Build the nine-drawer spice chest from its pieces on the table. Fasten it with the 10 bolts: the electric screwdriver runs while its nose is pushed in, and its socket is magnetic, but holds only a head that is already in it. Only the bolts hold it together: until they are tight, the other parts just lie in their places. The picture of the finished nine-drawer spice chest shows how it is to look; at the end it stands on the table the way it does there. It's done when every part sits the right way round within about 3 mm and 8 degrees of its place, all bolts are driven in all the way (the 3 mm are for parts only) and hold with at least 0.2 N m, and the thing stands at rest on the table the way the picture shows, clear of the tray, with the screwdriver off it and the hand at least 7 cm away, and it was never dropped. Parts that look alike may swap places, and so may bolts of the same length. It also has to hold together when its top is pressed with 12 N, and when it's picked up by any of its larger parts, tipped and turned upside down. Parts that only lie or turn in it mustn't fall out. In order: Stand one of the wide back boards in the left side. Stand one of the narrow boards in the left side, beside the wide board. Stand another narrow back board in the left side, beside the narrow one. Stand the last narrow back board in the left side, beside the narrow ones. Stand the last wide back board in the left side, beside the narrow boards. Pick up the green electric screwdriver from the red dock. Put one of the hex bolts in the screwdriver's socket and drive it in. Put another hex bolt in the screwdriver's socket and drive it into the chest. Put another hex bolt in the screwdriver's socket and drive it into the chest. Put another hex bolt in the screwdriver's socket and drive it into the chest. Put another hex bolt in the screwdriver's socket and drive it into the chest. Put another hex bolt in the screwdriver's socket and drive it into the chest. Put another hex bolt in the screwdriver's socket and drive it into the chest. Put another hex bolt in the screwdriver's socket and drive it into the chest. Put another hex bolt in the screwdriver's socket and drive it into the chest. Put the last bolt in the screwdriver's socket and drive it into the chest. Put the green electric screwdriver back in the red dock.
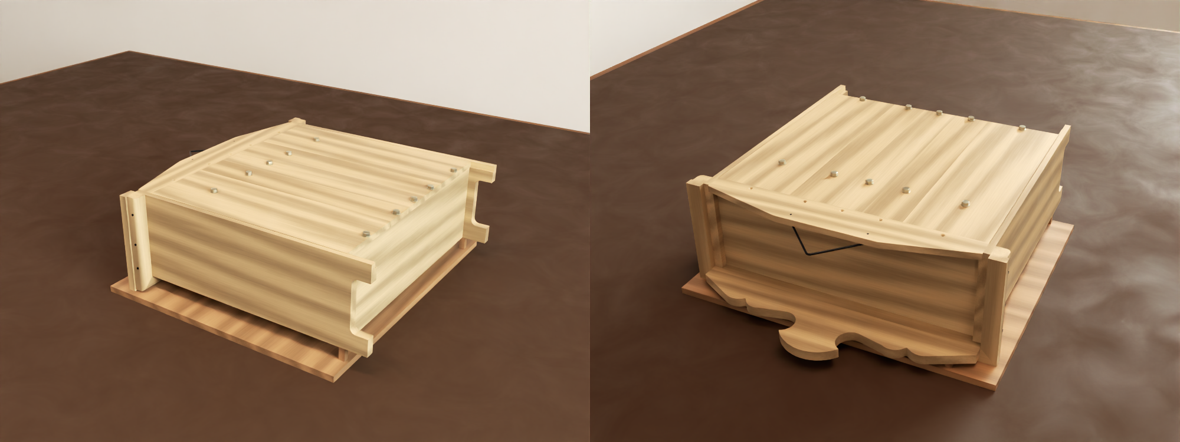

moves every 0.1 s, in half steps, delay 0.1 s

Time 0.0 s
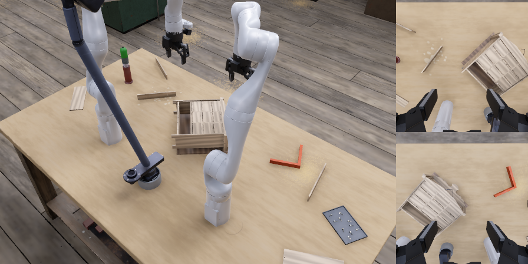C544 R537737568500600500573500432085e537646490 L468737618500600500573500432086e398640586

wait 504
L494502503500494500500
L487504510500488500500
L468512522500472500500
L450518534500452500500
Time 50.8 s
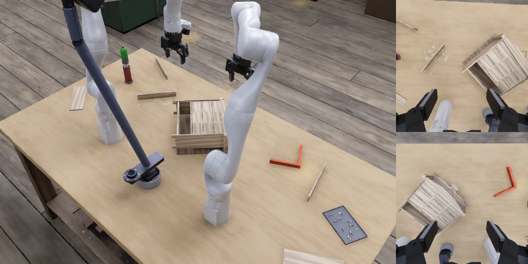C544 R537737568500600500573500432085e537646490 L466738619500600500577500436086e398640585

L434524546500438500500
L422526552500428500500
L418532553500424500500
L415532550501424499500
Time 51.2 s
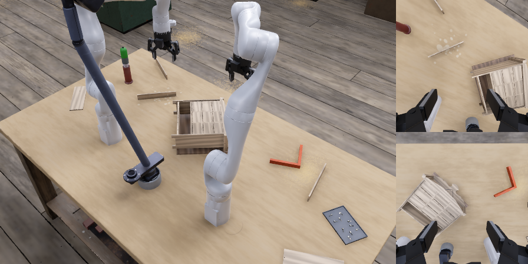C544 R537737568500600500573501432085e537646490 L452743629500600499598500480086e394639583

L414530549500424500500
L414530546500422500500
L413532545500422500500
L410534542501424501500
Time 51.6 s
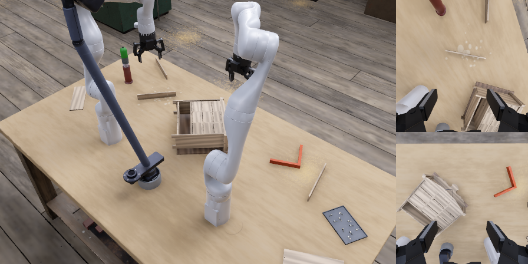C544 R537737568500600500573501432085e537646490 L434750639501600499593500537086e392639581

L410534536501424501500
L410532530500424500500
L407532525500424500500
L405534519501424501500
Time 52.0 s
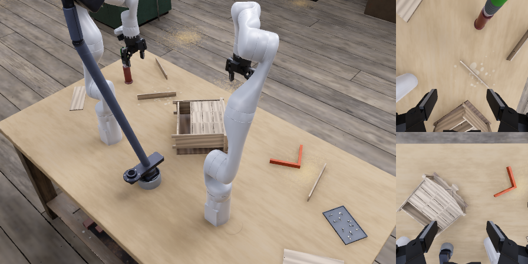C544 R537737568500600500573501432085e537646490 L414757647501600500558500581086e391639582

L402536513501424501500
L402534510501424501500
L404532503501424501500
L402532496501424501500
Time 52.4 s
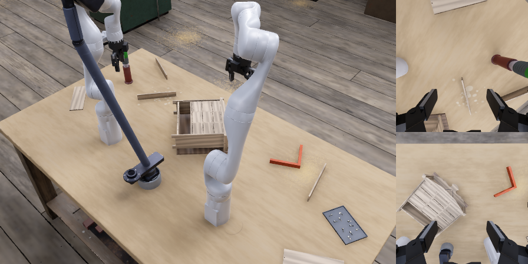C544 R537737568500600500573501432085e537646490 L393765650500600500505500600086e391639586

L401532492501424501500
L401532489501424501500
L403532485500424500500
L404532481500424500500
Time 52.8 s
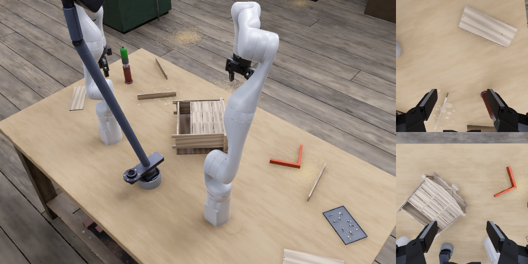C544 R537737568500600500573501432085e537646490 L372772648500600500450500586086e390640591

L406530476501424501500
L407530472501424501500
L407530472501424501500
L407530472501424501500
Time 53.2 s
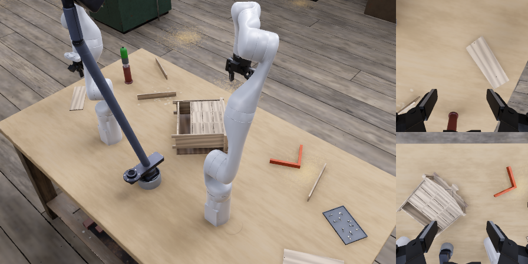C544 R537737568500600500573501432085e537646490 L352779643500600500411500545086e387642599

L413530472500430500500
L424530476500440500500
L447530482500458503500
L471530489500476503500
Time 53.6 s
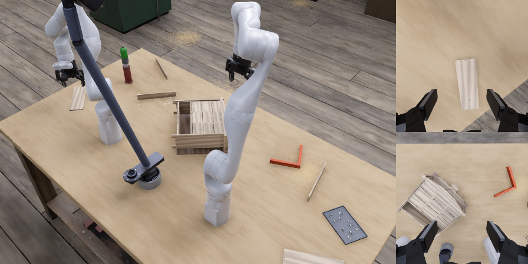C544 R537737568500600500573501432085e537646490 L334785637500600500400500498086e380646611

L487526495500490500500
L497516500
L500506500501500501500
hold
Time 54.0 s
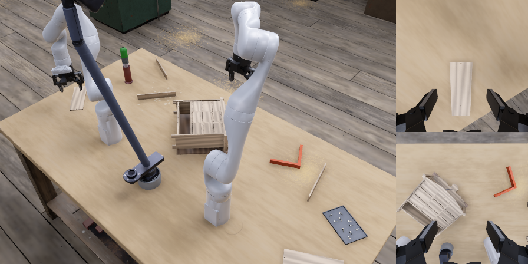C544 R537737568500600500573500432085e537646490 L331790636500600500400500490086e376648616

L501500501
hold
hold
hold
hold
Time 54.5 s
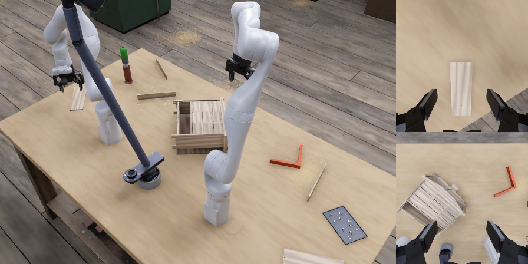C544 R537737568500600500573500432085e537646490 L332790636499600500400499490086e376648616

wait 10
L500500500500500500492
L500504500
L500510500
L500524500
L501538501
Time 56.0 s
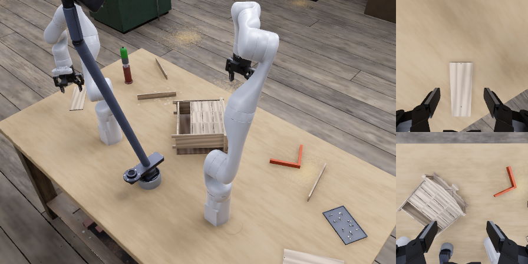C544 R537737568500600500573500432085e537646490 L331791637499600500400499490078e376649617

L504550502
L504556502
L501556501
L501552501
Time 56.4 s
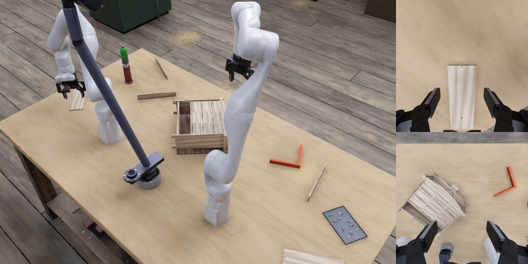C544 R537737568500600500573500432085e537646490 L332802637499600500400499490078e370653624

L503544500
L501534499
L499524501
L499518501
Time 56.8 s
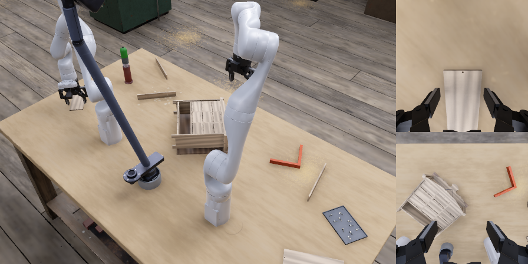C544 R537737568500600500573500432085e537646490 L332811637499600500400499490078e362658629

L500512500
L500506500
hold
hold
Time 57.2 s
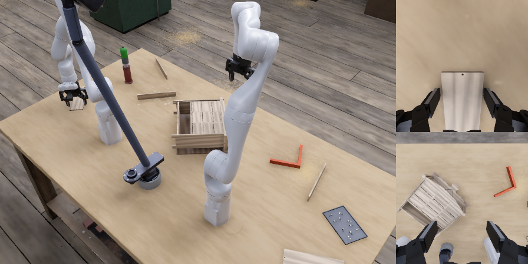C544 R537737568500600500573500432085e537646490 L332814637499600500400499490078e360660630

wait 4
L500500500500500500483
hold
hold
hold
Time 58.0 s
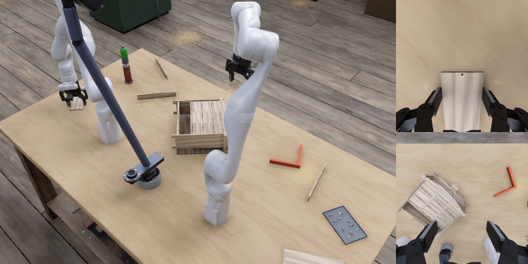C544 R537737568500600500573500432085e537646490 L332814637499600500400499490069e360660630

hold
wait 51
R500500500500500500460
R504504496500506500460 L500498500
R512508489500514500460 L500492500
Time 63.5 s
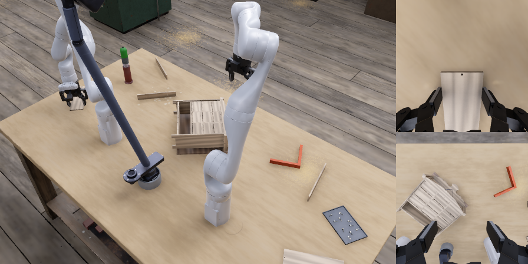C544 R537737568500600500573500431085e537646490 L332814637499600500400499490069e360660630

R529516475500530500500 L500478500
R545526463500546500460 L506464500500502500500
R559536449500560500500 L520452495500508500500e554470476
R565540444500568500500 L537448490497514500500
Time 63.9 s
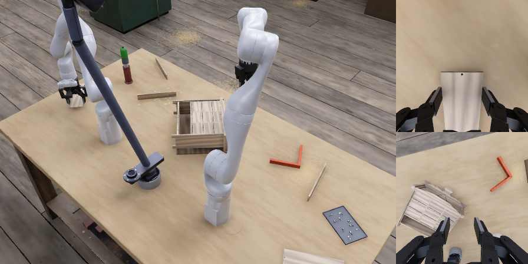C544 R546743560500600500547500412029e536644485 L334807637500600501400500493069e366656626

R569538439500572500500 L554444484499522501500
R567538439501572501500 L567442483499528501500
R568540438501574499500 L575442481499530501500
R568540438501572499500 L578442481497528500500
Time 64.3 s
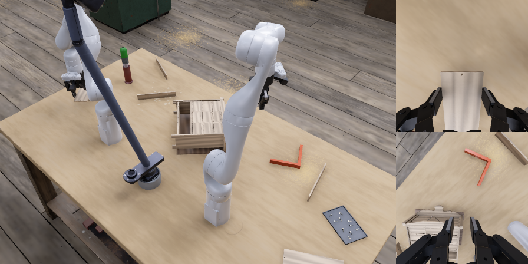C544 R560751548500600500494500400030e534643479 L348794633499600500401499512069e382646612

R567540439500572500500 L578440481497530500500
R566540442500572500500 L578440481499530501500
R566540442500572500500 L578442481499530501500
R568540441500574500500 L578444481499530501500
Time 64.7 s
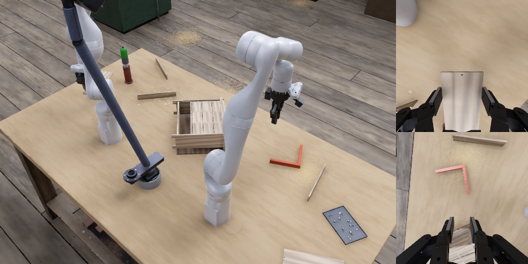C544 R573759537500600500449500414030e535643477 L362783630498600500405498530069e389641594

R567540439500572500500 L581452481496530501500
R567540439499572499500 L585464479496530501500
R568540441499572499500 L590478478497530500500
R566540442501572499500 L595488478499530499500
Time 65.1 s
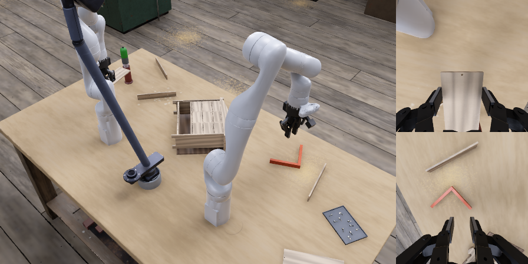C544 R588767524499600500412500453030e540644477 L380774625497600499414498550069e387639572

R567540439501572499500 L597496477499530499500
R567540439499572499500 L595498475499530499500
R568542441499572499500 L597500474499532499500
R568542441500572500500 L600500474499530499500
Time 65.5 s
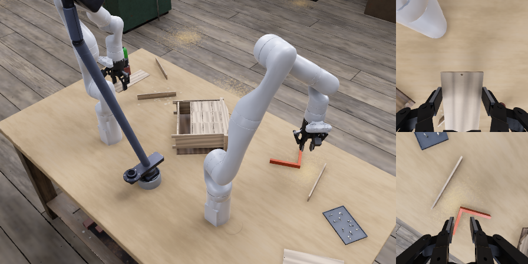C544 R602776511500600500400500506030e548647479 L400773620496600499427498568069e383639568

R559542446500564500500 L600500474499530499500
R551540455500554497500 L598500473499530499500
R533538471500538497500 L600500474499530499500
R520534484499522499500 L600502474499530499500
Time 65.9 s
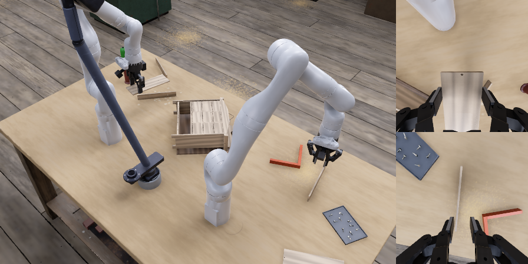C544 R615786499500600501414500551030e560653481 L424773614495600500446497584069e387639574

R507524496 L600502474499530499500
R503514500 L598500476499530499500
L600500477497530500500
R499502501 L600500477497530500500
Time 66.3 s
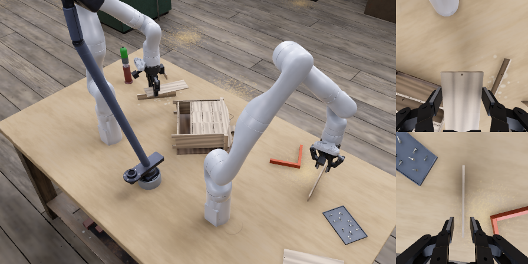C544 R616790499500600500416500554030e562655482 L442773609495600500464498593069e395639580

R500500500501500499500 L600500474499530499500
L597500474499530499500
L591504477499528499500
L584506478497526500500
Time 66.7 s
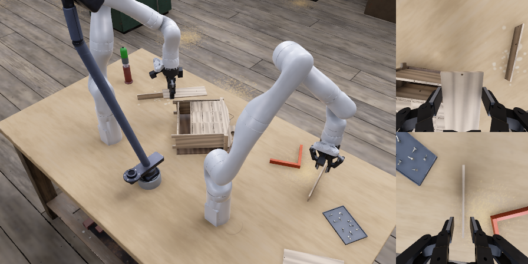C544 R616790499500600500416500554030e562655482 L465773604494600500488499599069e412642588

L564512483499520499500
L541516491500512500500
L518516496500506500500
L508510500
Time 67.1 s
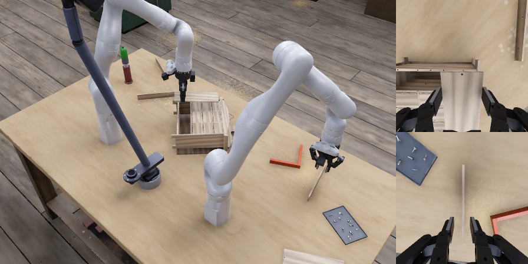C544 R616790499500600500416500554030e562655482 L475776601493600500498500600069e420645591

L503506500
hold
hold
hold
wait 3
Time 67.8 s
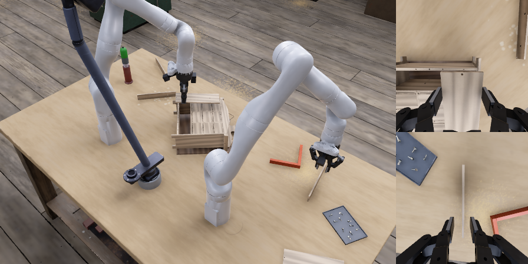C544 R616790499500600500416500554030e562655482 L475777601494600500499500600069e422645592

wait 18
L500504500
L500510500501500499500
L500520500
L504528502
L503530503
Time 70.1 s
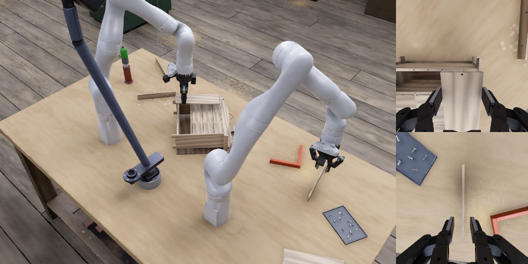C544 R616790499500600500416500554030e562655482 L476779601494600501499499600069e423646592

L503528503500502497500
L501522501
L501516501
L500510500
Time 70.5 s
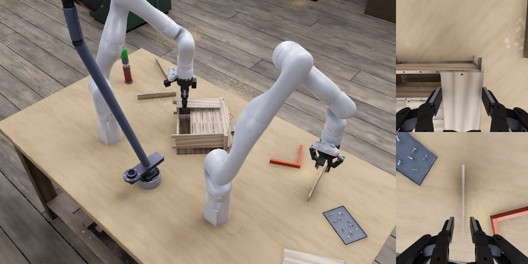C544 R616790499500600500416500554030e562655482 L476785602495600501499499600069e427648594

L500508500
L501504501
L503502503
L503500503
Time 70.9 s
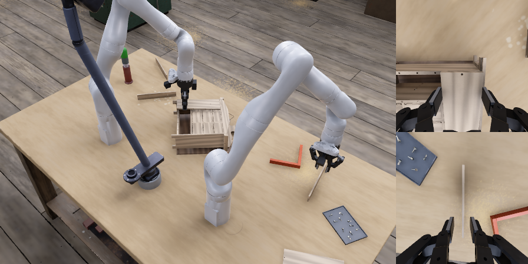C544 R616790499500600500416500554030e562655482 L476787602495600501500499600069e428648594

L503500503
hold
L501500501
L503502500
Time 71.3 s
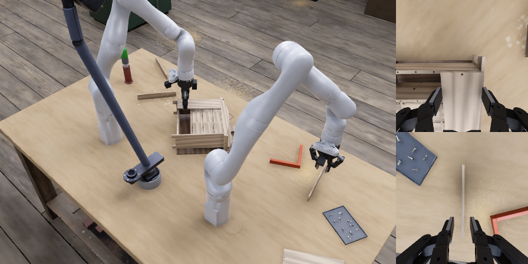C544 R616790499500600500416500554030e562655482 L477787602495600501499499600069e429649594

hold
L501504499500498497500
hold
L500502500
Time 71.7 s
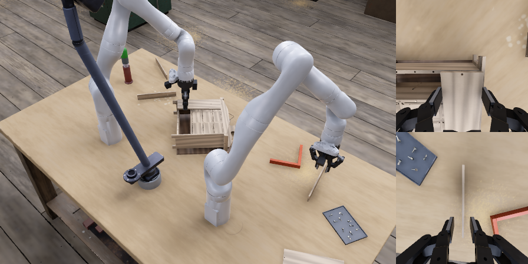C544 R616790499500600500416500554030e562655482 L477788602496600501499499600069e429649594

L501502499
L501504499500498497500
hold
hold
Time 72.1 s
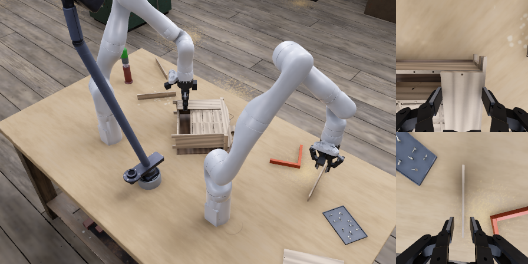C544 R616790499500600500416500554030e562655482 L477788602497600501499499600069e429648594

L501502499499498499514
L501502499499498499508
hold
L499502501499500501500
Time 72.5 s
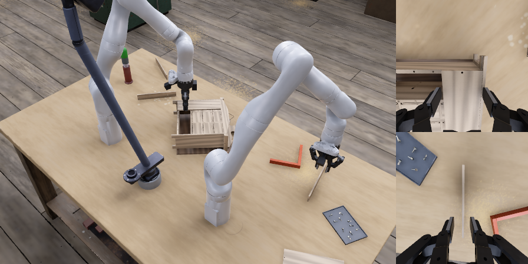C544 R616790499500600500416500554030e562655482 L477788602498600501498499600083e428648594

hold
L500500500
hold
hold
hold
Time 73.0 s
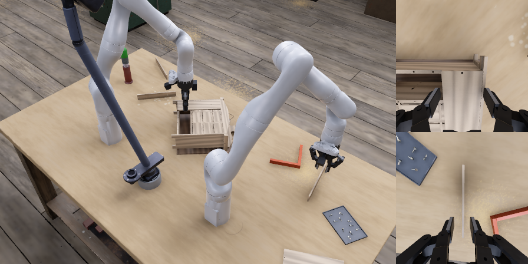C544 R616790499500600500416500554030e562655482 L477788602497600501498499600077e429649595

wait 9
R500500500500500500491
R499506501 L500498500
R499514501 L500494500
R497530500 L503488500
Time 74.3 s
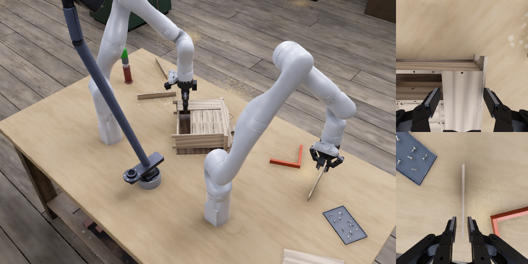C544 R616791499500600500416500554021e562655482 L477788602497600501498499600077e429649595

R497542500 L506480500
R496550498 L513472499
R497548500 L521466499
R499542501 L527466499
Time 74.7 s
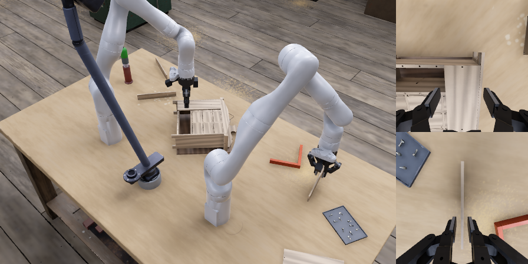C544 R615800499500600500416500554021e567658484 L479783602497600501498499600077e427648594

R499534501 L527468502
R500524500 L520476500
R501516499 L511486500
R501510499 L506496500
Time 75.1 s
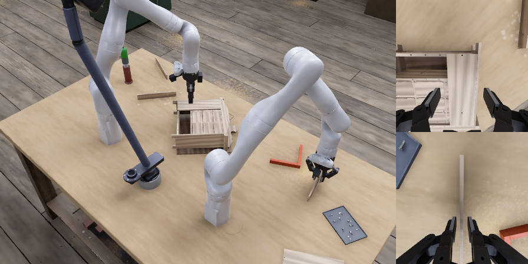C544 R615806499500600500416500554021e571662486 L484777602497600501498499600077e426647593

hold
R500502500
hold
R500500500500500500479
hold
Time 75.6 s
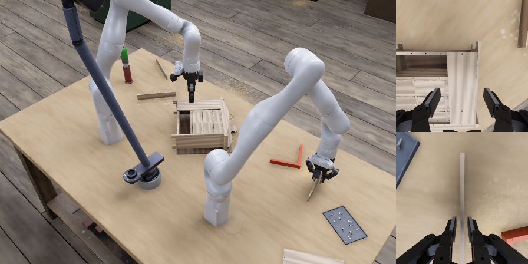C544 R615808499500600500416500554021e572663486 L484777602497600501498499600077e426647593

hold
hold
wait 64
L500498500500500500467
R499498499 L501498501501502499500
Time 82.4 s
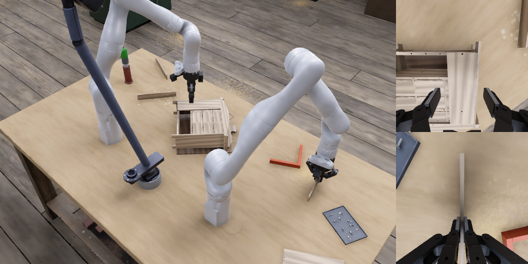C544 R615808499500600500416500554004e572663486 L484777602497600501498499600077e426647593

R499494499 L508496503500508497500
R500484500 L515490505499518496500
R500474503 L525484509500528492500
R494466508501502501500 L532478511500538489500
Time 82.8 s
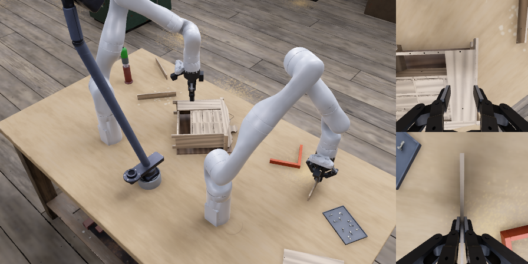C544 R615806499500600500416500554004e571662485 L486776603499600501505499600044e426647593

R483464514503502506500 L535474514499544487500
R467460529507504510500 L536474512499546487500
R451458541511508514500 L536474512499544487500
R439456552512510516500 L537474509499544487500
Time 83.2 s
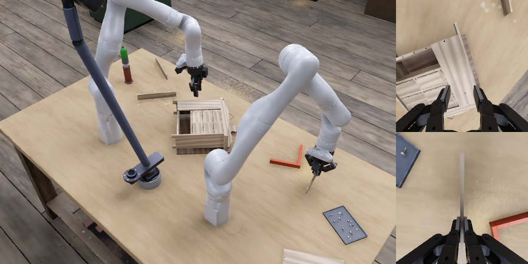C544 R611798502497600503417496555004e566658483 L493771605508600500535498594044e422647596

R432458556515510519500 L534474509499542487500
R429458559516510520500 L534472506499542487500
R431458558515512519500 L532472508499542487500
R431458558515512519500 L531470504499544487500
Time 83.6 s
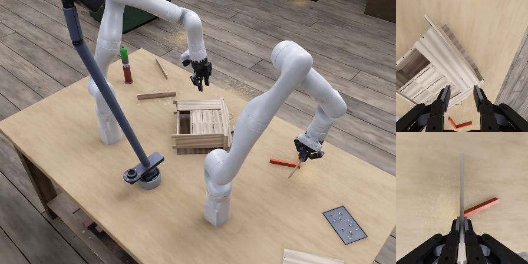C544 R597789514485598514423480560004e560653480 L501765607516599495563493578044e420647601

R431456558516510520500 L531468501499544487500
R431456558516510520500 L530464496499544487500
R431456558518512519500 L526464495499544487500
R429456556518512519500 L523462489499546487500
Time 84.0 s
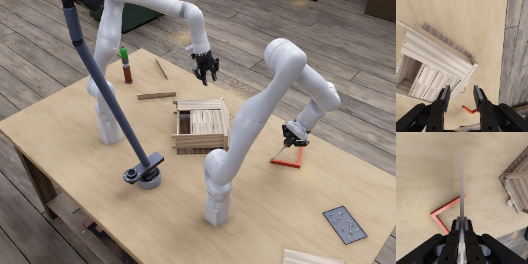C544 R582780526474593526432463563004e555650478 L507758607523597489583486553044e418648606

R431456558516510520500 L519460485499548487500
R431458558515510519500 L513458479499548487500
R431458558515512519500 L506460475499548487500
R431456558518512519500 L501460469499550487500
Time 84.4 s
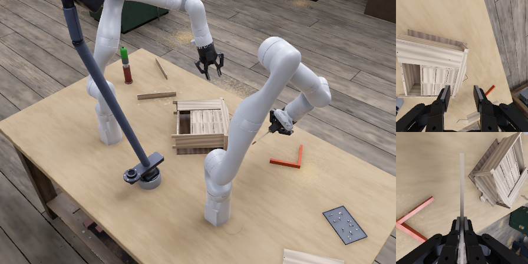C544 R567771538465585538443448563004e550647475 L511749604527594480595478521044e416649611

R431456558516510520500 L495462466498552486500
R432456556515510519500 L491462464499552484500
R432456559517512517500 L487464463499554484500
R432456559517512517500 L483464459499556484500
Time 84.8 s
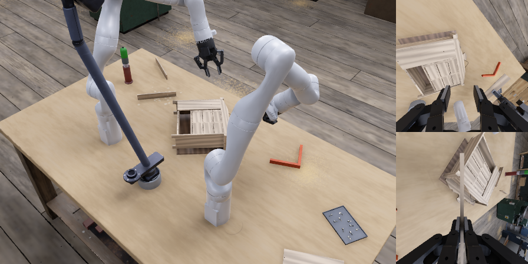C544 R552761550457575550456434561004e545645474 L510741597527591469593467485044e412650615

R432456559516512520500 L480466458498558486500
R432454556516512520500 L478466454498558486500
R431456555517510517500 L476468454499560484500
R434460555515510516500 L480474456500554486500
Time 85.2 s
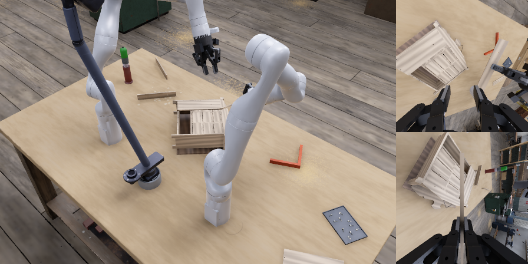C544 R538752563453563562471422556004e541644473 L506733588522588458574457449044e410652620

R439464552515510516500 L484488463499542490500
R451474544512508513500 L491500470499528493500
R462488536508506509500 L498512480500514497500
R477500525504504504500 L502514487
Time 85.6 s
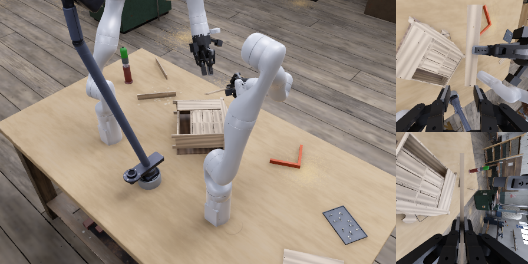C544 R525744574451551571483415549004e538643474 L502729580516586452550451429044e412654624

R488504514 L502510493
L500506497
hold
R500502500
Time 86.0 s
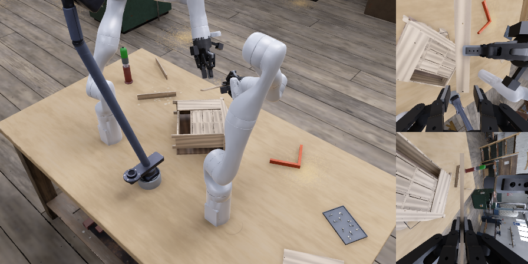C544 R522744577451548572486414548004e539644476 L503732578515586452549451427044e413655624

hold
hold
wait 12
L501500499500502500497
L500504497
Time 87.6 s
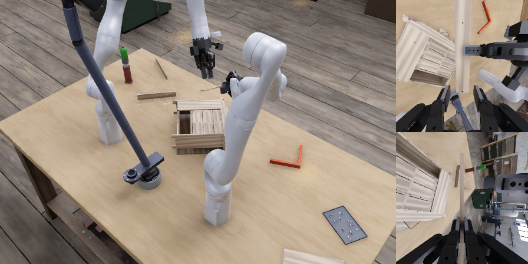C544 R522744577451549572486414548004e539644476 L502732578515586452549452427044e413654624

L502510493499500501500
L503518489
L506524486
L506528486
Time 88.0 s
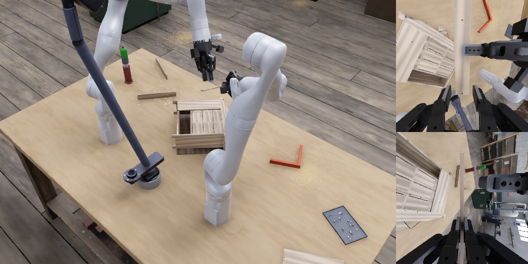C544 R522744577451549572486414548004e539644476 L503734576514586451549451428041e414655625

L505528487
L505522487
L503514492
L500510494
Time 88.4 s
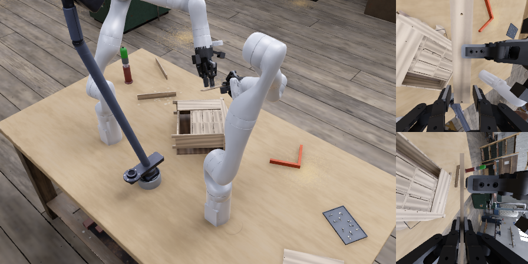C544 R522744577451549572486414548004e539644476 L504740573514586451549451428041e417656625

L500508497
hold
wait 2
L501500499
hold
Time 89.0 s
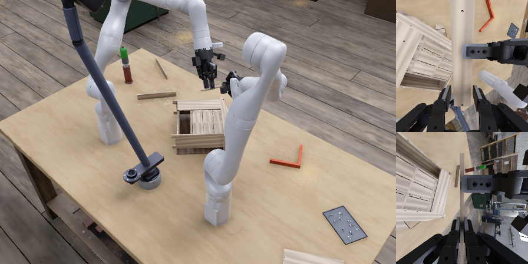C544 R522744577451549572486414548004e539644476 L504741572514586451549451428041e417657625

L500500500
hold
L500500500500500500482
hold
hold
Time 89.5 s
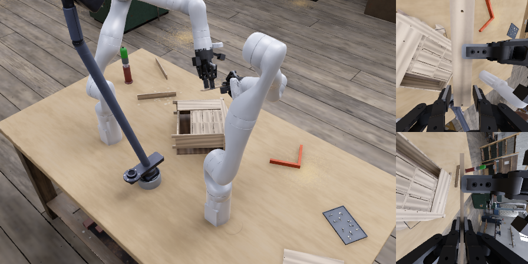C544 R522744577451549572486414548004e539644476 L504741572514586451549451428037e417657625

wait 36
R500500500500500500514
hold
hold
hold
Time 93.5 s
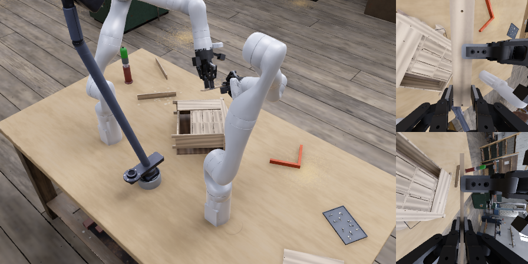C544 R522744577451549572485414548018e539644476 L504741572514586451549451428033e417656625

hold
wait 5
R501498499
R504496496
R509492489 L499498501
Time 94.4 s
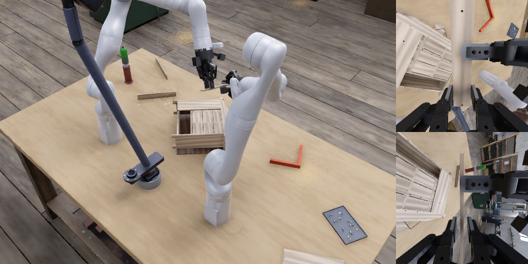C544 R522744577451549572486414548020e539644476 L504741572514586451549451428033e417657625

R515488481 L498494504
R519484474 L493496510503502500500
R526482472 L483504517508508500500
R537484475 L468520522516516502500
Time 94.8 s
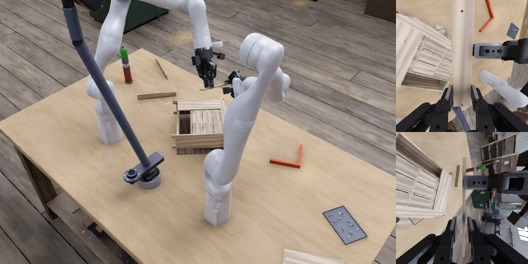C544 R525742573451549573486414548020e537643473 L504740573514587452548452427033e417656625

R556488483 L454540524523524503500
R570494489 L444558526528530504500
R581496495 L441566528531532504500
R585498496 L440570530532532505500
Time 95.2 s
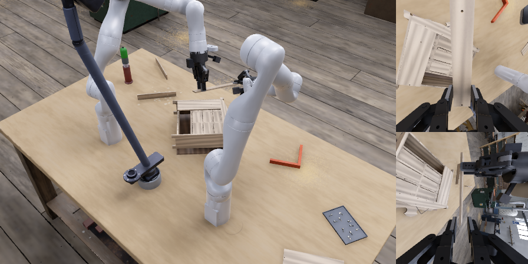C544 R535739569451549573485414548020e538643471 L495748578505593464536464414033e416655623

R578502498 L437570530532532505500
R559502499 L438568528531532504500
R537500501 L446564527530530502500
R520500500 L457556519524524502500
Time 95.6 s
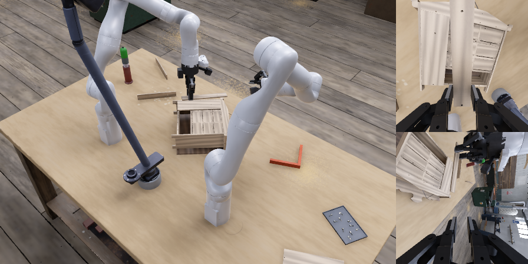C544 R551739569451549572485414548020e548646473 L482763585496599486514486402033e416653619

L473546512516516502500
L484532507508508500500
L494518503
L499508499
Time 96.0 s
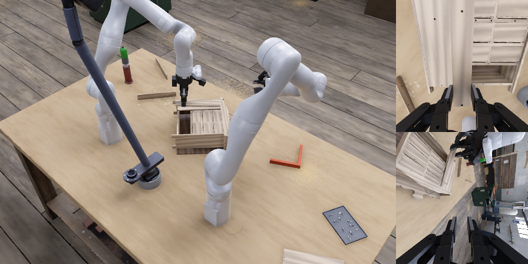C544 R554739569451549572486414548020e549647473 L475774588494600498502499400033e419653617

L500502500
hold
hold
hold
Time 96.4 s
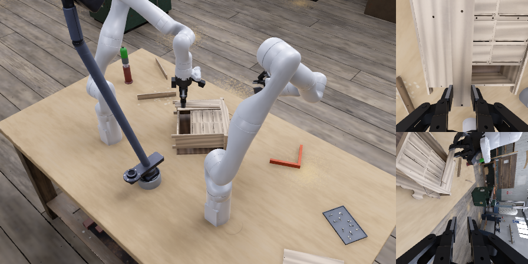C544 R554739569451549572486414548020e549647473 L475775588494600499501499400033e420653616

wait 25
L500502500
L501506501
L503514500
L503522500
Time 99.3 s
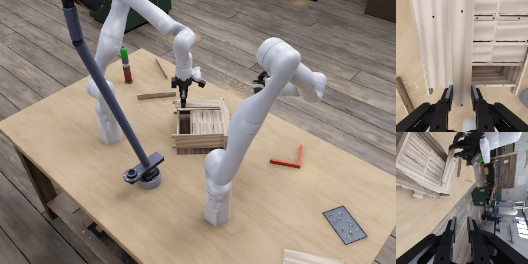C544 R554739569451549572485414548020e549647473 L475776588494600499502499400033e420653617

L504530502
L504532502501502499500
L504528502
L503520500
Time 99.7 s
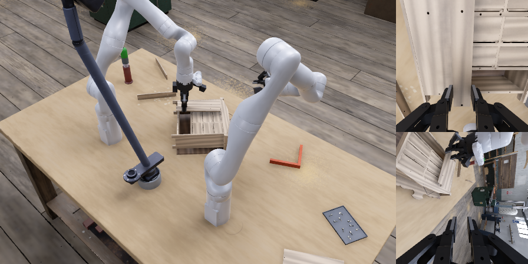C544 R554739569451549572485414548020e549647473 L476782588494600499501500400033e424655618

L500514500
L501508501
L501504501
L501502501
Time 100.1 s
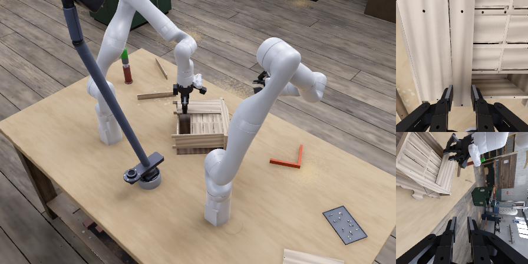C544 R554739569451549572485414548020e549647473 L476785588494600500501500400033e427657619

L503502503
L503500503
L503500503
hold
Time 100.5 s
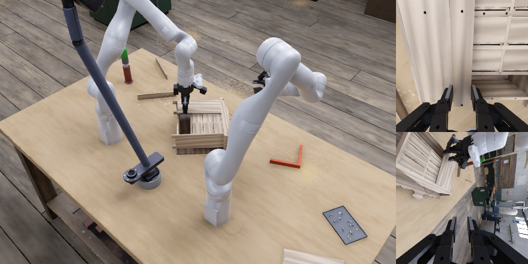C544 R554739569451549572485414548020e549647473 L477785589494600500501500400033e427657619

L501502501
L503502500
L501504499
L501504499500498500500
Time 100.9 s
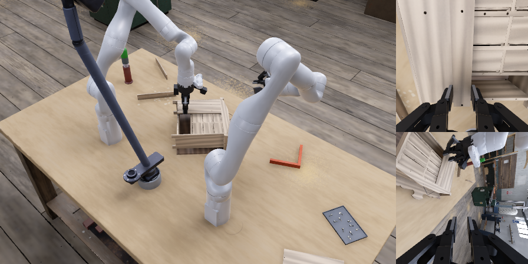C544 R554739569451549572485414548020e549647473 L477785589494600500501500400033e427657620

L501504499500498497500
L501504499
hold
hold
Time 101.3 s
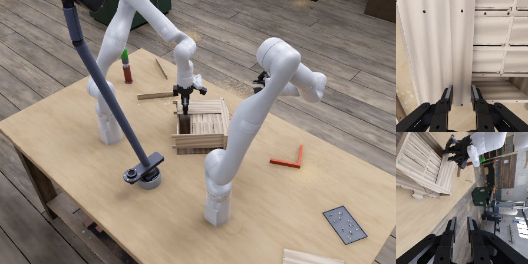C544 R554739569451549572485414548020e549647473 L477786589496600500502500400033e427657619

L501502499
hold
L501502499500500500515
L501502499499500499508
hold
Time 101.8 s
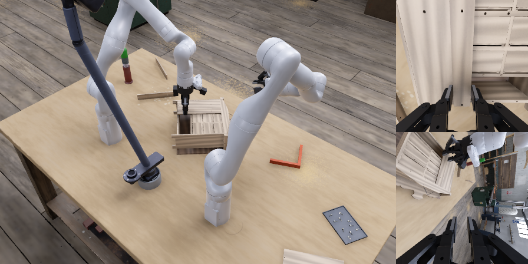C544 R554739569451549572485414548020e549647473 L477786589496600500502500400033e427657619

hold
hold
hold
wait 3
Le505522537
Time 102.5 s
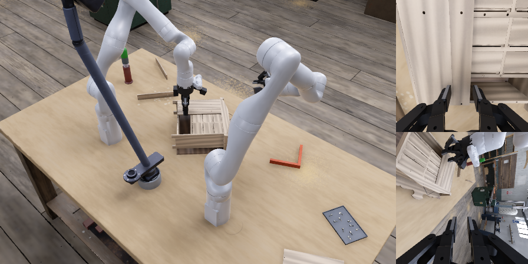C544 R554739569451549572485414548020e549647473 L477787588497600499502499400041e427657619

hold
L500500503
L501498501
L501492501
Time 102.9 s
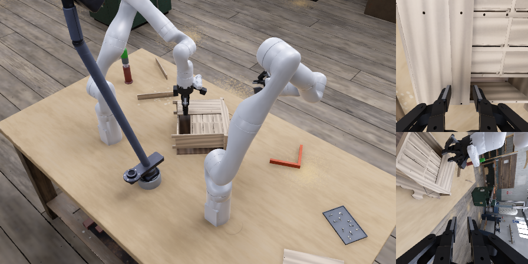C544 R554739569451549572485414548020e549647473 L477786588497600499501499400041e427659624

L503484500
L511474500
L521466499
L524464499
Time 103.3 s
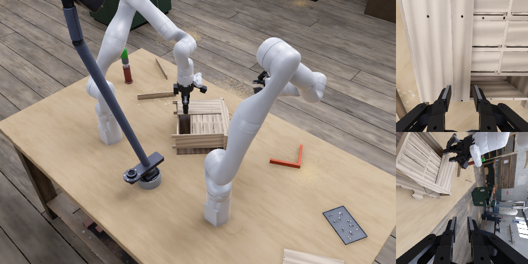C544 R554739569451549572485414548020e549647473 L478783589497600499502499400041e426659623

L527466502
L524472499
L516482499
L508492500
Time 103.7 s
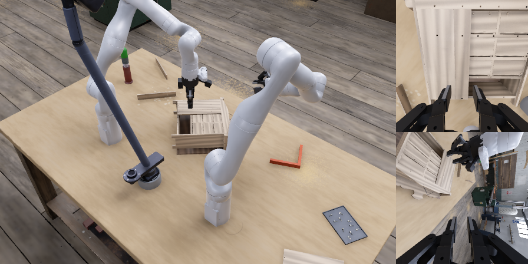C544 R554739569451549572485414548020e549647473 L483776589497600499502499400041e425658623

hold
hold
hold
hold
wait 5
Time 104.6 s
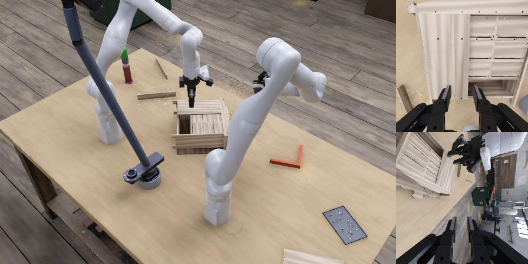C544 R554739569451549572485414548020e549647473 L484775589497600499502499400041e426658623

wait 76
L500500500500500500490
L497500503500494500500
L493502510501484501500
L481504524501466501500
L471506536501444499500
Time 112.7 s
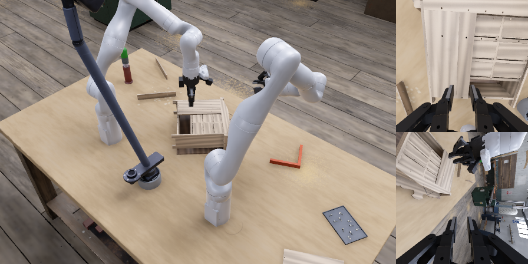C544 R554739569451549572485414548020e549647473 L483775590496600500510500401031e425658622

L462508550501424499500
L458508557501416499500
L456510558501412499500
L456510558503412500500
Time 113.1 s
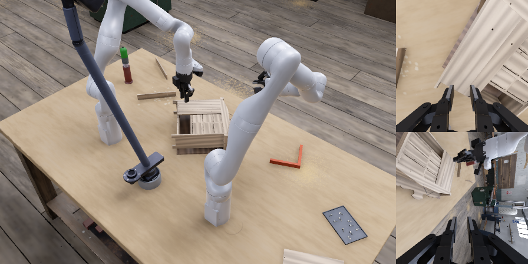C544 R554739569451548573486413548020e549647473 L475777601497600499561501421031e416652618

L458510560503412500500
L456508561501410499500
L453510561501408499500
L453510561501408499500
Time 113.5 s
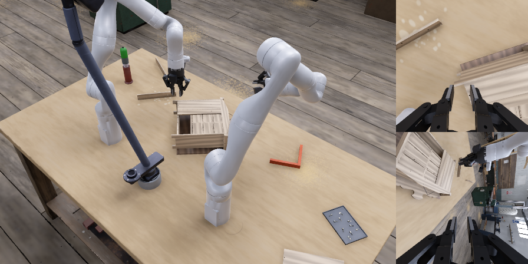C544 R554739569451548572486413548020e549647473 L466779614498600499597502477031e409648613

L453510561501408499500
L453508561501408499500
L453510561501408499500
L453510561503410500500
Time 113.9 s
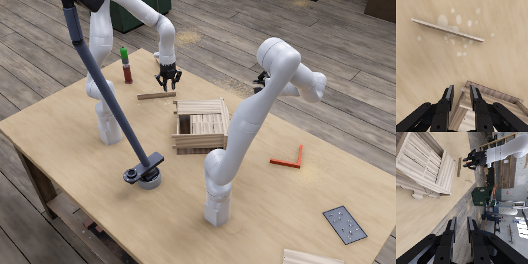C544 R554739569451548572486414548020e549647473 L456782627499600499590501544031e404646610

L456508558503412500500
L458508557501412499500
L458510560501412499500
L459512556500418500500
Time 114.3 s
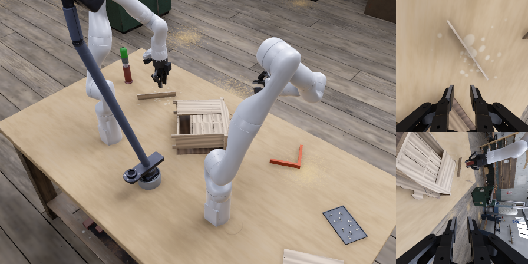C544 R554739569451549572485414548020e549647473 L446784640500600500542500591031e403646609

L462516550500426500500
L471522539500442500500
L481526524500464500500
L493522510503482500500
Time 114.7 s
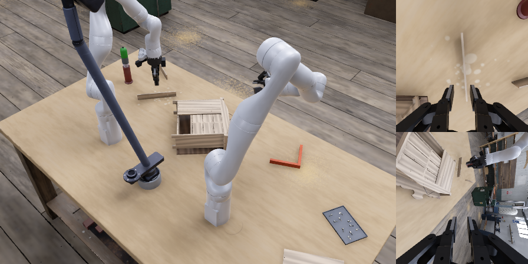C544 R554739569451549572485414548020e549647473 L439788650501600499494501600031e403647613

L497516503
hold
L500502500
hold
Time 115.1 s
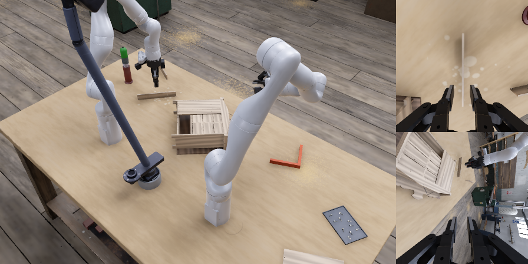C544 R554739569451549572485414548020e549647473 L438790651501600500489500599031e405648615

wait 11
L500502500500500500491
L500506500
L499512499
L500526500
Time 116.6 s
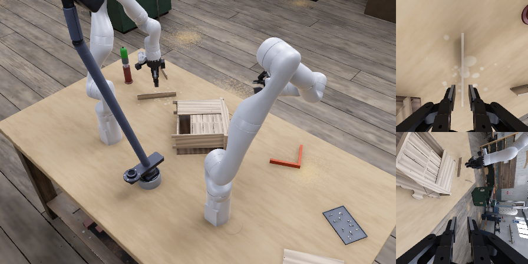C544 R554739569451549572485414548020e549647473 L438791651501600501489499599021e405648615

L500540503
L499548501
L499548501
L500542500500500500500
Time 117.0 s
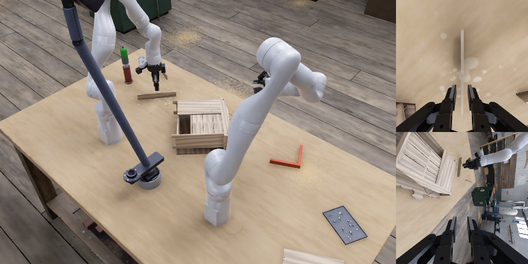C544 R554739569451549572485414548020e549647473 L438800651500600500489500599022e410653623

L500534500
L500524500
L500518500
L500510500
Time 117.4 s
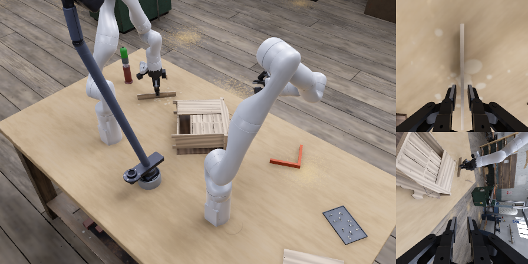C544 R554739569451549572485414548020e549647473 L438807651500600500489500599022e413656627

hold
L500502500
hold
L500500500500500500478
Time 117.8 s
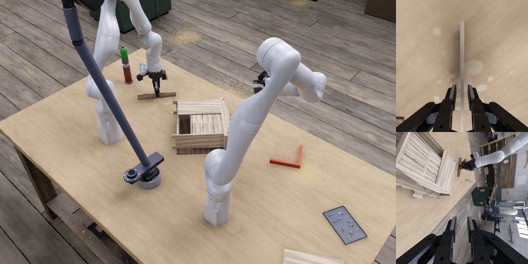C544 R554739569451549572485414548020e549647473 L438808651500600500489500599022e413657628

hold
hold
hold
hold
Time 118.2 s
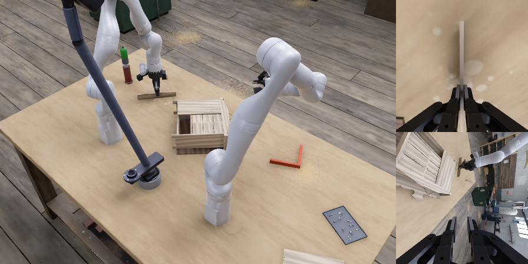C544 R554739569451549572485414548020e549647473 L438808651500600500489500599005e413657628

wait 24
L500496500
L500492500
L500482500
L501474499
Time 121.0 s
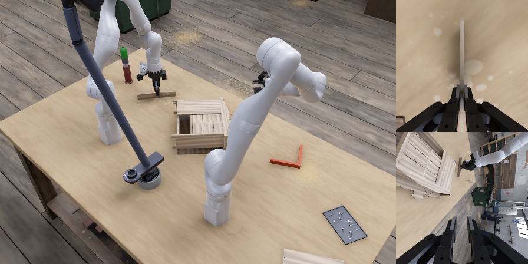C544 R554739569451549572485414548020e549647473 L438807651500600501489500599005e413656627

L509462495500506500500
L517456489501514499500
L534450478503528497500
R500500500500500500523 L550444469503538497500
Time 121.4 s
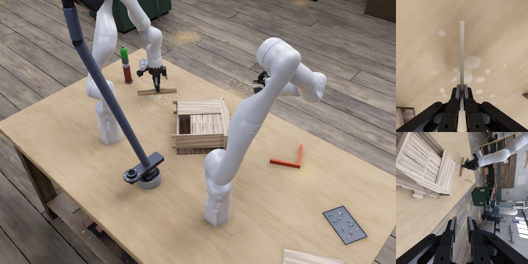C544 R554739569451548572486414548020e549647473 L440799650501600501494499600005e409652621

R497498503501498501500 L562438463504544496500
R490498507501494501500 L565436461504548493500
R477496516504488502500 L563438453504550493500
R465496525506480503500 L559438452503548494500
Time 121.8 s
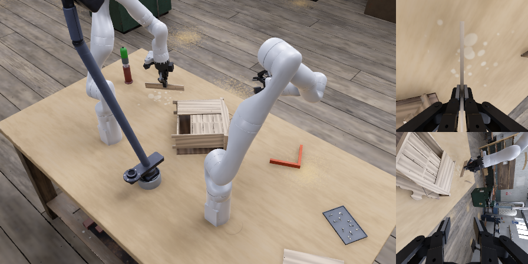C544 R553739569449548572485413547043e550647473 L452786642505600504525495597005e406647611

R455496531508474503500 L559440449503548494500
R450494534510472504500 L556440446503550494500
R447492537511470506500 L554440443506550494500
R450492537510470504500 L552438442506548494500
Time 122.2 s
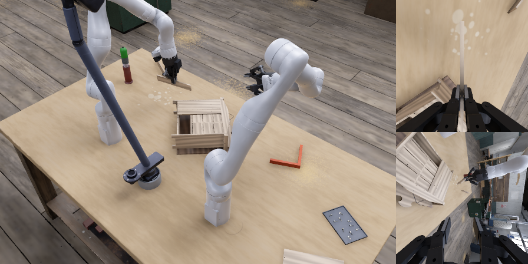C544 R544738575436543564480410539043e557651479 L465773631511599504558490581005e402643602

R447494537510470504500 L550438439503548494500
R447494537510470504500 L547438436503550494500
R447496537508470506500 L544440433504550493500
R448492538510470507500 L543440432504548493500
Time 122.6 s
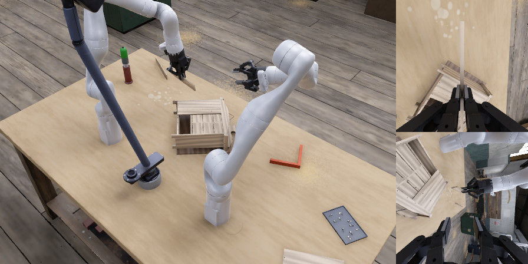C544 R531736584420535549475407526043e566661492 L476758616517598503585483550005e397640592

R448494538511470506500 L540440432503548494500
R450494537510472504500 L537440432504550496500
R450494534510472504500 L531440429504550496500
R453494531507474504500 L530440427504548496500
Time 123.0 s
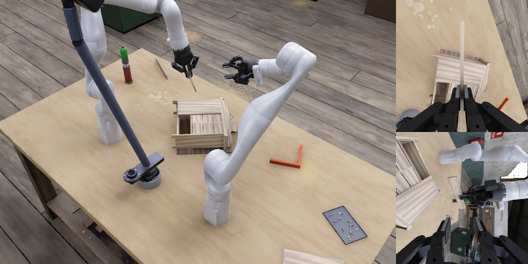C544 R522735592411530535474405515043e570668503 L484747603522598500596479520005e395640588

R457498524506482503500 L527448430503546494500
R463500519506488503500 L523456437503542494500
R473504512 L517474454503530497500
R479504507 L515492469501518499500
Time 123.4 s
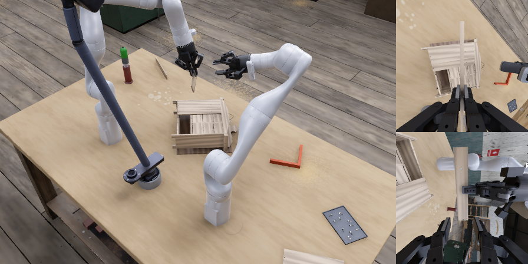C544 R512734597406526522475403506043e570675514 L490734587525597496595474483005e393639585

R487502504 L507506485500510500500
R491502503 L506508494
hold
hold
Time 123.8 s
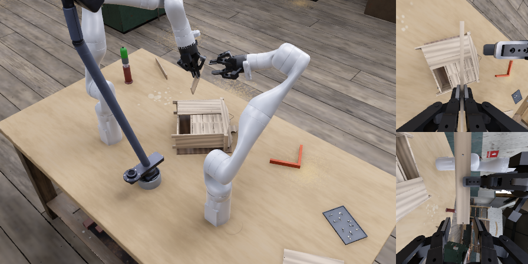C544 R509735598406526522475403506043e569675515 L491735584525597495594475477005e395640586

hold
hold
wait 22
R500500500500500500503
R497500500500500500503
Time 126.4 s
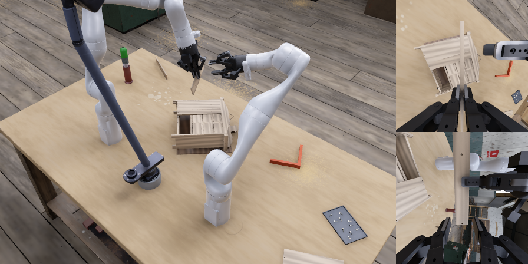C544 R509735598406526522475403506045e569675514 L491735584525597494594475477005e395640586

R493502501500500500496
R484504504
R476506504
R472506505
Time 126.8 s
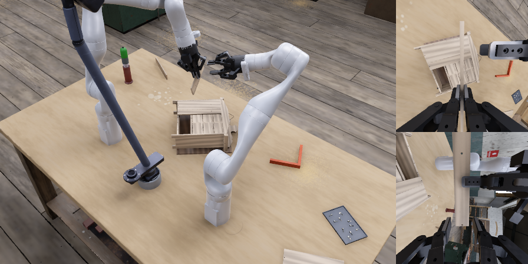C544 R507736599406525522475403506041e569675515 L491735584525597495594475477005e395640586

R472508505501502499500
R474506502
R479506504
R487504504
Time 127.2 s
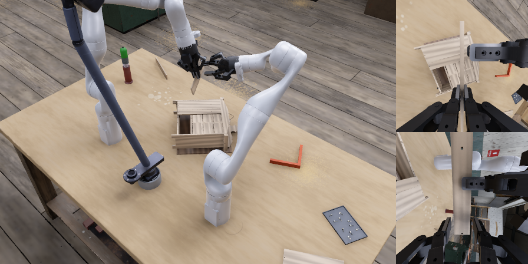C544 R501737600406526523475403506041e567674516 L491735584525597494594475477005e395640586

R490504501
R496502501
hold
R499500501
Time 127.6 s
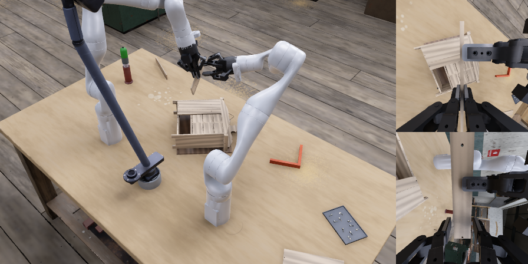C544 R499738600406526523475403506041e566674517 L491735584525597494594475477005e395640586

hold
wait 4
R500500500500500500482
hold
hold
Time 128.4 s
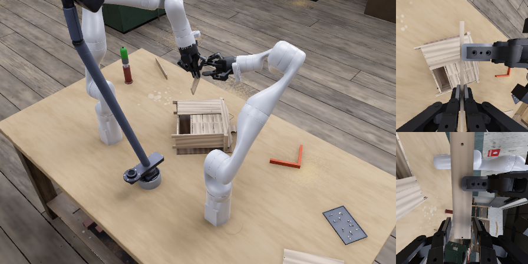C544 R499738600406526523475403506040e566674517 L491735584525597495594475477005e395640586

hold
hold
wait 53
L500500500500500500514
hold
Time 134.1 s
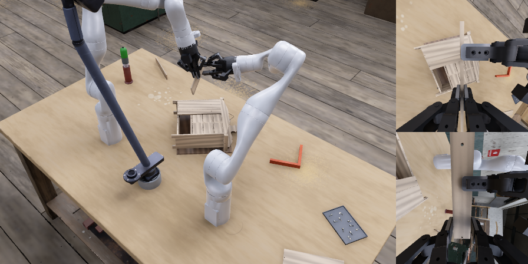C544 R499738600406526523475403506032e566674517 L491735584525597494594475477005e395640586

hold
hold
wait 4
L500498500
L497494500
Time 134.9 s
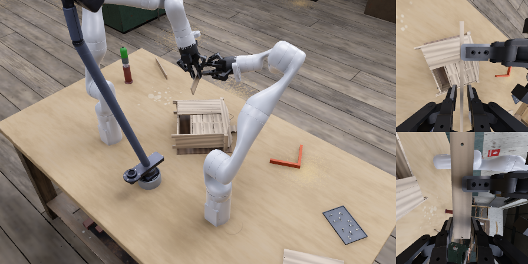C544 R499738600406526523475403506032e566674517 L491735584525597494594475477020e395640586

R504500499 L496482501
R507498496 L491470503
R513500490503496497500 L488464508500498500511
R516502482507490493500 L484468515
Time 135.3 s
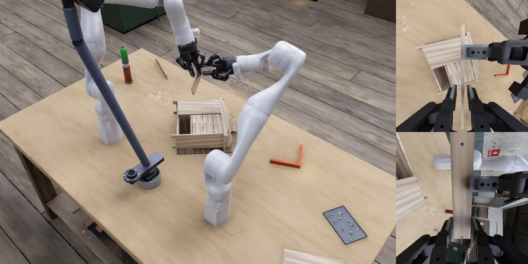C544 R500738600406526523475403506032e566674516 L490732584525597495594474477020e393639584

R518508469512482486500 L479482533499496501500
R514514456516472479500 L475504555500494503500
R508520448520464475500 L470524573500490506500
R504526444523462472500 L468534580500490506500
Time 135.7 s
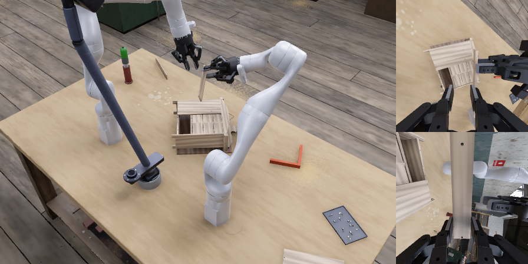C544 R503739594407533514466406494032e566673516 L486728591525597495595475480031e390639580

R501528443525460471500 L467540587500488506500
R500530445523460469500 L467542587500488506500
R496532446523460469500 L468542588500488506500
R493534449523460469500 L467540587500488506500
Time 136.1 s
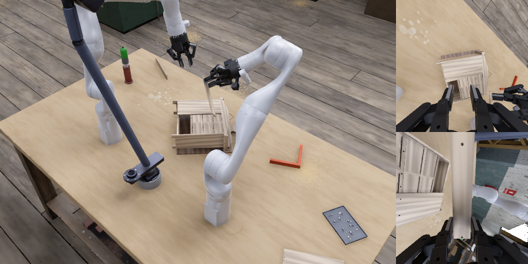C544 R504746580416553494452421463032e560668515 L478737611520598497597479489031e392639586

R486536456523460469500 L467540590500488506500
R478538463523460469500 L467540587500488503500
R471540472525462468500 L468540588501488504500
R464538482526462470500 L467540587500488506500
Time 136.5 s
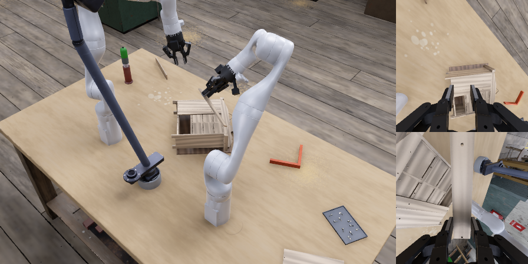C544 R501753572430570484451438439032e553664514 L472745628518598498598482497031e393641593

R459536495526462470500 L467540587500488506500
R456534506525462471500 L467540587501488504500
R454530513525462471500 L468540588501488504500
R454530519525462468500 L468540588500488506500
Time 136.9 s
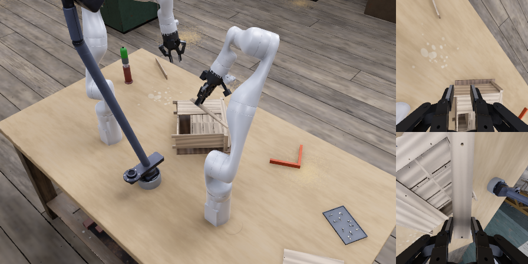C544 R493761571452586482461461417032e541659515 L465753646514599499599486505031e395644605

R454526524526462470500 L467542587500488506500
R456524526526462470500 L467540587501490504500
R457524527525466471500 L464540587501488504500
R458526526523468472500 L467540587500488506500
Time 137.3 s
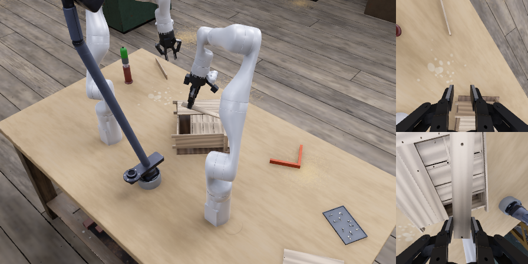C544 R483767575476596488482484403032e528657518 L458762665511599499599490514031e397649619

R468526522519474479500 L467542587500488506500
R480526514513482488500 L467542587501488507500
R490524507507490493500 L470540587503488506500
R494516503 L471540586501490504500
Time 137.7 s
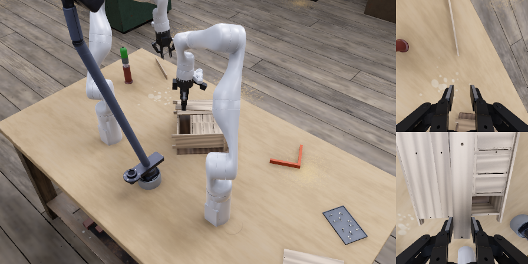C544 R476772580493600499500499400032e517657521 L451771684506600499597494523031e398657632

R500508500501500499500 L468540588501490504500
L467540587500488506500
L470540581500488506500
L476540570501490504500
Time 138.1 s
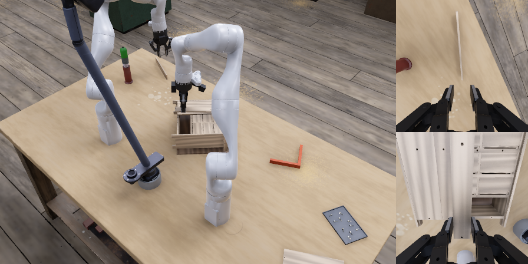C544 R475775580494600500501500400032e516658521 L444779703503600500595497530031e400667645

R500500500 L482540553503494503500
L489534532501496501500
L494528514
L498518504
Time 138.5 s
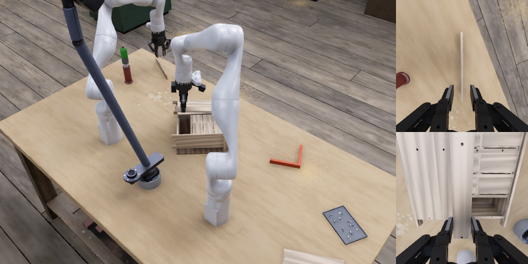C544 R475775580494600500501500400032e516657521 L440789715501600499593500536031e401677654

L499508501
hold
hold
hold
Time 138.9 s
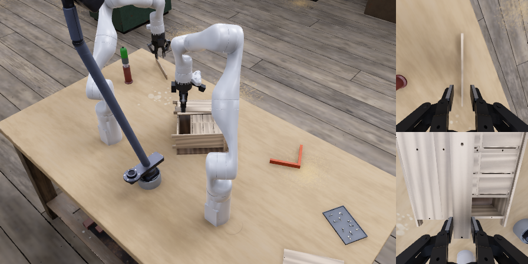C544 R475775580494600500501500400032e516657521 L439790715501600500593500536031e401677655

hold
L501500499
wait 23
R500504500
R501510501
R503518500
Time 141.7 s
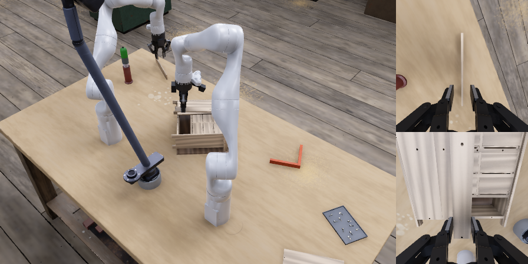C544 R475775580494600500501500400032e516658521 L439790715501600500593499536031e401677654

R506526500
R506530500
R506530500
R503524500
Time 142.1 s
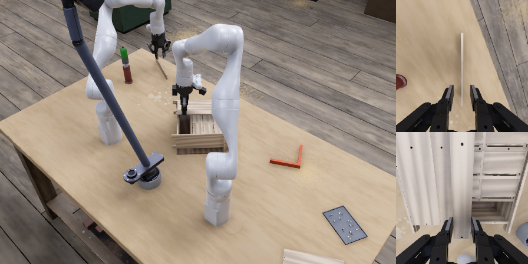C544 R476781580494600500501500400032e516660524 L439790715501600500593499536031e401677654

R500516500
R500510500
R500506500
R503504500
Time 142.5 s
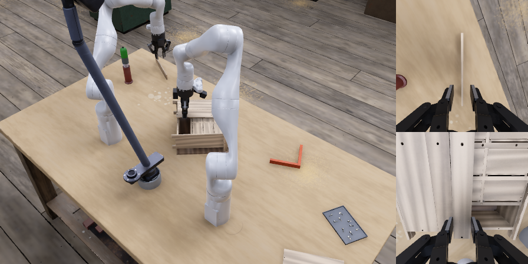C544 R476784580494600500501500400032e516660525 L439790715501600500593499536031e401677654

R503502503
hold
R503500503
R503500503
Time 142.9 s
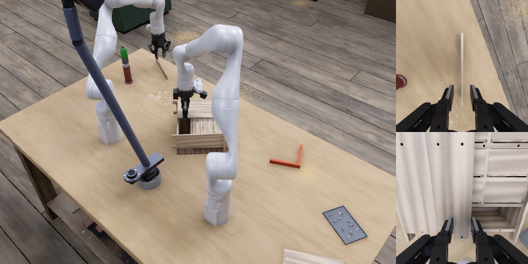C544 R477785581495600500501500400032e516661526 L439790715501600500593499536031e401677654

R503502503
R501502501501498499500
R501502501
R501504501501498499500
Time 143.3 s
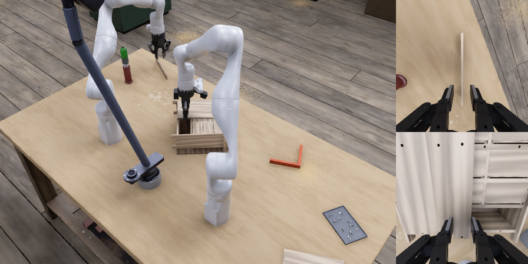C544 R477785581495600500501500400032e516661526 L439790715501600500593499536031e401677654

R500504500500498497500
R501504499
R501504499
R501504499501498499500
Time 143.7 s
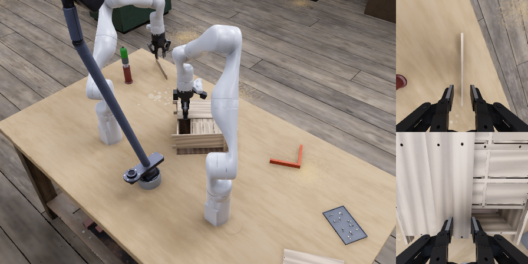C544 R477786581496600500502500400032e515661526 L439790715501600500593499536031e401677654

hold
R501502499500498500500
R501502501500498500515
R501502501500498500508
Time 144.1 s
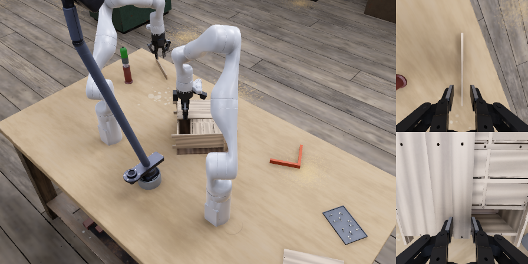C544 R477786581497600501502501400032e514661526 L439790715501600500593499536031e401677654

hold
hold
R499500499
hold
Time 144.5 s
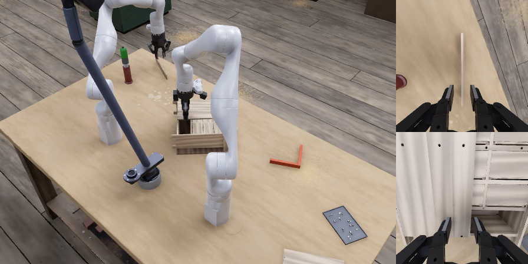C544 R477786581497600501503501400040e514661526 L439790715501600500593499536031e401677654

hold
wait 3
Re514506506
hold
hold
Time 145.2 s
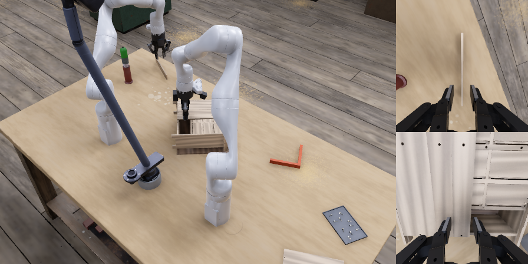C544 R477786581497600501503501400040e516662527 L439790715501600500593499536031e401677654

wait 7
L500502500500500500491
R500498500 L500508500
R500492500 L500518500
R503484500 L500534500
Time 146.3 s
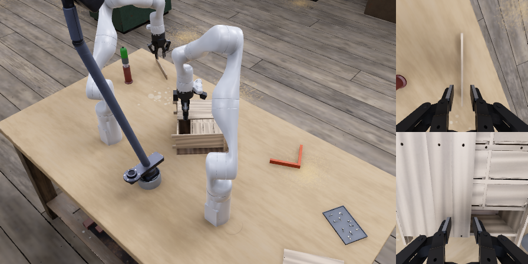C544 R477786581497600501503501400040e516662527 L439791715501600500593499536028e401677655

R507478502 L500546503
R516470502 L499550501
R524464502 L501546501
R528462504 L500540500
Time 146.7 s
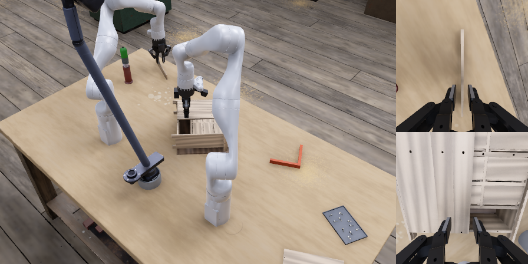C544 R479782581497600501503501400040e518660525 L439800715501600500593500536022e402681658

R525470501 L500532500
R518480502 L500520500
R510490499 L500514500
R504496499 L500508500
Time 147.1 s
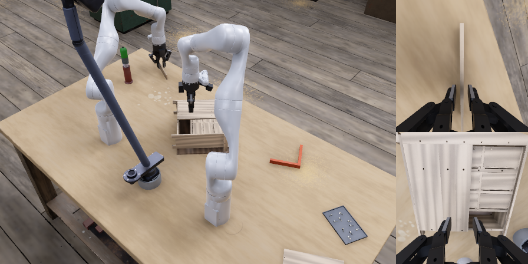C544 R484775581497600501503501400040e521657521 L439807715501600500593500536022e403685660

L500504500
hold
L500500500500498500478
hold
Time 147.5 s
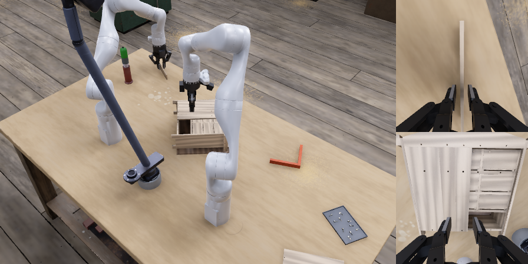C544 R485774581497600501503501400040e521657520 L439808715501600500593500536022e403685660

L500500500500500500500
hold
hold
hold
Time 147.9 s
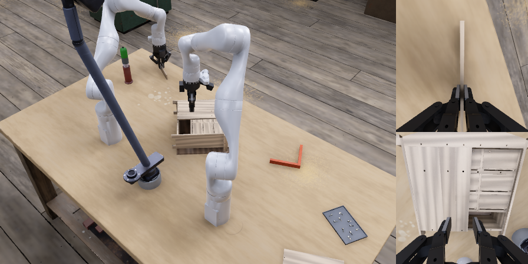C544 R485775581497600501503501400040e521657520 L440808715501600500593500536005e403685660

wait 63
R500500500500502500503
R501498501497504503500 L500498500
R503494503496506504500 L500494500
R511486506491514511500 L501484501
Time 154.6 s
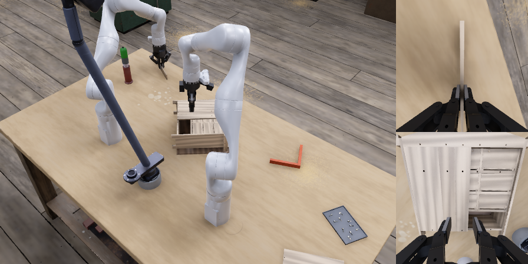C544 R485774581496600500502500400043e521657521 L439808715501600500593500536005e403685660

R517478506484524518500 L500472500
R525470509477534525500 L503464492500502500500
R524466510474538530500 L509460478
R527464513474540530500 L518460455500506497500
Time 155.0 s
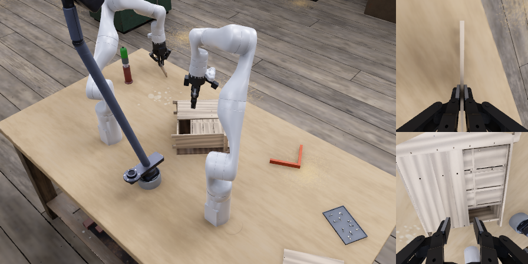C544 R488769583481598490483486402043e531662524 L440802714501600500593499536005e402680657

R525464515474540530500 L526458437500510497500
R525464515474542533500 L530458424500510497500
R529464513474542533500 L535454417499510496500
R529462513472540532500 L535454415500510494500
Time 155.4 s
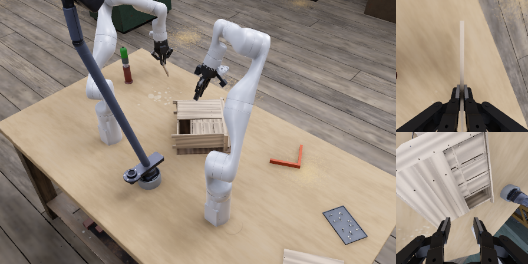C544 R494761586456588482461463416043e543668526 L446793700503600500595497530005e402669647

R526460516472540532500 L532454414500512494500
R528462515472542532500 L533456413500512494500
R528464515474542533500 L532454414499510496500
R528462515474540533500 L533456413497510494500
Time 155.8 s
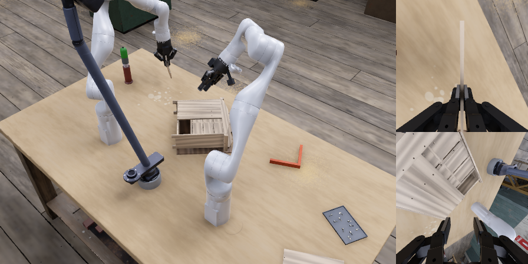C544 R499754588435574483451442435043e552673527 L452784684507600501597493522005e400660637

R528462515472540532500 L533456416497512494500
R529460516472542532500 L533458416499512496500
R529460516474542533500 L533456416499512496500
R529462516475542532500 L532456414500512494500
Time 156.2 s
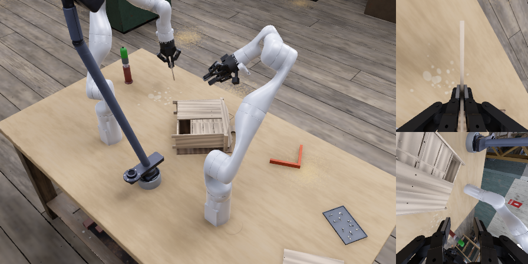C544 R506745592415552495452418468043e565678522 L460774663511599499599490513005e399651622

R528462518475540532500 L532456417500510494500
R528462518477538531500 L533456416499510496500
R522468515477536528500 L533456416499512496500
R510476513484528521500 L533456416500512494500
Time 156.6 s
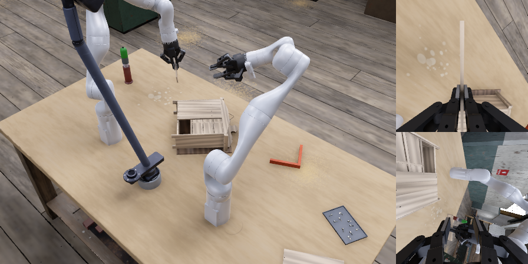C544 R511738595407535511465407493043e571678516 L466765647514599499599486507005e397646612

R500486511490518512500 L533456416500512494500
R490498507496508507500 L535456415499512496500
R486502505 L533456416499510496500
R486504502 L533454416500510494500
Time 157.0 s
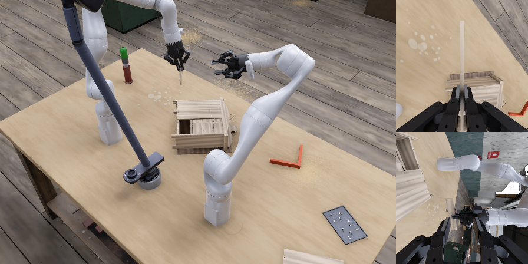C544 R512734598406526522475403506043e573677512 L473756629517598498598483498005e396642600

R490502501500500500500 L535456415500512494500
L535458415499512496500
L532456414499512496500
L532456414500512494500
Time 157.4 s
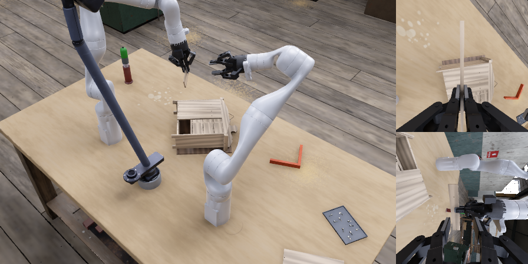C544 R509735598406526522475403506043e573677513 L480746611520598497597479490005e394640590

L533456416500512494500
L533460419499510496500
L532464426499510496500
R499500501 L525480443499508496500
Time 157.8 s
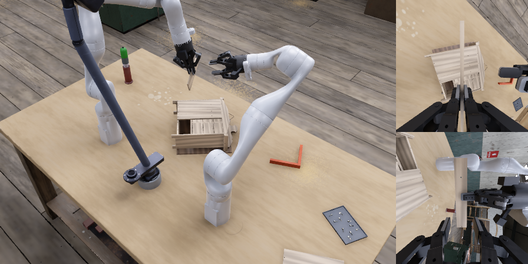C544 R509735598406526522475403506043e573677513 L487737593524597495595476482005e393639585

L519496462500506497500
L512506480
L506508492
L503506497
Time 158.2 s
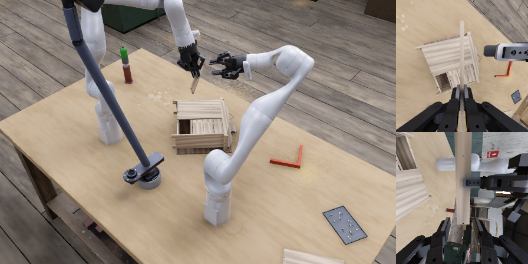C544 R509735598406526522475403506043e573677513 L491735584525597495594474478005e395639586

hold
hold
hold
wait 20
R500500500500500500497
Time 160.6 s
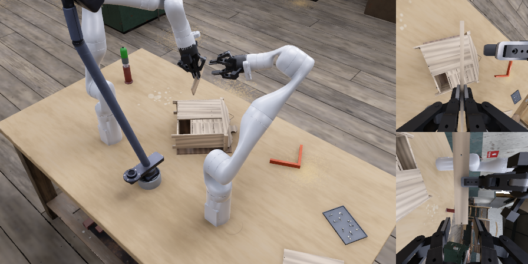C544 R509735598406526522475403506043e573677513 L492736584526597494594474478005e395639586

R496500501
R490504501
R480506502
R474508505
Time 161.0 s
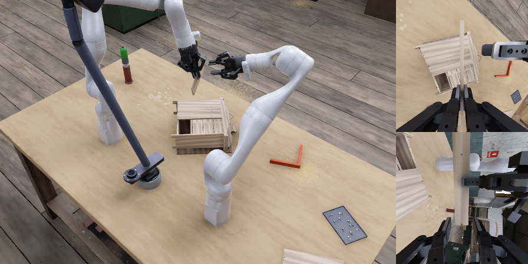C544 R508736598406526522475403506040e573677513 L492736584525597494594474478005e395639586

R469510508
R470510506
R476508504
R483506502
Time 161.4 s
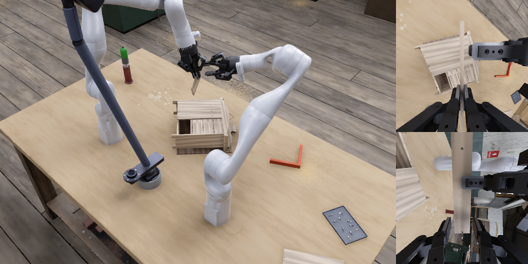C544 R502738600406526522475403506040e571677515 L492736584525597494594474478005e395639586

R487502501
R491500503
R496500501
hold
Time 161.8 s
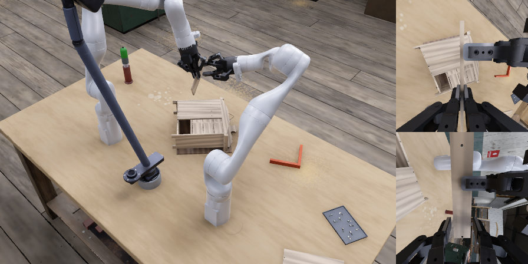C544 R499738600406526522475403506040e570677516 L492736584526597494594474478005e395639586

hold
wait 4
R500500500501500501482
hold
R500502500500500500500
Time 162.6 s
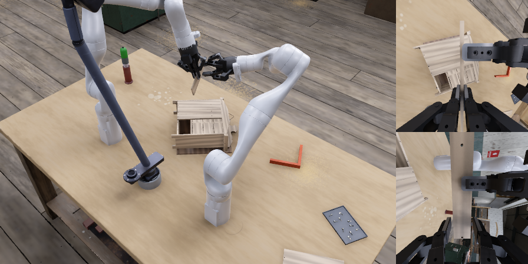C544 R499738600406525522475403505036e570677516 L492736584526597494594474478005e395639586

hold
R500500500
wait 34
L500500500500500500514
hold
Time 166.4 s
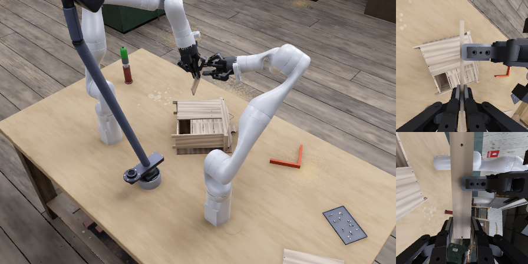C544 R499738600406525522475403505032e570677516 L492736584526597494594474478005e395639586

hold
hold
hold
hold
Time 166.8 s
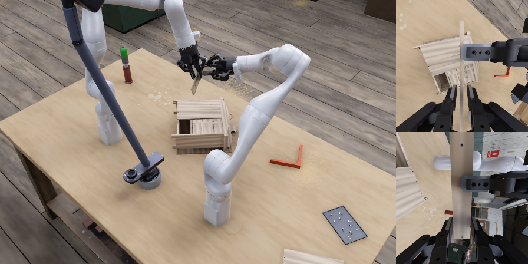C544 R499738600406525522475403505032e570677516 L492736583526597494594474478020e395639586

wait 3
L499494501
L496488501
R504500499 L494476503
R509500497501498499500 L491466503
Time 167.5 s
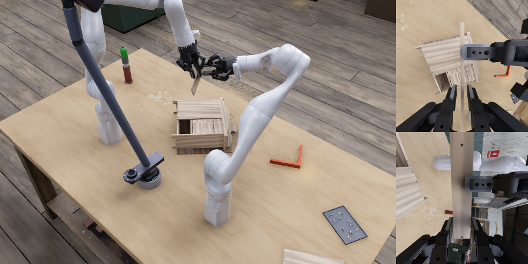C544 R499738600406525522475403505032e570677516 L491734584525597494594474478020e394639585

R510502493503494494500 L486460511
R505506487507486490500 L480462525
R495514483515476483500 L475472546
R486524477519468476500 L469486569
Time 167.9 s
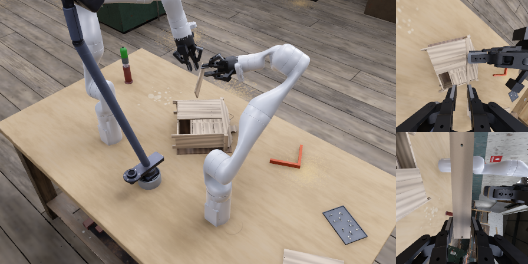C544 R501739598406529516470405499032e570677516 L487726587526596494594473478020e390639580

R479528473523464472500 L464496584
R477530473525462471500 L461498590
R474530475525462471500 L462498591
R474530475523462469500 L462498591
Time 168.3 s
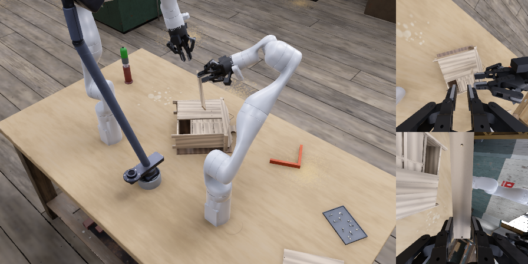C544 R496745592411546499456415473032e564676521 L480724605526596494594474478020e388639577

R475530474523462469500 L464500584
R475530474525462471500 L469502571
R477532475525462471500 L478502549
R475530474525460471500 L487500529
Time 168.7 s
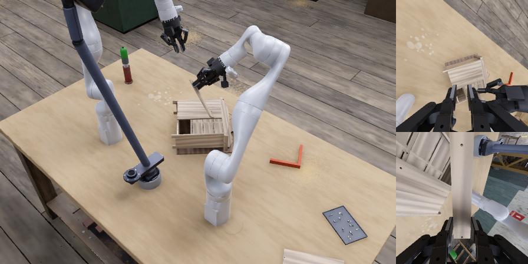C544 R490752586428567485451435442032e553672525 L472724623526596494594474478020e389639581

R477530475523462469500 L495500513
R477530475525462468500
R477528475526462470500
R477528475525462471500
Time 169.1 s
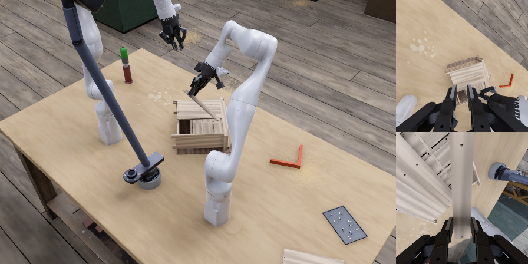C544 R485759581450584481460458419032e541665524 L471724624526597494594474478020e389639581

R478528477525462471500
R477528475525462471500
R477528475526462470500
R478528477526464470500
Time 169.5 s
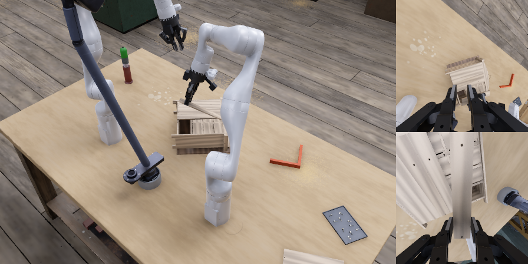C544 R481764577470594485476478406032e532660521 L471725624525597494594474478020e389639581

R479528478523466472500
R481528483520470475500
R485528487516478482500
R492526491512486489500
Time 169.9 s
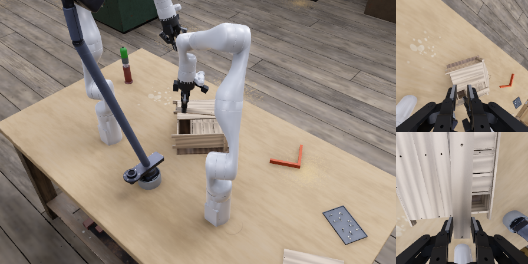C544 R476771572491600496497496400032e521655517 L471725624525597494594474478020e389639581

R499520496
R499512499501498499500
hold
hold
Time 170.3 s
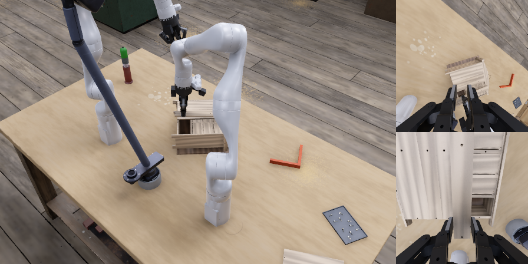C544 R476775572495600500502500400032e518654516 L471725624525597494594474478020e389639581

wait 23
R500502500
R501508499
R503516500
R504526502499500499500
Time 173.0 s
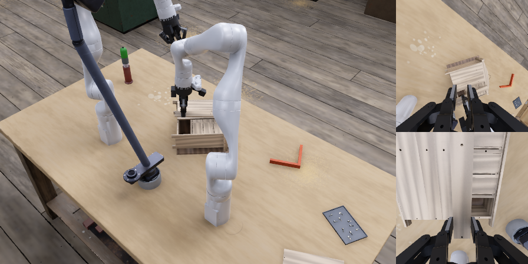C544 R476775572495600500502500400032e518655517 L471724624525597494594474478020e389639581

R504530502497500500500
R504532499
R506526500
R503520500
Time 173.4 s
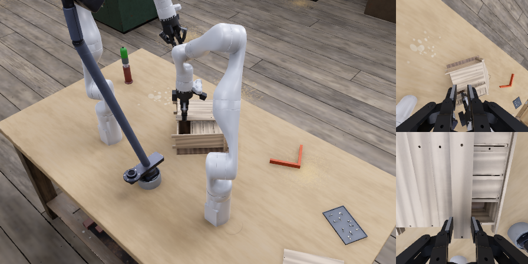C544 R477781572495600498502498400032e518657520 L471724624525597494594474478020e389639581

R501512501
R500508500
R501504501
R501502501
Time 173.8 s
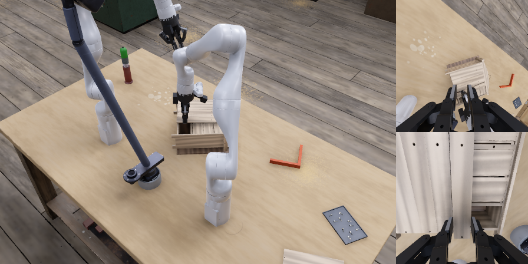C544 R477784572495600498501498400032e518658522 L471724624525597494594474478020e389639581

R503502503
R503500503
R503500503
R503500503
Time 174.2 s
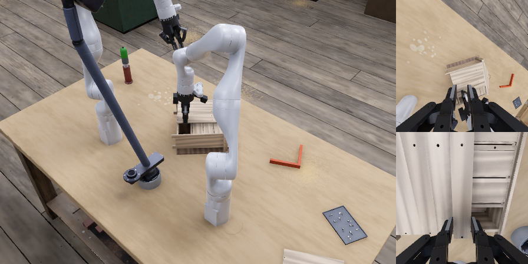C544 R477785572495600498501498400032e518658522 L471724624525597494594474478020e389639581

R501502501
R501504501500500497500
R501504499
R501504499
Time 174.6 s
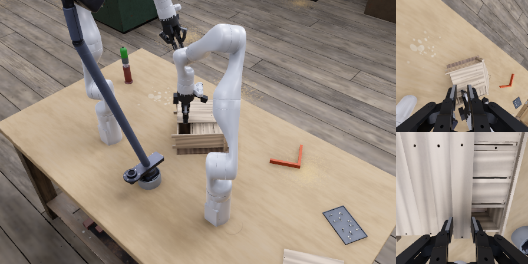C544 R478785573496600498501498400032e518659523 L471724624525597494594474478020e389639581

R501504499501498499500
R501506499
hold
R501504499499500499500
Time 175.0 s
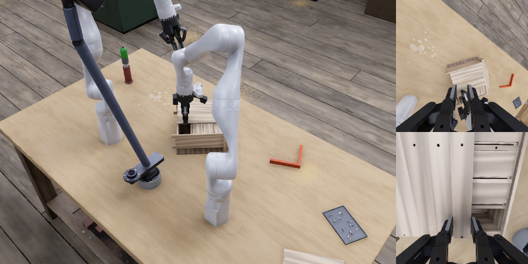C544 R477786572497600499502499400032e517659523 L471724624525597494594474478020e389639581

hold
hold
R501502499500498500514
R501502499500498500508
hold
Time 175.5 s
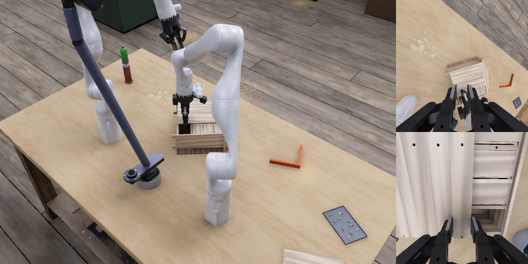C544 R477786572498600499502499400032e516659523 L471724624525597494594474478020e389639581

hold
hold
hold
hold
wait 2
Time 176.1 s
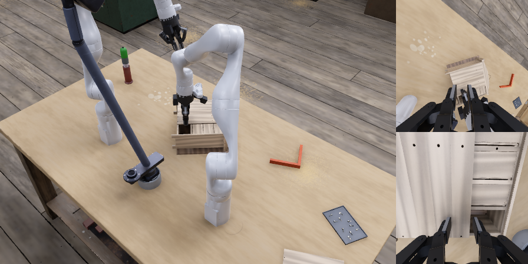C544 R478786572498600499503499400040e516659523 L471724624525597494594474478020e389639581

R500500500
hold
Re513504505
hold
R501498501
R500496500
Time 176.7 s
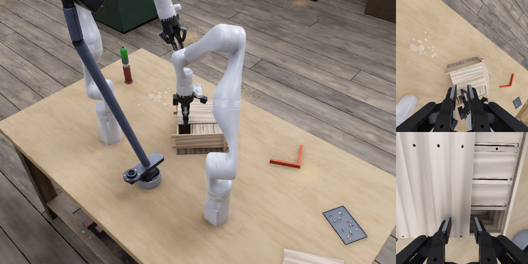C544 R478786572498600498503499400040e518659524 L471724624525597494594474478020e389639581

R501490499
R506482500
R513472502
R521466502
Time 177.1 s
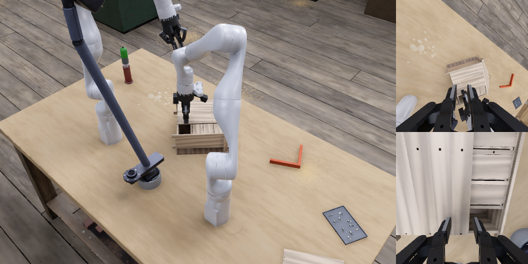C544 R478784572498600498503499400040e518659523 L471724624525597494594474478020e389639581

R525462503
R525466501
R520474500
R513484499
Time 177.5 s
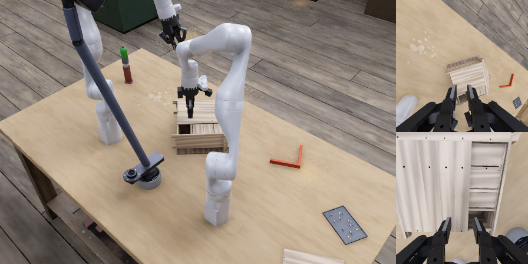C544 R484776573498600499503499400040e521656518 L471724624525597494594474478020e389639581

hold
hold
R500500500
hold
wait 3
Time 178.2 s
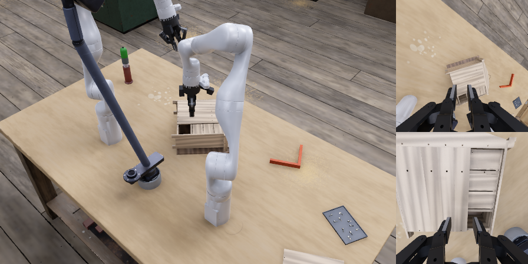C544 R485775572498600498503499400040e522655516 L471724624525597494594474478020e389639581

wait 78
R503500500500502500540
R510500496500506500540
R521500491500512500540
R544502480500522500540
R566502470500534500523
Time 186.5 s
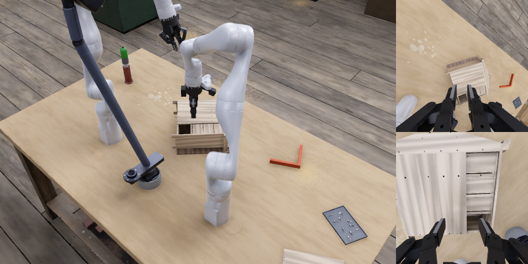C544 R488775571498600499496498400071e523654515 L471725624525597494594474478020e389639581

R583504462499542499500
R589502457499546499500
R592504454500548500500
R592504454500550500500
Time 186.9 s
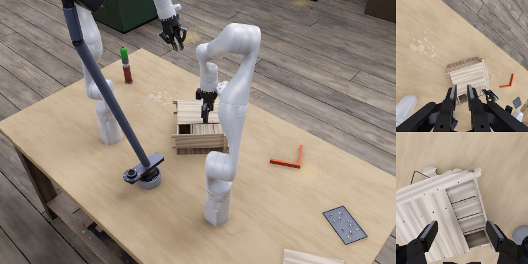C544 R508776562498600499461498408084e528649502 L471725624526597494594474478020e389639581

R589506451499548499500
R589504451499548499500
R589506448499548499500
R589506448500548500500
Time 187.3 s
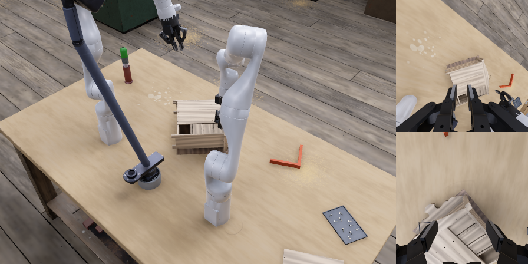C544 R525777553498600499434498425084e529646495 L471724624526597494594474478020e389639581

R585506444500548500500
R582506441499548499500
R579506438499548499500
R577506435499548499500
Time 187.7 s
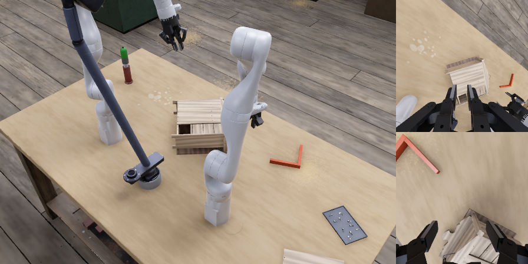C544 R543778540498600499412498453084e531644487 L471724624526597494594474478020e389639581

R574504432499548499500
R570504428499548499500
R566506424499548499500
R560506421500548497500
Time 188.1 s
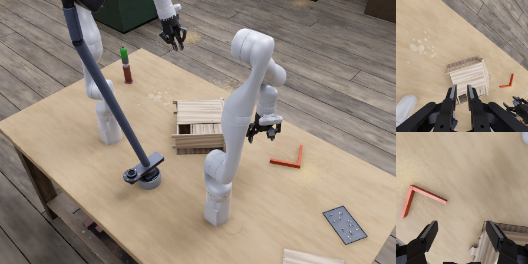C544 R559779525498600499401498488084e532643481 L471724624526597494594474478020e389639581

R554506415500548497500
R550506411500548500500
R542504408500548500500
R538504406499548499500
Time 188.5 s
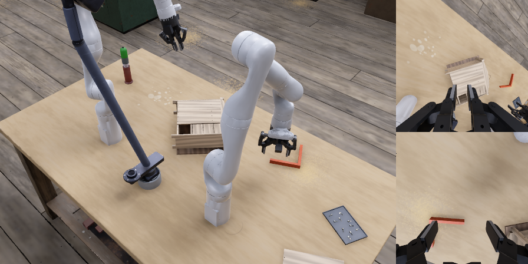C544 R570781507498600500403498523084e532642475 L471725624526597494594474478020e389639581

R531506405499548499500
R525506402499548499500
R519504401499548499500
R517504401499548499500
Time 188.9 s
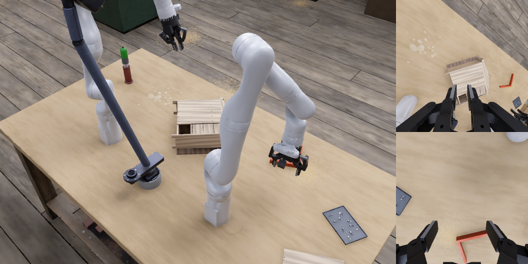C544 R576782486499600500417499556084e531641469 L471724624526597494594474478020e389639581

R514506398499548499500
R508504398499548499500
R504504400499548499500
R502504398499548499500
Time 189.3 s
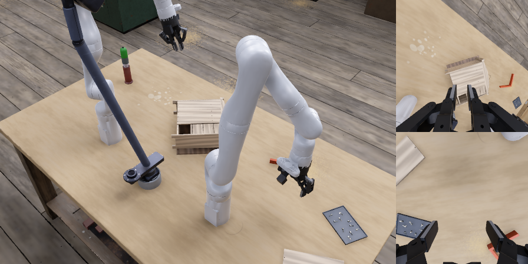C544 R579783462500600500447500584084e531641464 L471725624526597494594474478020e389639581

R498506400500548500500
R495506399500548500500
R493504399499548501500
R493504399497548500500
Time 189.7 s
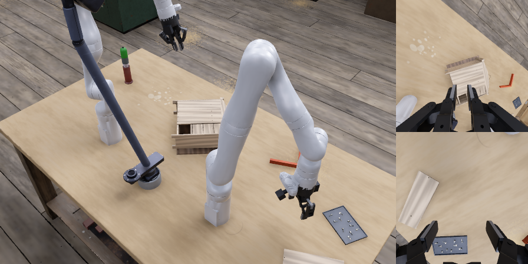C544 R578784443500600501476499597084e534641461 L471724624526597494594474478020e389639581

R493506399499548499500
R491506401499546499500
R491508412500542500500
R490514429500534500500
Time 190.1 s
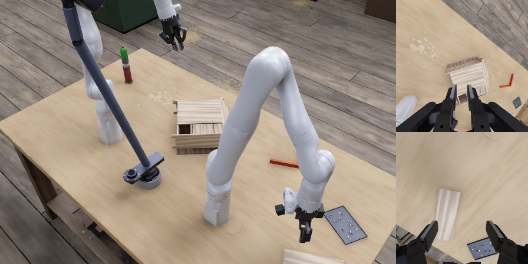C544 R576785422500600500510499599084e539643455 L471724624526597494594474478020e389639581

R494520453499522501500
R496522476497510500500
R500518492499504499500
R500510500
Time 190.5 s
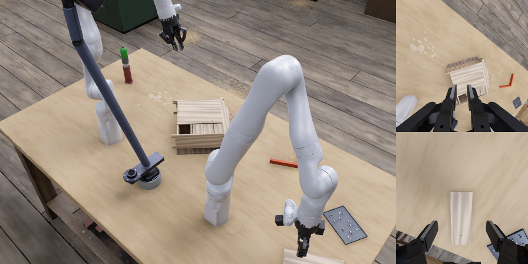C544 R575789413500600500524500597084e546646450 L471724624526597494594474478020e389639581

R500504500
hold
hold
hold
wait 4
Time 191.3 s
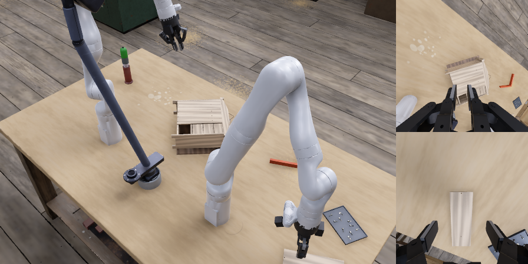C544 R575790413501600500525500597084e547646449 L471724624525597494594474478020e389639581

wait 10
R500500500500500500494
R500504500
R500510500
R497524500
R497540500
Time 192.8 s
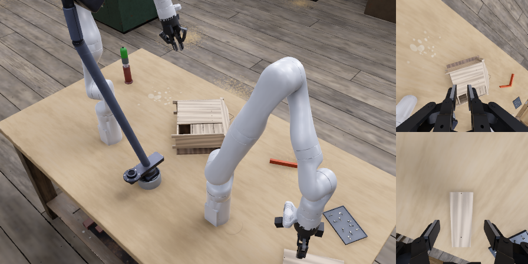C544 R575791413501600500525500597078e548647449 L471724624525597494594474478020e389639581

R494552500
R496556498
R496554498
R499550499
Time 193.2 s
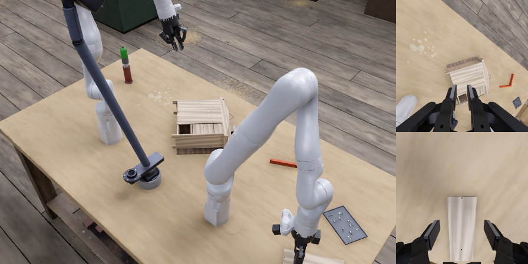C544 R574803413500600500525500597078e556651443 L471725624526597494594474478020e389639581

R499542499
R499534501500500500500
R500526500
R500518500
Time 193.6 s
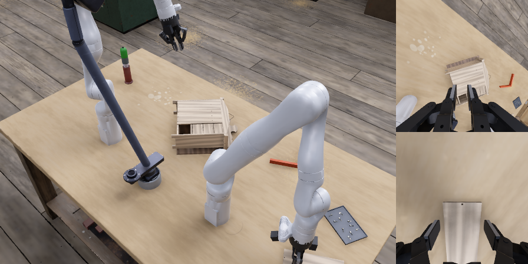C544 R574811413500600500525500597078e562656435 L471725624526597494594474478020e389639581

R501510501
R500506500
hold
hold
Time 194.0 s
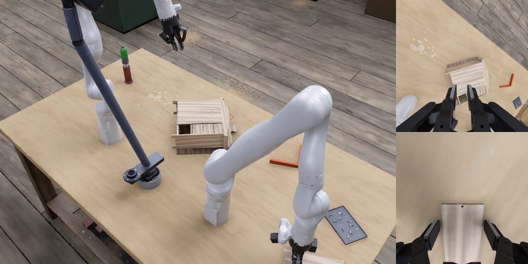C544 R574814413500600500525500597078e564658433 L471724624525597494594474478020e389639581

hold
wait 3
R500500500500500500481
hold
hold
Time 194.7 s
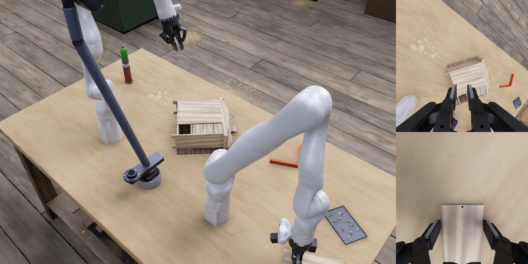C544 R574813413500600500525500597069e564658432 L471724624525597494594474478020e389639581

R500500500
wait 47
R500498500 L498500504499496499540
R500494500 L496496510497490500540
R501484501 L490494521493474498540
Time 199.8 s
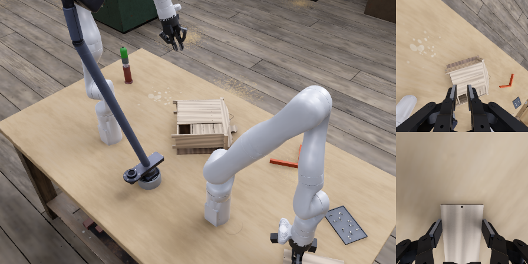C544 R574813413500600500525500597068e564658433 L471724624526596494594474479020e389639581

R500472503 L481488538487450498532
R497462511 L470488553482434495500
R495460530 L467490559479428495500
R490460542499498501500 L466494560479426495500
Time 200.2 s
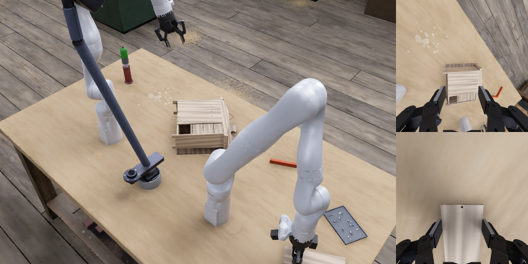C544 R574808414500600500525500597068e560655438 L468722632529596495595472512060e389639581

R487462553 L465498559478426494500
R486462563499496501500 L463502557476426495500
R484464570 L460506554475426494500
R484464573499496501500 L458508554475426494500
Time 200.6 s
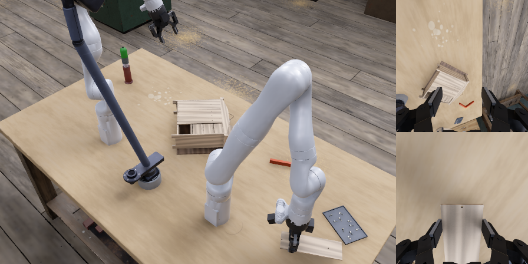C544 R571798427500600499523501597068e549646454 L459722646536593497567477570071e388639583

R483464575 L453510553472424494500
R483466572501496501500 L454510550470426492500
R481468567501496501500 L452510548470428492500
R483468566 L451512547470430492500
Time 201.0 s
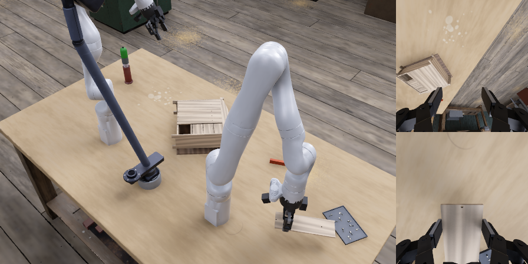C544 R568792441500600499521501598068e538643462 L450724656541591499524491597071e388639585

R483470563499498501500 L449514545469430494500
R480472563500496503500 L449514543469430494500e487504524
R480472563 L450516540468430492500
R482472562500496500500 L447518537466432491500
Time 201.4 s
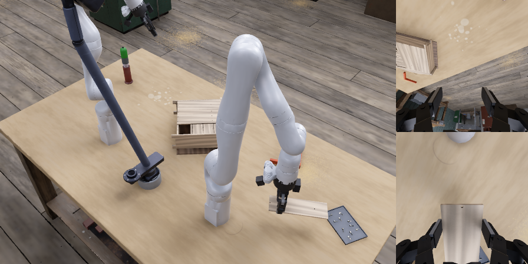C544 R564785454499600499518502598068e523640465 L439726666546589500472514595071e386640590

R479474562 L444520534465432489500
R477474563 L443520533463432491500
R476474564501496501500 L444518531463434491500
R473472567 L443520530461434491500
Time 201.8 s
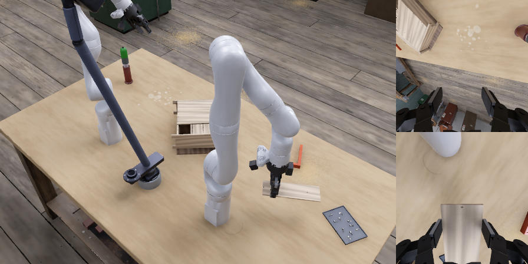C544 R559780468499600498517502599068e511639461 L427730673551586502432539562071e384641596

R469474569501496501500 L441522528461434491500
R467474570 L441524528461436491500
R464478570500496503500 L443524524459436489500
R462480570 L441524523459436489500
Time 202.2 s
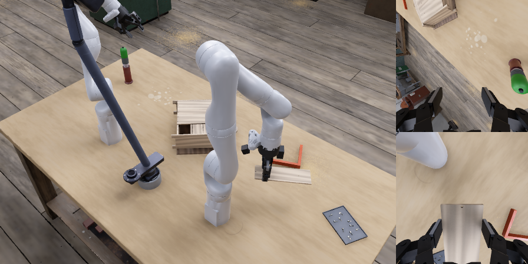C544 R553774482499600498514502599068e505639456 L415735679556583504417555510071e381643603

R460482568500496503500 L443524521458438488500
R459482567501496501500 L442526517456440489500
R454484568501496501500 L442528514456440489500
R452486568 L442528514455440488500
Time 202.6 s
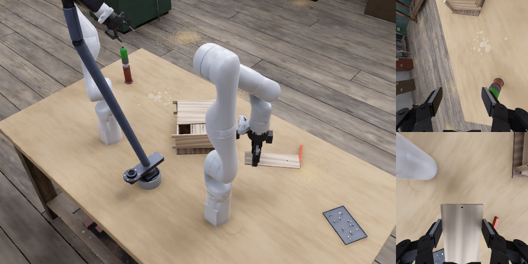C544 R544770497498600497511503599068e506639454 L402741683560579505430556455071e377646611

R449488568500496503500 L440530513452440488500
R447492567 L443532510452442488500
R445494564500496503500 L443534507452442488500
R440496565501496501500 L446538507452442488500
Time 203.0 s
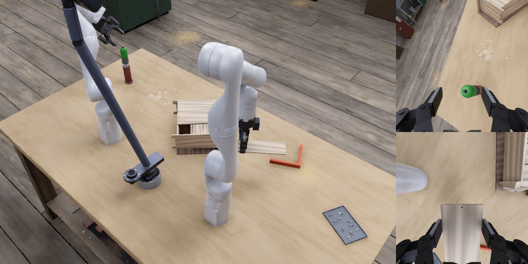C544 R532767513497600497509503600068e510639459 L388748686565575507470534411071e371652622

R433498569501496501500 L452542504454444486500
R429500570500496503500 L467542503461456488500
R425502569500496503500 L486538502473472492500
R423504567501496501500e507506562 L501526504486486497500
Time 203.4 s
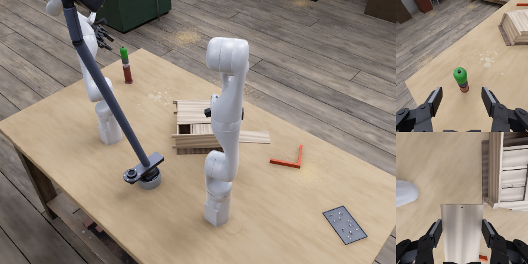C544 R517766527496600496506504600068e515639470 L380756687570571508507504400071e366658630

R422506566500496500500 L504516502
R421508565500496500500
R418512562501494501500 L503502500500500500500
R416514560500494503500
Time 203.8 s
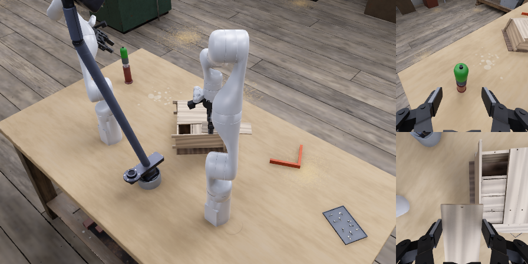C544 R503768540497600496503504600068e515641481 L380759687570571508512500401071e366658631

R418514559
R422516555501496501500
R427518551501496501500
R442520541
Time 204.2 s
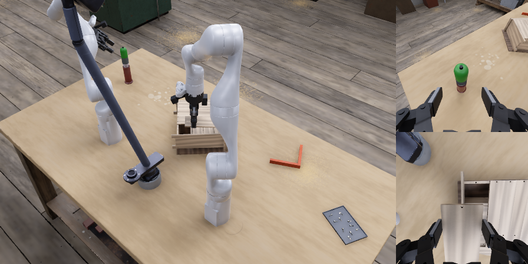C544 R485771552496600495500505600068e512645497 L380759687570571508512500401071e366658631

R463520527500498500500
R481518515
R491514505
R499508501
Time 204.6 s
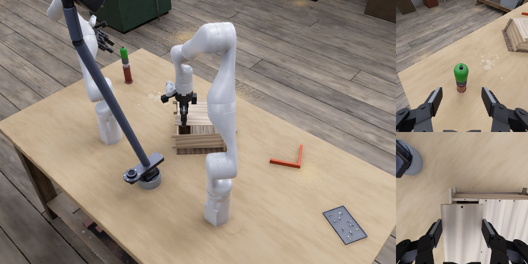C544 R476775559495600495498505600068e508649507 L380759687570571508512500401071e366658631

hold
hold
hold
hold
hold
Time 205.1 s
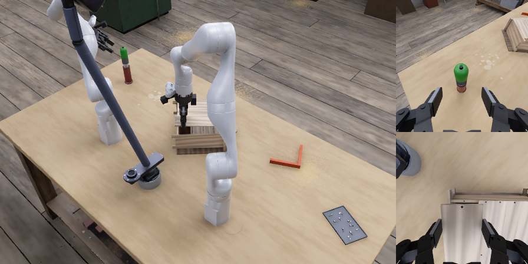C544 R476776559495600495498505600068e508649507 L380759687570571508512500401071e366658631

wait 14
R500506500
R501512501
R503522500
R503530500
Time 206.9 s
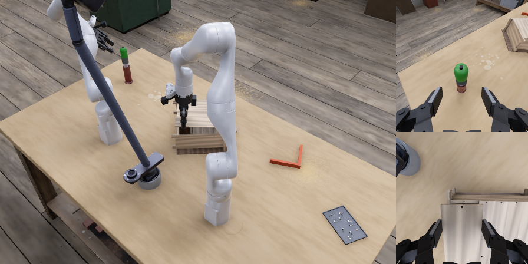C544 R476778559495600495498505600068e508649508 L380759687570571508512500401071e366658631

R503532500503500500500
R501528501
R501520501
R501514499
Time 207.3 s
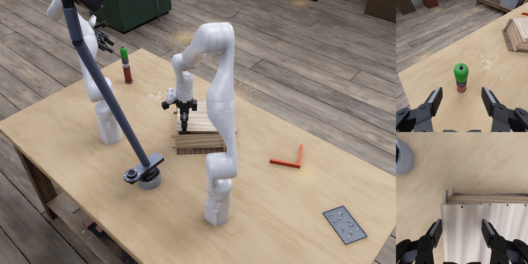C544 R476784559495600496498504600068e507651511 L380759687570571508512500401071e366658631

R501508501
R503506500
R501502501
R501502501
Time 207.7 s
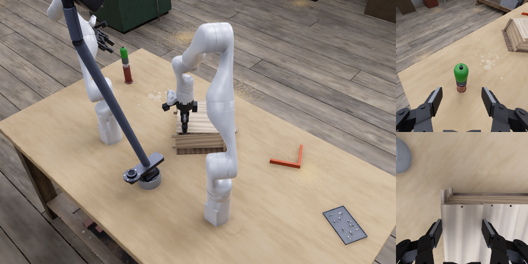C544 R477786559495600496499504600068e507652512 L380759687570571508512500401071e366658631

R503500503
R503500503
R503500503
R501502501
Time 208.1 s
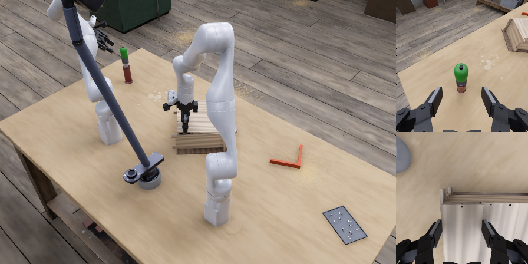C544 R477786559495600496498504600068e507652512 L380759687570571508512500401071e366658631

R501502501503498500500
R503502500504498499500
R501502501506498500500
R501504501506498500500
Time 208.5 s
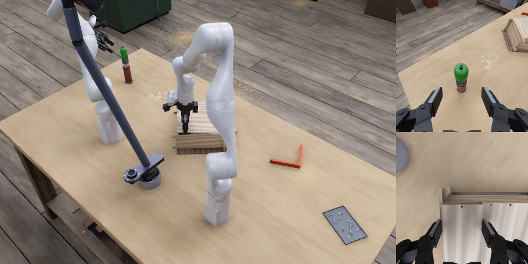C544 R477787559496600498499502600068e507652512 L380759687570571508512500401071e366658631

R503504500
R501504499501498499500
hold
R501504499501498499500
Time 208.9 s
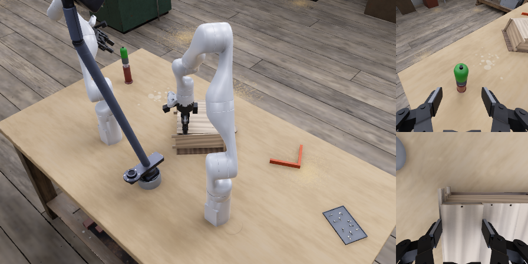C544 R477788559496600500498500600068e506651511 L380759687570571508512500401071e366658631

hold
hold
hold
R501502501500498500514
R501502501500498500508
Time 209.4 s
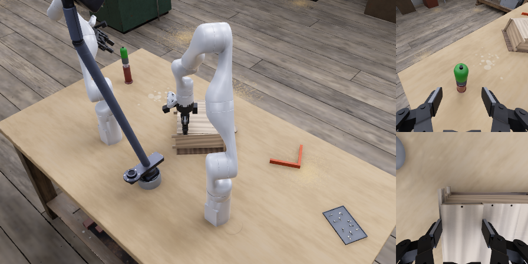C544 R477788559497600501498499600068e506651511 L380759687570571508512500401071e366658631

hold
hold
R499500499
hold
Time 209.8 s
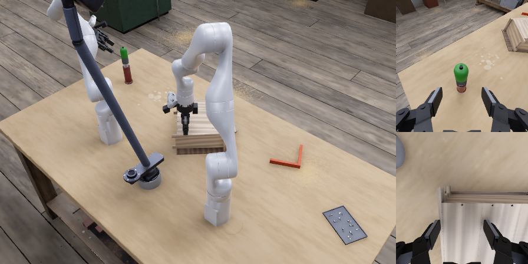C544 R477788559497600500497499600076e506651511 L380759687570571508512500401071e366658631

hold
hold
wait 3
Re444496482
hold
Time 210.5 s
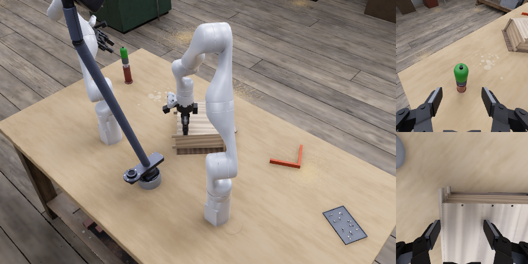C544 R477788559497600500497500600076e503651511 L380759687570571508512500401071e366658631

hold
hold
hold
hold
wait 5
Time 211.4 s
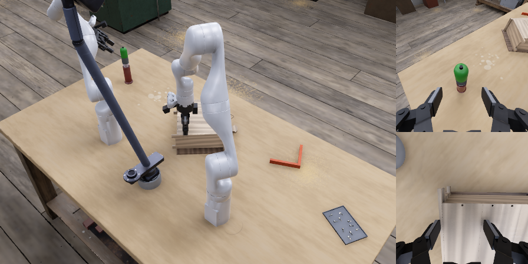C544 R477788559497600501497499600076e499651509 L380759687570571508512500401071e366658631

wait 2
L503502500500500500487
R500498500 L507506502
R501492501 L514512503
R503486500 L524522505
R508478500 L531528506
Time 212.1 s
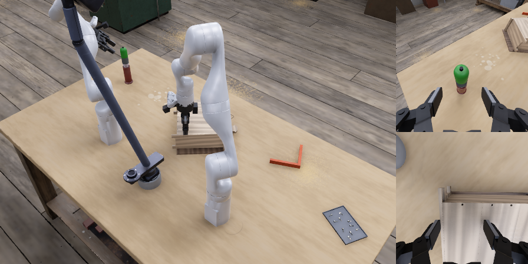C544 R477787559497600501497499600076e499650509 L382761688570571508512500401071e367658631

R516470499 L537532507
R521464502 L535532505
R525466501 L532532505
R525470501 L525528503
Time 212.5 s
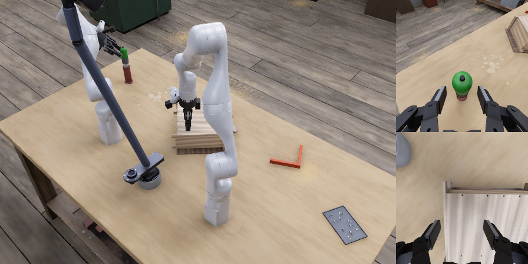C544 R481780559497600501497499600076e501648504 L390768689570571508512500401058e369660634

R518480499 L523520503
R508488500 L516514502
L508508500
R501500501
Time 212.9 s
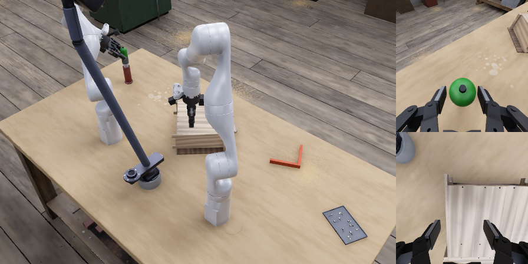C544 R484777559497600501497499600076e503647501 L394772689570571508512500401058e370661636

L503502500
L500500500500500500462
R500500500
hold
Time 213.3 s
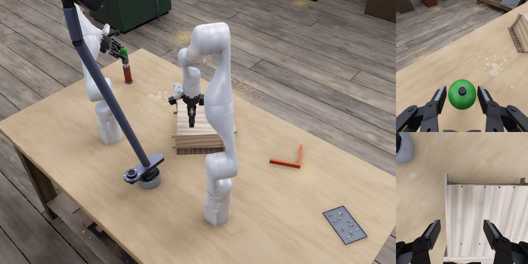C544 R484777559497600501497499600076e503647501 L395773689570571508512500401058e370661636

hold
hold
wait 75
R500498500
R500492500500500500469
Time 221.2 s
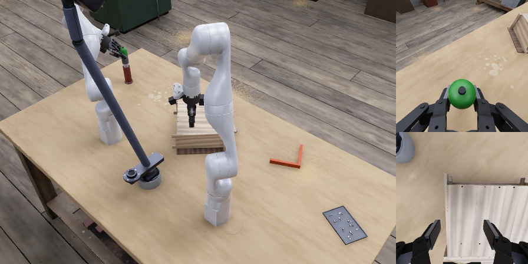C544 R484777559497600501497499600076e503647501 L394773689570571508512500401036e370661636

R508484500
R520480500500496500500
R542482498500490500500
R565490496500482500500
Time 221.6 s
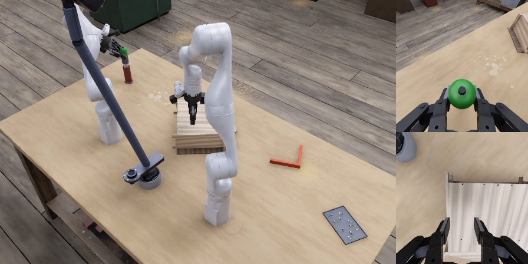C544 R486774559497600501496499600045e505646499 L394773689570571508512500401036e370661636

R585500494499478499500
R592504492500476500500e543498493
R594506491501476499500
R595508490501476499500
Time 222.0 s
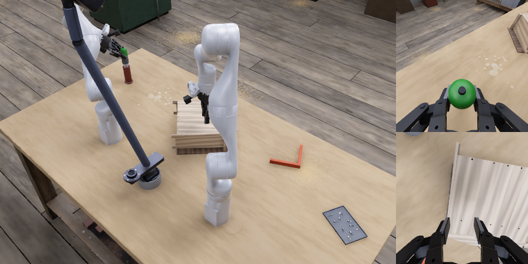C544 R503773559497600500481499598045e512645497 L394773689570571508512500401036e370661636

R596508491500474500500
R598506490500476500500
R594508488500476500500
R594508485501476499500
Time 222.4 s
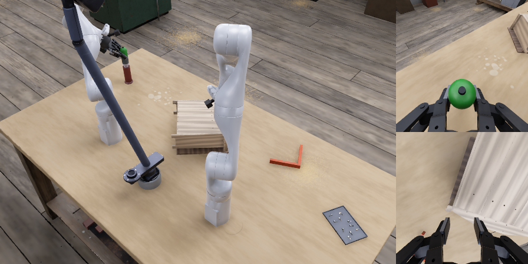C544 R523775556497600500463499593045e520645496 L394773689570571508512500401036e370661636

R597510483501474499500
R597510480501474499500
R597508477499474499500
R595508473499474499500
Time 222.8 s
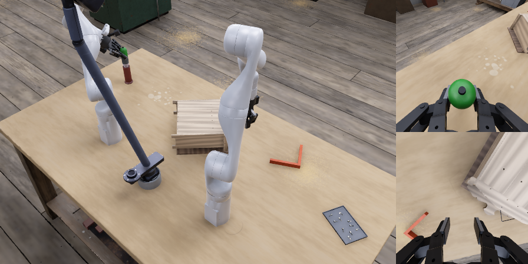C544 R544777553497600500446498584045e528646495 L394773689570571508512500401036e370661636

R597508468500476500500
R596510464501476499500
R592508460501474499500
R587510453500474500500
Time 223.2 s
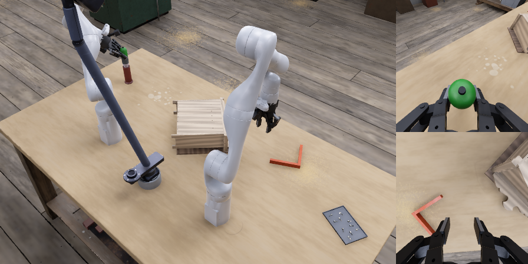C544 R565778546498600500431499572045e537648494 L394773689570571508512500401036e370661636

R586510448500474500500
R585508444501474499500
R579508438501474499500
R575508431500474500500
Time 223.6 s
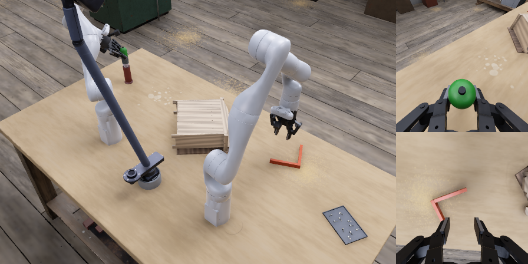C544 R583780535498600500418498557045e547649489 L394773689570571508512500401036e370661636

R571508430500474500500
R565508427500474497500
R558510422500474497500
R554512418500474500500
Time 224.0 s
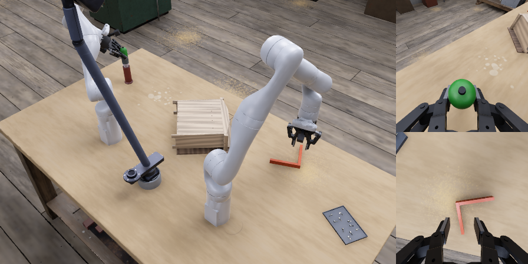C544 R599782520499600500408499540045e554651482 L394773689570571508512500401036e370661636

R554510415500476500500
R550508414501476499500
R547508411501474499500
R542508408500474500500
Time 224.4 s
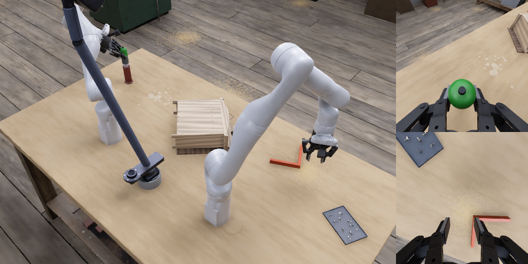C544 R610784502499600500402499522045e560652472 L394773689570571508512500401036e370661636

R539508408500474500500
R536508408500474500500
R535508406499474499500
R535508406499474499500
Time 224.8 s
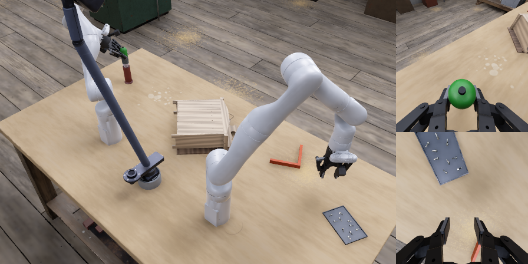C544 R619786483499600501400499502045e564654461 L394773689570571508512500401036e370661636

R533510405500474500500
R532508403500474500500e514518434
R531508405500476500500
R528510413501478499500
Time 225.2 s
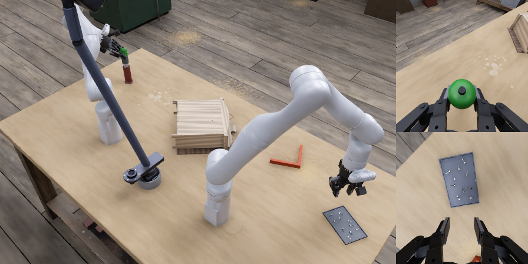C544 R626788462500600500402500482045e568657449 L394773689570571508512500401036e370661636

R522514424500480500500
R516516444500486500500
R508518468500492500500
R505514485499496499500
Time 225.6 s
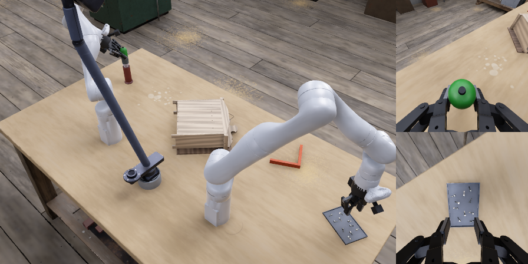C544 R631790446499600501405500468045e570661438 L394773689570571508512500401036e370661636

R502510496
hold
R499502501
hold
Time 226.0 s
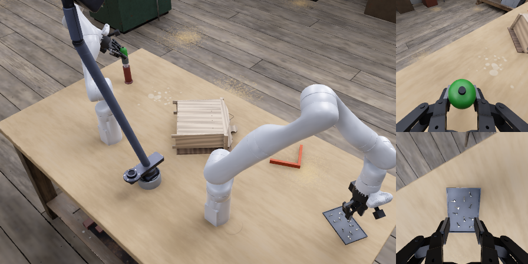C544 R631793444500600500406500466045e571662437 L394773689570571508512500401036e370661636

hold
hold
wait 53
R500500500500500500464
R501502501500494500500
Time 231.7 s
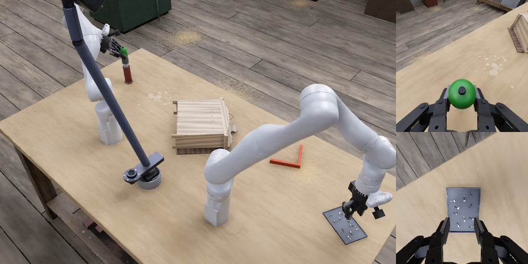C544 R631793444500600500406500466045e571662437 L394773689570571508512500401036e370661636

R503504503500484497500
R504508504496466493500
R505514509495446489500
R510516513492430486500
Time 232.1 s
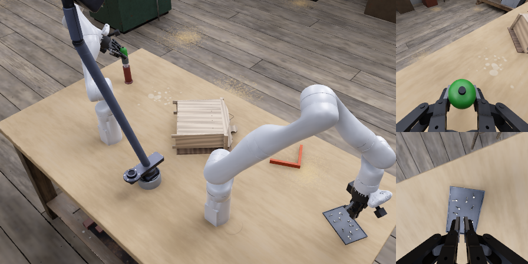C544 R632794445503600499414502450009e571662436 L394773689570571508512500401036e370661636

R512520513492422486500
R512520516492420486500
R511520514490420484500
R510520516492420483500
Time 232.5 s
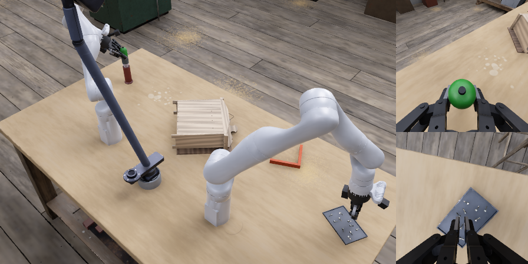C544 R634798448515599498455505411009e570663433 L394773689570571508512500401036e370661636

R510522516493422484500
R508522512493432487500
R505522511496446490500
R503518506496466493500
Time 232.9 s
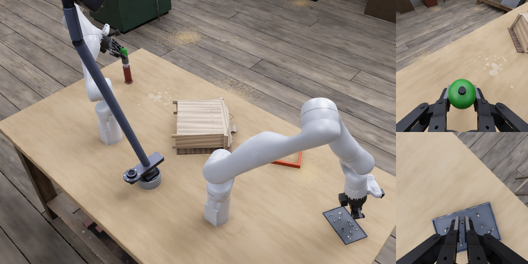C544 R636803451525597504509502400009e570665426 L394773689570571508512500401036e370661636

R500516503499484496500
R504506502
R500504497500500500500
R500500500
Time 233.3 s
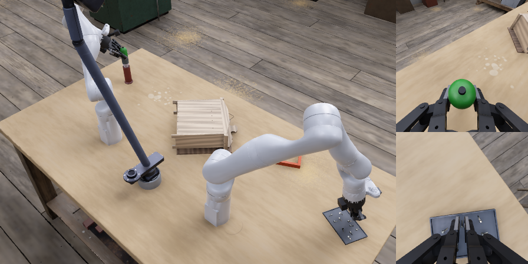C544 R636806452527596506520500402009e571667424 L394773689570571508512500401036e370661636

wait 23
R500502500
R499504499
R497510500
R496514498499502501500
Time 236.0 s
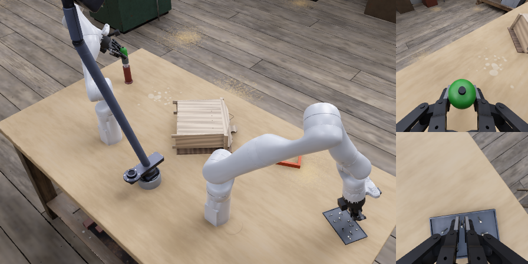C544 R636806452527596506520500402009e572667424 L394773689570571508512500401036e370661636

R494514500
R496512498
R500510500
R500510500
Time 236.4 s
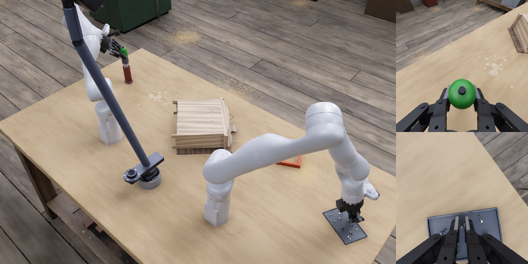C544 R635809452527596505519500402009e574668426 L394773689570571508512500401036e370661636

R501506499
R500506500
hold
hold
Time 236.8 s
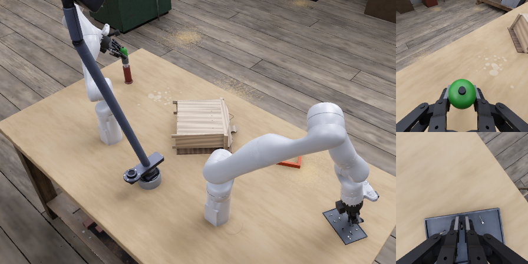C544 R636810451527596505519500402009e575669426 L394773689570571508512500401036e370661636

R500502500500500500495
hold
hold
hold
hold
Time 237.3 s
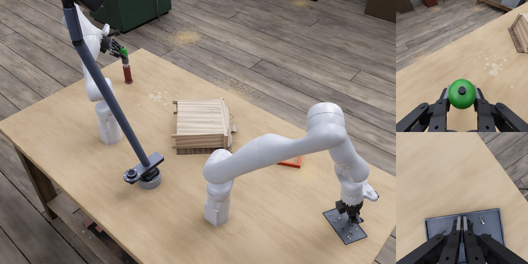C544 R636810451527596505519500402002e575669426 L394773689570571508512500401036e370661636

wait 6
Re496510476
hold
hold
R500498500 L500494500
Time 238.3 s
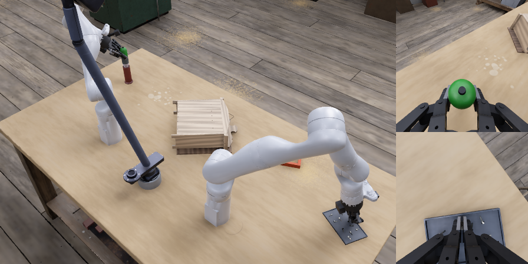C544 R636810452527596505519500402002e574670423 L394773689570571508512500401036e370661636

R500494500 L500484500
R500486500 L500462500
R500476500 L499440501
R500472500 L499426501
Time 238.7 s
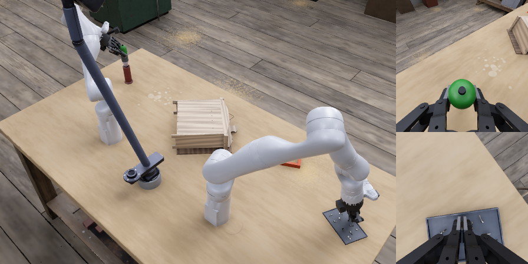C544 R635808452527596505519500402002e572669422 L394766689570571508512500401036e372658633

R500470500 L499422501
R500476500 L500424500
R500484500 L500428500
R501492501 L501438501
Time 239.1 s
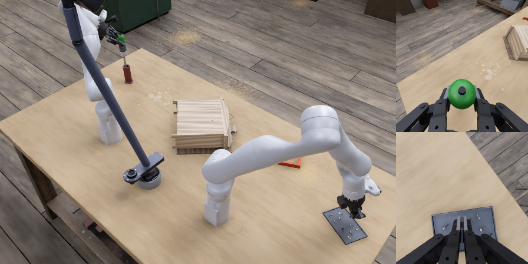C544 R635803452527596505519500402002e569667421 L394750689569571508512500401036e374653625

L501456499
L501478499
L500490500
hold
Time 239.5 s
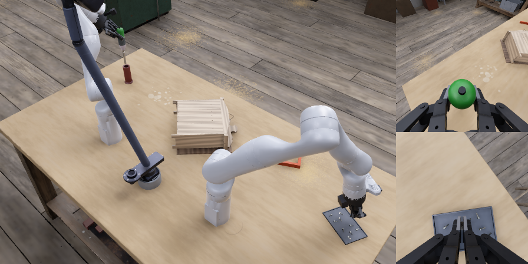C544 R636802452527596505519500402002e569667421 L394744689570571508512500401036e375652623

hold
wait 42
R500498500 L500496500
R500496500 L501492499
R496492501503502500500 L511486495501502499500
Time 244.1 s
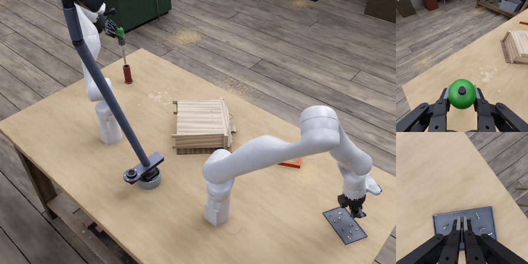C544 R636802452527596505519500402002e569667421 L394744689570571508512500401036e375652623

R491490505506504503500 L529480487501504499500
R481492515510508507500 L552476473499508499500
R471496528515514510500 L570474461499510499500
R460502533519518515500 L582476452499512499500
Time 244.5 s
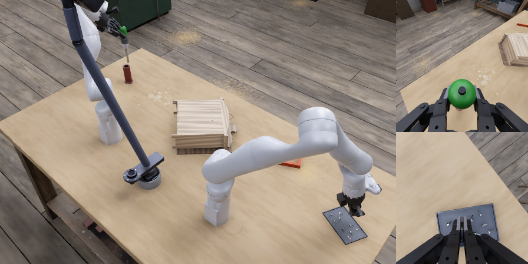C544 R634800453525597508516504401002e567667418 L400740686571570506509500400036e378650619

R454504538521522516500 L585478450499514499500
R451506541521524519500 L586476448499514499500
R451506541522522520500 L588476447499514499500
R454506538522522520500 L585476447500514497500
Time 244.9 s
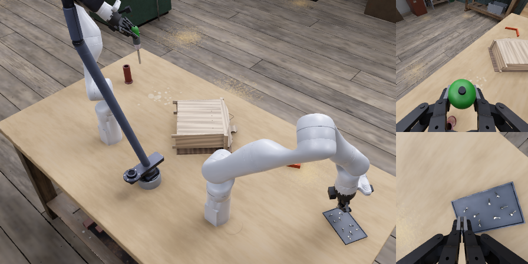C544 R624800461516597519499519402002e565668414 L418736676572570499499499400036e384645610

R451506538522522523500 L585478447500514497500
R451508541521522525500 L586478446499514499500
R452506540519522523500 L588480444499514499500
R451506541519522523500 L585482447499514499500
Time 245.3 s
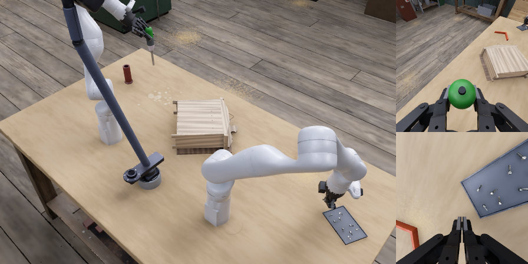C544 R614802469504595532479532408002e565672408 L437731664572569491489498401036e388642602

R454504538518522524500 L585482444500514497500
R451506541516522526500e513522485 L583484443500512497500
R451506541515520527500 L582484438500512497500
R451506541516520529500 L582486438499514499500
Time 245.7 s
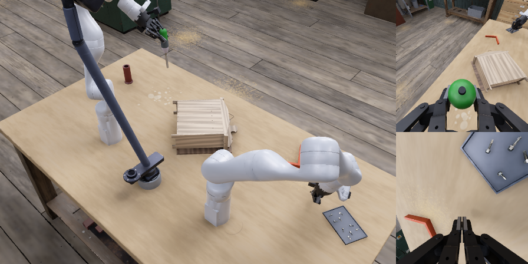C544 R604803478494590543458537417002e567677404 L455728652572568483479498402036e391641595

R454504541515520527500 L581486440499514499500
R452504540513520529500 L578490437497514497500
R451504541512518530500 L577492435499512496500
R451504541512518530500 L577494433500512497500
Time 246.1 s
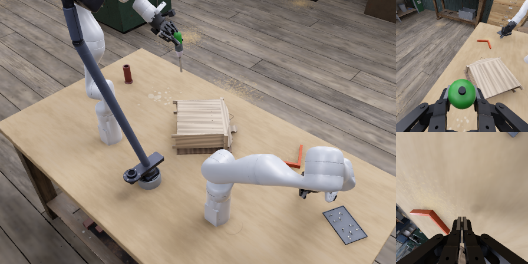C544 R593804487484583554439534429002e570683401 L473726639570567475469497405036e393640591

R451504541511518531500 L577494433500514497500
R450504540511516531500 L574496430500514497500
R450504540511516531500 L572498428500512497500
R452504537509516533500 L571500427499512499500
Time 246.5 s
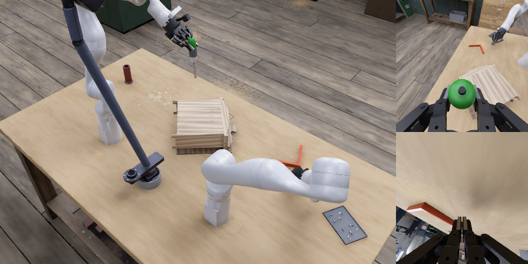C544 R583805496473573563423523440002e575691398 L489725625568565468459497409036e395640590

R454502538508514534500 L568502427499514499500
R460500536506512530500 L568506427499514496500
R465496530506508524500e518528502 L568508424499514496500
R477490519504506516500 L564508422499512499500
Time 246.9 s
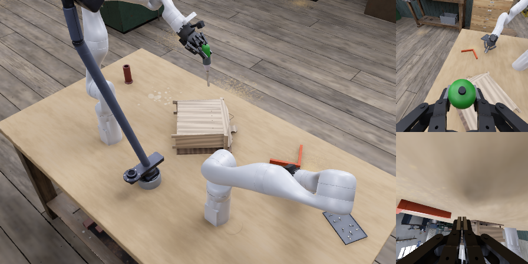C544 R573805504464562570414507450002e580700397 L504726609566564460450497413036e400641592

R486482511503504509500 L563508421499512499500
R494478506 L561510419500512497500
R497480503 L560514418499514496500
R499484501 L560512418499514496500
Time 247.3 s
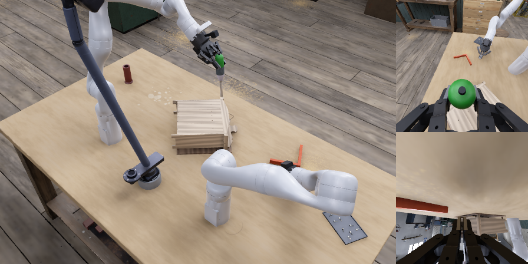C544 R570802507462557572412501453002e581700397 L518729591562563454442497418036e407642595

R499490501 L557514418499512499500
L556516416500512497500
L556518416500514497500
L554520418500514497500
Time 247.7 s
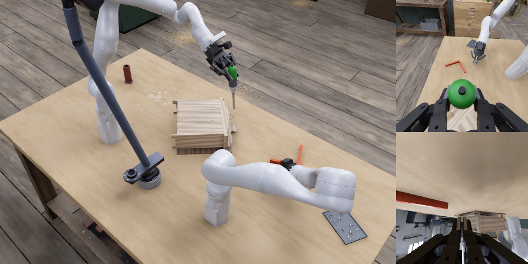C544 R569800507462557572412501453002e580698398 L531732573558562447434498425036e417645598

L553520416499512496500
L550520414497512497500
L549522415499512499500
L547522416500514497500
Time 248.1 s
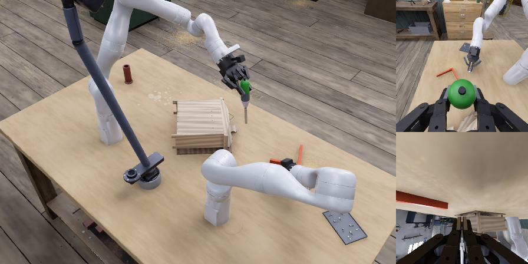C544 R569800507462557572412501453002e580698398 L542737555554560441427498432036e430650599

L547524413499514496500
L549524415499512496500
L546524415499512499500
L544524416499512499500
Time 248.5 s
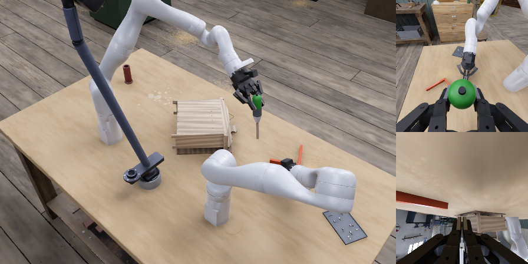C544 R569800507462557572412501453002e580698398 L552742537548559435420499440036e445658596

L543528423500512497500
L534528437499510496500
L524526458
L515520478499502499500
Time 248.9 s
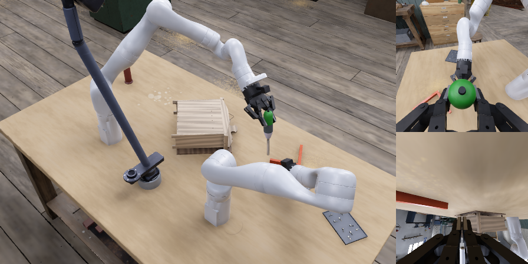C544 R569800507462557572412501453002e580698398 L561749520543558431415500447036e458666591

L507512490
L501506499
hold
hold
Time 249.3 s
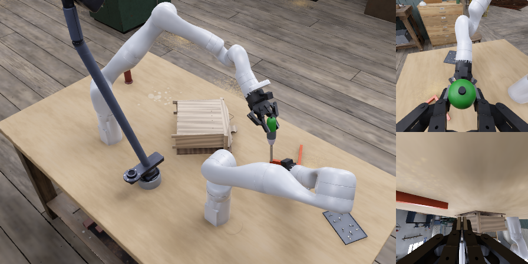C544 R569800507462557572412501453002e580698397 L563752516542558430414500448036e462669590

hold
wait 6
L500498500
hold
hold
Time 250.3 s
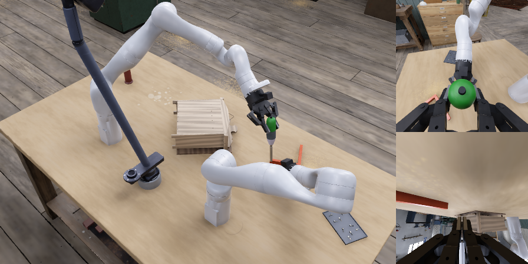C544 R569800507462557572412501453002e580698397 L563752517542558430415500448036e462669590

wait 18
R500498500
R500494500
R500490503
R497486503497500500500
R497484503
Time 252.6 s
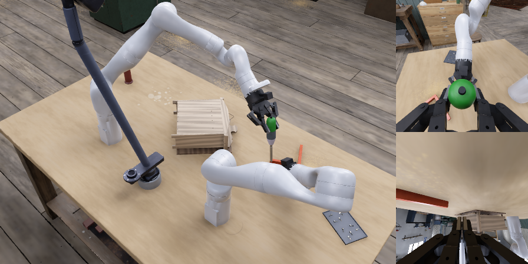C544 R569798507462557572412501453002e579697398 L563752517542558430415500448036e462669590

R497484503
R499486501
R499490501
R500492500
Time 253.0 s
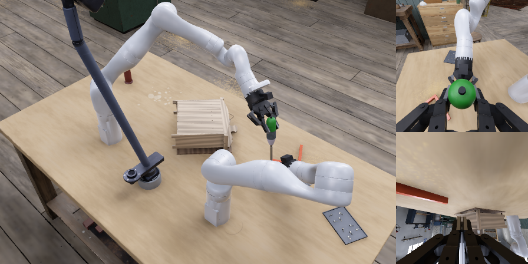C544 R569795508462558572412500453002e578693399 L563752517542558430415500448036e462669590

hold
hold
R501500501
hold
R500500503
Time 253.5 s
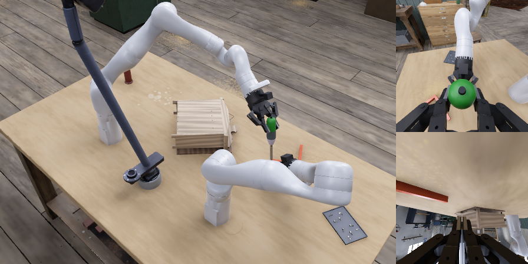C544 R569794508462558572412500453002e577693399 L563752517543558430415500448036e462669590

R499500501
R497500500
R499500499500498500500
R499498499500496500500
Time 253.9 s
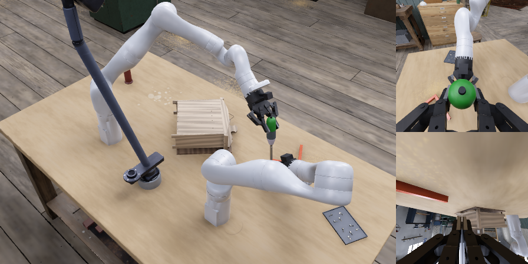C544 R569794508462558572412500453002e577693399 L563752517542558430415500448036e461669590

R500498500499492501500
R503498503499484501500
R504500502497480503500
R503500503498476504500
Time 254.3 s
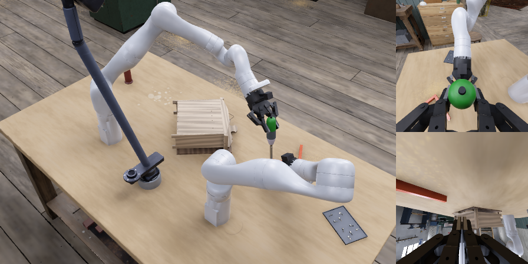C544 R569794508457558569415500447002e580692402 L563752517543558430415500448036e461669590

R503500503498474504500
R501500504498472504500
R501500504497472503500
R503500503496472504500
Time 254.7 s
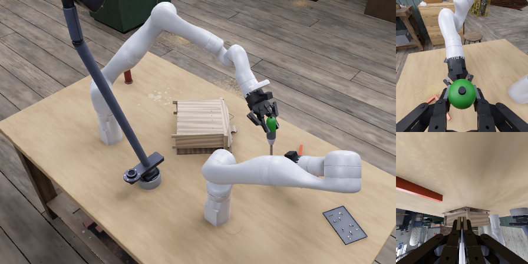C544 R569794509443558559426497432002e588695411 L563752517543558431415500448036e461669590

R503500503497474506500
R500500503498474504500
R500500503498474504500
R501500504497472503500
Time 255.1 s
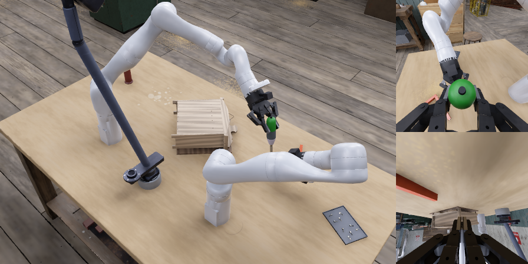C544 R570794509431557545441493419002e595698421 L563752517543558431415500448036e461669590

R501500504497472503500
R501500504497474506500
R500500503497474506500
R500500503498474504500
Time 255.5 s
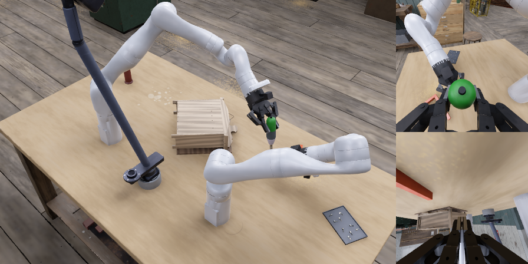C544 R570794510422556529459490409002e602702433 L563752517542558431415500448036e461669590

R500500503498472504500
R501500504497472503500
R500500506496474504500
R500500503497474506500
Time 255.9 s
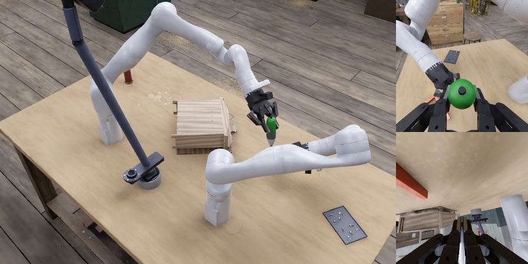C544 R571794511416554510481487403002e607707448 L563752517542558431415500448036e461669590

R500500503498474504500
R500500503498474504500
R498500504497476503500
R499500501497482503500
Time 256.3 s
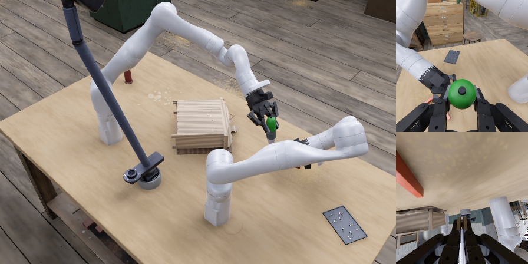C544 R571795511414551495497485401002e610710457 L563752517542558431415500448036e461669590

R499498501499488501500
hold
hold
hold
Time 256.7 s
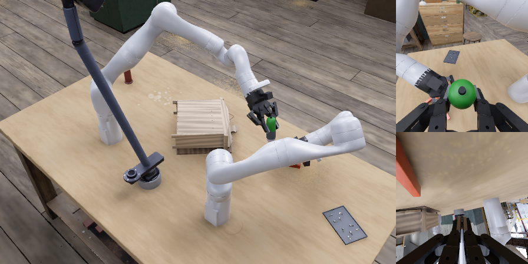C544 R570795512415550486507484402002e610712463 L563752517542558430415499448036e461669590

hold
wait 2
Re508524482
hold
R500498500
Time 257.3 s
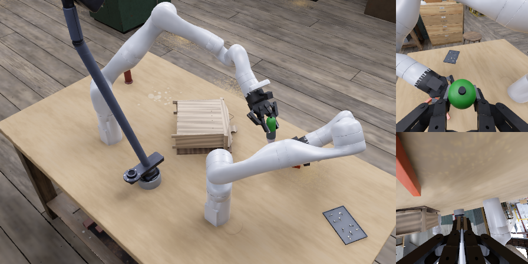C544 R570795512415550486507484402002e611714462 L563752517542558430414499448036e461669590

hold
hold
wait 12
R500500500501500501508
hold
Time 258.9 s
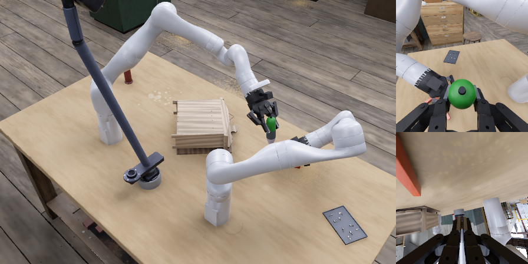C544 R570795512415550486507484402002e611715461 L563752517542558430415500448036e461669590

hold
hold
hold
hold
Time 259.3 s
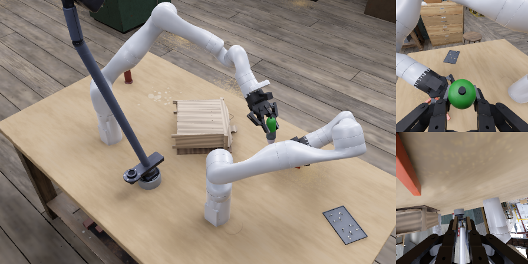C544 R570794512414550486507485401014e611715461 L563752517542558430415500448036e462669590

L500496500
R506500500 L499492501
R513500499499500499495 L497486506
R527500494497502494500 L488476514
R543500484496506487500 L475472523501498501500
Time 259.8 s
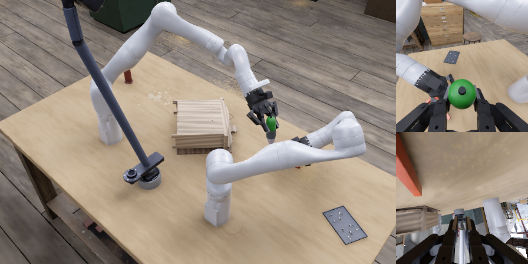C544 R572794512414550486507484401014e611715461 L562751517542558430415500448036e461669590

R559500466495512474500 L457470539
R566504448492516463500 L441474551501496501500
R572506437490520454500 L432480565503496503500
R575508431489522447500 L426482565503496503500
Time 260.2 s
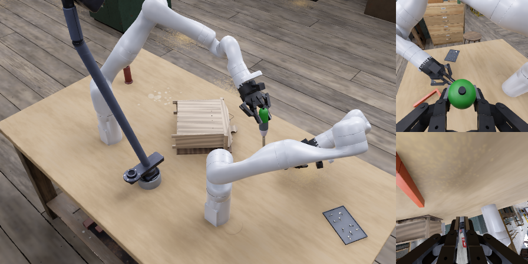C544 R583795505423563490496480402008e608706454 L554746525544559432416500446036e451661593

R578506428487522446500 L423484567503496503500
R577506427489522447500 L423484565503496503500
R575506425489522447500 L425484566504496504500e426466512
R577506424490522446500 L423484567504496504500
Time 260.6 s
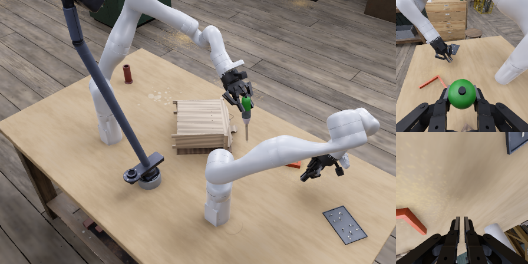C544 R601797488454589494469478407008e593682441 L536742541545561435418500443036e431650598

R575506425490522446500 L423484570503496503500
R574506424489522447500 L425484566503496503500
R572504428489522447500 L426488565503498503500
R571506432488520450500 L426492565503498503500
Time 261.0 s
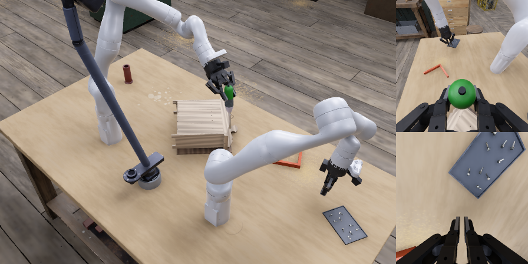C544 R617799472489599490448486416008e579669438 L520738555546564439420500440036e415644596

R562508441491518456500e468466519 L426496568503496503500
R549514453492514463500 L428498566503496503500
R532522470495508474500 L428502566504496504500
R517528486498504486500 L426502570504496504500
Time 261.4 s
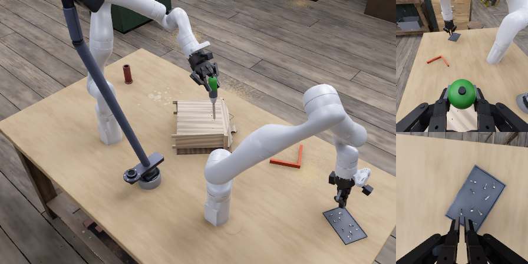C544 R629801460516597483435498424008e576664442 L504738569547566442422500437036e404641592

R506524494499502493500 L425500569503496503500
R501516501 L423500570503496503500
R500508500499500499500 L423500570501496504500
R500504500 L423500570501496504500
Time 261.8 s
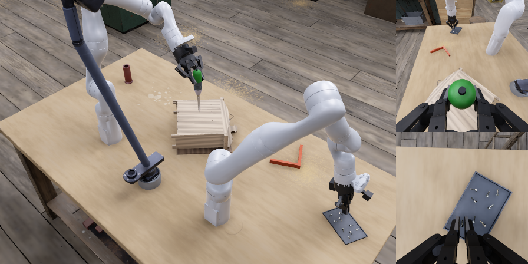C544 R631805458521596483434501425008e577665444 L490738582548568445424501435036e398640588

L425502566503496503500
L429504562503496503500
L444508551
L459514539501498504500
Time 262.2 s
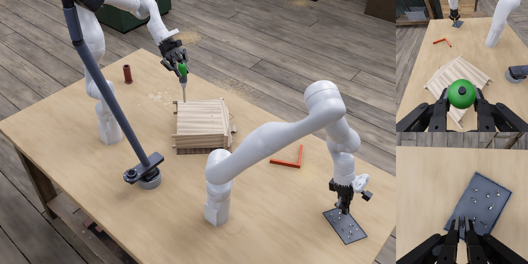C544 R631806458521596482434500425008e578665445 L474738595549570448427501432036e393639586

L475520521
L488522508
L497518503
L500510503
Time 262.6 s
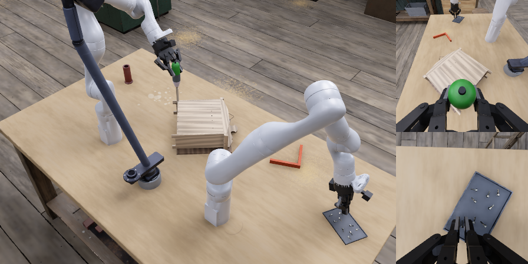C544 R631806458521596482434500425008e578665445 L468742600548571449427500431036e394640588

hold
L500500500
hold
hold
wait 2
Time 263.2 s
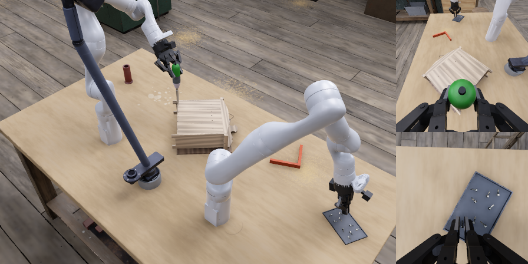C544 R631806458521596482434500425008e577665445 L468743601548571449427500431036e394640589

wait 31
L500498503
L498496504
hold
hold
L500500500
hold
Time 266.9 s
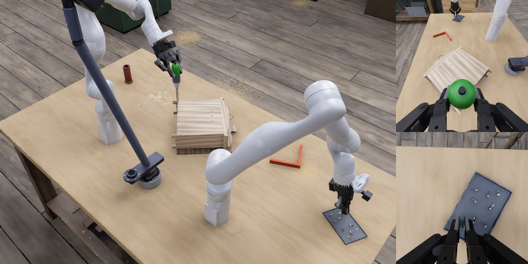C544 R631806458521596482434500425008e578665445 L468743601548571449427500431036e394640589

L500498500
hold
L500498500
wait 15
L500496500
hold
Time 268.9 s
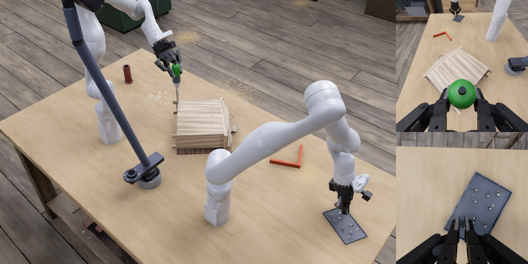C544 R631806458521596482434500425008e578665445 L468743601548571449427499431036e394640589

L500498500
hold
hold
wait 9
Le509500495
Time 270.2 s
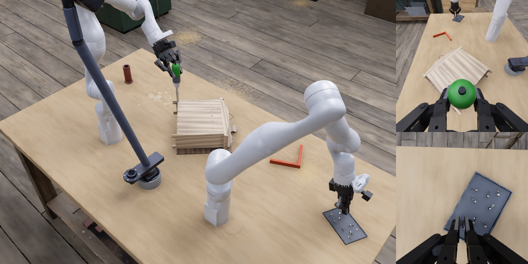C544 R631806458521596482434500425008e578665445 L468743601548571449427500431036e394640589

hold
L500496500
hold
L501496501
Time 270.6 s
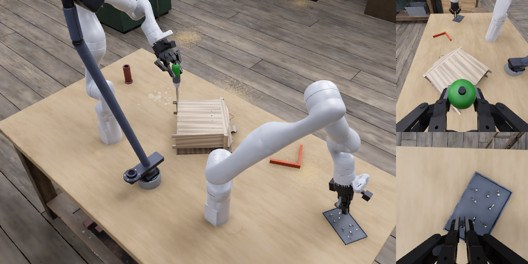C544 R631806458521596482434500425008e578665445 L468743601548571449427499431036e395640588

L501496499
L501496499
hold
hold
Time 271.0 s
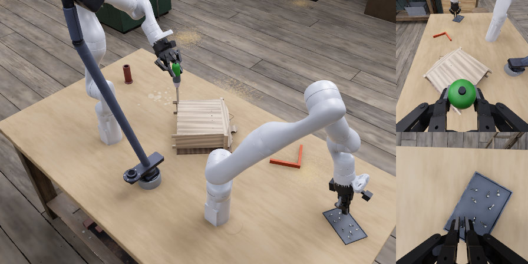C544 R631806458521596482434500425008e578665445 L469742601548571449427500431036e395640588

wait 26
L499498501
L497498503
hold
hold
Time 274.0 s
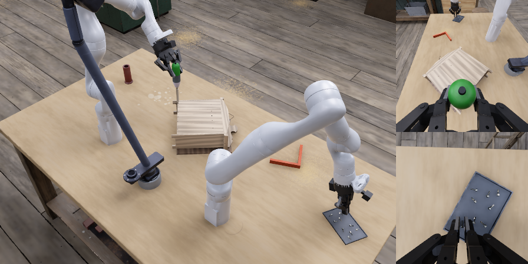C544 R631806458521596482434500425008e578665445 L468742601548571449427500431036e395640588

hold
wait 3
L500496500
hold
L500498500
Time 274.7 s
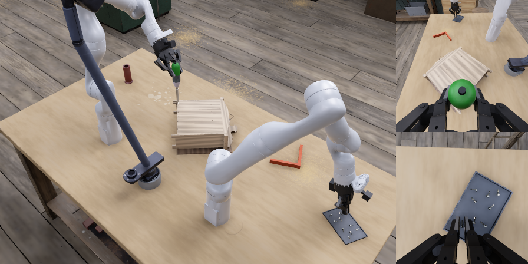C544 R631806458521596482434500425008e578665445 L468742601548571449427499431036e395640588

hold
hold
L499498501
hold
hold
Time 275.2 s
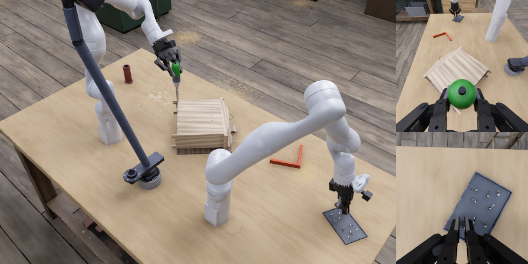C544 R631806458521596482434500425008e578665445 L468742601548571449427499431036e395640588

L500496500
hold
L500498500
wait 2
L500498500
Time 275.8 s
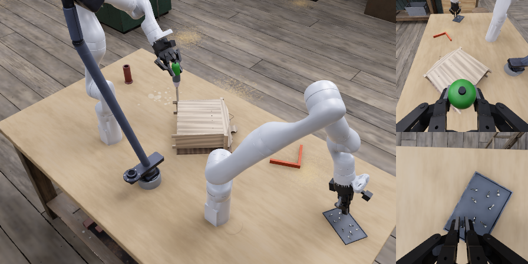C544 R631806458521596482434500425008e578665445 L468742601548571449427500431036e395640588

hold
hold
hold
L500496500
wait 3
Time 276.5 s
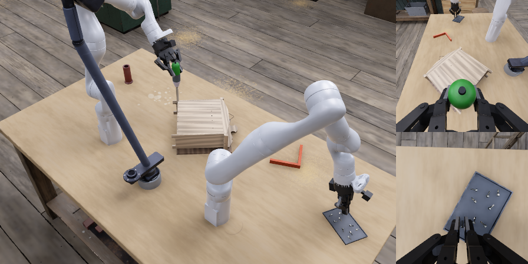C544 R631806458521596482434500425008e578665445 L468742601548571449427500431036e395640588

hold
hold
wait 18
Le507500496
L500500500
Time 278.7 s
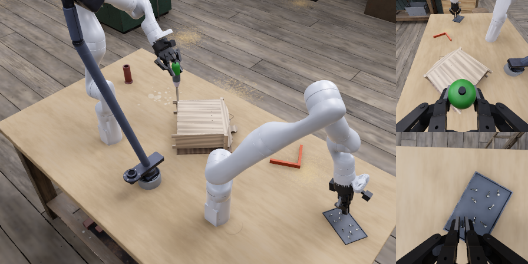C544 R631806458521596482434500425008e578665445 L468742601548571449427500431036e395640588

hold
L500502497
L500502497
L500502497
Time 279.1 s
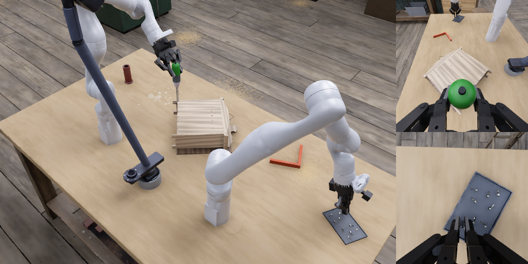C544 R631806458521596482434500425008e578665445 L468742601548571449427500431036e396640587

hold
L500500500499500499500
hold
hold
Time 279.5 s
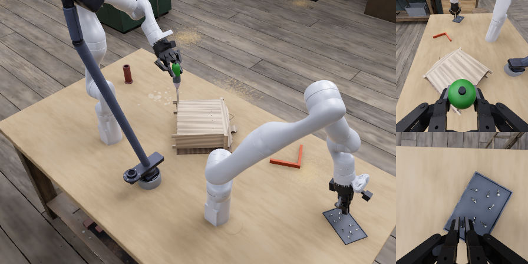C544 R631806458521596482434500425008e578665445 L469743600548571448427500431036e396640588

hold
hold
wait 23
L499498501
L497498506
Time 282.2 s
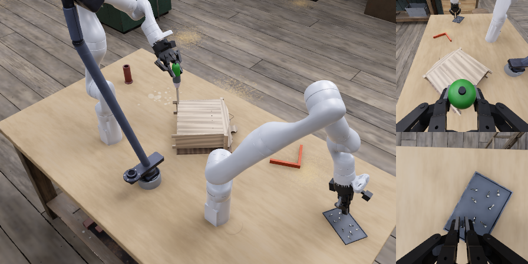C544 R631806458521596482434500425008e578665445 L468743601548571448427500431036e396640588

L496498507
hold
hold
L500498500
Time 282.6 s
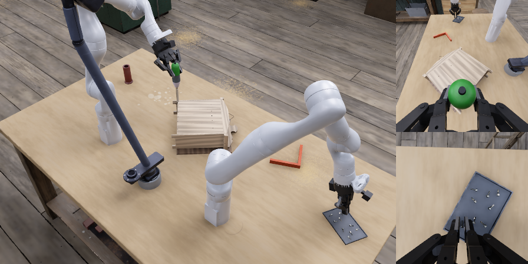C544 R631806458521596482434500425008e578665445 L468743601548571448427500431036e396640588

hold
hold
hold
hold
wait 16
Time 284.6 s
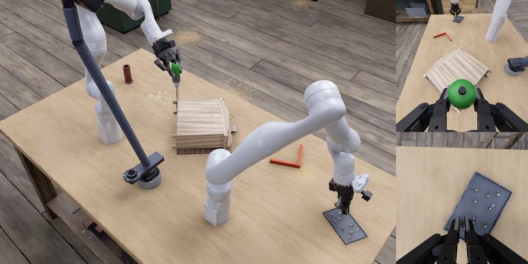C544 R631806458521596482434500425008e578665445 L468743601548571448427500431036e396640588

hold
hold
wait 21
L500496500
L501496499
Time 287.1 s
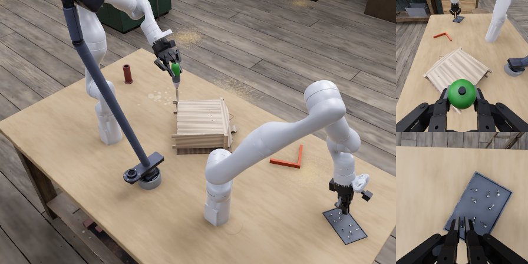C544 R631806458521596482434500425008e578665445 L468742601548571448427500431036e396640588

L503498497
L503498497501500501500
L503498497
hold
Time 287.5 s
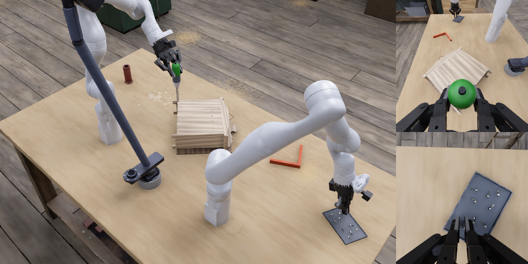C544 R631806458521596482434500425008e578665445 L469742601548571449427499431036e396640587

hold
hold
hold
hold
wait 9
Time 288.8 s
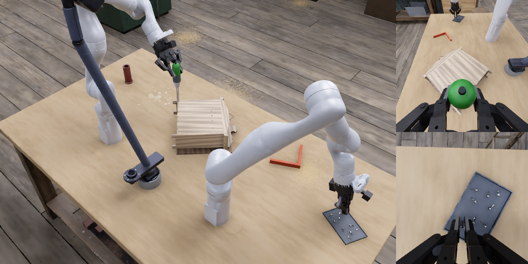C544 R631806458521596482434500425008e578665445 L469742601548571449427500431036e396640587

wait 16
L497498500
L496498501
hold
hold
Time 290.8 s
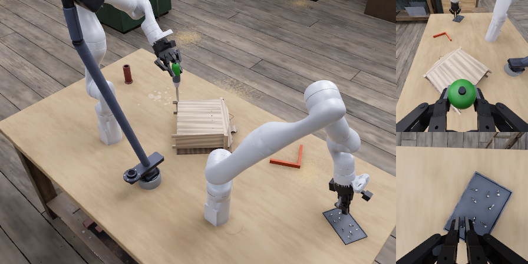C544 R631806458521596482434500425008e578665445 L468742601548571449427500431036e396640587

hold
hold
hold
hold
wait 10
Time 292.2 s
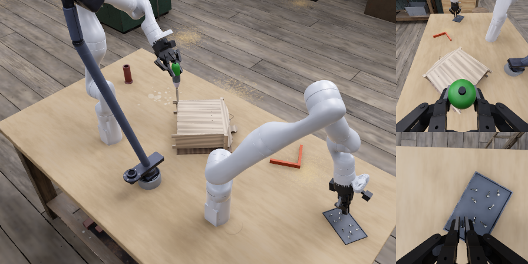C544 R631806458521596482434500425008e578665445 L468742601548571449427500431036e396640587

hold
L500500500
hold
L500498500
hold
L499498501
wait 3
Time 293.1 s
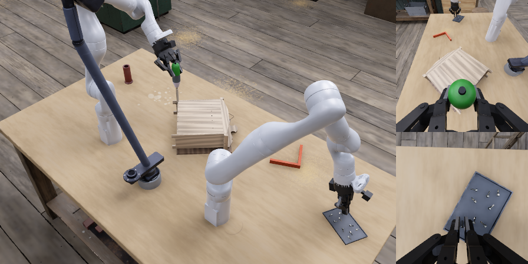C544 R631806458521596482434500425008e578665445 L468742601548571449427500431036e396640587

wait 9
L500496500
hold
L500498500
hold
hold
hold
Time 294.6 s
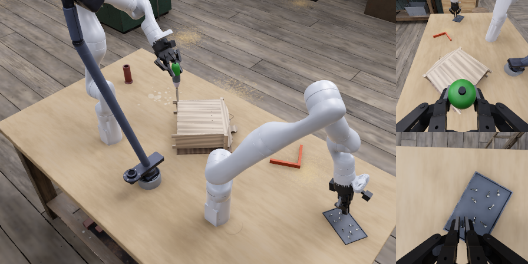C544 R631806458521596482434500425008e578665445 L468742601548571449427500431036e396640587

hold
hold
L500496500
hold
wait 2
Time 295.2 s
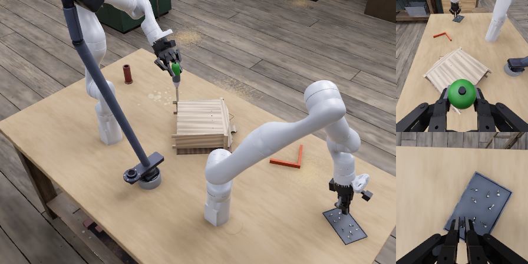C544 R631806458521596482434500425008e578665445 L468742601548571449427500431036e396640587

hold
hold
L499500501
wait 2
L501500499
hold
L501502499
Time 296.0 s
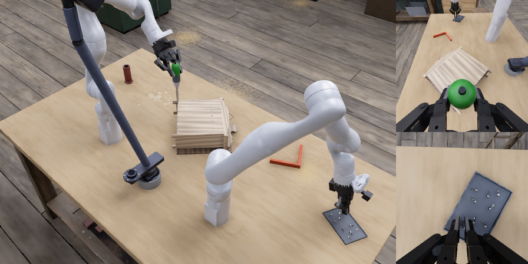C544 R631806458521596482434500425008e578665445 L468742601548571449427500431036e396640587

hold
L501500501
hold
hold
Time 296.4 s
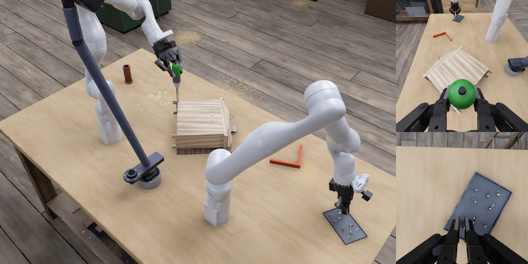C544 R631806458521596482434500425008e578665445 L469743601548571449427500431036e396640588

hold
hold
hold
hold
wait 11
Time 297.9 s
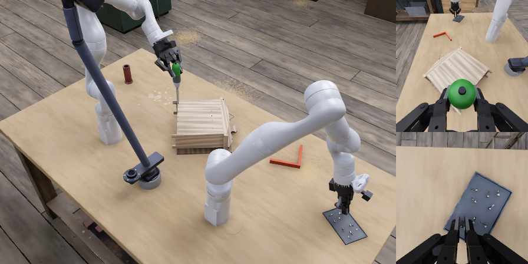C544 R631806458521596482434500425008e578665445 L469743601548571449427500431036e396640588

hold
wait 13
L497498500
hold
hold
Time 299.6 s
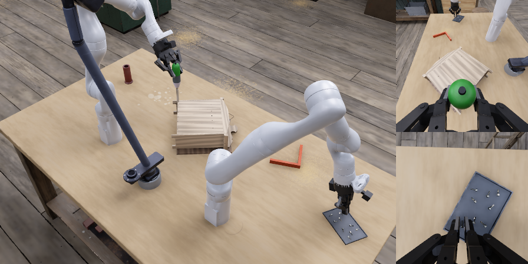C544 R631806458521596482434500425008e578665445 L468743601548571449427500431036e396640587

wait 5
L500496500
hold
L499498501
hold
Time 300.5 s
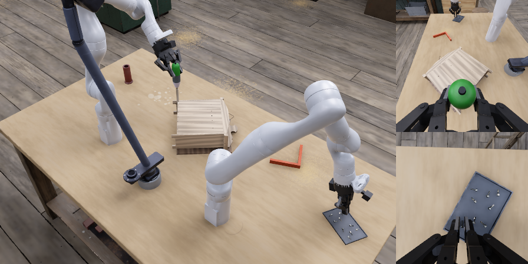C544 R631806458521596482434500425008e578665445 L468742601548571449427500431036e396640587

hold
L500498500
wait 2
L500496500
hold
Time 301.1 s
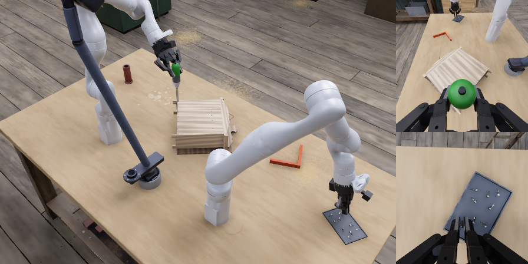C544 R631806458521596482434500425008e578665445 L468742601548571449427499431036e396640587

L500498500
hold
hold
hold
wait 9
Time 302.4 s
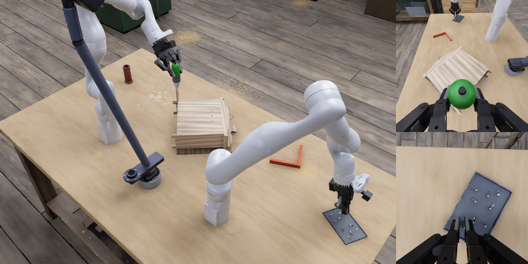C544 R631806458521596482434500425008e578665445 L468742601548571449427500431036e396640587

hold
hold
hold
hold
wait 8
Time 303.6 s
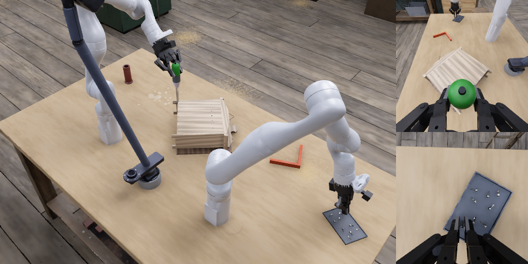C544 R631806458521596482434500425008e578665445 L468742601548571449427500431036e396640587

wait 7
L501498501500502500500
hold
L501500499
hold
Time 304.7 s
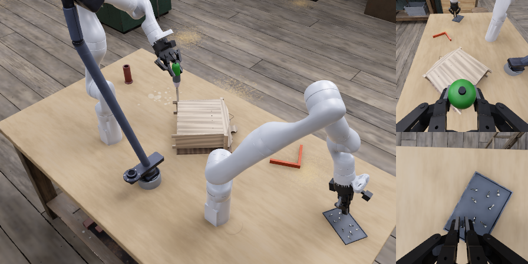C544 R631806458521596482434500425008e578665445 L468742601547571448427499432036e396640588

hold
hold
hold
hold
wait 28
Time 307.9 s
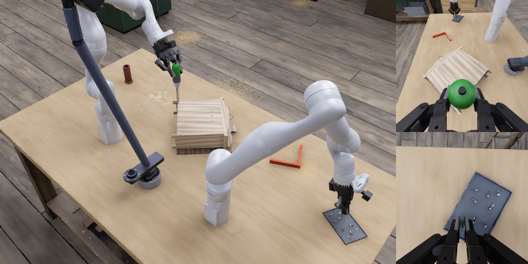C544 R631806458521596482434500425008e578665445 L469743601547571448427500432036e396640588

hold
hold
hold
hold
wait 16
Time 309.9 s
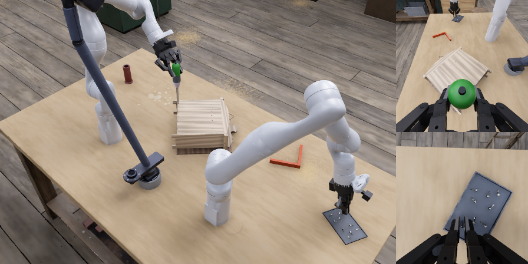C544 R631806458521596482434500425008e578665445 L469743601547571448427500432036e396640588

hold
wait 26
L499500501
L497502503
hold
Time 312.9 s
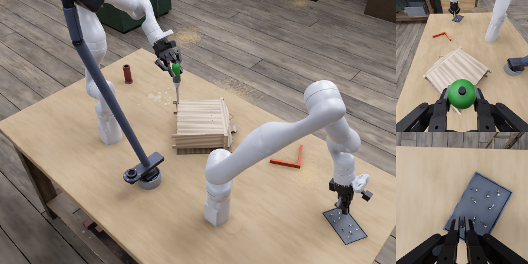C544 R631806458521596482434500425008e578665445 L469743601547571449427500432036e396640588

L499500501
L500500500
L500502500
hold
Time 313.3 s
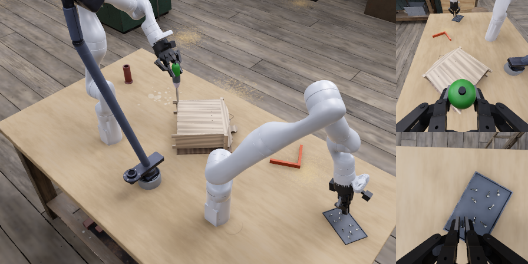C544 R631806458521596482434500425008e578665445 L468743601547571449427500432036e397640588

L500500500
L500500500
L500502500
hold
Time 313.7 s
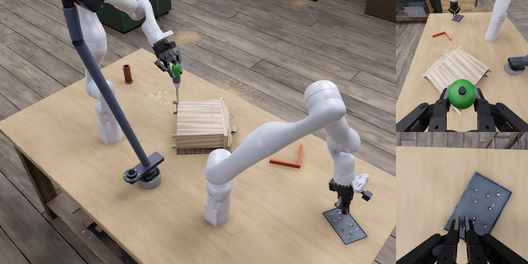C544 R631806458521596482434500425008e578665445 L468744601547571448427500432036e397640588

L499500501
L499500501
L499502501
L500502500
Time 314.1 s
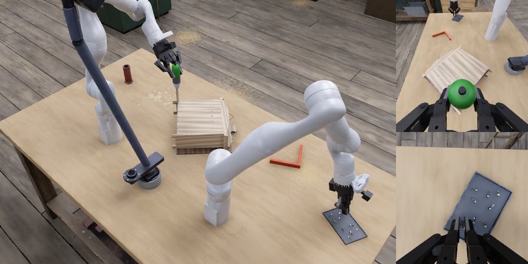C544 R631806458521596482434500425008e578665445 L468744601547571448427500432036e397640589

hold
L500500500
L500502500
hold
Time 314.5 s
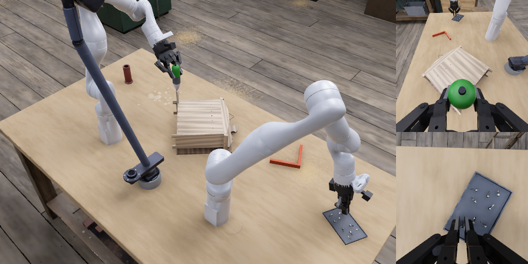C544 R631806458521596482434500425008e578665445 L468745601547571449427500432036e397640589

hold
L500500500
hold
L500502500
hold
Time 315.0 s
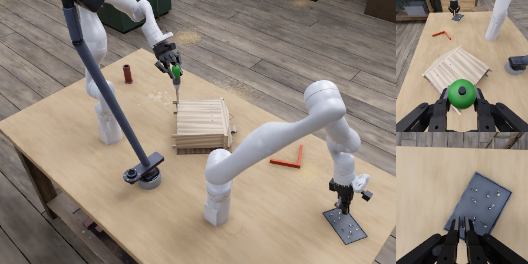C544 R631806458521596482434500425008e578665445 L468745601547571448427500432036e397640589

hold
L499500501
hold
hold
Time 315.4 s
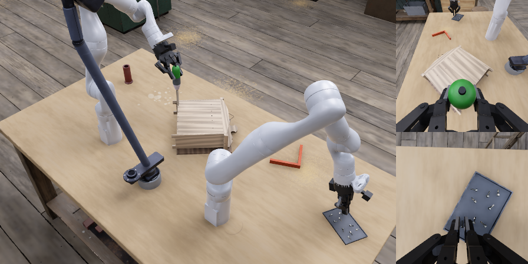C544 R631806458521596482434500425008e578665445 L468746601547571448427500432036e398640590

hold
hold
hold
hold
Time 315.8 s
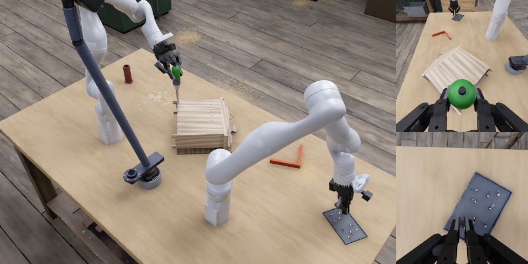C544 R631806458521596482434500425008e578665445 L468746601548571448427500432036e398640590

L500502500
L500506500
L500506500
L500504500
L499504501
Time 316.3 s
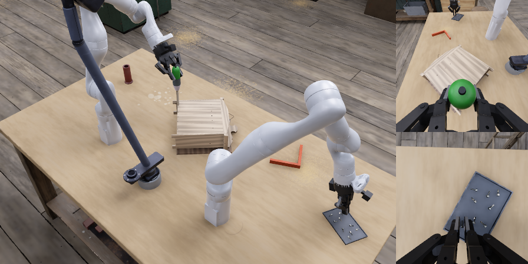C544 R631806458521596482434500425008e578665445 L468747601548571448427500432036e398640591

L499508501
hold
L500506500
L500506500
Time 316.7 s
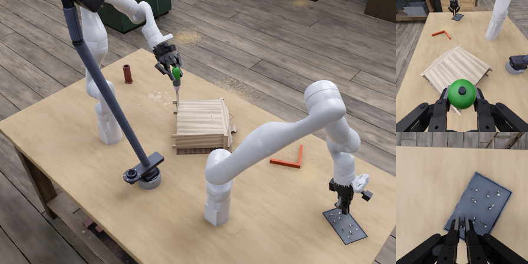C544 R631806458521596482434500425008e578665445 L468747601548571448427500432036e398640591

L500508500
hold
hold
hold
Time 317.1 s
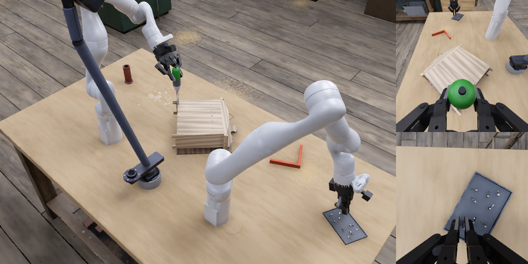C544 R631806458521596482434500425008e578665445 L468748601548571448427499432036e398641591

hold
hold
hold
Le509500497
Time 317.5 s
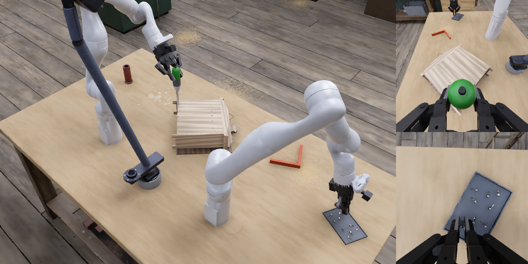C544 R631806458521596482434500425008e578665445 L468748601548571448427499432036e398641591

L500508500
hold
L500508500
R499502501 L500508500501500499500
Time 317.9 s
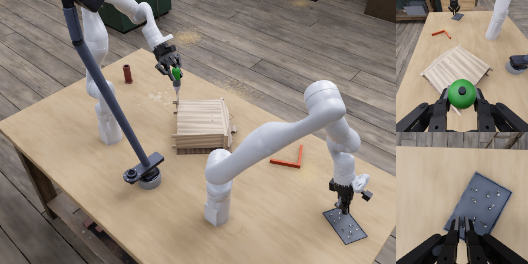C544 R631806458521596482434500425008e578665445 L468748601548571448427499432036e400641591

R499508501
R497514503 L500508500
R496516501
R497512500
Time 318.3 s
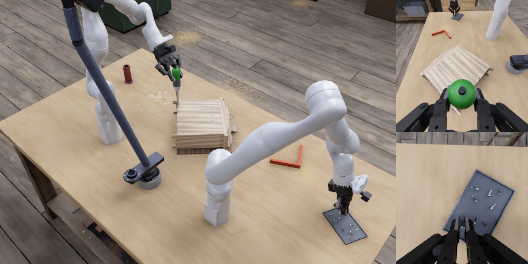C544 R630808459521596482434500425008e578666446 L468749601548571448427500432036e400641591

R499510501 L500508500
R500510503
R500510500
R500506497 L501508501
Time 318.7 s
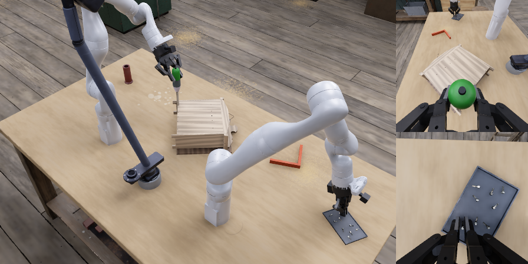C544 R630810459521596482434500425008e580667447 L468749601548571448427500432036e400641591

hold
L500508500
R499504499500500500495 L500508500
hold
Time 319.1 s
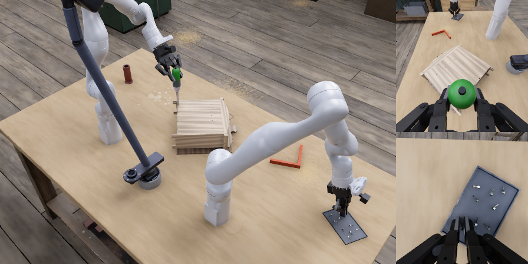C544 R630810459521596482434500425008e580667447 L468749601548571448427500432036e400641591

hold
R500504500
R500498500
hold
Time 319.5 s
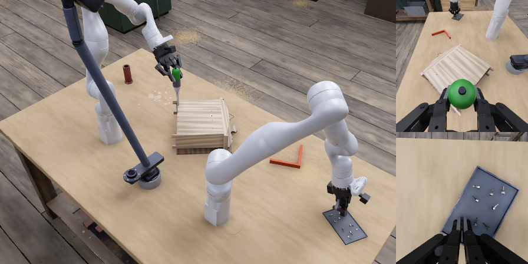C544 R630810459521596482434500425002e580667447 L468749601548571448427500432036e400641591

R500504500
L500508500
hold
hold
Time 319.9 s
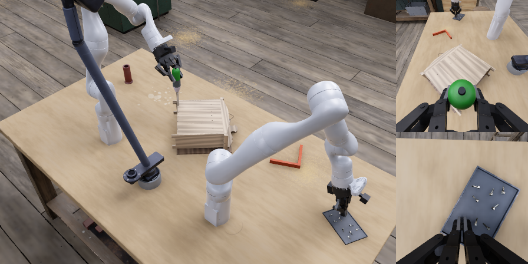C544 R630810459521596482434500425002e580667447 L468749601549571449428500431036e399641591

hold
Re498492535
hold
R500502500 L500506500
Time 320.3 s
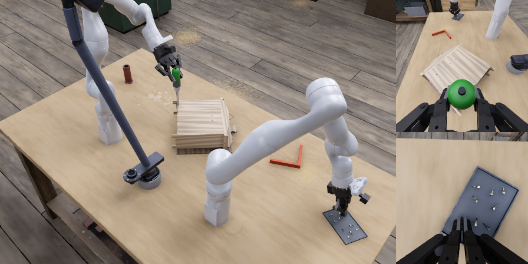C544 R630810459521596482434501425002e580666450 L468749601548571448427500432036e400641591

R500496500 L500502500
R500488500 L500494500
R500478500 L500484500
R501472501 L500476500
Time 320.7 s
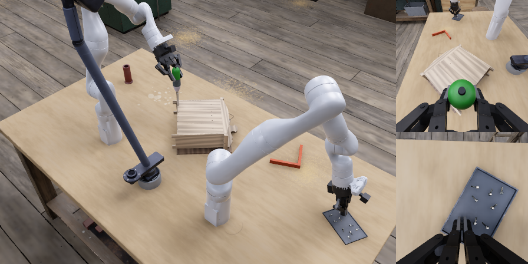C544 R630809459521596482434500425002e579665451 L468748601548571448427500432036e399641591

R499470501 L500466500
R500474500 L499472499
R500482500 L500480500
R501490499 L500488500
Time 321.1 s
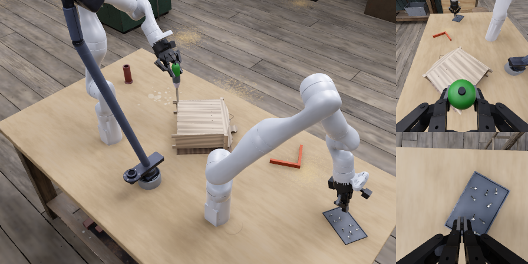C544 R630803459521596482434500425002e575662449 L468743601548571449427500432036e397640588

hold
hold
R500500500
L499498501
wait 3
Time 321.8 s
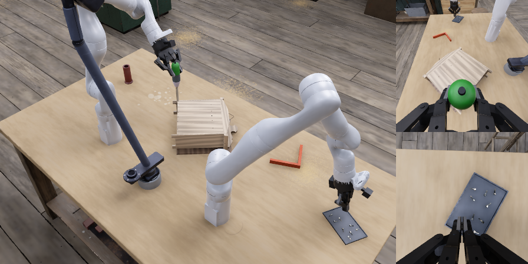C544 R630802459521596482434500425002e574662448 L468742601548571449427500432036e397640587

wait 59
R500498500 L501496499
R500496500 L503492497
R496492504501498504500 L513488488
R488490511503496509500 L527486477499502499500
R474494522502492517500 L546488459499504499500
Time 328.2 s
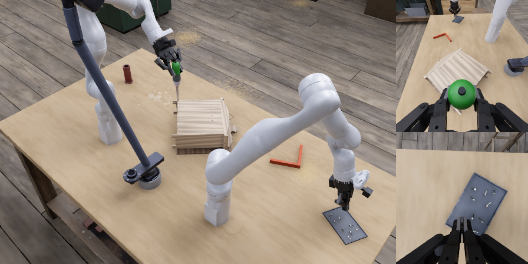C544 R630801459520596483435500424002e574661448 L469741600548571449427500432036e396640586

R461500534505488526500 L562492446497504497500
R451506541508488531500 L571498435497504497500
R448506544508486534500 L575498434497504497500
R445508547508484537500 L577498433497504497500
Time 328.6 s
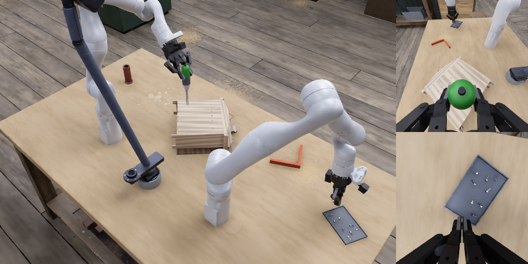C544 R622801466505599487441493420002e576664443 L482739589547570446425500434036e398640586

R445508550508484537500 L577498433497504497500
R444510551508486537500 L575498431496504496500
R445510550508484537500 L575496431496504496500
R444508548508484537500 L575496431497504497500
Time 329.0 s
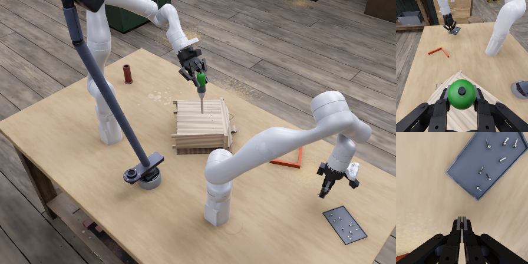C544 R611802476481598492454484413002e584672441 L498740575546568442422499437036e405641588

R444508548508484537500 L575498431497504497500
R444508551508484537500 L577502430496504496500
R444508551506484538500 L577506433496502496500
R444508548506484538500 L577510433497504497500
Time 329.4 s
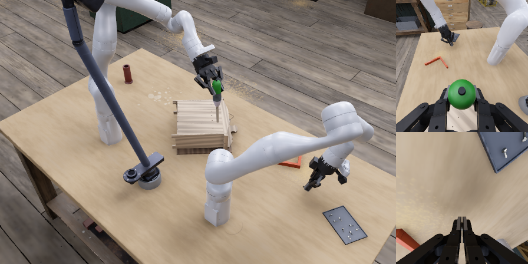C544 R599803486457590494469479407002e593683443 L514740560545565439420500440036e415643591

R442508547508486537500 L577510433497504497500
R442508547508486537500 L577510433496504496500
R444508548508484537500 L575510434496504496500
R445506547506484536500 L575512434497504497500
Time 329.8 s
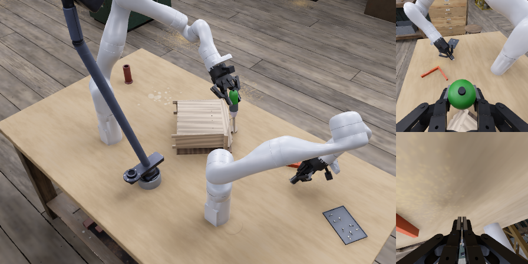C544 R586805498433574492488478403002e605701452 L532743544544562436418500443036e433650591

R447506545506484536500 L575512434497504497500
R449504543506486533500 L577512433496504496500
R454500538506488530500 L578512434496502496500
R467490529504490521500 L572514434496504496500
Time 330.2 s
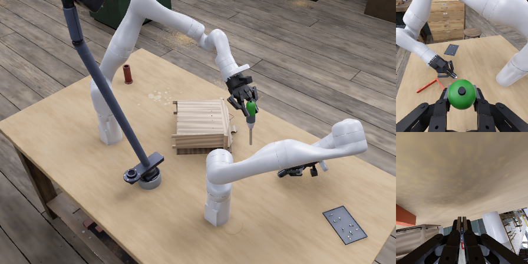C544 R576806506420558487502481402002e610712459 L546745531543561433416500446036e445656589

R480484519501494513500 L567514439
R491480511 L552518456497502497500
R494480506500500503500 L536518471
R497482503501500501500 L520518486
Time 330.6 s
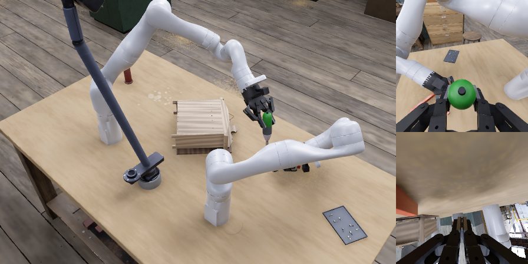C544 R571803511415550484509484402002e612717465 L560749518542559431415500448036e458665584

R499490501 L509510495
R500496500
L501500504
hold
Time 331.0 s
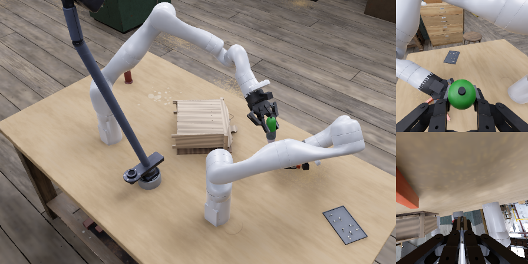C544 R570800511415550485509485402002e611716464 L563752516542558431415500448036e461668584

hold
hold
L500498500
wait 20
R500498500
R500494500
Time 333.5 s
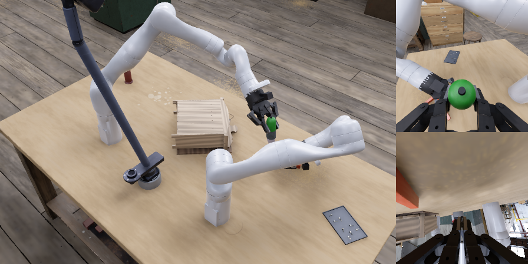C544 R570800511414549485509485402002e611716464 L563752517542558431415500448036e461668584

R500490500
R499484501
R499482501
R500484503
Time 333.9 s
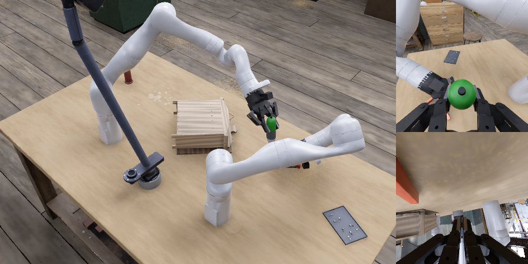C544 R570798511414550485509485402002e611714464 L563752517542558431415500448036e461668584

R501488501
R501490501499500499500
R500492500
R499496499500500500500
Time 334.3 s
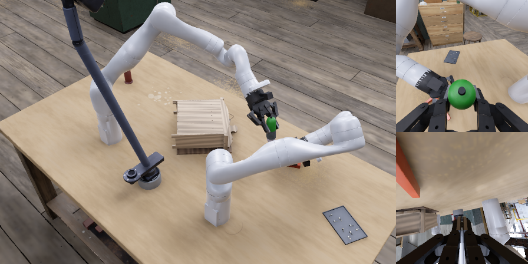C544 R571795511415550485508484402002e610712464 L563752517543558431415500448036e461668584

R500498500
hold
R500500503
hold
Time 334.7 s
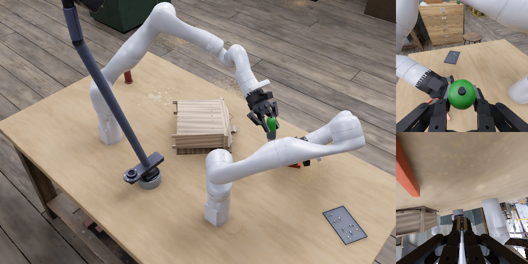C544 R570795511415550485508484402002e610712464 L563752517543558430415500448036e461668584

R499500501
R497498500
R499498499500502500500
R500496497500506500500
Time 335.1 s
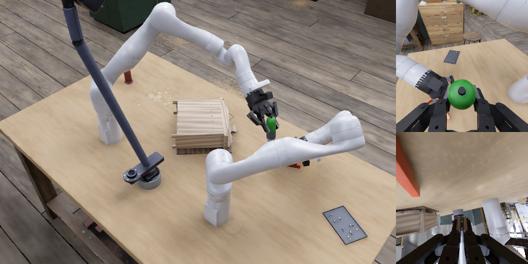C544 R570795512415550485508484402002e610712464 L563752517542558431415500448036e461668584

R501498499501510499500
R500498500501514499500
R500496500501516499500
R503498497501518499500
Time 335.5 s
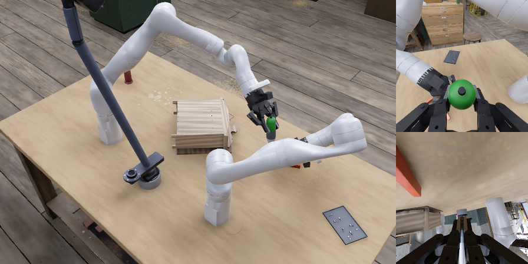C544 R570795511414551493499485401002e609710458 L563752517542558430415500448036e461668584

R501498499503520497500
R500500497502520496500
R500498497501518499500
R500498497501514499500
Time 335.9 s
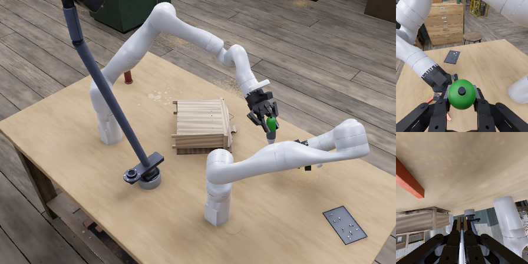C544 R570794511415553506485486402002e607706449 L563752517542558430415500448036e461668584

R501498499501508499500
hold
R500498500
hold
hold
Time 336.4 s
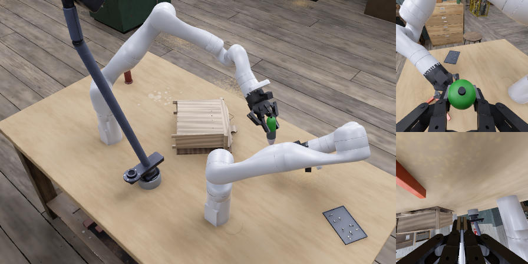C544 R570794510416554509481487403002e607705447 L563752517543558431415500448036e461668584

hold
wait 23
R500500500500502500508
hold
hold
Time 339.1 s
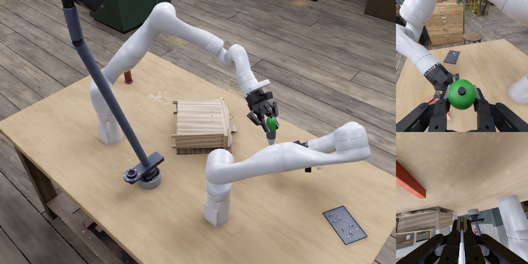C544 R570794511416554510480487403002e607705447 L563752517543558430415500448036e461668584

R500498500
hold
hold
hold
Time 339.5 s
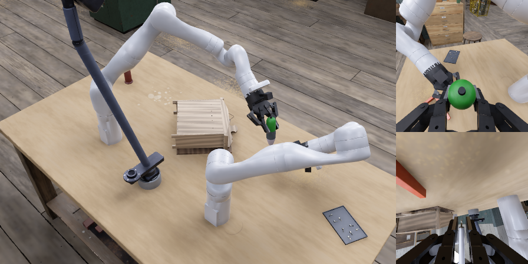C544 R570794511416554510480487403013e607705447 L563752517542558431415500448036e461668584

hold
hold
R504500499 L499492501
R511500497500500500495 L496486504
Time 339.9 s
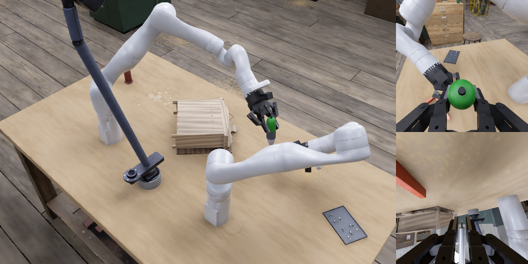C544 R571794510416554510480487403014e607705446 L563752517542558431415500448036e461668584

R524498488494502497500 L487478512
R536498477489504494500 L477472522
R549498459476510487500 L458470537501498501500
R554504440464516479500 L437474547503496503500
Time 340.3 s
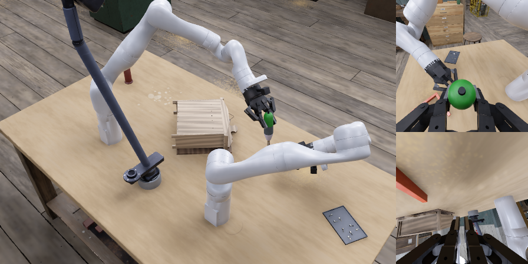C544 R578794505419558508476479405008e605702446 L557747521543559431415500447036e455663586

R558506425455522473500 L426478556504494502500
R557510418453526471500 L421482559503496503500
R560508415454528466500 L418482559503496503500
R560506415456530465500 L418482559504496504500
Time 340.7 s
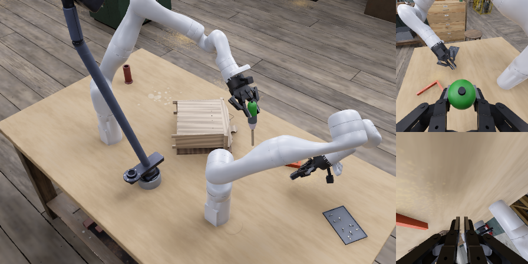C544 R589796491432573500456459420008e600691447 L543743532545560434417500444036e443655589

R560506415457534464500 L419482560504496504500
R560508415460534464500 L419484563504496504500
R560506415463536461500 L416486563503496503500
R560506418467536460500 L416486563503496503500
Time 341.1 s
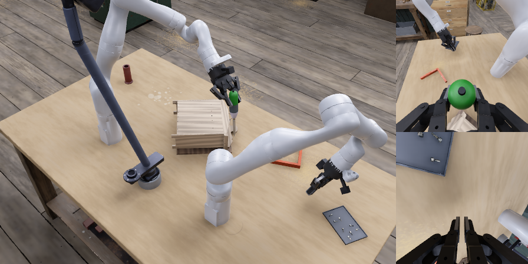C544 R603797470454588489424455453008e589676448 L523739547546563438420500440036e421645589

R560504418468538458500 L416490563504496504500
R559506417473540457500 L416494563504496504500
R560506418477540456500 L416498563503496503500
R557506418480540456500 L416500566503496503500
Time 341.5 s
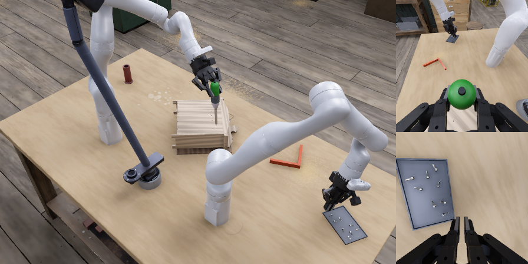C544 R614799455475595481406471482008e583669449 L508738558547566441422500438036e410641587

R551510429484534460500 L418500564504496504500
R541516442487528466500 L418498564504496504500
R526526464492518477500 L418498564503496503500
R515528483496510487500 L419500563501496504500
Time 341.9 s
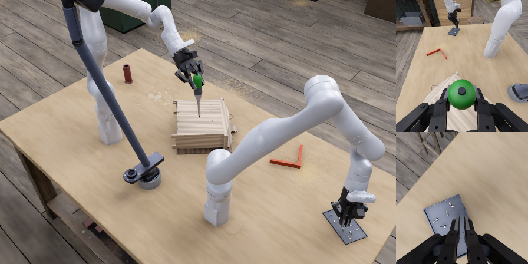C544 R624801440494597474400496508008e578665451 L490737572548568445424501435036e397639582

R504524496 L422502560503496506500
R501516501 L425504558504496504500
R499508501 L438508548503496503500
L455516534
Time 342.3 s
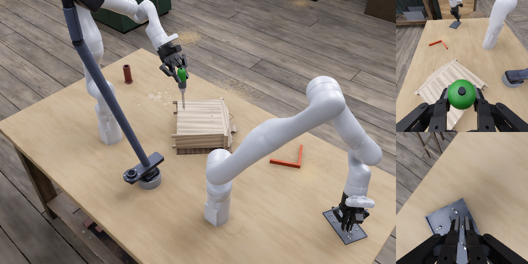C544 R625805439497596474401500511008e580666452 L474738584549571448427501432036e391639578

R500500500499500499500 L476520518
L488522508
L497516503
L500510503
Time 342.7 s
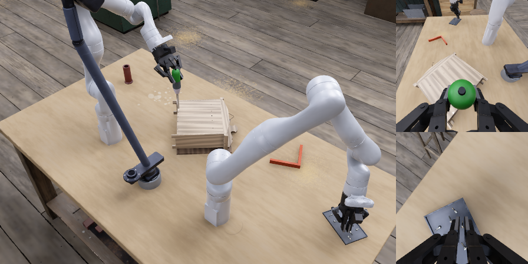C544 R625806439498596473401501511008e580666453 L469742588548571448427500432036e391639579

hold
hold
hold
hold
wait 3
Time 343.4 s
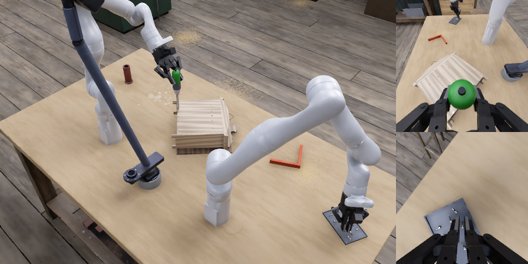C544 R625806439498596473401501511008e580666453 L469743588548571448427500432036e392639580

hold
hold
hold
hold
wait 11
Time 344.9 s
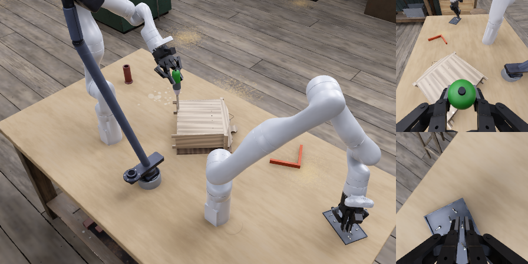C544 R625806439498596473401501511008e580666453 L469743588548571448427500432036e392639580

hold
hold
hold
hold
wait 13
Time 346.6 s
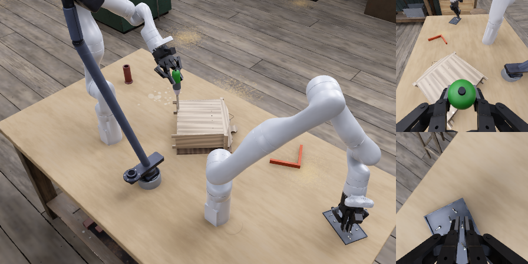C544 R625806439498596473401501511008e580666453 L469743588548571448427500432036e392639580

hold
L499500501
L494502503
L494504503500498500500
hold
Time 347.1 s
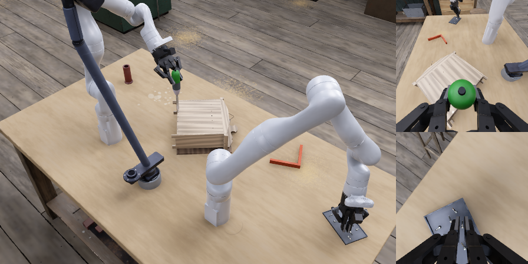C544 R625806439498596473401501511008e580666453 L468744588548571449427500432036e392639580

L499500501
L499500501
L500502500
hold
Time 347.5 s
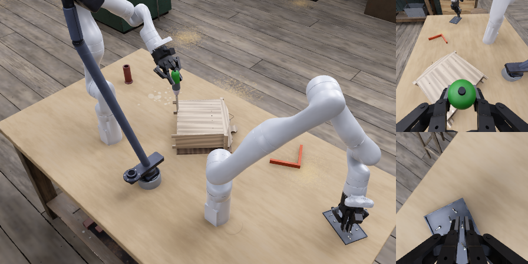C544 R625806439498596473401501511008e580666453 L468744588549571449427500431036e392639580

L499502499
hold
L500502500
hold
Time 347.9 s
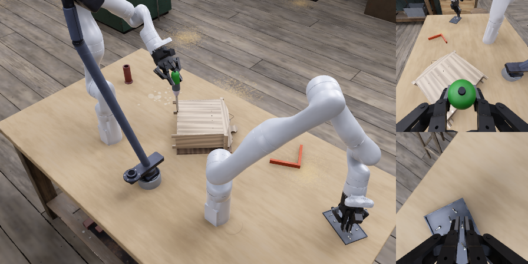C544 R625806439498596473401501511008e580666453 L468745588549571449427500431036e392639580

L500502500
hold
L499502501
L499502501
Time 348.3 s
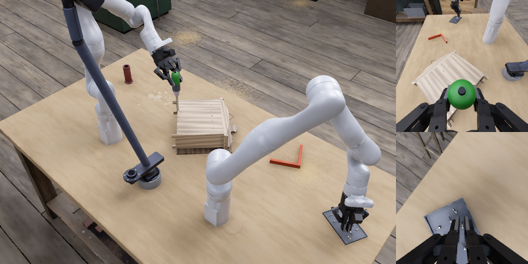C544 R625806439498596473401501511008e580666453 L468745588549571449427500431036e393639581

hold
L500500500
L500502500
hold
L500502500
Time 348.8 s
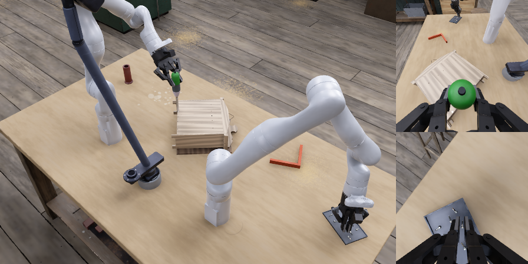C544 R625806439498596473401501511008e580666453 L468746588549571449427500431036e393639581

hold
hold
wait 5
L499500501
L499504501
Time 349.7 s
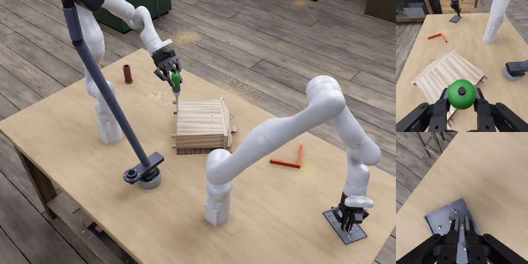C544 R625806439498596473401501511008e580666453 L468747588548571449427500431036e393639581

L500506500
L500506500
L500508500
L500508500
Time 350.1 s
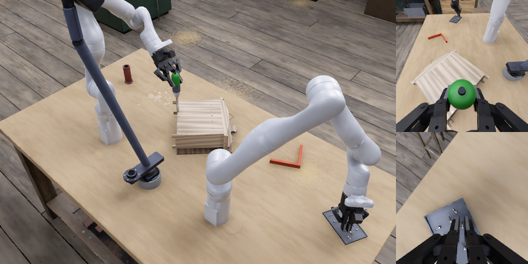C544 R625806439498596473401501511008e580666453 L468747588549571449427500431036e394639582

hold
L500508500
hold
hold
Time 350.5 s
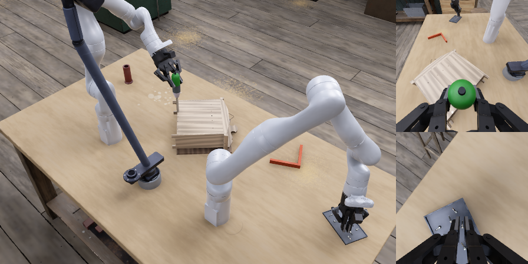C544 R625806439498596473401501511008e580666453 L468748588549571448427500431036e394639583

L499506499
L499508499
hold
hold
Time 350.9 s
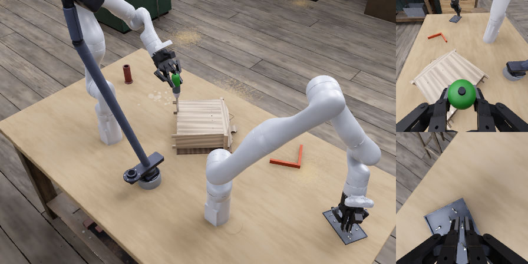C544 R625806439498596473401501511008e580666453 L468748588549571449427500431036e394639583

hold
hold
hold
hold
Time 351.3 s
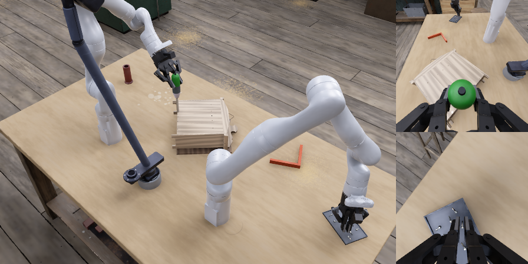C544 R625806439498596473401501511008e580666453 L468748588549571449427500431036e394639583

hold
L500508500
R500502500
R499504501
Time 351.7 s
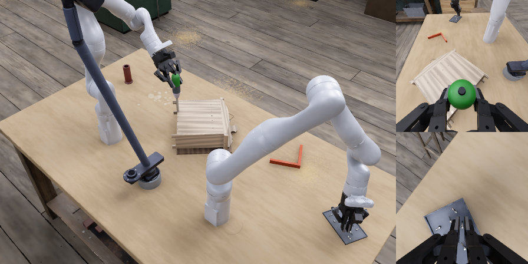C544 R625806439498596473401501511008e580666453 L468749588549571449427500431036e395639583

R500508503
R500512506 L499508499
R500516506
R498514504 L500508500
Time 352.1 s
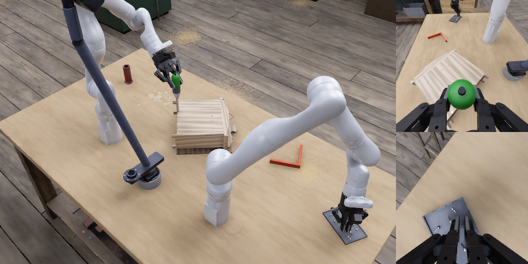C544 R625807439497596473401501511008e581667453 L468749588549571449427500431036e395639583

R499512501 L500508500
R500510500501502501500
R500508500
R501504499500500500500 L499510499
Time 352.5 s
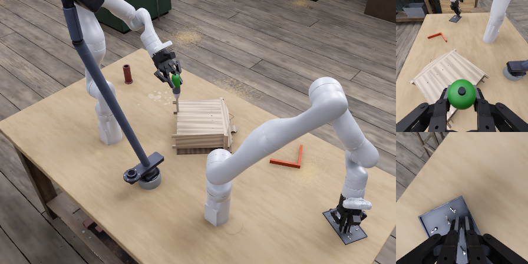C544 R625810440497596473401500512008e583669453 L468749588549571449427500431036e395639583

R500504500
hold
R500504500500500500495
hold
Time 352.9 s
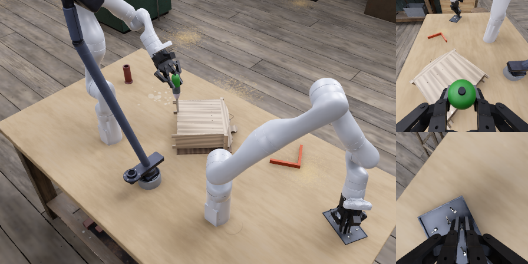C544 R625810440497596473401500512008e583669453 L468749588549571449427500431036e395639583

R500504500500500500493 L500508500
hold
hold
hold
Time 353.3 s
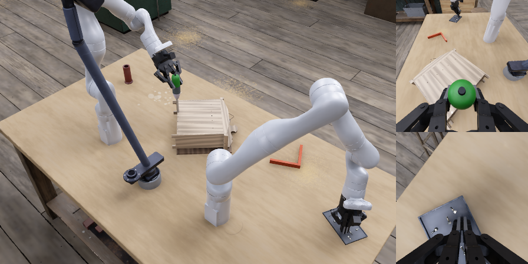C544 R625810440497596473401500512002e583669453 L468749588549571449427500431036e395639583

hold
hold
L500508500501502501500
Re502502517
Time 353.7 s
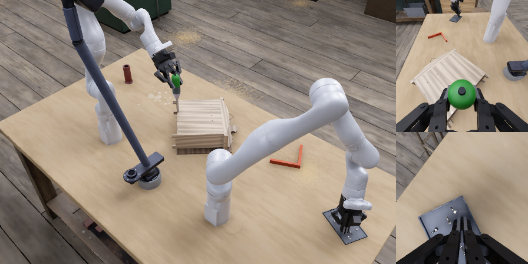C544 R625810440497596473401500512002e583669453 L468749588549571449427500431036e395639583

L500510500
R499502501 L500508500
R497498500 L500504500
R497488500 L500496500
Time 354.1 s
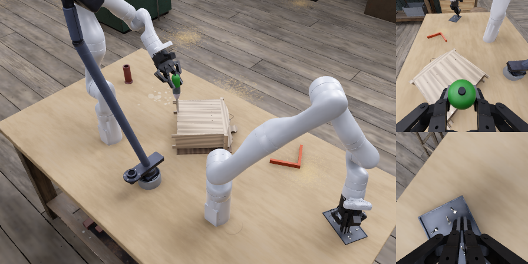C544 R625810440497596473401500512002e583669455 L468749588548571448427500432036e395639583

R500476500 L499484499
R503470500 L497476500
R500472500 L499468499
R501476501 L501472501
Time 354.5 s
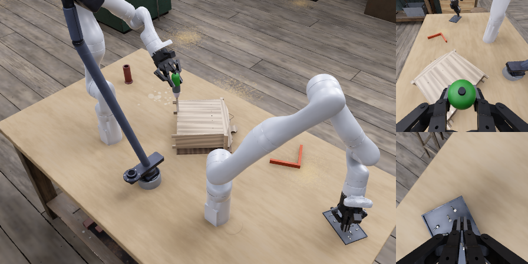C544 R625806440497596473401500512002e581666455 L468746588548571449427500431036e393639581

R500484500 L500480500
R499492499 L500488500
R501496499
R500498500
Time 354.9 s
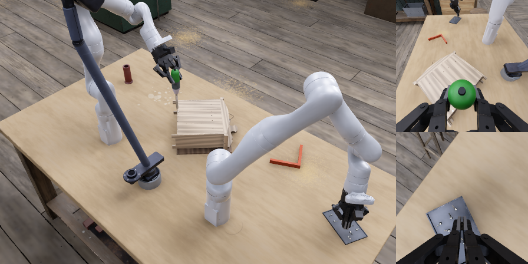C544 R625803440497596473401500512002e578664455 L468742588548571449427500432036e391639579

hold
hold
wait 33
L500496500
R500496500 L501494499
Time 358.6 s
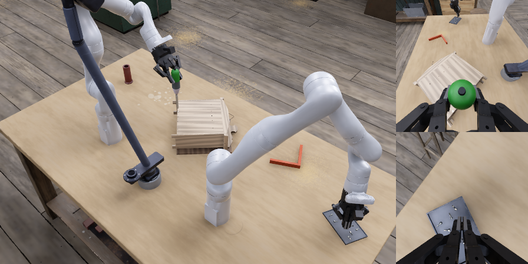C544 R625802440497596473401500512002e578664455 L468742588548571449427500432036e391639579

R496492507503496503500 L512490492
R487488518507490507500 L526486481499502499500
R475494532512482516500 L543488467499504499500
R463500549519474523500 L563492453497504497500
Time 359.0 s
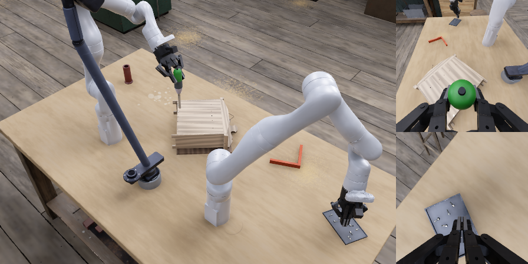C544 R623801443495597476400496506002e577663453 L472740585548571448427500432036e391639578

R455504560523468530500 L575496442497504497500
R449506568525464532500 L581496440497504497500
R446508571526462533500 L581498437496504496500
R447508569529462533500 L582498438496504496500
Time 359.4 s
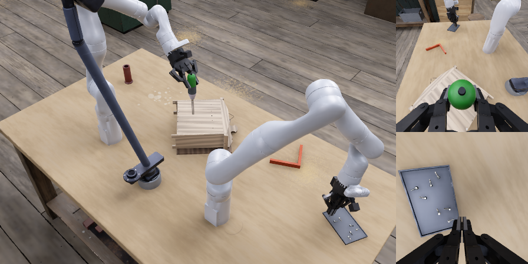C544 R612802458476597490406475476002e580667446 L491740572547569444424500435036e398639583

R447508569530462535500 L582498436496504496500
R447508569527462535500 L582496436497504497500
R446508571527460535500 L582496436497504497500
R446510571527460535500 L584498437496504496500
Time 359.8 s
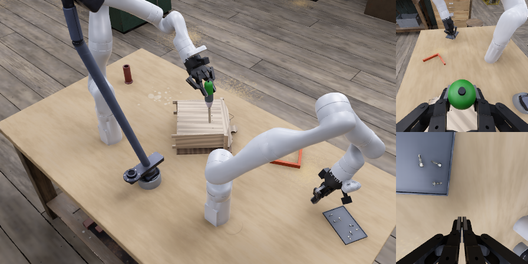C544 R602803470458591499423463448002e586674443 L506740559546567441422499438036e406641587

R446510568526462533500 L584504440496506496500
R446508568526462533500 L584508440496506496500
R447506569526462533500 L584510440496504496500
R447508569527462535500 L585512438496504496500
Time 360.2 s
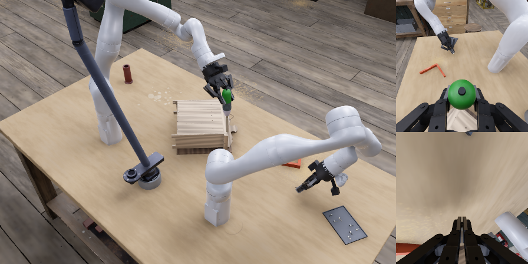C544 R591804485438578501451461422002e596687444 L524741546545564437419499441036e421645590

R447508569527460535500 L584514440496504496500
R447508567526460533500 L582514438496504496500
R447506567525462532500 L582514438497504494500
R450504561525464532500 L584512437499504496500
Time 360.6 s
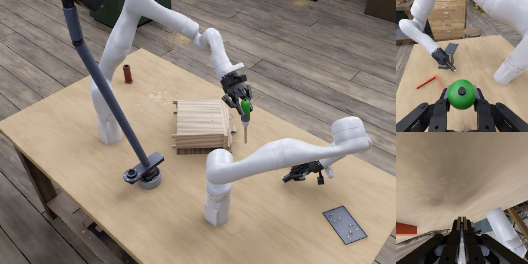C544 R580805499421561494485471406002e607704453 L541745533544561434417499444036e438652590

R458498554521470527500 L581514440497504497500
R469490540515478519500 L576516444496504496500
R481482526508486512500 L563520453
R488478514 L545518466497502497500
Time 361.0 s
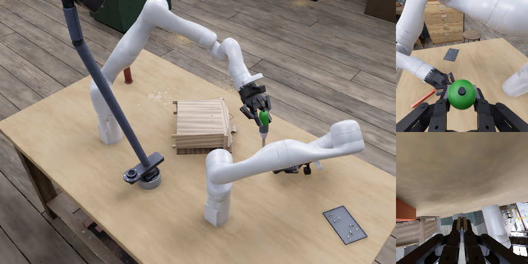C544 R572803510414548484509484402002e612718467 L559749519542559431415500447036e457665585

R494480506 L526516481
R499486501 L514512495
R500492500
L501498501
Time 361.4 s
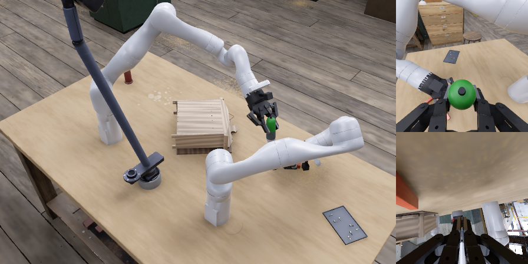C544 R571800511414548484510484402002e611716467 L563752516542558430415500448036e461668584

hold
hold
hold
hold
hold
hold
hold
L500498500
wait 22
R499496501
R499490501501500499500
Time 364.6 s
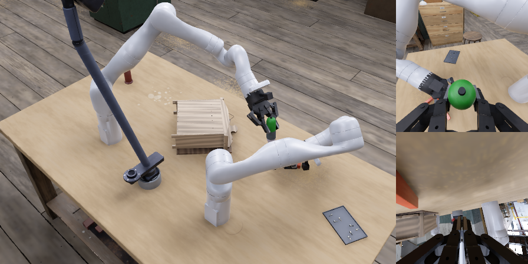C544 R571800511414548484510484402002e611716467 L563752517542558431415500448036e461668585

R498484504
R498484504
R497486503
R499488501
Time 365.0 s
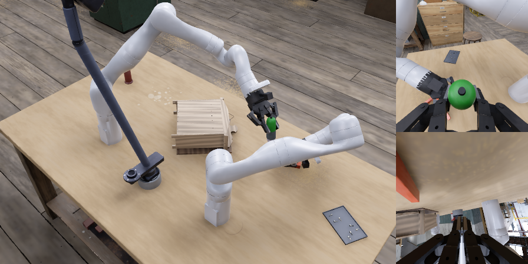C544 R570797512414548484510484402002e610713467 L563752517542558431415500448036e461668585

R500490500
R500494500
R500496500
hold
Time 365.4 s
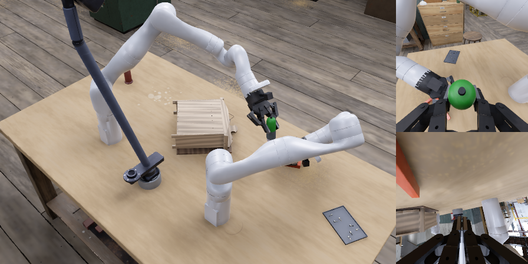C544 R570795512414548484510484402002e610712466 L563752517542558431415500448036e461668585

R501498501
R500500503
hold
hold
R499498499
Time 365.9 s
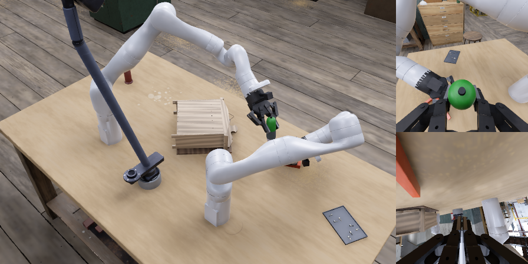C544 R570795512414548484510484402002e610712467 L563752517542558431415500448036e461668585

hold
R499498499501504499500
R500498500501510499500
R501498499501516499500
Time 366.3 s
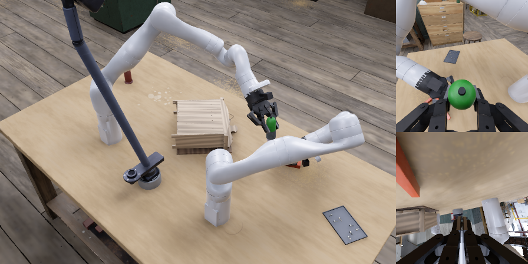C544 R570795512414549485509485402002e610711466 L563752517542558431415500448036e461668584

R501498499501518499500
R502498496503520497500
R500498497503518497500
R501498499502520496500
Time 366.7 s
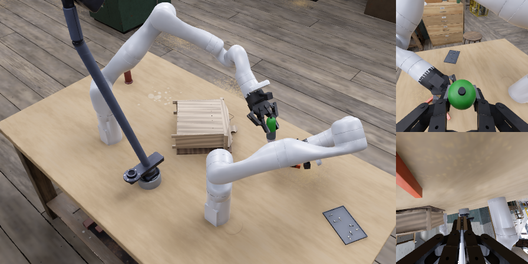C544 R570795511414550496496486401002e609709458 L563752517542558430415500448036e461668585

R500498500501518499500
R501498499501512499500
R500498500501508499500
R500498500
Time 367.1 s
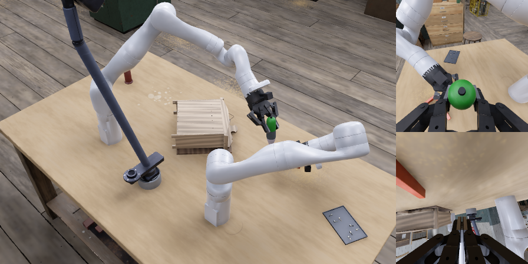C544 R570795511415552507484487402002e607706450 L563752517542558431415500448036e461668585

hold
hold
hold
hold
hold
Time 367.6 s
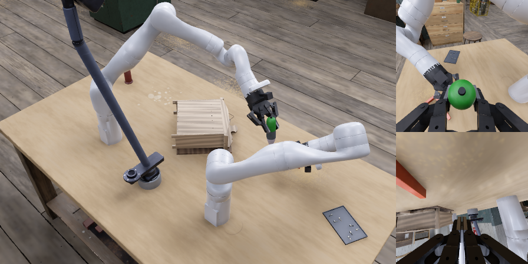C544 R570795511415552509482488402002e607705449 L563752517542558431415500448036e461668584

hold
hold
hold
hold
hold
hold
R500498500
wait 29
R500498500499500501514
R500500500499500501508
hold
hold
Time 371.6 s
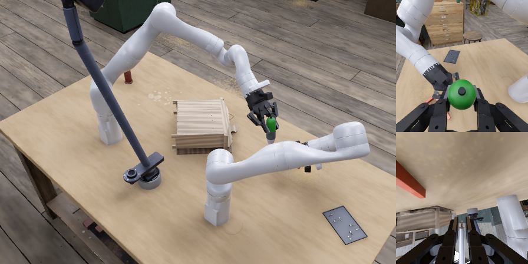C544 R570795511415552509482487402021e607705449 L563753517542559431415500448036e461668584

hold
hold
hold
R503500500 L500494500
R507500499 L499490501
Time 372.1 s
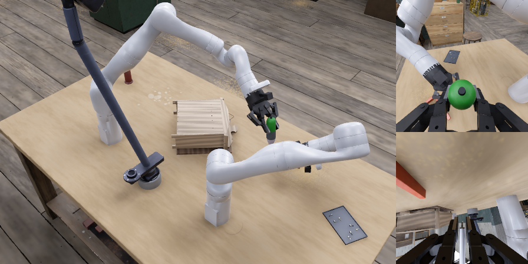C544 R570795511415552509482487402014e607705450 L563752517542558431415500448036e461668585

R517496495497502500500 L493480507
R529490487492506497495 L481472515
R540478476476514492500 L465470527501498501500
R545468463459524489500 L445472538501496501500
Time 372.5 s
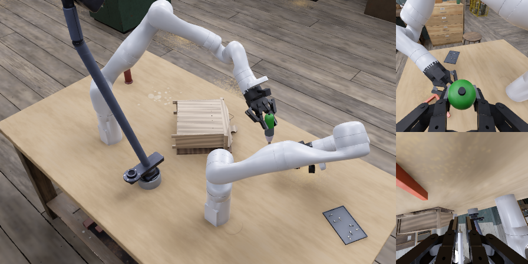C544 R575793509416554509479483404014e607705449 L560748519543558431415500447036e458666585

R545460454447534487505 L432476545504496502500
R542458449441540484500 L430480548504496502500
R539456449440542483500 L428484546503496503500
R537456449442544483500 L428486549503496503500
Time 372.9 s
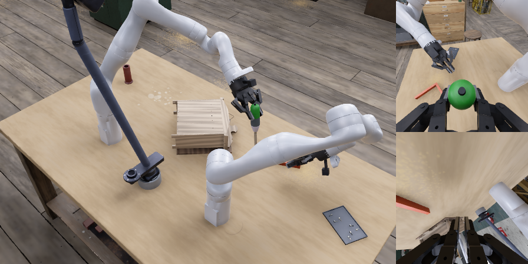C544 R584785499424565506453452426009e599689450 L546744528544560434417500445036e445656588

R538458447444546482500 L428484549503496503500
R541462447445548480500 L427486548504496504500
R541470450448548480500 L427488548504496504500
R538490450452550479500 L428486549503496503500
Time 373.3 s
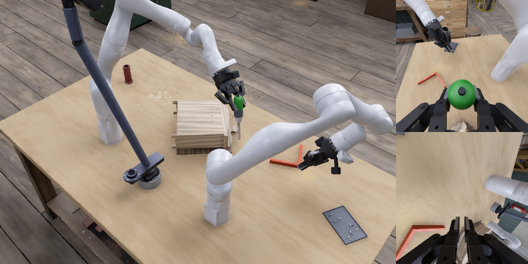C544 R593776488435576502427438472009e588674454 L530741538545563437419500442036e430648589

R535512450455552479500 L429488551503496503500
R535528450455552479500 L428488549503496503500
R537538451458552479500 L428490549503496503500
R536544454462554478500 L428494549503496503500
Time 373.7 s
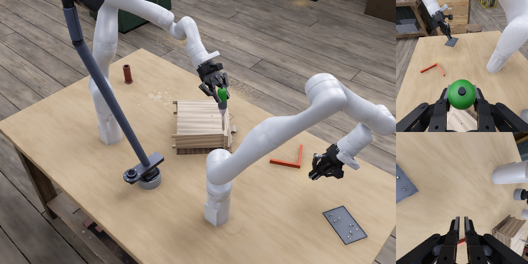C544 R601781476449586498418451529009e581667458 L513738550547565440421500438036e411642587

R535548453464556476500 L428498549503498503500
R532546456467554477500 L427500551503498503500
R534546457469554477500 L427500551504496504500
R534546457471556475500 L428502549504496504500
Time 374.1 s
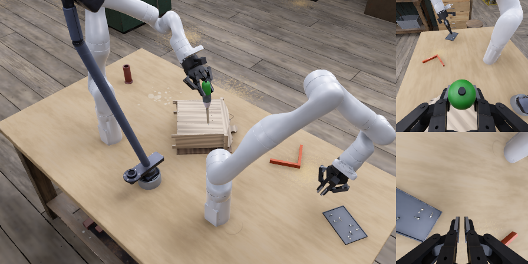C544 R608789467459591495430473566009e581666460 L499738559547567443423500436036e402640584

R532546458474554475500 L427502551503496503500
R529548461478548477500 L422502555501496504500
R522546471485536481500 L418500556501496504500
R512544483492522488500 L419502555504496504500
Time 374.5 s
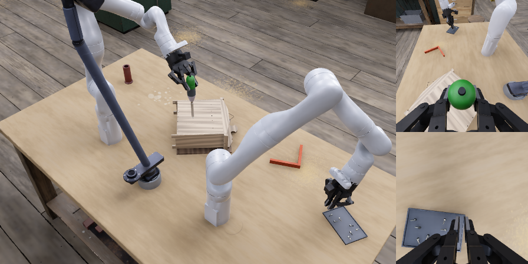C544 R614800458472596491458496591009e582667463 L483738570548569446425500434036e392639578

R504532496 L432506545503496503500
R503520500499502499500 L450512534503498503500
R501510501499500499500 L468518522
R501504501 L486520511500500503500
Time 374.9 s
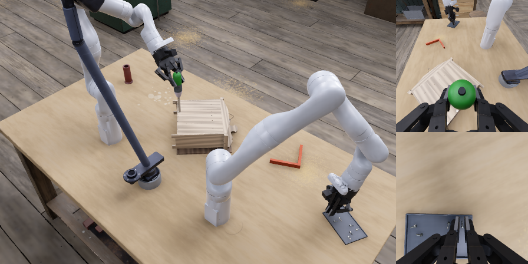C544 R616806457474596491465500594009e584670464 L470740579548571449427501432036e386639573

L496518504
L499512501
L500506500
hold
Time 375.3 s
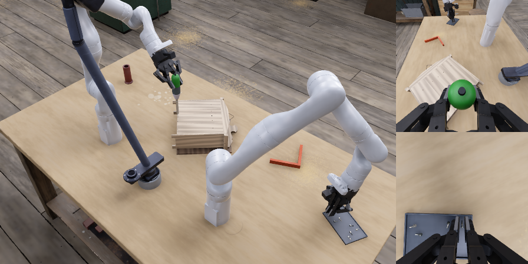C544 R616806457475596490464500593009e584670465 L469743579548571449427500432036e388639575

hold
hold
hold
hold
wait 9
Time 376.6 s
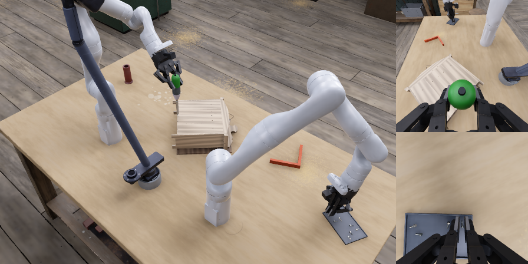C544 R616806457475596490464500593009e584670465 L469743579548571449427500432036e388639575

hold
hold
hold
hold
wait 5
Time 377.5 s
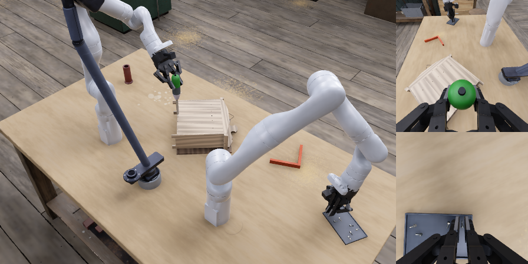C544 R616806457475596490464500593009e584670465 L469743579548571449427500432036e388639575

hold
hold
hold
hold
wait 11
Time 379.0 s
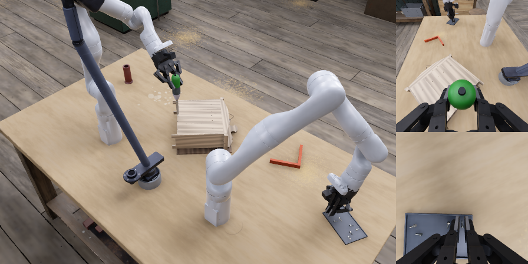C544 R616806457475596490464500593009e584670465 L469743579548571449427500432036e388639575

hold
hold
hold
hold
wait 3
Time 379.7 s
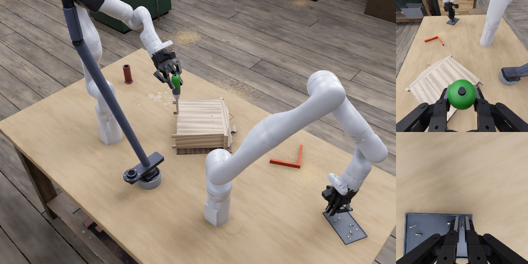C544 R616806457475596490464500593009e584670465 L469743579548571449427500432036e388639575

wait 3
L498500504
L497502506
L498504504
hold
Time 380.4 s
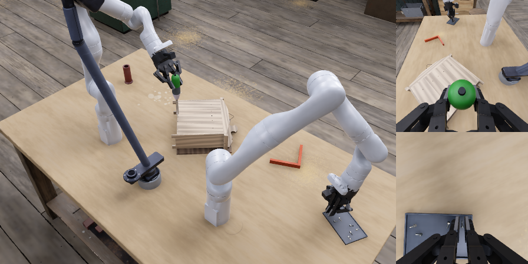C544 R616806457475596490464500593009e584670465 L469744580548571449427500432036e388639575

L500502500
hold
L500502500
L500502500
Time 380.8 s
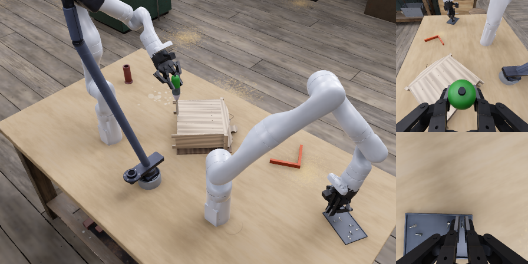C544 R616806457475596490464500593009e584670465 L469744580548571449427500432036e389639576

L500502500
L500502500
L499502501
hold
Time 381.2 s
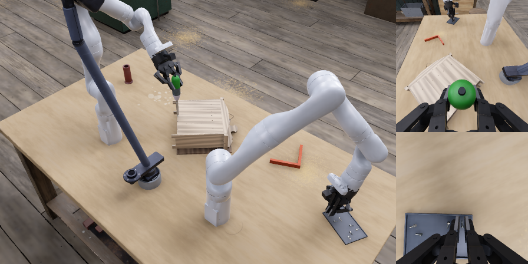C544 R616806457475596490464500593009e584670465 L469745580548571449427500432036e389639576

L500502500500498500500
L500504500
hold
hold
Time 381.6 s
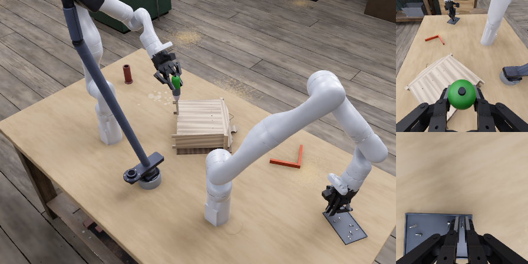C544 R616806457475596490464500593009e584670465 L469745580548571449427500431036e389639576

L500504500
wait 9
L499502499
L499500499
L499494499
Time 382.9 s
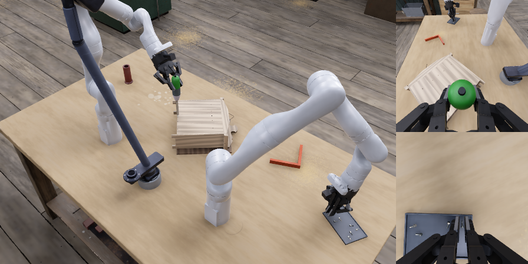C544 R616806457475596490464500593009e584670465 L469745580548571449427500431036e389639576

L500490497
L502486496
L502488496
hold
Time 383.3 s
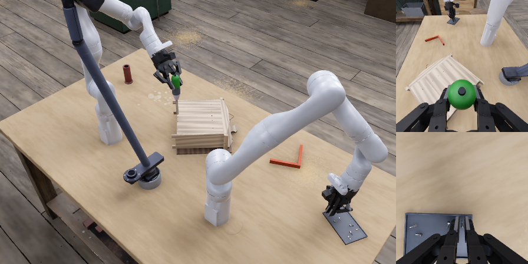C544 R616806457475596490464500593009e584670465 L469744579548571449427500431036e388639575

hold
hold
hold
hold
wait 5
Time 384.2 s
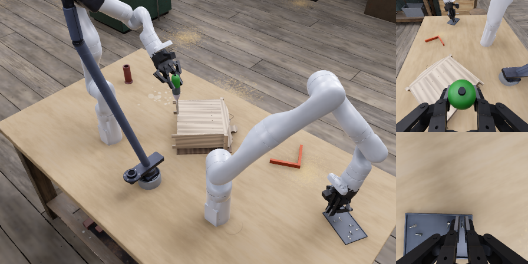C544 R616806457475596490464500593009e584670465 L469743579548571449427500431036e388639574

hold
hold
hold
hold
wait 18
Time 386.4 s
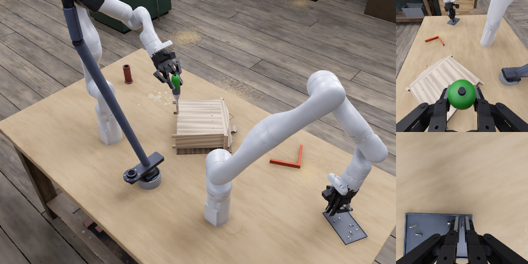C544 R616806457475596490464500593009e584670465 L469743579548571449427500431036e388639574

L499500501
L497502503
L498502504
L500502503
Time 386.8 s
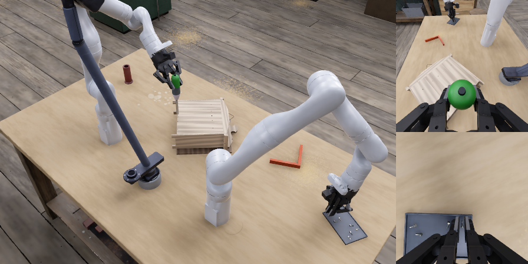C544 R616806457475596490464500593009e584670465 L469744580548571449427500431036e388639575

L499502501
hold
L500502500
L500502500
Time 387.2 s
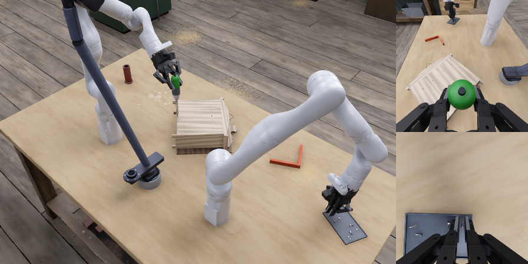C544 R616806457475596490464500593009e584670465 L469744580548571449427500431036e388639575

L499502499
L500502500
L500502500
hold
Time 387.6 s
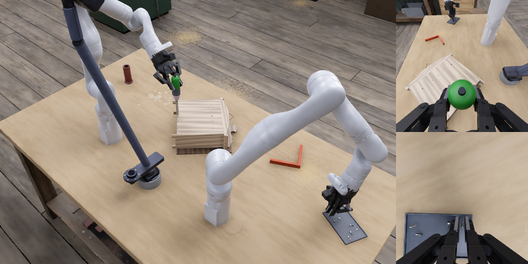C544 R616806457475596490464500593009e584670465 L469745580548571449427500431036e389639576

L500502500
hold
L500502500
L499502501
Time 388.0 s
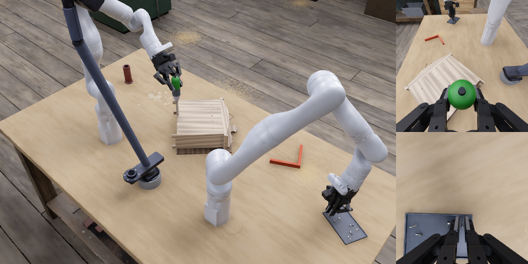C544 R616806457475596490464500593009e584670465 L469746580548571449427500431036e389639576

hold
L499502501
L500502500
L500502500
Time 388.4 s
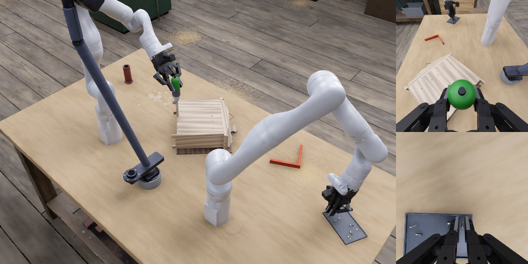C544 R616806457475596490464500593009e584670465 L468747580548571449427500431036e389639576

L500500500
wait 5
L500500500
L500504500
L500506500
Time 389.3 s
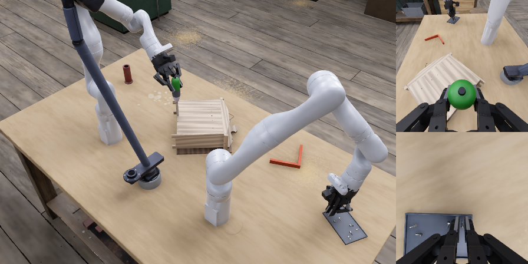C544 R616806457475596490464500593009e584670465 L469747580548571449427500431036e390639577

L499508501
L500508500
L500508500
L499508499
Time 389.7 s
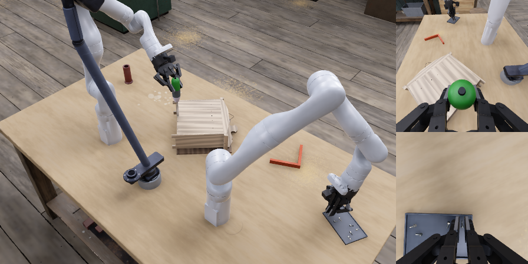C544 R616806457475596490464500593009e584670465 L469748580548571449427500431036e390639577

hold
L500508500
L500508500
hold
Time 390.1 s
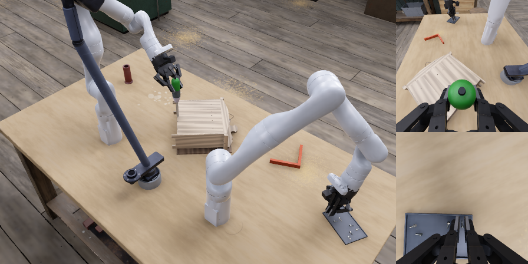C544 R616806457475596490464500593009e584670465 L469748580548571449427500431036e391639578

L499508499
hold
L499508499
hold
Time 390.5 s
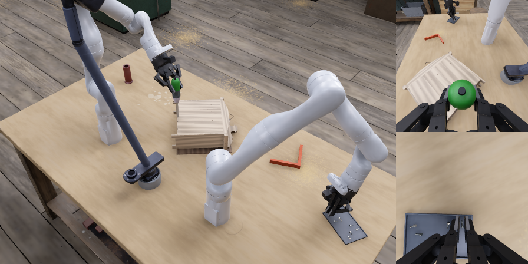C544 R616806457475596490464500593009e584670465 L469748580548571449427500431036e391639578

hold
hold
hold
L500508500
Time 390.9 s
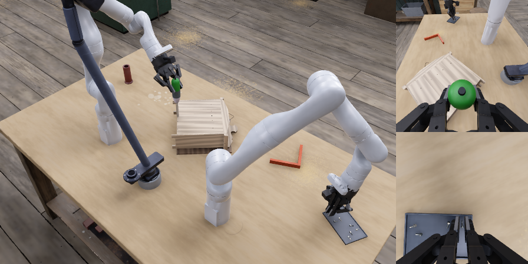C544 R616806457475596490464500593009e584670465 L469748580548571449427500431036e391639578

L500510500
hold
R500504500
R501510501
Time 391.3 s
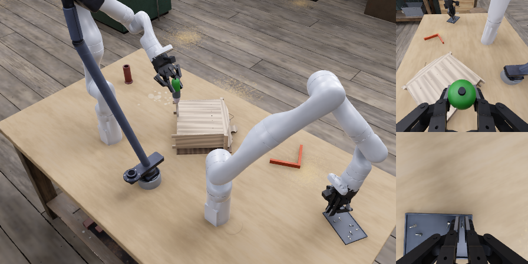C544 R616806457475596490464500593009e584670465 L469749580548571449427500431036e391639578

R501516501500502500500
R504518502
R503516500 L499510499
R500512500
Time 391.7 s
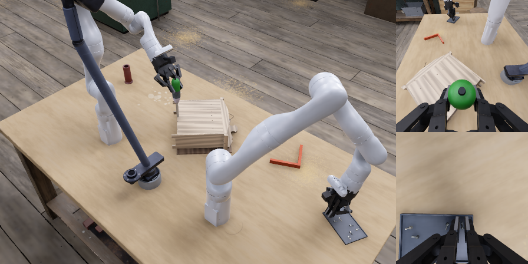C544 R616809457475596490465500594009e586671465 L469749580548571449427500431036e391639578

R500508500
R500506500
hold
R500504500500500500495
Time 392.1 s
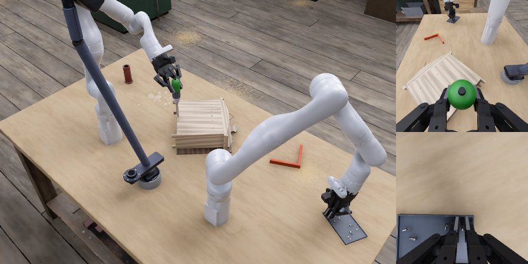C544 R616810457475596490465500594009e587672465 L469749580548571449427500431036e391639578

R500504500500500500495
R500504500500500500495
L500510500
hold
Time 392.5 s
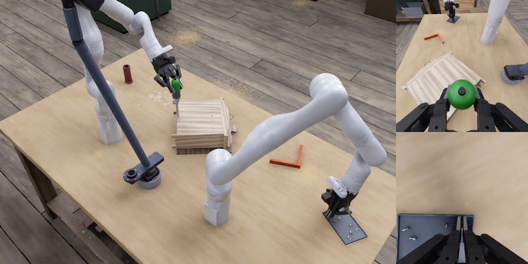C544 R616810457475596490465500594002e587672465 L469749580548571449427500431036e391639578

hold
hold
hold
hold
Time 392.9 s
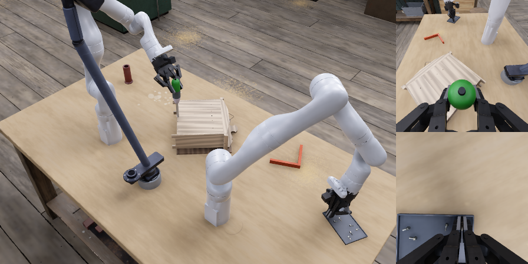C544 R616810457475596490465500594002e587672465 L469749580549571449428500431036e391639578

hold
hold
R499502501 L499506499
R499498501 L499502499
R499490501 L499494499
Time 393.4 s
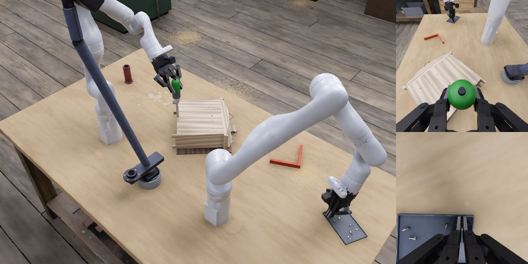C544 R616810457475596490465500594002e587672465 L469749580548571449427500431036e391639578

R500478500 L499486499
R501470499 L499478499
R501470499 L500468500
R499476499 L501472501
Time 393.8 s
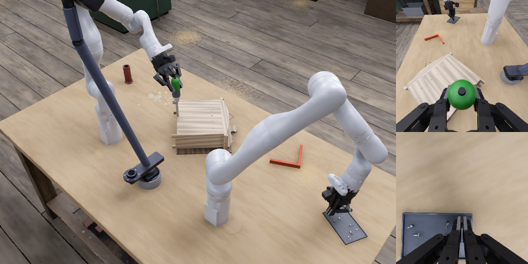C544 R616806457475596490465500594002e585670465 L468746580548571449427500431036e389639576

R501482499 L500480500
R500488500 L500488500
hold
L501496501
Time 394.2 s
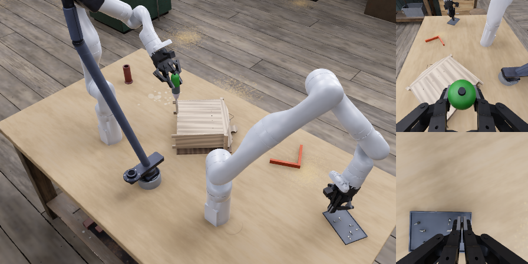C544 R616802457475596490465500594002e583668465 L468742580548571449427500431036e387639574

hold
hold
hold
hold
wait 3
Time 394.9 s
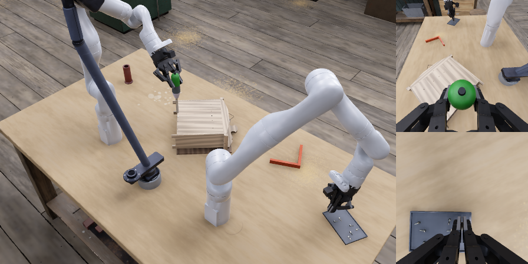C544 R616802457475596490465500594002e583668465 L469742580548571449427500431036e387639574

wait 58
L500496500
R500496500 L501492499
R496492504504496502500 L510484493
R491488511508490503500 L523476484499502499500
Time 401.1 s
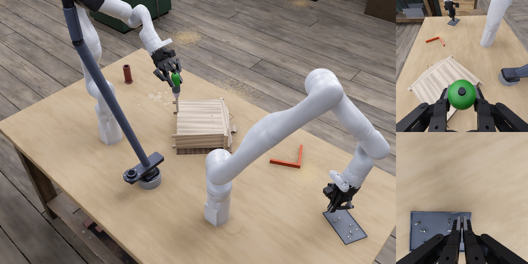C544 R616802457475596491465500594002e583668465 L469741580548571449427500431036e387639574

R483492519514482506500 L543468470499504499500
R471496530521472508500 L562464460497504497500
R462502536528466509500 L572462451497504497500
R461504543534462509500 L576462450497504497500
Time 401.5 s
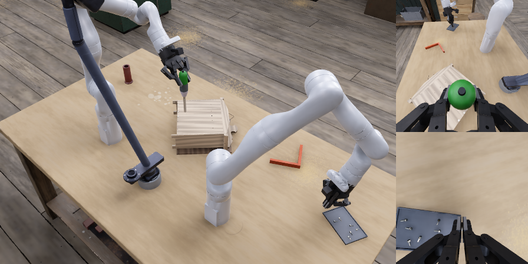C544 R611800462471596498450487586002e581667461 L479735573547570447426500433036e387639574

R462506542535460508500 L578460448497504497500
R459508541535460505500 L579460450497504494500
R459508541537460504500 L579460450497504494500
R461506543538462502500 L579460450496504496500
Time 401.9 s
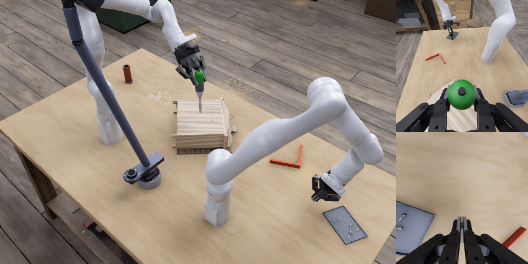C544 R603802471465593512429465561002e581667452 L496727562547568444423500436036e392639578

R461506543540462501500 L579464450496504496500
R459506541540462498500 L576468450496506496500
R458504543540462498500 L576482450
R458504543540464495500 L575502451497504497500
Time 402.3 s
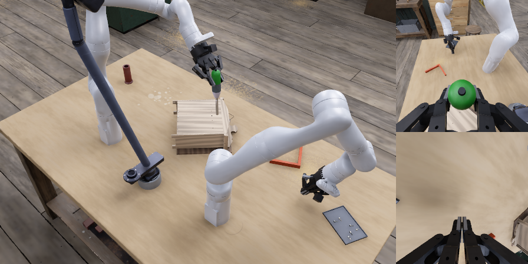C544 R595803480460588527416453526002e582670441 L513720551546566440421500439036e402640583

R458504543541464494500 L573524449496504496500
R458504543543464493500 L573538452496504496500
R458506546544466488500 L572546451496504496500
R456506544546466487500 L573548452497504497500
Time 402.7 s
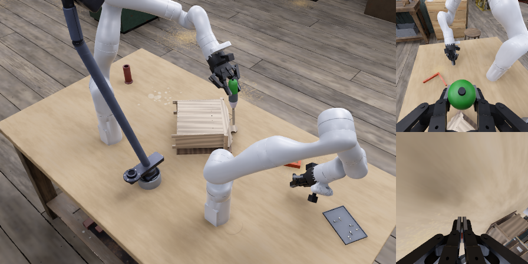C544 R584804491455578542411458483002e585679426 L530727538545563437418500442036e423645588

R458504546547466486500 L573548452497504497500
R456504547548468484500 L575548454496504496500
R456504547547470483500 L573548452496504496500
R458502543543474481500 L573548452497504497500
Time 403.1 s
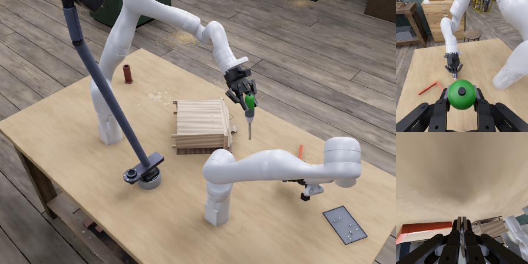C544 R576805500452568555415477454002e587688416 L544736529544561434417500445036e437651590

R467494535534480484500 L570548452499504496500
R478486524524486491500 L566548456499504496500
R488480514513494496500 L555544467497502497500
R493478507504498499500 L537536478
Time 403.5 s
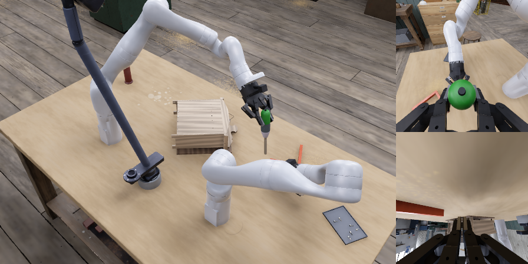C544 R570803507450560562421498439002e587700405 L560748518542559431414500448036e457665587

R497480503 L520526489499500499500
R499488501 L509514495
R500494500 L503506500
hold
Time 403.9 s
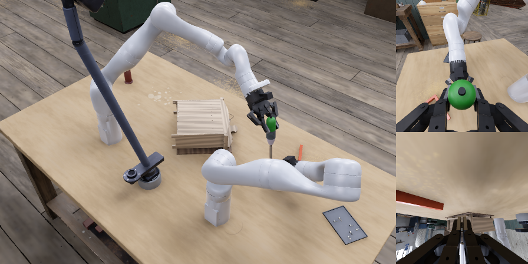C544 R569800507450560562421498439002e586697405 L563752516542559431414500448036e461668587

hold
hold
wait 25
R499498501
R497496503500502500500
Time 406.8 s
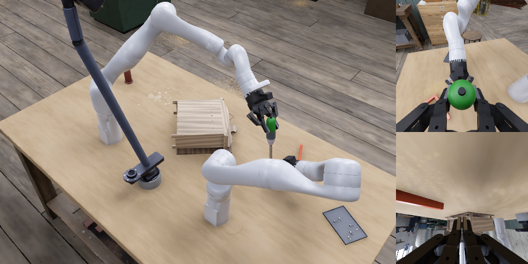C544 R570800507450560562421498439002e586697405 L563752517542559431414500448036e461668587

R497490503501506499500
R496484501501510499500
R496484501501508499500
R497486503
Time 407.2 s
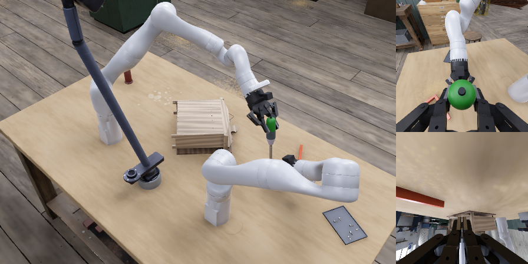C544 R569798508453560565419499442002e583696404 L563752516542559431414500448036e461668587

R499488501501502501500
R499490501
R500494500
hold
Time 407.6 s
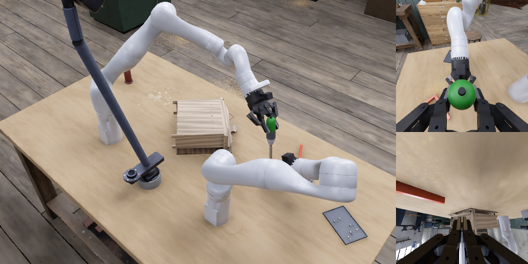C544 R569795508454559566417499444002e582694403 L563752516542559431414500448036e461668587

hold
hold
R500500503
R499500501
hold
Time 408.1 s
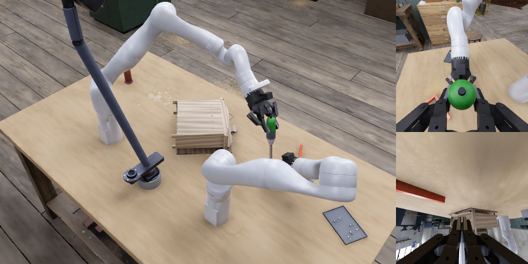C544 R569795508454559566417499444002e582694403 L563752517542559431415501448036e461668587

R496498498
R499498499500498500500 L500500500499500499500
R500498500500494500500
R501498501499488501500
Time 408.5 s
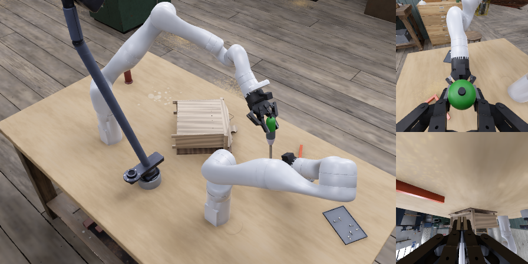C544 R569795508454560566418499443002e581694403 L562752516542558431414501448036e461668587

R500498503499484501500
R503498503498482504500
R501498504498482504500
R500498503498480504500
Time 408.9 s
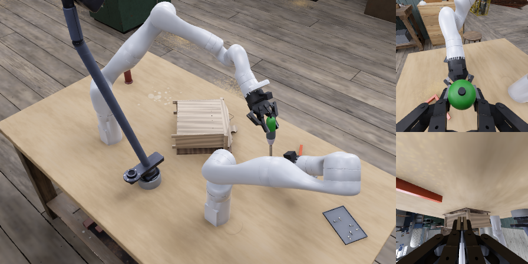C544 R569795509445559559425497434002e586695408 L563752517543559431415501448036e461668587

R500498503500480503500
R501498501500484503500
R501498501499488501500
R500500500499492501500
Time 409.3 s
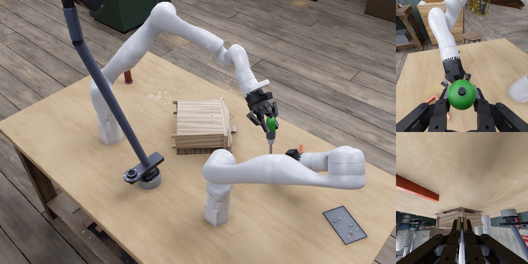C544 R569794509437559551434495425002e591697414 L562752517542558431415501448036e461668587

R499498501
hold
hold
R500498500
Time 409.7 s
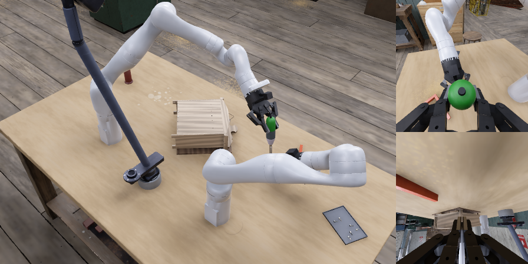C544 R569794509436559549436494423002e592697416 L562752517542558431414500448036e461668588

hold
hold
Re501532472
hold
L501500499
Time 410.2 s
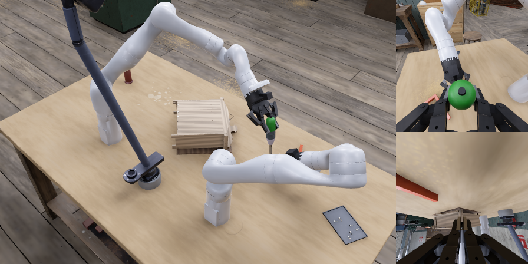C544 R569794509436559549436494423002e592699414 L562752517542559431414500448036e461668588

hold
hold
hold
hold
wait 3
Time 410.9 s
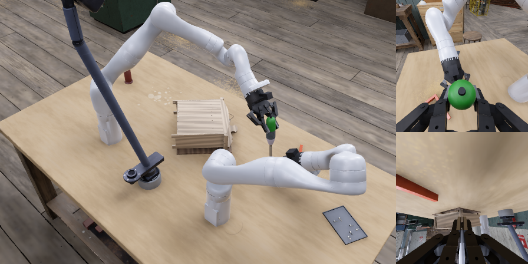C544 R569794509436559549436494423002e592701413 L562752517542559431414500448036e461668588

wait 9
R500500500500500500508
hold
hold
hold
hold
hold
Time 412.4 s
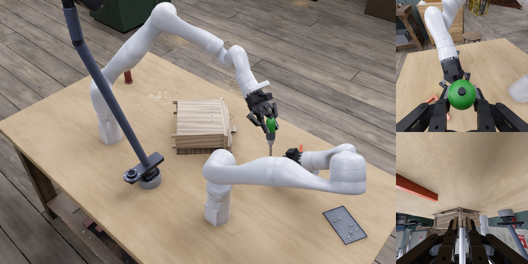C544 R569794509436559549436494423014e592700413 L562753516542558431414501448036e461669588

hold
R503500497 L499492501
R509498492500500500495 L497486503
R523496481499498496500 L487478510
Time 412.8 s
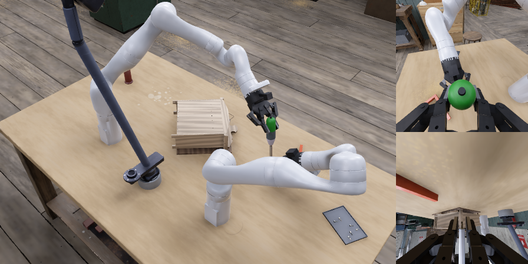C544 R569794509436559549436494423014e592701413 L562752517542558431414501448036e461668588

R538496470499494490500 L473474521501498501500
R552500456496488482500 L451474533501496501500
R562506444492482472500 L432478542504496502500
R570506434490478463500 L418486548503496503500
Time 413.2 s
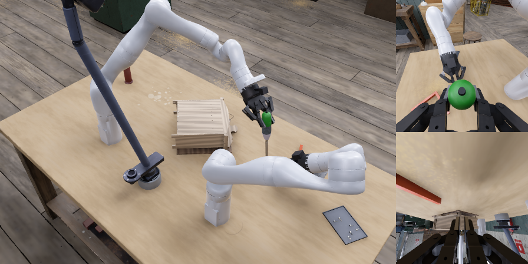C544 R577794503438564546439498421008e590698412 L557747521543559432415501447036e454663589

R574508430490476460500 L411488552503496503500
R577510427488474459500 L410490553504494504500
R577510427487474457500 L410490553504494504500
R578508428487474457500 L408490552504496504500
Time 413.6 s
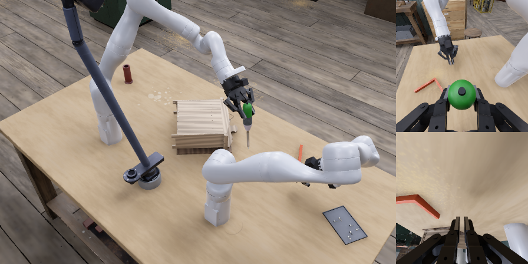C544 R592796488452582531454507411008e585689413 L538745531545561435418501443036e437652593

R578506428487474457500 L407492553504496504500
R578506428488474456500 L408490552504496504500
R577506430488474456500 L411490552504494504500
R577508430488474456500 L410492553504494504500
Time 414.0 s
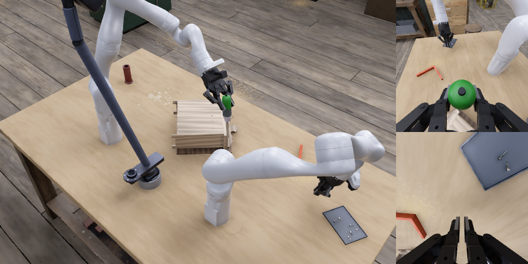C544 R608797473475595517474511404008e578681413 L519743542546564439420501440036e419644591

R578506431488474456500 L410492553504496504500
R578506428488474456500 L410492553503496503500
R575508431490476457500 L410492553503494503500
R567512439490478463500 L408492552504494504500
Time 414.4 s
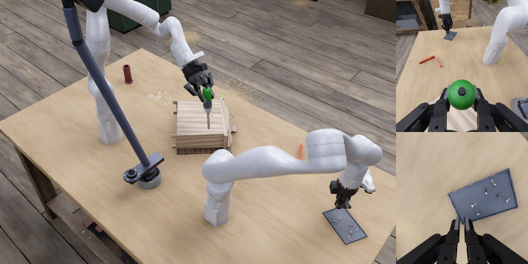C544 R625799458504600508496508400008e571675410 L499741554548567443423501436036e400640584

R555516450491482467500 L411490552504496504500
R536522471495488477500 L414490552503496506500
R517526483497494489500 L418494550503496506500
R506522497 L434502541503496503500
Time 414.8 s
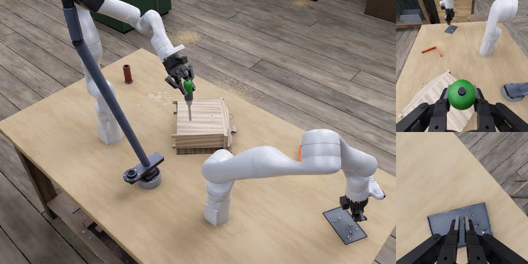C544 R636802447525597504510501401008e568674408 L480739564548570447426501433036e386639573

R499516499500500497500 L453510529
R500506500 L474516516500500503500
L487520510
L497518506
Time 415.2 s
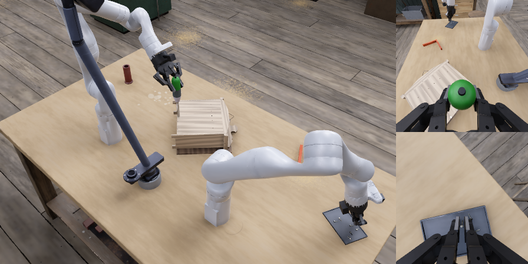C544 R637806447527596504511501401008e570675408 L469741571549571449427501432036e382639568

L500510503
hold
hold
hold
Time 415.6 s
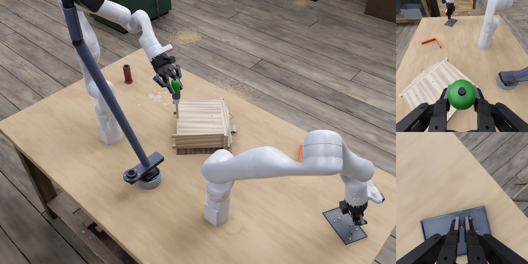C544 R637806447527596504511501401008e570675409 L469743571548571449427500432036e384639570

hold
hold
hold
hold
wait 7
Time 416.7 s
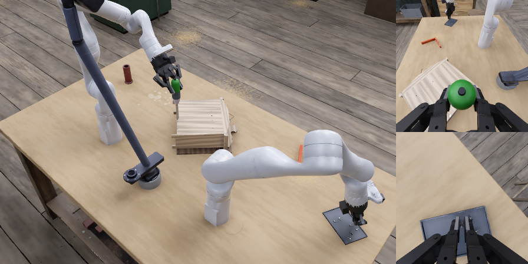C544 R637806447527596504511501401008e569675408 L469743571548571449427500432036e384639570

hold
hold
hold
hold
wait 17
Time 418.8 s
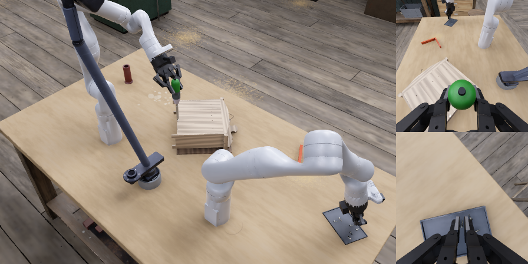C544 R637806447527596504511501401008e569675408 L469743571548571449427500432036e384639570

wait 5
L499500501
L497502503
L497504503
hold
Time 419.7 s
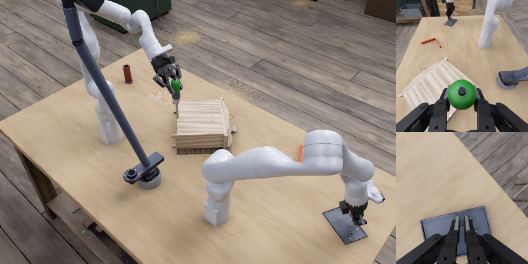C544 R637806447527596504511501401008e569675408 L469744571548571449427500432036e384639570

hold
L500500500
L500502500
L500502500
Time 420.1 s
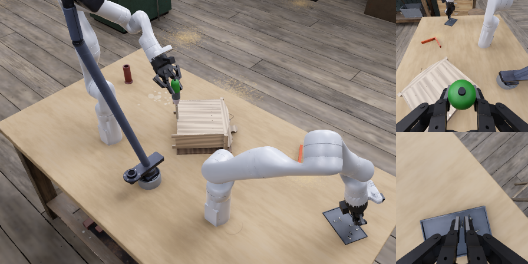C544 R637806447527596504511501401008e569675408 L469744571548571449427500432036e384639571

L499502501
L499502501
hold
L501502501
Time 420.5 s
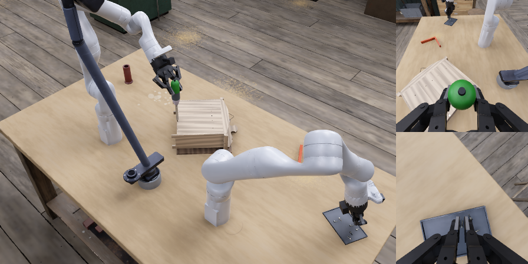C544 R637806447527596504511501401008e569675408 L469745571548571449427500432036e385639571

hold
L500502500
hold
L499504499
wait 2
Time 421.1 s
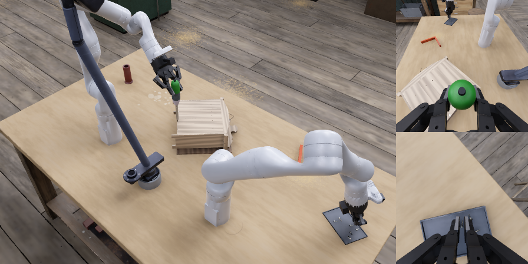C544 R637806447527596504511501401008e570675409 L469745572548571449427500432036e385639571

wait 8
L500502500
L500500500
L500496500
L500492497
L503486497
L503486497
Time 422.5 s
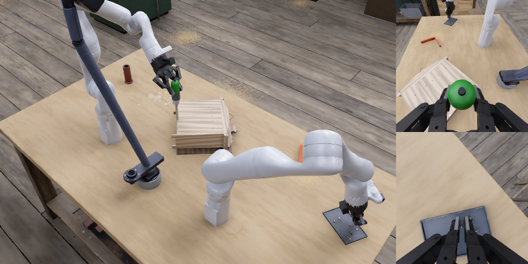C544 R637806447527596504511501401008e569675408 L469744571548571449427500432036e384639571

L501490499
hold
hold
hold
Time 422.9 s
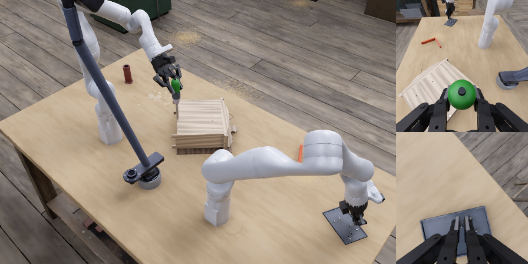C544 R637806447527596504511501401008e569675408 L469743571548571449427500432036e384639570

hold
hold
hold
hold
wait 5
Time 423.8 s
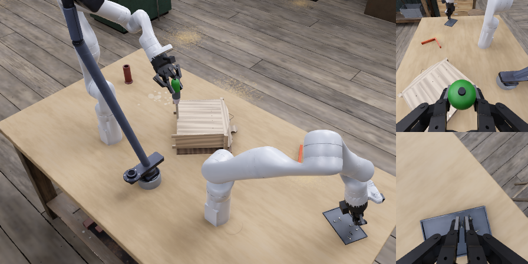C544 R637806447527596504511501401008e570675409 L469743571548571449427500432036e384639570

hold
hold
hold
hold
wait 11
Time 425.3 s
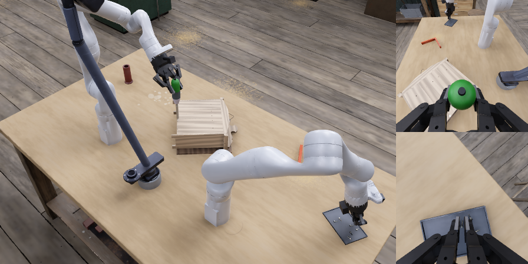C544 R637806447527596504511501401008e569675408 L469743571548571449427500432036e384639570

hold
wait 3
L499502501
L497502503
L497502503
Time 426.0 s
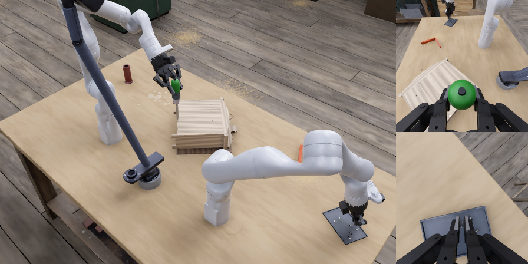C544 R637806447527596504511501401008e570675409 L469744571548571449427500432036e384639570

L500502503
hold
L500500500
L499502501
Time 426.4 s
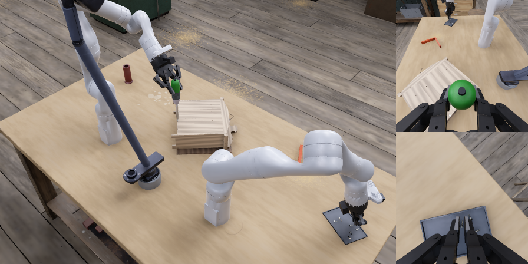C544 R637806447527596504511501401008e570675409 L469744571548571449427500432036e385639571

hold
L500502500
L500502500
L500502500
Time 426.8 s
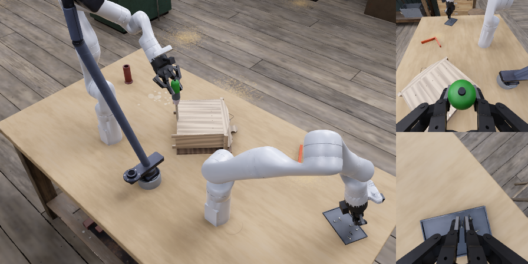C544 R637806447527596504511501401008e570675409 L469745571548571449427500432036e385639571

L500502500
L500502500
hold
L499502501
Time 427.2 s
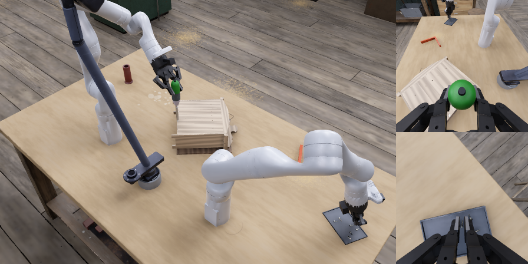C544 R637806447527596504511501401008e570675409 L469745571548571449427500432036e385639571

hold
L500502500
hold
L500502500
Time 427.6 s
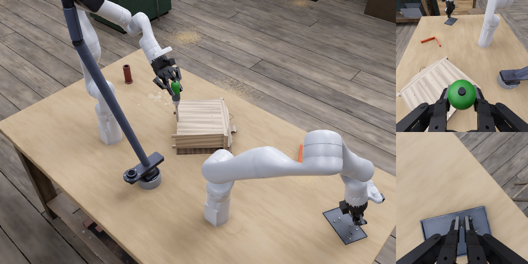C544 R637806447527596504511501401008e569675408 L469746572548571449427500432036e386639572

hold
L500502500
hold
hold
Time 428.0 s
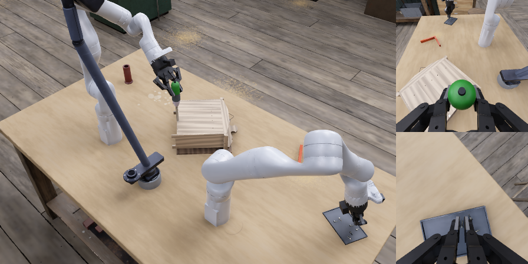C544 R637806447527596504511501401008e570675409 L469747571548571449427500432036e386639572

hold
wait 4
L499502501
L499506501
L500506500
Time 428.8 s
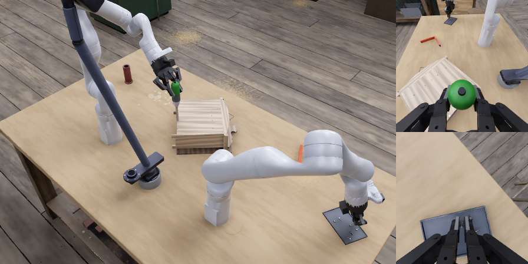C544 R637806447527596504511501401008e569675408 L469747571548571449427500432036e386639573

L500508500
hold
L500508500
hold
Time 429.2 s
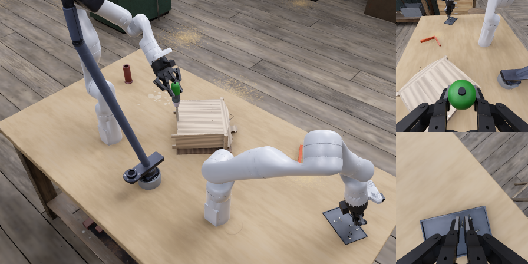C544 R637806447527596504511501401008e570675409 L469748571548571449427500432036e387639573

L500508500
hold
L499508499
L499508499
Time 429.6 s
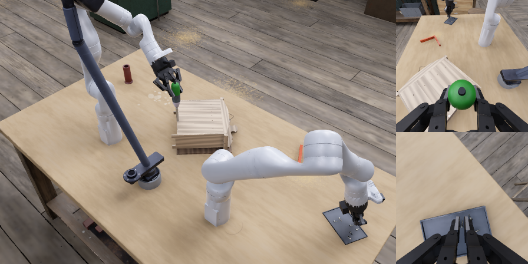C544 R637806447527596504511501401008e570675409 L469748572548571449427500432036e387639573

L500510500
hold
hold
hold
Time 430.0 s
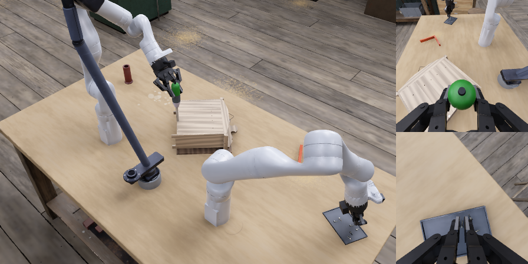C544 R637806447527596504511501401008e570675409 L469748572548571449427500432036e387639574

hold
hold
hold
L499508499
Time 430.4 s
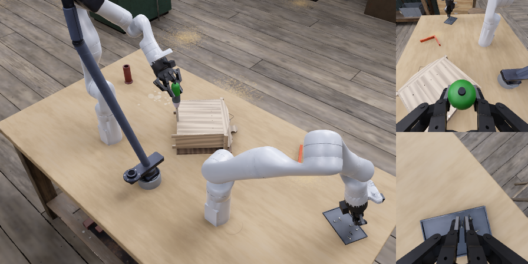C544 R637806447527596504511501401008e569675408 L469748572548571449427500432036e387639574

L499510499
R499502501
R497506500
R497512500
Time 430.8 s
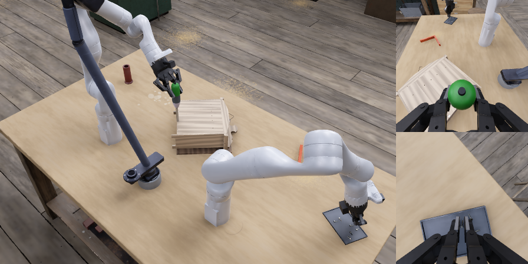C544 R637806447527596504511501401008e570675409 L469749572548571449427500432036e387639574

R496516498499498499500
R497518500
R499514499 L500510500
R497510500
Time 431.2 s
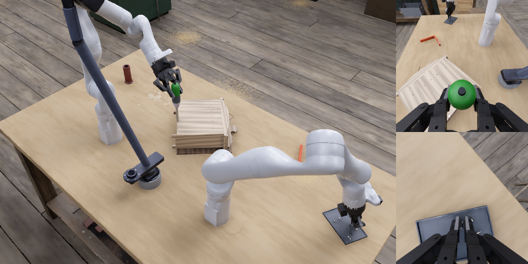C544 R636810447528596504512500401008e571676410 L469749572548571449427500432036e387639574

R497508500
hold
hold
R500504500500500500495
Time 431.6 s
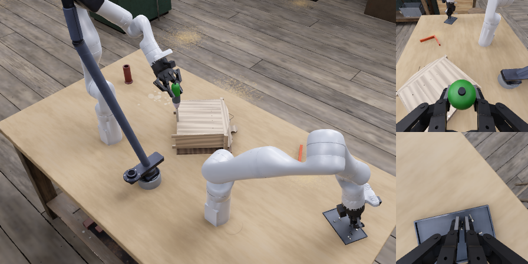C544 R636810447528596503512500401008e572676410 L469749572548571449427500432036e388639574

L499510499
hold
hold
R500498500
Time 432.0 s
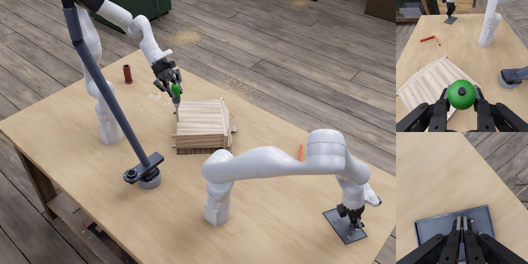C544 R636810446528596503512500401002e572676410 L469749572548571449427500432036e388639574

hold
R501504501
hold
hold
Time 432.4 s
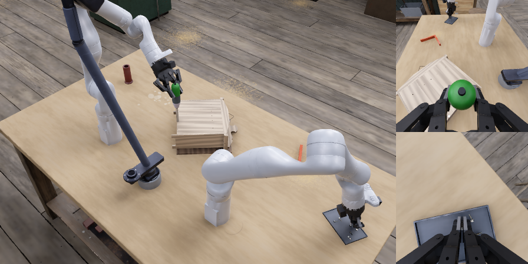C544 R636810447528596503512500401002e572676410 L469749572548571449427500431036e387639574

hold
L499510499
Re506484530
hold
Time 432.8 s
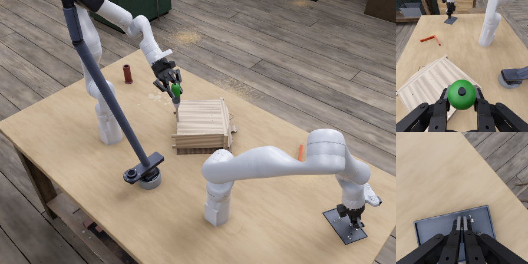C544 R636810447528596503512500401002e572676410 L469749572548571449427500432036e388639574

R500500500 L499508499
R499496499 L499502499
R499486499 L499492499
R501474501 L500482500
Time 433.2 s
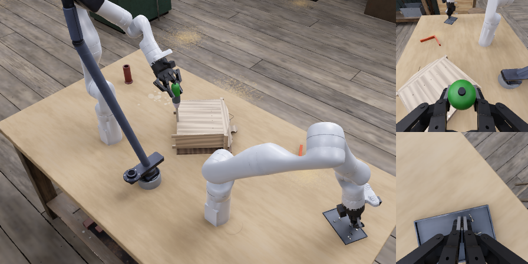C544 R636810447528596504512500401002e572674413 L469749571548571449427500432036e387639574

R501470501 L500476500
R500470500 L500468500
R499476499 L500474500500500500500
R501484499 L500482500
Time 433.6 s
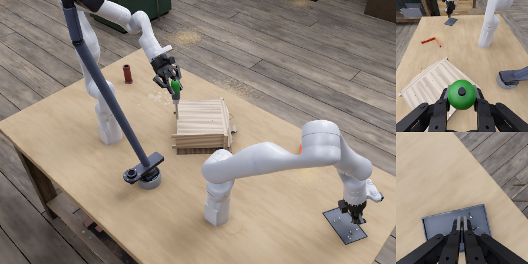C544 R636804447528596503512500401002e568671413 L469744571548571449427500432036e384639571

R501494499 L500490500
hold
hold
hold
hold
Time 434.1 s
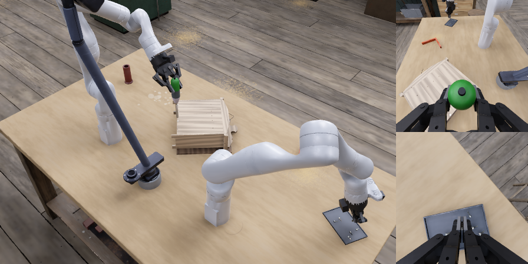C544 R636802446528596503512500401002e567671412 L469742571548571449427500432036e383639569

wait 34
R499498501 L500496500
R499496501 L500494500
R494492506498502504500 L507490496
R486490514498502510500 L522488488
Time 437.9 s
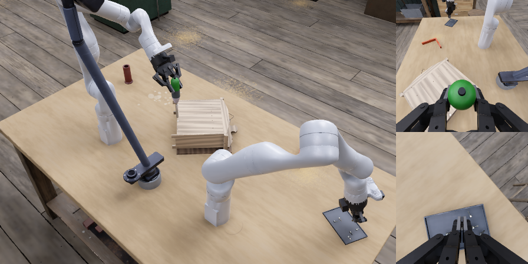C544 R636802447528596503512500401002e567670412 L469742571548571449427500432036e383639569

R474492528495500515500 L539488477499502499500
R458500540495500524500 L559492466497504497500
R446504554494502531500 L573496458497506497500
R439508558491504537500 L580496454497506497500
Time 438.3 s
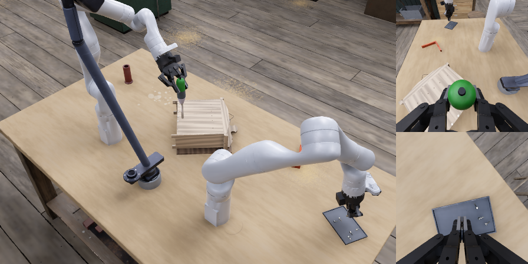C544 R630800452517598501511499401002e569670415 L477740567548571448426500433036e385639572

R436508561491502537500 L582496452496504496500
R435510562491502537500 L583496451496504496500
R436510564492502538500 L583498451496504496500
R436510564491502539500 L583498451497504497500
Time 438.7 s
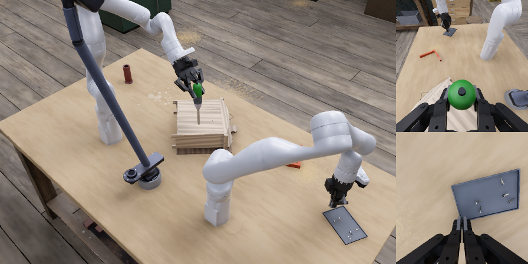C544 R616802466489599494510495401002e582675428 L497740555547568443423500436036e400640584

R435510562491502539500 L583496451496504496500
R436510564491502537500 L585496453496504496500
R436508564491502537500 L585502453496504496500
R435508562492502538500 L583508451496506496500
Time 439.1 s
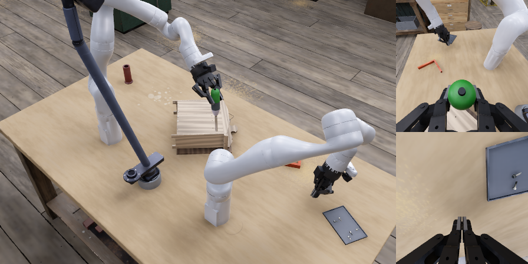C544 R604803478466593489510492401002e592682437 L512740546546566440421499439036e411642589

R436508561492502538500 L582512450497506497500
R436508561491504537500 L583512454497504497500e582530502
R436508564491504537500 L585512455496504496500
R436508564492502538500 L583514454496504496500
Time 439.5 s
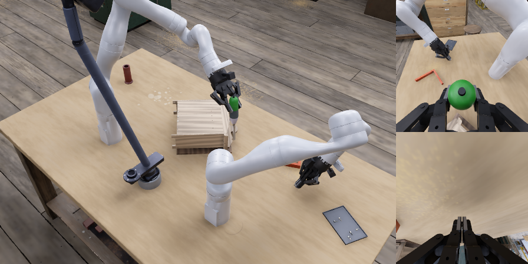C544 R590805491442580484511488401002e602695450 L530742536544564437419499442036e429648592

R438506562492502538500 L583514451496504496500
R442504558492502535500 L583512451497504494500
R449500551492502530500 L582514455497504494500
R458492540494502522500 L575514457496504496500
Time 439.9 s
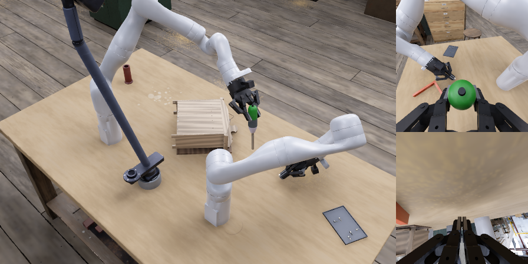C544 R576806505422559480514485402002e610713466 L550746524543561433416500445036e450660590

R471484528498502516500 L565518463497504497500
R485478517500502508500 L546518473
R493478507 L527518485
R497484503 L513512493499500499500
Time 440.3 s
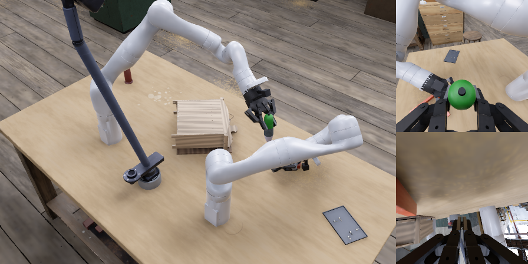C544 R571803511416550480514484402002e611716469 L561750518542559431415500448036e459667587

R499492501 L504506499
hold
R501498501
hold
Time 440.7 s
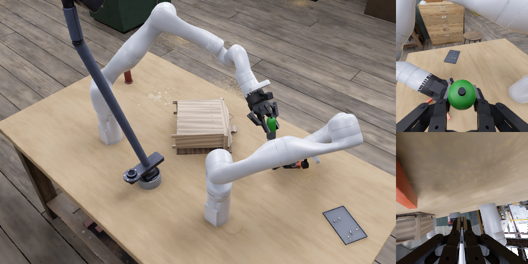C544 R570800511416550480514484402002e611714469 L563752517543559431415500448036e461668587

hold
hold
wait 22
R500498500
R500494500500498500500
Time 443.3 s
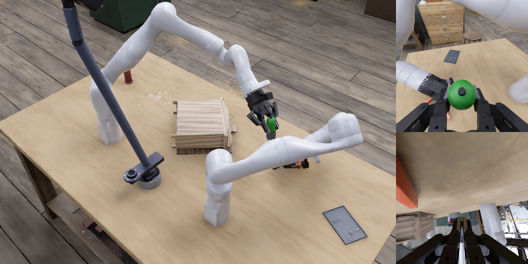C544 R571800511416550480514484402002e610714469 L563752517543559431415500448036e461668587

R499488501
R498484504500496500500
R498484504499496501500
R498486504
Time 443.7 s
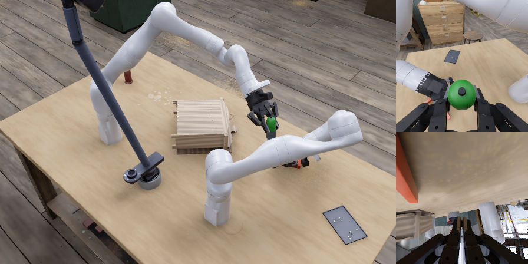C544 R570798512416550478516484403002e610713470 L563752517543559431415500448036e461668587

R499488501500498500500
R499490501
R500494500 L500498500
R501496499
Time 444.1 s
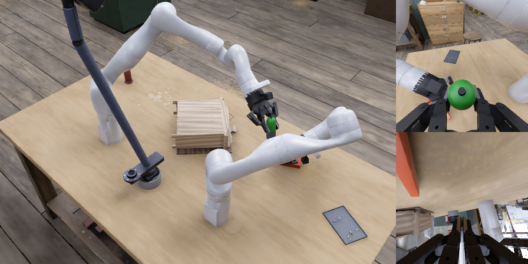C544 R570795512417550477518484403002e609711471 L563752517543559431415500448036e461668587

hold
R501500501
R500500503
R497500503
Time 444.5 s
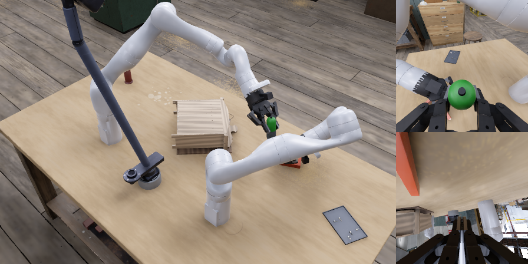C544 R570795512417550477517484403002e609711471 L563752517543558431415501448036e461668587

hold
R497498497
R499498499500504500500
R501498499500508500500
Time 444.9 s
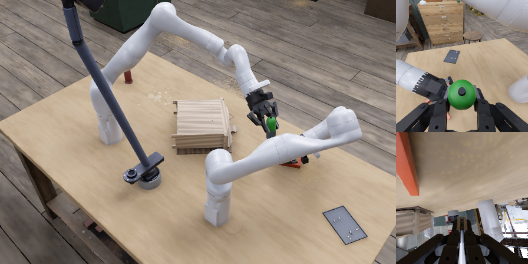C544 R570795512417550477517484403002e609711471 L563752517542559431415500448036e461668587

R501498499501510499500
R501498499501514499500
R501498499501518499500
R500498497501520499500
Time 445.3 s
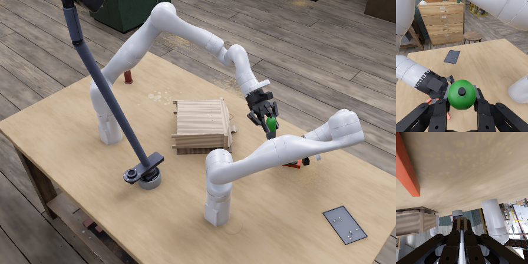C544 R570795512415551486507485401002e609709465 L563752517542558431415500448036e461668587

R500500497502520496500
R500498497503520497500
R501498499503516497500
R501498499501512499500
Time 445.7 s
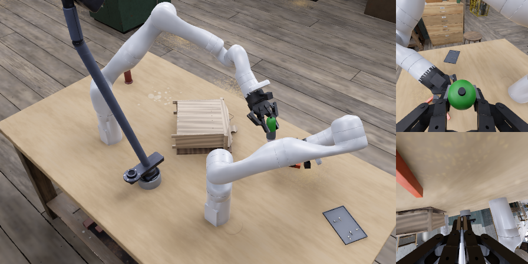C544 R570795511415553499493486401002e608705456 L563752517543558431415500448036e461668587

R500498500
hold
hold
hold
hold
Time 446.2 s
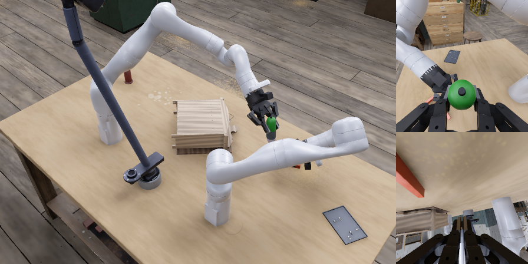C544 R570794511416553501490486401002e607705454 L563752517543559431415500448036e461668587

hold
hold
hold
hold
hold
hold
hold
hold
hold
R500498500
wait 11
R500500500500502500514
R500500500500502500508
R500500500500500500500
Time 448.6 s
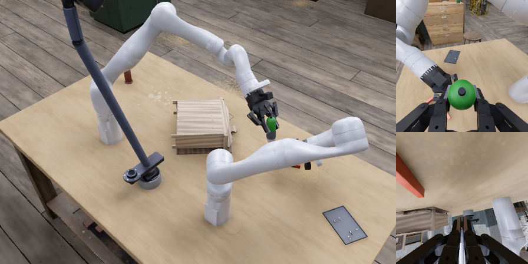C544 R570794511416554501490486401002e607705454 L563752517543558431415500448036e461668587

hold
hold
hold
hold
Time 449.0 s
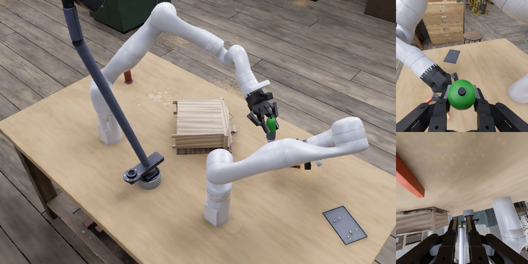C544 R570794511416554501490486401014e607705454 L563752517542559431415500448036e461668587

R504500499 L500494500
R510498499500500500495 L499488501
R523498492499502496500 L490480507
R537498481496504490500 L477474514
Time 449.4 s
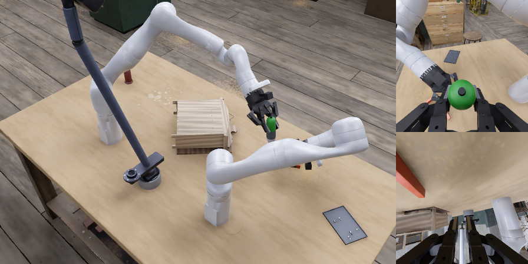C544 R571794511416554501490486401014e607705454 L563752517542559431415500448036e461668587

R553500463492508480500 L456474523503496500500
R562504446489512469500 L437478530504496502500
R568506432485516459500 L420484535503496503500
R570508425484520454500 L413490542503494503500
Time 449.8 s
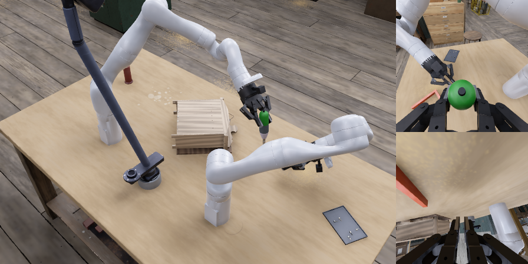C544 R581795504424565503482483403008e603697450 L554747521544560433416501446036e452660589

R570508422483520453500 L408488540504494504500
R570508417481520451500 L407488539504496504500
R571506421483518450500 L407488542504496504500
R571506421483518450500 L407490542504496504500
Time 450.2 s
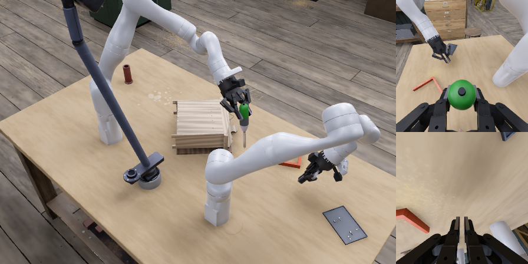C544 R596797487450587502462481410008e591680442 L535744529545562436418501442036e434650591

R571506421483520453500 L410490539504496504500
R573506420481520451500 L411492540504494504500
R570506420483518450500 L411492540504494504500
R567504422484518452500 L411492537503496503500
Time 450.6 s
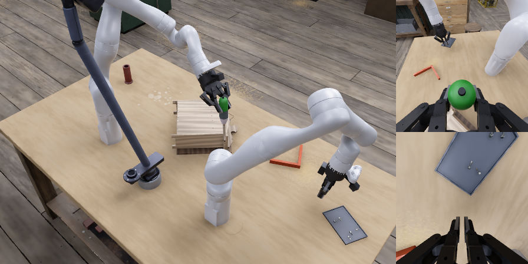C544 R612798470483598495443486419008e578666440 L515742538547565440421500439036e415643588

R561508428484516457500 L413492539503496503500
R554512440487514463500 L414490540504496504500
R538520458489510471500 L410490539504494504500
R522526476493506481500 L407492539504494504500
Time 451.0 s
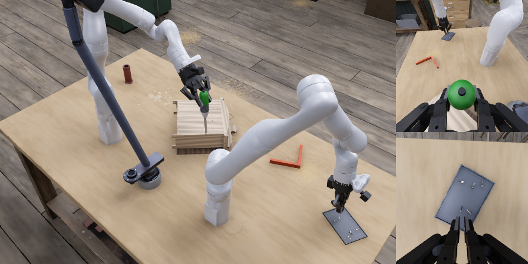C544 R625800455512598485431497428008e572660446 L496740547548568444423501436036e396639580

R510526493 L410492539504496504500
R502520496 L414492538504496504500
R500510500499500499500 L428498532
R499506501 L447506523500498503500
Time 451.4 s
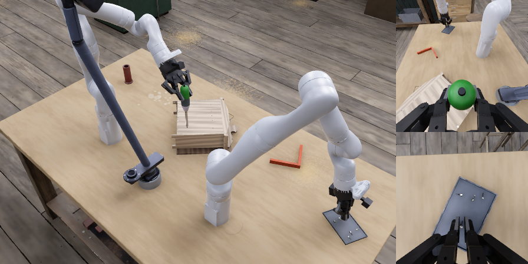C544 R628805451519596482429501430008e574661451 L477739554549571448426501432036e379639567

L470514515500498503500
L486520508
L497518506501500501500
L499512501
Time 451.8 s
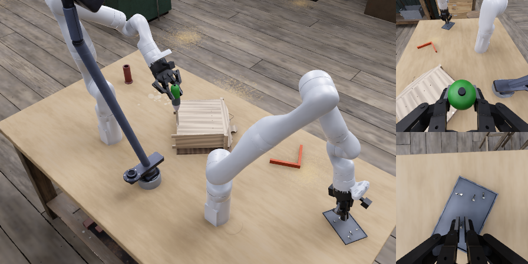C544 R628806451520596481429501430008e574661452 L469742558549571449427501431036e376640564

L500504500
hold
hold
hold
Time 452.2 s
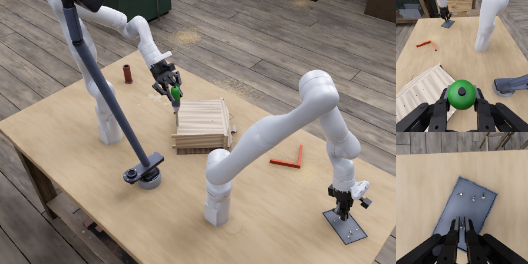C544 R628806451520596481429501430008e574661452 L469743558548572450427501431036e377640565

hold
hold
hold
hold
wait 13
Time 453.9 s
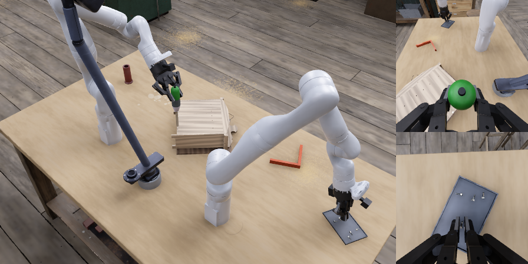C544 R628806451520596481429501430008e574661452 L469743558548572450427501431036e377640565

hold
hold
hold
hold
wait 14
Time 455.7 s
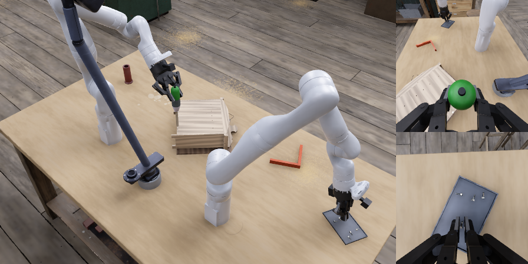C544 R628806451520596481429501430008e574661452 L469743558548572450427501431036e377640565

hold
L499500501
L497502503
L497504503
hold
L500502500
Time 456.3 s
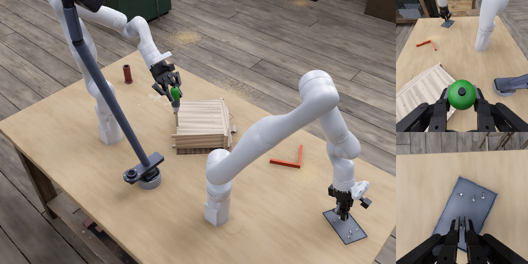C544 R628806451520596481429501430008e574661452 L469744558548572449427501431036e377640565

L500502500
L500502500
L500502500
hold
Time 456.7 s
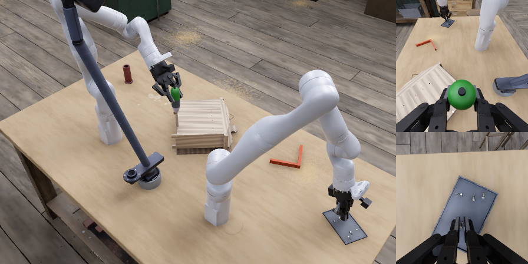C544 R628806451520596481429501430008e574661452 L469745558548572450427501431036e378640566

L499502499
L500502500
L500502500
L500502500
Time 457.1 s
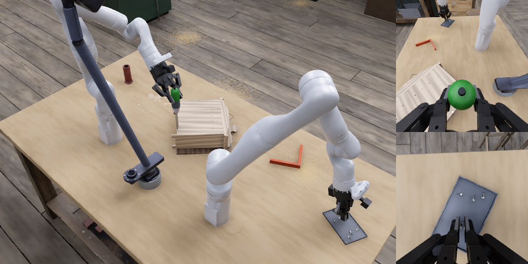C544 R628806451520596481429501430008e574661452 L469746558548572449427501431036e378640566

hold
L499502501
L499502501
hold
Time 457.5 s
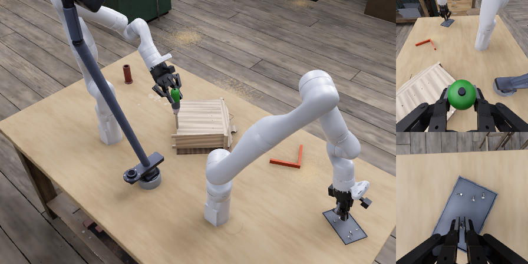C544 R628806451520596481429501430008e574661452 L469746558548572449427501431036e379639566

L500502500
L500502500
L500502500
hold
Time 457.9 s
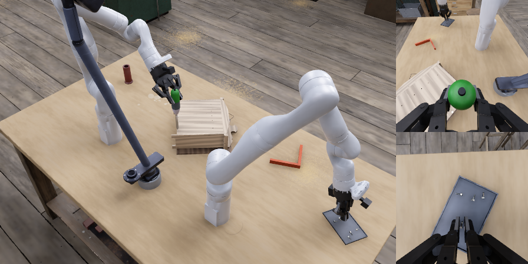C544 R628806451520596481429501430008e574661452 L469747558548572450427501431036e379639567

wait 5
L500500500
L500504500
L500508500
hold
L500508500
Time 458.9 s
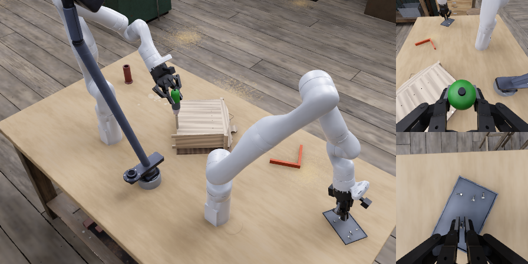C544 R628806451520596481429501430008e574661452 L469747558548572449427501431036e380639567

hold
L499508499
L499508499
hold
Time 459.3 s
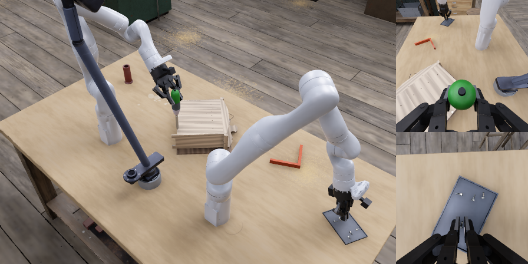C544 R628806451520596481429501430008e574661452 L469748558548572449427500431036e380639568

L500508500
hold
L500508500
L499510499
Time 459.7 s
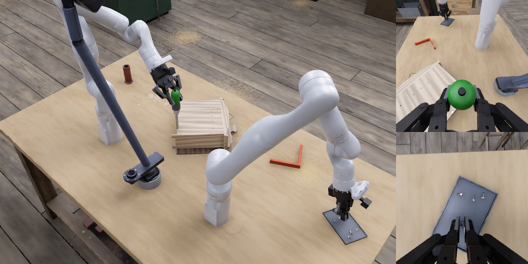C544 R628806451520596481429501430008e574661452 L469748558548572449427500431036e380639568

hold
hold
hold
hold
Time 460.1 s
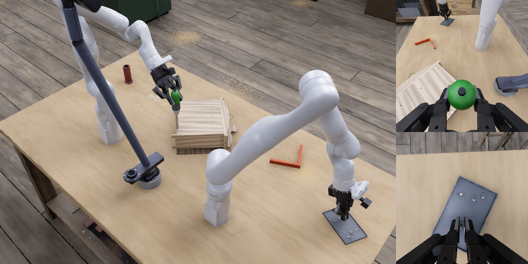C544 R628806451520596481429501430008e574661452 L469748558548572449427500431036e380639568

hold
hold
L500510500
hold
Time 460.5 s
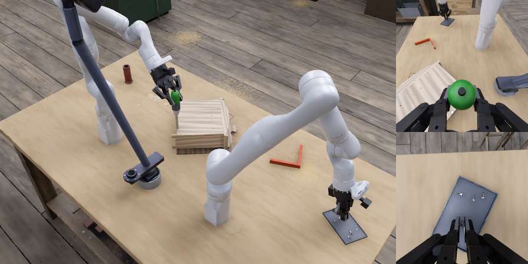C544 R628806451520596481429501430008e574661452 L469749558548572449427500431036e380639568

R500504500
R499508501
R497514503
R498514504500498500500 L499510499
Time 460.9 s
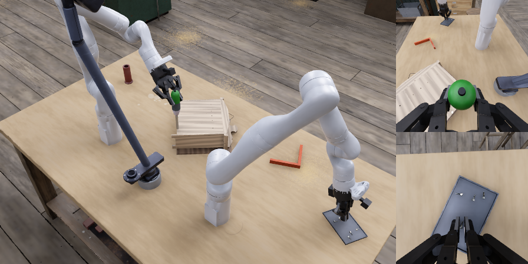C544 R628807451519596481429501430008e575662452 L469749559548572449427500431036e381639568

R498514504
R500510503
R497510500
R499508499
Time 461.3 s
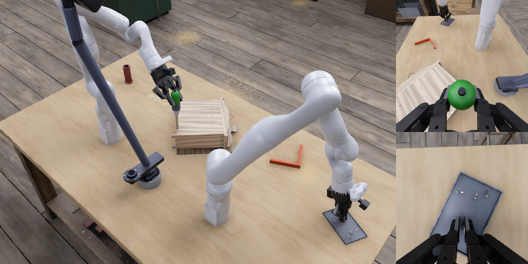C544 R627809452520596481429501429008e577663454 L469749558548572449427500431036e381639568

R500506500
R501504501
hold
R501504501500500500495 L499510499
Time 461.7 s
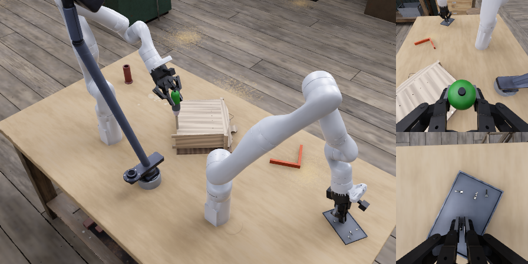C544 R627810452520596481429501429008e578664454 L469749558548572449427500431036e381639569

hold
hold
R501504501500500500493
R499504499
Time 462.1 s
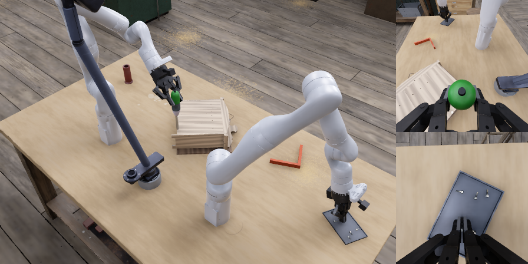C544 R627810452520596481429500429001e578664455 L469749558548571449427500431036e381639569

hold
hold
hold
L500510500
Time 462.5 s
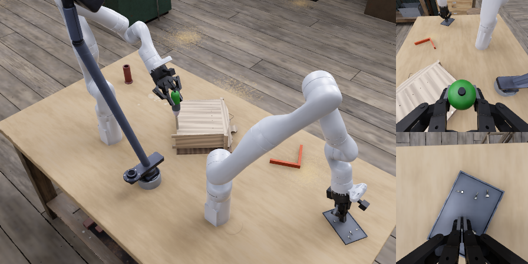C544 R627810452520596481430500429001e578664455 L469749558548571449427501431036e381639569

hold
hold
L499510499
hold
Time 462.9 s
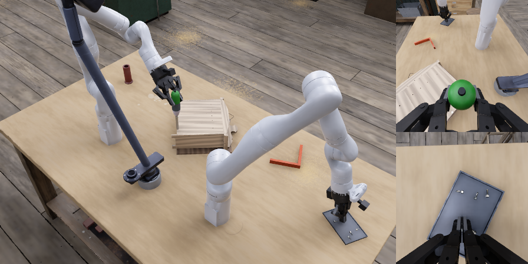C544 R627810452520596481430500429001e578664455 L469749559548571449427500431036e381639569

R499502499 L499508499
R499496499 L499504499
R499488499 L499494499
R500476500 L499482499
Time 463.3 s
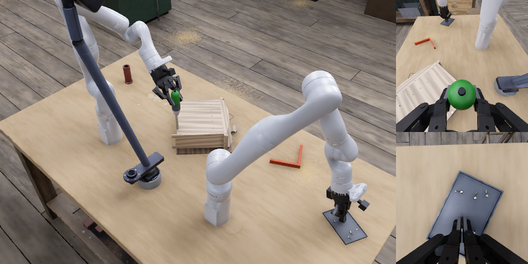C544 R627810452519596481429500429001e578664454 L469749558548571449427500431036e381639569

R500470500 L499478499
R501470499 L499468499
R503476500 L499474501
R501484499 L500482500
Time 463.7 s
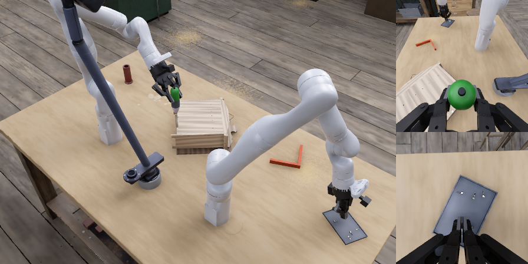C544 R627804452520596481429500429001e573661452 L469744558548572450427501431036e377640565

R500490500 L501490501
hold
hold
hold
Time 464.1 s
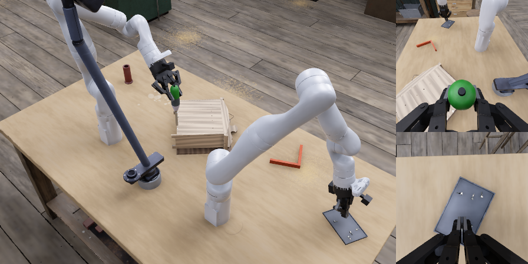C544 R627802452520596481429500429001e572659451 L469742558548572450427501431036e376640564

hold
hold
hold
L500498500
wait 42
R500498500 L501496499
R499496501 L503492497
R493492510506502503500 L516488493499502499500
R481490518510502507500 L533486485
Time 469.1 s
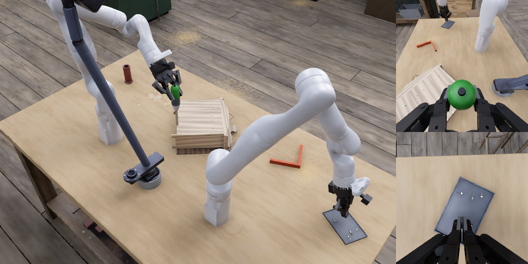C544 R627802452519596481429500429001e571659451 L469742558548572449427501432036e376640564

R467494532517504512500 L556490477499504499500
R449502545522506518500 L574494468497504497500
R441506554526506522500 L586496462494504497500
R438506559529506522500 L590496461496506496500
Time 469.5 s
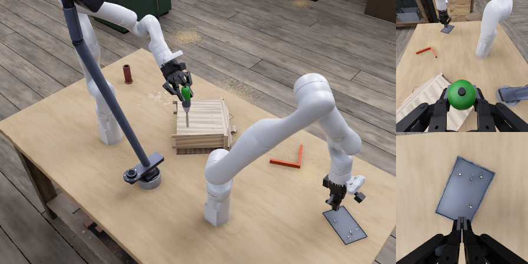C544 R619801460510599493427502432001e569659444 L483740552547570446425500434036e383639571

R436508561531508523500 L593496461496506496500
R436510561531508523500 L592496460496504496500
R436510561531508523500 L592496460496504496500
R435508562532506525500 L592498460496506496500
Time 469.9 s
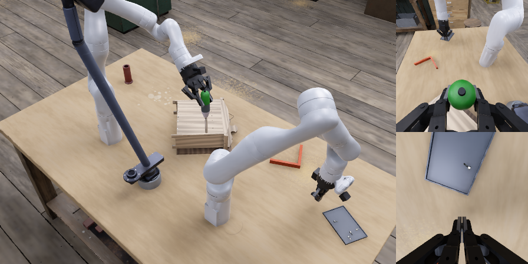C544 R606802472494599514423504437001e569662433 L502740544546567442422500437036e400640582

R435508562532506525500 L591502463496506496500
R436506561531508523500 L590506461496506496500
R436506561531508523500 L591510463496504496500
R438506559531508523500 L593512461496504496500
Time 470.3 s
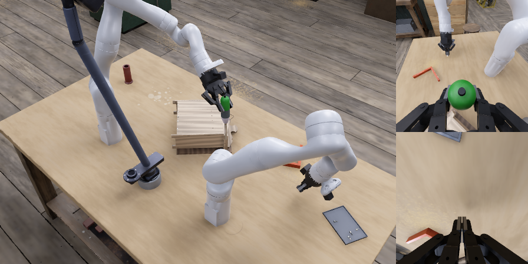C544 R592803485480591535419504442001e573670421 L522741535545565438419499441036e419644589

R435506559531506523500 L593514461496504496500
R435506559531506523500 L592514460496506496500
R436504558531508523500 L592516460496506496500
R441502554528508520500 L592516460496504496500
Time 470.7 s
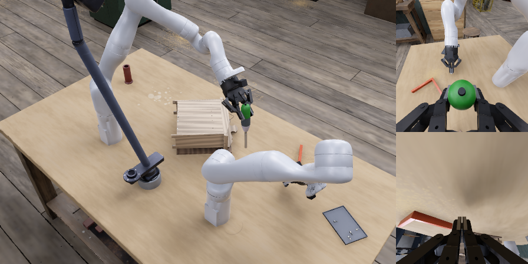C544 R577805499466575557415502447001e579688405 L544745525543562434416500445036e443655591

R455496543521506516500 L587516461496504496500
R470488532515504510500 L581516467496504496500
R484480518508502506500 L561518475
R490476510 L541520483499502496500
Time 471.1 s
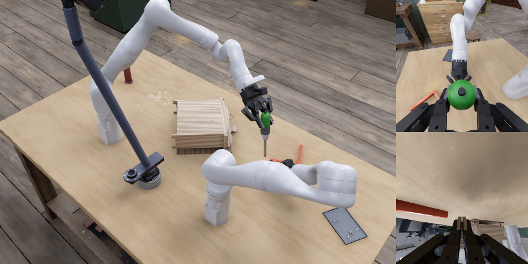C544 R570803506462565566413500450001e581696400 L559749518542559431415500448036e456664589

R496480504501500501500 L521514491
R499488501 L509508497
R500494500 L501502499
hold
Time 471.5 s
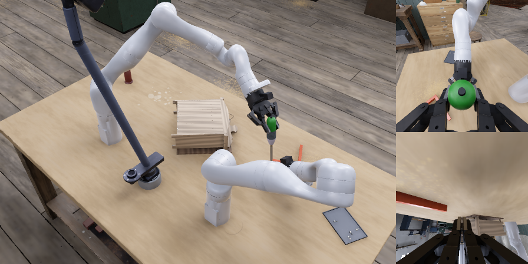C544 R569799507462564566413500450001e580695400 L563752516542558431414501448036e461669588

hold
hold
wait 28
R499498501
R499494501501502499500
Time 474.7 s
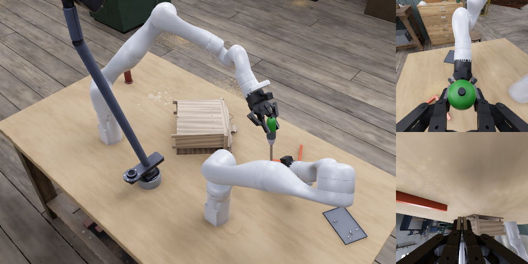C544 R569799507462564566413500450001e579695400 L563752516542558431414501448036e461669588

R497488503500504497500
R497484503
R498484504
R500488503
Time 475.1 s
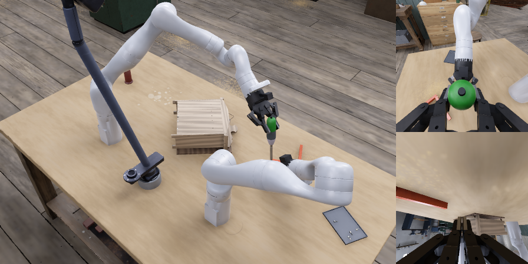C544 R569797507464565567413501451001e578693399 L563752516542558431414501448036e461669588

R500490500
R500492500
hold
R500498500500500500500
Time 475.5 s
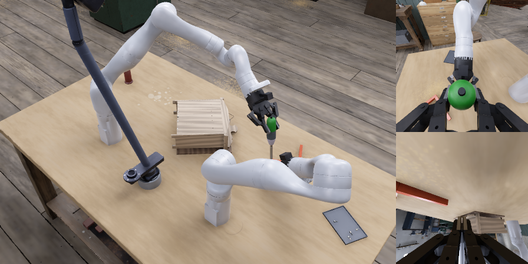C544 R569795508464565567413501452001e576691399 L563752516542558431414501448036e461669588

R501500501
hold
R499500501
hold
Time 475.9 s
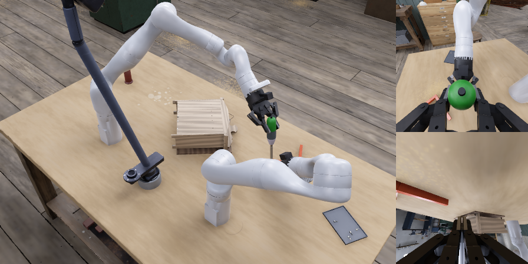C544 R569795508464565567413501452002e576691400 L563752517543558431414501448036e461669588

R497498500
R499498499
R500498500500496500500
R501498501499492501500
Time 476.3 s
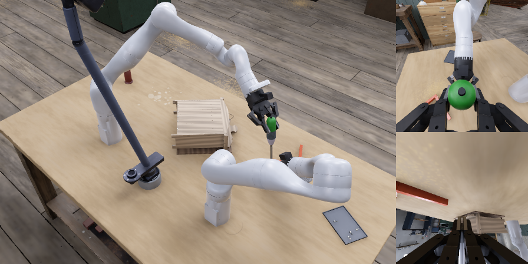C544 R569795508464565567412501452002e576691400 L563752516542559431414501448036e461669588

R501498501500486503500
R501498501500484503500
R501500501498482504500 L500502500499500501500
R500498503497480503500
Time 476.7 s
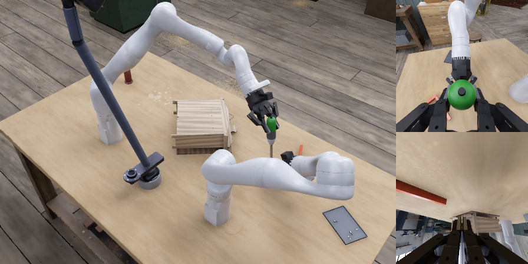C544 R569795508456565562418499443002e581692404 L563752516543559431415501448036e461669588

R503500503497480503500 L500498500
R501500501497482503500
R501500501500486503500
R501498501501492501500
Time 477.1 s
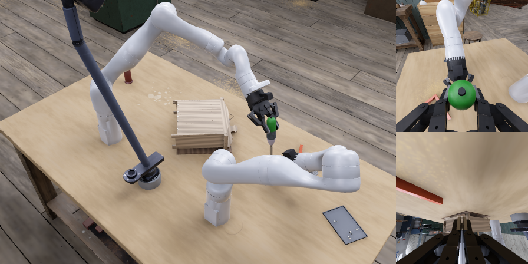C544 R569795508448565555426497433002e585693409 L563752516543559431415501448036e461669588

R501498501500496500500
hold
hold
hold
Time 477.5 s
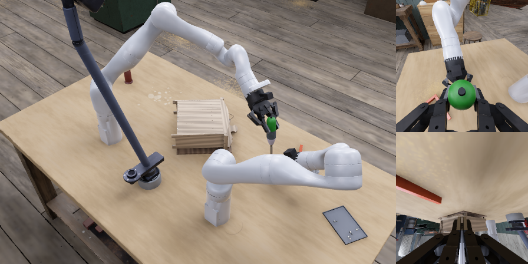C544 R570794509445565553429497430002e587693411 L563752517542558431415500448036e461669588

hold
hold
Re503532475
Re503532475
Re503532475
Re503532475
Re503532475
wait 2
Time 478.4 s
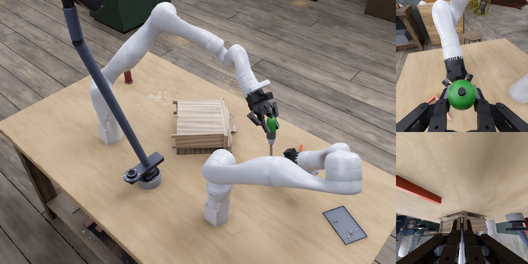C544 R569795508445565553429496430002e587695409 L563752516542559431415501448036e461669588

hold
hold
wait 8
R499500501500500500514
R499500501500500500508
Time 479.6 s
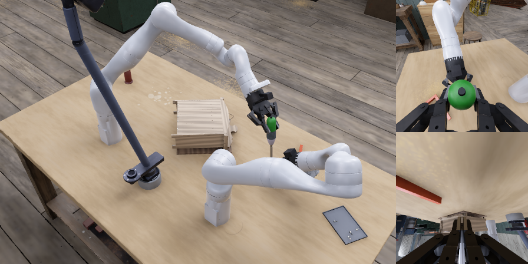C544 R569794508445565553429496430002e587697408 L563752517542559431415501448036e461669588

R500500500
hold
hold
hold
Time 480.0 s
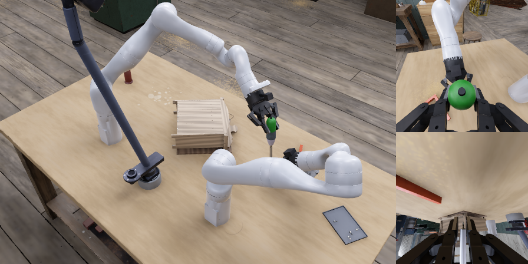C544 R569794509445565553429497430014e587697408 L563752516542558431414500448036e462669588

hold
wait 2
R503498497 L499492501
R509496492500500500495 L498488504
R520494481499496496500 L494478514
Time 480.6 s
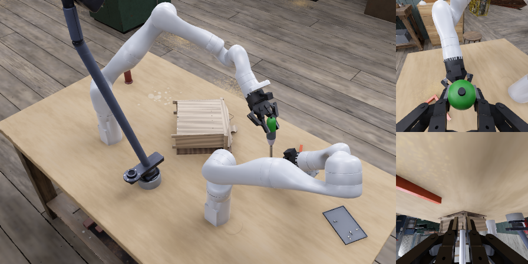C544 R570794508445565553429496430014e587697408 L563752516542558431414500448036e461669588

R532496467496492490500 L485472528501498501500
R548500452492486480500 L472470546501496501500
R558504439491478470500 L459472561504496502500
R565508432487472463500 L453478575504496502500
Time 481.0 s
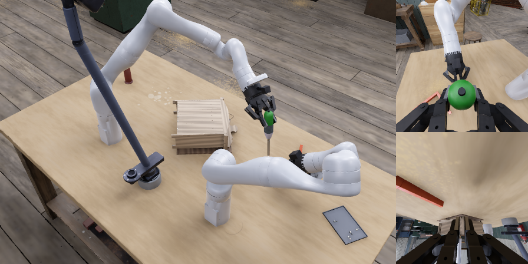C544 R578794500449572546434501425008e583691408 L558746524543559432415500447036e453662590

R567510428484470457500 L450478581503494503500
R568510427484468454500 L447480584504494504500
R570510425484468454500 L447480581504496504500
R570510425483468456500 L447480581504496504500
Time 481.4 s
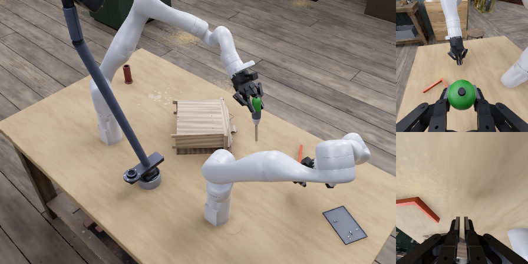C544 R590796487463588531451510413008e579683410 L549742538545562435418500443036e444656594

R571508427484470454500 L446482582504494504500
R571508427484468454500 L447484584503494503500
R571508427483468453500 L447488584503494503500
R568508430484470454500 L448494582504496504500
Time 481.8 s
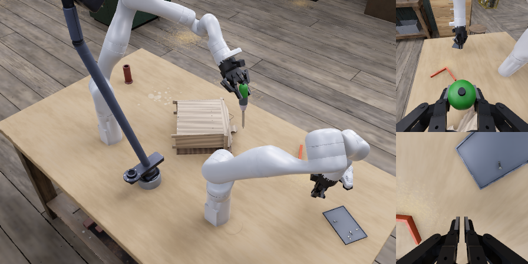C544 R605798471488598515476512404008e571675411 L537739556546565439420500440036e431650597

R564506431485472459500 L449494577504496504500
R557510441487476463500 L450498575503496503500
R548514452490478466500e482484504 L451500577503494503500
R532520467494484476500 L451500577503494503500
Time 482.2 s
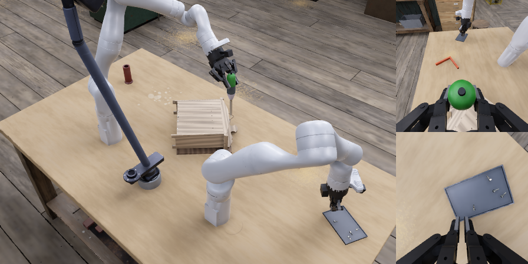C544 R619800457515599505499505400008e564669411 L526738573547567443423500437036e422647598

R519526479495490486500 L448500582504494504500
R507524493 L450502584504496504500
R501518499 L451502579503496503500
R499510501500500497500 L457508565503496503500
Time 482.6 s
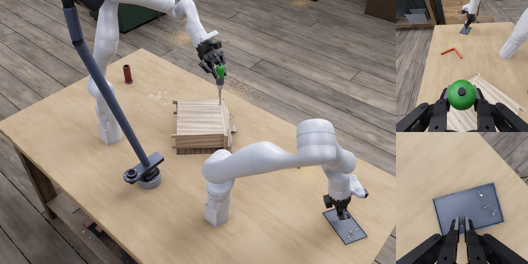C544 R624805451526596503508501400008e565669412 L515738590548570447425500433036e416645600

R499504501 L469512549
L481518526501498501500
L493522513
L498518504
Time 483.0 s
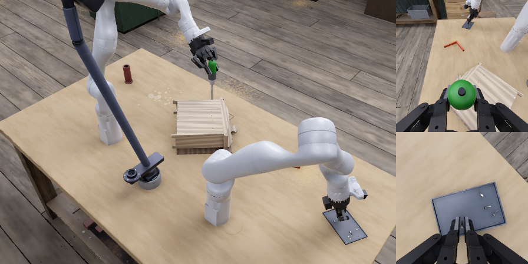C544 R624806451528596503508501400008e566669413 L508741601548571449427500431036e414646602

L500512503
hold
hold
hold
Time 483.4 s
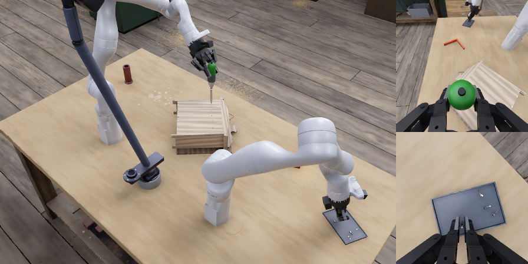C544 R624806451528596503508501400008e566669413 L508744601548571449427500431036e415646603

hold
hold
hold
hold
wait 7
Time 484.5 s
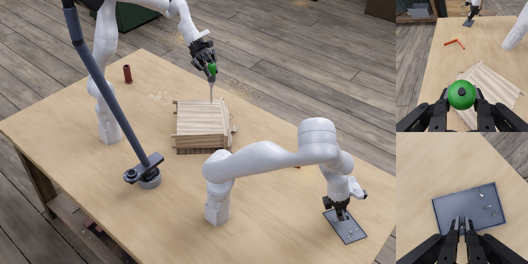C544 R624806451528596503508501400008e566669413 L508743601548571449427500431036e415646603

hold
hold
hold
hold
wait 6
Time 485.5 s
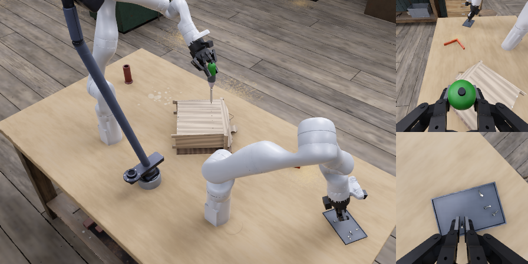C544 R624806451528596503508501400008e566669413 L508743601548572449427500431036e415646603

hold
hold
hold
hold
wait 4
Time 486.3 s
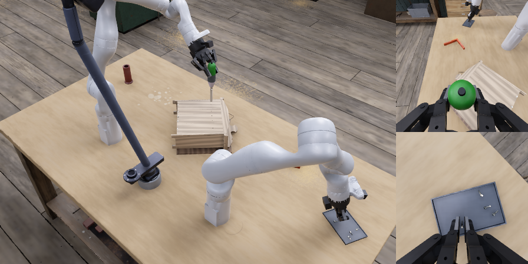C544 R624806451528596503508501400008e566669413 L508743601548572449427500431036e415646603

hold
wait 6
L499502501
L497504503
L497504503
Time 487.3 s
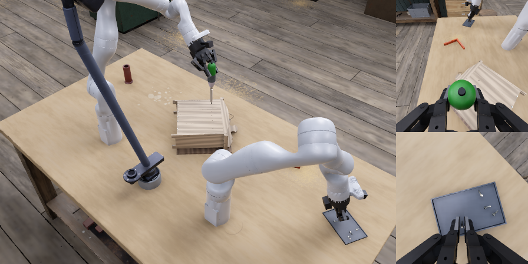C544 R624806451528596503508501400008e566669413 L508744601548572449427500431036e415646603

L499502501
L500502500
L500504500
hold
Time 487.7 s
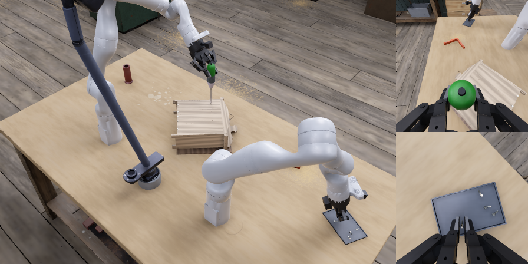C544 R624806451528596503508501400008e566669413 L508745602548572449427500431036e415646604

L500502500
L500502500
L500504500
L500502500
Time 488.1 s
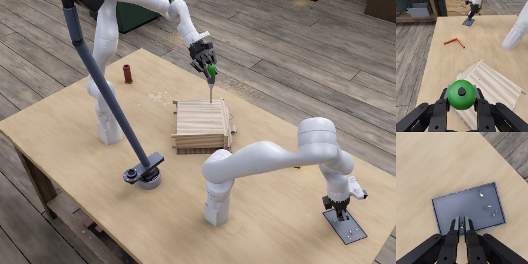C544 R624806451528596503508501400008e566669413 L508746602548572449427500431036e415646604

L500502500
hold
L500502500
L500502500
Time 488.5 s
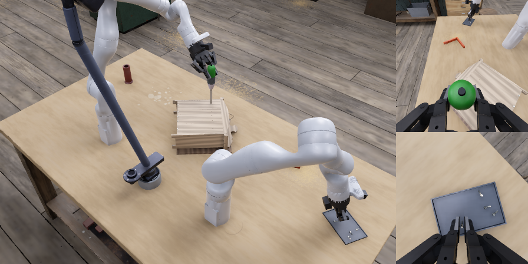C544 R624806451528596503508501400008e566669413 L508746602548572449427500431036e415647604

L500502500
L500502500
L500502500
hold
L499502501
hold
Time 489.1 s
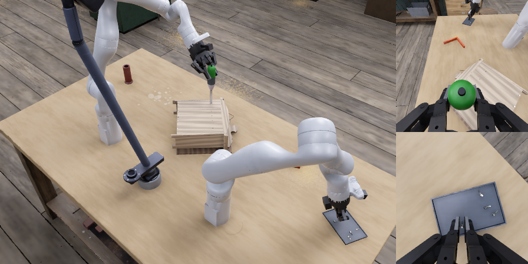C544 R624806451528596503508501400008e566669413 L508747602548572449427500431036e416647604

hold
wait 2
L500504500
L500506500
L500508500
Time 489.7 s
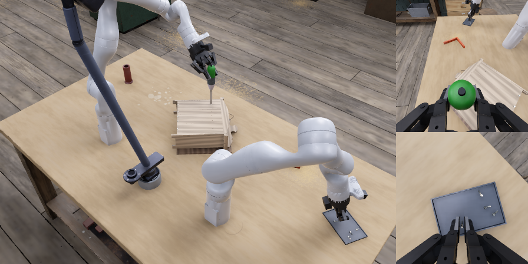C544 R624806451528596503508501400008e566669413 L508747602548571449427500431036e416647605

L499510499
hold
L500508500
L500508500
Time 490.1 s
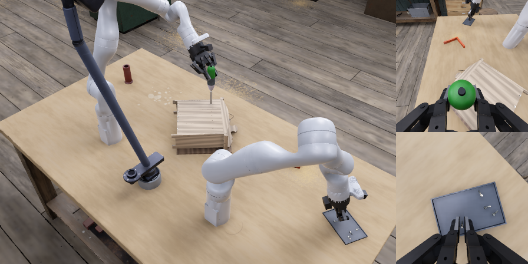C544 R624806451528596503508501400008e566669413 L508748602548571449427500431036e416647605

L500510500
L500510500
L500510500
L499510499
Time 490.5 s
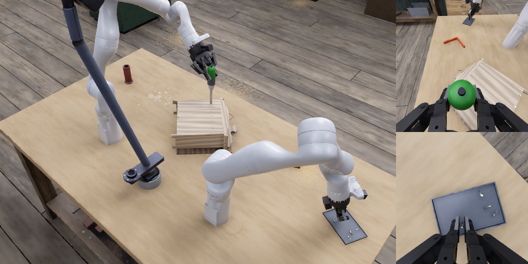C544 R624806451528596503508501400008e566669413 L508748602548571449427500431036e416647605

hold
hold
hold
hold
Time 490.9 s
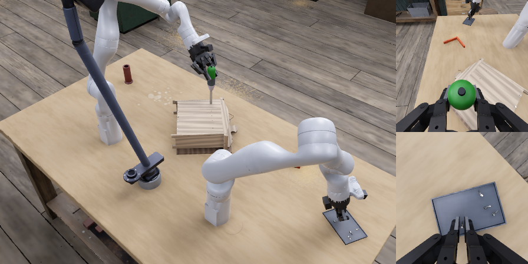C544 R624806451528596503508501400008e566669413 L508748602548571449427500431036e416647605

hold
hold
Le510502496
L500510500
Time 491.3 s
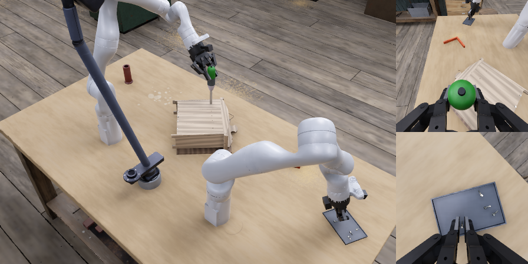C544 R624806451528596503508501400008e566669413 L508749602548571449427500431036e416647605

hold
R500502500
R497506500 L499510499
R497510500
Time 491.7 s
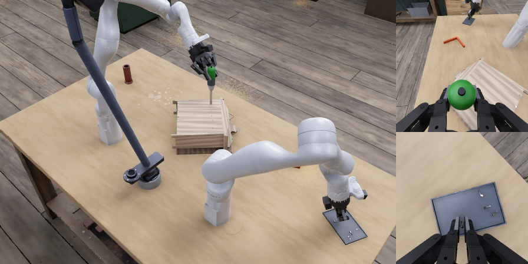C544 R624806451528596503508501400008e566669413 L508749602548571449427500431036e417647604

R496514498 L500512500
R494516500499500501500 L500512500
R496516501
R500512500
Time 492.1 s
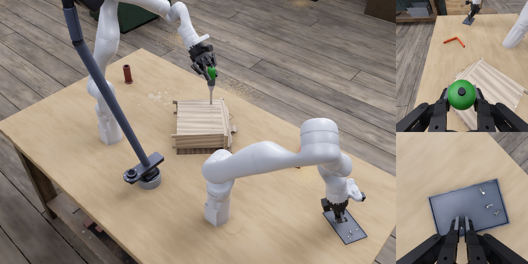C544 R623809451527596502508500400008e568670413 L508749602548571449427500431036e417647605

R500508500
R500504500
hold
R500504500500500500495
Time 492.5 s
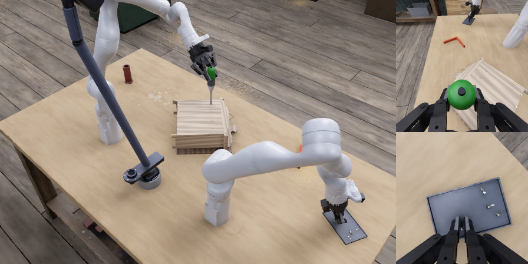C544 R623810451527596502508500400008e569671414 L508749602548571449427500431036e417647605

L500512500
R500504500501500501493
R499498501
hold
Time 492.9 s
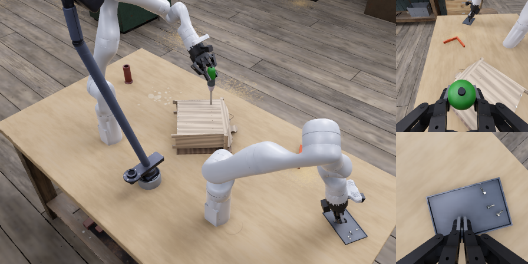C544 R623810451526596503508501400002e569671413 L508749602548571449427500431036e417647605

R500504500
hold
hold
hold
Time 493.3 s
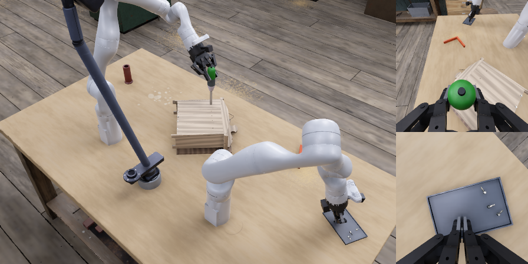C544 R623810451527596503508501400002e569671414 L508749602548571449427500431036e417647605

Re507470560
hold
R500502500 L500508500
R500496497 L499504499
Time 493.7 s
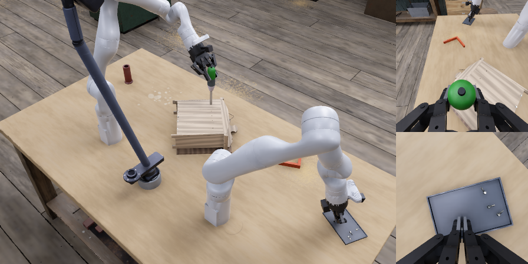C544 R623810451527596503508501400002e569667421 L508749602548571449427500431036e417647605

R501488499 L499496499
R501478499 L499484499
R500472500 L500478500
R500470500 L500468500
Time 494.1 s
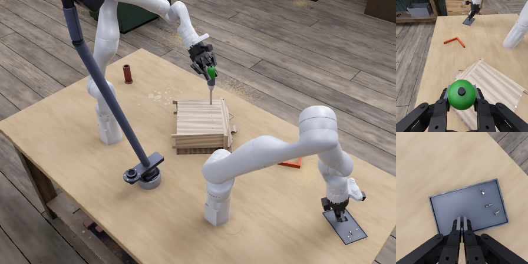C544 R623806451527596502507501400002e566665420 L508747602548571449427500431036e416647604

R501476501 L500466500
R500484500 L500478500
R500490500
L500494500
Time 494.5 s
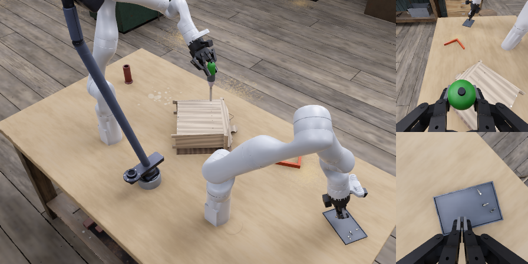C544 R623803451527596503508501400002e563664418 L508743602548572449427500431036e415646602

hold
hold
hold
hold
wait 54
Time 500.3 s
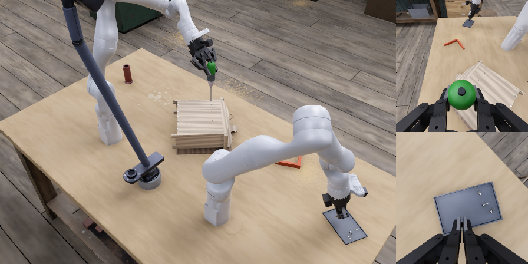C544 R623802451527596503508501400002e563664418 L508742602548571449427500431036e415646602

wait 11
R500498500 L500496500
R499494501 L501494499
R494492506498500504500 L509488489
R485492517498500510500 L516486474499502499500
R472496532495500518500 L531486454499504499500
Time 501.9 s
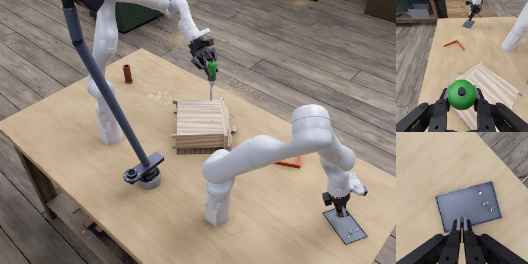C544 R622801452525597502507500400002e562664418 L509741600548571449427500431036e415646601

R459500547492502530500 L543492437497506497500
R450504558491502537500 L550496422497506497500
R443508565492500541500 L550500419497504497500
R442510566490500542500 L552496418496506496500
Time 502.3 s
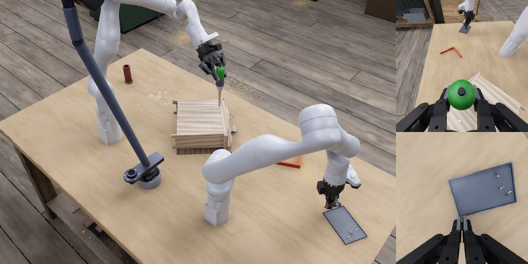C544 R613801462504600497507497400002e569666422 L518740586547570446424500434036e418646600

R443510568490502542500 L553498416496506496500
R442510566490502542500 L553500419496506496500
R440510562490502542500 L553498416496506496500
R442508564490500542500 L554500418496504496500
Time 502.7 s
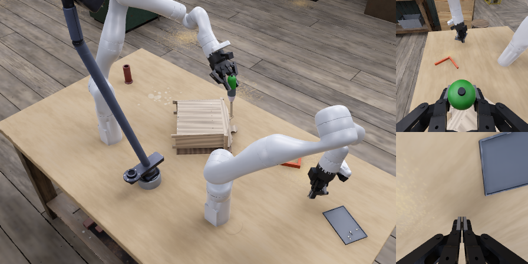C544 R601803476474596491508493401002e584675432 L530740568546567441421500438036e425648598

R442508564490500542500 L554504415496504496500
R442508564490502542500e568580562 L553510416496504496500
R442510564490502542500 L553512419496506496500
R443510565490502542500 L553514419496506496500
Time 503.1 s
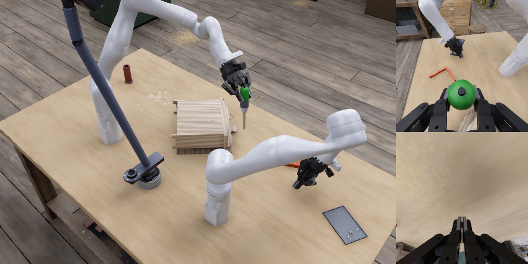C544 R589804490447584485509489401002e598689444 L541742550545564438419500441036e435652596

R443508565490500542500 L553516419496506496500
R445506564491500539500 L553516419496504496500
R449506562491502539500 L552514418496504496500
R456500553492502532500 L549514421497506497500
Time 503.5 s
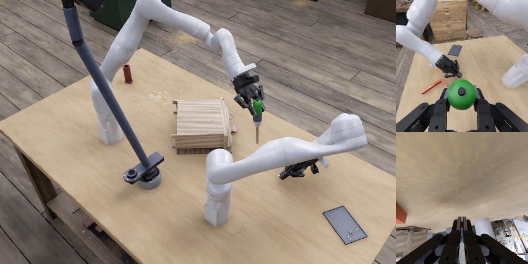C544 R576805505423561480513485402002e610711462 L554746530544560433416500445036e450660591

R467490537494502522500 L548516426497506497500
R481482524498500513500 L540520443
R490478512498500507500 L526520461497502497500
R496480504 L515516481
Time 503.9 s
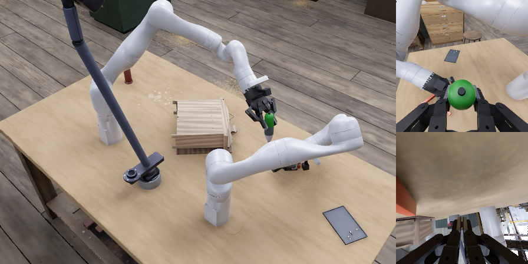C544 R571803510417551479515484402002e611716468 L562750518542559431414500448036e458666586

R500486503 L506512494
hold
hold
hold
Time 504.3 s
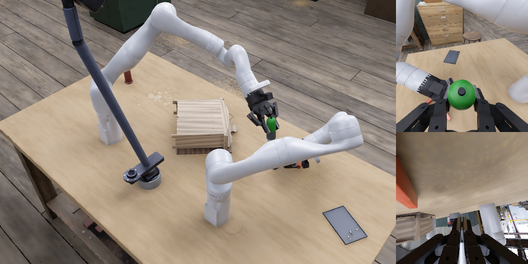C544 R571800511417551479515484402002e611715468 L563752516542558431414501448036e461668586

hold
L501498501
hold
hold
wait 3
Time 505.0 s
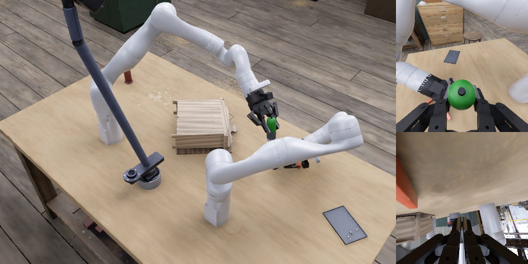C544 R571800511416551479515484402002e611715468 L563752517542559431414501448036e461668586

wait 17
R499498501
R499494501500502500500
R499492501501502501500
R500486503501502504500
R498484504500504506500
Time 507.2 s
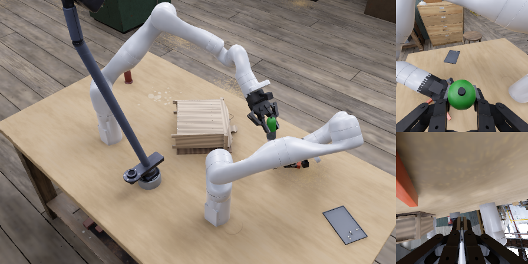C544 R571799511416551480514484402002e611714468 L563752517542558431414501448036e461668586

R500484503
R499486501
R499488501
R500492500
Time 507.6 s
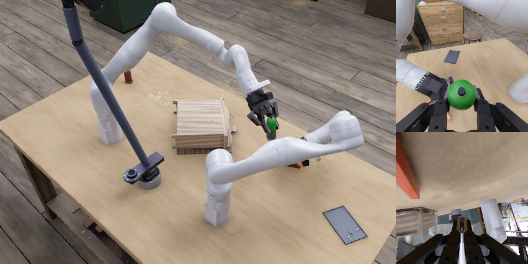C544 R570796512415549481513484402002e610714467 L563752517542558431414501448036e461668586

hold
hold
R500498500
R501498501
R500498503
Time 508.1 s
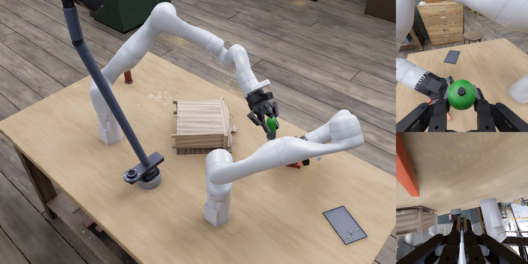C544 R570795512415549481513484402002e610713467 L563752517542558431414501448036e461668586

R497500503
R497500500
R497498497
R500496497500504500500
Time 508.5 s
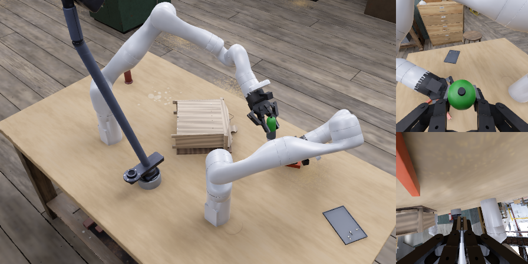C544 R570795512415549481513484402002e610713467 L563752517542559431414501448036e461668586

R501496499500508500500
R501496501501514499500
R500500500501516499500 L500500500
R500498497503520497500
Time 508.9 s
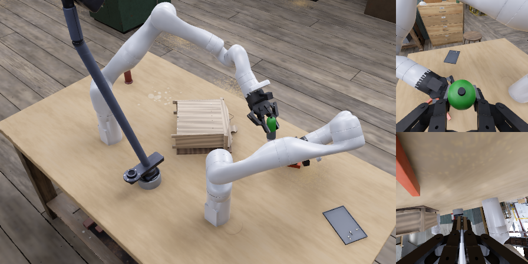C544 R570795512414549486507484401002e610712464 L563752517542558431414501448036e461668586

R500498497503520497500
R501498499503520497500
R500498500501518499500
R501498499501514499500
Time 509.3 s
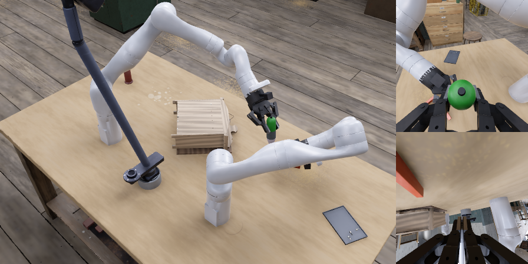C544 R570795511414551499493486401002e609709455 L563752517542558431414501448036e461668586

R500498497501510499500
R500496500
hold
hold
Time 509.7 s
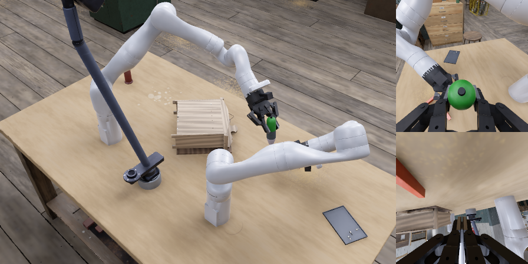C544 R570794511415552506485487402002e608707450 L563752517542558431414501448036e461668586

hold
hold
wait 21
R500500500500500500514
R500500500500500500508
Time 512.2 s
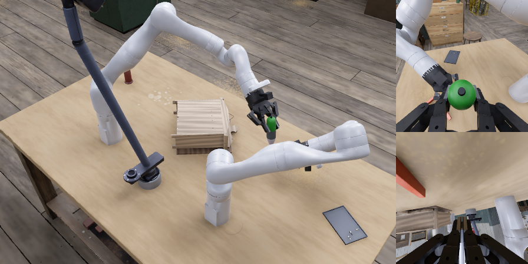C544 R570794511415552506485487402002e608707450 L563752517542558431414501448036e461668586

hold
R500500500
hold
hold
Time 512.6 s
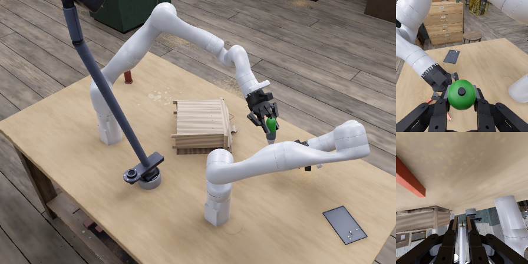C544 R570794511415552506485487402014e607706450 L563752516542559431414501448036e461668586

hold
hold
R503500500 L499494501
R507498499 L499490501
R519498493497502500500 L496482507
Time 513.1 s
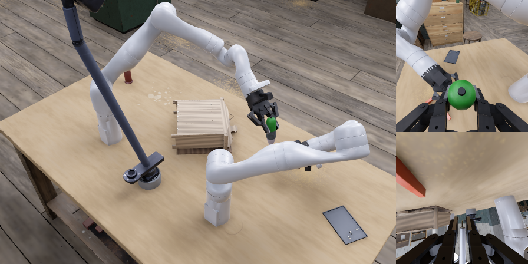C544 R571794511415552506485487402014e608707450 L563752517542558431414501448036e461668586

R531498487494502497500 L488474517500498500500
R543500470490504490495 L475468535503496500500
R551502455482506481500 L462468553503496500500
R558504436472510474500 L452472565503496503500
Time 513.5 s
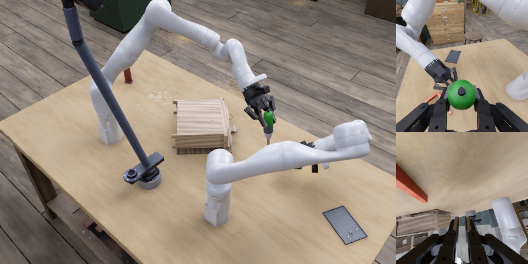C544 R578794506418557505482482403007e607705449 L559747522544559432415502447036e457664587

R561506428468512470500 L447478575504494504500
R563508418468516467500 L443476576504494504500
R561508419470516465500 L440478579504494504500
R561506419470518462500 L442480578504494504500
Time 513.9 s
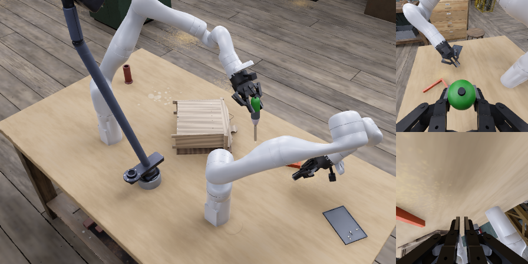C544 R591796490432574498467467412008e601693447 L547742537545562436418501443036e444656591

R560506421471518461500 L442480578504494504500
R560506421474520461500 L442484578504494504500
R560504424475522463500 L440488579506494503500
R560504421477522461500 L437494579504496504500
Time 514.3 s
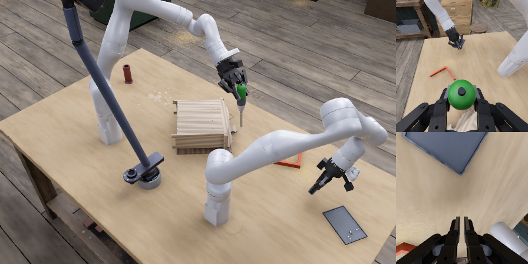C544 R604797474454588490445462426008e592680445 L535738554547565441421501439036e430649593

R561504422481522460500 L439496581504494504500
R561504422483524459500 L440500582504494504500
R563504421485524459500 L440500579504494504500
R561504422487524457500 L440502579504494504500
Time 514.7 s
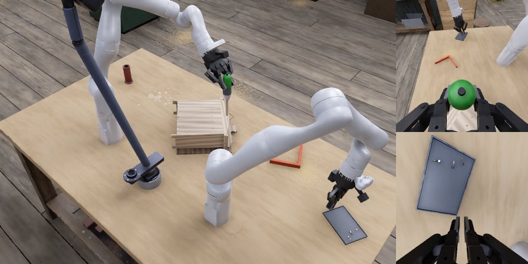C544 R617798457478596483423472443008e583670444 L522738571548568445424501435036e419645594

R558504422488524459500 L443500576503494503500
R553508431491522462500 L452506565503496503500
R547514439494520464500 L465512547503496503500
R535520458496514473500 L478520526
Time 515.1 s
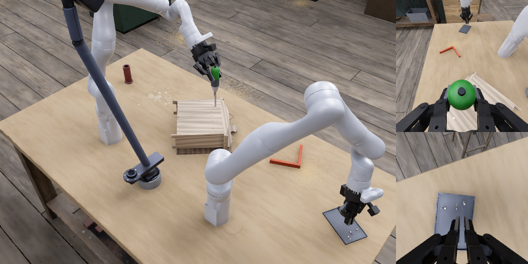C544 R629800441502597477409492459008e577665443 L510738586549571449427501432036e412643594

R520526478498508483500 L491522514
R509526492 L497520506
R501520499 L500512500
R501510501 L500504500
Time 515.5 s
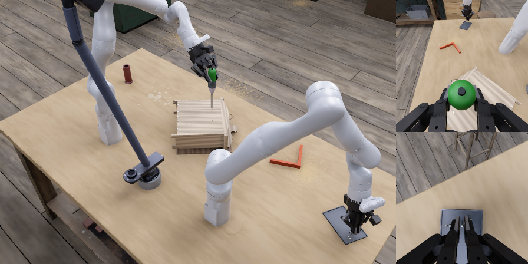C544 R633805436510596475407501464008e578665445 L508743589548571449427501432036e412644596

hold
hold
hold
hold
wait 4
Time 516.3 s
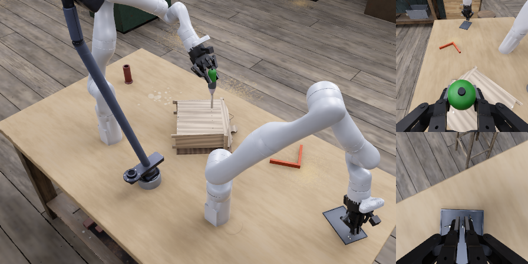C544 R633806436510596475407501464008e578666445 L508743589548571449427501432036e413644596

hold
hold
hold
hold
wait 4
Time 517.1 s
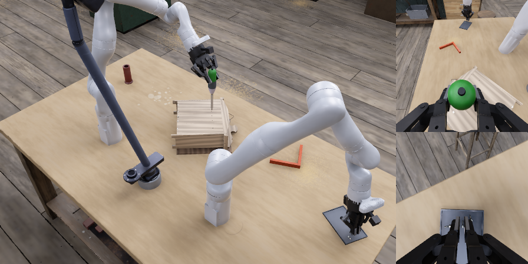C544 R633806436510596475407501464008e578666445 L508743589548571449427501432036e413644596

hold
hold
hold
hold
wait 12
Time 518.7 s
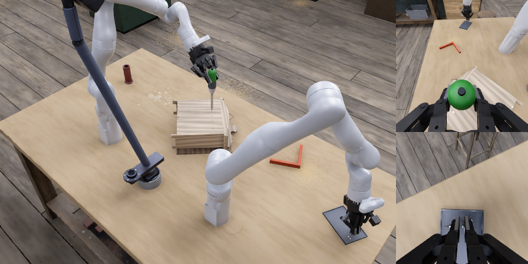C544 R633806436510596475407501464008e578666445 L508743589548571449427501432036e413644596

hold
hold
hold
hold
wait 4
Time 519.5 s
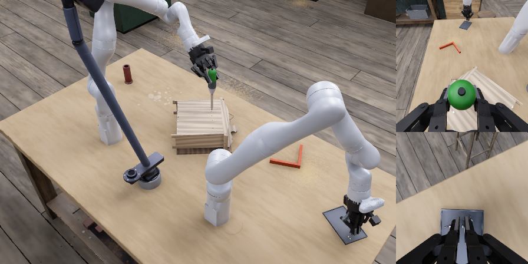C544 R633806436510596475407501464008e578666445 L508743589548571449427501432036e413644596

L499500501
L496502501
L496504501
L499504501
hold
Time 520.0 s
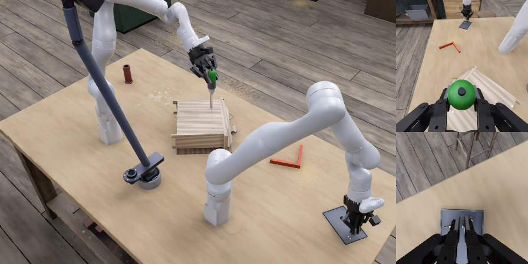C544 R633806436510596475407501464008e578666445 L508744589548571449427501432036e412644596

L500500500
L500502500
hold
L500502500
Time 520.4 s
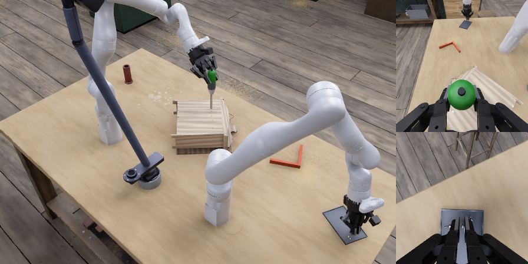C544 R633806436510596475407501464008e578666445 L508745589548571449427501432036e413644596

L500502500
L500504500
hold
L499502501
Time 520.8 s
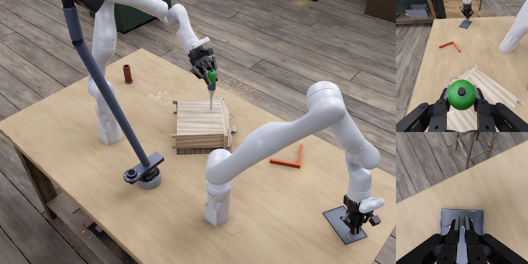C544 R633806436510596475407501464008e578666445 L508746589548571449427501432036e413644597

L499502501
L500504500
L500502500
L500502500
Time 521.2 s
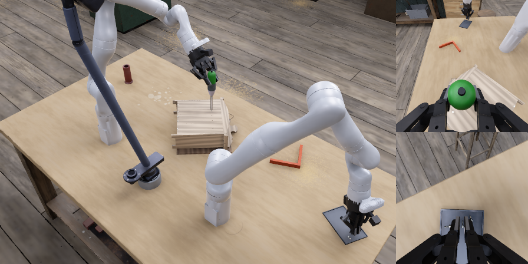C544 R633806436510596475407501464008e578666445 L508746589549571449427501432036e414644597

L500502500
hold
L500502500
hold
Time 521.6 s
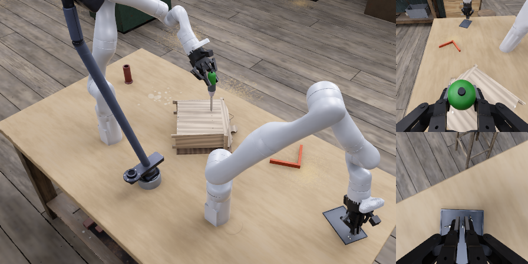C544 R633806436510596475407501464008e578666445 L508747589548571449427501432036e414644597

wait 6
L500506500
L500508500
L500510500
L500510500
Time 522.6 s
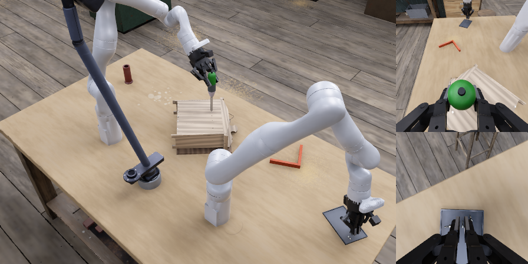C544 R633806436510596475407501464008e578666445 L508748589548571449427501432036e414644597

hold
L500510500
hold
hold
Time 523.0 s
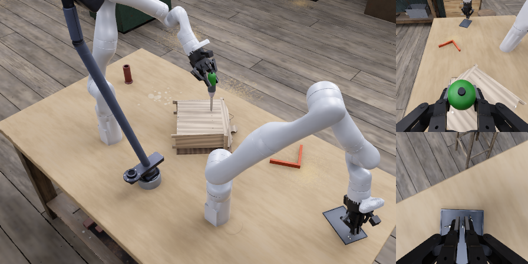C544 R633806436510596475407501464008e578666445 L508748589548571449427501432036e414645598

L500510500
hold
L500510500
L500512500
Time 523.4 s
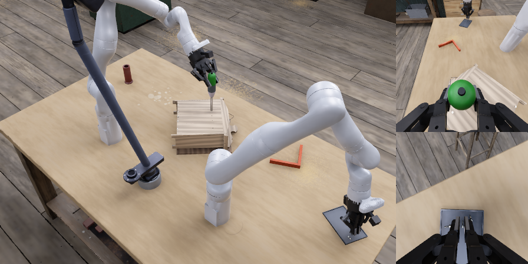C544 R633806436510596475407501464008e578666445 L508748589548571449427501432036e415645598

hold
hold
hold
hold
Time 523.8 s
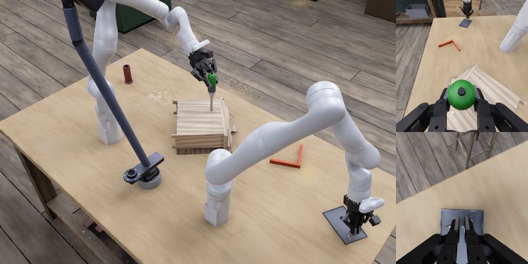C544 R633806436510596475407501464008e578666445 L508749589548571449427501432036e415645598

hold
hold
hold
R499502501 L500512500
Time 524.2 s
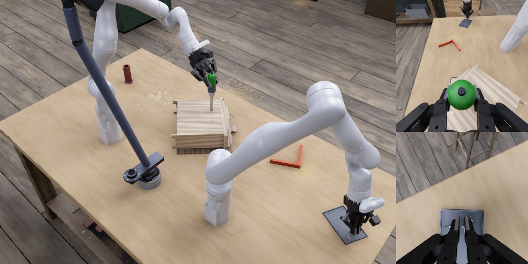C544 R633806436510596475407501464008e578666445 L508749589548571449427501432036e415645598

R499504501
R499508501
R497514500
R496516501
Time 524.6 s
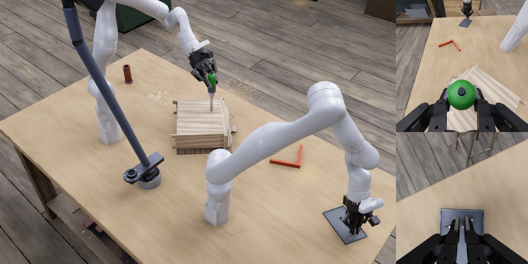C544 R633807436510596475407501464008e579666445 L508749589548571449427501432036e415645598

R497514503
R500510503
R499510501
R500510500
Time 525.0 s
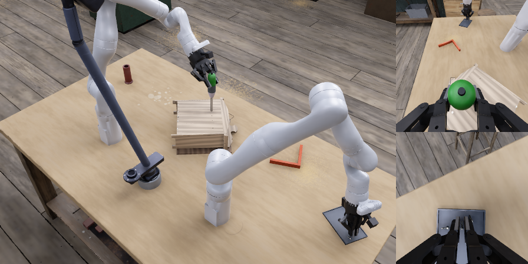C544 R632810436510596475407501464008e581668446 L508749589548571449427501432036e415645598

L500510500
R500506500
L500510500
R500506500500502500492
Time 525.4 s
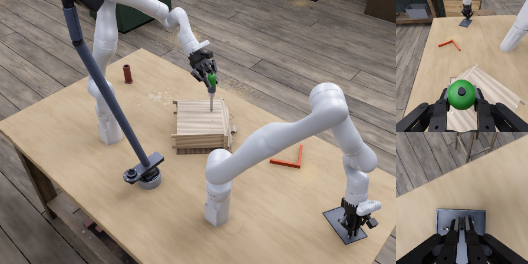C544 R632810437510596475407501464008e581668446 L508749589548571449427501432036e415645598

L500510500
hold
hold
hold
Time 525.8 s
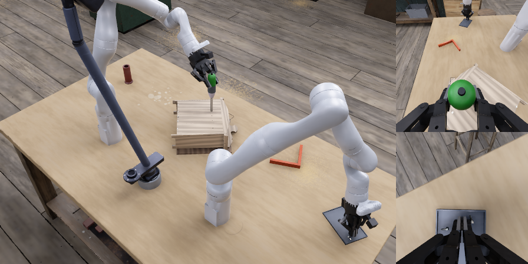C544 R632810437510596475406501465002e581668447 L508749589549571449428501431036e415645598

hold
L499510501
hold
hold
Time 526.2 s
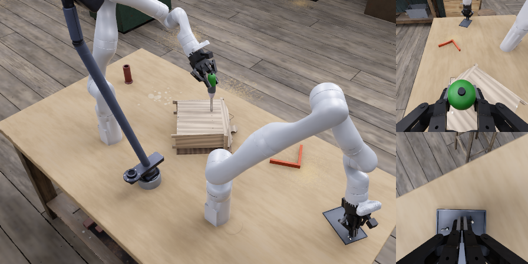C544 R632810437510596475406501465002e581668447 L508749589549571449427501432036e415645598

Re504500516 L500510500
hold
R499504499 L500508500
R499500499 L500504500
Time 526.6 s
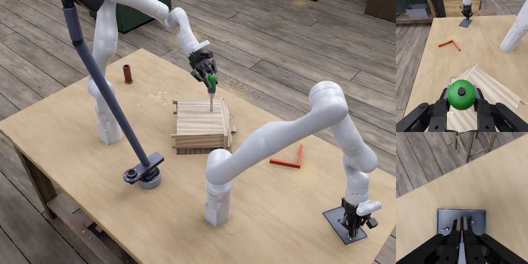C544 R632810437510596475406501465002e581668448 L508749589549571449427501432036e415645598

R499492499 L500496500
R500480500 L500486500
R501470501 L499478499
R500468500 L499468499
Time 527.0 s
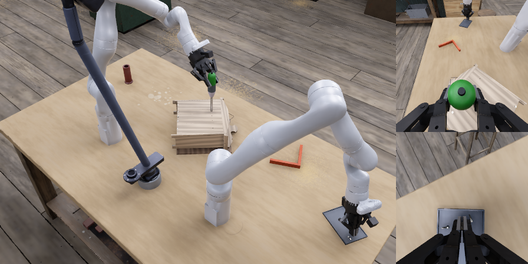C544 R632808437510596475406501465002e580667448 L508748589549571449427501431036e414645598

R500474500 L500466500
R501482499 L501480501
R501490499 L501486501
L500494500
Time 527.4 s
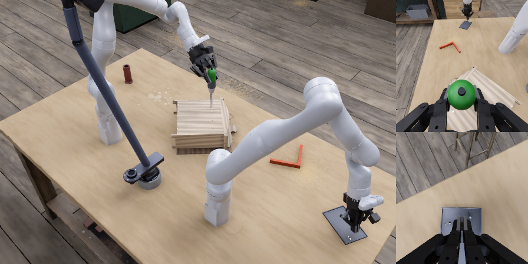C544 R632803436510596475406501465002e577664447 L508743589548571449427501431036e412643596

hold
hold
L500498500
hold
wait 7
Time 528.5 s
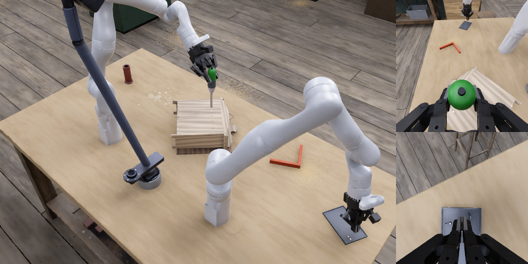C544 R632803436510596475406501465002e577664447 L508742589548571449427501432036e412643595

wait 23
R499498501 L500496500
R497494503500498503500 L501494499
R488490514504494507500 L509488489
R478490526507490513500 L516486476499502499500
R464496546511484523500 L531488457499504499500
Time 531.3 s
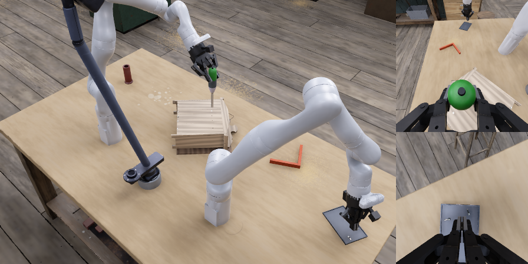C544 R631801438508597477408498462002e576663446 L509741587548571449427501432036e412643595

R450502561515476530500 L542494446497504497500
R440508571519472537500 L550496433497506497500
R436510575519472540500 L553496431496506496500
R436510578519472540500 L554496429496506496500
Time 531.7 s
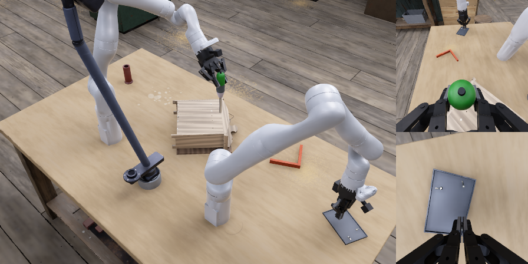C544 R620801452489599487418484445002e577665441 L518740575547569446424501435036e416644594

R434510579520472542500 L553498431496504496500
R433508580520472542500 L554498429496504496500
R433508580520472542500 L554500426496506496500
R433508580520470539500 L554504426496506496500
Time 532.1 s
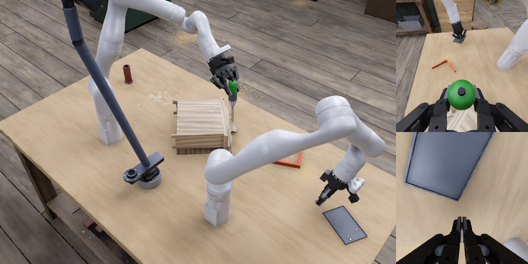C544 R606803468463593496438472427002e585674440 L530740560547566442422501438036e424647594

R434508579519470540500 L554506429497506497500
R434506579519470540500 L554510432497506497500
R436508578519472540500 L554512429496506496500
R434508576519472540500 L554514429496504496500
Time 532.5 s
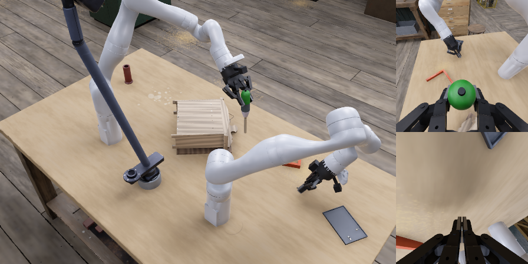C544 R592804485439580497464470412002e597687444 L542742544545564438419501442036e436651593

R434508576519470540500 L554514429496504496500
R436506575519470540500 L554514432496504496500
R437506573517472539500 L554516432496506496500
R446500562515478533500 L548516435496506496500
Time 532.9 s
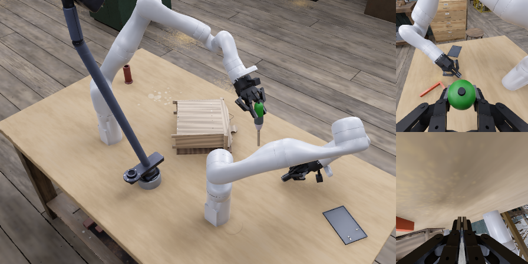C544 R579805501421560492492477403002e607705455 L553746529544561434417501445036e448658590

R458492548512482524500 L542518440494504497500
R475482532508490514500 L534520457497502497500
R485476519504496507500 L523520472499502499500
R496478510 L513514488
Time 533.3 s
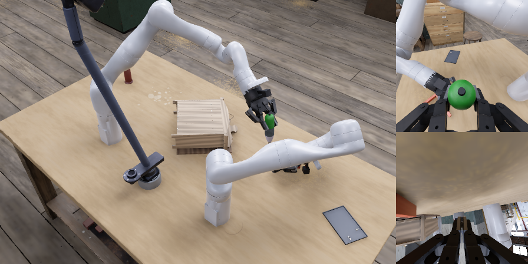C544 R571803510413548486507484402002e611716465 L562750518543559431415501448036e459666586

R497486506501500501500 L504508496
R499494501
L499500501
hold
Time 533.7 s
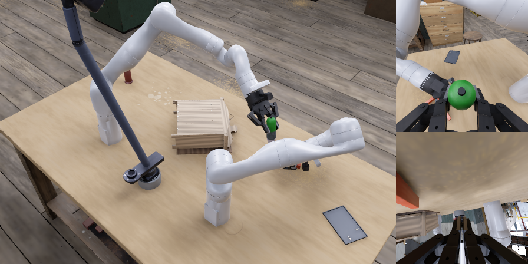C544 R571800511413548487507485401002e611715465 L563752516543559431415501448036e461668586

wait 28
R500496500
R500492500500498500500
R499486501
R498484504499496501500
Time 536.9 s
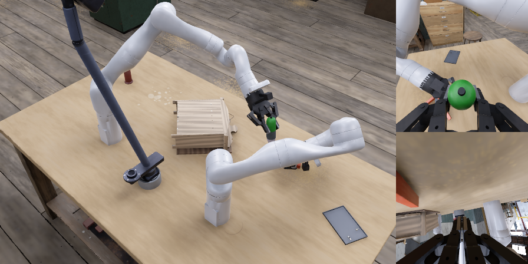C544 R571799511413548486507485401002e611714465 L563752516543559431415501448036e461668586

R500484503
R500486503
R500490500
R500492500
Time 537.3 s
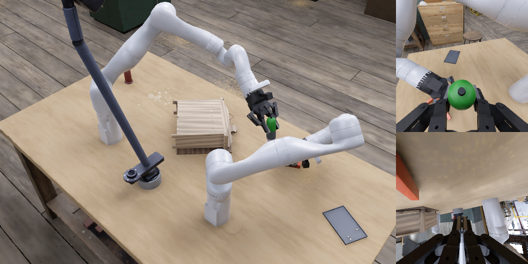C544 R570796511413547485509484402002e610713467 L563752516543559431415501448036e461668586

hold
hold
hold
R501500501
R500500503
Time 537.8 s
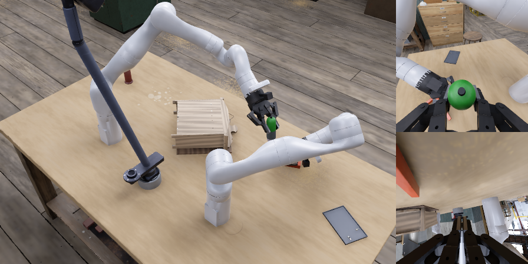C544 R570795512413547485509484402002e610712466 L563752516543558431415501448036e461668586

R497500503
R497498500
R497498497
R500498497501504499500
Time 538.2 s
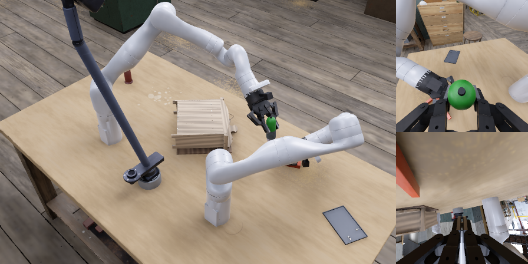C544 R570795512413547484509484402002e610712467 L563752516543559431415501448036e461668586

R501498499501508499500
R501496499501512499500
R500498500501516499500
R501500499501518499500
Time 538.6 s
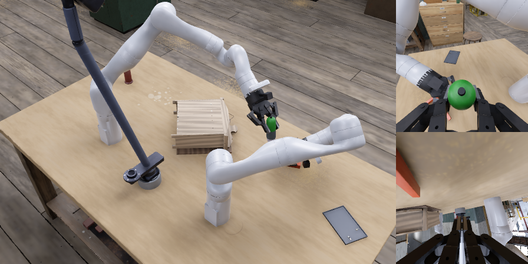C544 R570795511413548489504485401002e610711463 L563752516543558431414501448036e461668586

R500498497503520497500
R500498497503520497500
R501498499503520497500
R500498500501514499500
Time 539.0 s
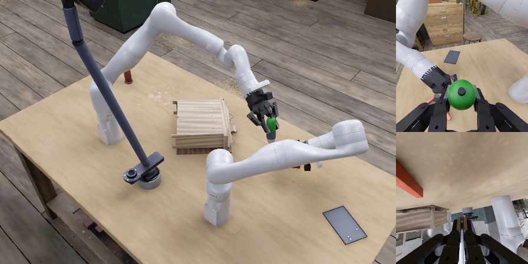C544 R570795511413550503489486402002e608708454 L563752516543558431415501448036e461668586

R501498499501510499500
R500498500
hold
hold
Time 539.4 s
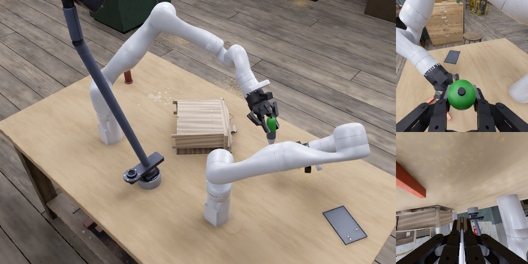C544 R570795511414551510481488403002e607706449 L563752516543558431415501448036e461668586

hold
hold
hold
hold
hold
hold
hold
hold
R500498500
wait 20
R500500500500500500514
R500500500500500500508
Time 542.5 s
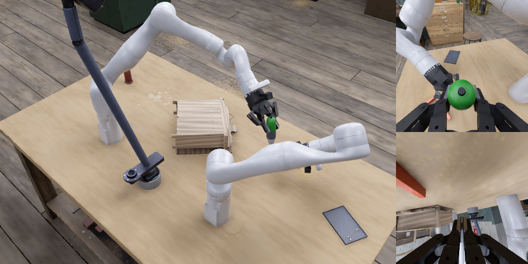C544 R570795511414551510482487403002e607706449 L563752516543558431415501448036e461668586

L500500500
hold
hold
hold
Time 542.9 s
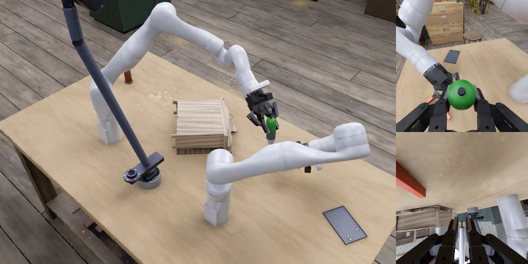C544 R570794511414551510482488403014e607706449 L563752516543559431415501448036e461668586

R501500499 L500494500
R506500497 L499490501
R514498495499502499500 L496484507
R529498487497502497500 L488476517500498500500
R540500473493506490495 L477468531501496501500
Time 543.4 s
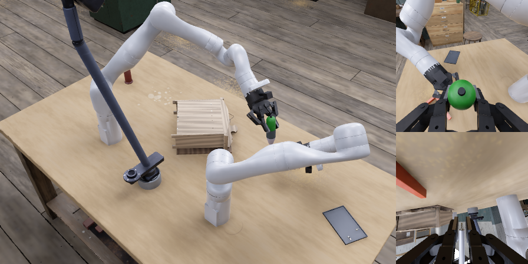C544 R572794510414551510481487403014e607706449 L562751517543559431415501448036e460667586

R549502453489510480500 L461466549503496503500
R555504436484514471500 L445472564506496503500
R558506425480516464500 L437476573506494503500
R559506419477516461500 L436476575504494504500
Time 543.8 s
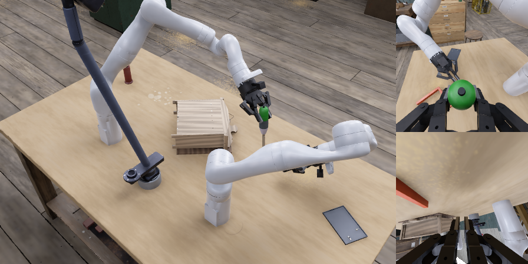C544 R582795501423562511473483405008e603698444 L554745527544561434416501445036e450659588

R560506418477518461500 L435476573504494504500
R557508418478518460500 L434480576504494504500
R557506415478518460500 L434480579504492504500
R559504417478516460500 L434486579504492504500
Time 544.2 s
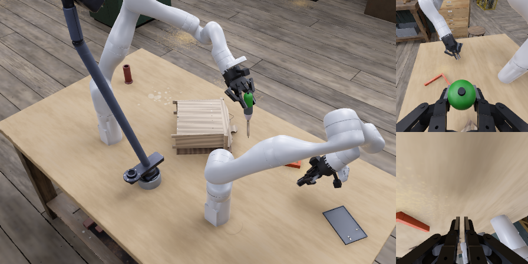C544 R594797484444583508455478414008e591681438 L541740542546564438419501441036e435651591

R560506415476518460500 L433492578504494504500
R560506418476518460500 L433498578506494506500
R560504415478518460500 L433500580507494504500
R560504415478516460500 L434500579504494504500
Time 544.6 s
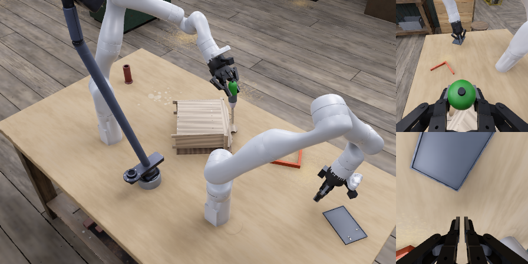C544 R607798466471596498438479424008e580669437 L526738559548567443423501436036e421645592

R559504414477516458500 L436502578504494504500
R556502419477516461500 L442504569504494504500
R553500422478516463500 L454508550503496503500
R551504429480516464500 L469514535503496503500
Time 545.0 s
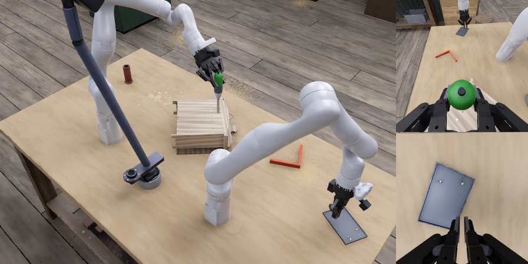C544 R619799447497599484424488436008e572662440 L513738575549570448426501433036e411642591

R545510437482514467500 L484520518
R535514450486510474500e512502541 L494520508
R522522468490506484500 L500516503
R512528486495502491500 L500508500
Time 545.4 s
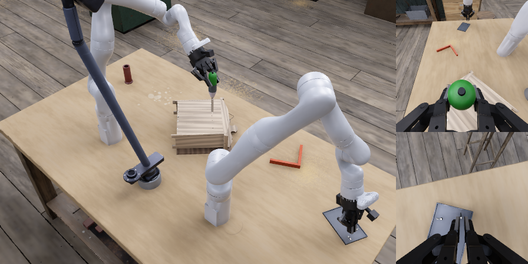C544 R629801433517594472416499445008e572660448 L509742580549571450427501431036e410642591

R504524499496500496500
R500516500
hold
R500502500
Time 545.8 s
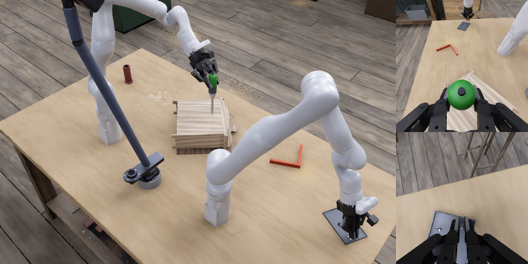C544 R630805431520593469416500446008e576662453 L509744580549572450427501431036e411642592

hold
hold
hold
hold
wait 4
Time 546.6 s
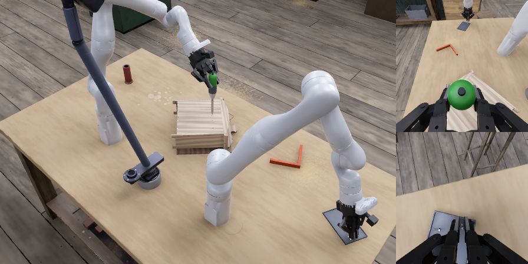C544 R630806431520593469416500446008e576663453 L509743580549572450427501431036e411642592

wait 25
L499500501
L497504503
L496506501
L499504501
L500502500
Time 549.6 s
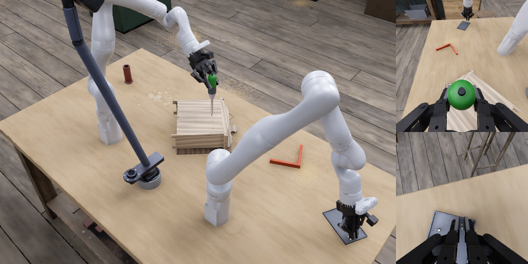C544 R630806431520593469416500446008e576663453 L508745580548571450427501431036e411643592

L500502500
L500504500
hold
L499502501
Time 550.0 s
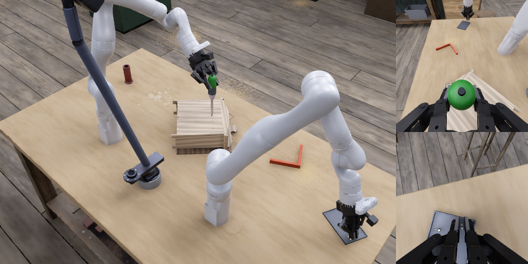C544 R630806431520593469416500446008e576663453 L508746580548572450427501431036e411643593

L499502501
L500504500
L500502500
L500502500
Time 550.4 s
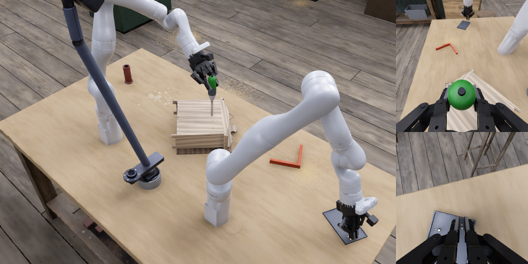C544 R630806431520593469416500446008e576663453 L508746580549571450427501431036e412643593

L500504500
L500504500
L499502501
L499504501
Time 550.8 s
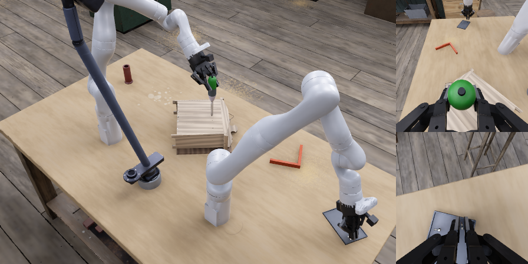C544 R630806431520593469416500446008e576663453 L508747580548572450427501431036e412643593

hold
L500506500
hold
hold
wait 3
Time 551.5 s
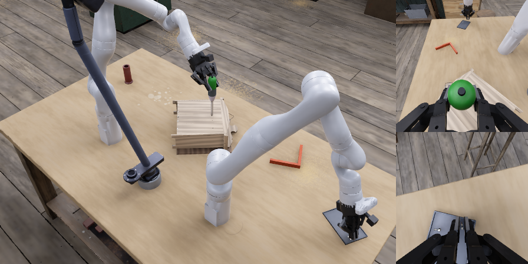C544 R630806431520593469416500446008e576663453 L508747580549571450427501431036e412643593

hold
L500508500
L500510500
L500512500
hold
L499512501
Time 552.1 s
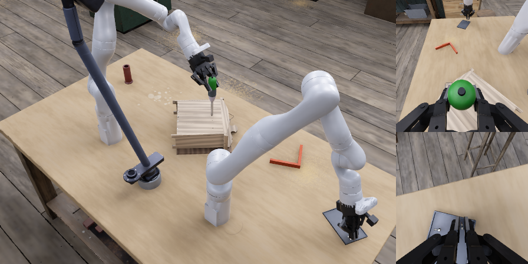C544 R630806431520593469416500446008e576663453 L508748580549571450427501431036e413643594

hold
L499512501
L500512500
hold
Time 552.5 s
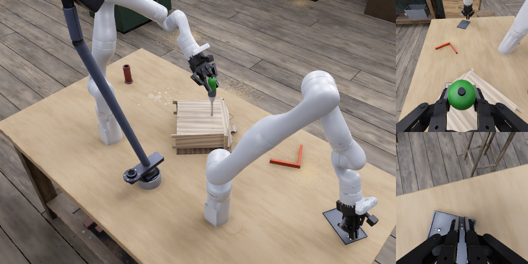C544 R630806431520593469416500446008e576663453 L508748580549571449427501431036e413643594

L500514500
hold
hold
hold
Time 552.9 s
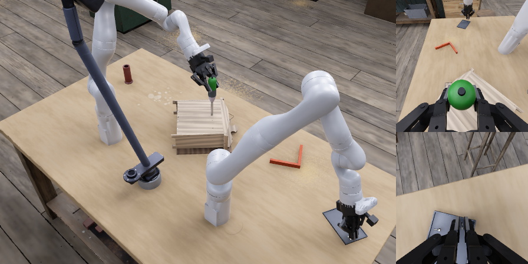C544 R630806431520593469416500446008e576663453 L508748580549571450427501431036e413643594

hold
hold
hold
hold
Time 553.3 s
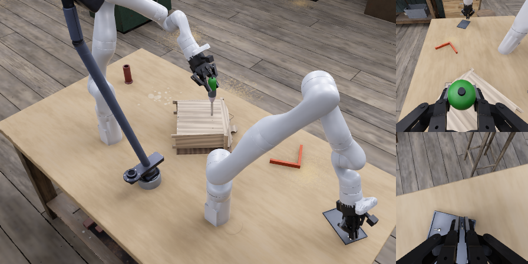C544 R630806431520593469416500446008e576663453 L508749580549571450427501431036e413643594

hold
hold
R500502500 L500512500
R499504501
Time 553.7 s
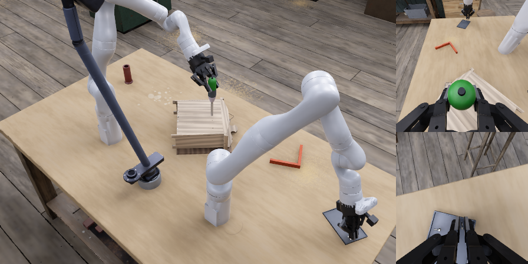C544 R630806431520593469416500446008e576663453 L508749580549571450427501431036e413643594

R499508501500498500500 L500512500
R498512504
R498516504500498500500 L499514501
R498514504500498500500
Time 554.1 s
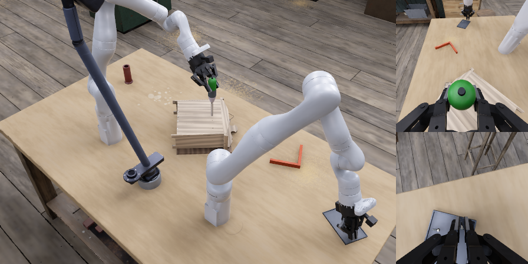C544 R630808432521593469416500445008e577663454 L508749580548571450427501431036e413643594

R499512499
R500510500
R500508500 L500514500
R500504500
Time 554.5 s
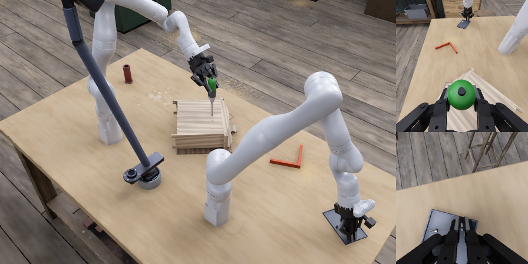C544 R630810432521593469417500445008e579665455 L508749580549571449427501431036e413643594

R500504500
hold
R500504500500500500495
hold
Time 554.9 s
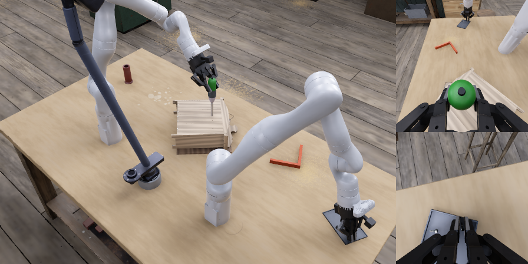C544 R630810432521593469416500445008e579665456 L508749580549571449427501431036e413644594

hold
hold
hold
L500514500
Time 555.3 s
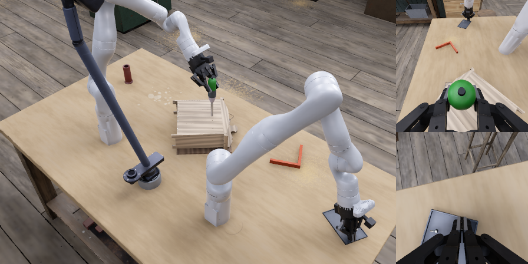C544 R630810432521593469417501445002e579665456 L508749580549571450428501431036e413643594

hold
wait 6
R497502500 L500510500
R497498500 L500506500
R499488499 L500498500
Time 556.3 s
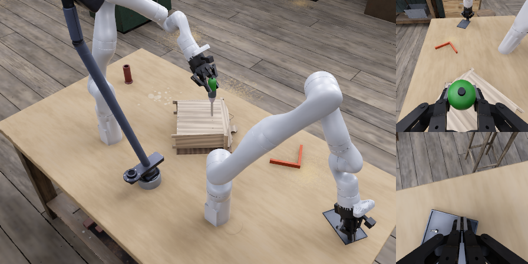C544 R630810432521593469417500445002e579665456 L508749580549571449427501431036e413644594

R501478499 L499486499
R503470500 L499480499
R500472503 L500468500
R501474499 L501468501
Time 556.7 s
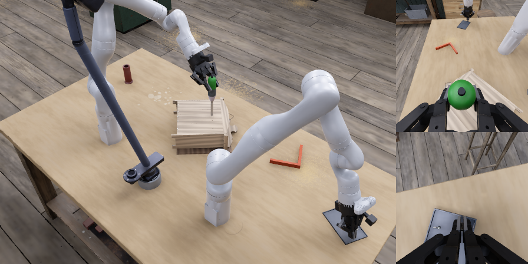C544 R629806432521593469417500445002e576663454 L508746580549571450427501431036e412643593

R500482500 L500480500
R500490500 L500490500
hold
hold
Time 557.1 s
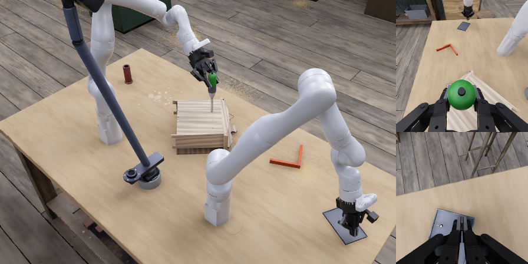C544 R630802432521593469417500445002e573660453 L508743580549572450427501431036e410642592

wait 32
R500498500 L500496500
R499496501501498501500 L500494500
R493492510500496506500 L506490494
R482490522498494513500 L513486485499502499500
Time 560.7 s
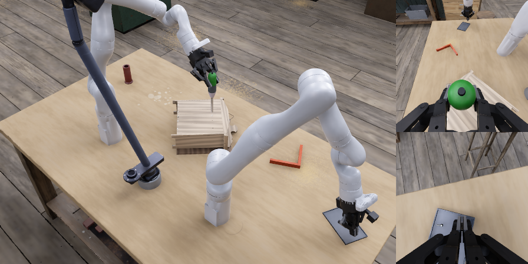C544 R629802432520593470417500444002e572660451 L508742580549572450427501431036e410642591

R468494544499488523500 L525486468497504497500
R453500558499484531500 L539492454497504497500
R446506574500480538500 L548498443496506498500
R441510581502478542500 L554498438496506498500
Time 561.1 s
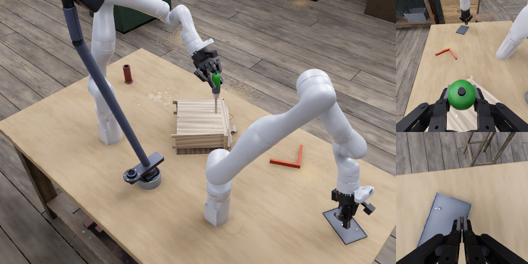C544 R623800440509595470423488438002e572660451 L513740574548570448426501433036e413643591

R440510582503478544500 L555496436496506496500
R439510583506478544500 L557494435496506496500
R439508583509478544500 L557496438496504496500
R437508582509478544500 L555498436496504496500
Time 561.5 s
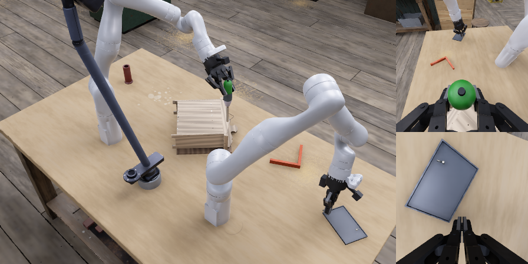C544 R609802460482594472443467424002e582668453 L527740559547568443422500437036e424646592

R437510582512478544500 L554502435496506496500
R437510582514480544500 L554504438496506496500
R437510582516480543500 L555510439496506496500
R437510585517480541500 L552512436496506496500
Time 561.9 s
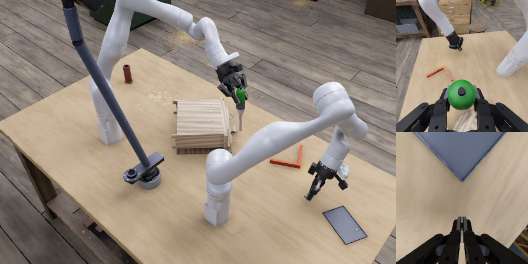C544 R596803477458587476468461414002e592679457 L539741545546565439420500441036e435651592

R437510585520482542500 L552514436496506496500
R437508582523484542500 L552514436496504496500
R439508581524484540500 L554514438494504497500
R441508581523486539500 L554514438494506497500
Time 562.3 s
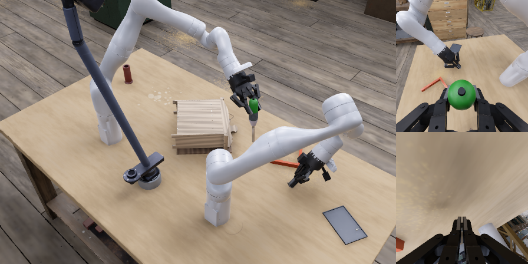C544 R584805492439577480488467406002e600689461 L549744533544562435417501444036e445656590

R447502572522488534500 L551514443496506496500
R456492558519492529500 L545518446496504496500
R469484540512496519500 L536518457497502497500
R481478524507498510500 L523520472499502499500
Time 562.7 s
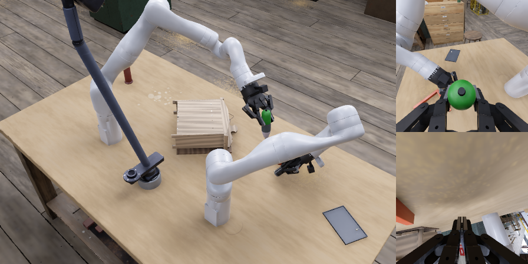C544 R573804507424563485504481402002e607703465 L559748520543559432415501447036e457664587

R491478511 L513516488
R500484503 L504510496
R500492500 L500502497
R500496500 L499500501
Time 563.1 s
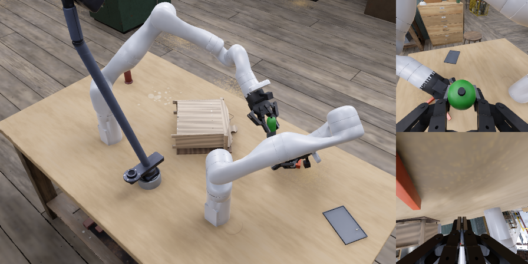C544 R571800511421560486506484401002e607703466 L563752516542558431414501448036e461668586

hold
hold
hold
hold
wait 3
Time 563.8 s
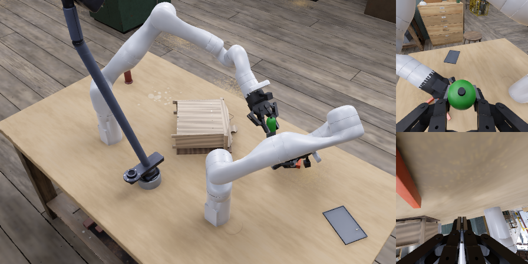C544 R571800511421560486505484401002e607703466 L563752516543558431415501448036e461668586

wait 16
R500498500
R500496500
R499490501500498497500
R499484501502496496500
R498482504
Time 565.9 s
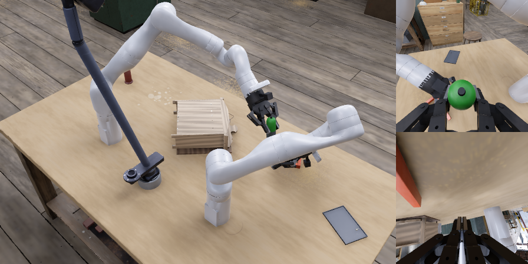C544 R571799511422560486506484401002e606702466 L563752516543558431415501448036e461668586

R500486503
R500488503499500499500
R500490500
R500492500
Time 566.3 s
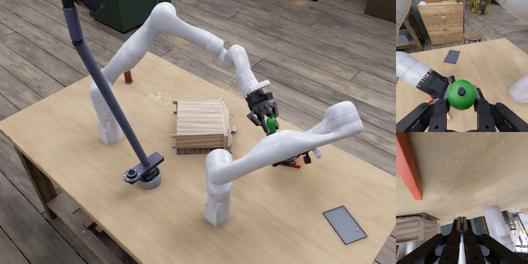C544 R571796511423562485507485401002e605699466 L563752516543558431415501448036e461668586

hold
hold
R501500501
R500500503
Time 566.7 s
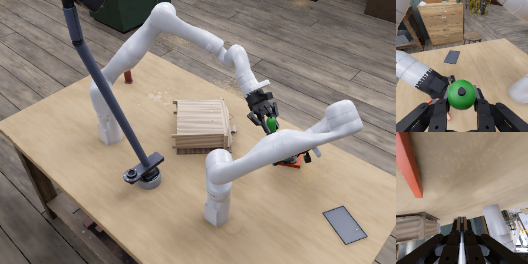C544 R571795511423562485507484401002e605698466 L563752516543558431415501448036e461668586

hold
R497500500
hold
R499498499500502500500
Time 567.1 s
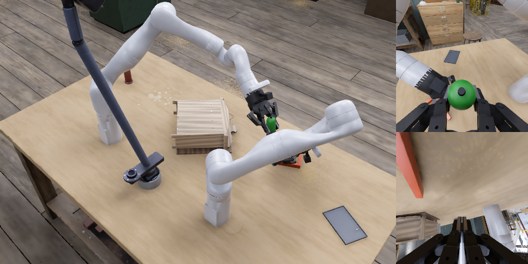C544 R570795512423562485507484401002e605698467 L563752516542559431415501448036e461668586

R501496499501506499500 L500498500499500499500
R501496499501510499500
R500498500501514499500
R499498499501516499500
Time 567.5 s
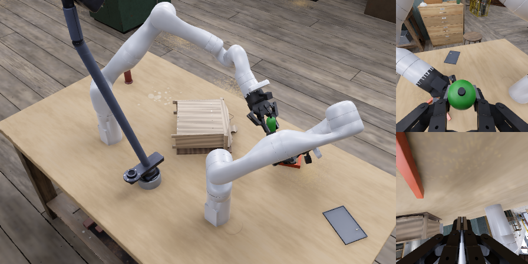C544 R570795511423563489501485401002e604697464 L563752517543558431415501448036e461668586

R502498496503518497500 L501500499
R500498497503520497500
R501498499503520497500
R499498499501518499500
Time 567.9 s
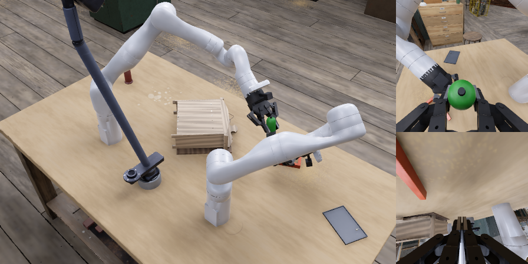C544 R571794511424565501487487402002e602694457 L563752516543558431414501448036e461668586

R499498499501512499500
R500498500500508500500
R501498501500504500500
R500498500
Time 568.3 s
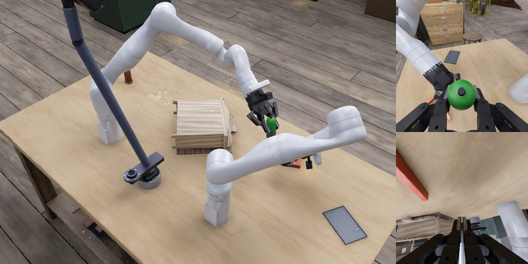C544 R571794511424565508479487403001e601692452 L563752517543558431415501448036e461668586

hold
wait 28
R500500500500500500508
hold
hold
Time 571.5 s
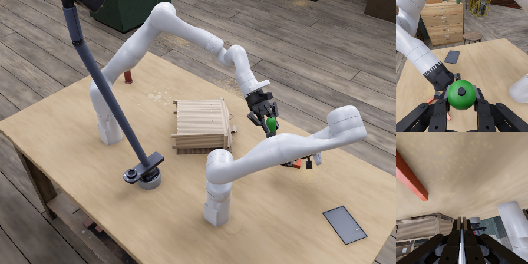C544 R570794510425565508479487403001e601692452 L563752516543558431415501448036e461668586

hold
hold
hold
hold
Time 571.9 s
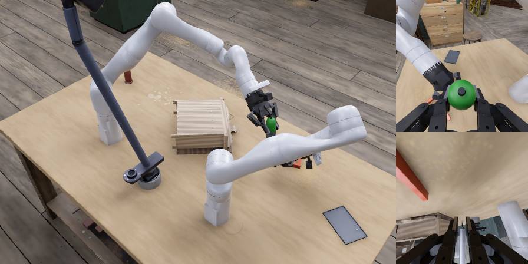C544 R570794510425565508479487403014e601692452 L563753516543558431415501448036e461668586

hold
R503500500 L500494500
R507498499 L499490501
R516496493500498497495 L496482507
R530494485500498494500 L487474515501498501500
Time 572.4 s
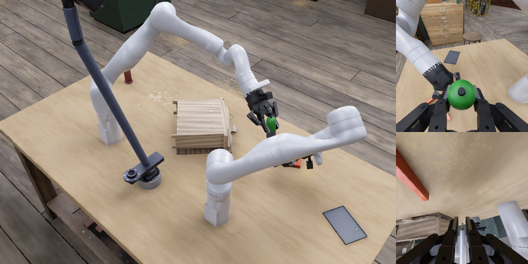C544 R571794510425565507479487403014e601692452 L563751516543558431415501448036e461668586

R547496471502496487500 L474468530
R558500453503492477500 L458468546503496503500
R564504442504488469500 L445474558504494504500
R567506434502486465500 L438474562506494503500
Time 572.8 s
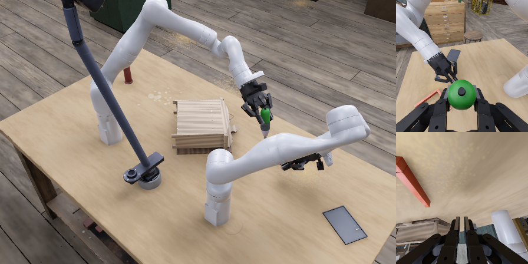C544 R582794503433574506482492402008e598688448 L556745524544560433416500446036e454662587

R568508430504486463500 L435474565506494503500
R570510428504486460500 L435474568504492504500
R570508428504486460500 L432476568504492504500
R568506430502486462500e453462456 L430480569506494506500
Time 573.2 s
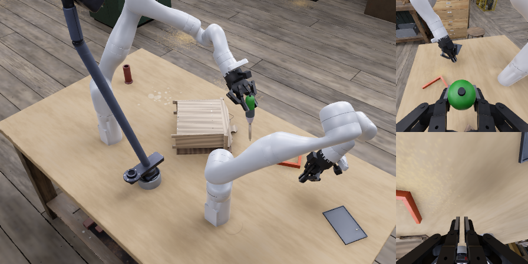C544 R596796488455589502491498400008e590679440 L542740538546563438419501441036e438652590

R570506428502486462500 L430486569506494506500
R570506431504486460500 L430494569504494504500
R570504431504486460500 L430498569504494504500
R570504428504486460500 L432500570506492506500
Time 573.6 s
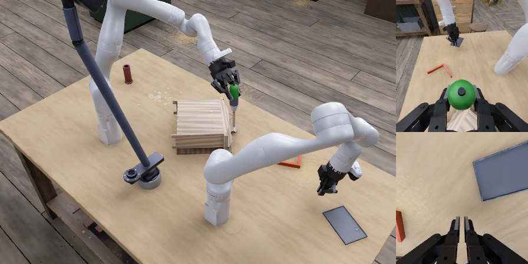C544 R611797473481598502501502400008e580672431 L527738553547567442422500437036e423646590

R568506430504486460500 L432500570507492504500
R570506428504486460500 L435502565506494503500
R570504431504486460500 L446506557504494504500
R567504431504486460500 L461514543
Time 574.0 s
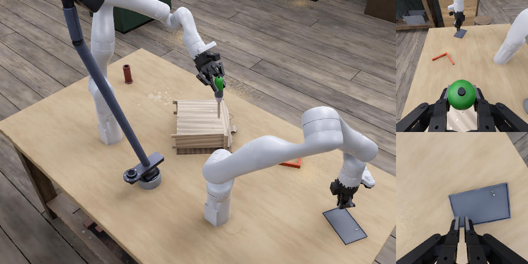C544 R626798457509600504513503401008e571668422 L513738567549570448426501433036e411642588

R562510438504488463500 L477520525
R554516446504490469500 L490522512501498501500
R539522460503492477500 L497518503
R522528476502496484500 L500512500
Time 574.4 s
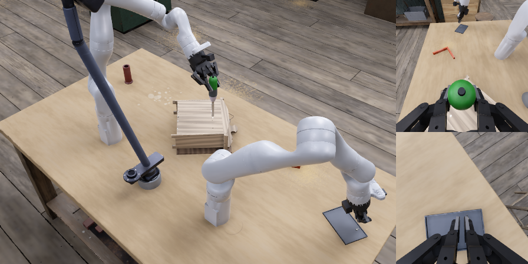C544 R639801445532595508522501402008e565669413 L509742572549571450427501431036e408641588

R512528492 L500506500
R503520500
R500510500
hold
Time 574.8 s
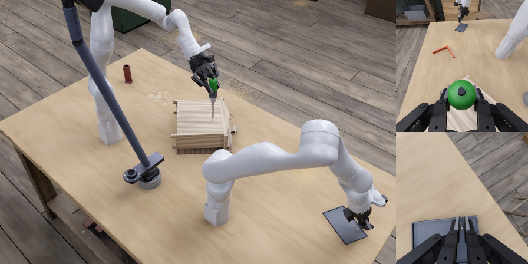C544 R641805443536593509523500403008e567671412 L509743572549571450427501431036e409642589

R499502501500500500500 L500498500
R500500500
hold
hold
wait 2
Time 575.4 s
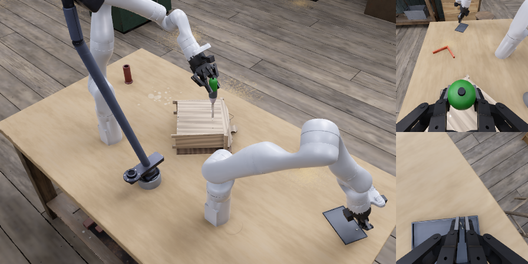C544 R641805443536593509523500403008e567671413 L509743572549571450427501431036e409642589

hold
hold
hold
hold
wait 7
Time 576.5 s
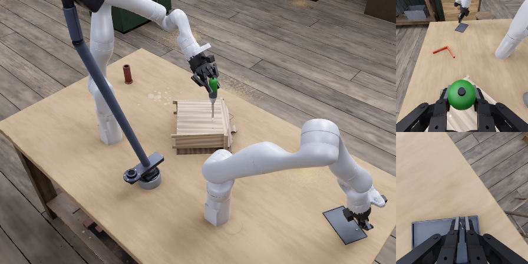C544 R641805443536593509523501403008e567671413 L509743572549571450427501431036e409642589

hold
hold
hold
hold
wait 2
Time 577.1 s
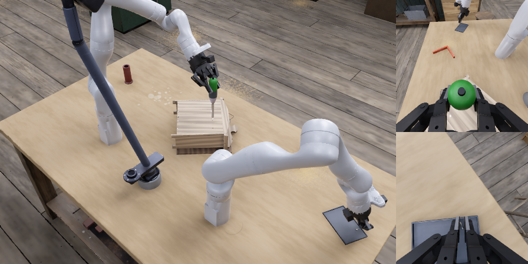C544 R641805443536593509523501403008e567671413 L509743572549571450427501431036e409642589

hold
hold
hold
hold
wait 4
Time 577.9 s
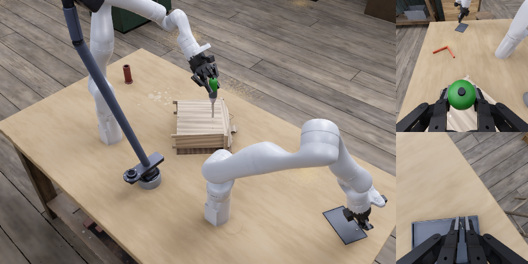C544 R641805443536593509523501403008e567671413 L509743572549571450427501431036e409642589

hold
L499500501
L497502503
L496504501
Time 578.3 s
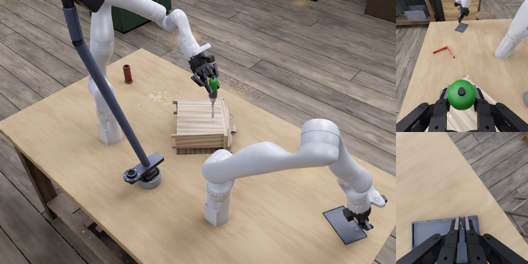C544 R641805443536593509523501403008e567671413 L509743572549571450427501431036e409642589

L499504501
L499502501
L499502501
L500504500
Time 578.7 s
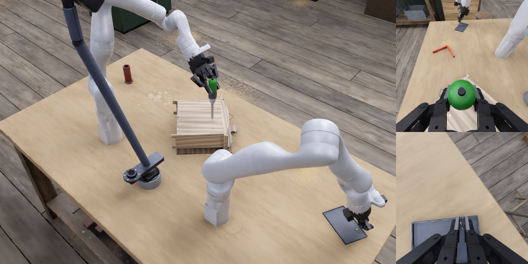C544 R641805443536593509523501403008e567671413 L508744572549571450427501431036e409642589

hold
L500502500
L499502501
hold
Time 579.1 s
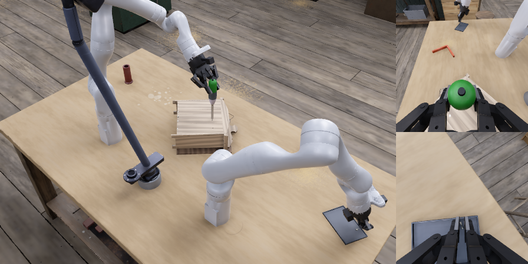C544 R641805443536593509523501403008e567671413 L508745572549571450427501431036e410642589

L500502500
L500502500
L500504500
hold
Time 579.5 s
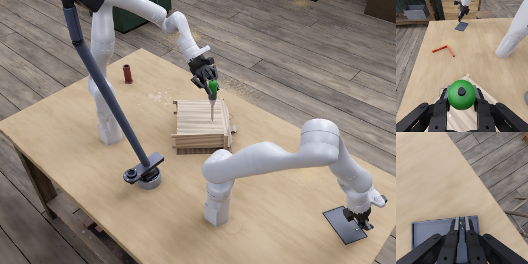C544 R641805443536593509523501403008e567671413 L508746572549571450427501431036e410642590

L500502500
L500502500
L500504500
hold
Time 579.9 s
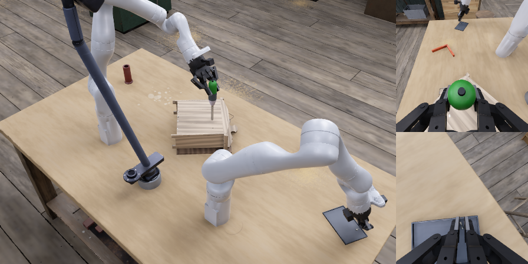C544 R641805443536593509523500403008e567671413 L508747572548572450427501431036e411642590

hold
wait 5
L500506500
L500508500
L500510500
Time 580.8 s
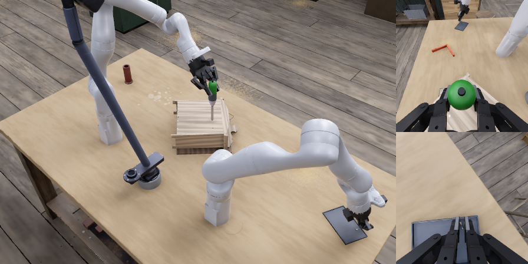C544 R641805443536593509523501403008e567671413 L508748572549571450427501431036e411642590

hold
L500510500
L500510500
L500512500
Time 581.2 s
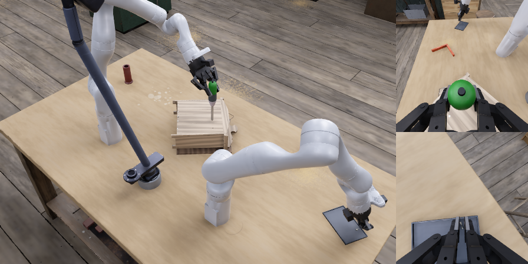C544 R641805443536593509523501403008e567671413 L508748572549571450427501431036e411642590

hold
hold
L500510500
L500512500
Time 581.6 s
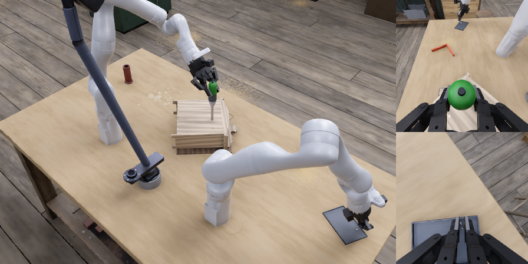C544 R641805443536593509523501403008e567671413 L508748572549571450427501431036e412642591

hold
hold
hold
hold
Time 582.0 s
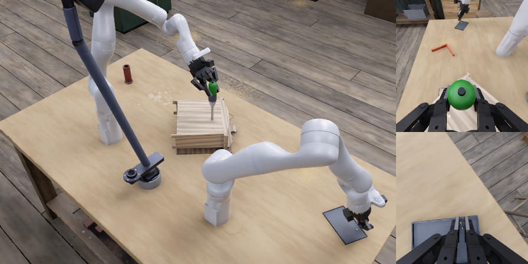C544 R641805443536593509523501403008e567671413 L508748572549571450427501431036e412642591

hold
hold
hold
L500512500
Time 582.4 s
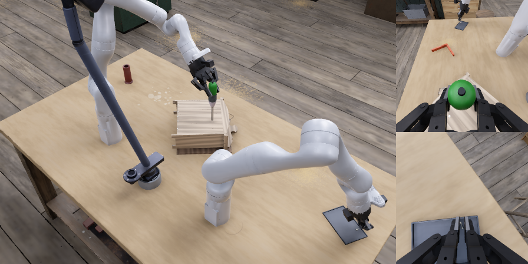C544 R641805443536593509523501403008e567671413 L508749572549571450427501431036e412642591

R500500500500498500500
R499504501500496500500
R497508500500492500500
R496512501500486500500
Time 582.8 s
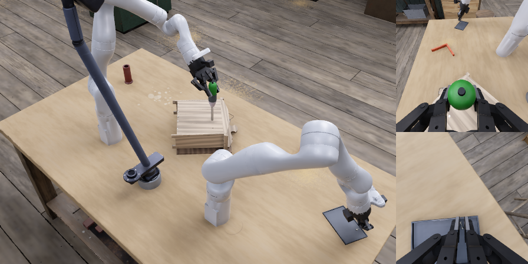C544 R641806443536593510525500403008e567671412 L508749572548571450427501431036e412643591

R496514498500484500500
R496516501500488500500
R499512501
R500510503
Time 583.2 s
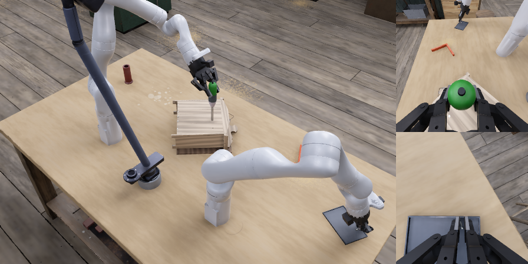C544 R640809443535593513534500406008e567675407 L508749572549571450427501431036e412643591

R500508500 L500512500
R500506500500498500500
R500504500
hold
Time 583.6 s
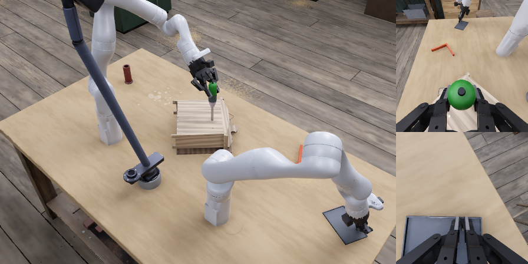C544 R640810443535593513535500406008e568676407 L508749572548571450427501431036e412643591

R500502500500500500495
hold
hold
hold
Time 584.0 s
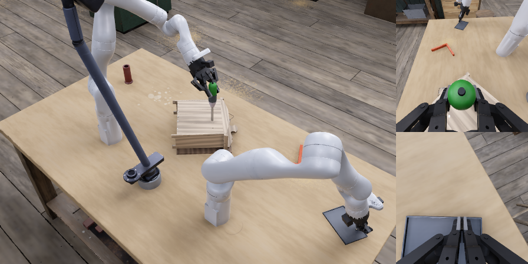C544 R640810443535593513535500406002e568676407 L508749572548571450427501431036e412643591

hold
hold
hold
hold
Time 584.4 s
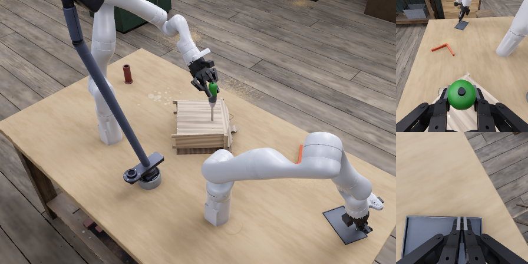C544 R640810443535593513535500406002e568676407 L508749572549571450427501431036e412643591

L499512499
hold
Re499506490
hold
L500510500
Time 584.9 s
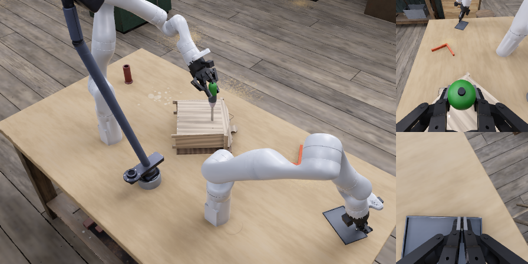C544 R640810443535593513535500406002e568677405 L508749572549571450427501431036e412643591

R500496500 L500506500
R500488500 L499498501
R500476500 L497486500
R500470500 L499478501
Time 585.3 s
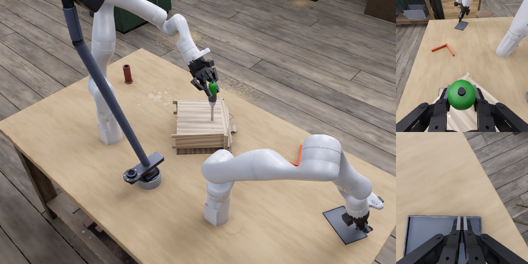C544 R640809443535593513535500406002e567676405 L508748572549571449427501431036e412643591

R500470500 L500470500
R500476500 L501468499
R500482500e488502487 L501478499
R501490501 L500486500
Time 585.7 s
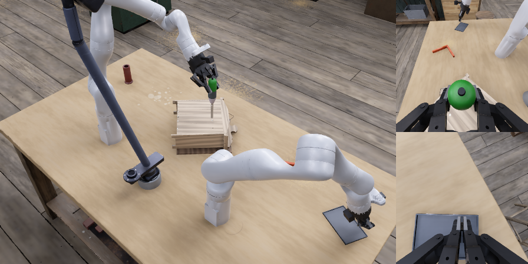C544 R640803443535593513535500406002e563674404 L508744572548572450427501431036e409642589

hold
L500498500
hold
R500500500
hold
L500498500
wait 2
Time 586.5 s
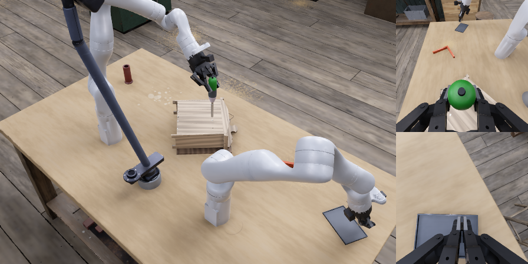C544 R640802443535593513535500406002e562675402 L508742572549571450427501431036e408641588

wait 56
R500498500
R499496501 L500494500
R494494506500502503500 L503490497
R481492518498504510500 L512488489499502499500
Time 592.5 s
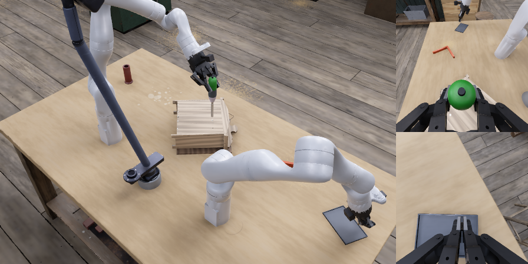C544 R639801443534593513535500406002e562674402 L508742572549571450427501431036e408641588

R467492535494506517500 L522488476497504500500
R451496550491508525500 L536492463496504498500
R438504559489508532500 L548494452497504497500
R430508566488510536500 L552496445497506497500
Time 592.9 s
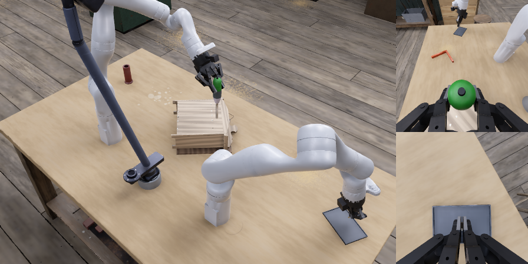C544 R631801451522597508530501405002e565671409 L514740566548570447426500433036e411642589

R430508569486510538500 L555494445496506496500
R428508569488510539500 L556498446496506496500
R426510570488510539500 L555500445496506496500
R425510572489512538500 L555500442496506496500
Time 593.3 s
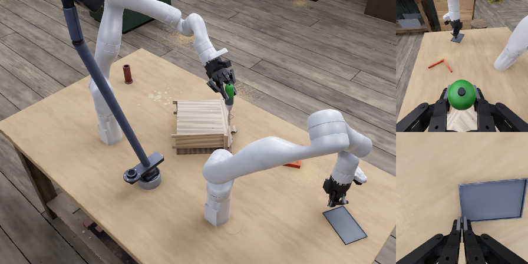C544 R616802466495600498523500403002e575671423 L526740554546568443422500437036e421645590

R428510572489512538500 L555500445496504496500
R429510570488510539500 L554504446496506496500
R429508570488510539500 L554508446496506496500
R428508572486510538500 L555512445494506497500
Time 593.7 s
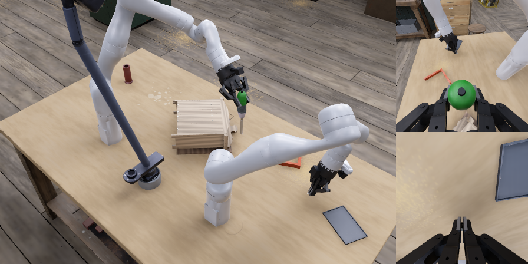C544 R601804481468595492516496401002e588678436 L538741542546565439420500441036e432649591

R428508572488512536500 L554512443494506497500
R426508573489512538500 L555514448496506496500
R428508569489512538500 L555514448496506496500
R429506568489510538500 L555516448496504496500
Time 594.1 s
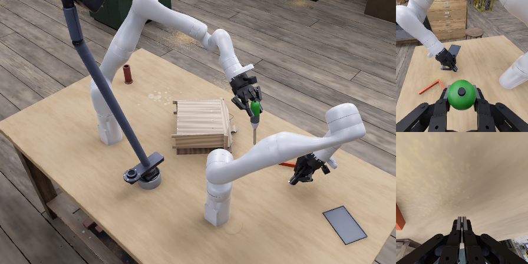C544 R586805496444582487509491401002e599689451 L550744530544562435417500444036e445656590

R435500562491510534500 L551516446496504496500
R446492554492508527500 L545518452496504496500
R461486540495506518500 L536518463497504497500
R478478524497504511500 L525518477
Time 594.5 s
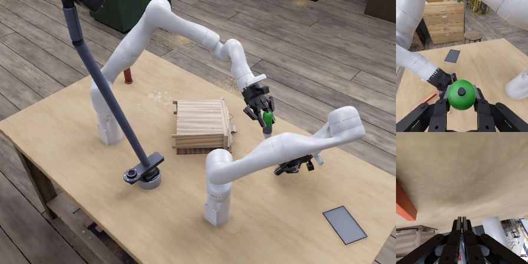C544 R573804508427567486506485401002e606701462 L560749519543559432415501447036e456664587

R491478511 L512516486
R497482506 L506512494499500499500
R499490501 L500506497
hold
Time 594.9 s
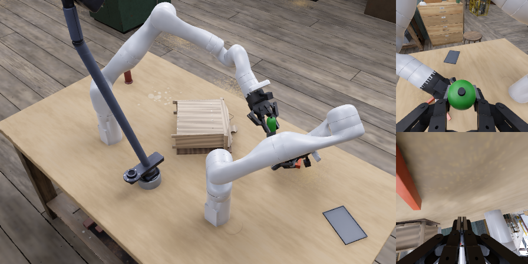C544 R571800511424564486505485401002e606701464 L563752516542558431414501448036e461668586

hold
hold
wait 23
R500498500
R499496501500502500500
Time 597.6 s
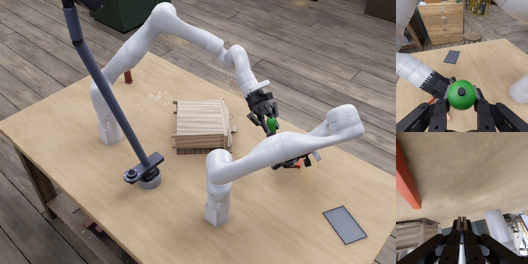C544 R571800511424564486505485401002e606701464 L563752516542558431414501448036e461668586

R499490501501504501500
R499486501500508503500
R500482500500510503500
R499484501
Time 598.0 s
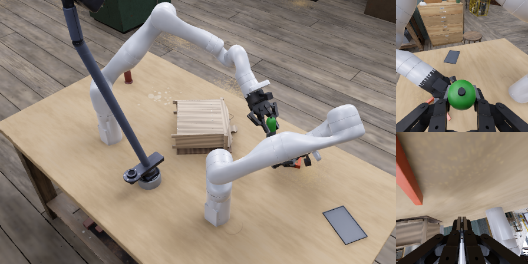C544 R571798511423563490501485401002e605700463 L563752516542558431414501448036e461668586

R500486503501504501500
R500488503
hold
R501496499
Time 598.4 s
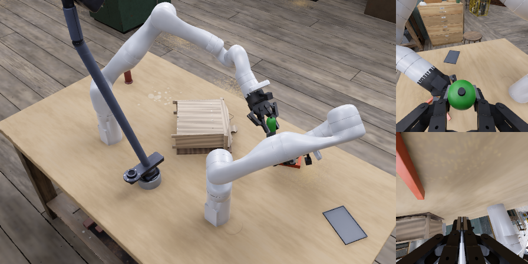C544 R571795511422563492498485401002e605698461 L563752517543558431415501448036e461668586

hold
R501498501
hold
R500500503
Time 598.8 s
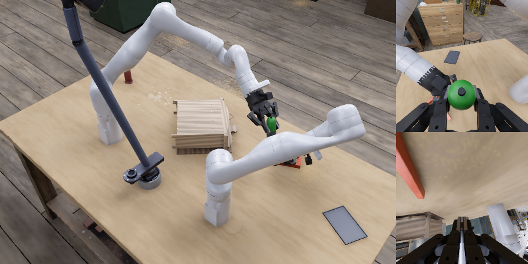C544 R571795511422563492498485401002e604698461 L563752517543558431415501448036e461668586

R499500501
R497500500
R497498497
R500498497500504500500
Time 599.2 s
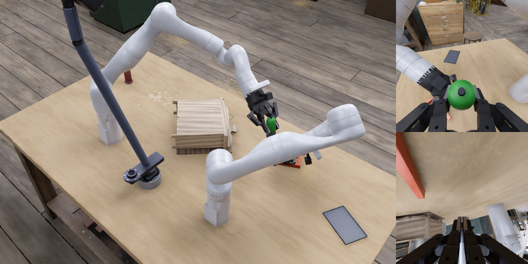C544 R570795511422563492499485401002e604698461 L563752516542558431414501448036e461668586

R501498499501508499500
R501498499501514499500
R500498500500516497500
R499498499500518497500
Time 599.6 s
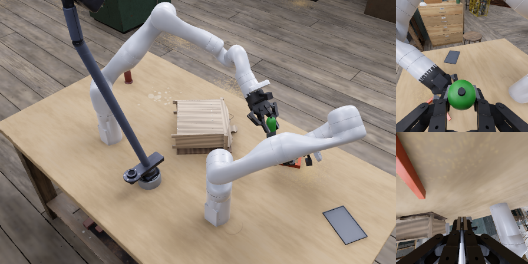C544 R571794511423563498491486401002e604696458 L563752516543558431414501448036e461668586

R500498497503520497500
R500498497503522497500
R499498499503518497500
R500498500501512499500
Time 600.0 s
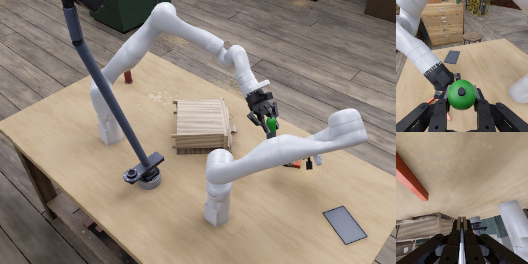C544 R570794510425565510477487404001e601693450 L563752517543558431414501448036e461668586

R501498499501510499500
hold
L500500500
R501498501
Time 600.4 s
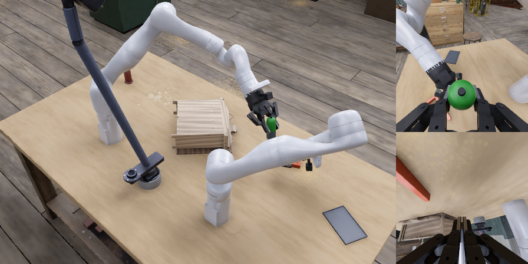C544 R570794510426566514471488405002e599691446 L563752517543558431414501448036e461668586

hold
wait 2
Re503506494
hold
hold
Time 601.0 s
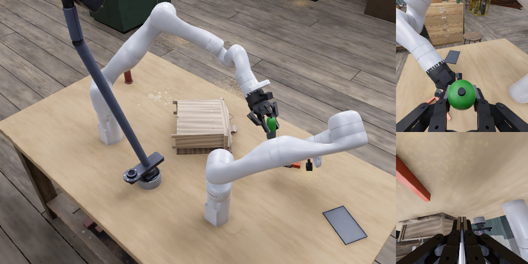C544 R571794510426566514471488405002e600691446 L563752517543558431415501448036e461668586

R500498500
hold
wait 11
R500500500500500500514
R500500500500500500508
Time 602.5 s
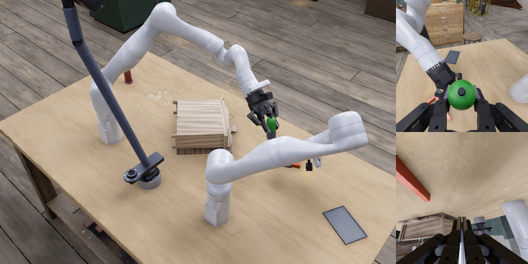C544 R571794510426566514471488405002e600692445 L563752517543558431414501448036e461668586

hold
hold
R500500500
hold
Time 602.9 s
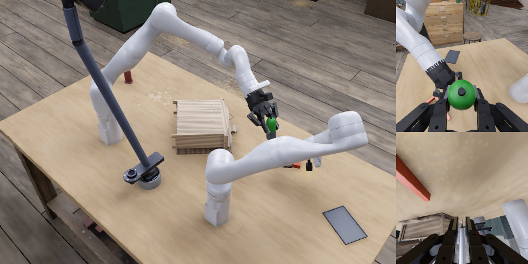C544 R570794510426566514471488405014e600692445 L563753517542558431414501448036e461668586

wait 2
R501500499 L500496500
R506498497 L499490501
R514496495 L496484504
R527494488 L487476512501498501500
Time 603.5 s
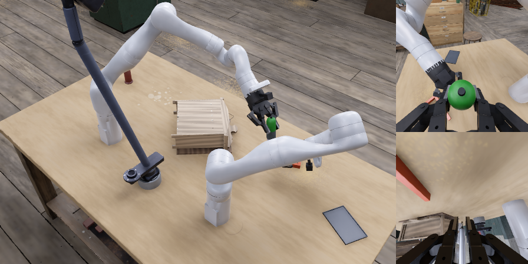C544 R571794510426566514471488405014e600692445 L563751517543558431414501448036e460667586

R537492478 L472474526
R545494471 L454470538504496502500
R542496468 L438478551506494503500
R530500474 L428482555504492504500
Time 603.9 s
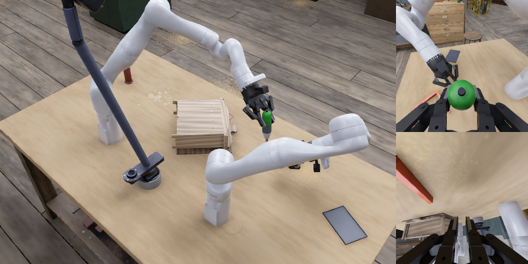C544 R578792506426566514471489405014e600693443 L557747522543560433416501446036e454662587

R516500485 L424484559506492506500
L422482560506492506500
L422484560506492506500
L422488563506492506500
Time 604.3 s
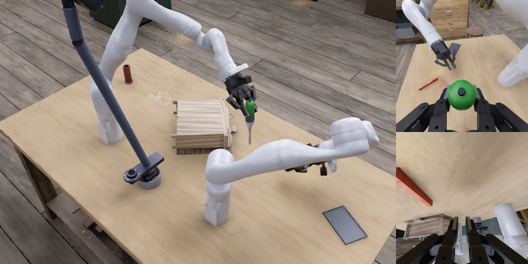C544 R583792502426566514471489405014e600694441 L541743534546564438419500441036e438652589

R500500500 L421488562507492504500
L422488560507492504500
L424488559506492506500
L426488556506492506500
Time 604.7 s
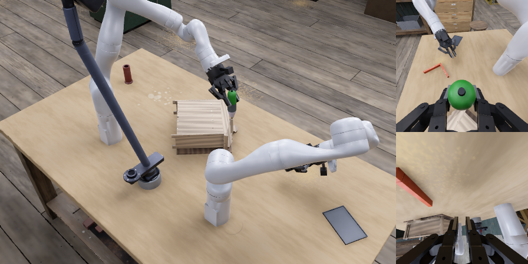C544 R583792502426566514471488405014e600694441 L525741547548568444423501436036e420644588

L435492551504494504500
L451502538504496504500
L468512528503498503500
L484518512
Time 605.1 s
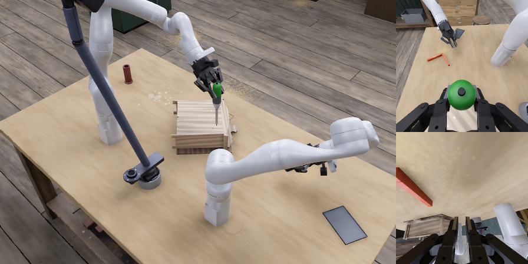C544 R583792502426566514471488405014e600694441 L511739557548571448427501432036e407641585

L496518507
L499514499
L500506500
hold
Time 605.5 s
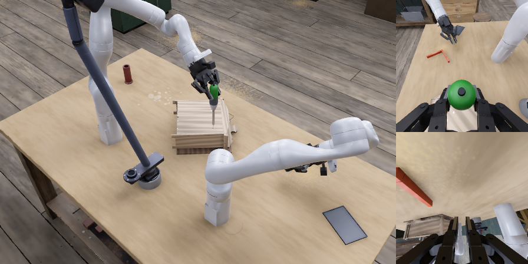C544 R583792502426566514471488405014e600694441 L509743559548571449427501432036e408641585

hold
hold
hold
hold
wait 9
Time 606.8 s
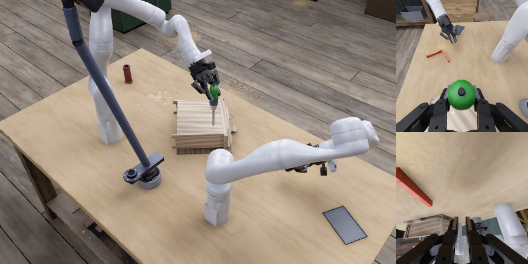C544 R583792502426566514471488405014e600694441 L509743559548571449427501432036e408641585

hold
hold
hold
hold
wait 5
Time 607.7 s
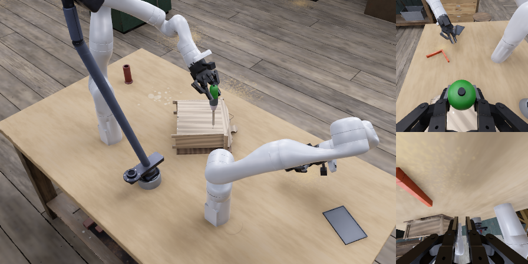C544 R583792502426566514471488405014e600694441 L509743559548571449427501432036e408641585

hold
L499500501
L497502503
L494504503500498500500
hold
L499502501
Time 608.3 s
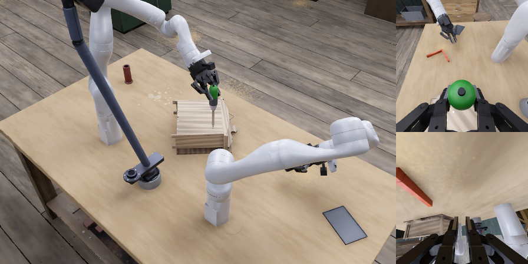C544 R583792502426566514471488405014e600694441 L508744559548571449427501432036e408641585

L501502501
L500504500
hold
L500502500
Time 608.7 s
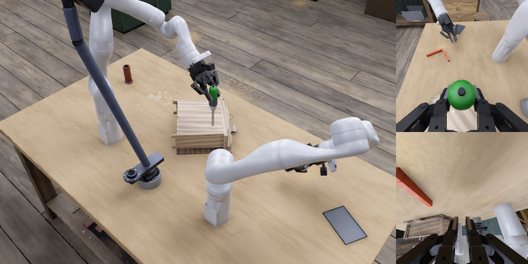C544 R583792502426566514471488405014e600694441 L508745559548571449427501431036e408641585

L500502500
L500502500
L500502500
L500502500
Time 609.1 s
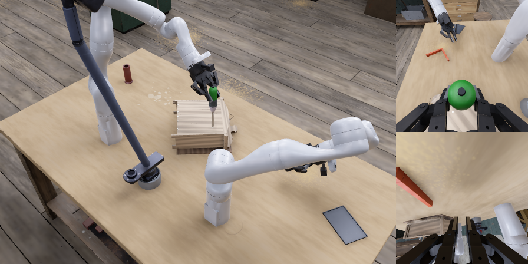C544 R583792502426566514471488405014e600694441 L508746559548571449427501431036e408641586

L499502501
L499502501
L500502500
L500502500
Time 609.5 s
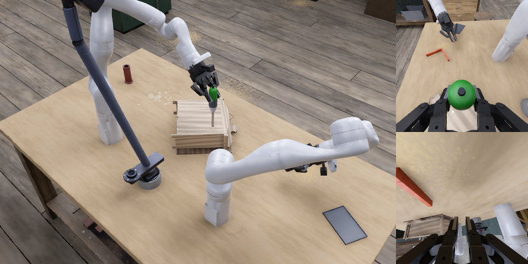C544 R583792502426566514471488405014e600694441 L508746559549571449427501431036e409641586

L500502500
L499504501
hold
L499502501
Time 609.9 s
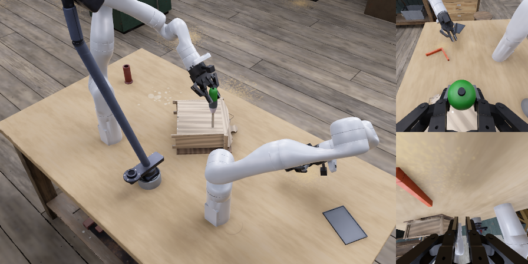C544 R583792502426566514471488405014e600694441 L508747559548571449427501431036e409641586

hold
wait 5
L500504500
L500508500
L500510500
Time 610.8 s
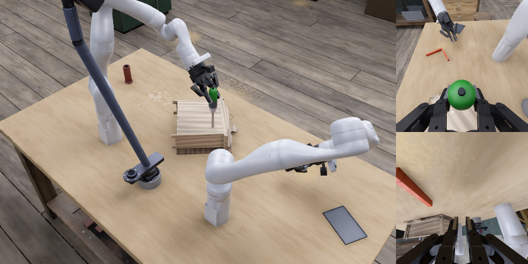C544 R583792502426566514471488405014e600694441 L508747559549571449427501431036e409641586

hold
L500510500
hold
L500510500
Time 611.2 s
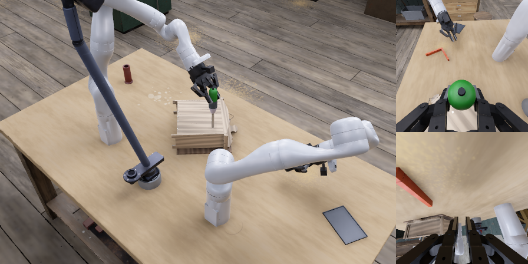C544 R583792502426566514471488405014e600694441 L508748559549571449427501431036e410642587

L500510500
hold
L500510500
hold
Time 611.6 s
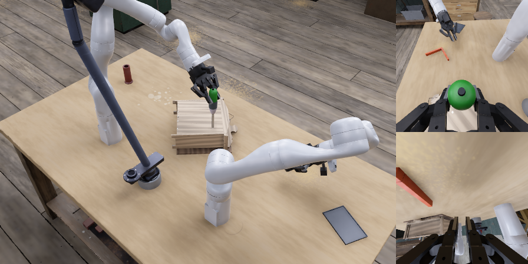C544 R583792502426566514471488405014e600694441 L508748559549571449427501431036e410642587

L500510500
hold
L500510500
hold
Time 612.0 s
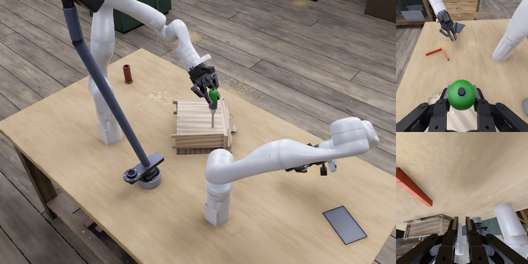C544 R583792502426566514471488405014e600694441 L508748559549571449427501431036e410642587

L500512500
hold
L500510500
hold
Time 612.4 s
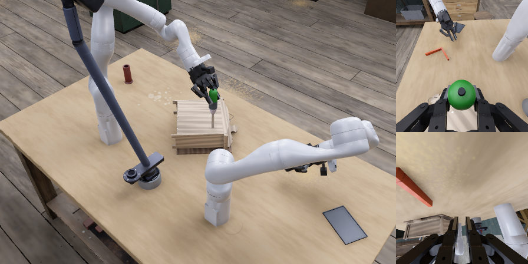C544 R583792502426566514471488405014e600694441 L508749559548571449427501431036e410642587

hold
hold
L500510500
hold
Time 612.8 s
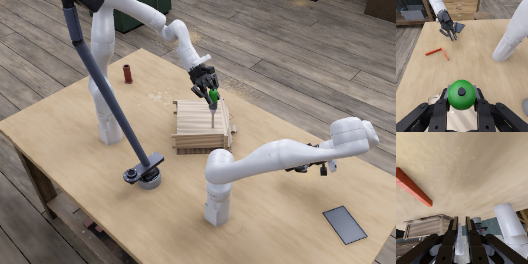C544 R583792502426566514471488405014e600694441 L508749559548571449427501431036e411642587

hold
L499510499
hold
L499510499
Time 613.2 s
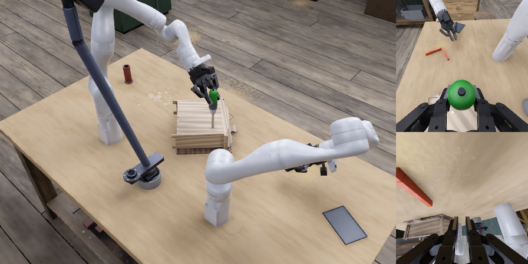C544 R583792502426566514471488405014e600694441 L508749559549571449427501431036e411642587

L500510500
hold
L500510500
hold
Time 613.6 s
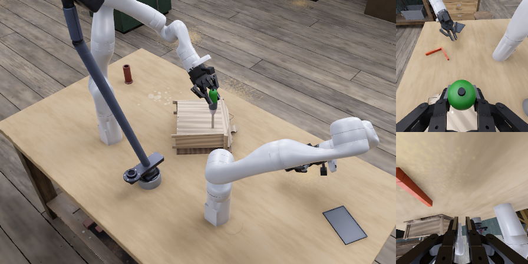C544 R583792502426566514471488405014e600694441 L508749559549571449427501431036e411642587

hold
L500510500
hold
hold
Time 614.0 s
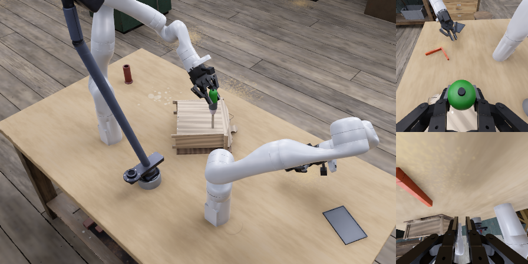C544 R583792502426566514471488405014e600694441 L508749559549571449427501431036e411642587

hold
hold
hold
hold
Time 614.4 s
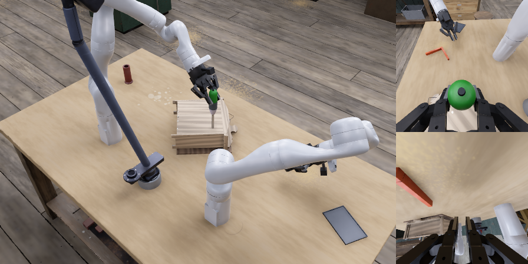C544 R583792502426566514471488405014e600694441 L508749559549571449427501431036e411642587

L500510500
hold
hold
L499512499
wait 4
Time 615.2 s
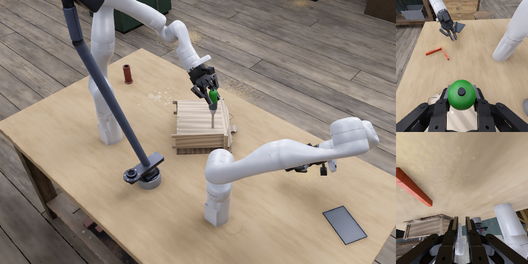C544 R583792502426566514471488405014e600694441 L508749559549571449427501431036e411642587

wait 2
L500510500
L500504500
L500496500
L497486500
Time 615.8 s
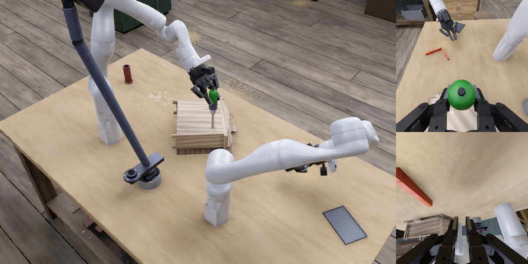C544 R583792502426566514471488405014e600694441 L508749559549571449427501431036e411642587

L497478500
L500468500
L501466499
L500480500
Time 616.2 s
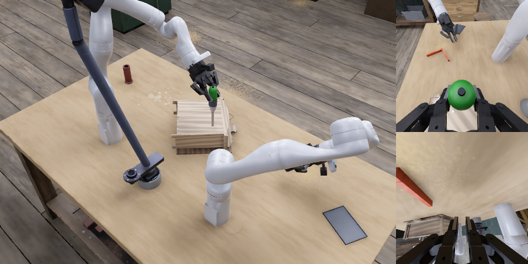C544 R583792502426566514471488405014e600694441 L508744559548572450427501431036e408641586

L501488499
hold
L500496500
hold
hold
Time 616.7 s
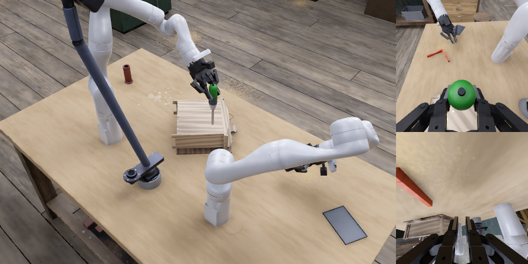C544 R583792502426566514471488405014e600694441 L508743559548571449427501431036e407641585

hold
hold
hold
L500498500
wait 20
L500494503
L500490511
L501488533500496500500
L501488557500492500500
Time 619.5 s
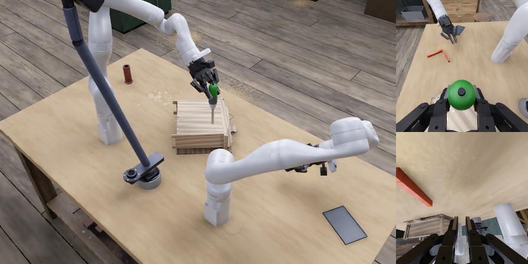C544 R583792502426566514471488405014e600694441 L508742560548571449427501431036e406641585

L501490579500490500500
L499494595500488500500
L495500605500486500500
L492500607500484500500
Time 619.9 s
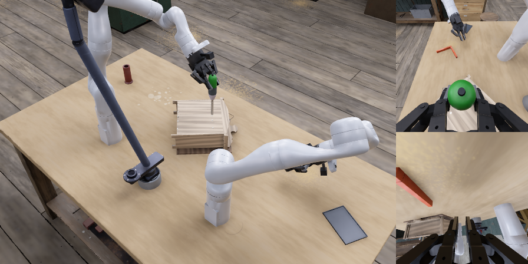C544 R583792502426566514471488405014e600694441 L508740575552572453432501426036e406641586

L486500604500484500500
L481498601500486500500
L475496601500486500500
L472498601500486500500
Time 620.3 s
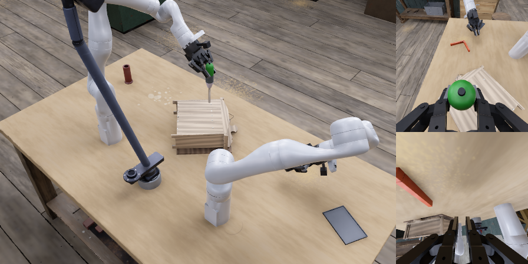C544 R583792502426566514471488405014e600694441 L505740598557571459441501419036e406641591

L466500598500486500500
L462502597500486500500
L457502597500484500500
L452502595500484500500
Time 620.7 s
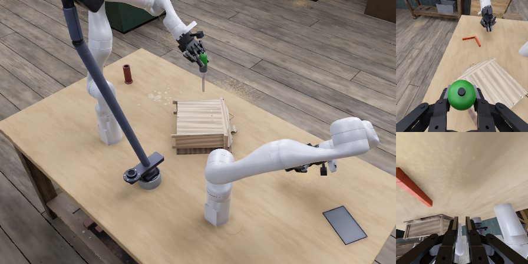C544 R583792502426566514471488405014e600694441 L498740619561572465450501413036e406642595

L447500592500486500500
L444500586500486500500
L440500585500486500500
L439500583500486500500
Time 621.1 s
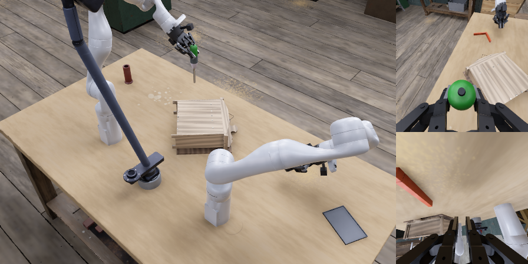C544 R583792502426566514471488405014e600694441 L487741639564571472460501408036e405643600

L433500580500484500500
L429498576500484500500
L423498573500486500500
L422502569500486500500
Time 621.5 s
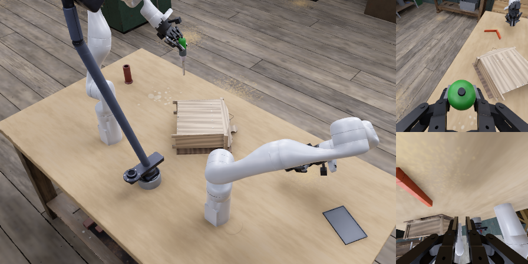C544 R583792502426566514471488405014e600694441 L471740658567571481472501404036e402645607

L418500567500486500500
L415498562500486500500
L411500557500484500500
L411500552500484500500
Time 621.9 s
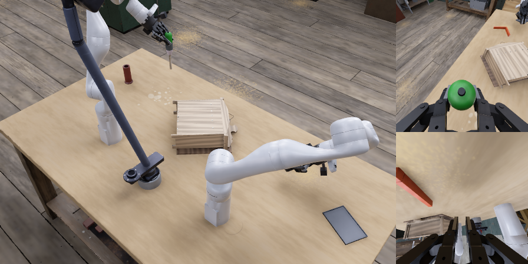C544 R583792502426566514471488405014e600694441 L453741672569572488482501402036e398646613

L408498549500486500500
L406500546500486500500
L403500540500486500500
L402498536500486500500
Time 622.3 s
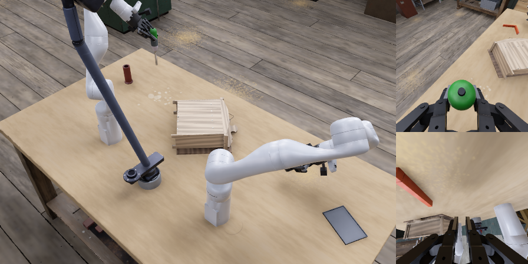C544 R583792502426566514471488405014e600694441 L436741680570572494491501400036e394648616

L400498529500486500500
L398502523500484500500
L399502519500484500500
L403504515500486500500
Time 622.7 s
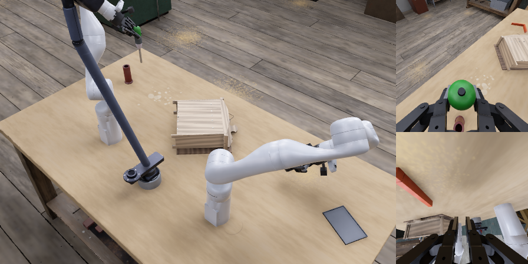C544 R583792502426566514471488405014e600694441 L414741687570572502502501400036e387650621

L420512512500490500500
L440522507500492500500
L467536503
L484546501
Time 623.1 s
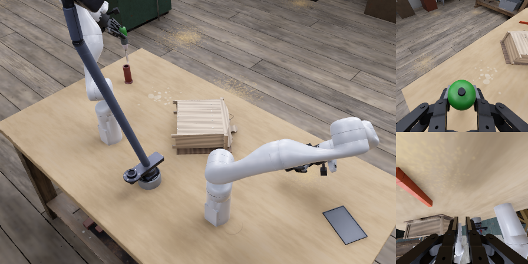C544 R583792502426566514471488405014e600694441 L397744689570571508511501401036e381652625

L497552500
L499554499
L499554499
L499554499
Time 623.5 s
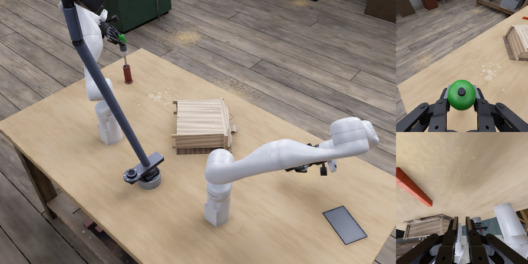C544 R583792502426566514471488405014e600694442 L395755689570571508511501401036e379655630

L500550500500498500500
L500548500
L500540500
L500532500
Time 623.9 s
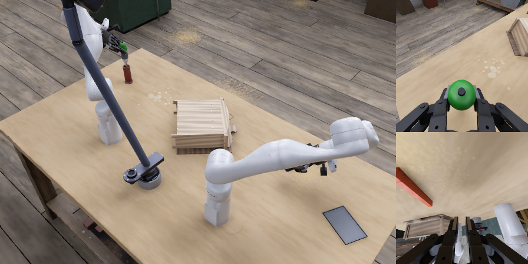C544 R583792502426566514471488405014e600694441 L395766689570571509512501401036e377659635

L500520500
L500516500
L500508500
hold
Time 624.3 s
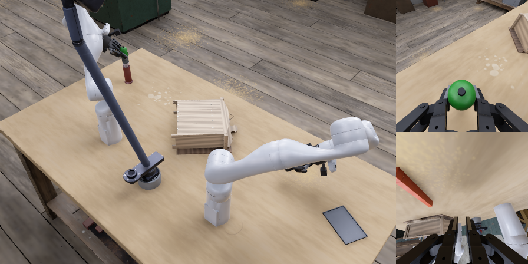C544 R583792502426566514471488405014e600694441 L395772689569572509512501401036e377661638

hold
hold
hold
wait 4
L503500500500500500526
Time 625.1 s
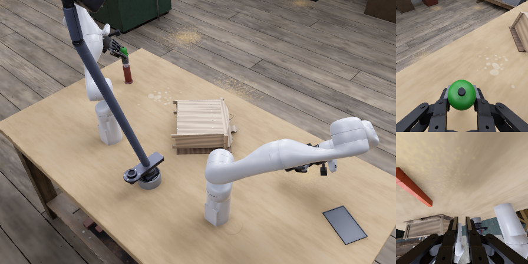C544 R583792502426566514471488405014e600694441 L395772689569572509512501401036e377662638

hold
hold
hold
L497502500
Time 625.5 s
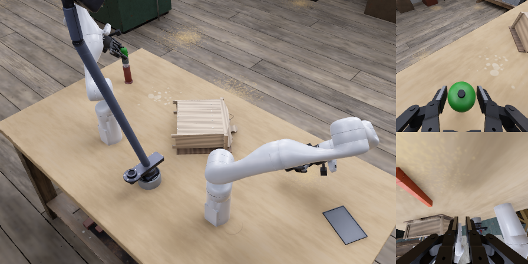C544 R583792502426566514471488405014e600694441 L396772689569572509512501401063e377661638

hold
hold
hold
L497500500
L494496500
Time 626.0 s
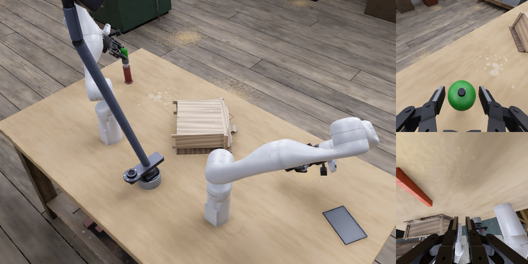C544 R583792502426566514471488405014e600694441 L395772689569572509512501401062e377661638

L489490500
L480480497
L472470496
L466464496
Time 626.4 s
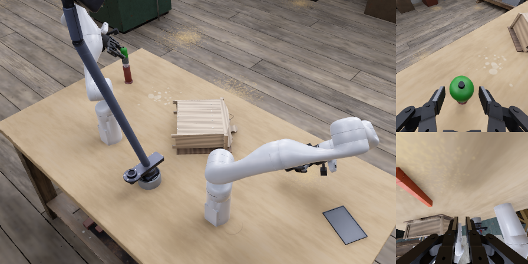C544 R583792502426566514471488405014e600694441 L392769689569572509512501401062e376661637

L463458496
L461452493
L460446496
L462444495
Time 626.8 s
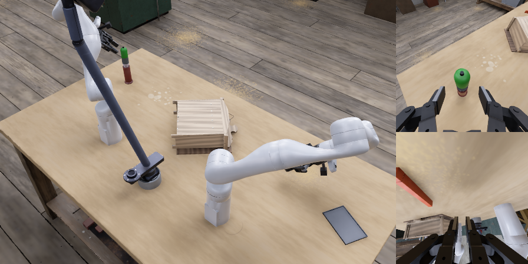C544 R583792502426566514471488405014e600694441 L384760688569572509512501401062e374659634

L469448496
L477462497
L489482497
L497494500
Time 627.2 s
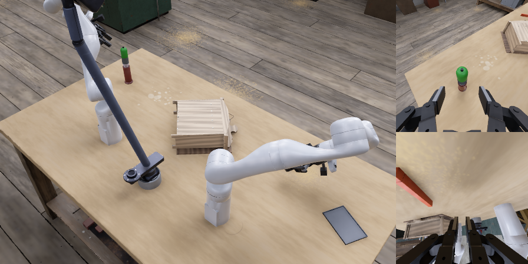C544 R583792502426566514471488405014e600694441 L378750687569572509512501401062e372656630

hold
L500500500
hold
hold
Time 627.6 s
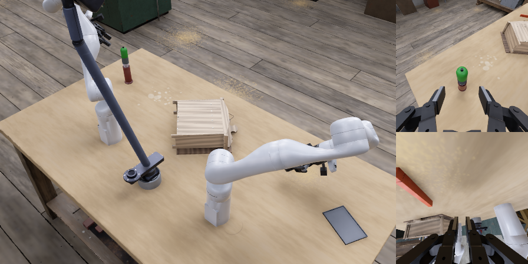C544 R583792502426566514471488405014e600694441 L378750687569572509512501401062e371657630

hold
hold
hold
hold
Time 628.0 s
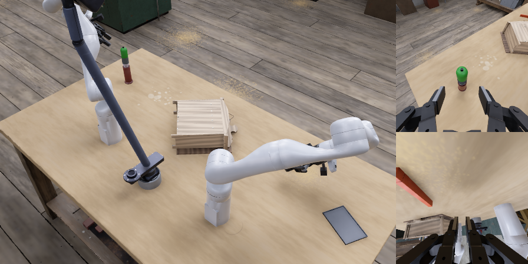C544 R583792502426566514471488405014e600694441 L378750687569572509512501401062e371657630

hold
hold
hold
hold
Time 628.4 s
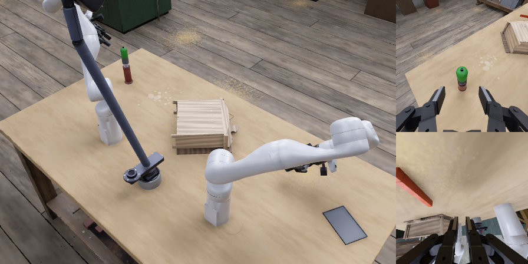C544 R583792502426566514471488405014e600694441 L378750687569572509512501401062e371657630

done
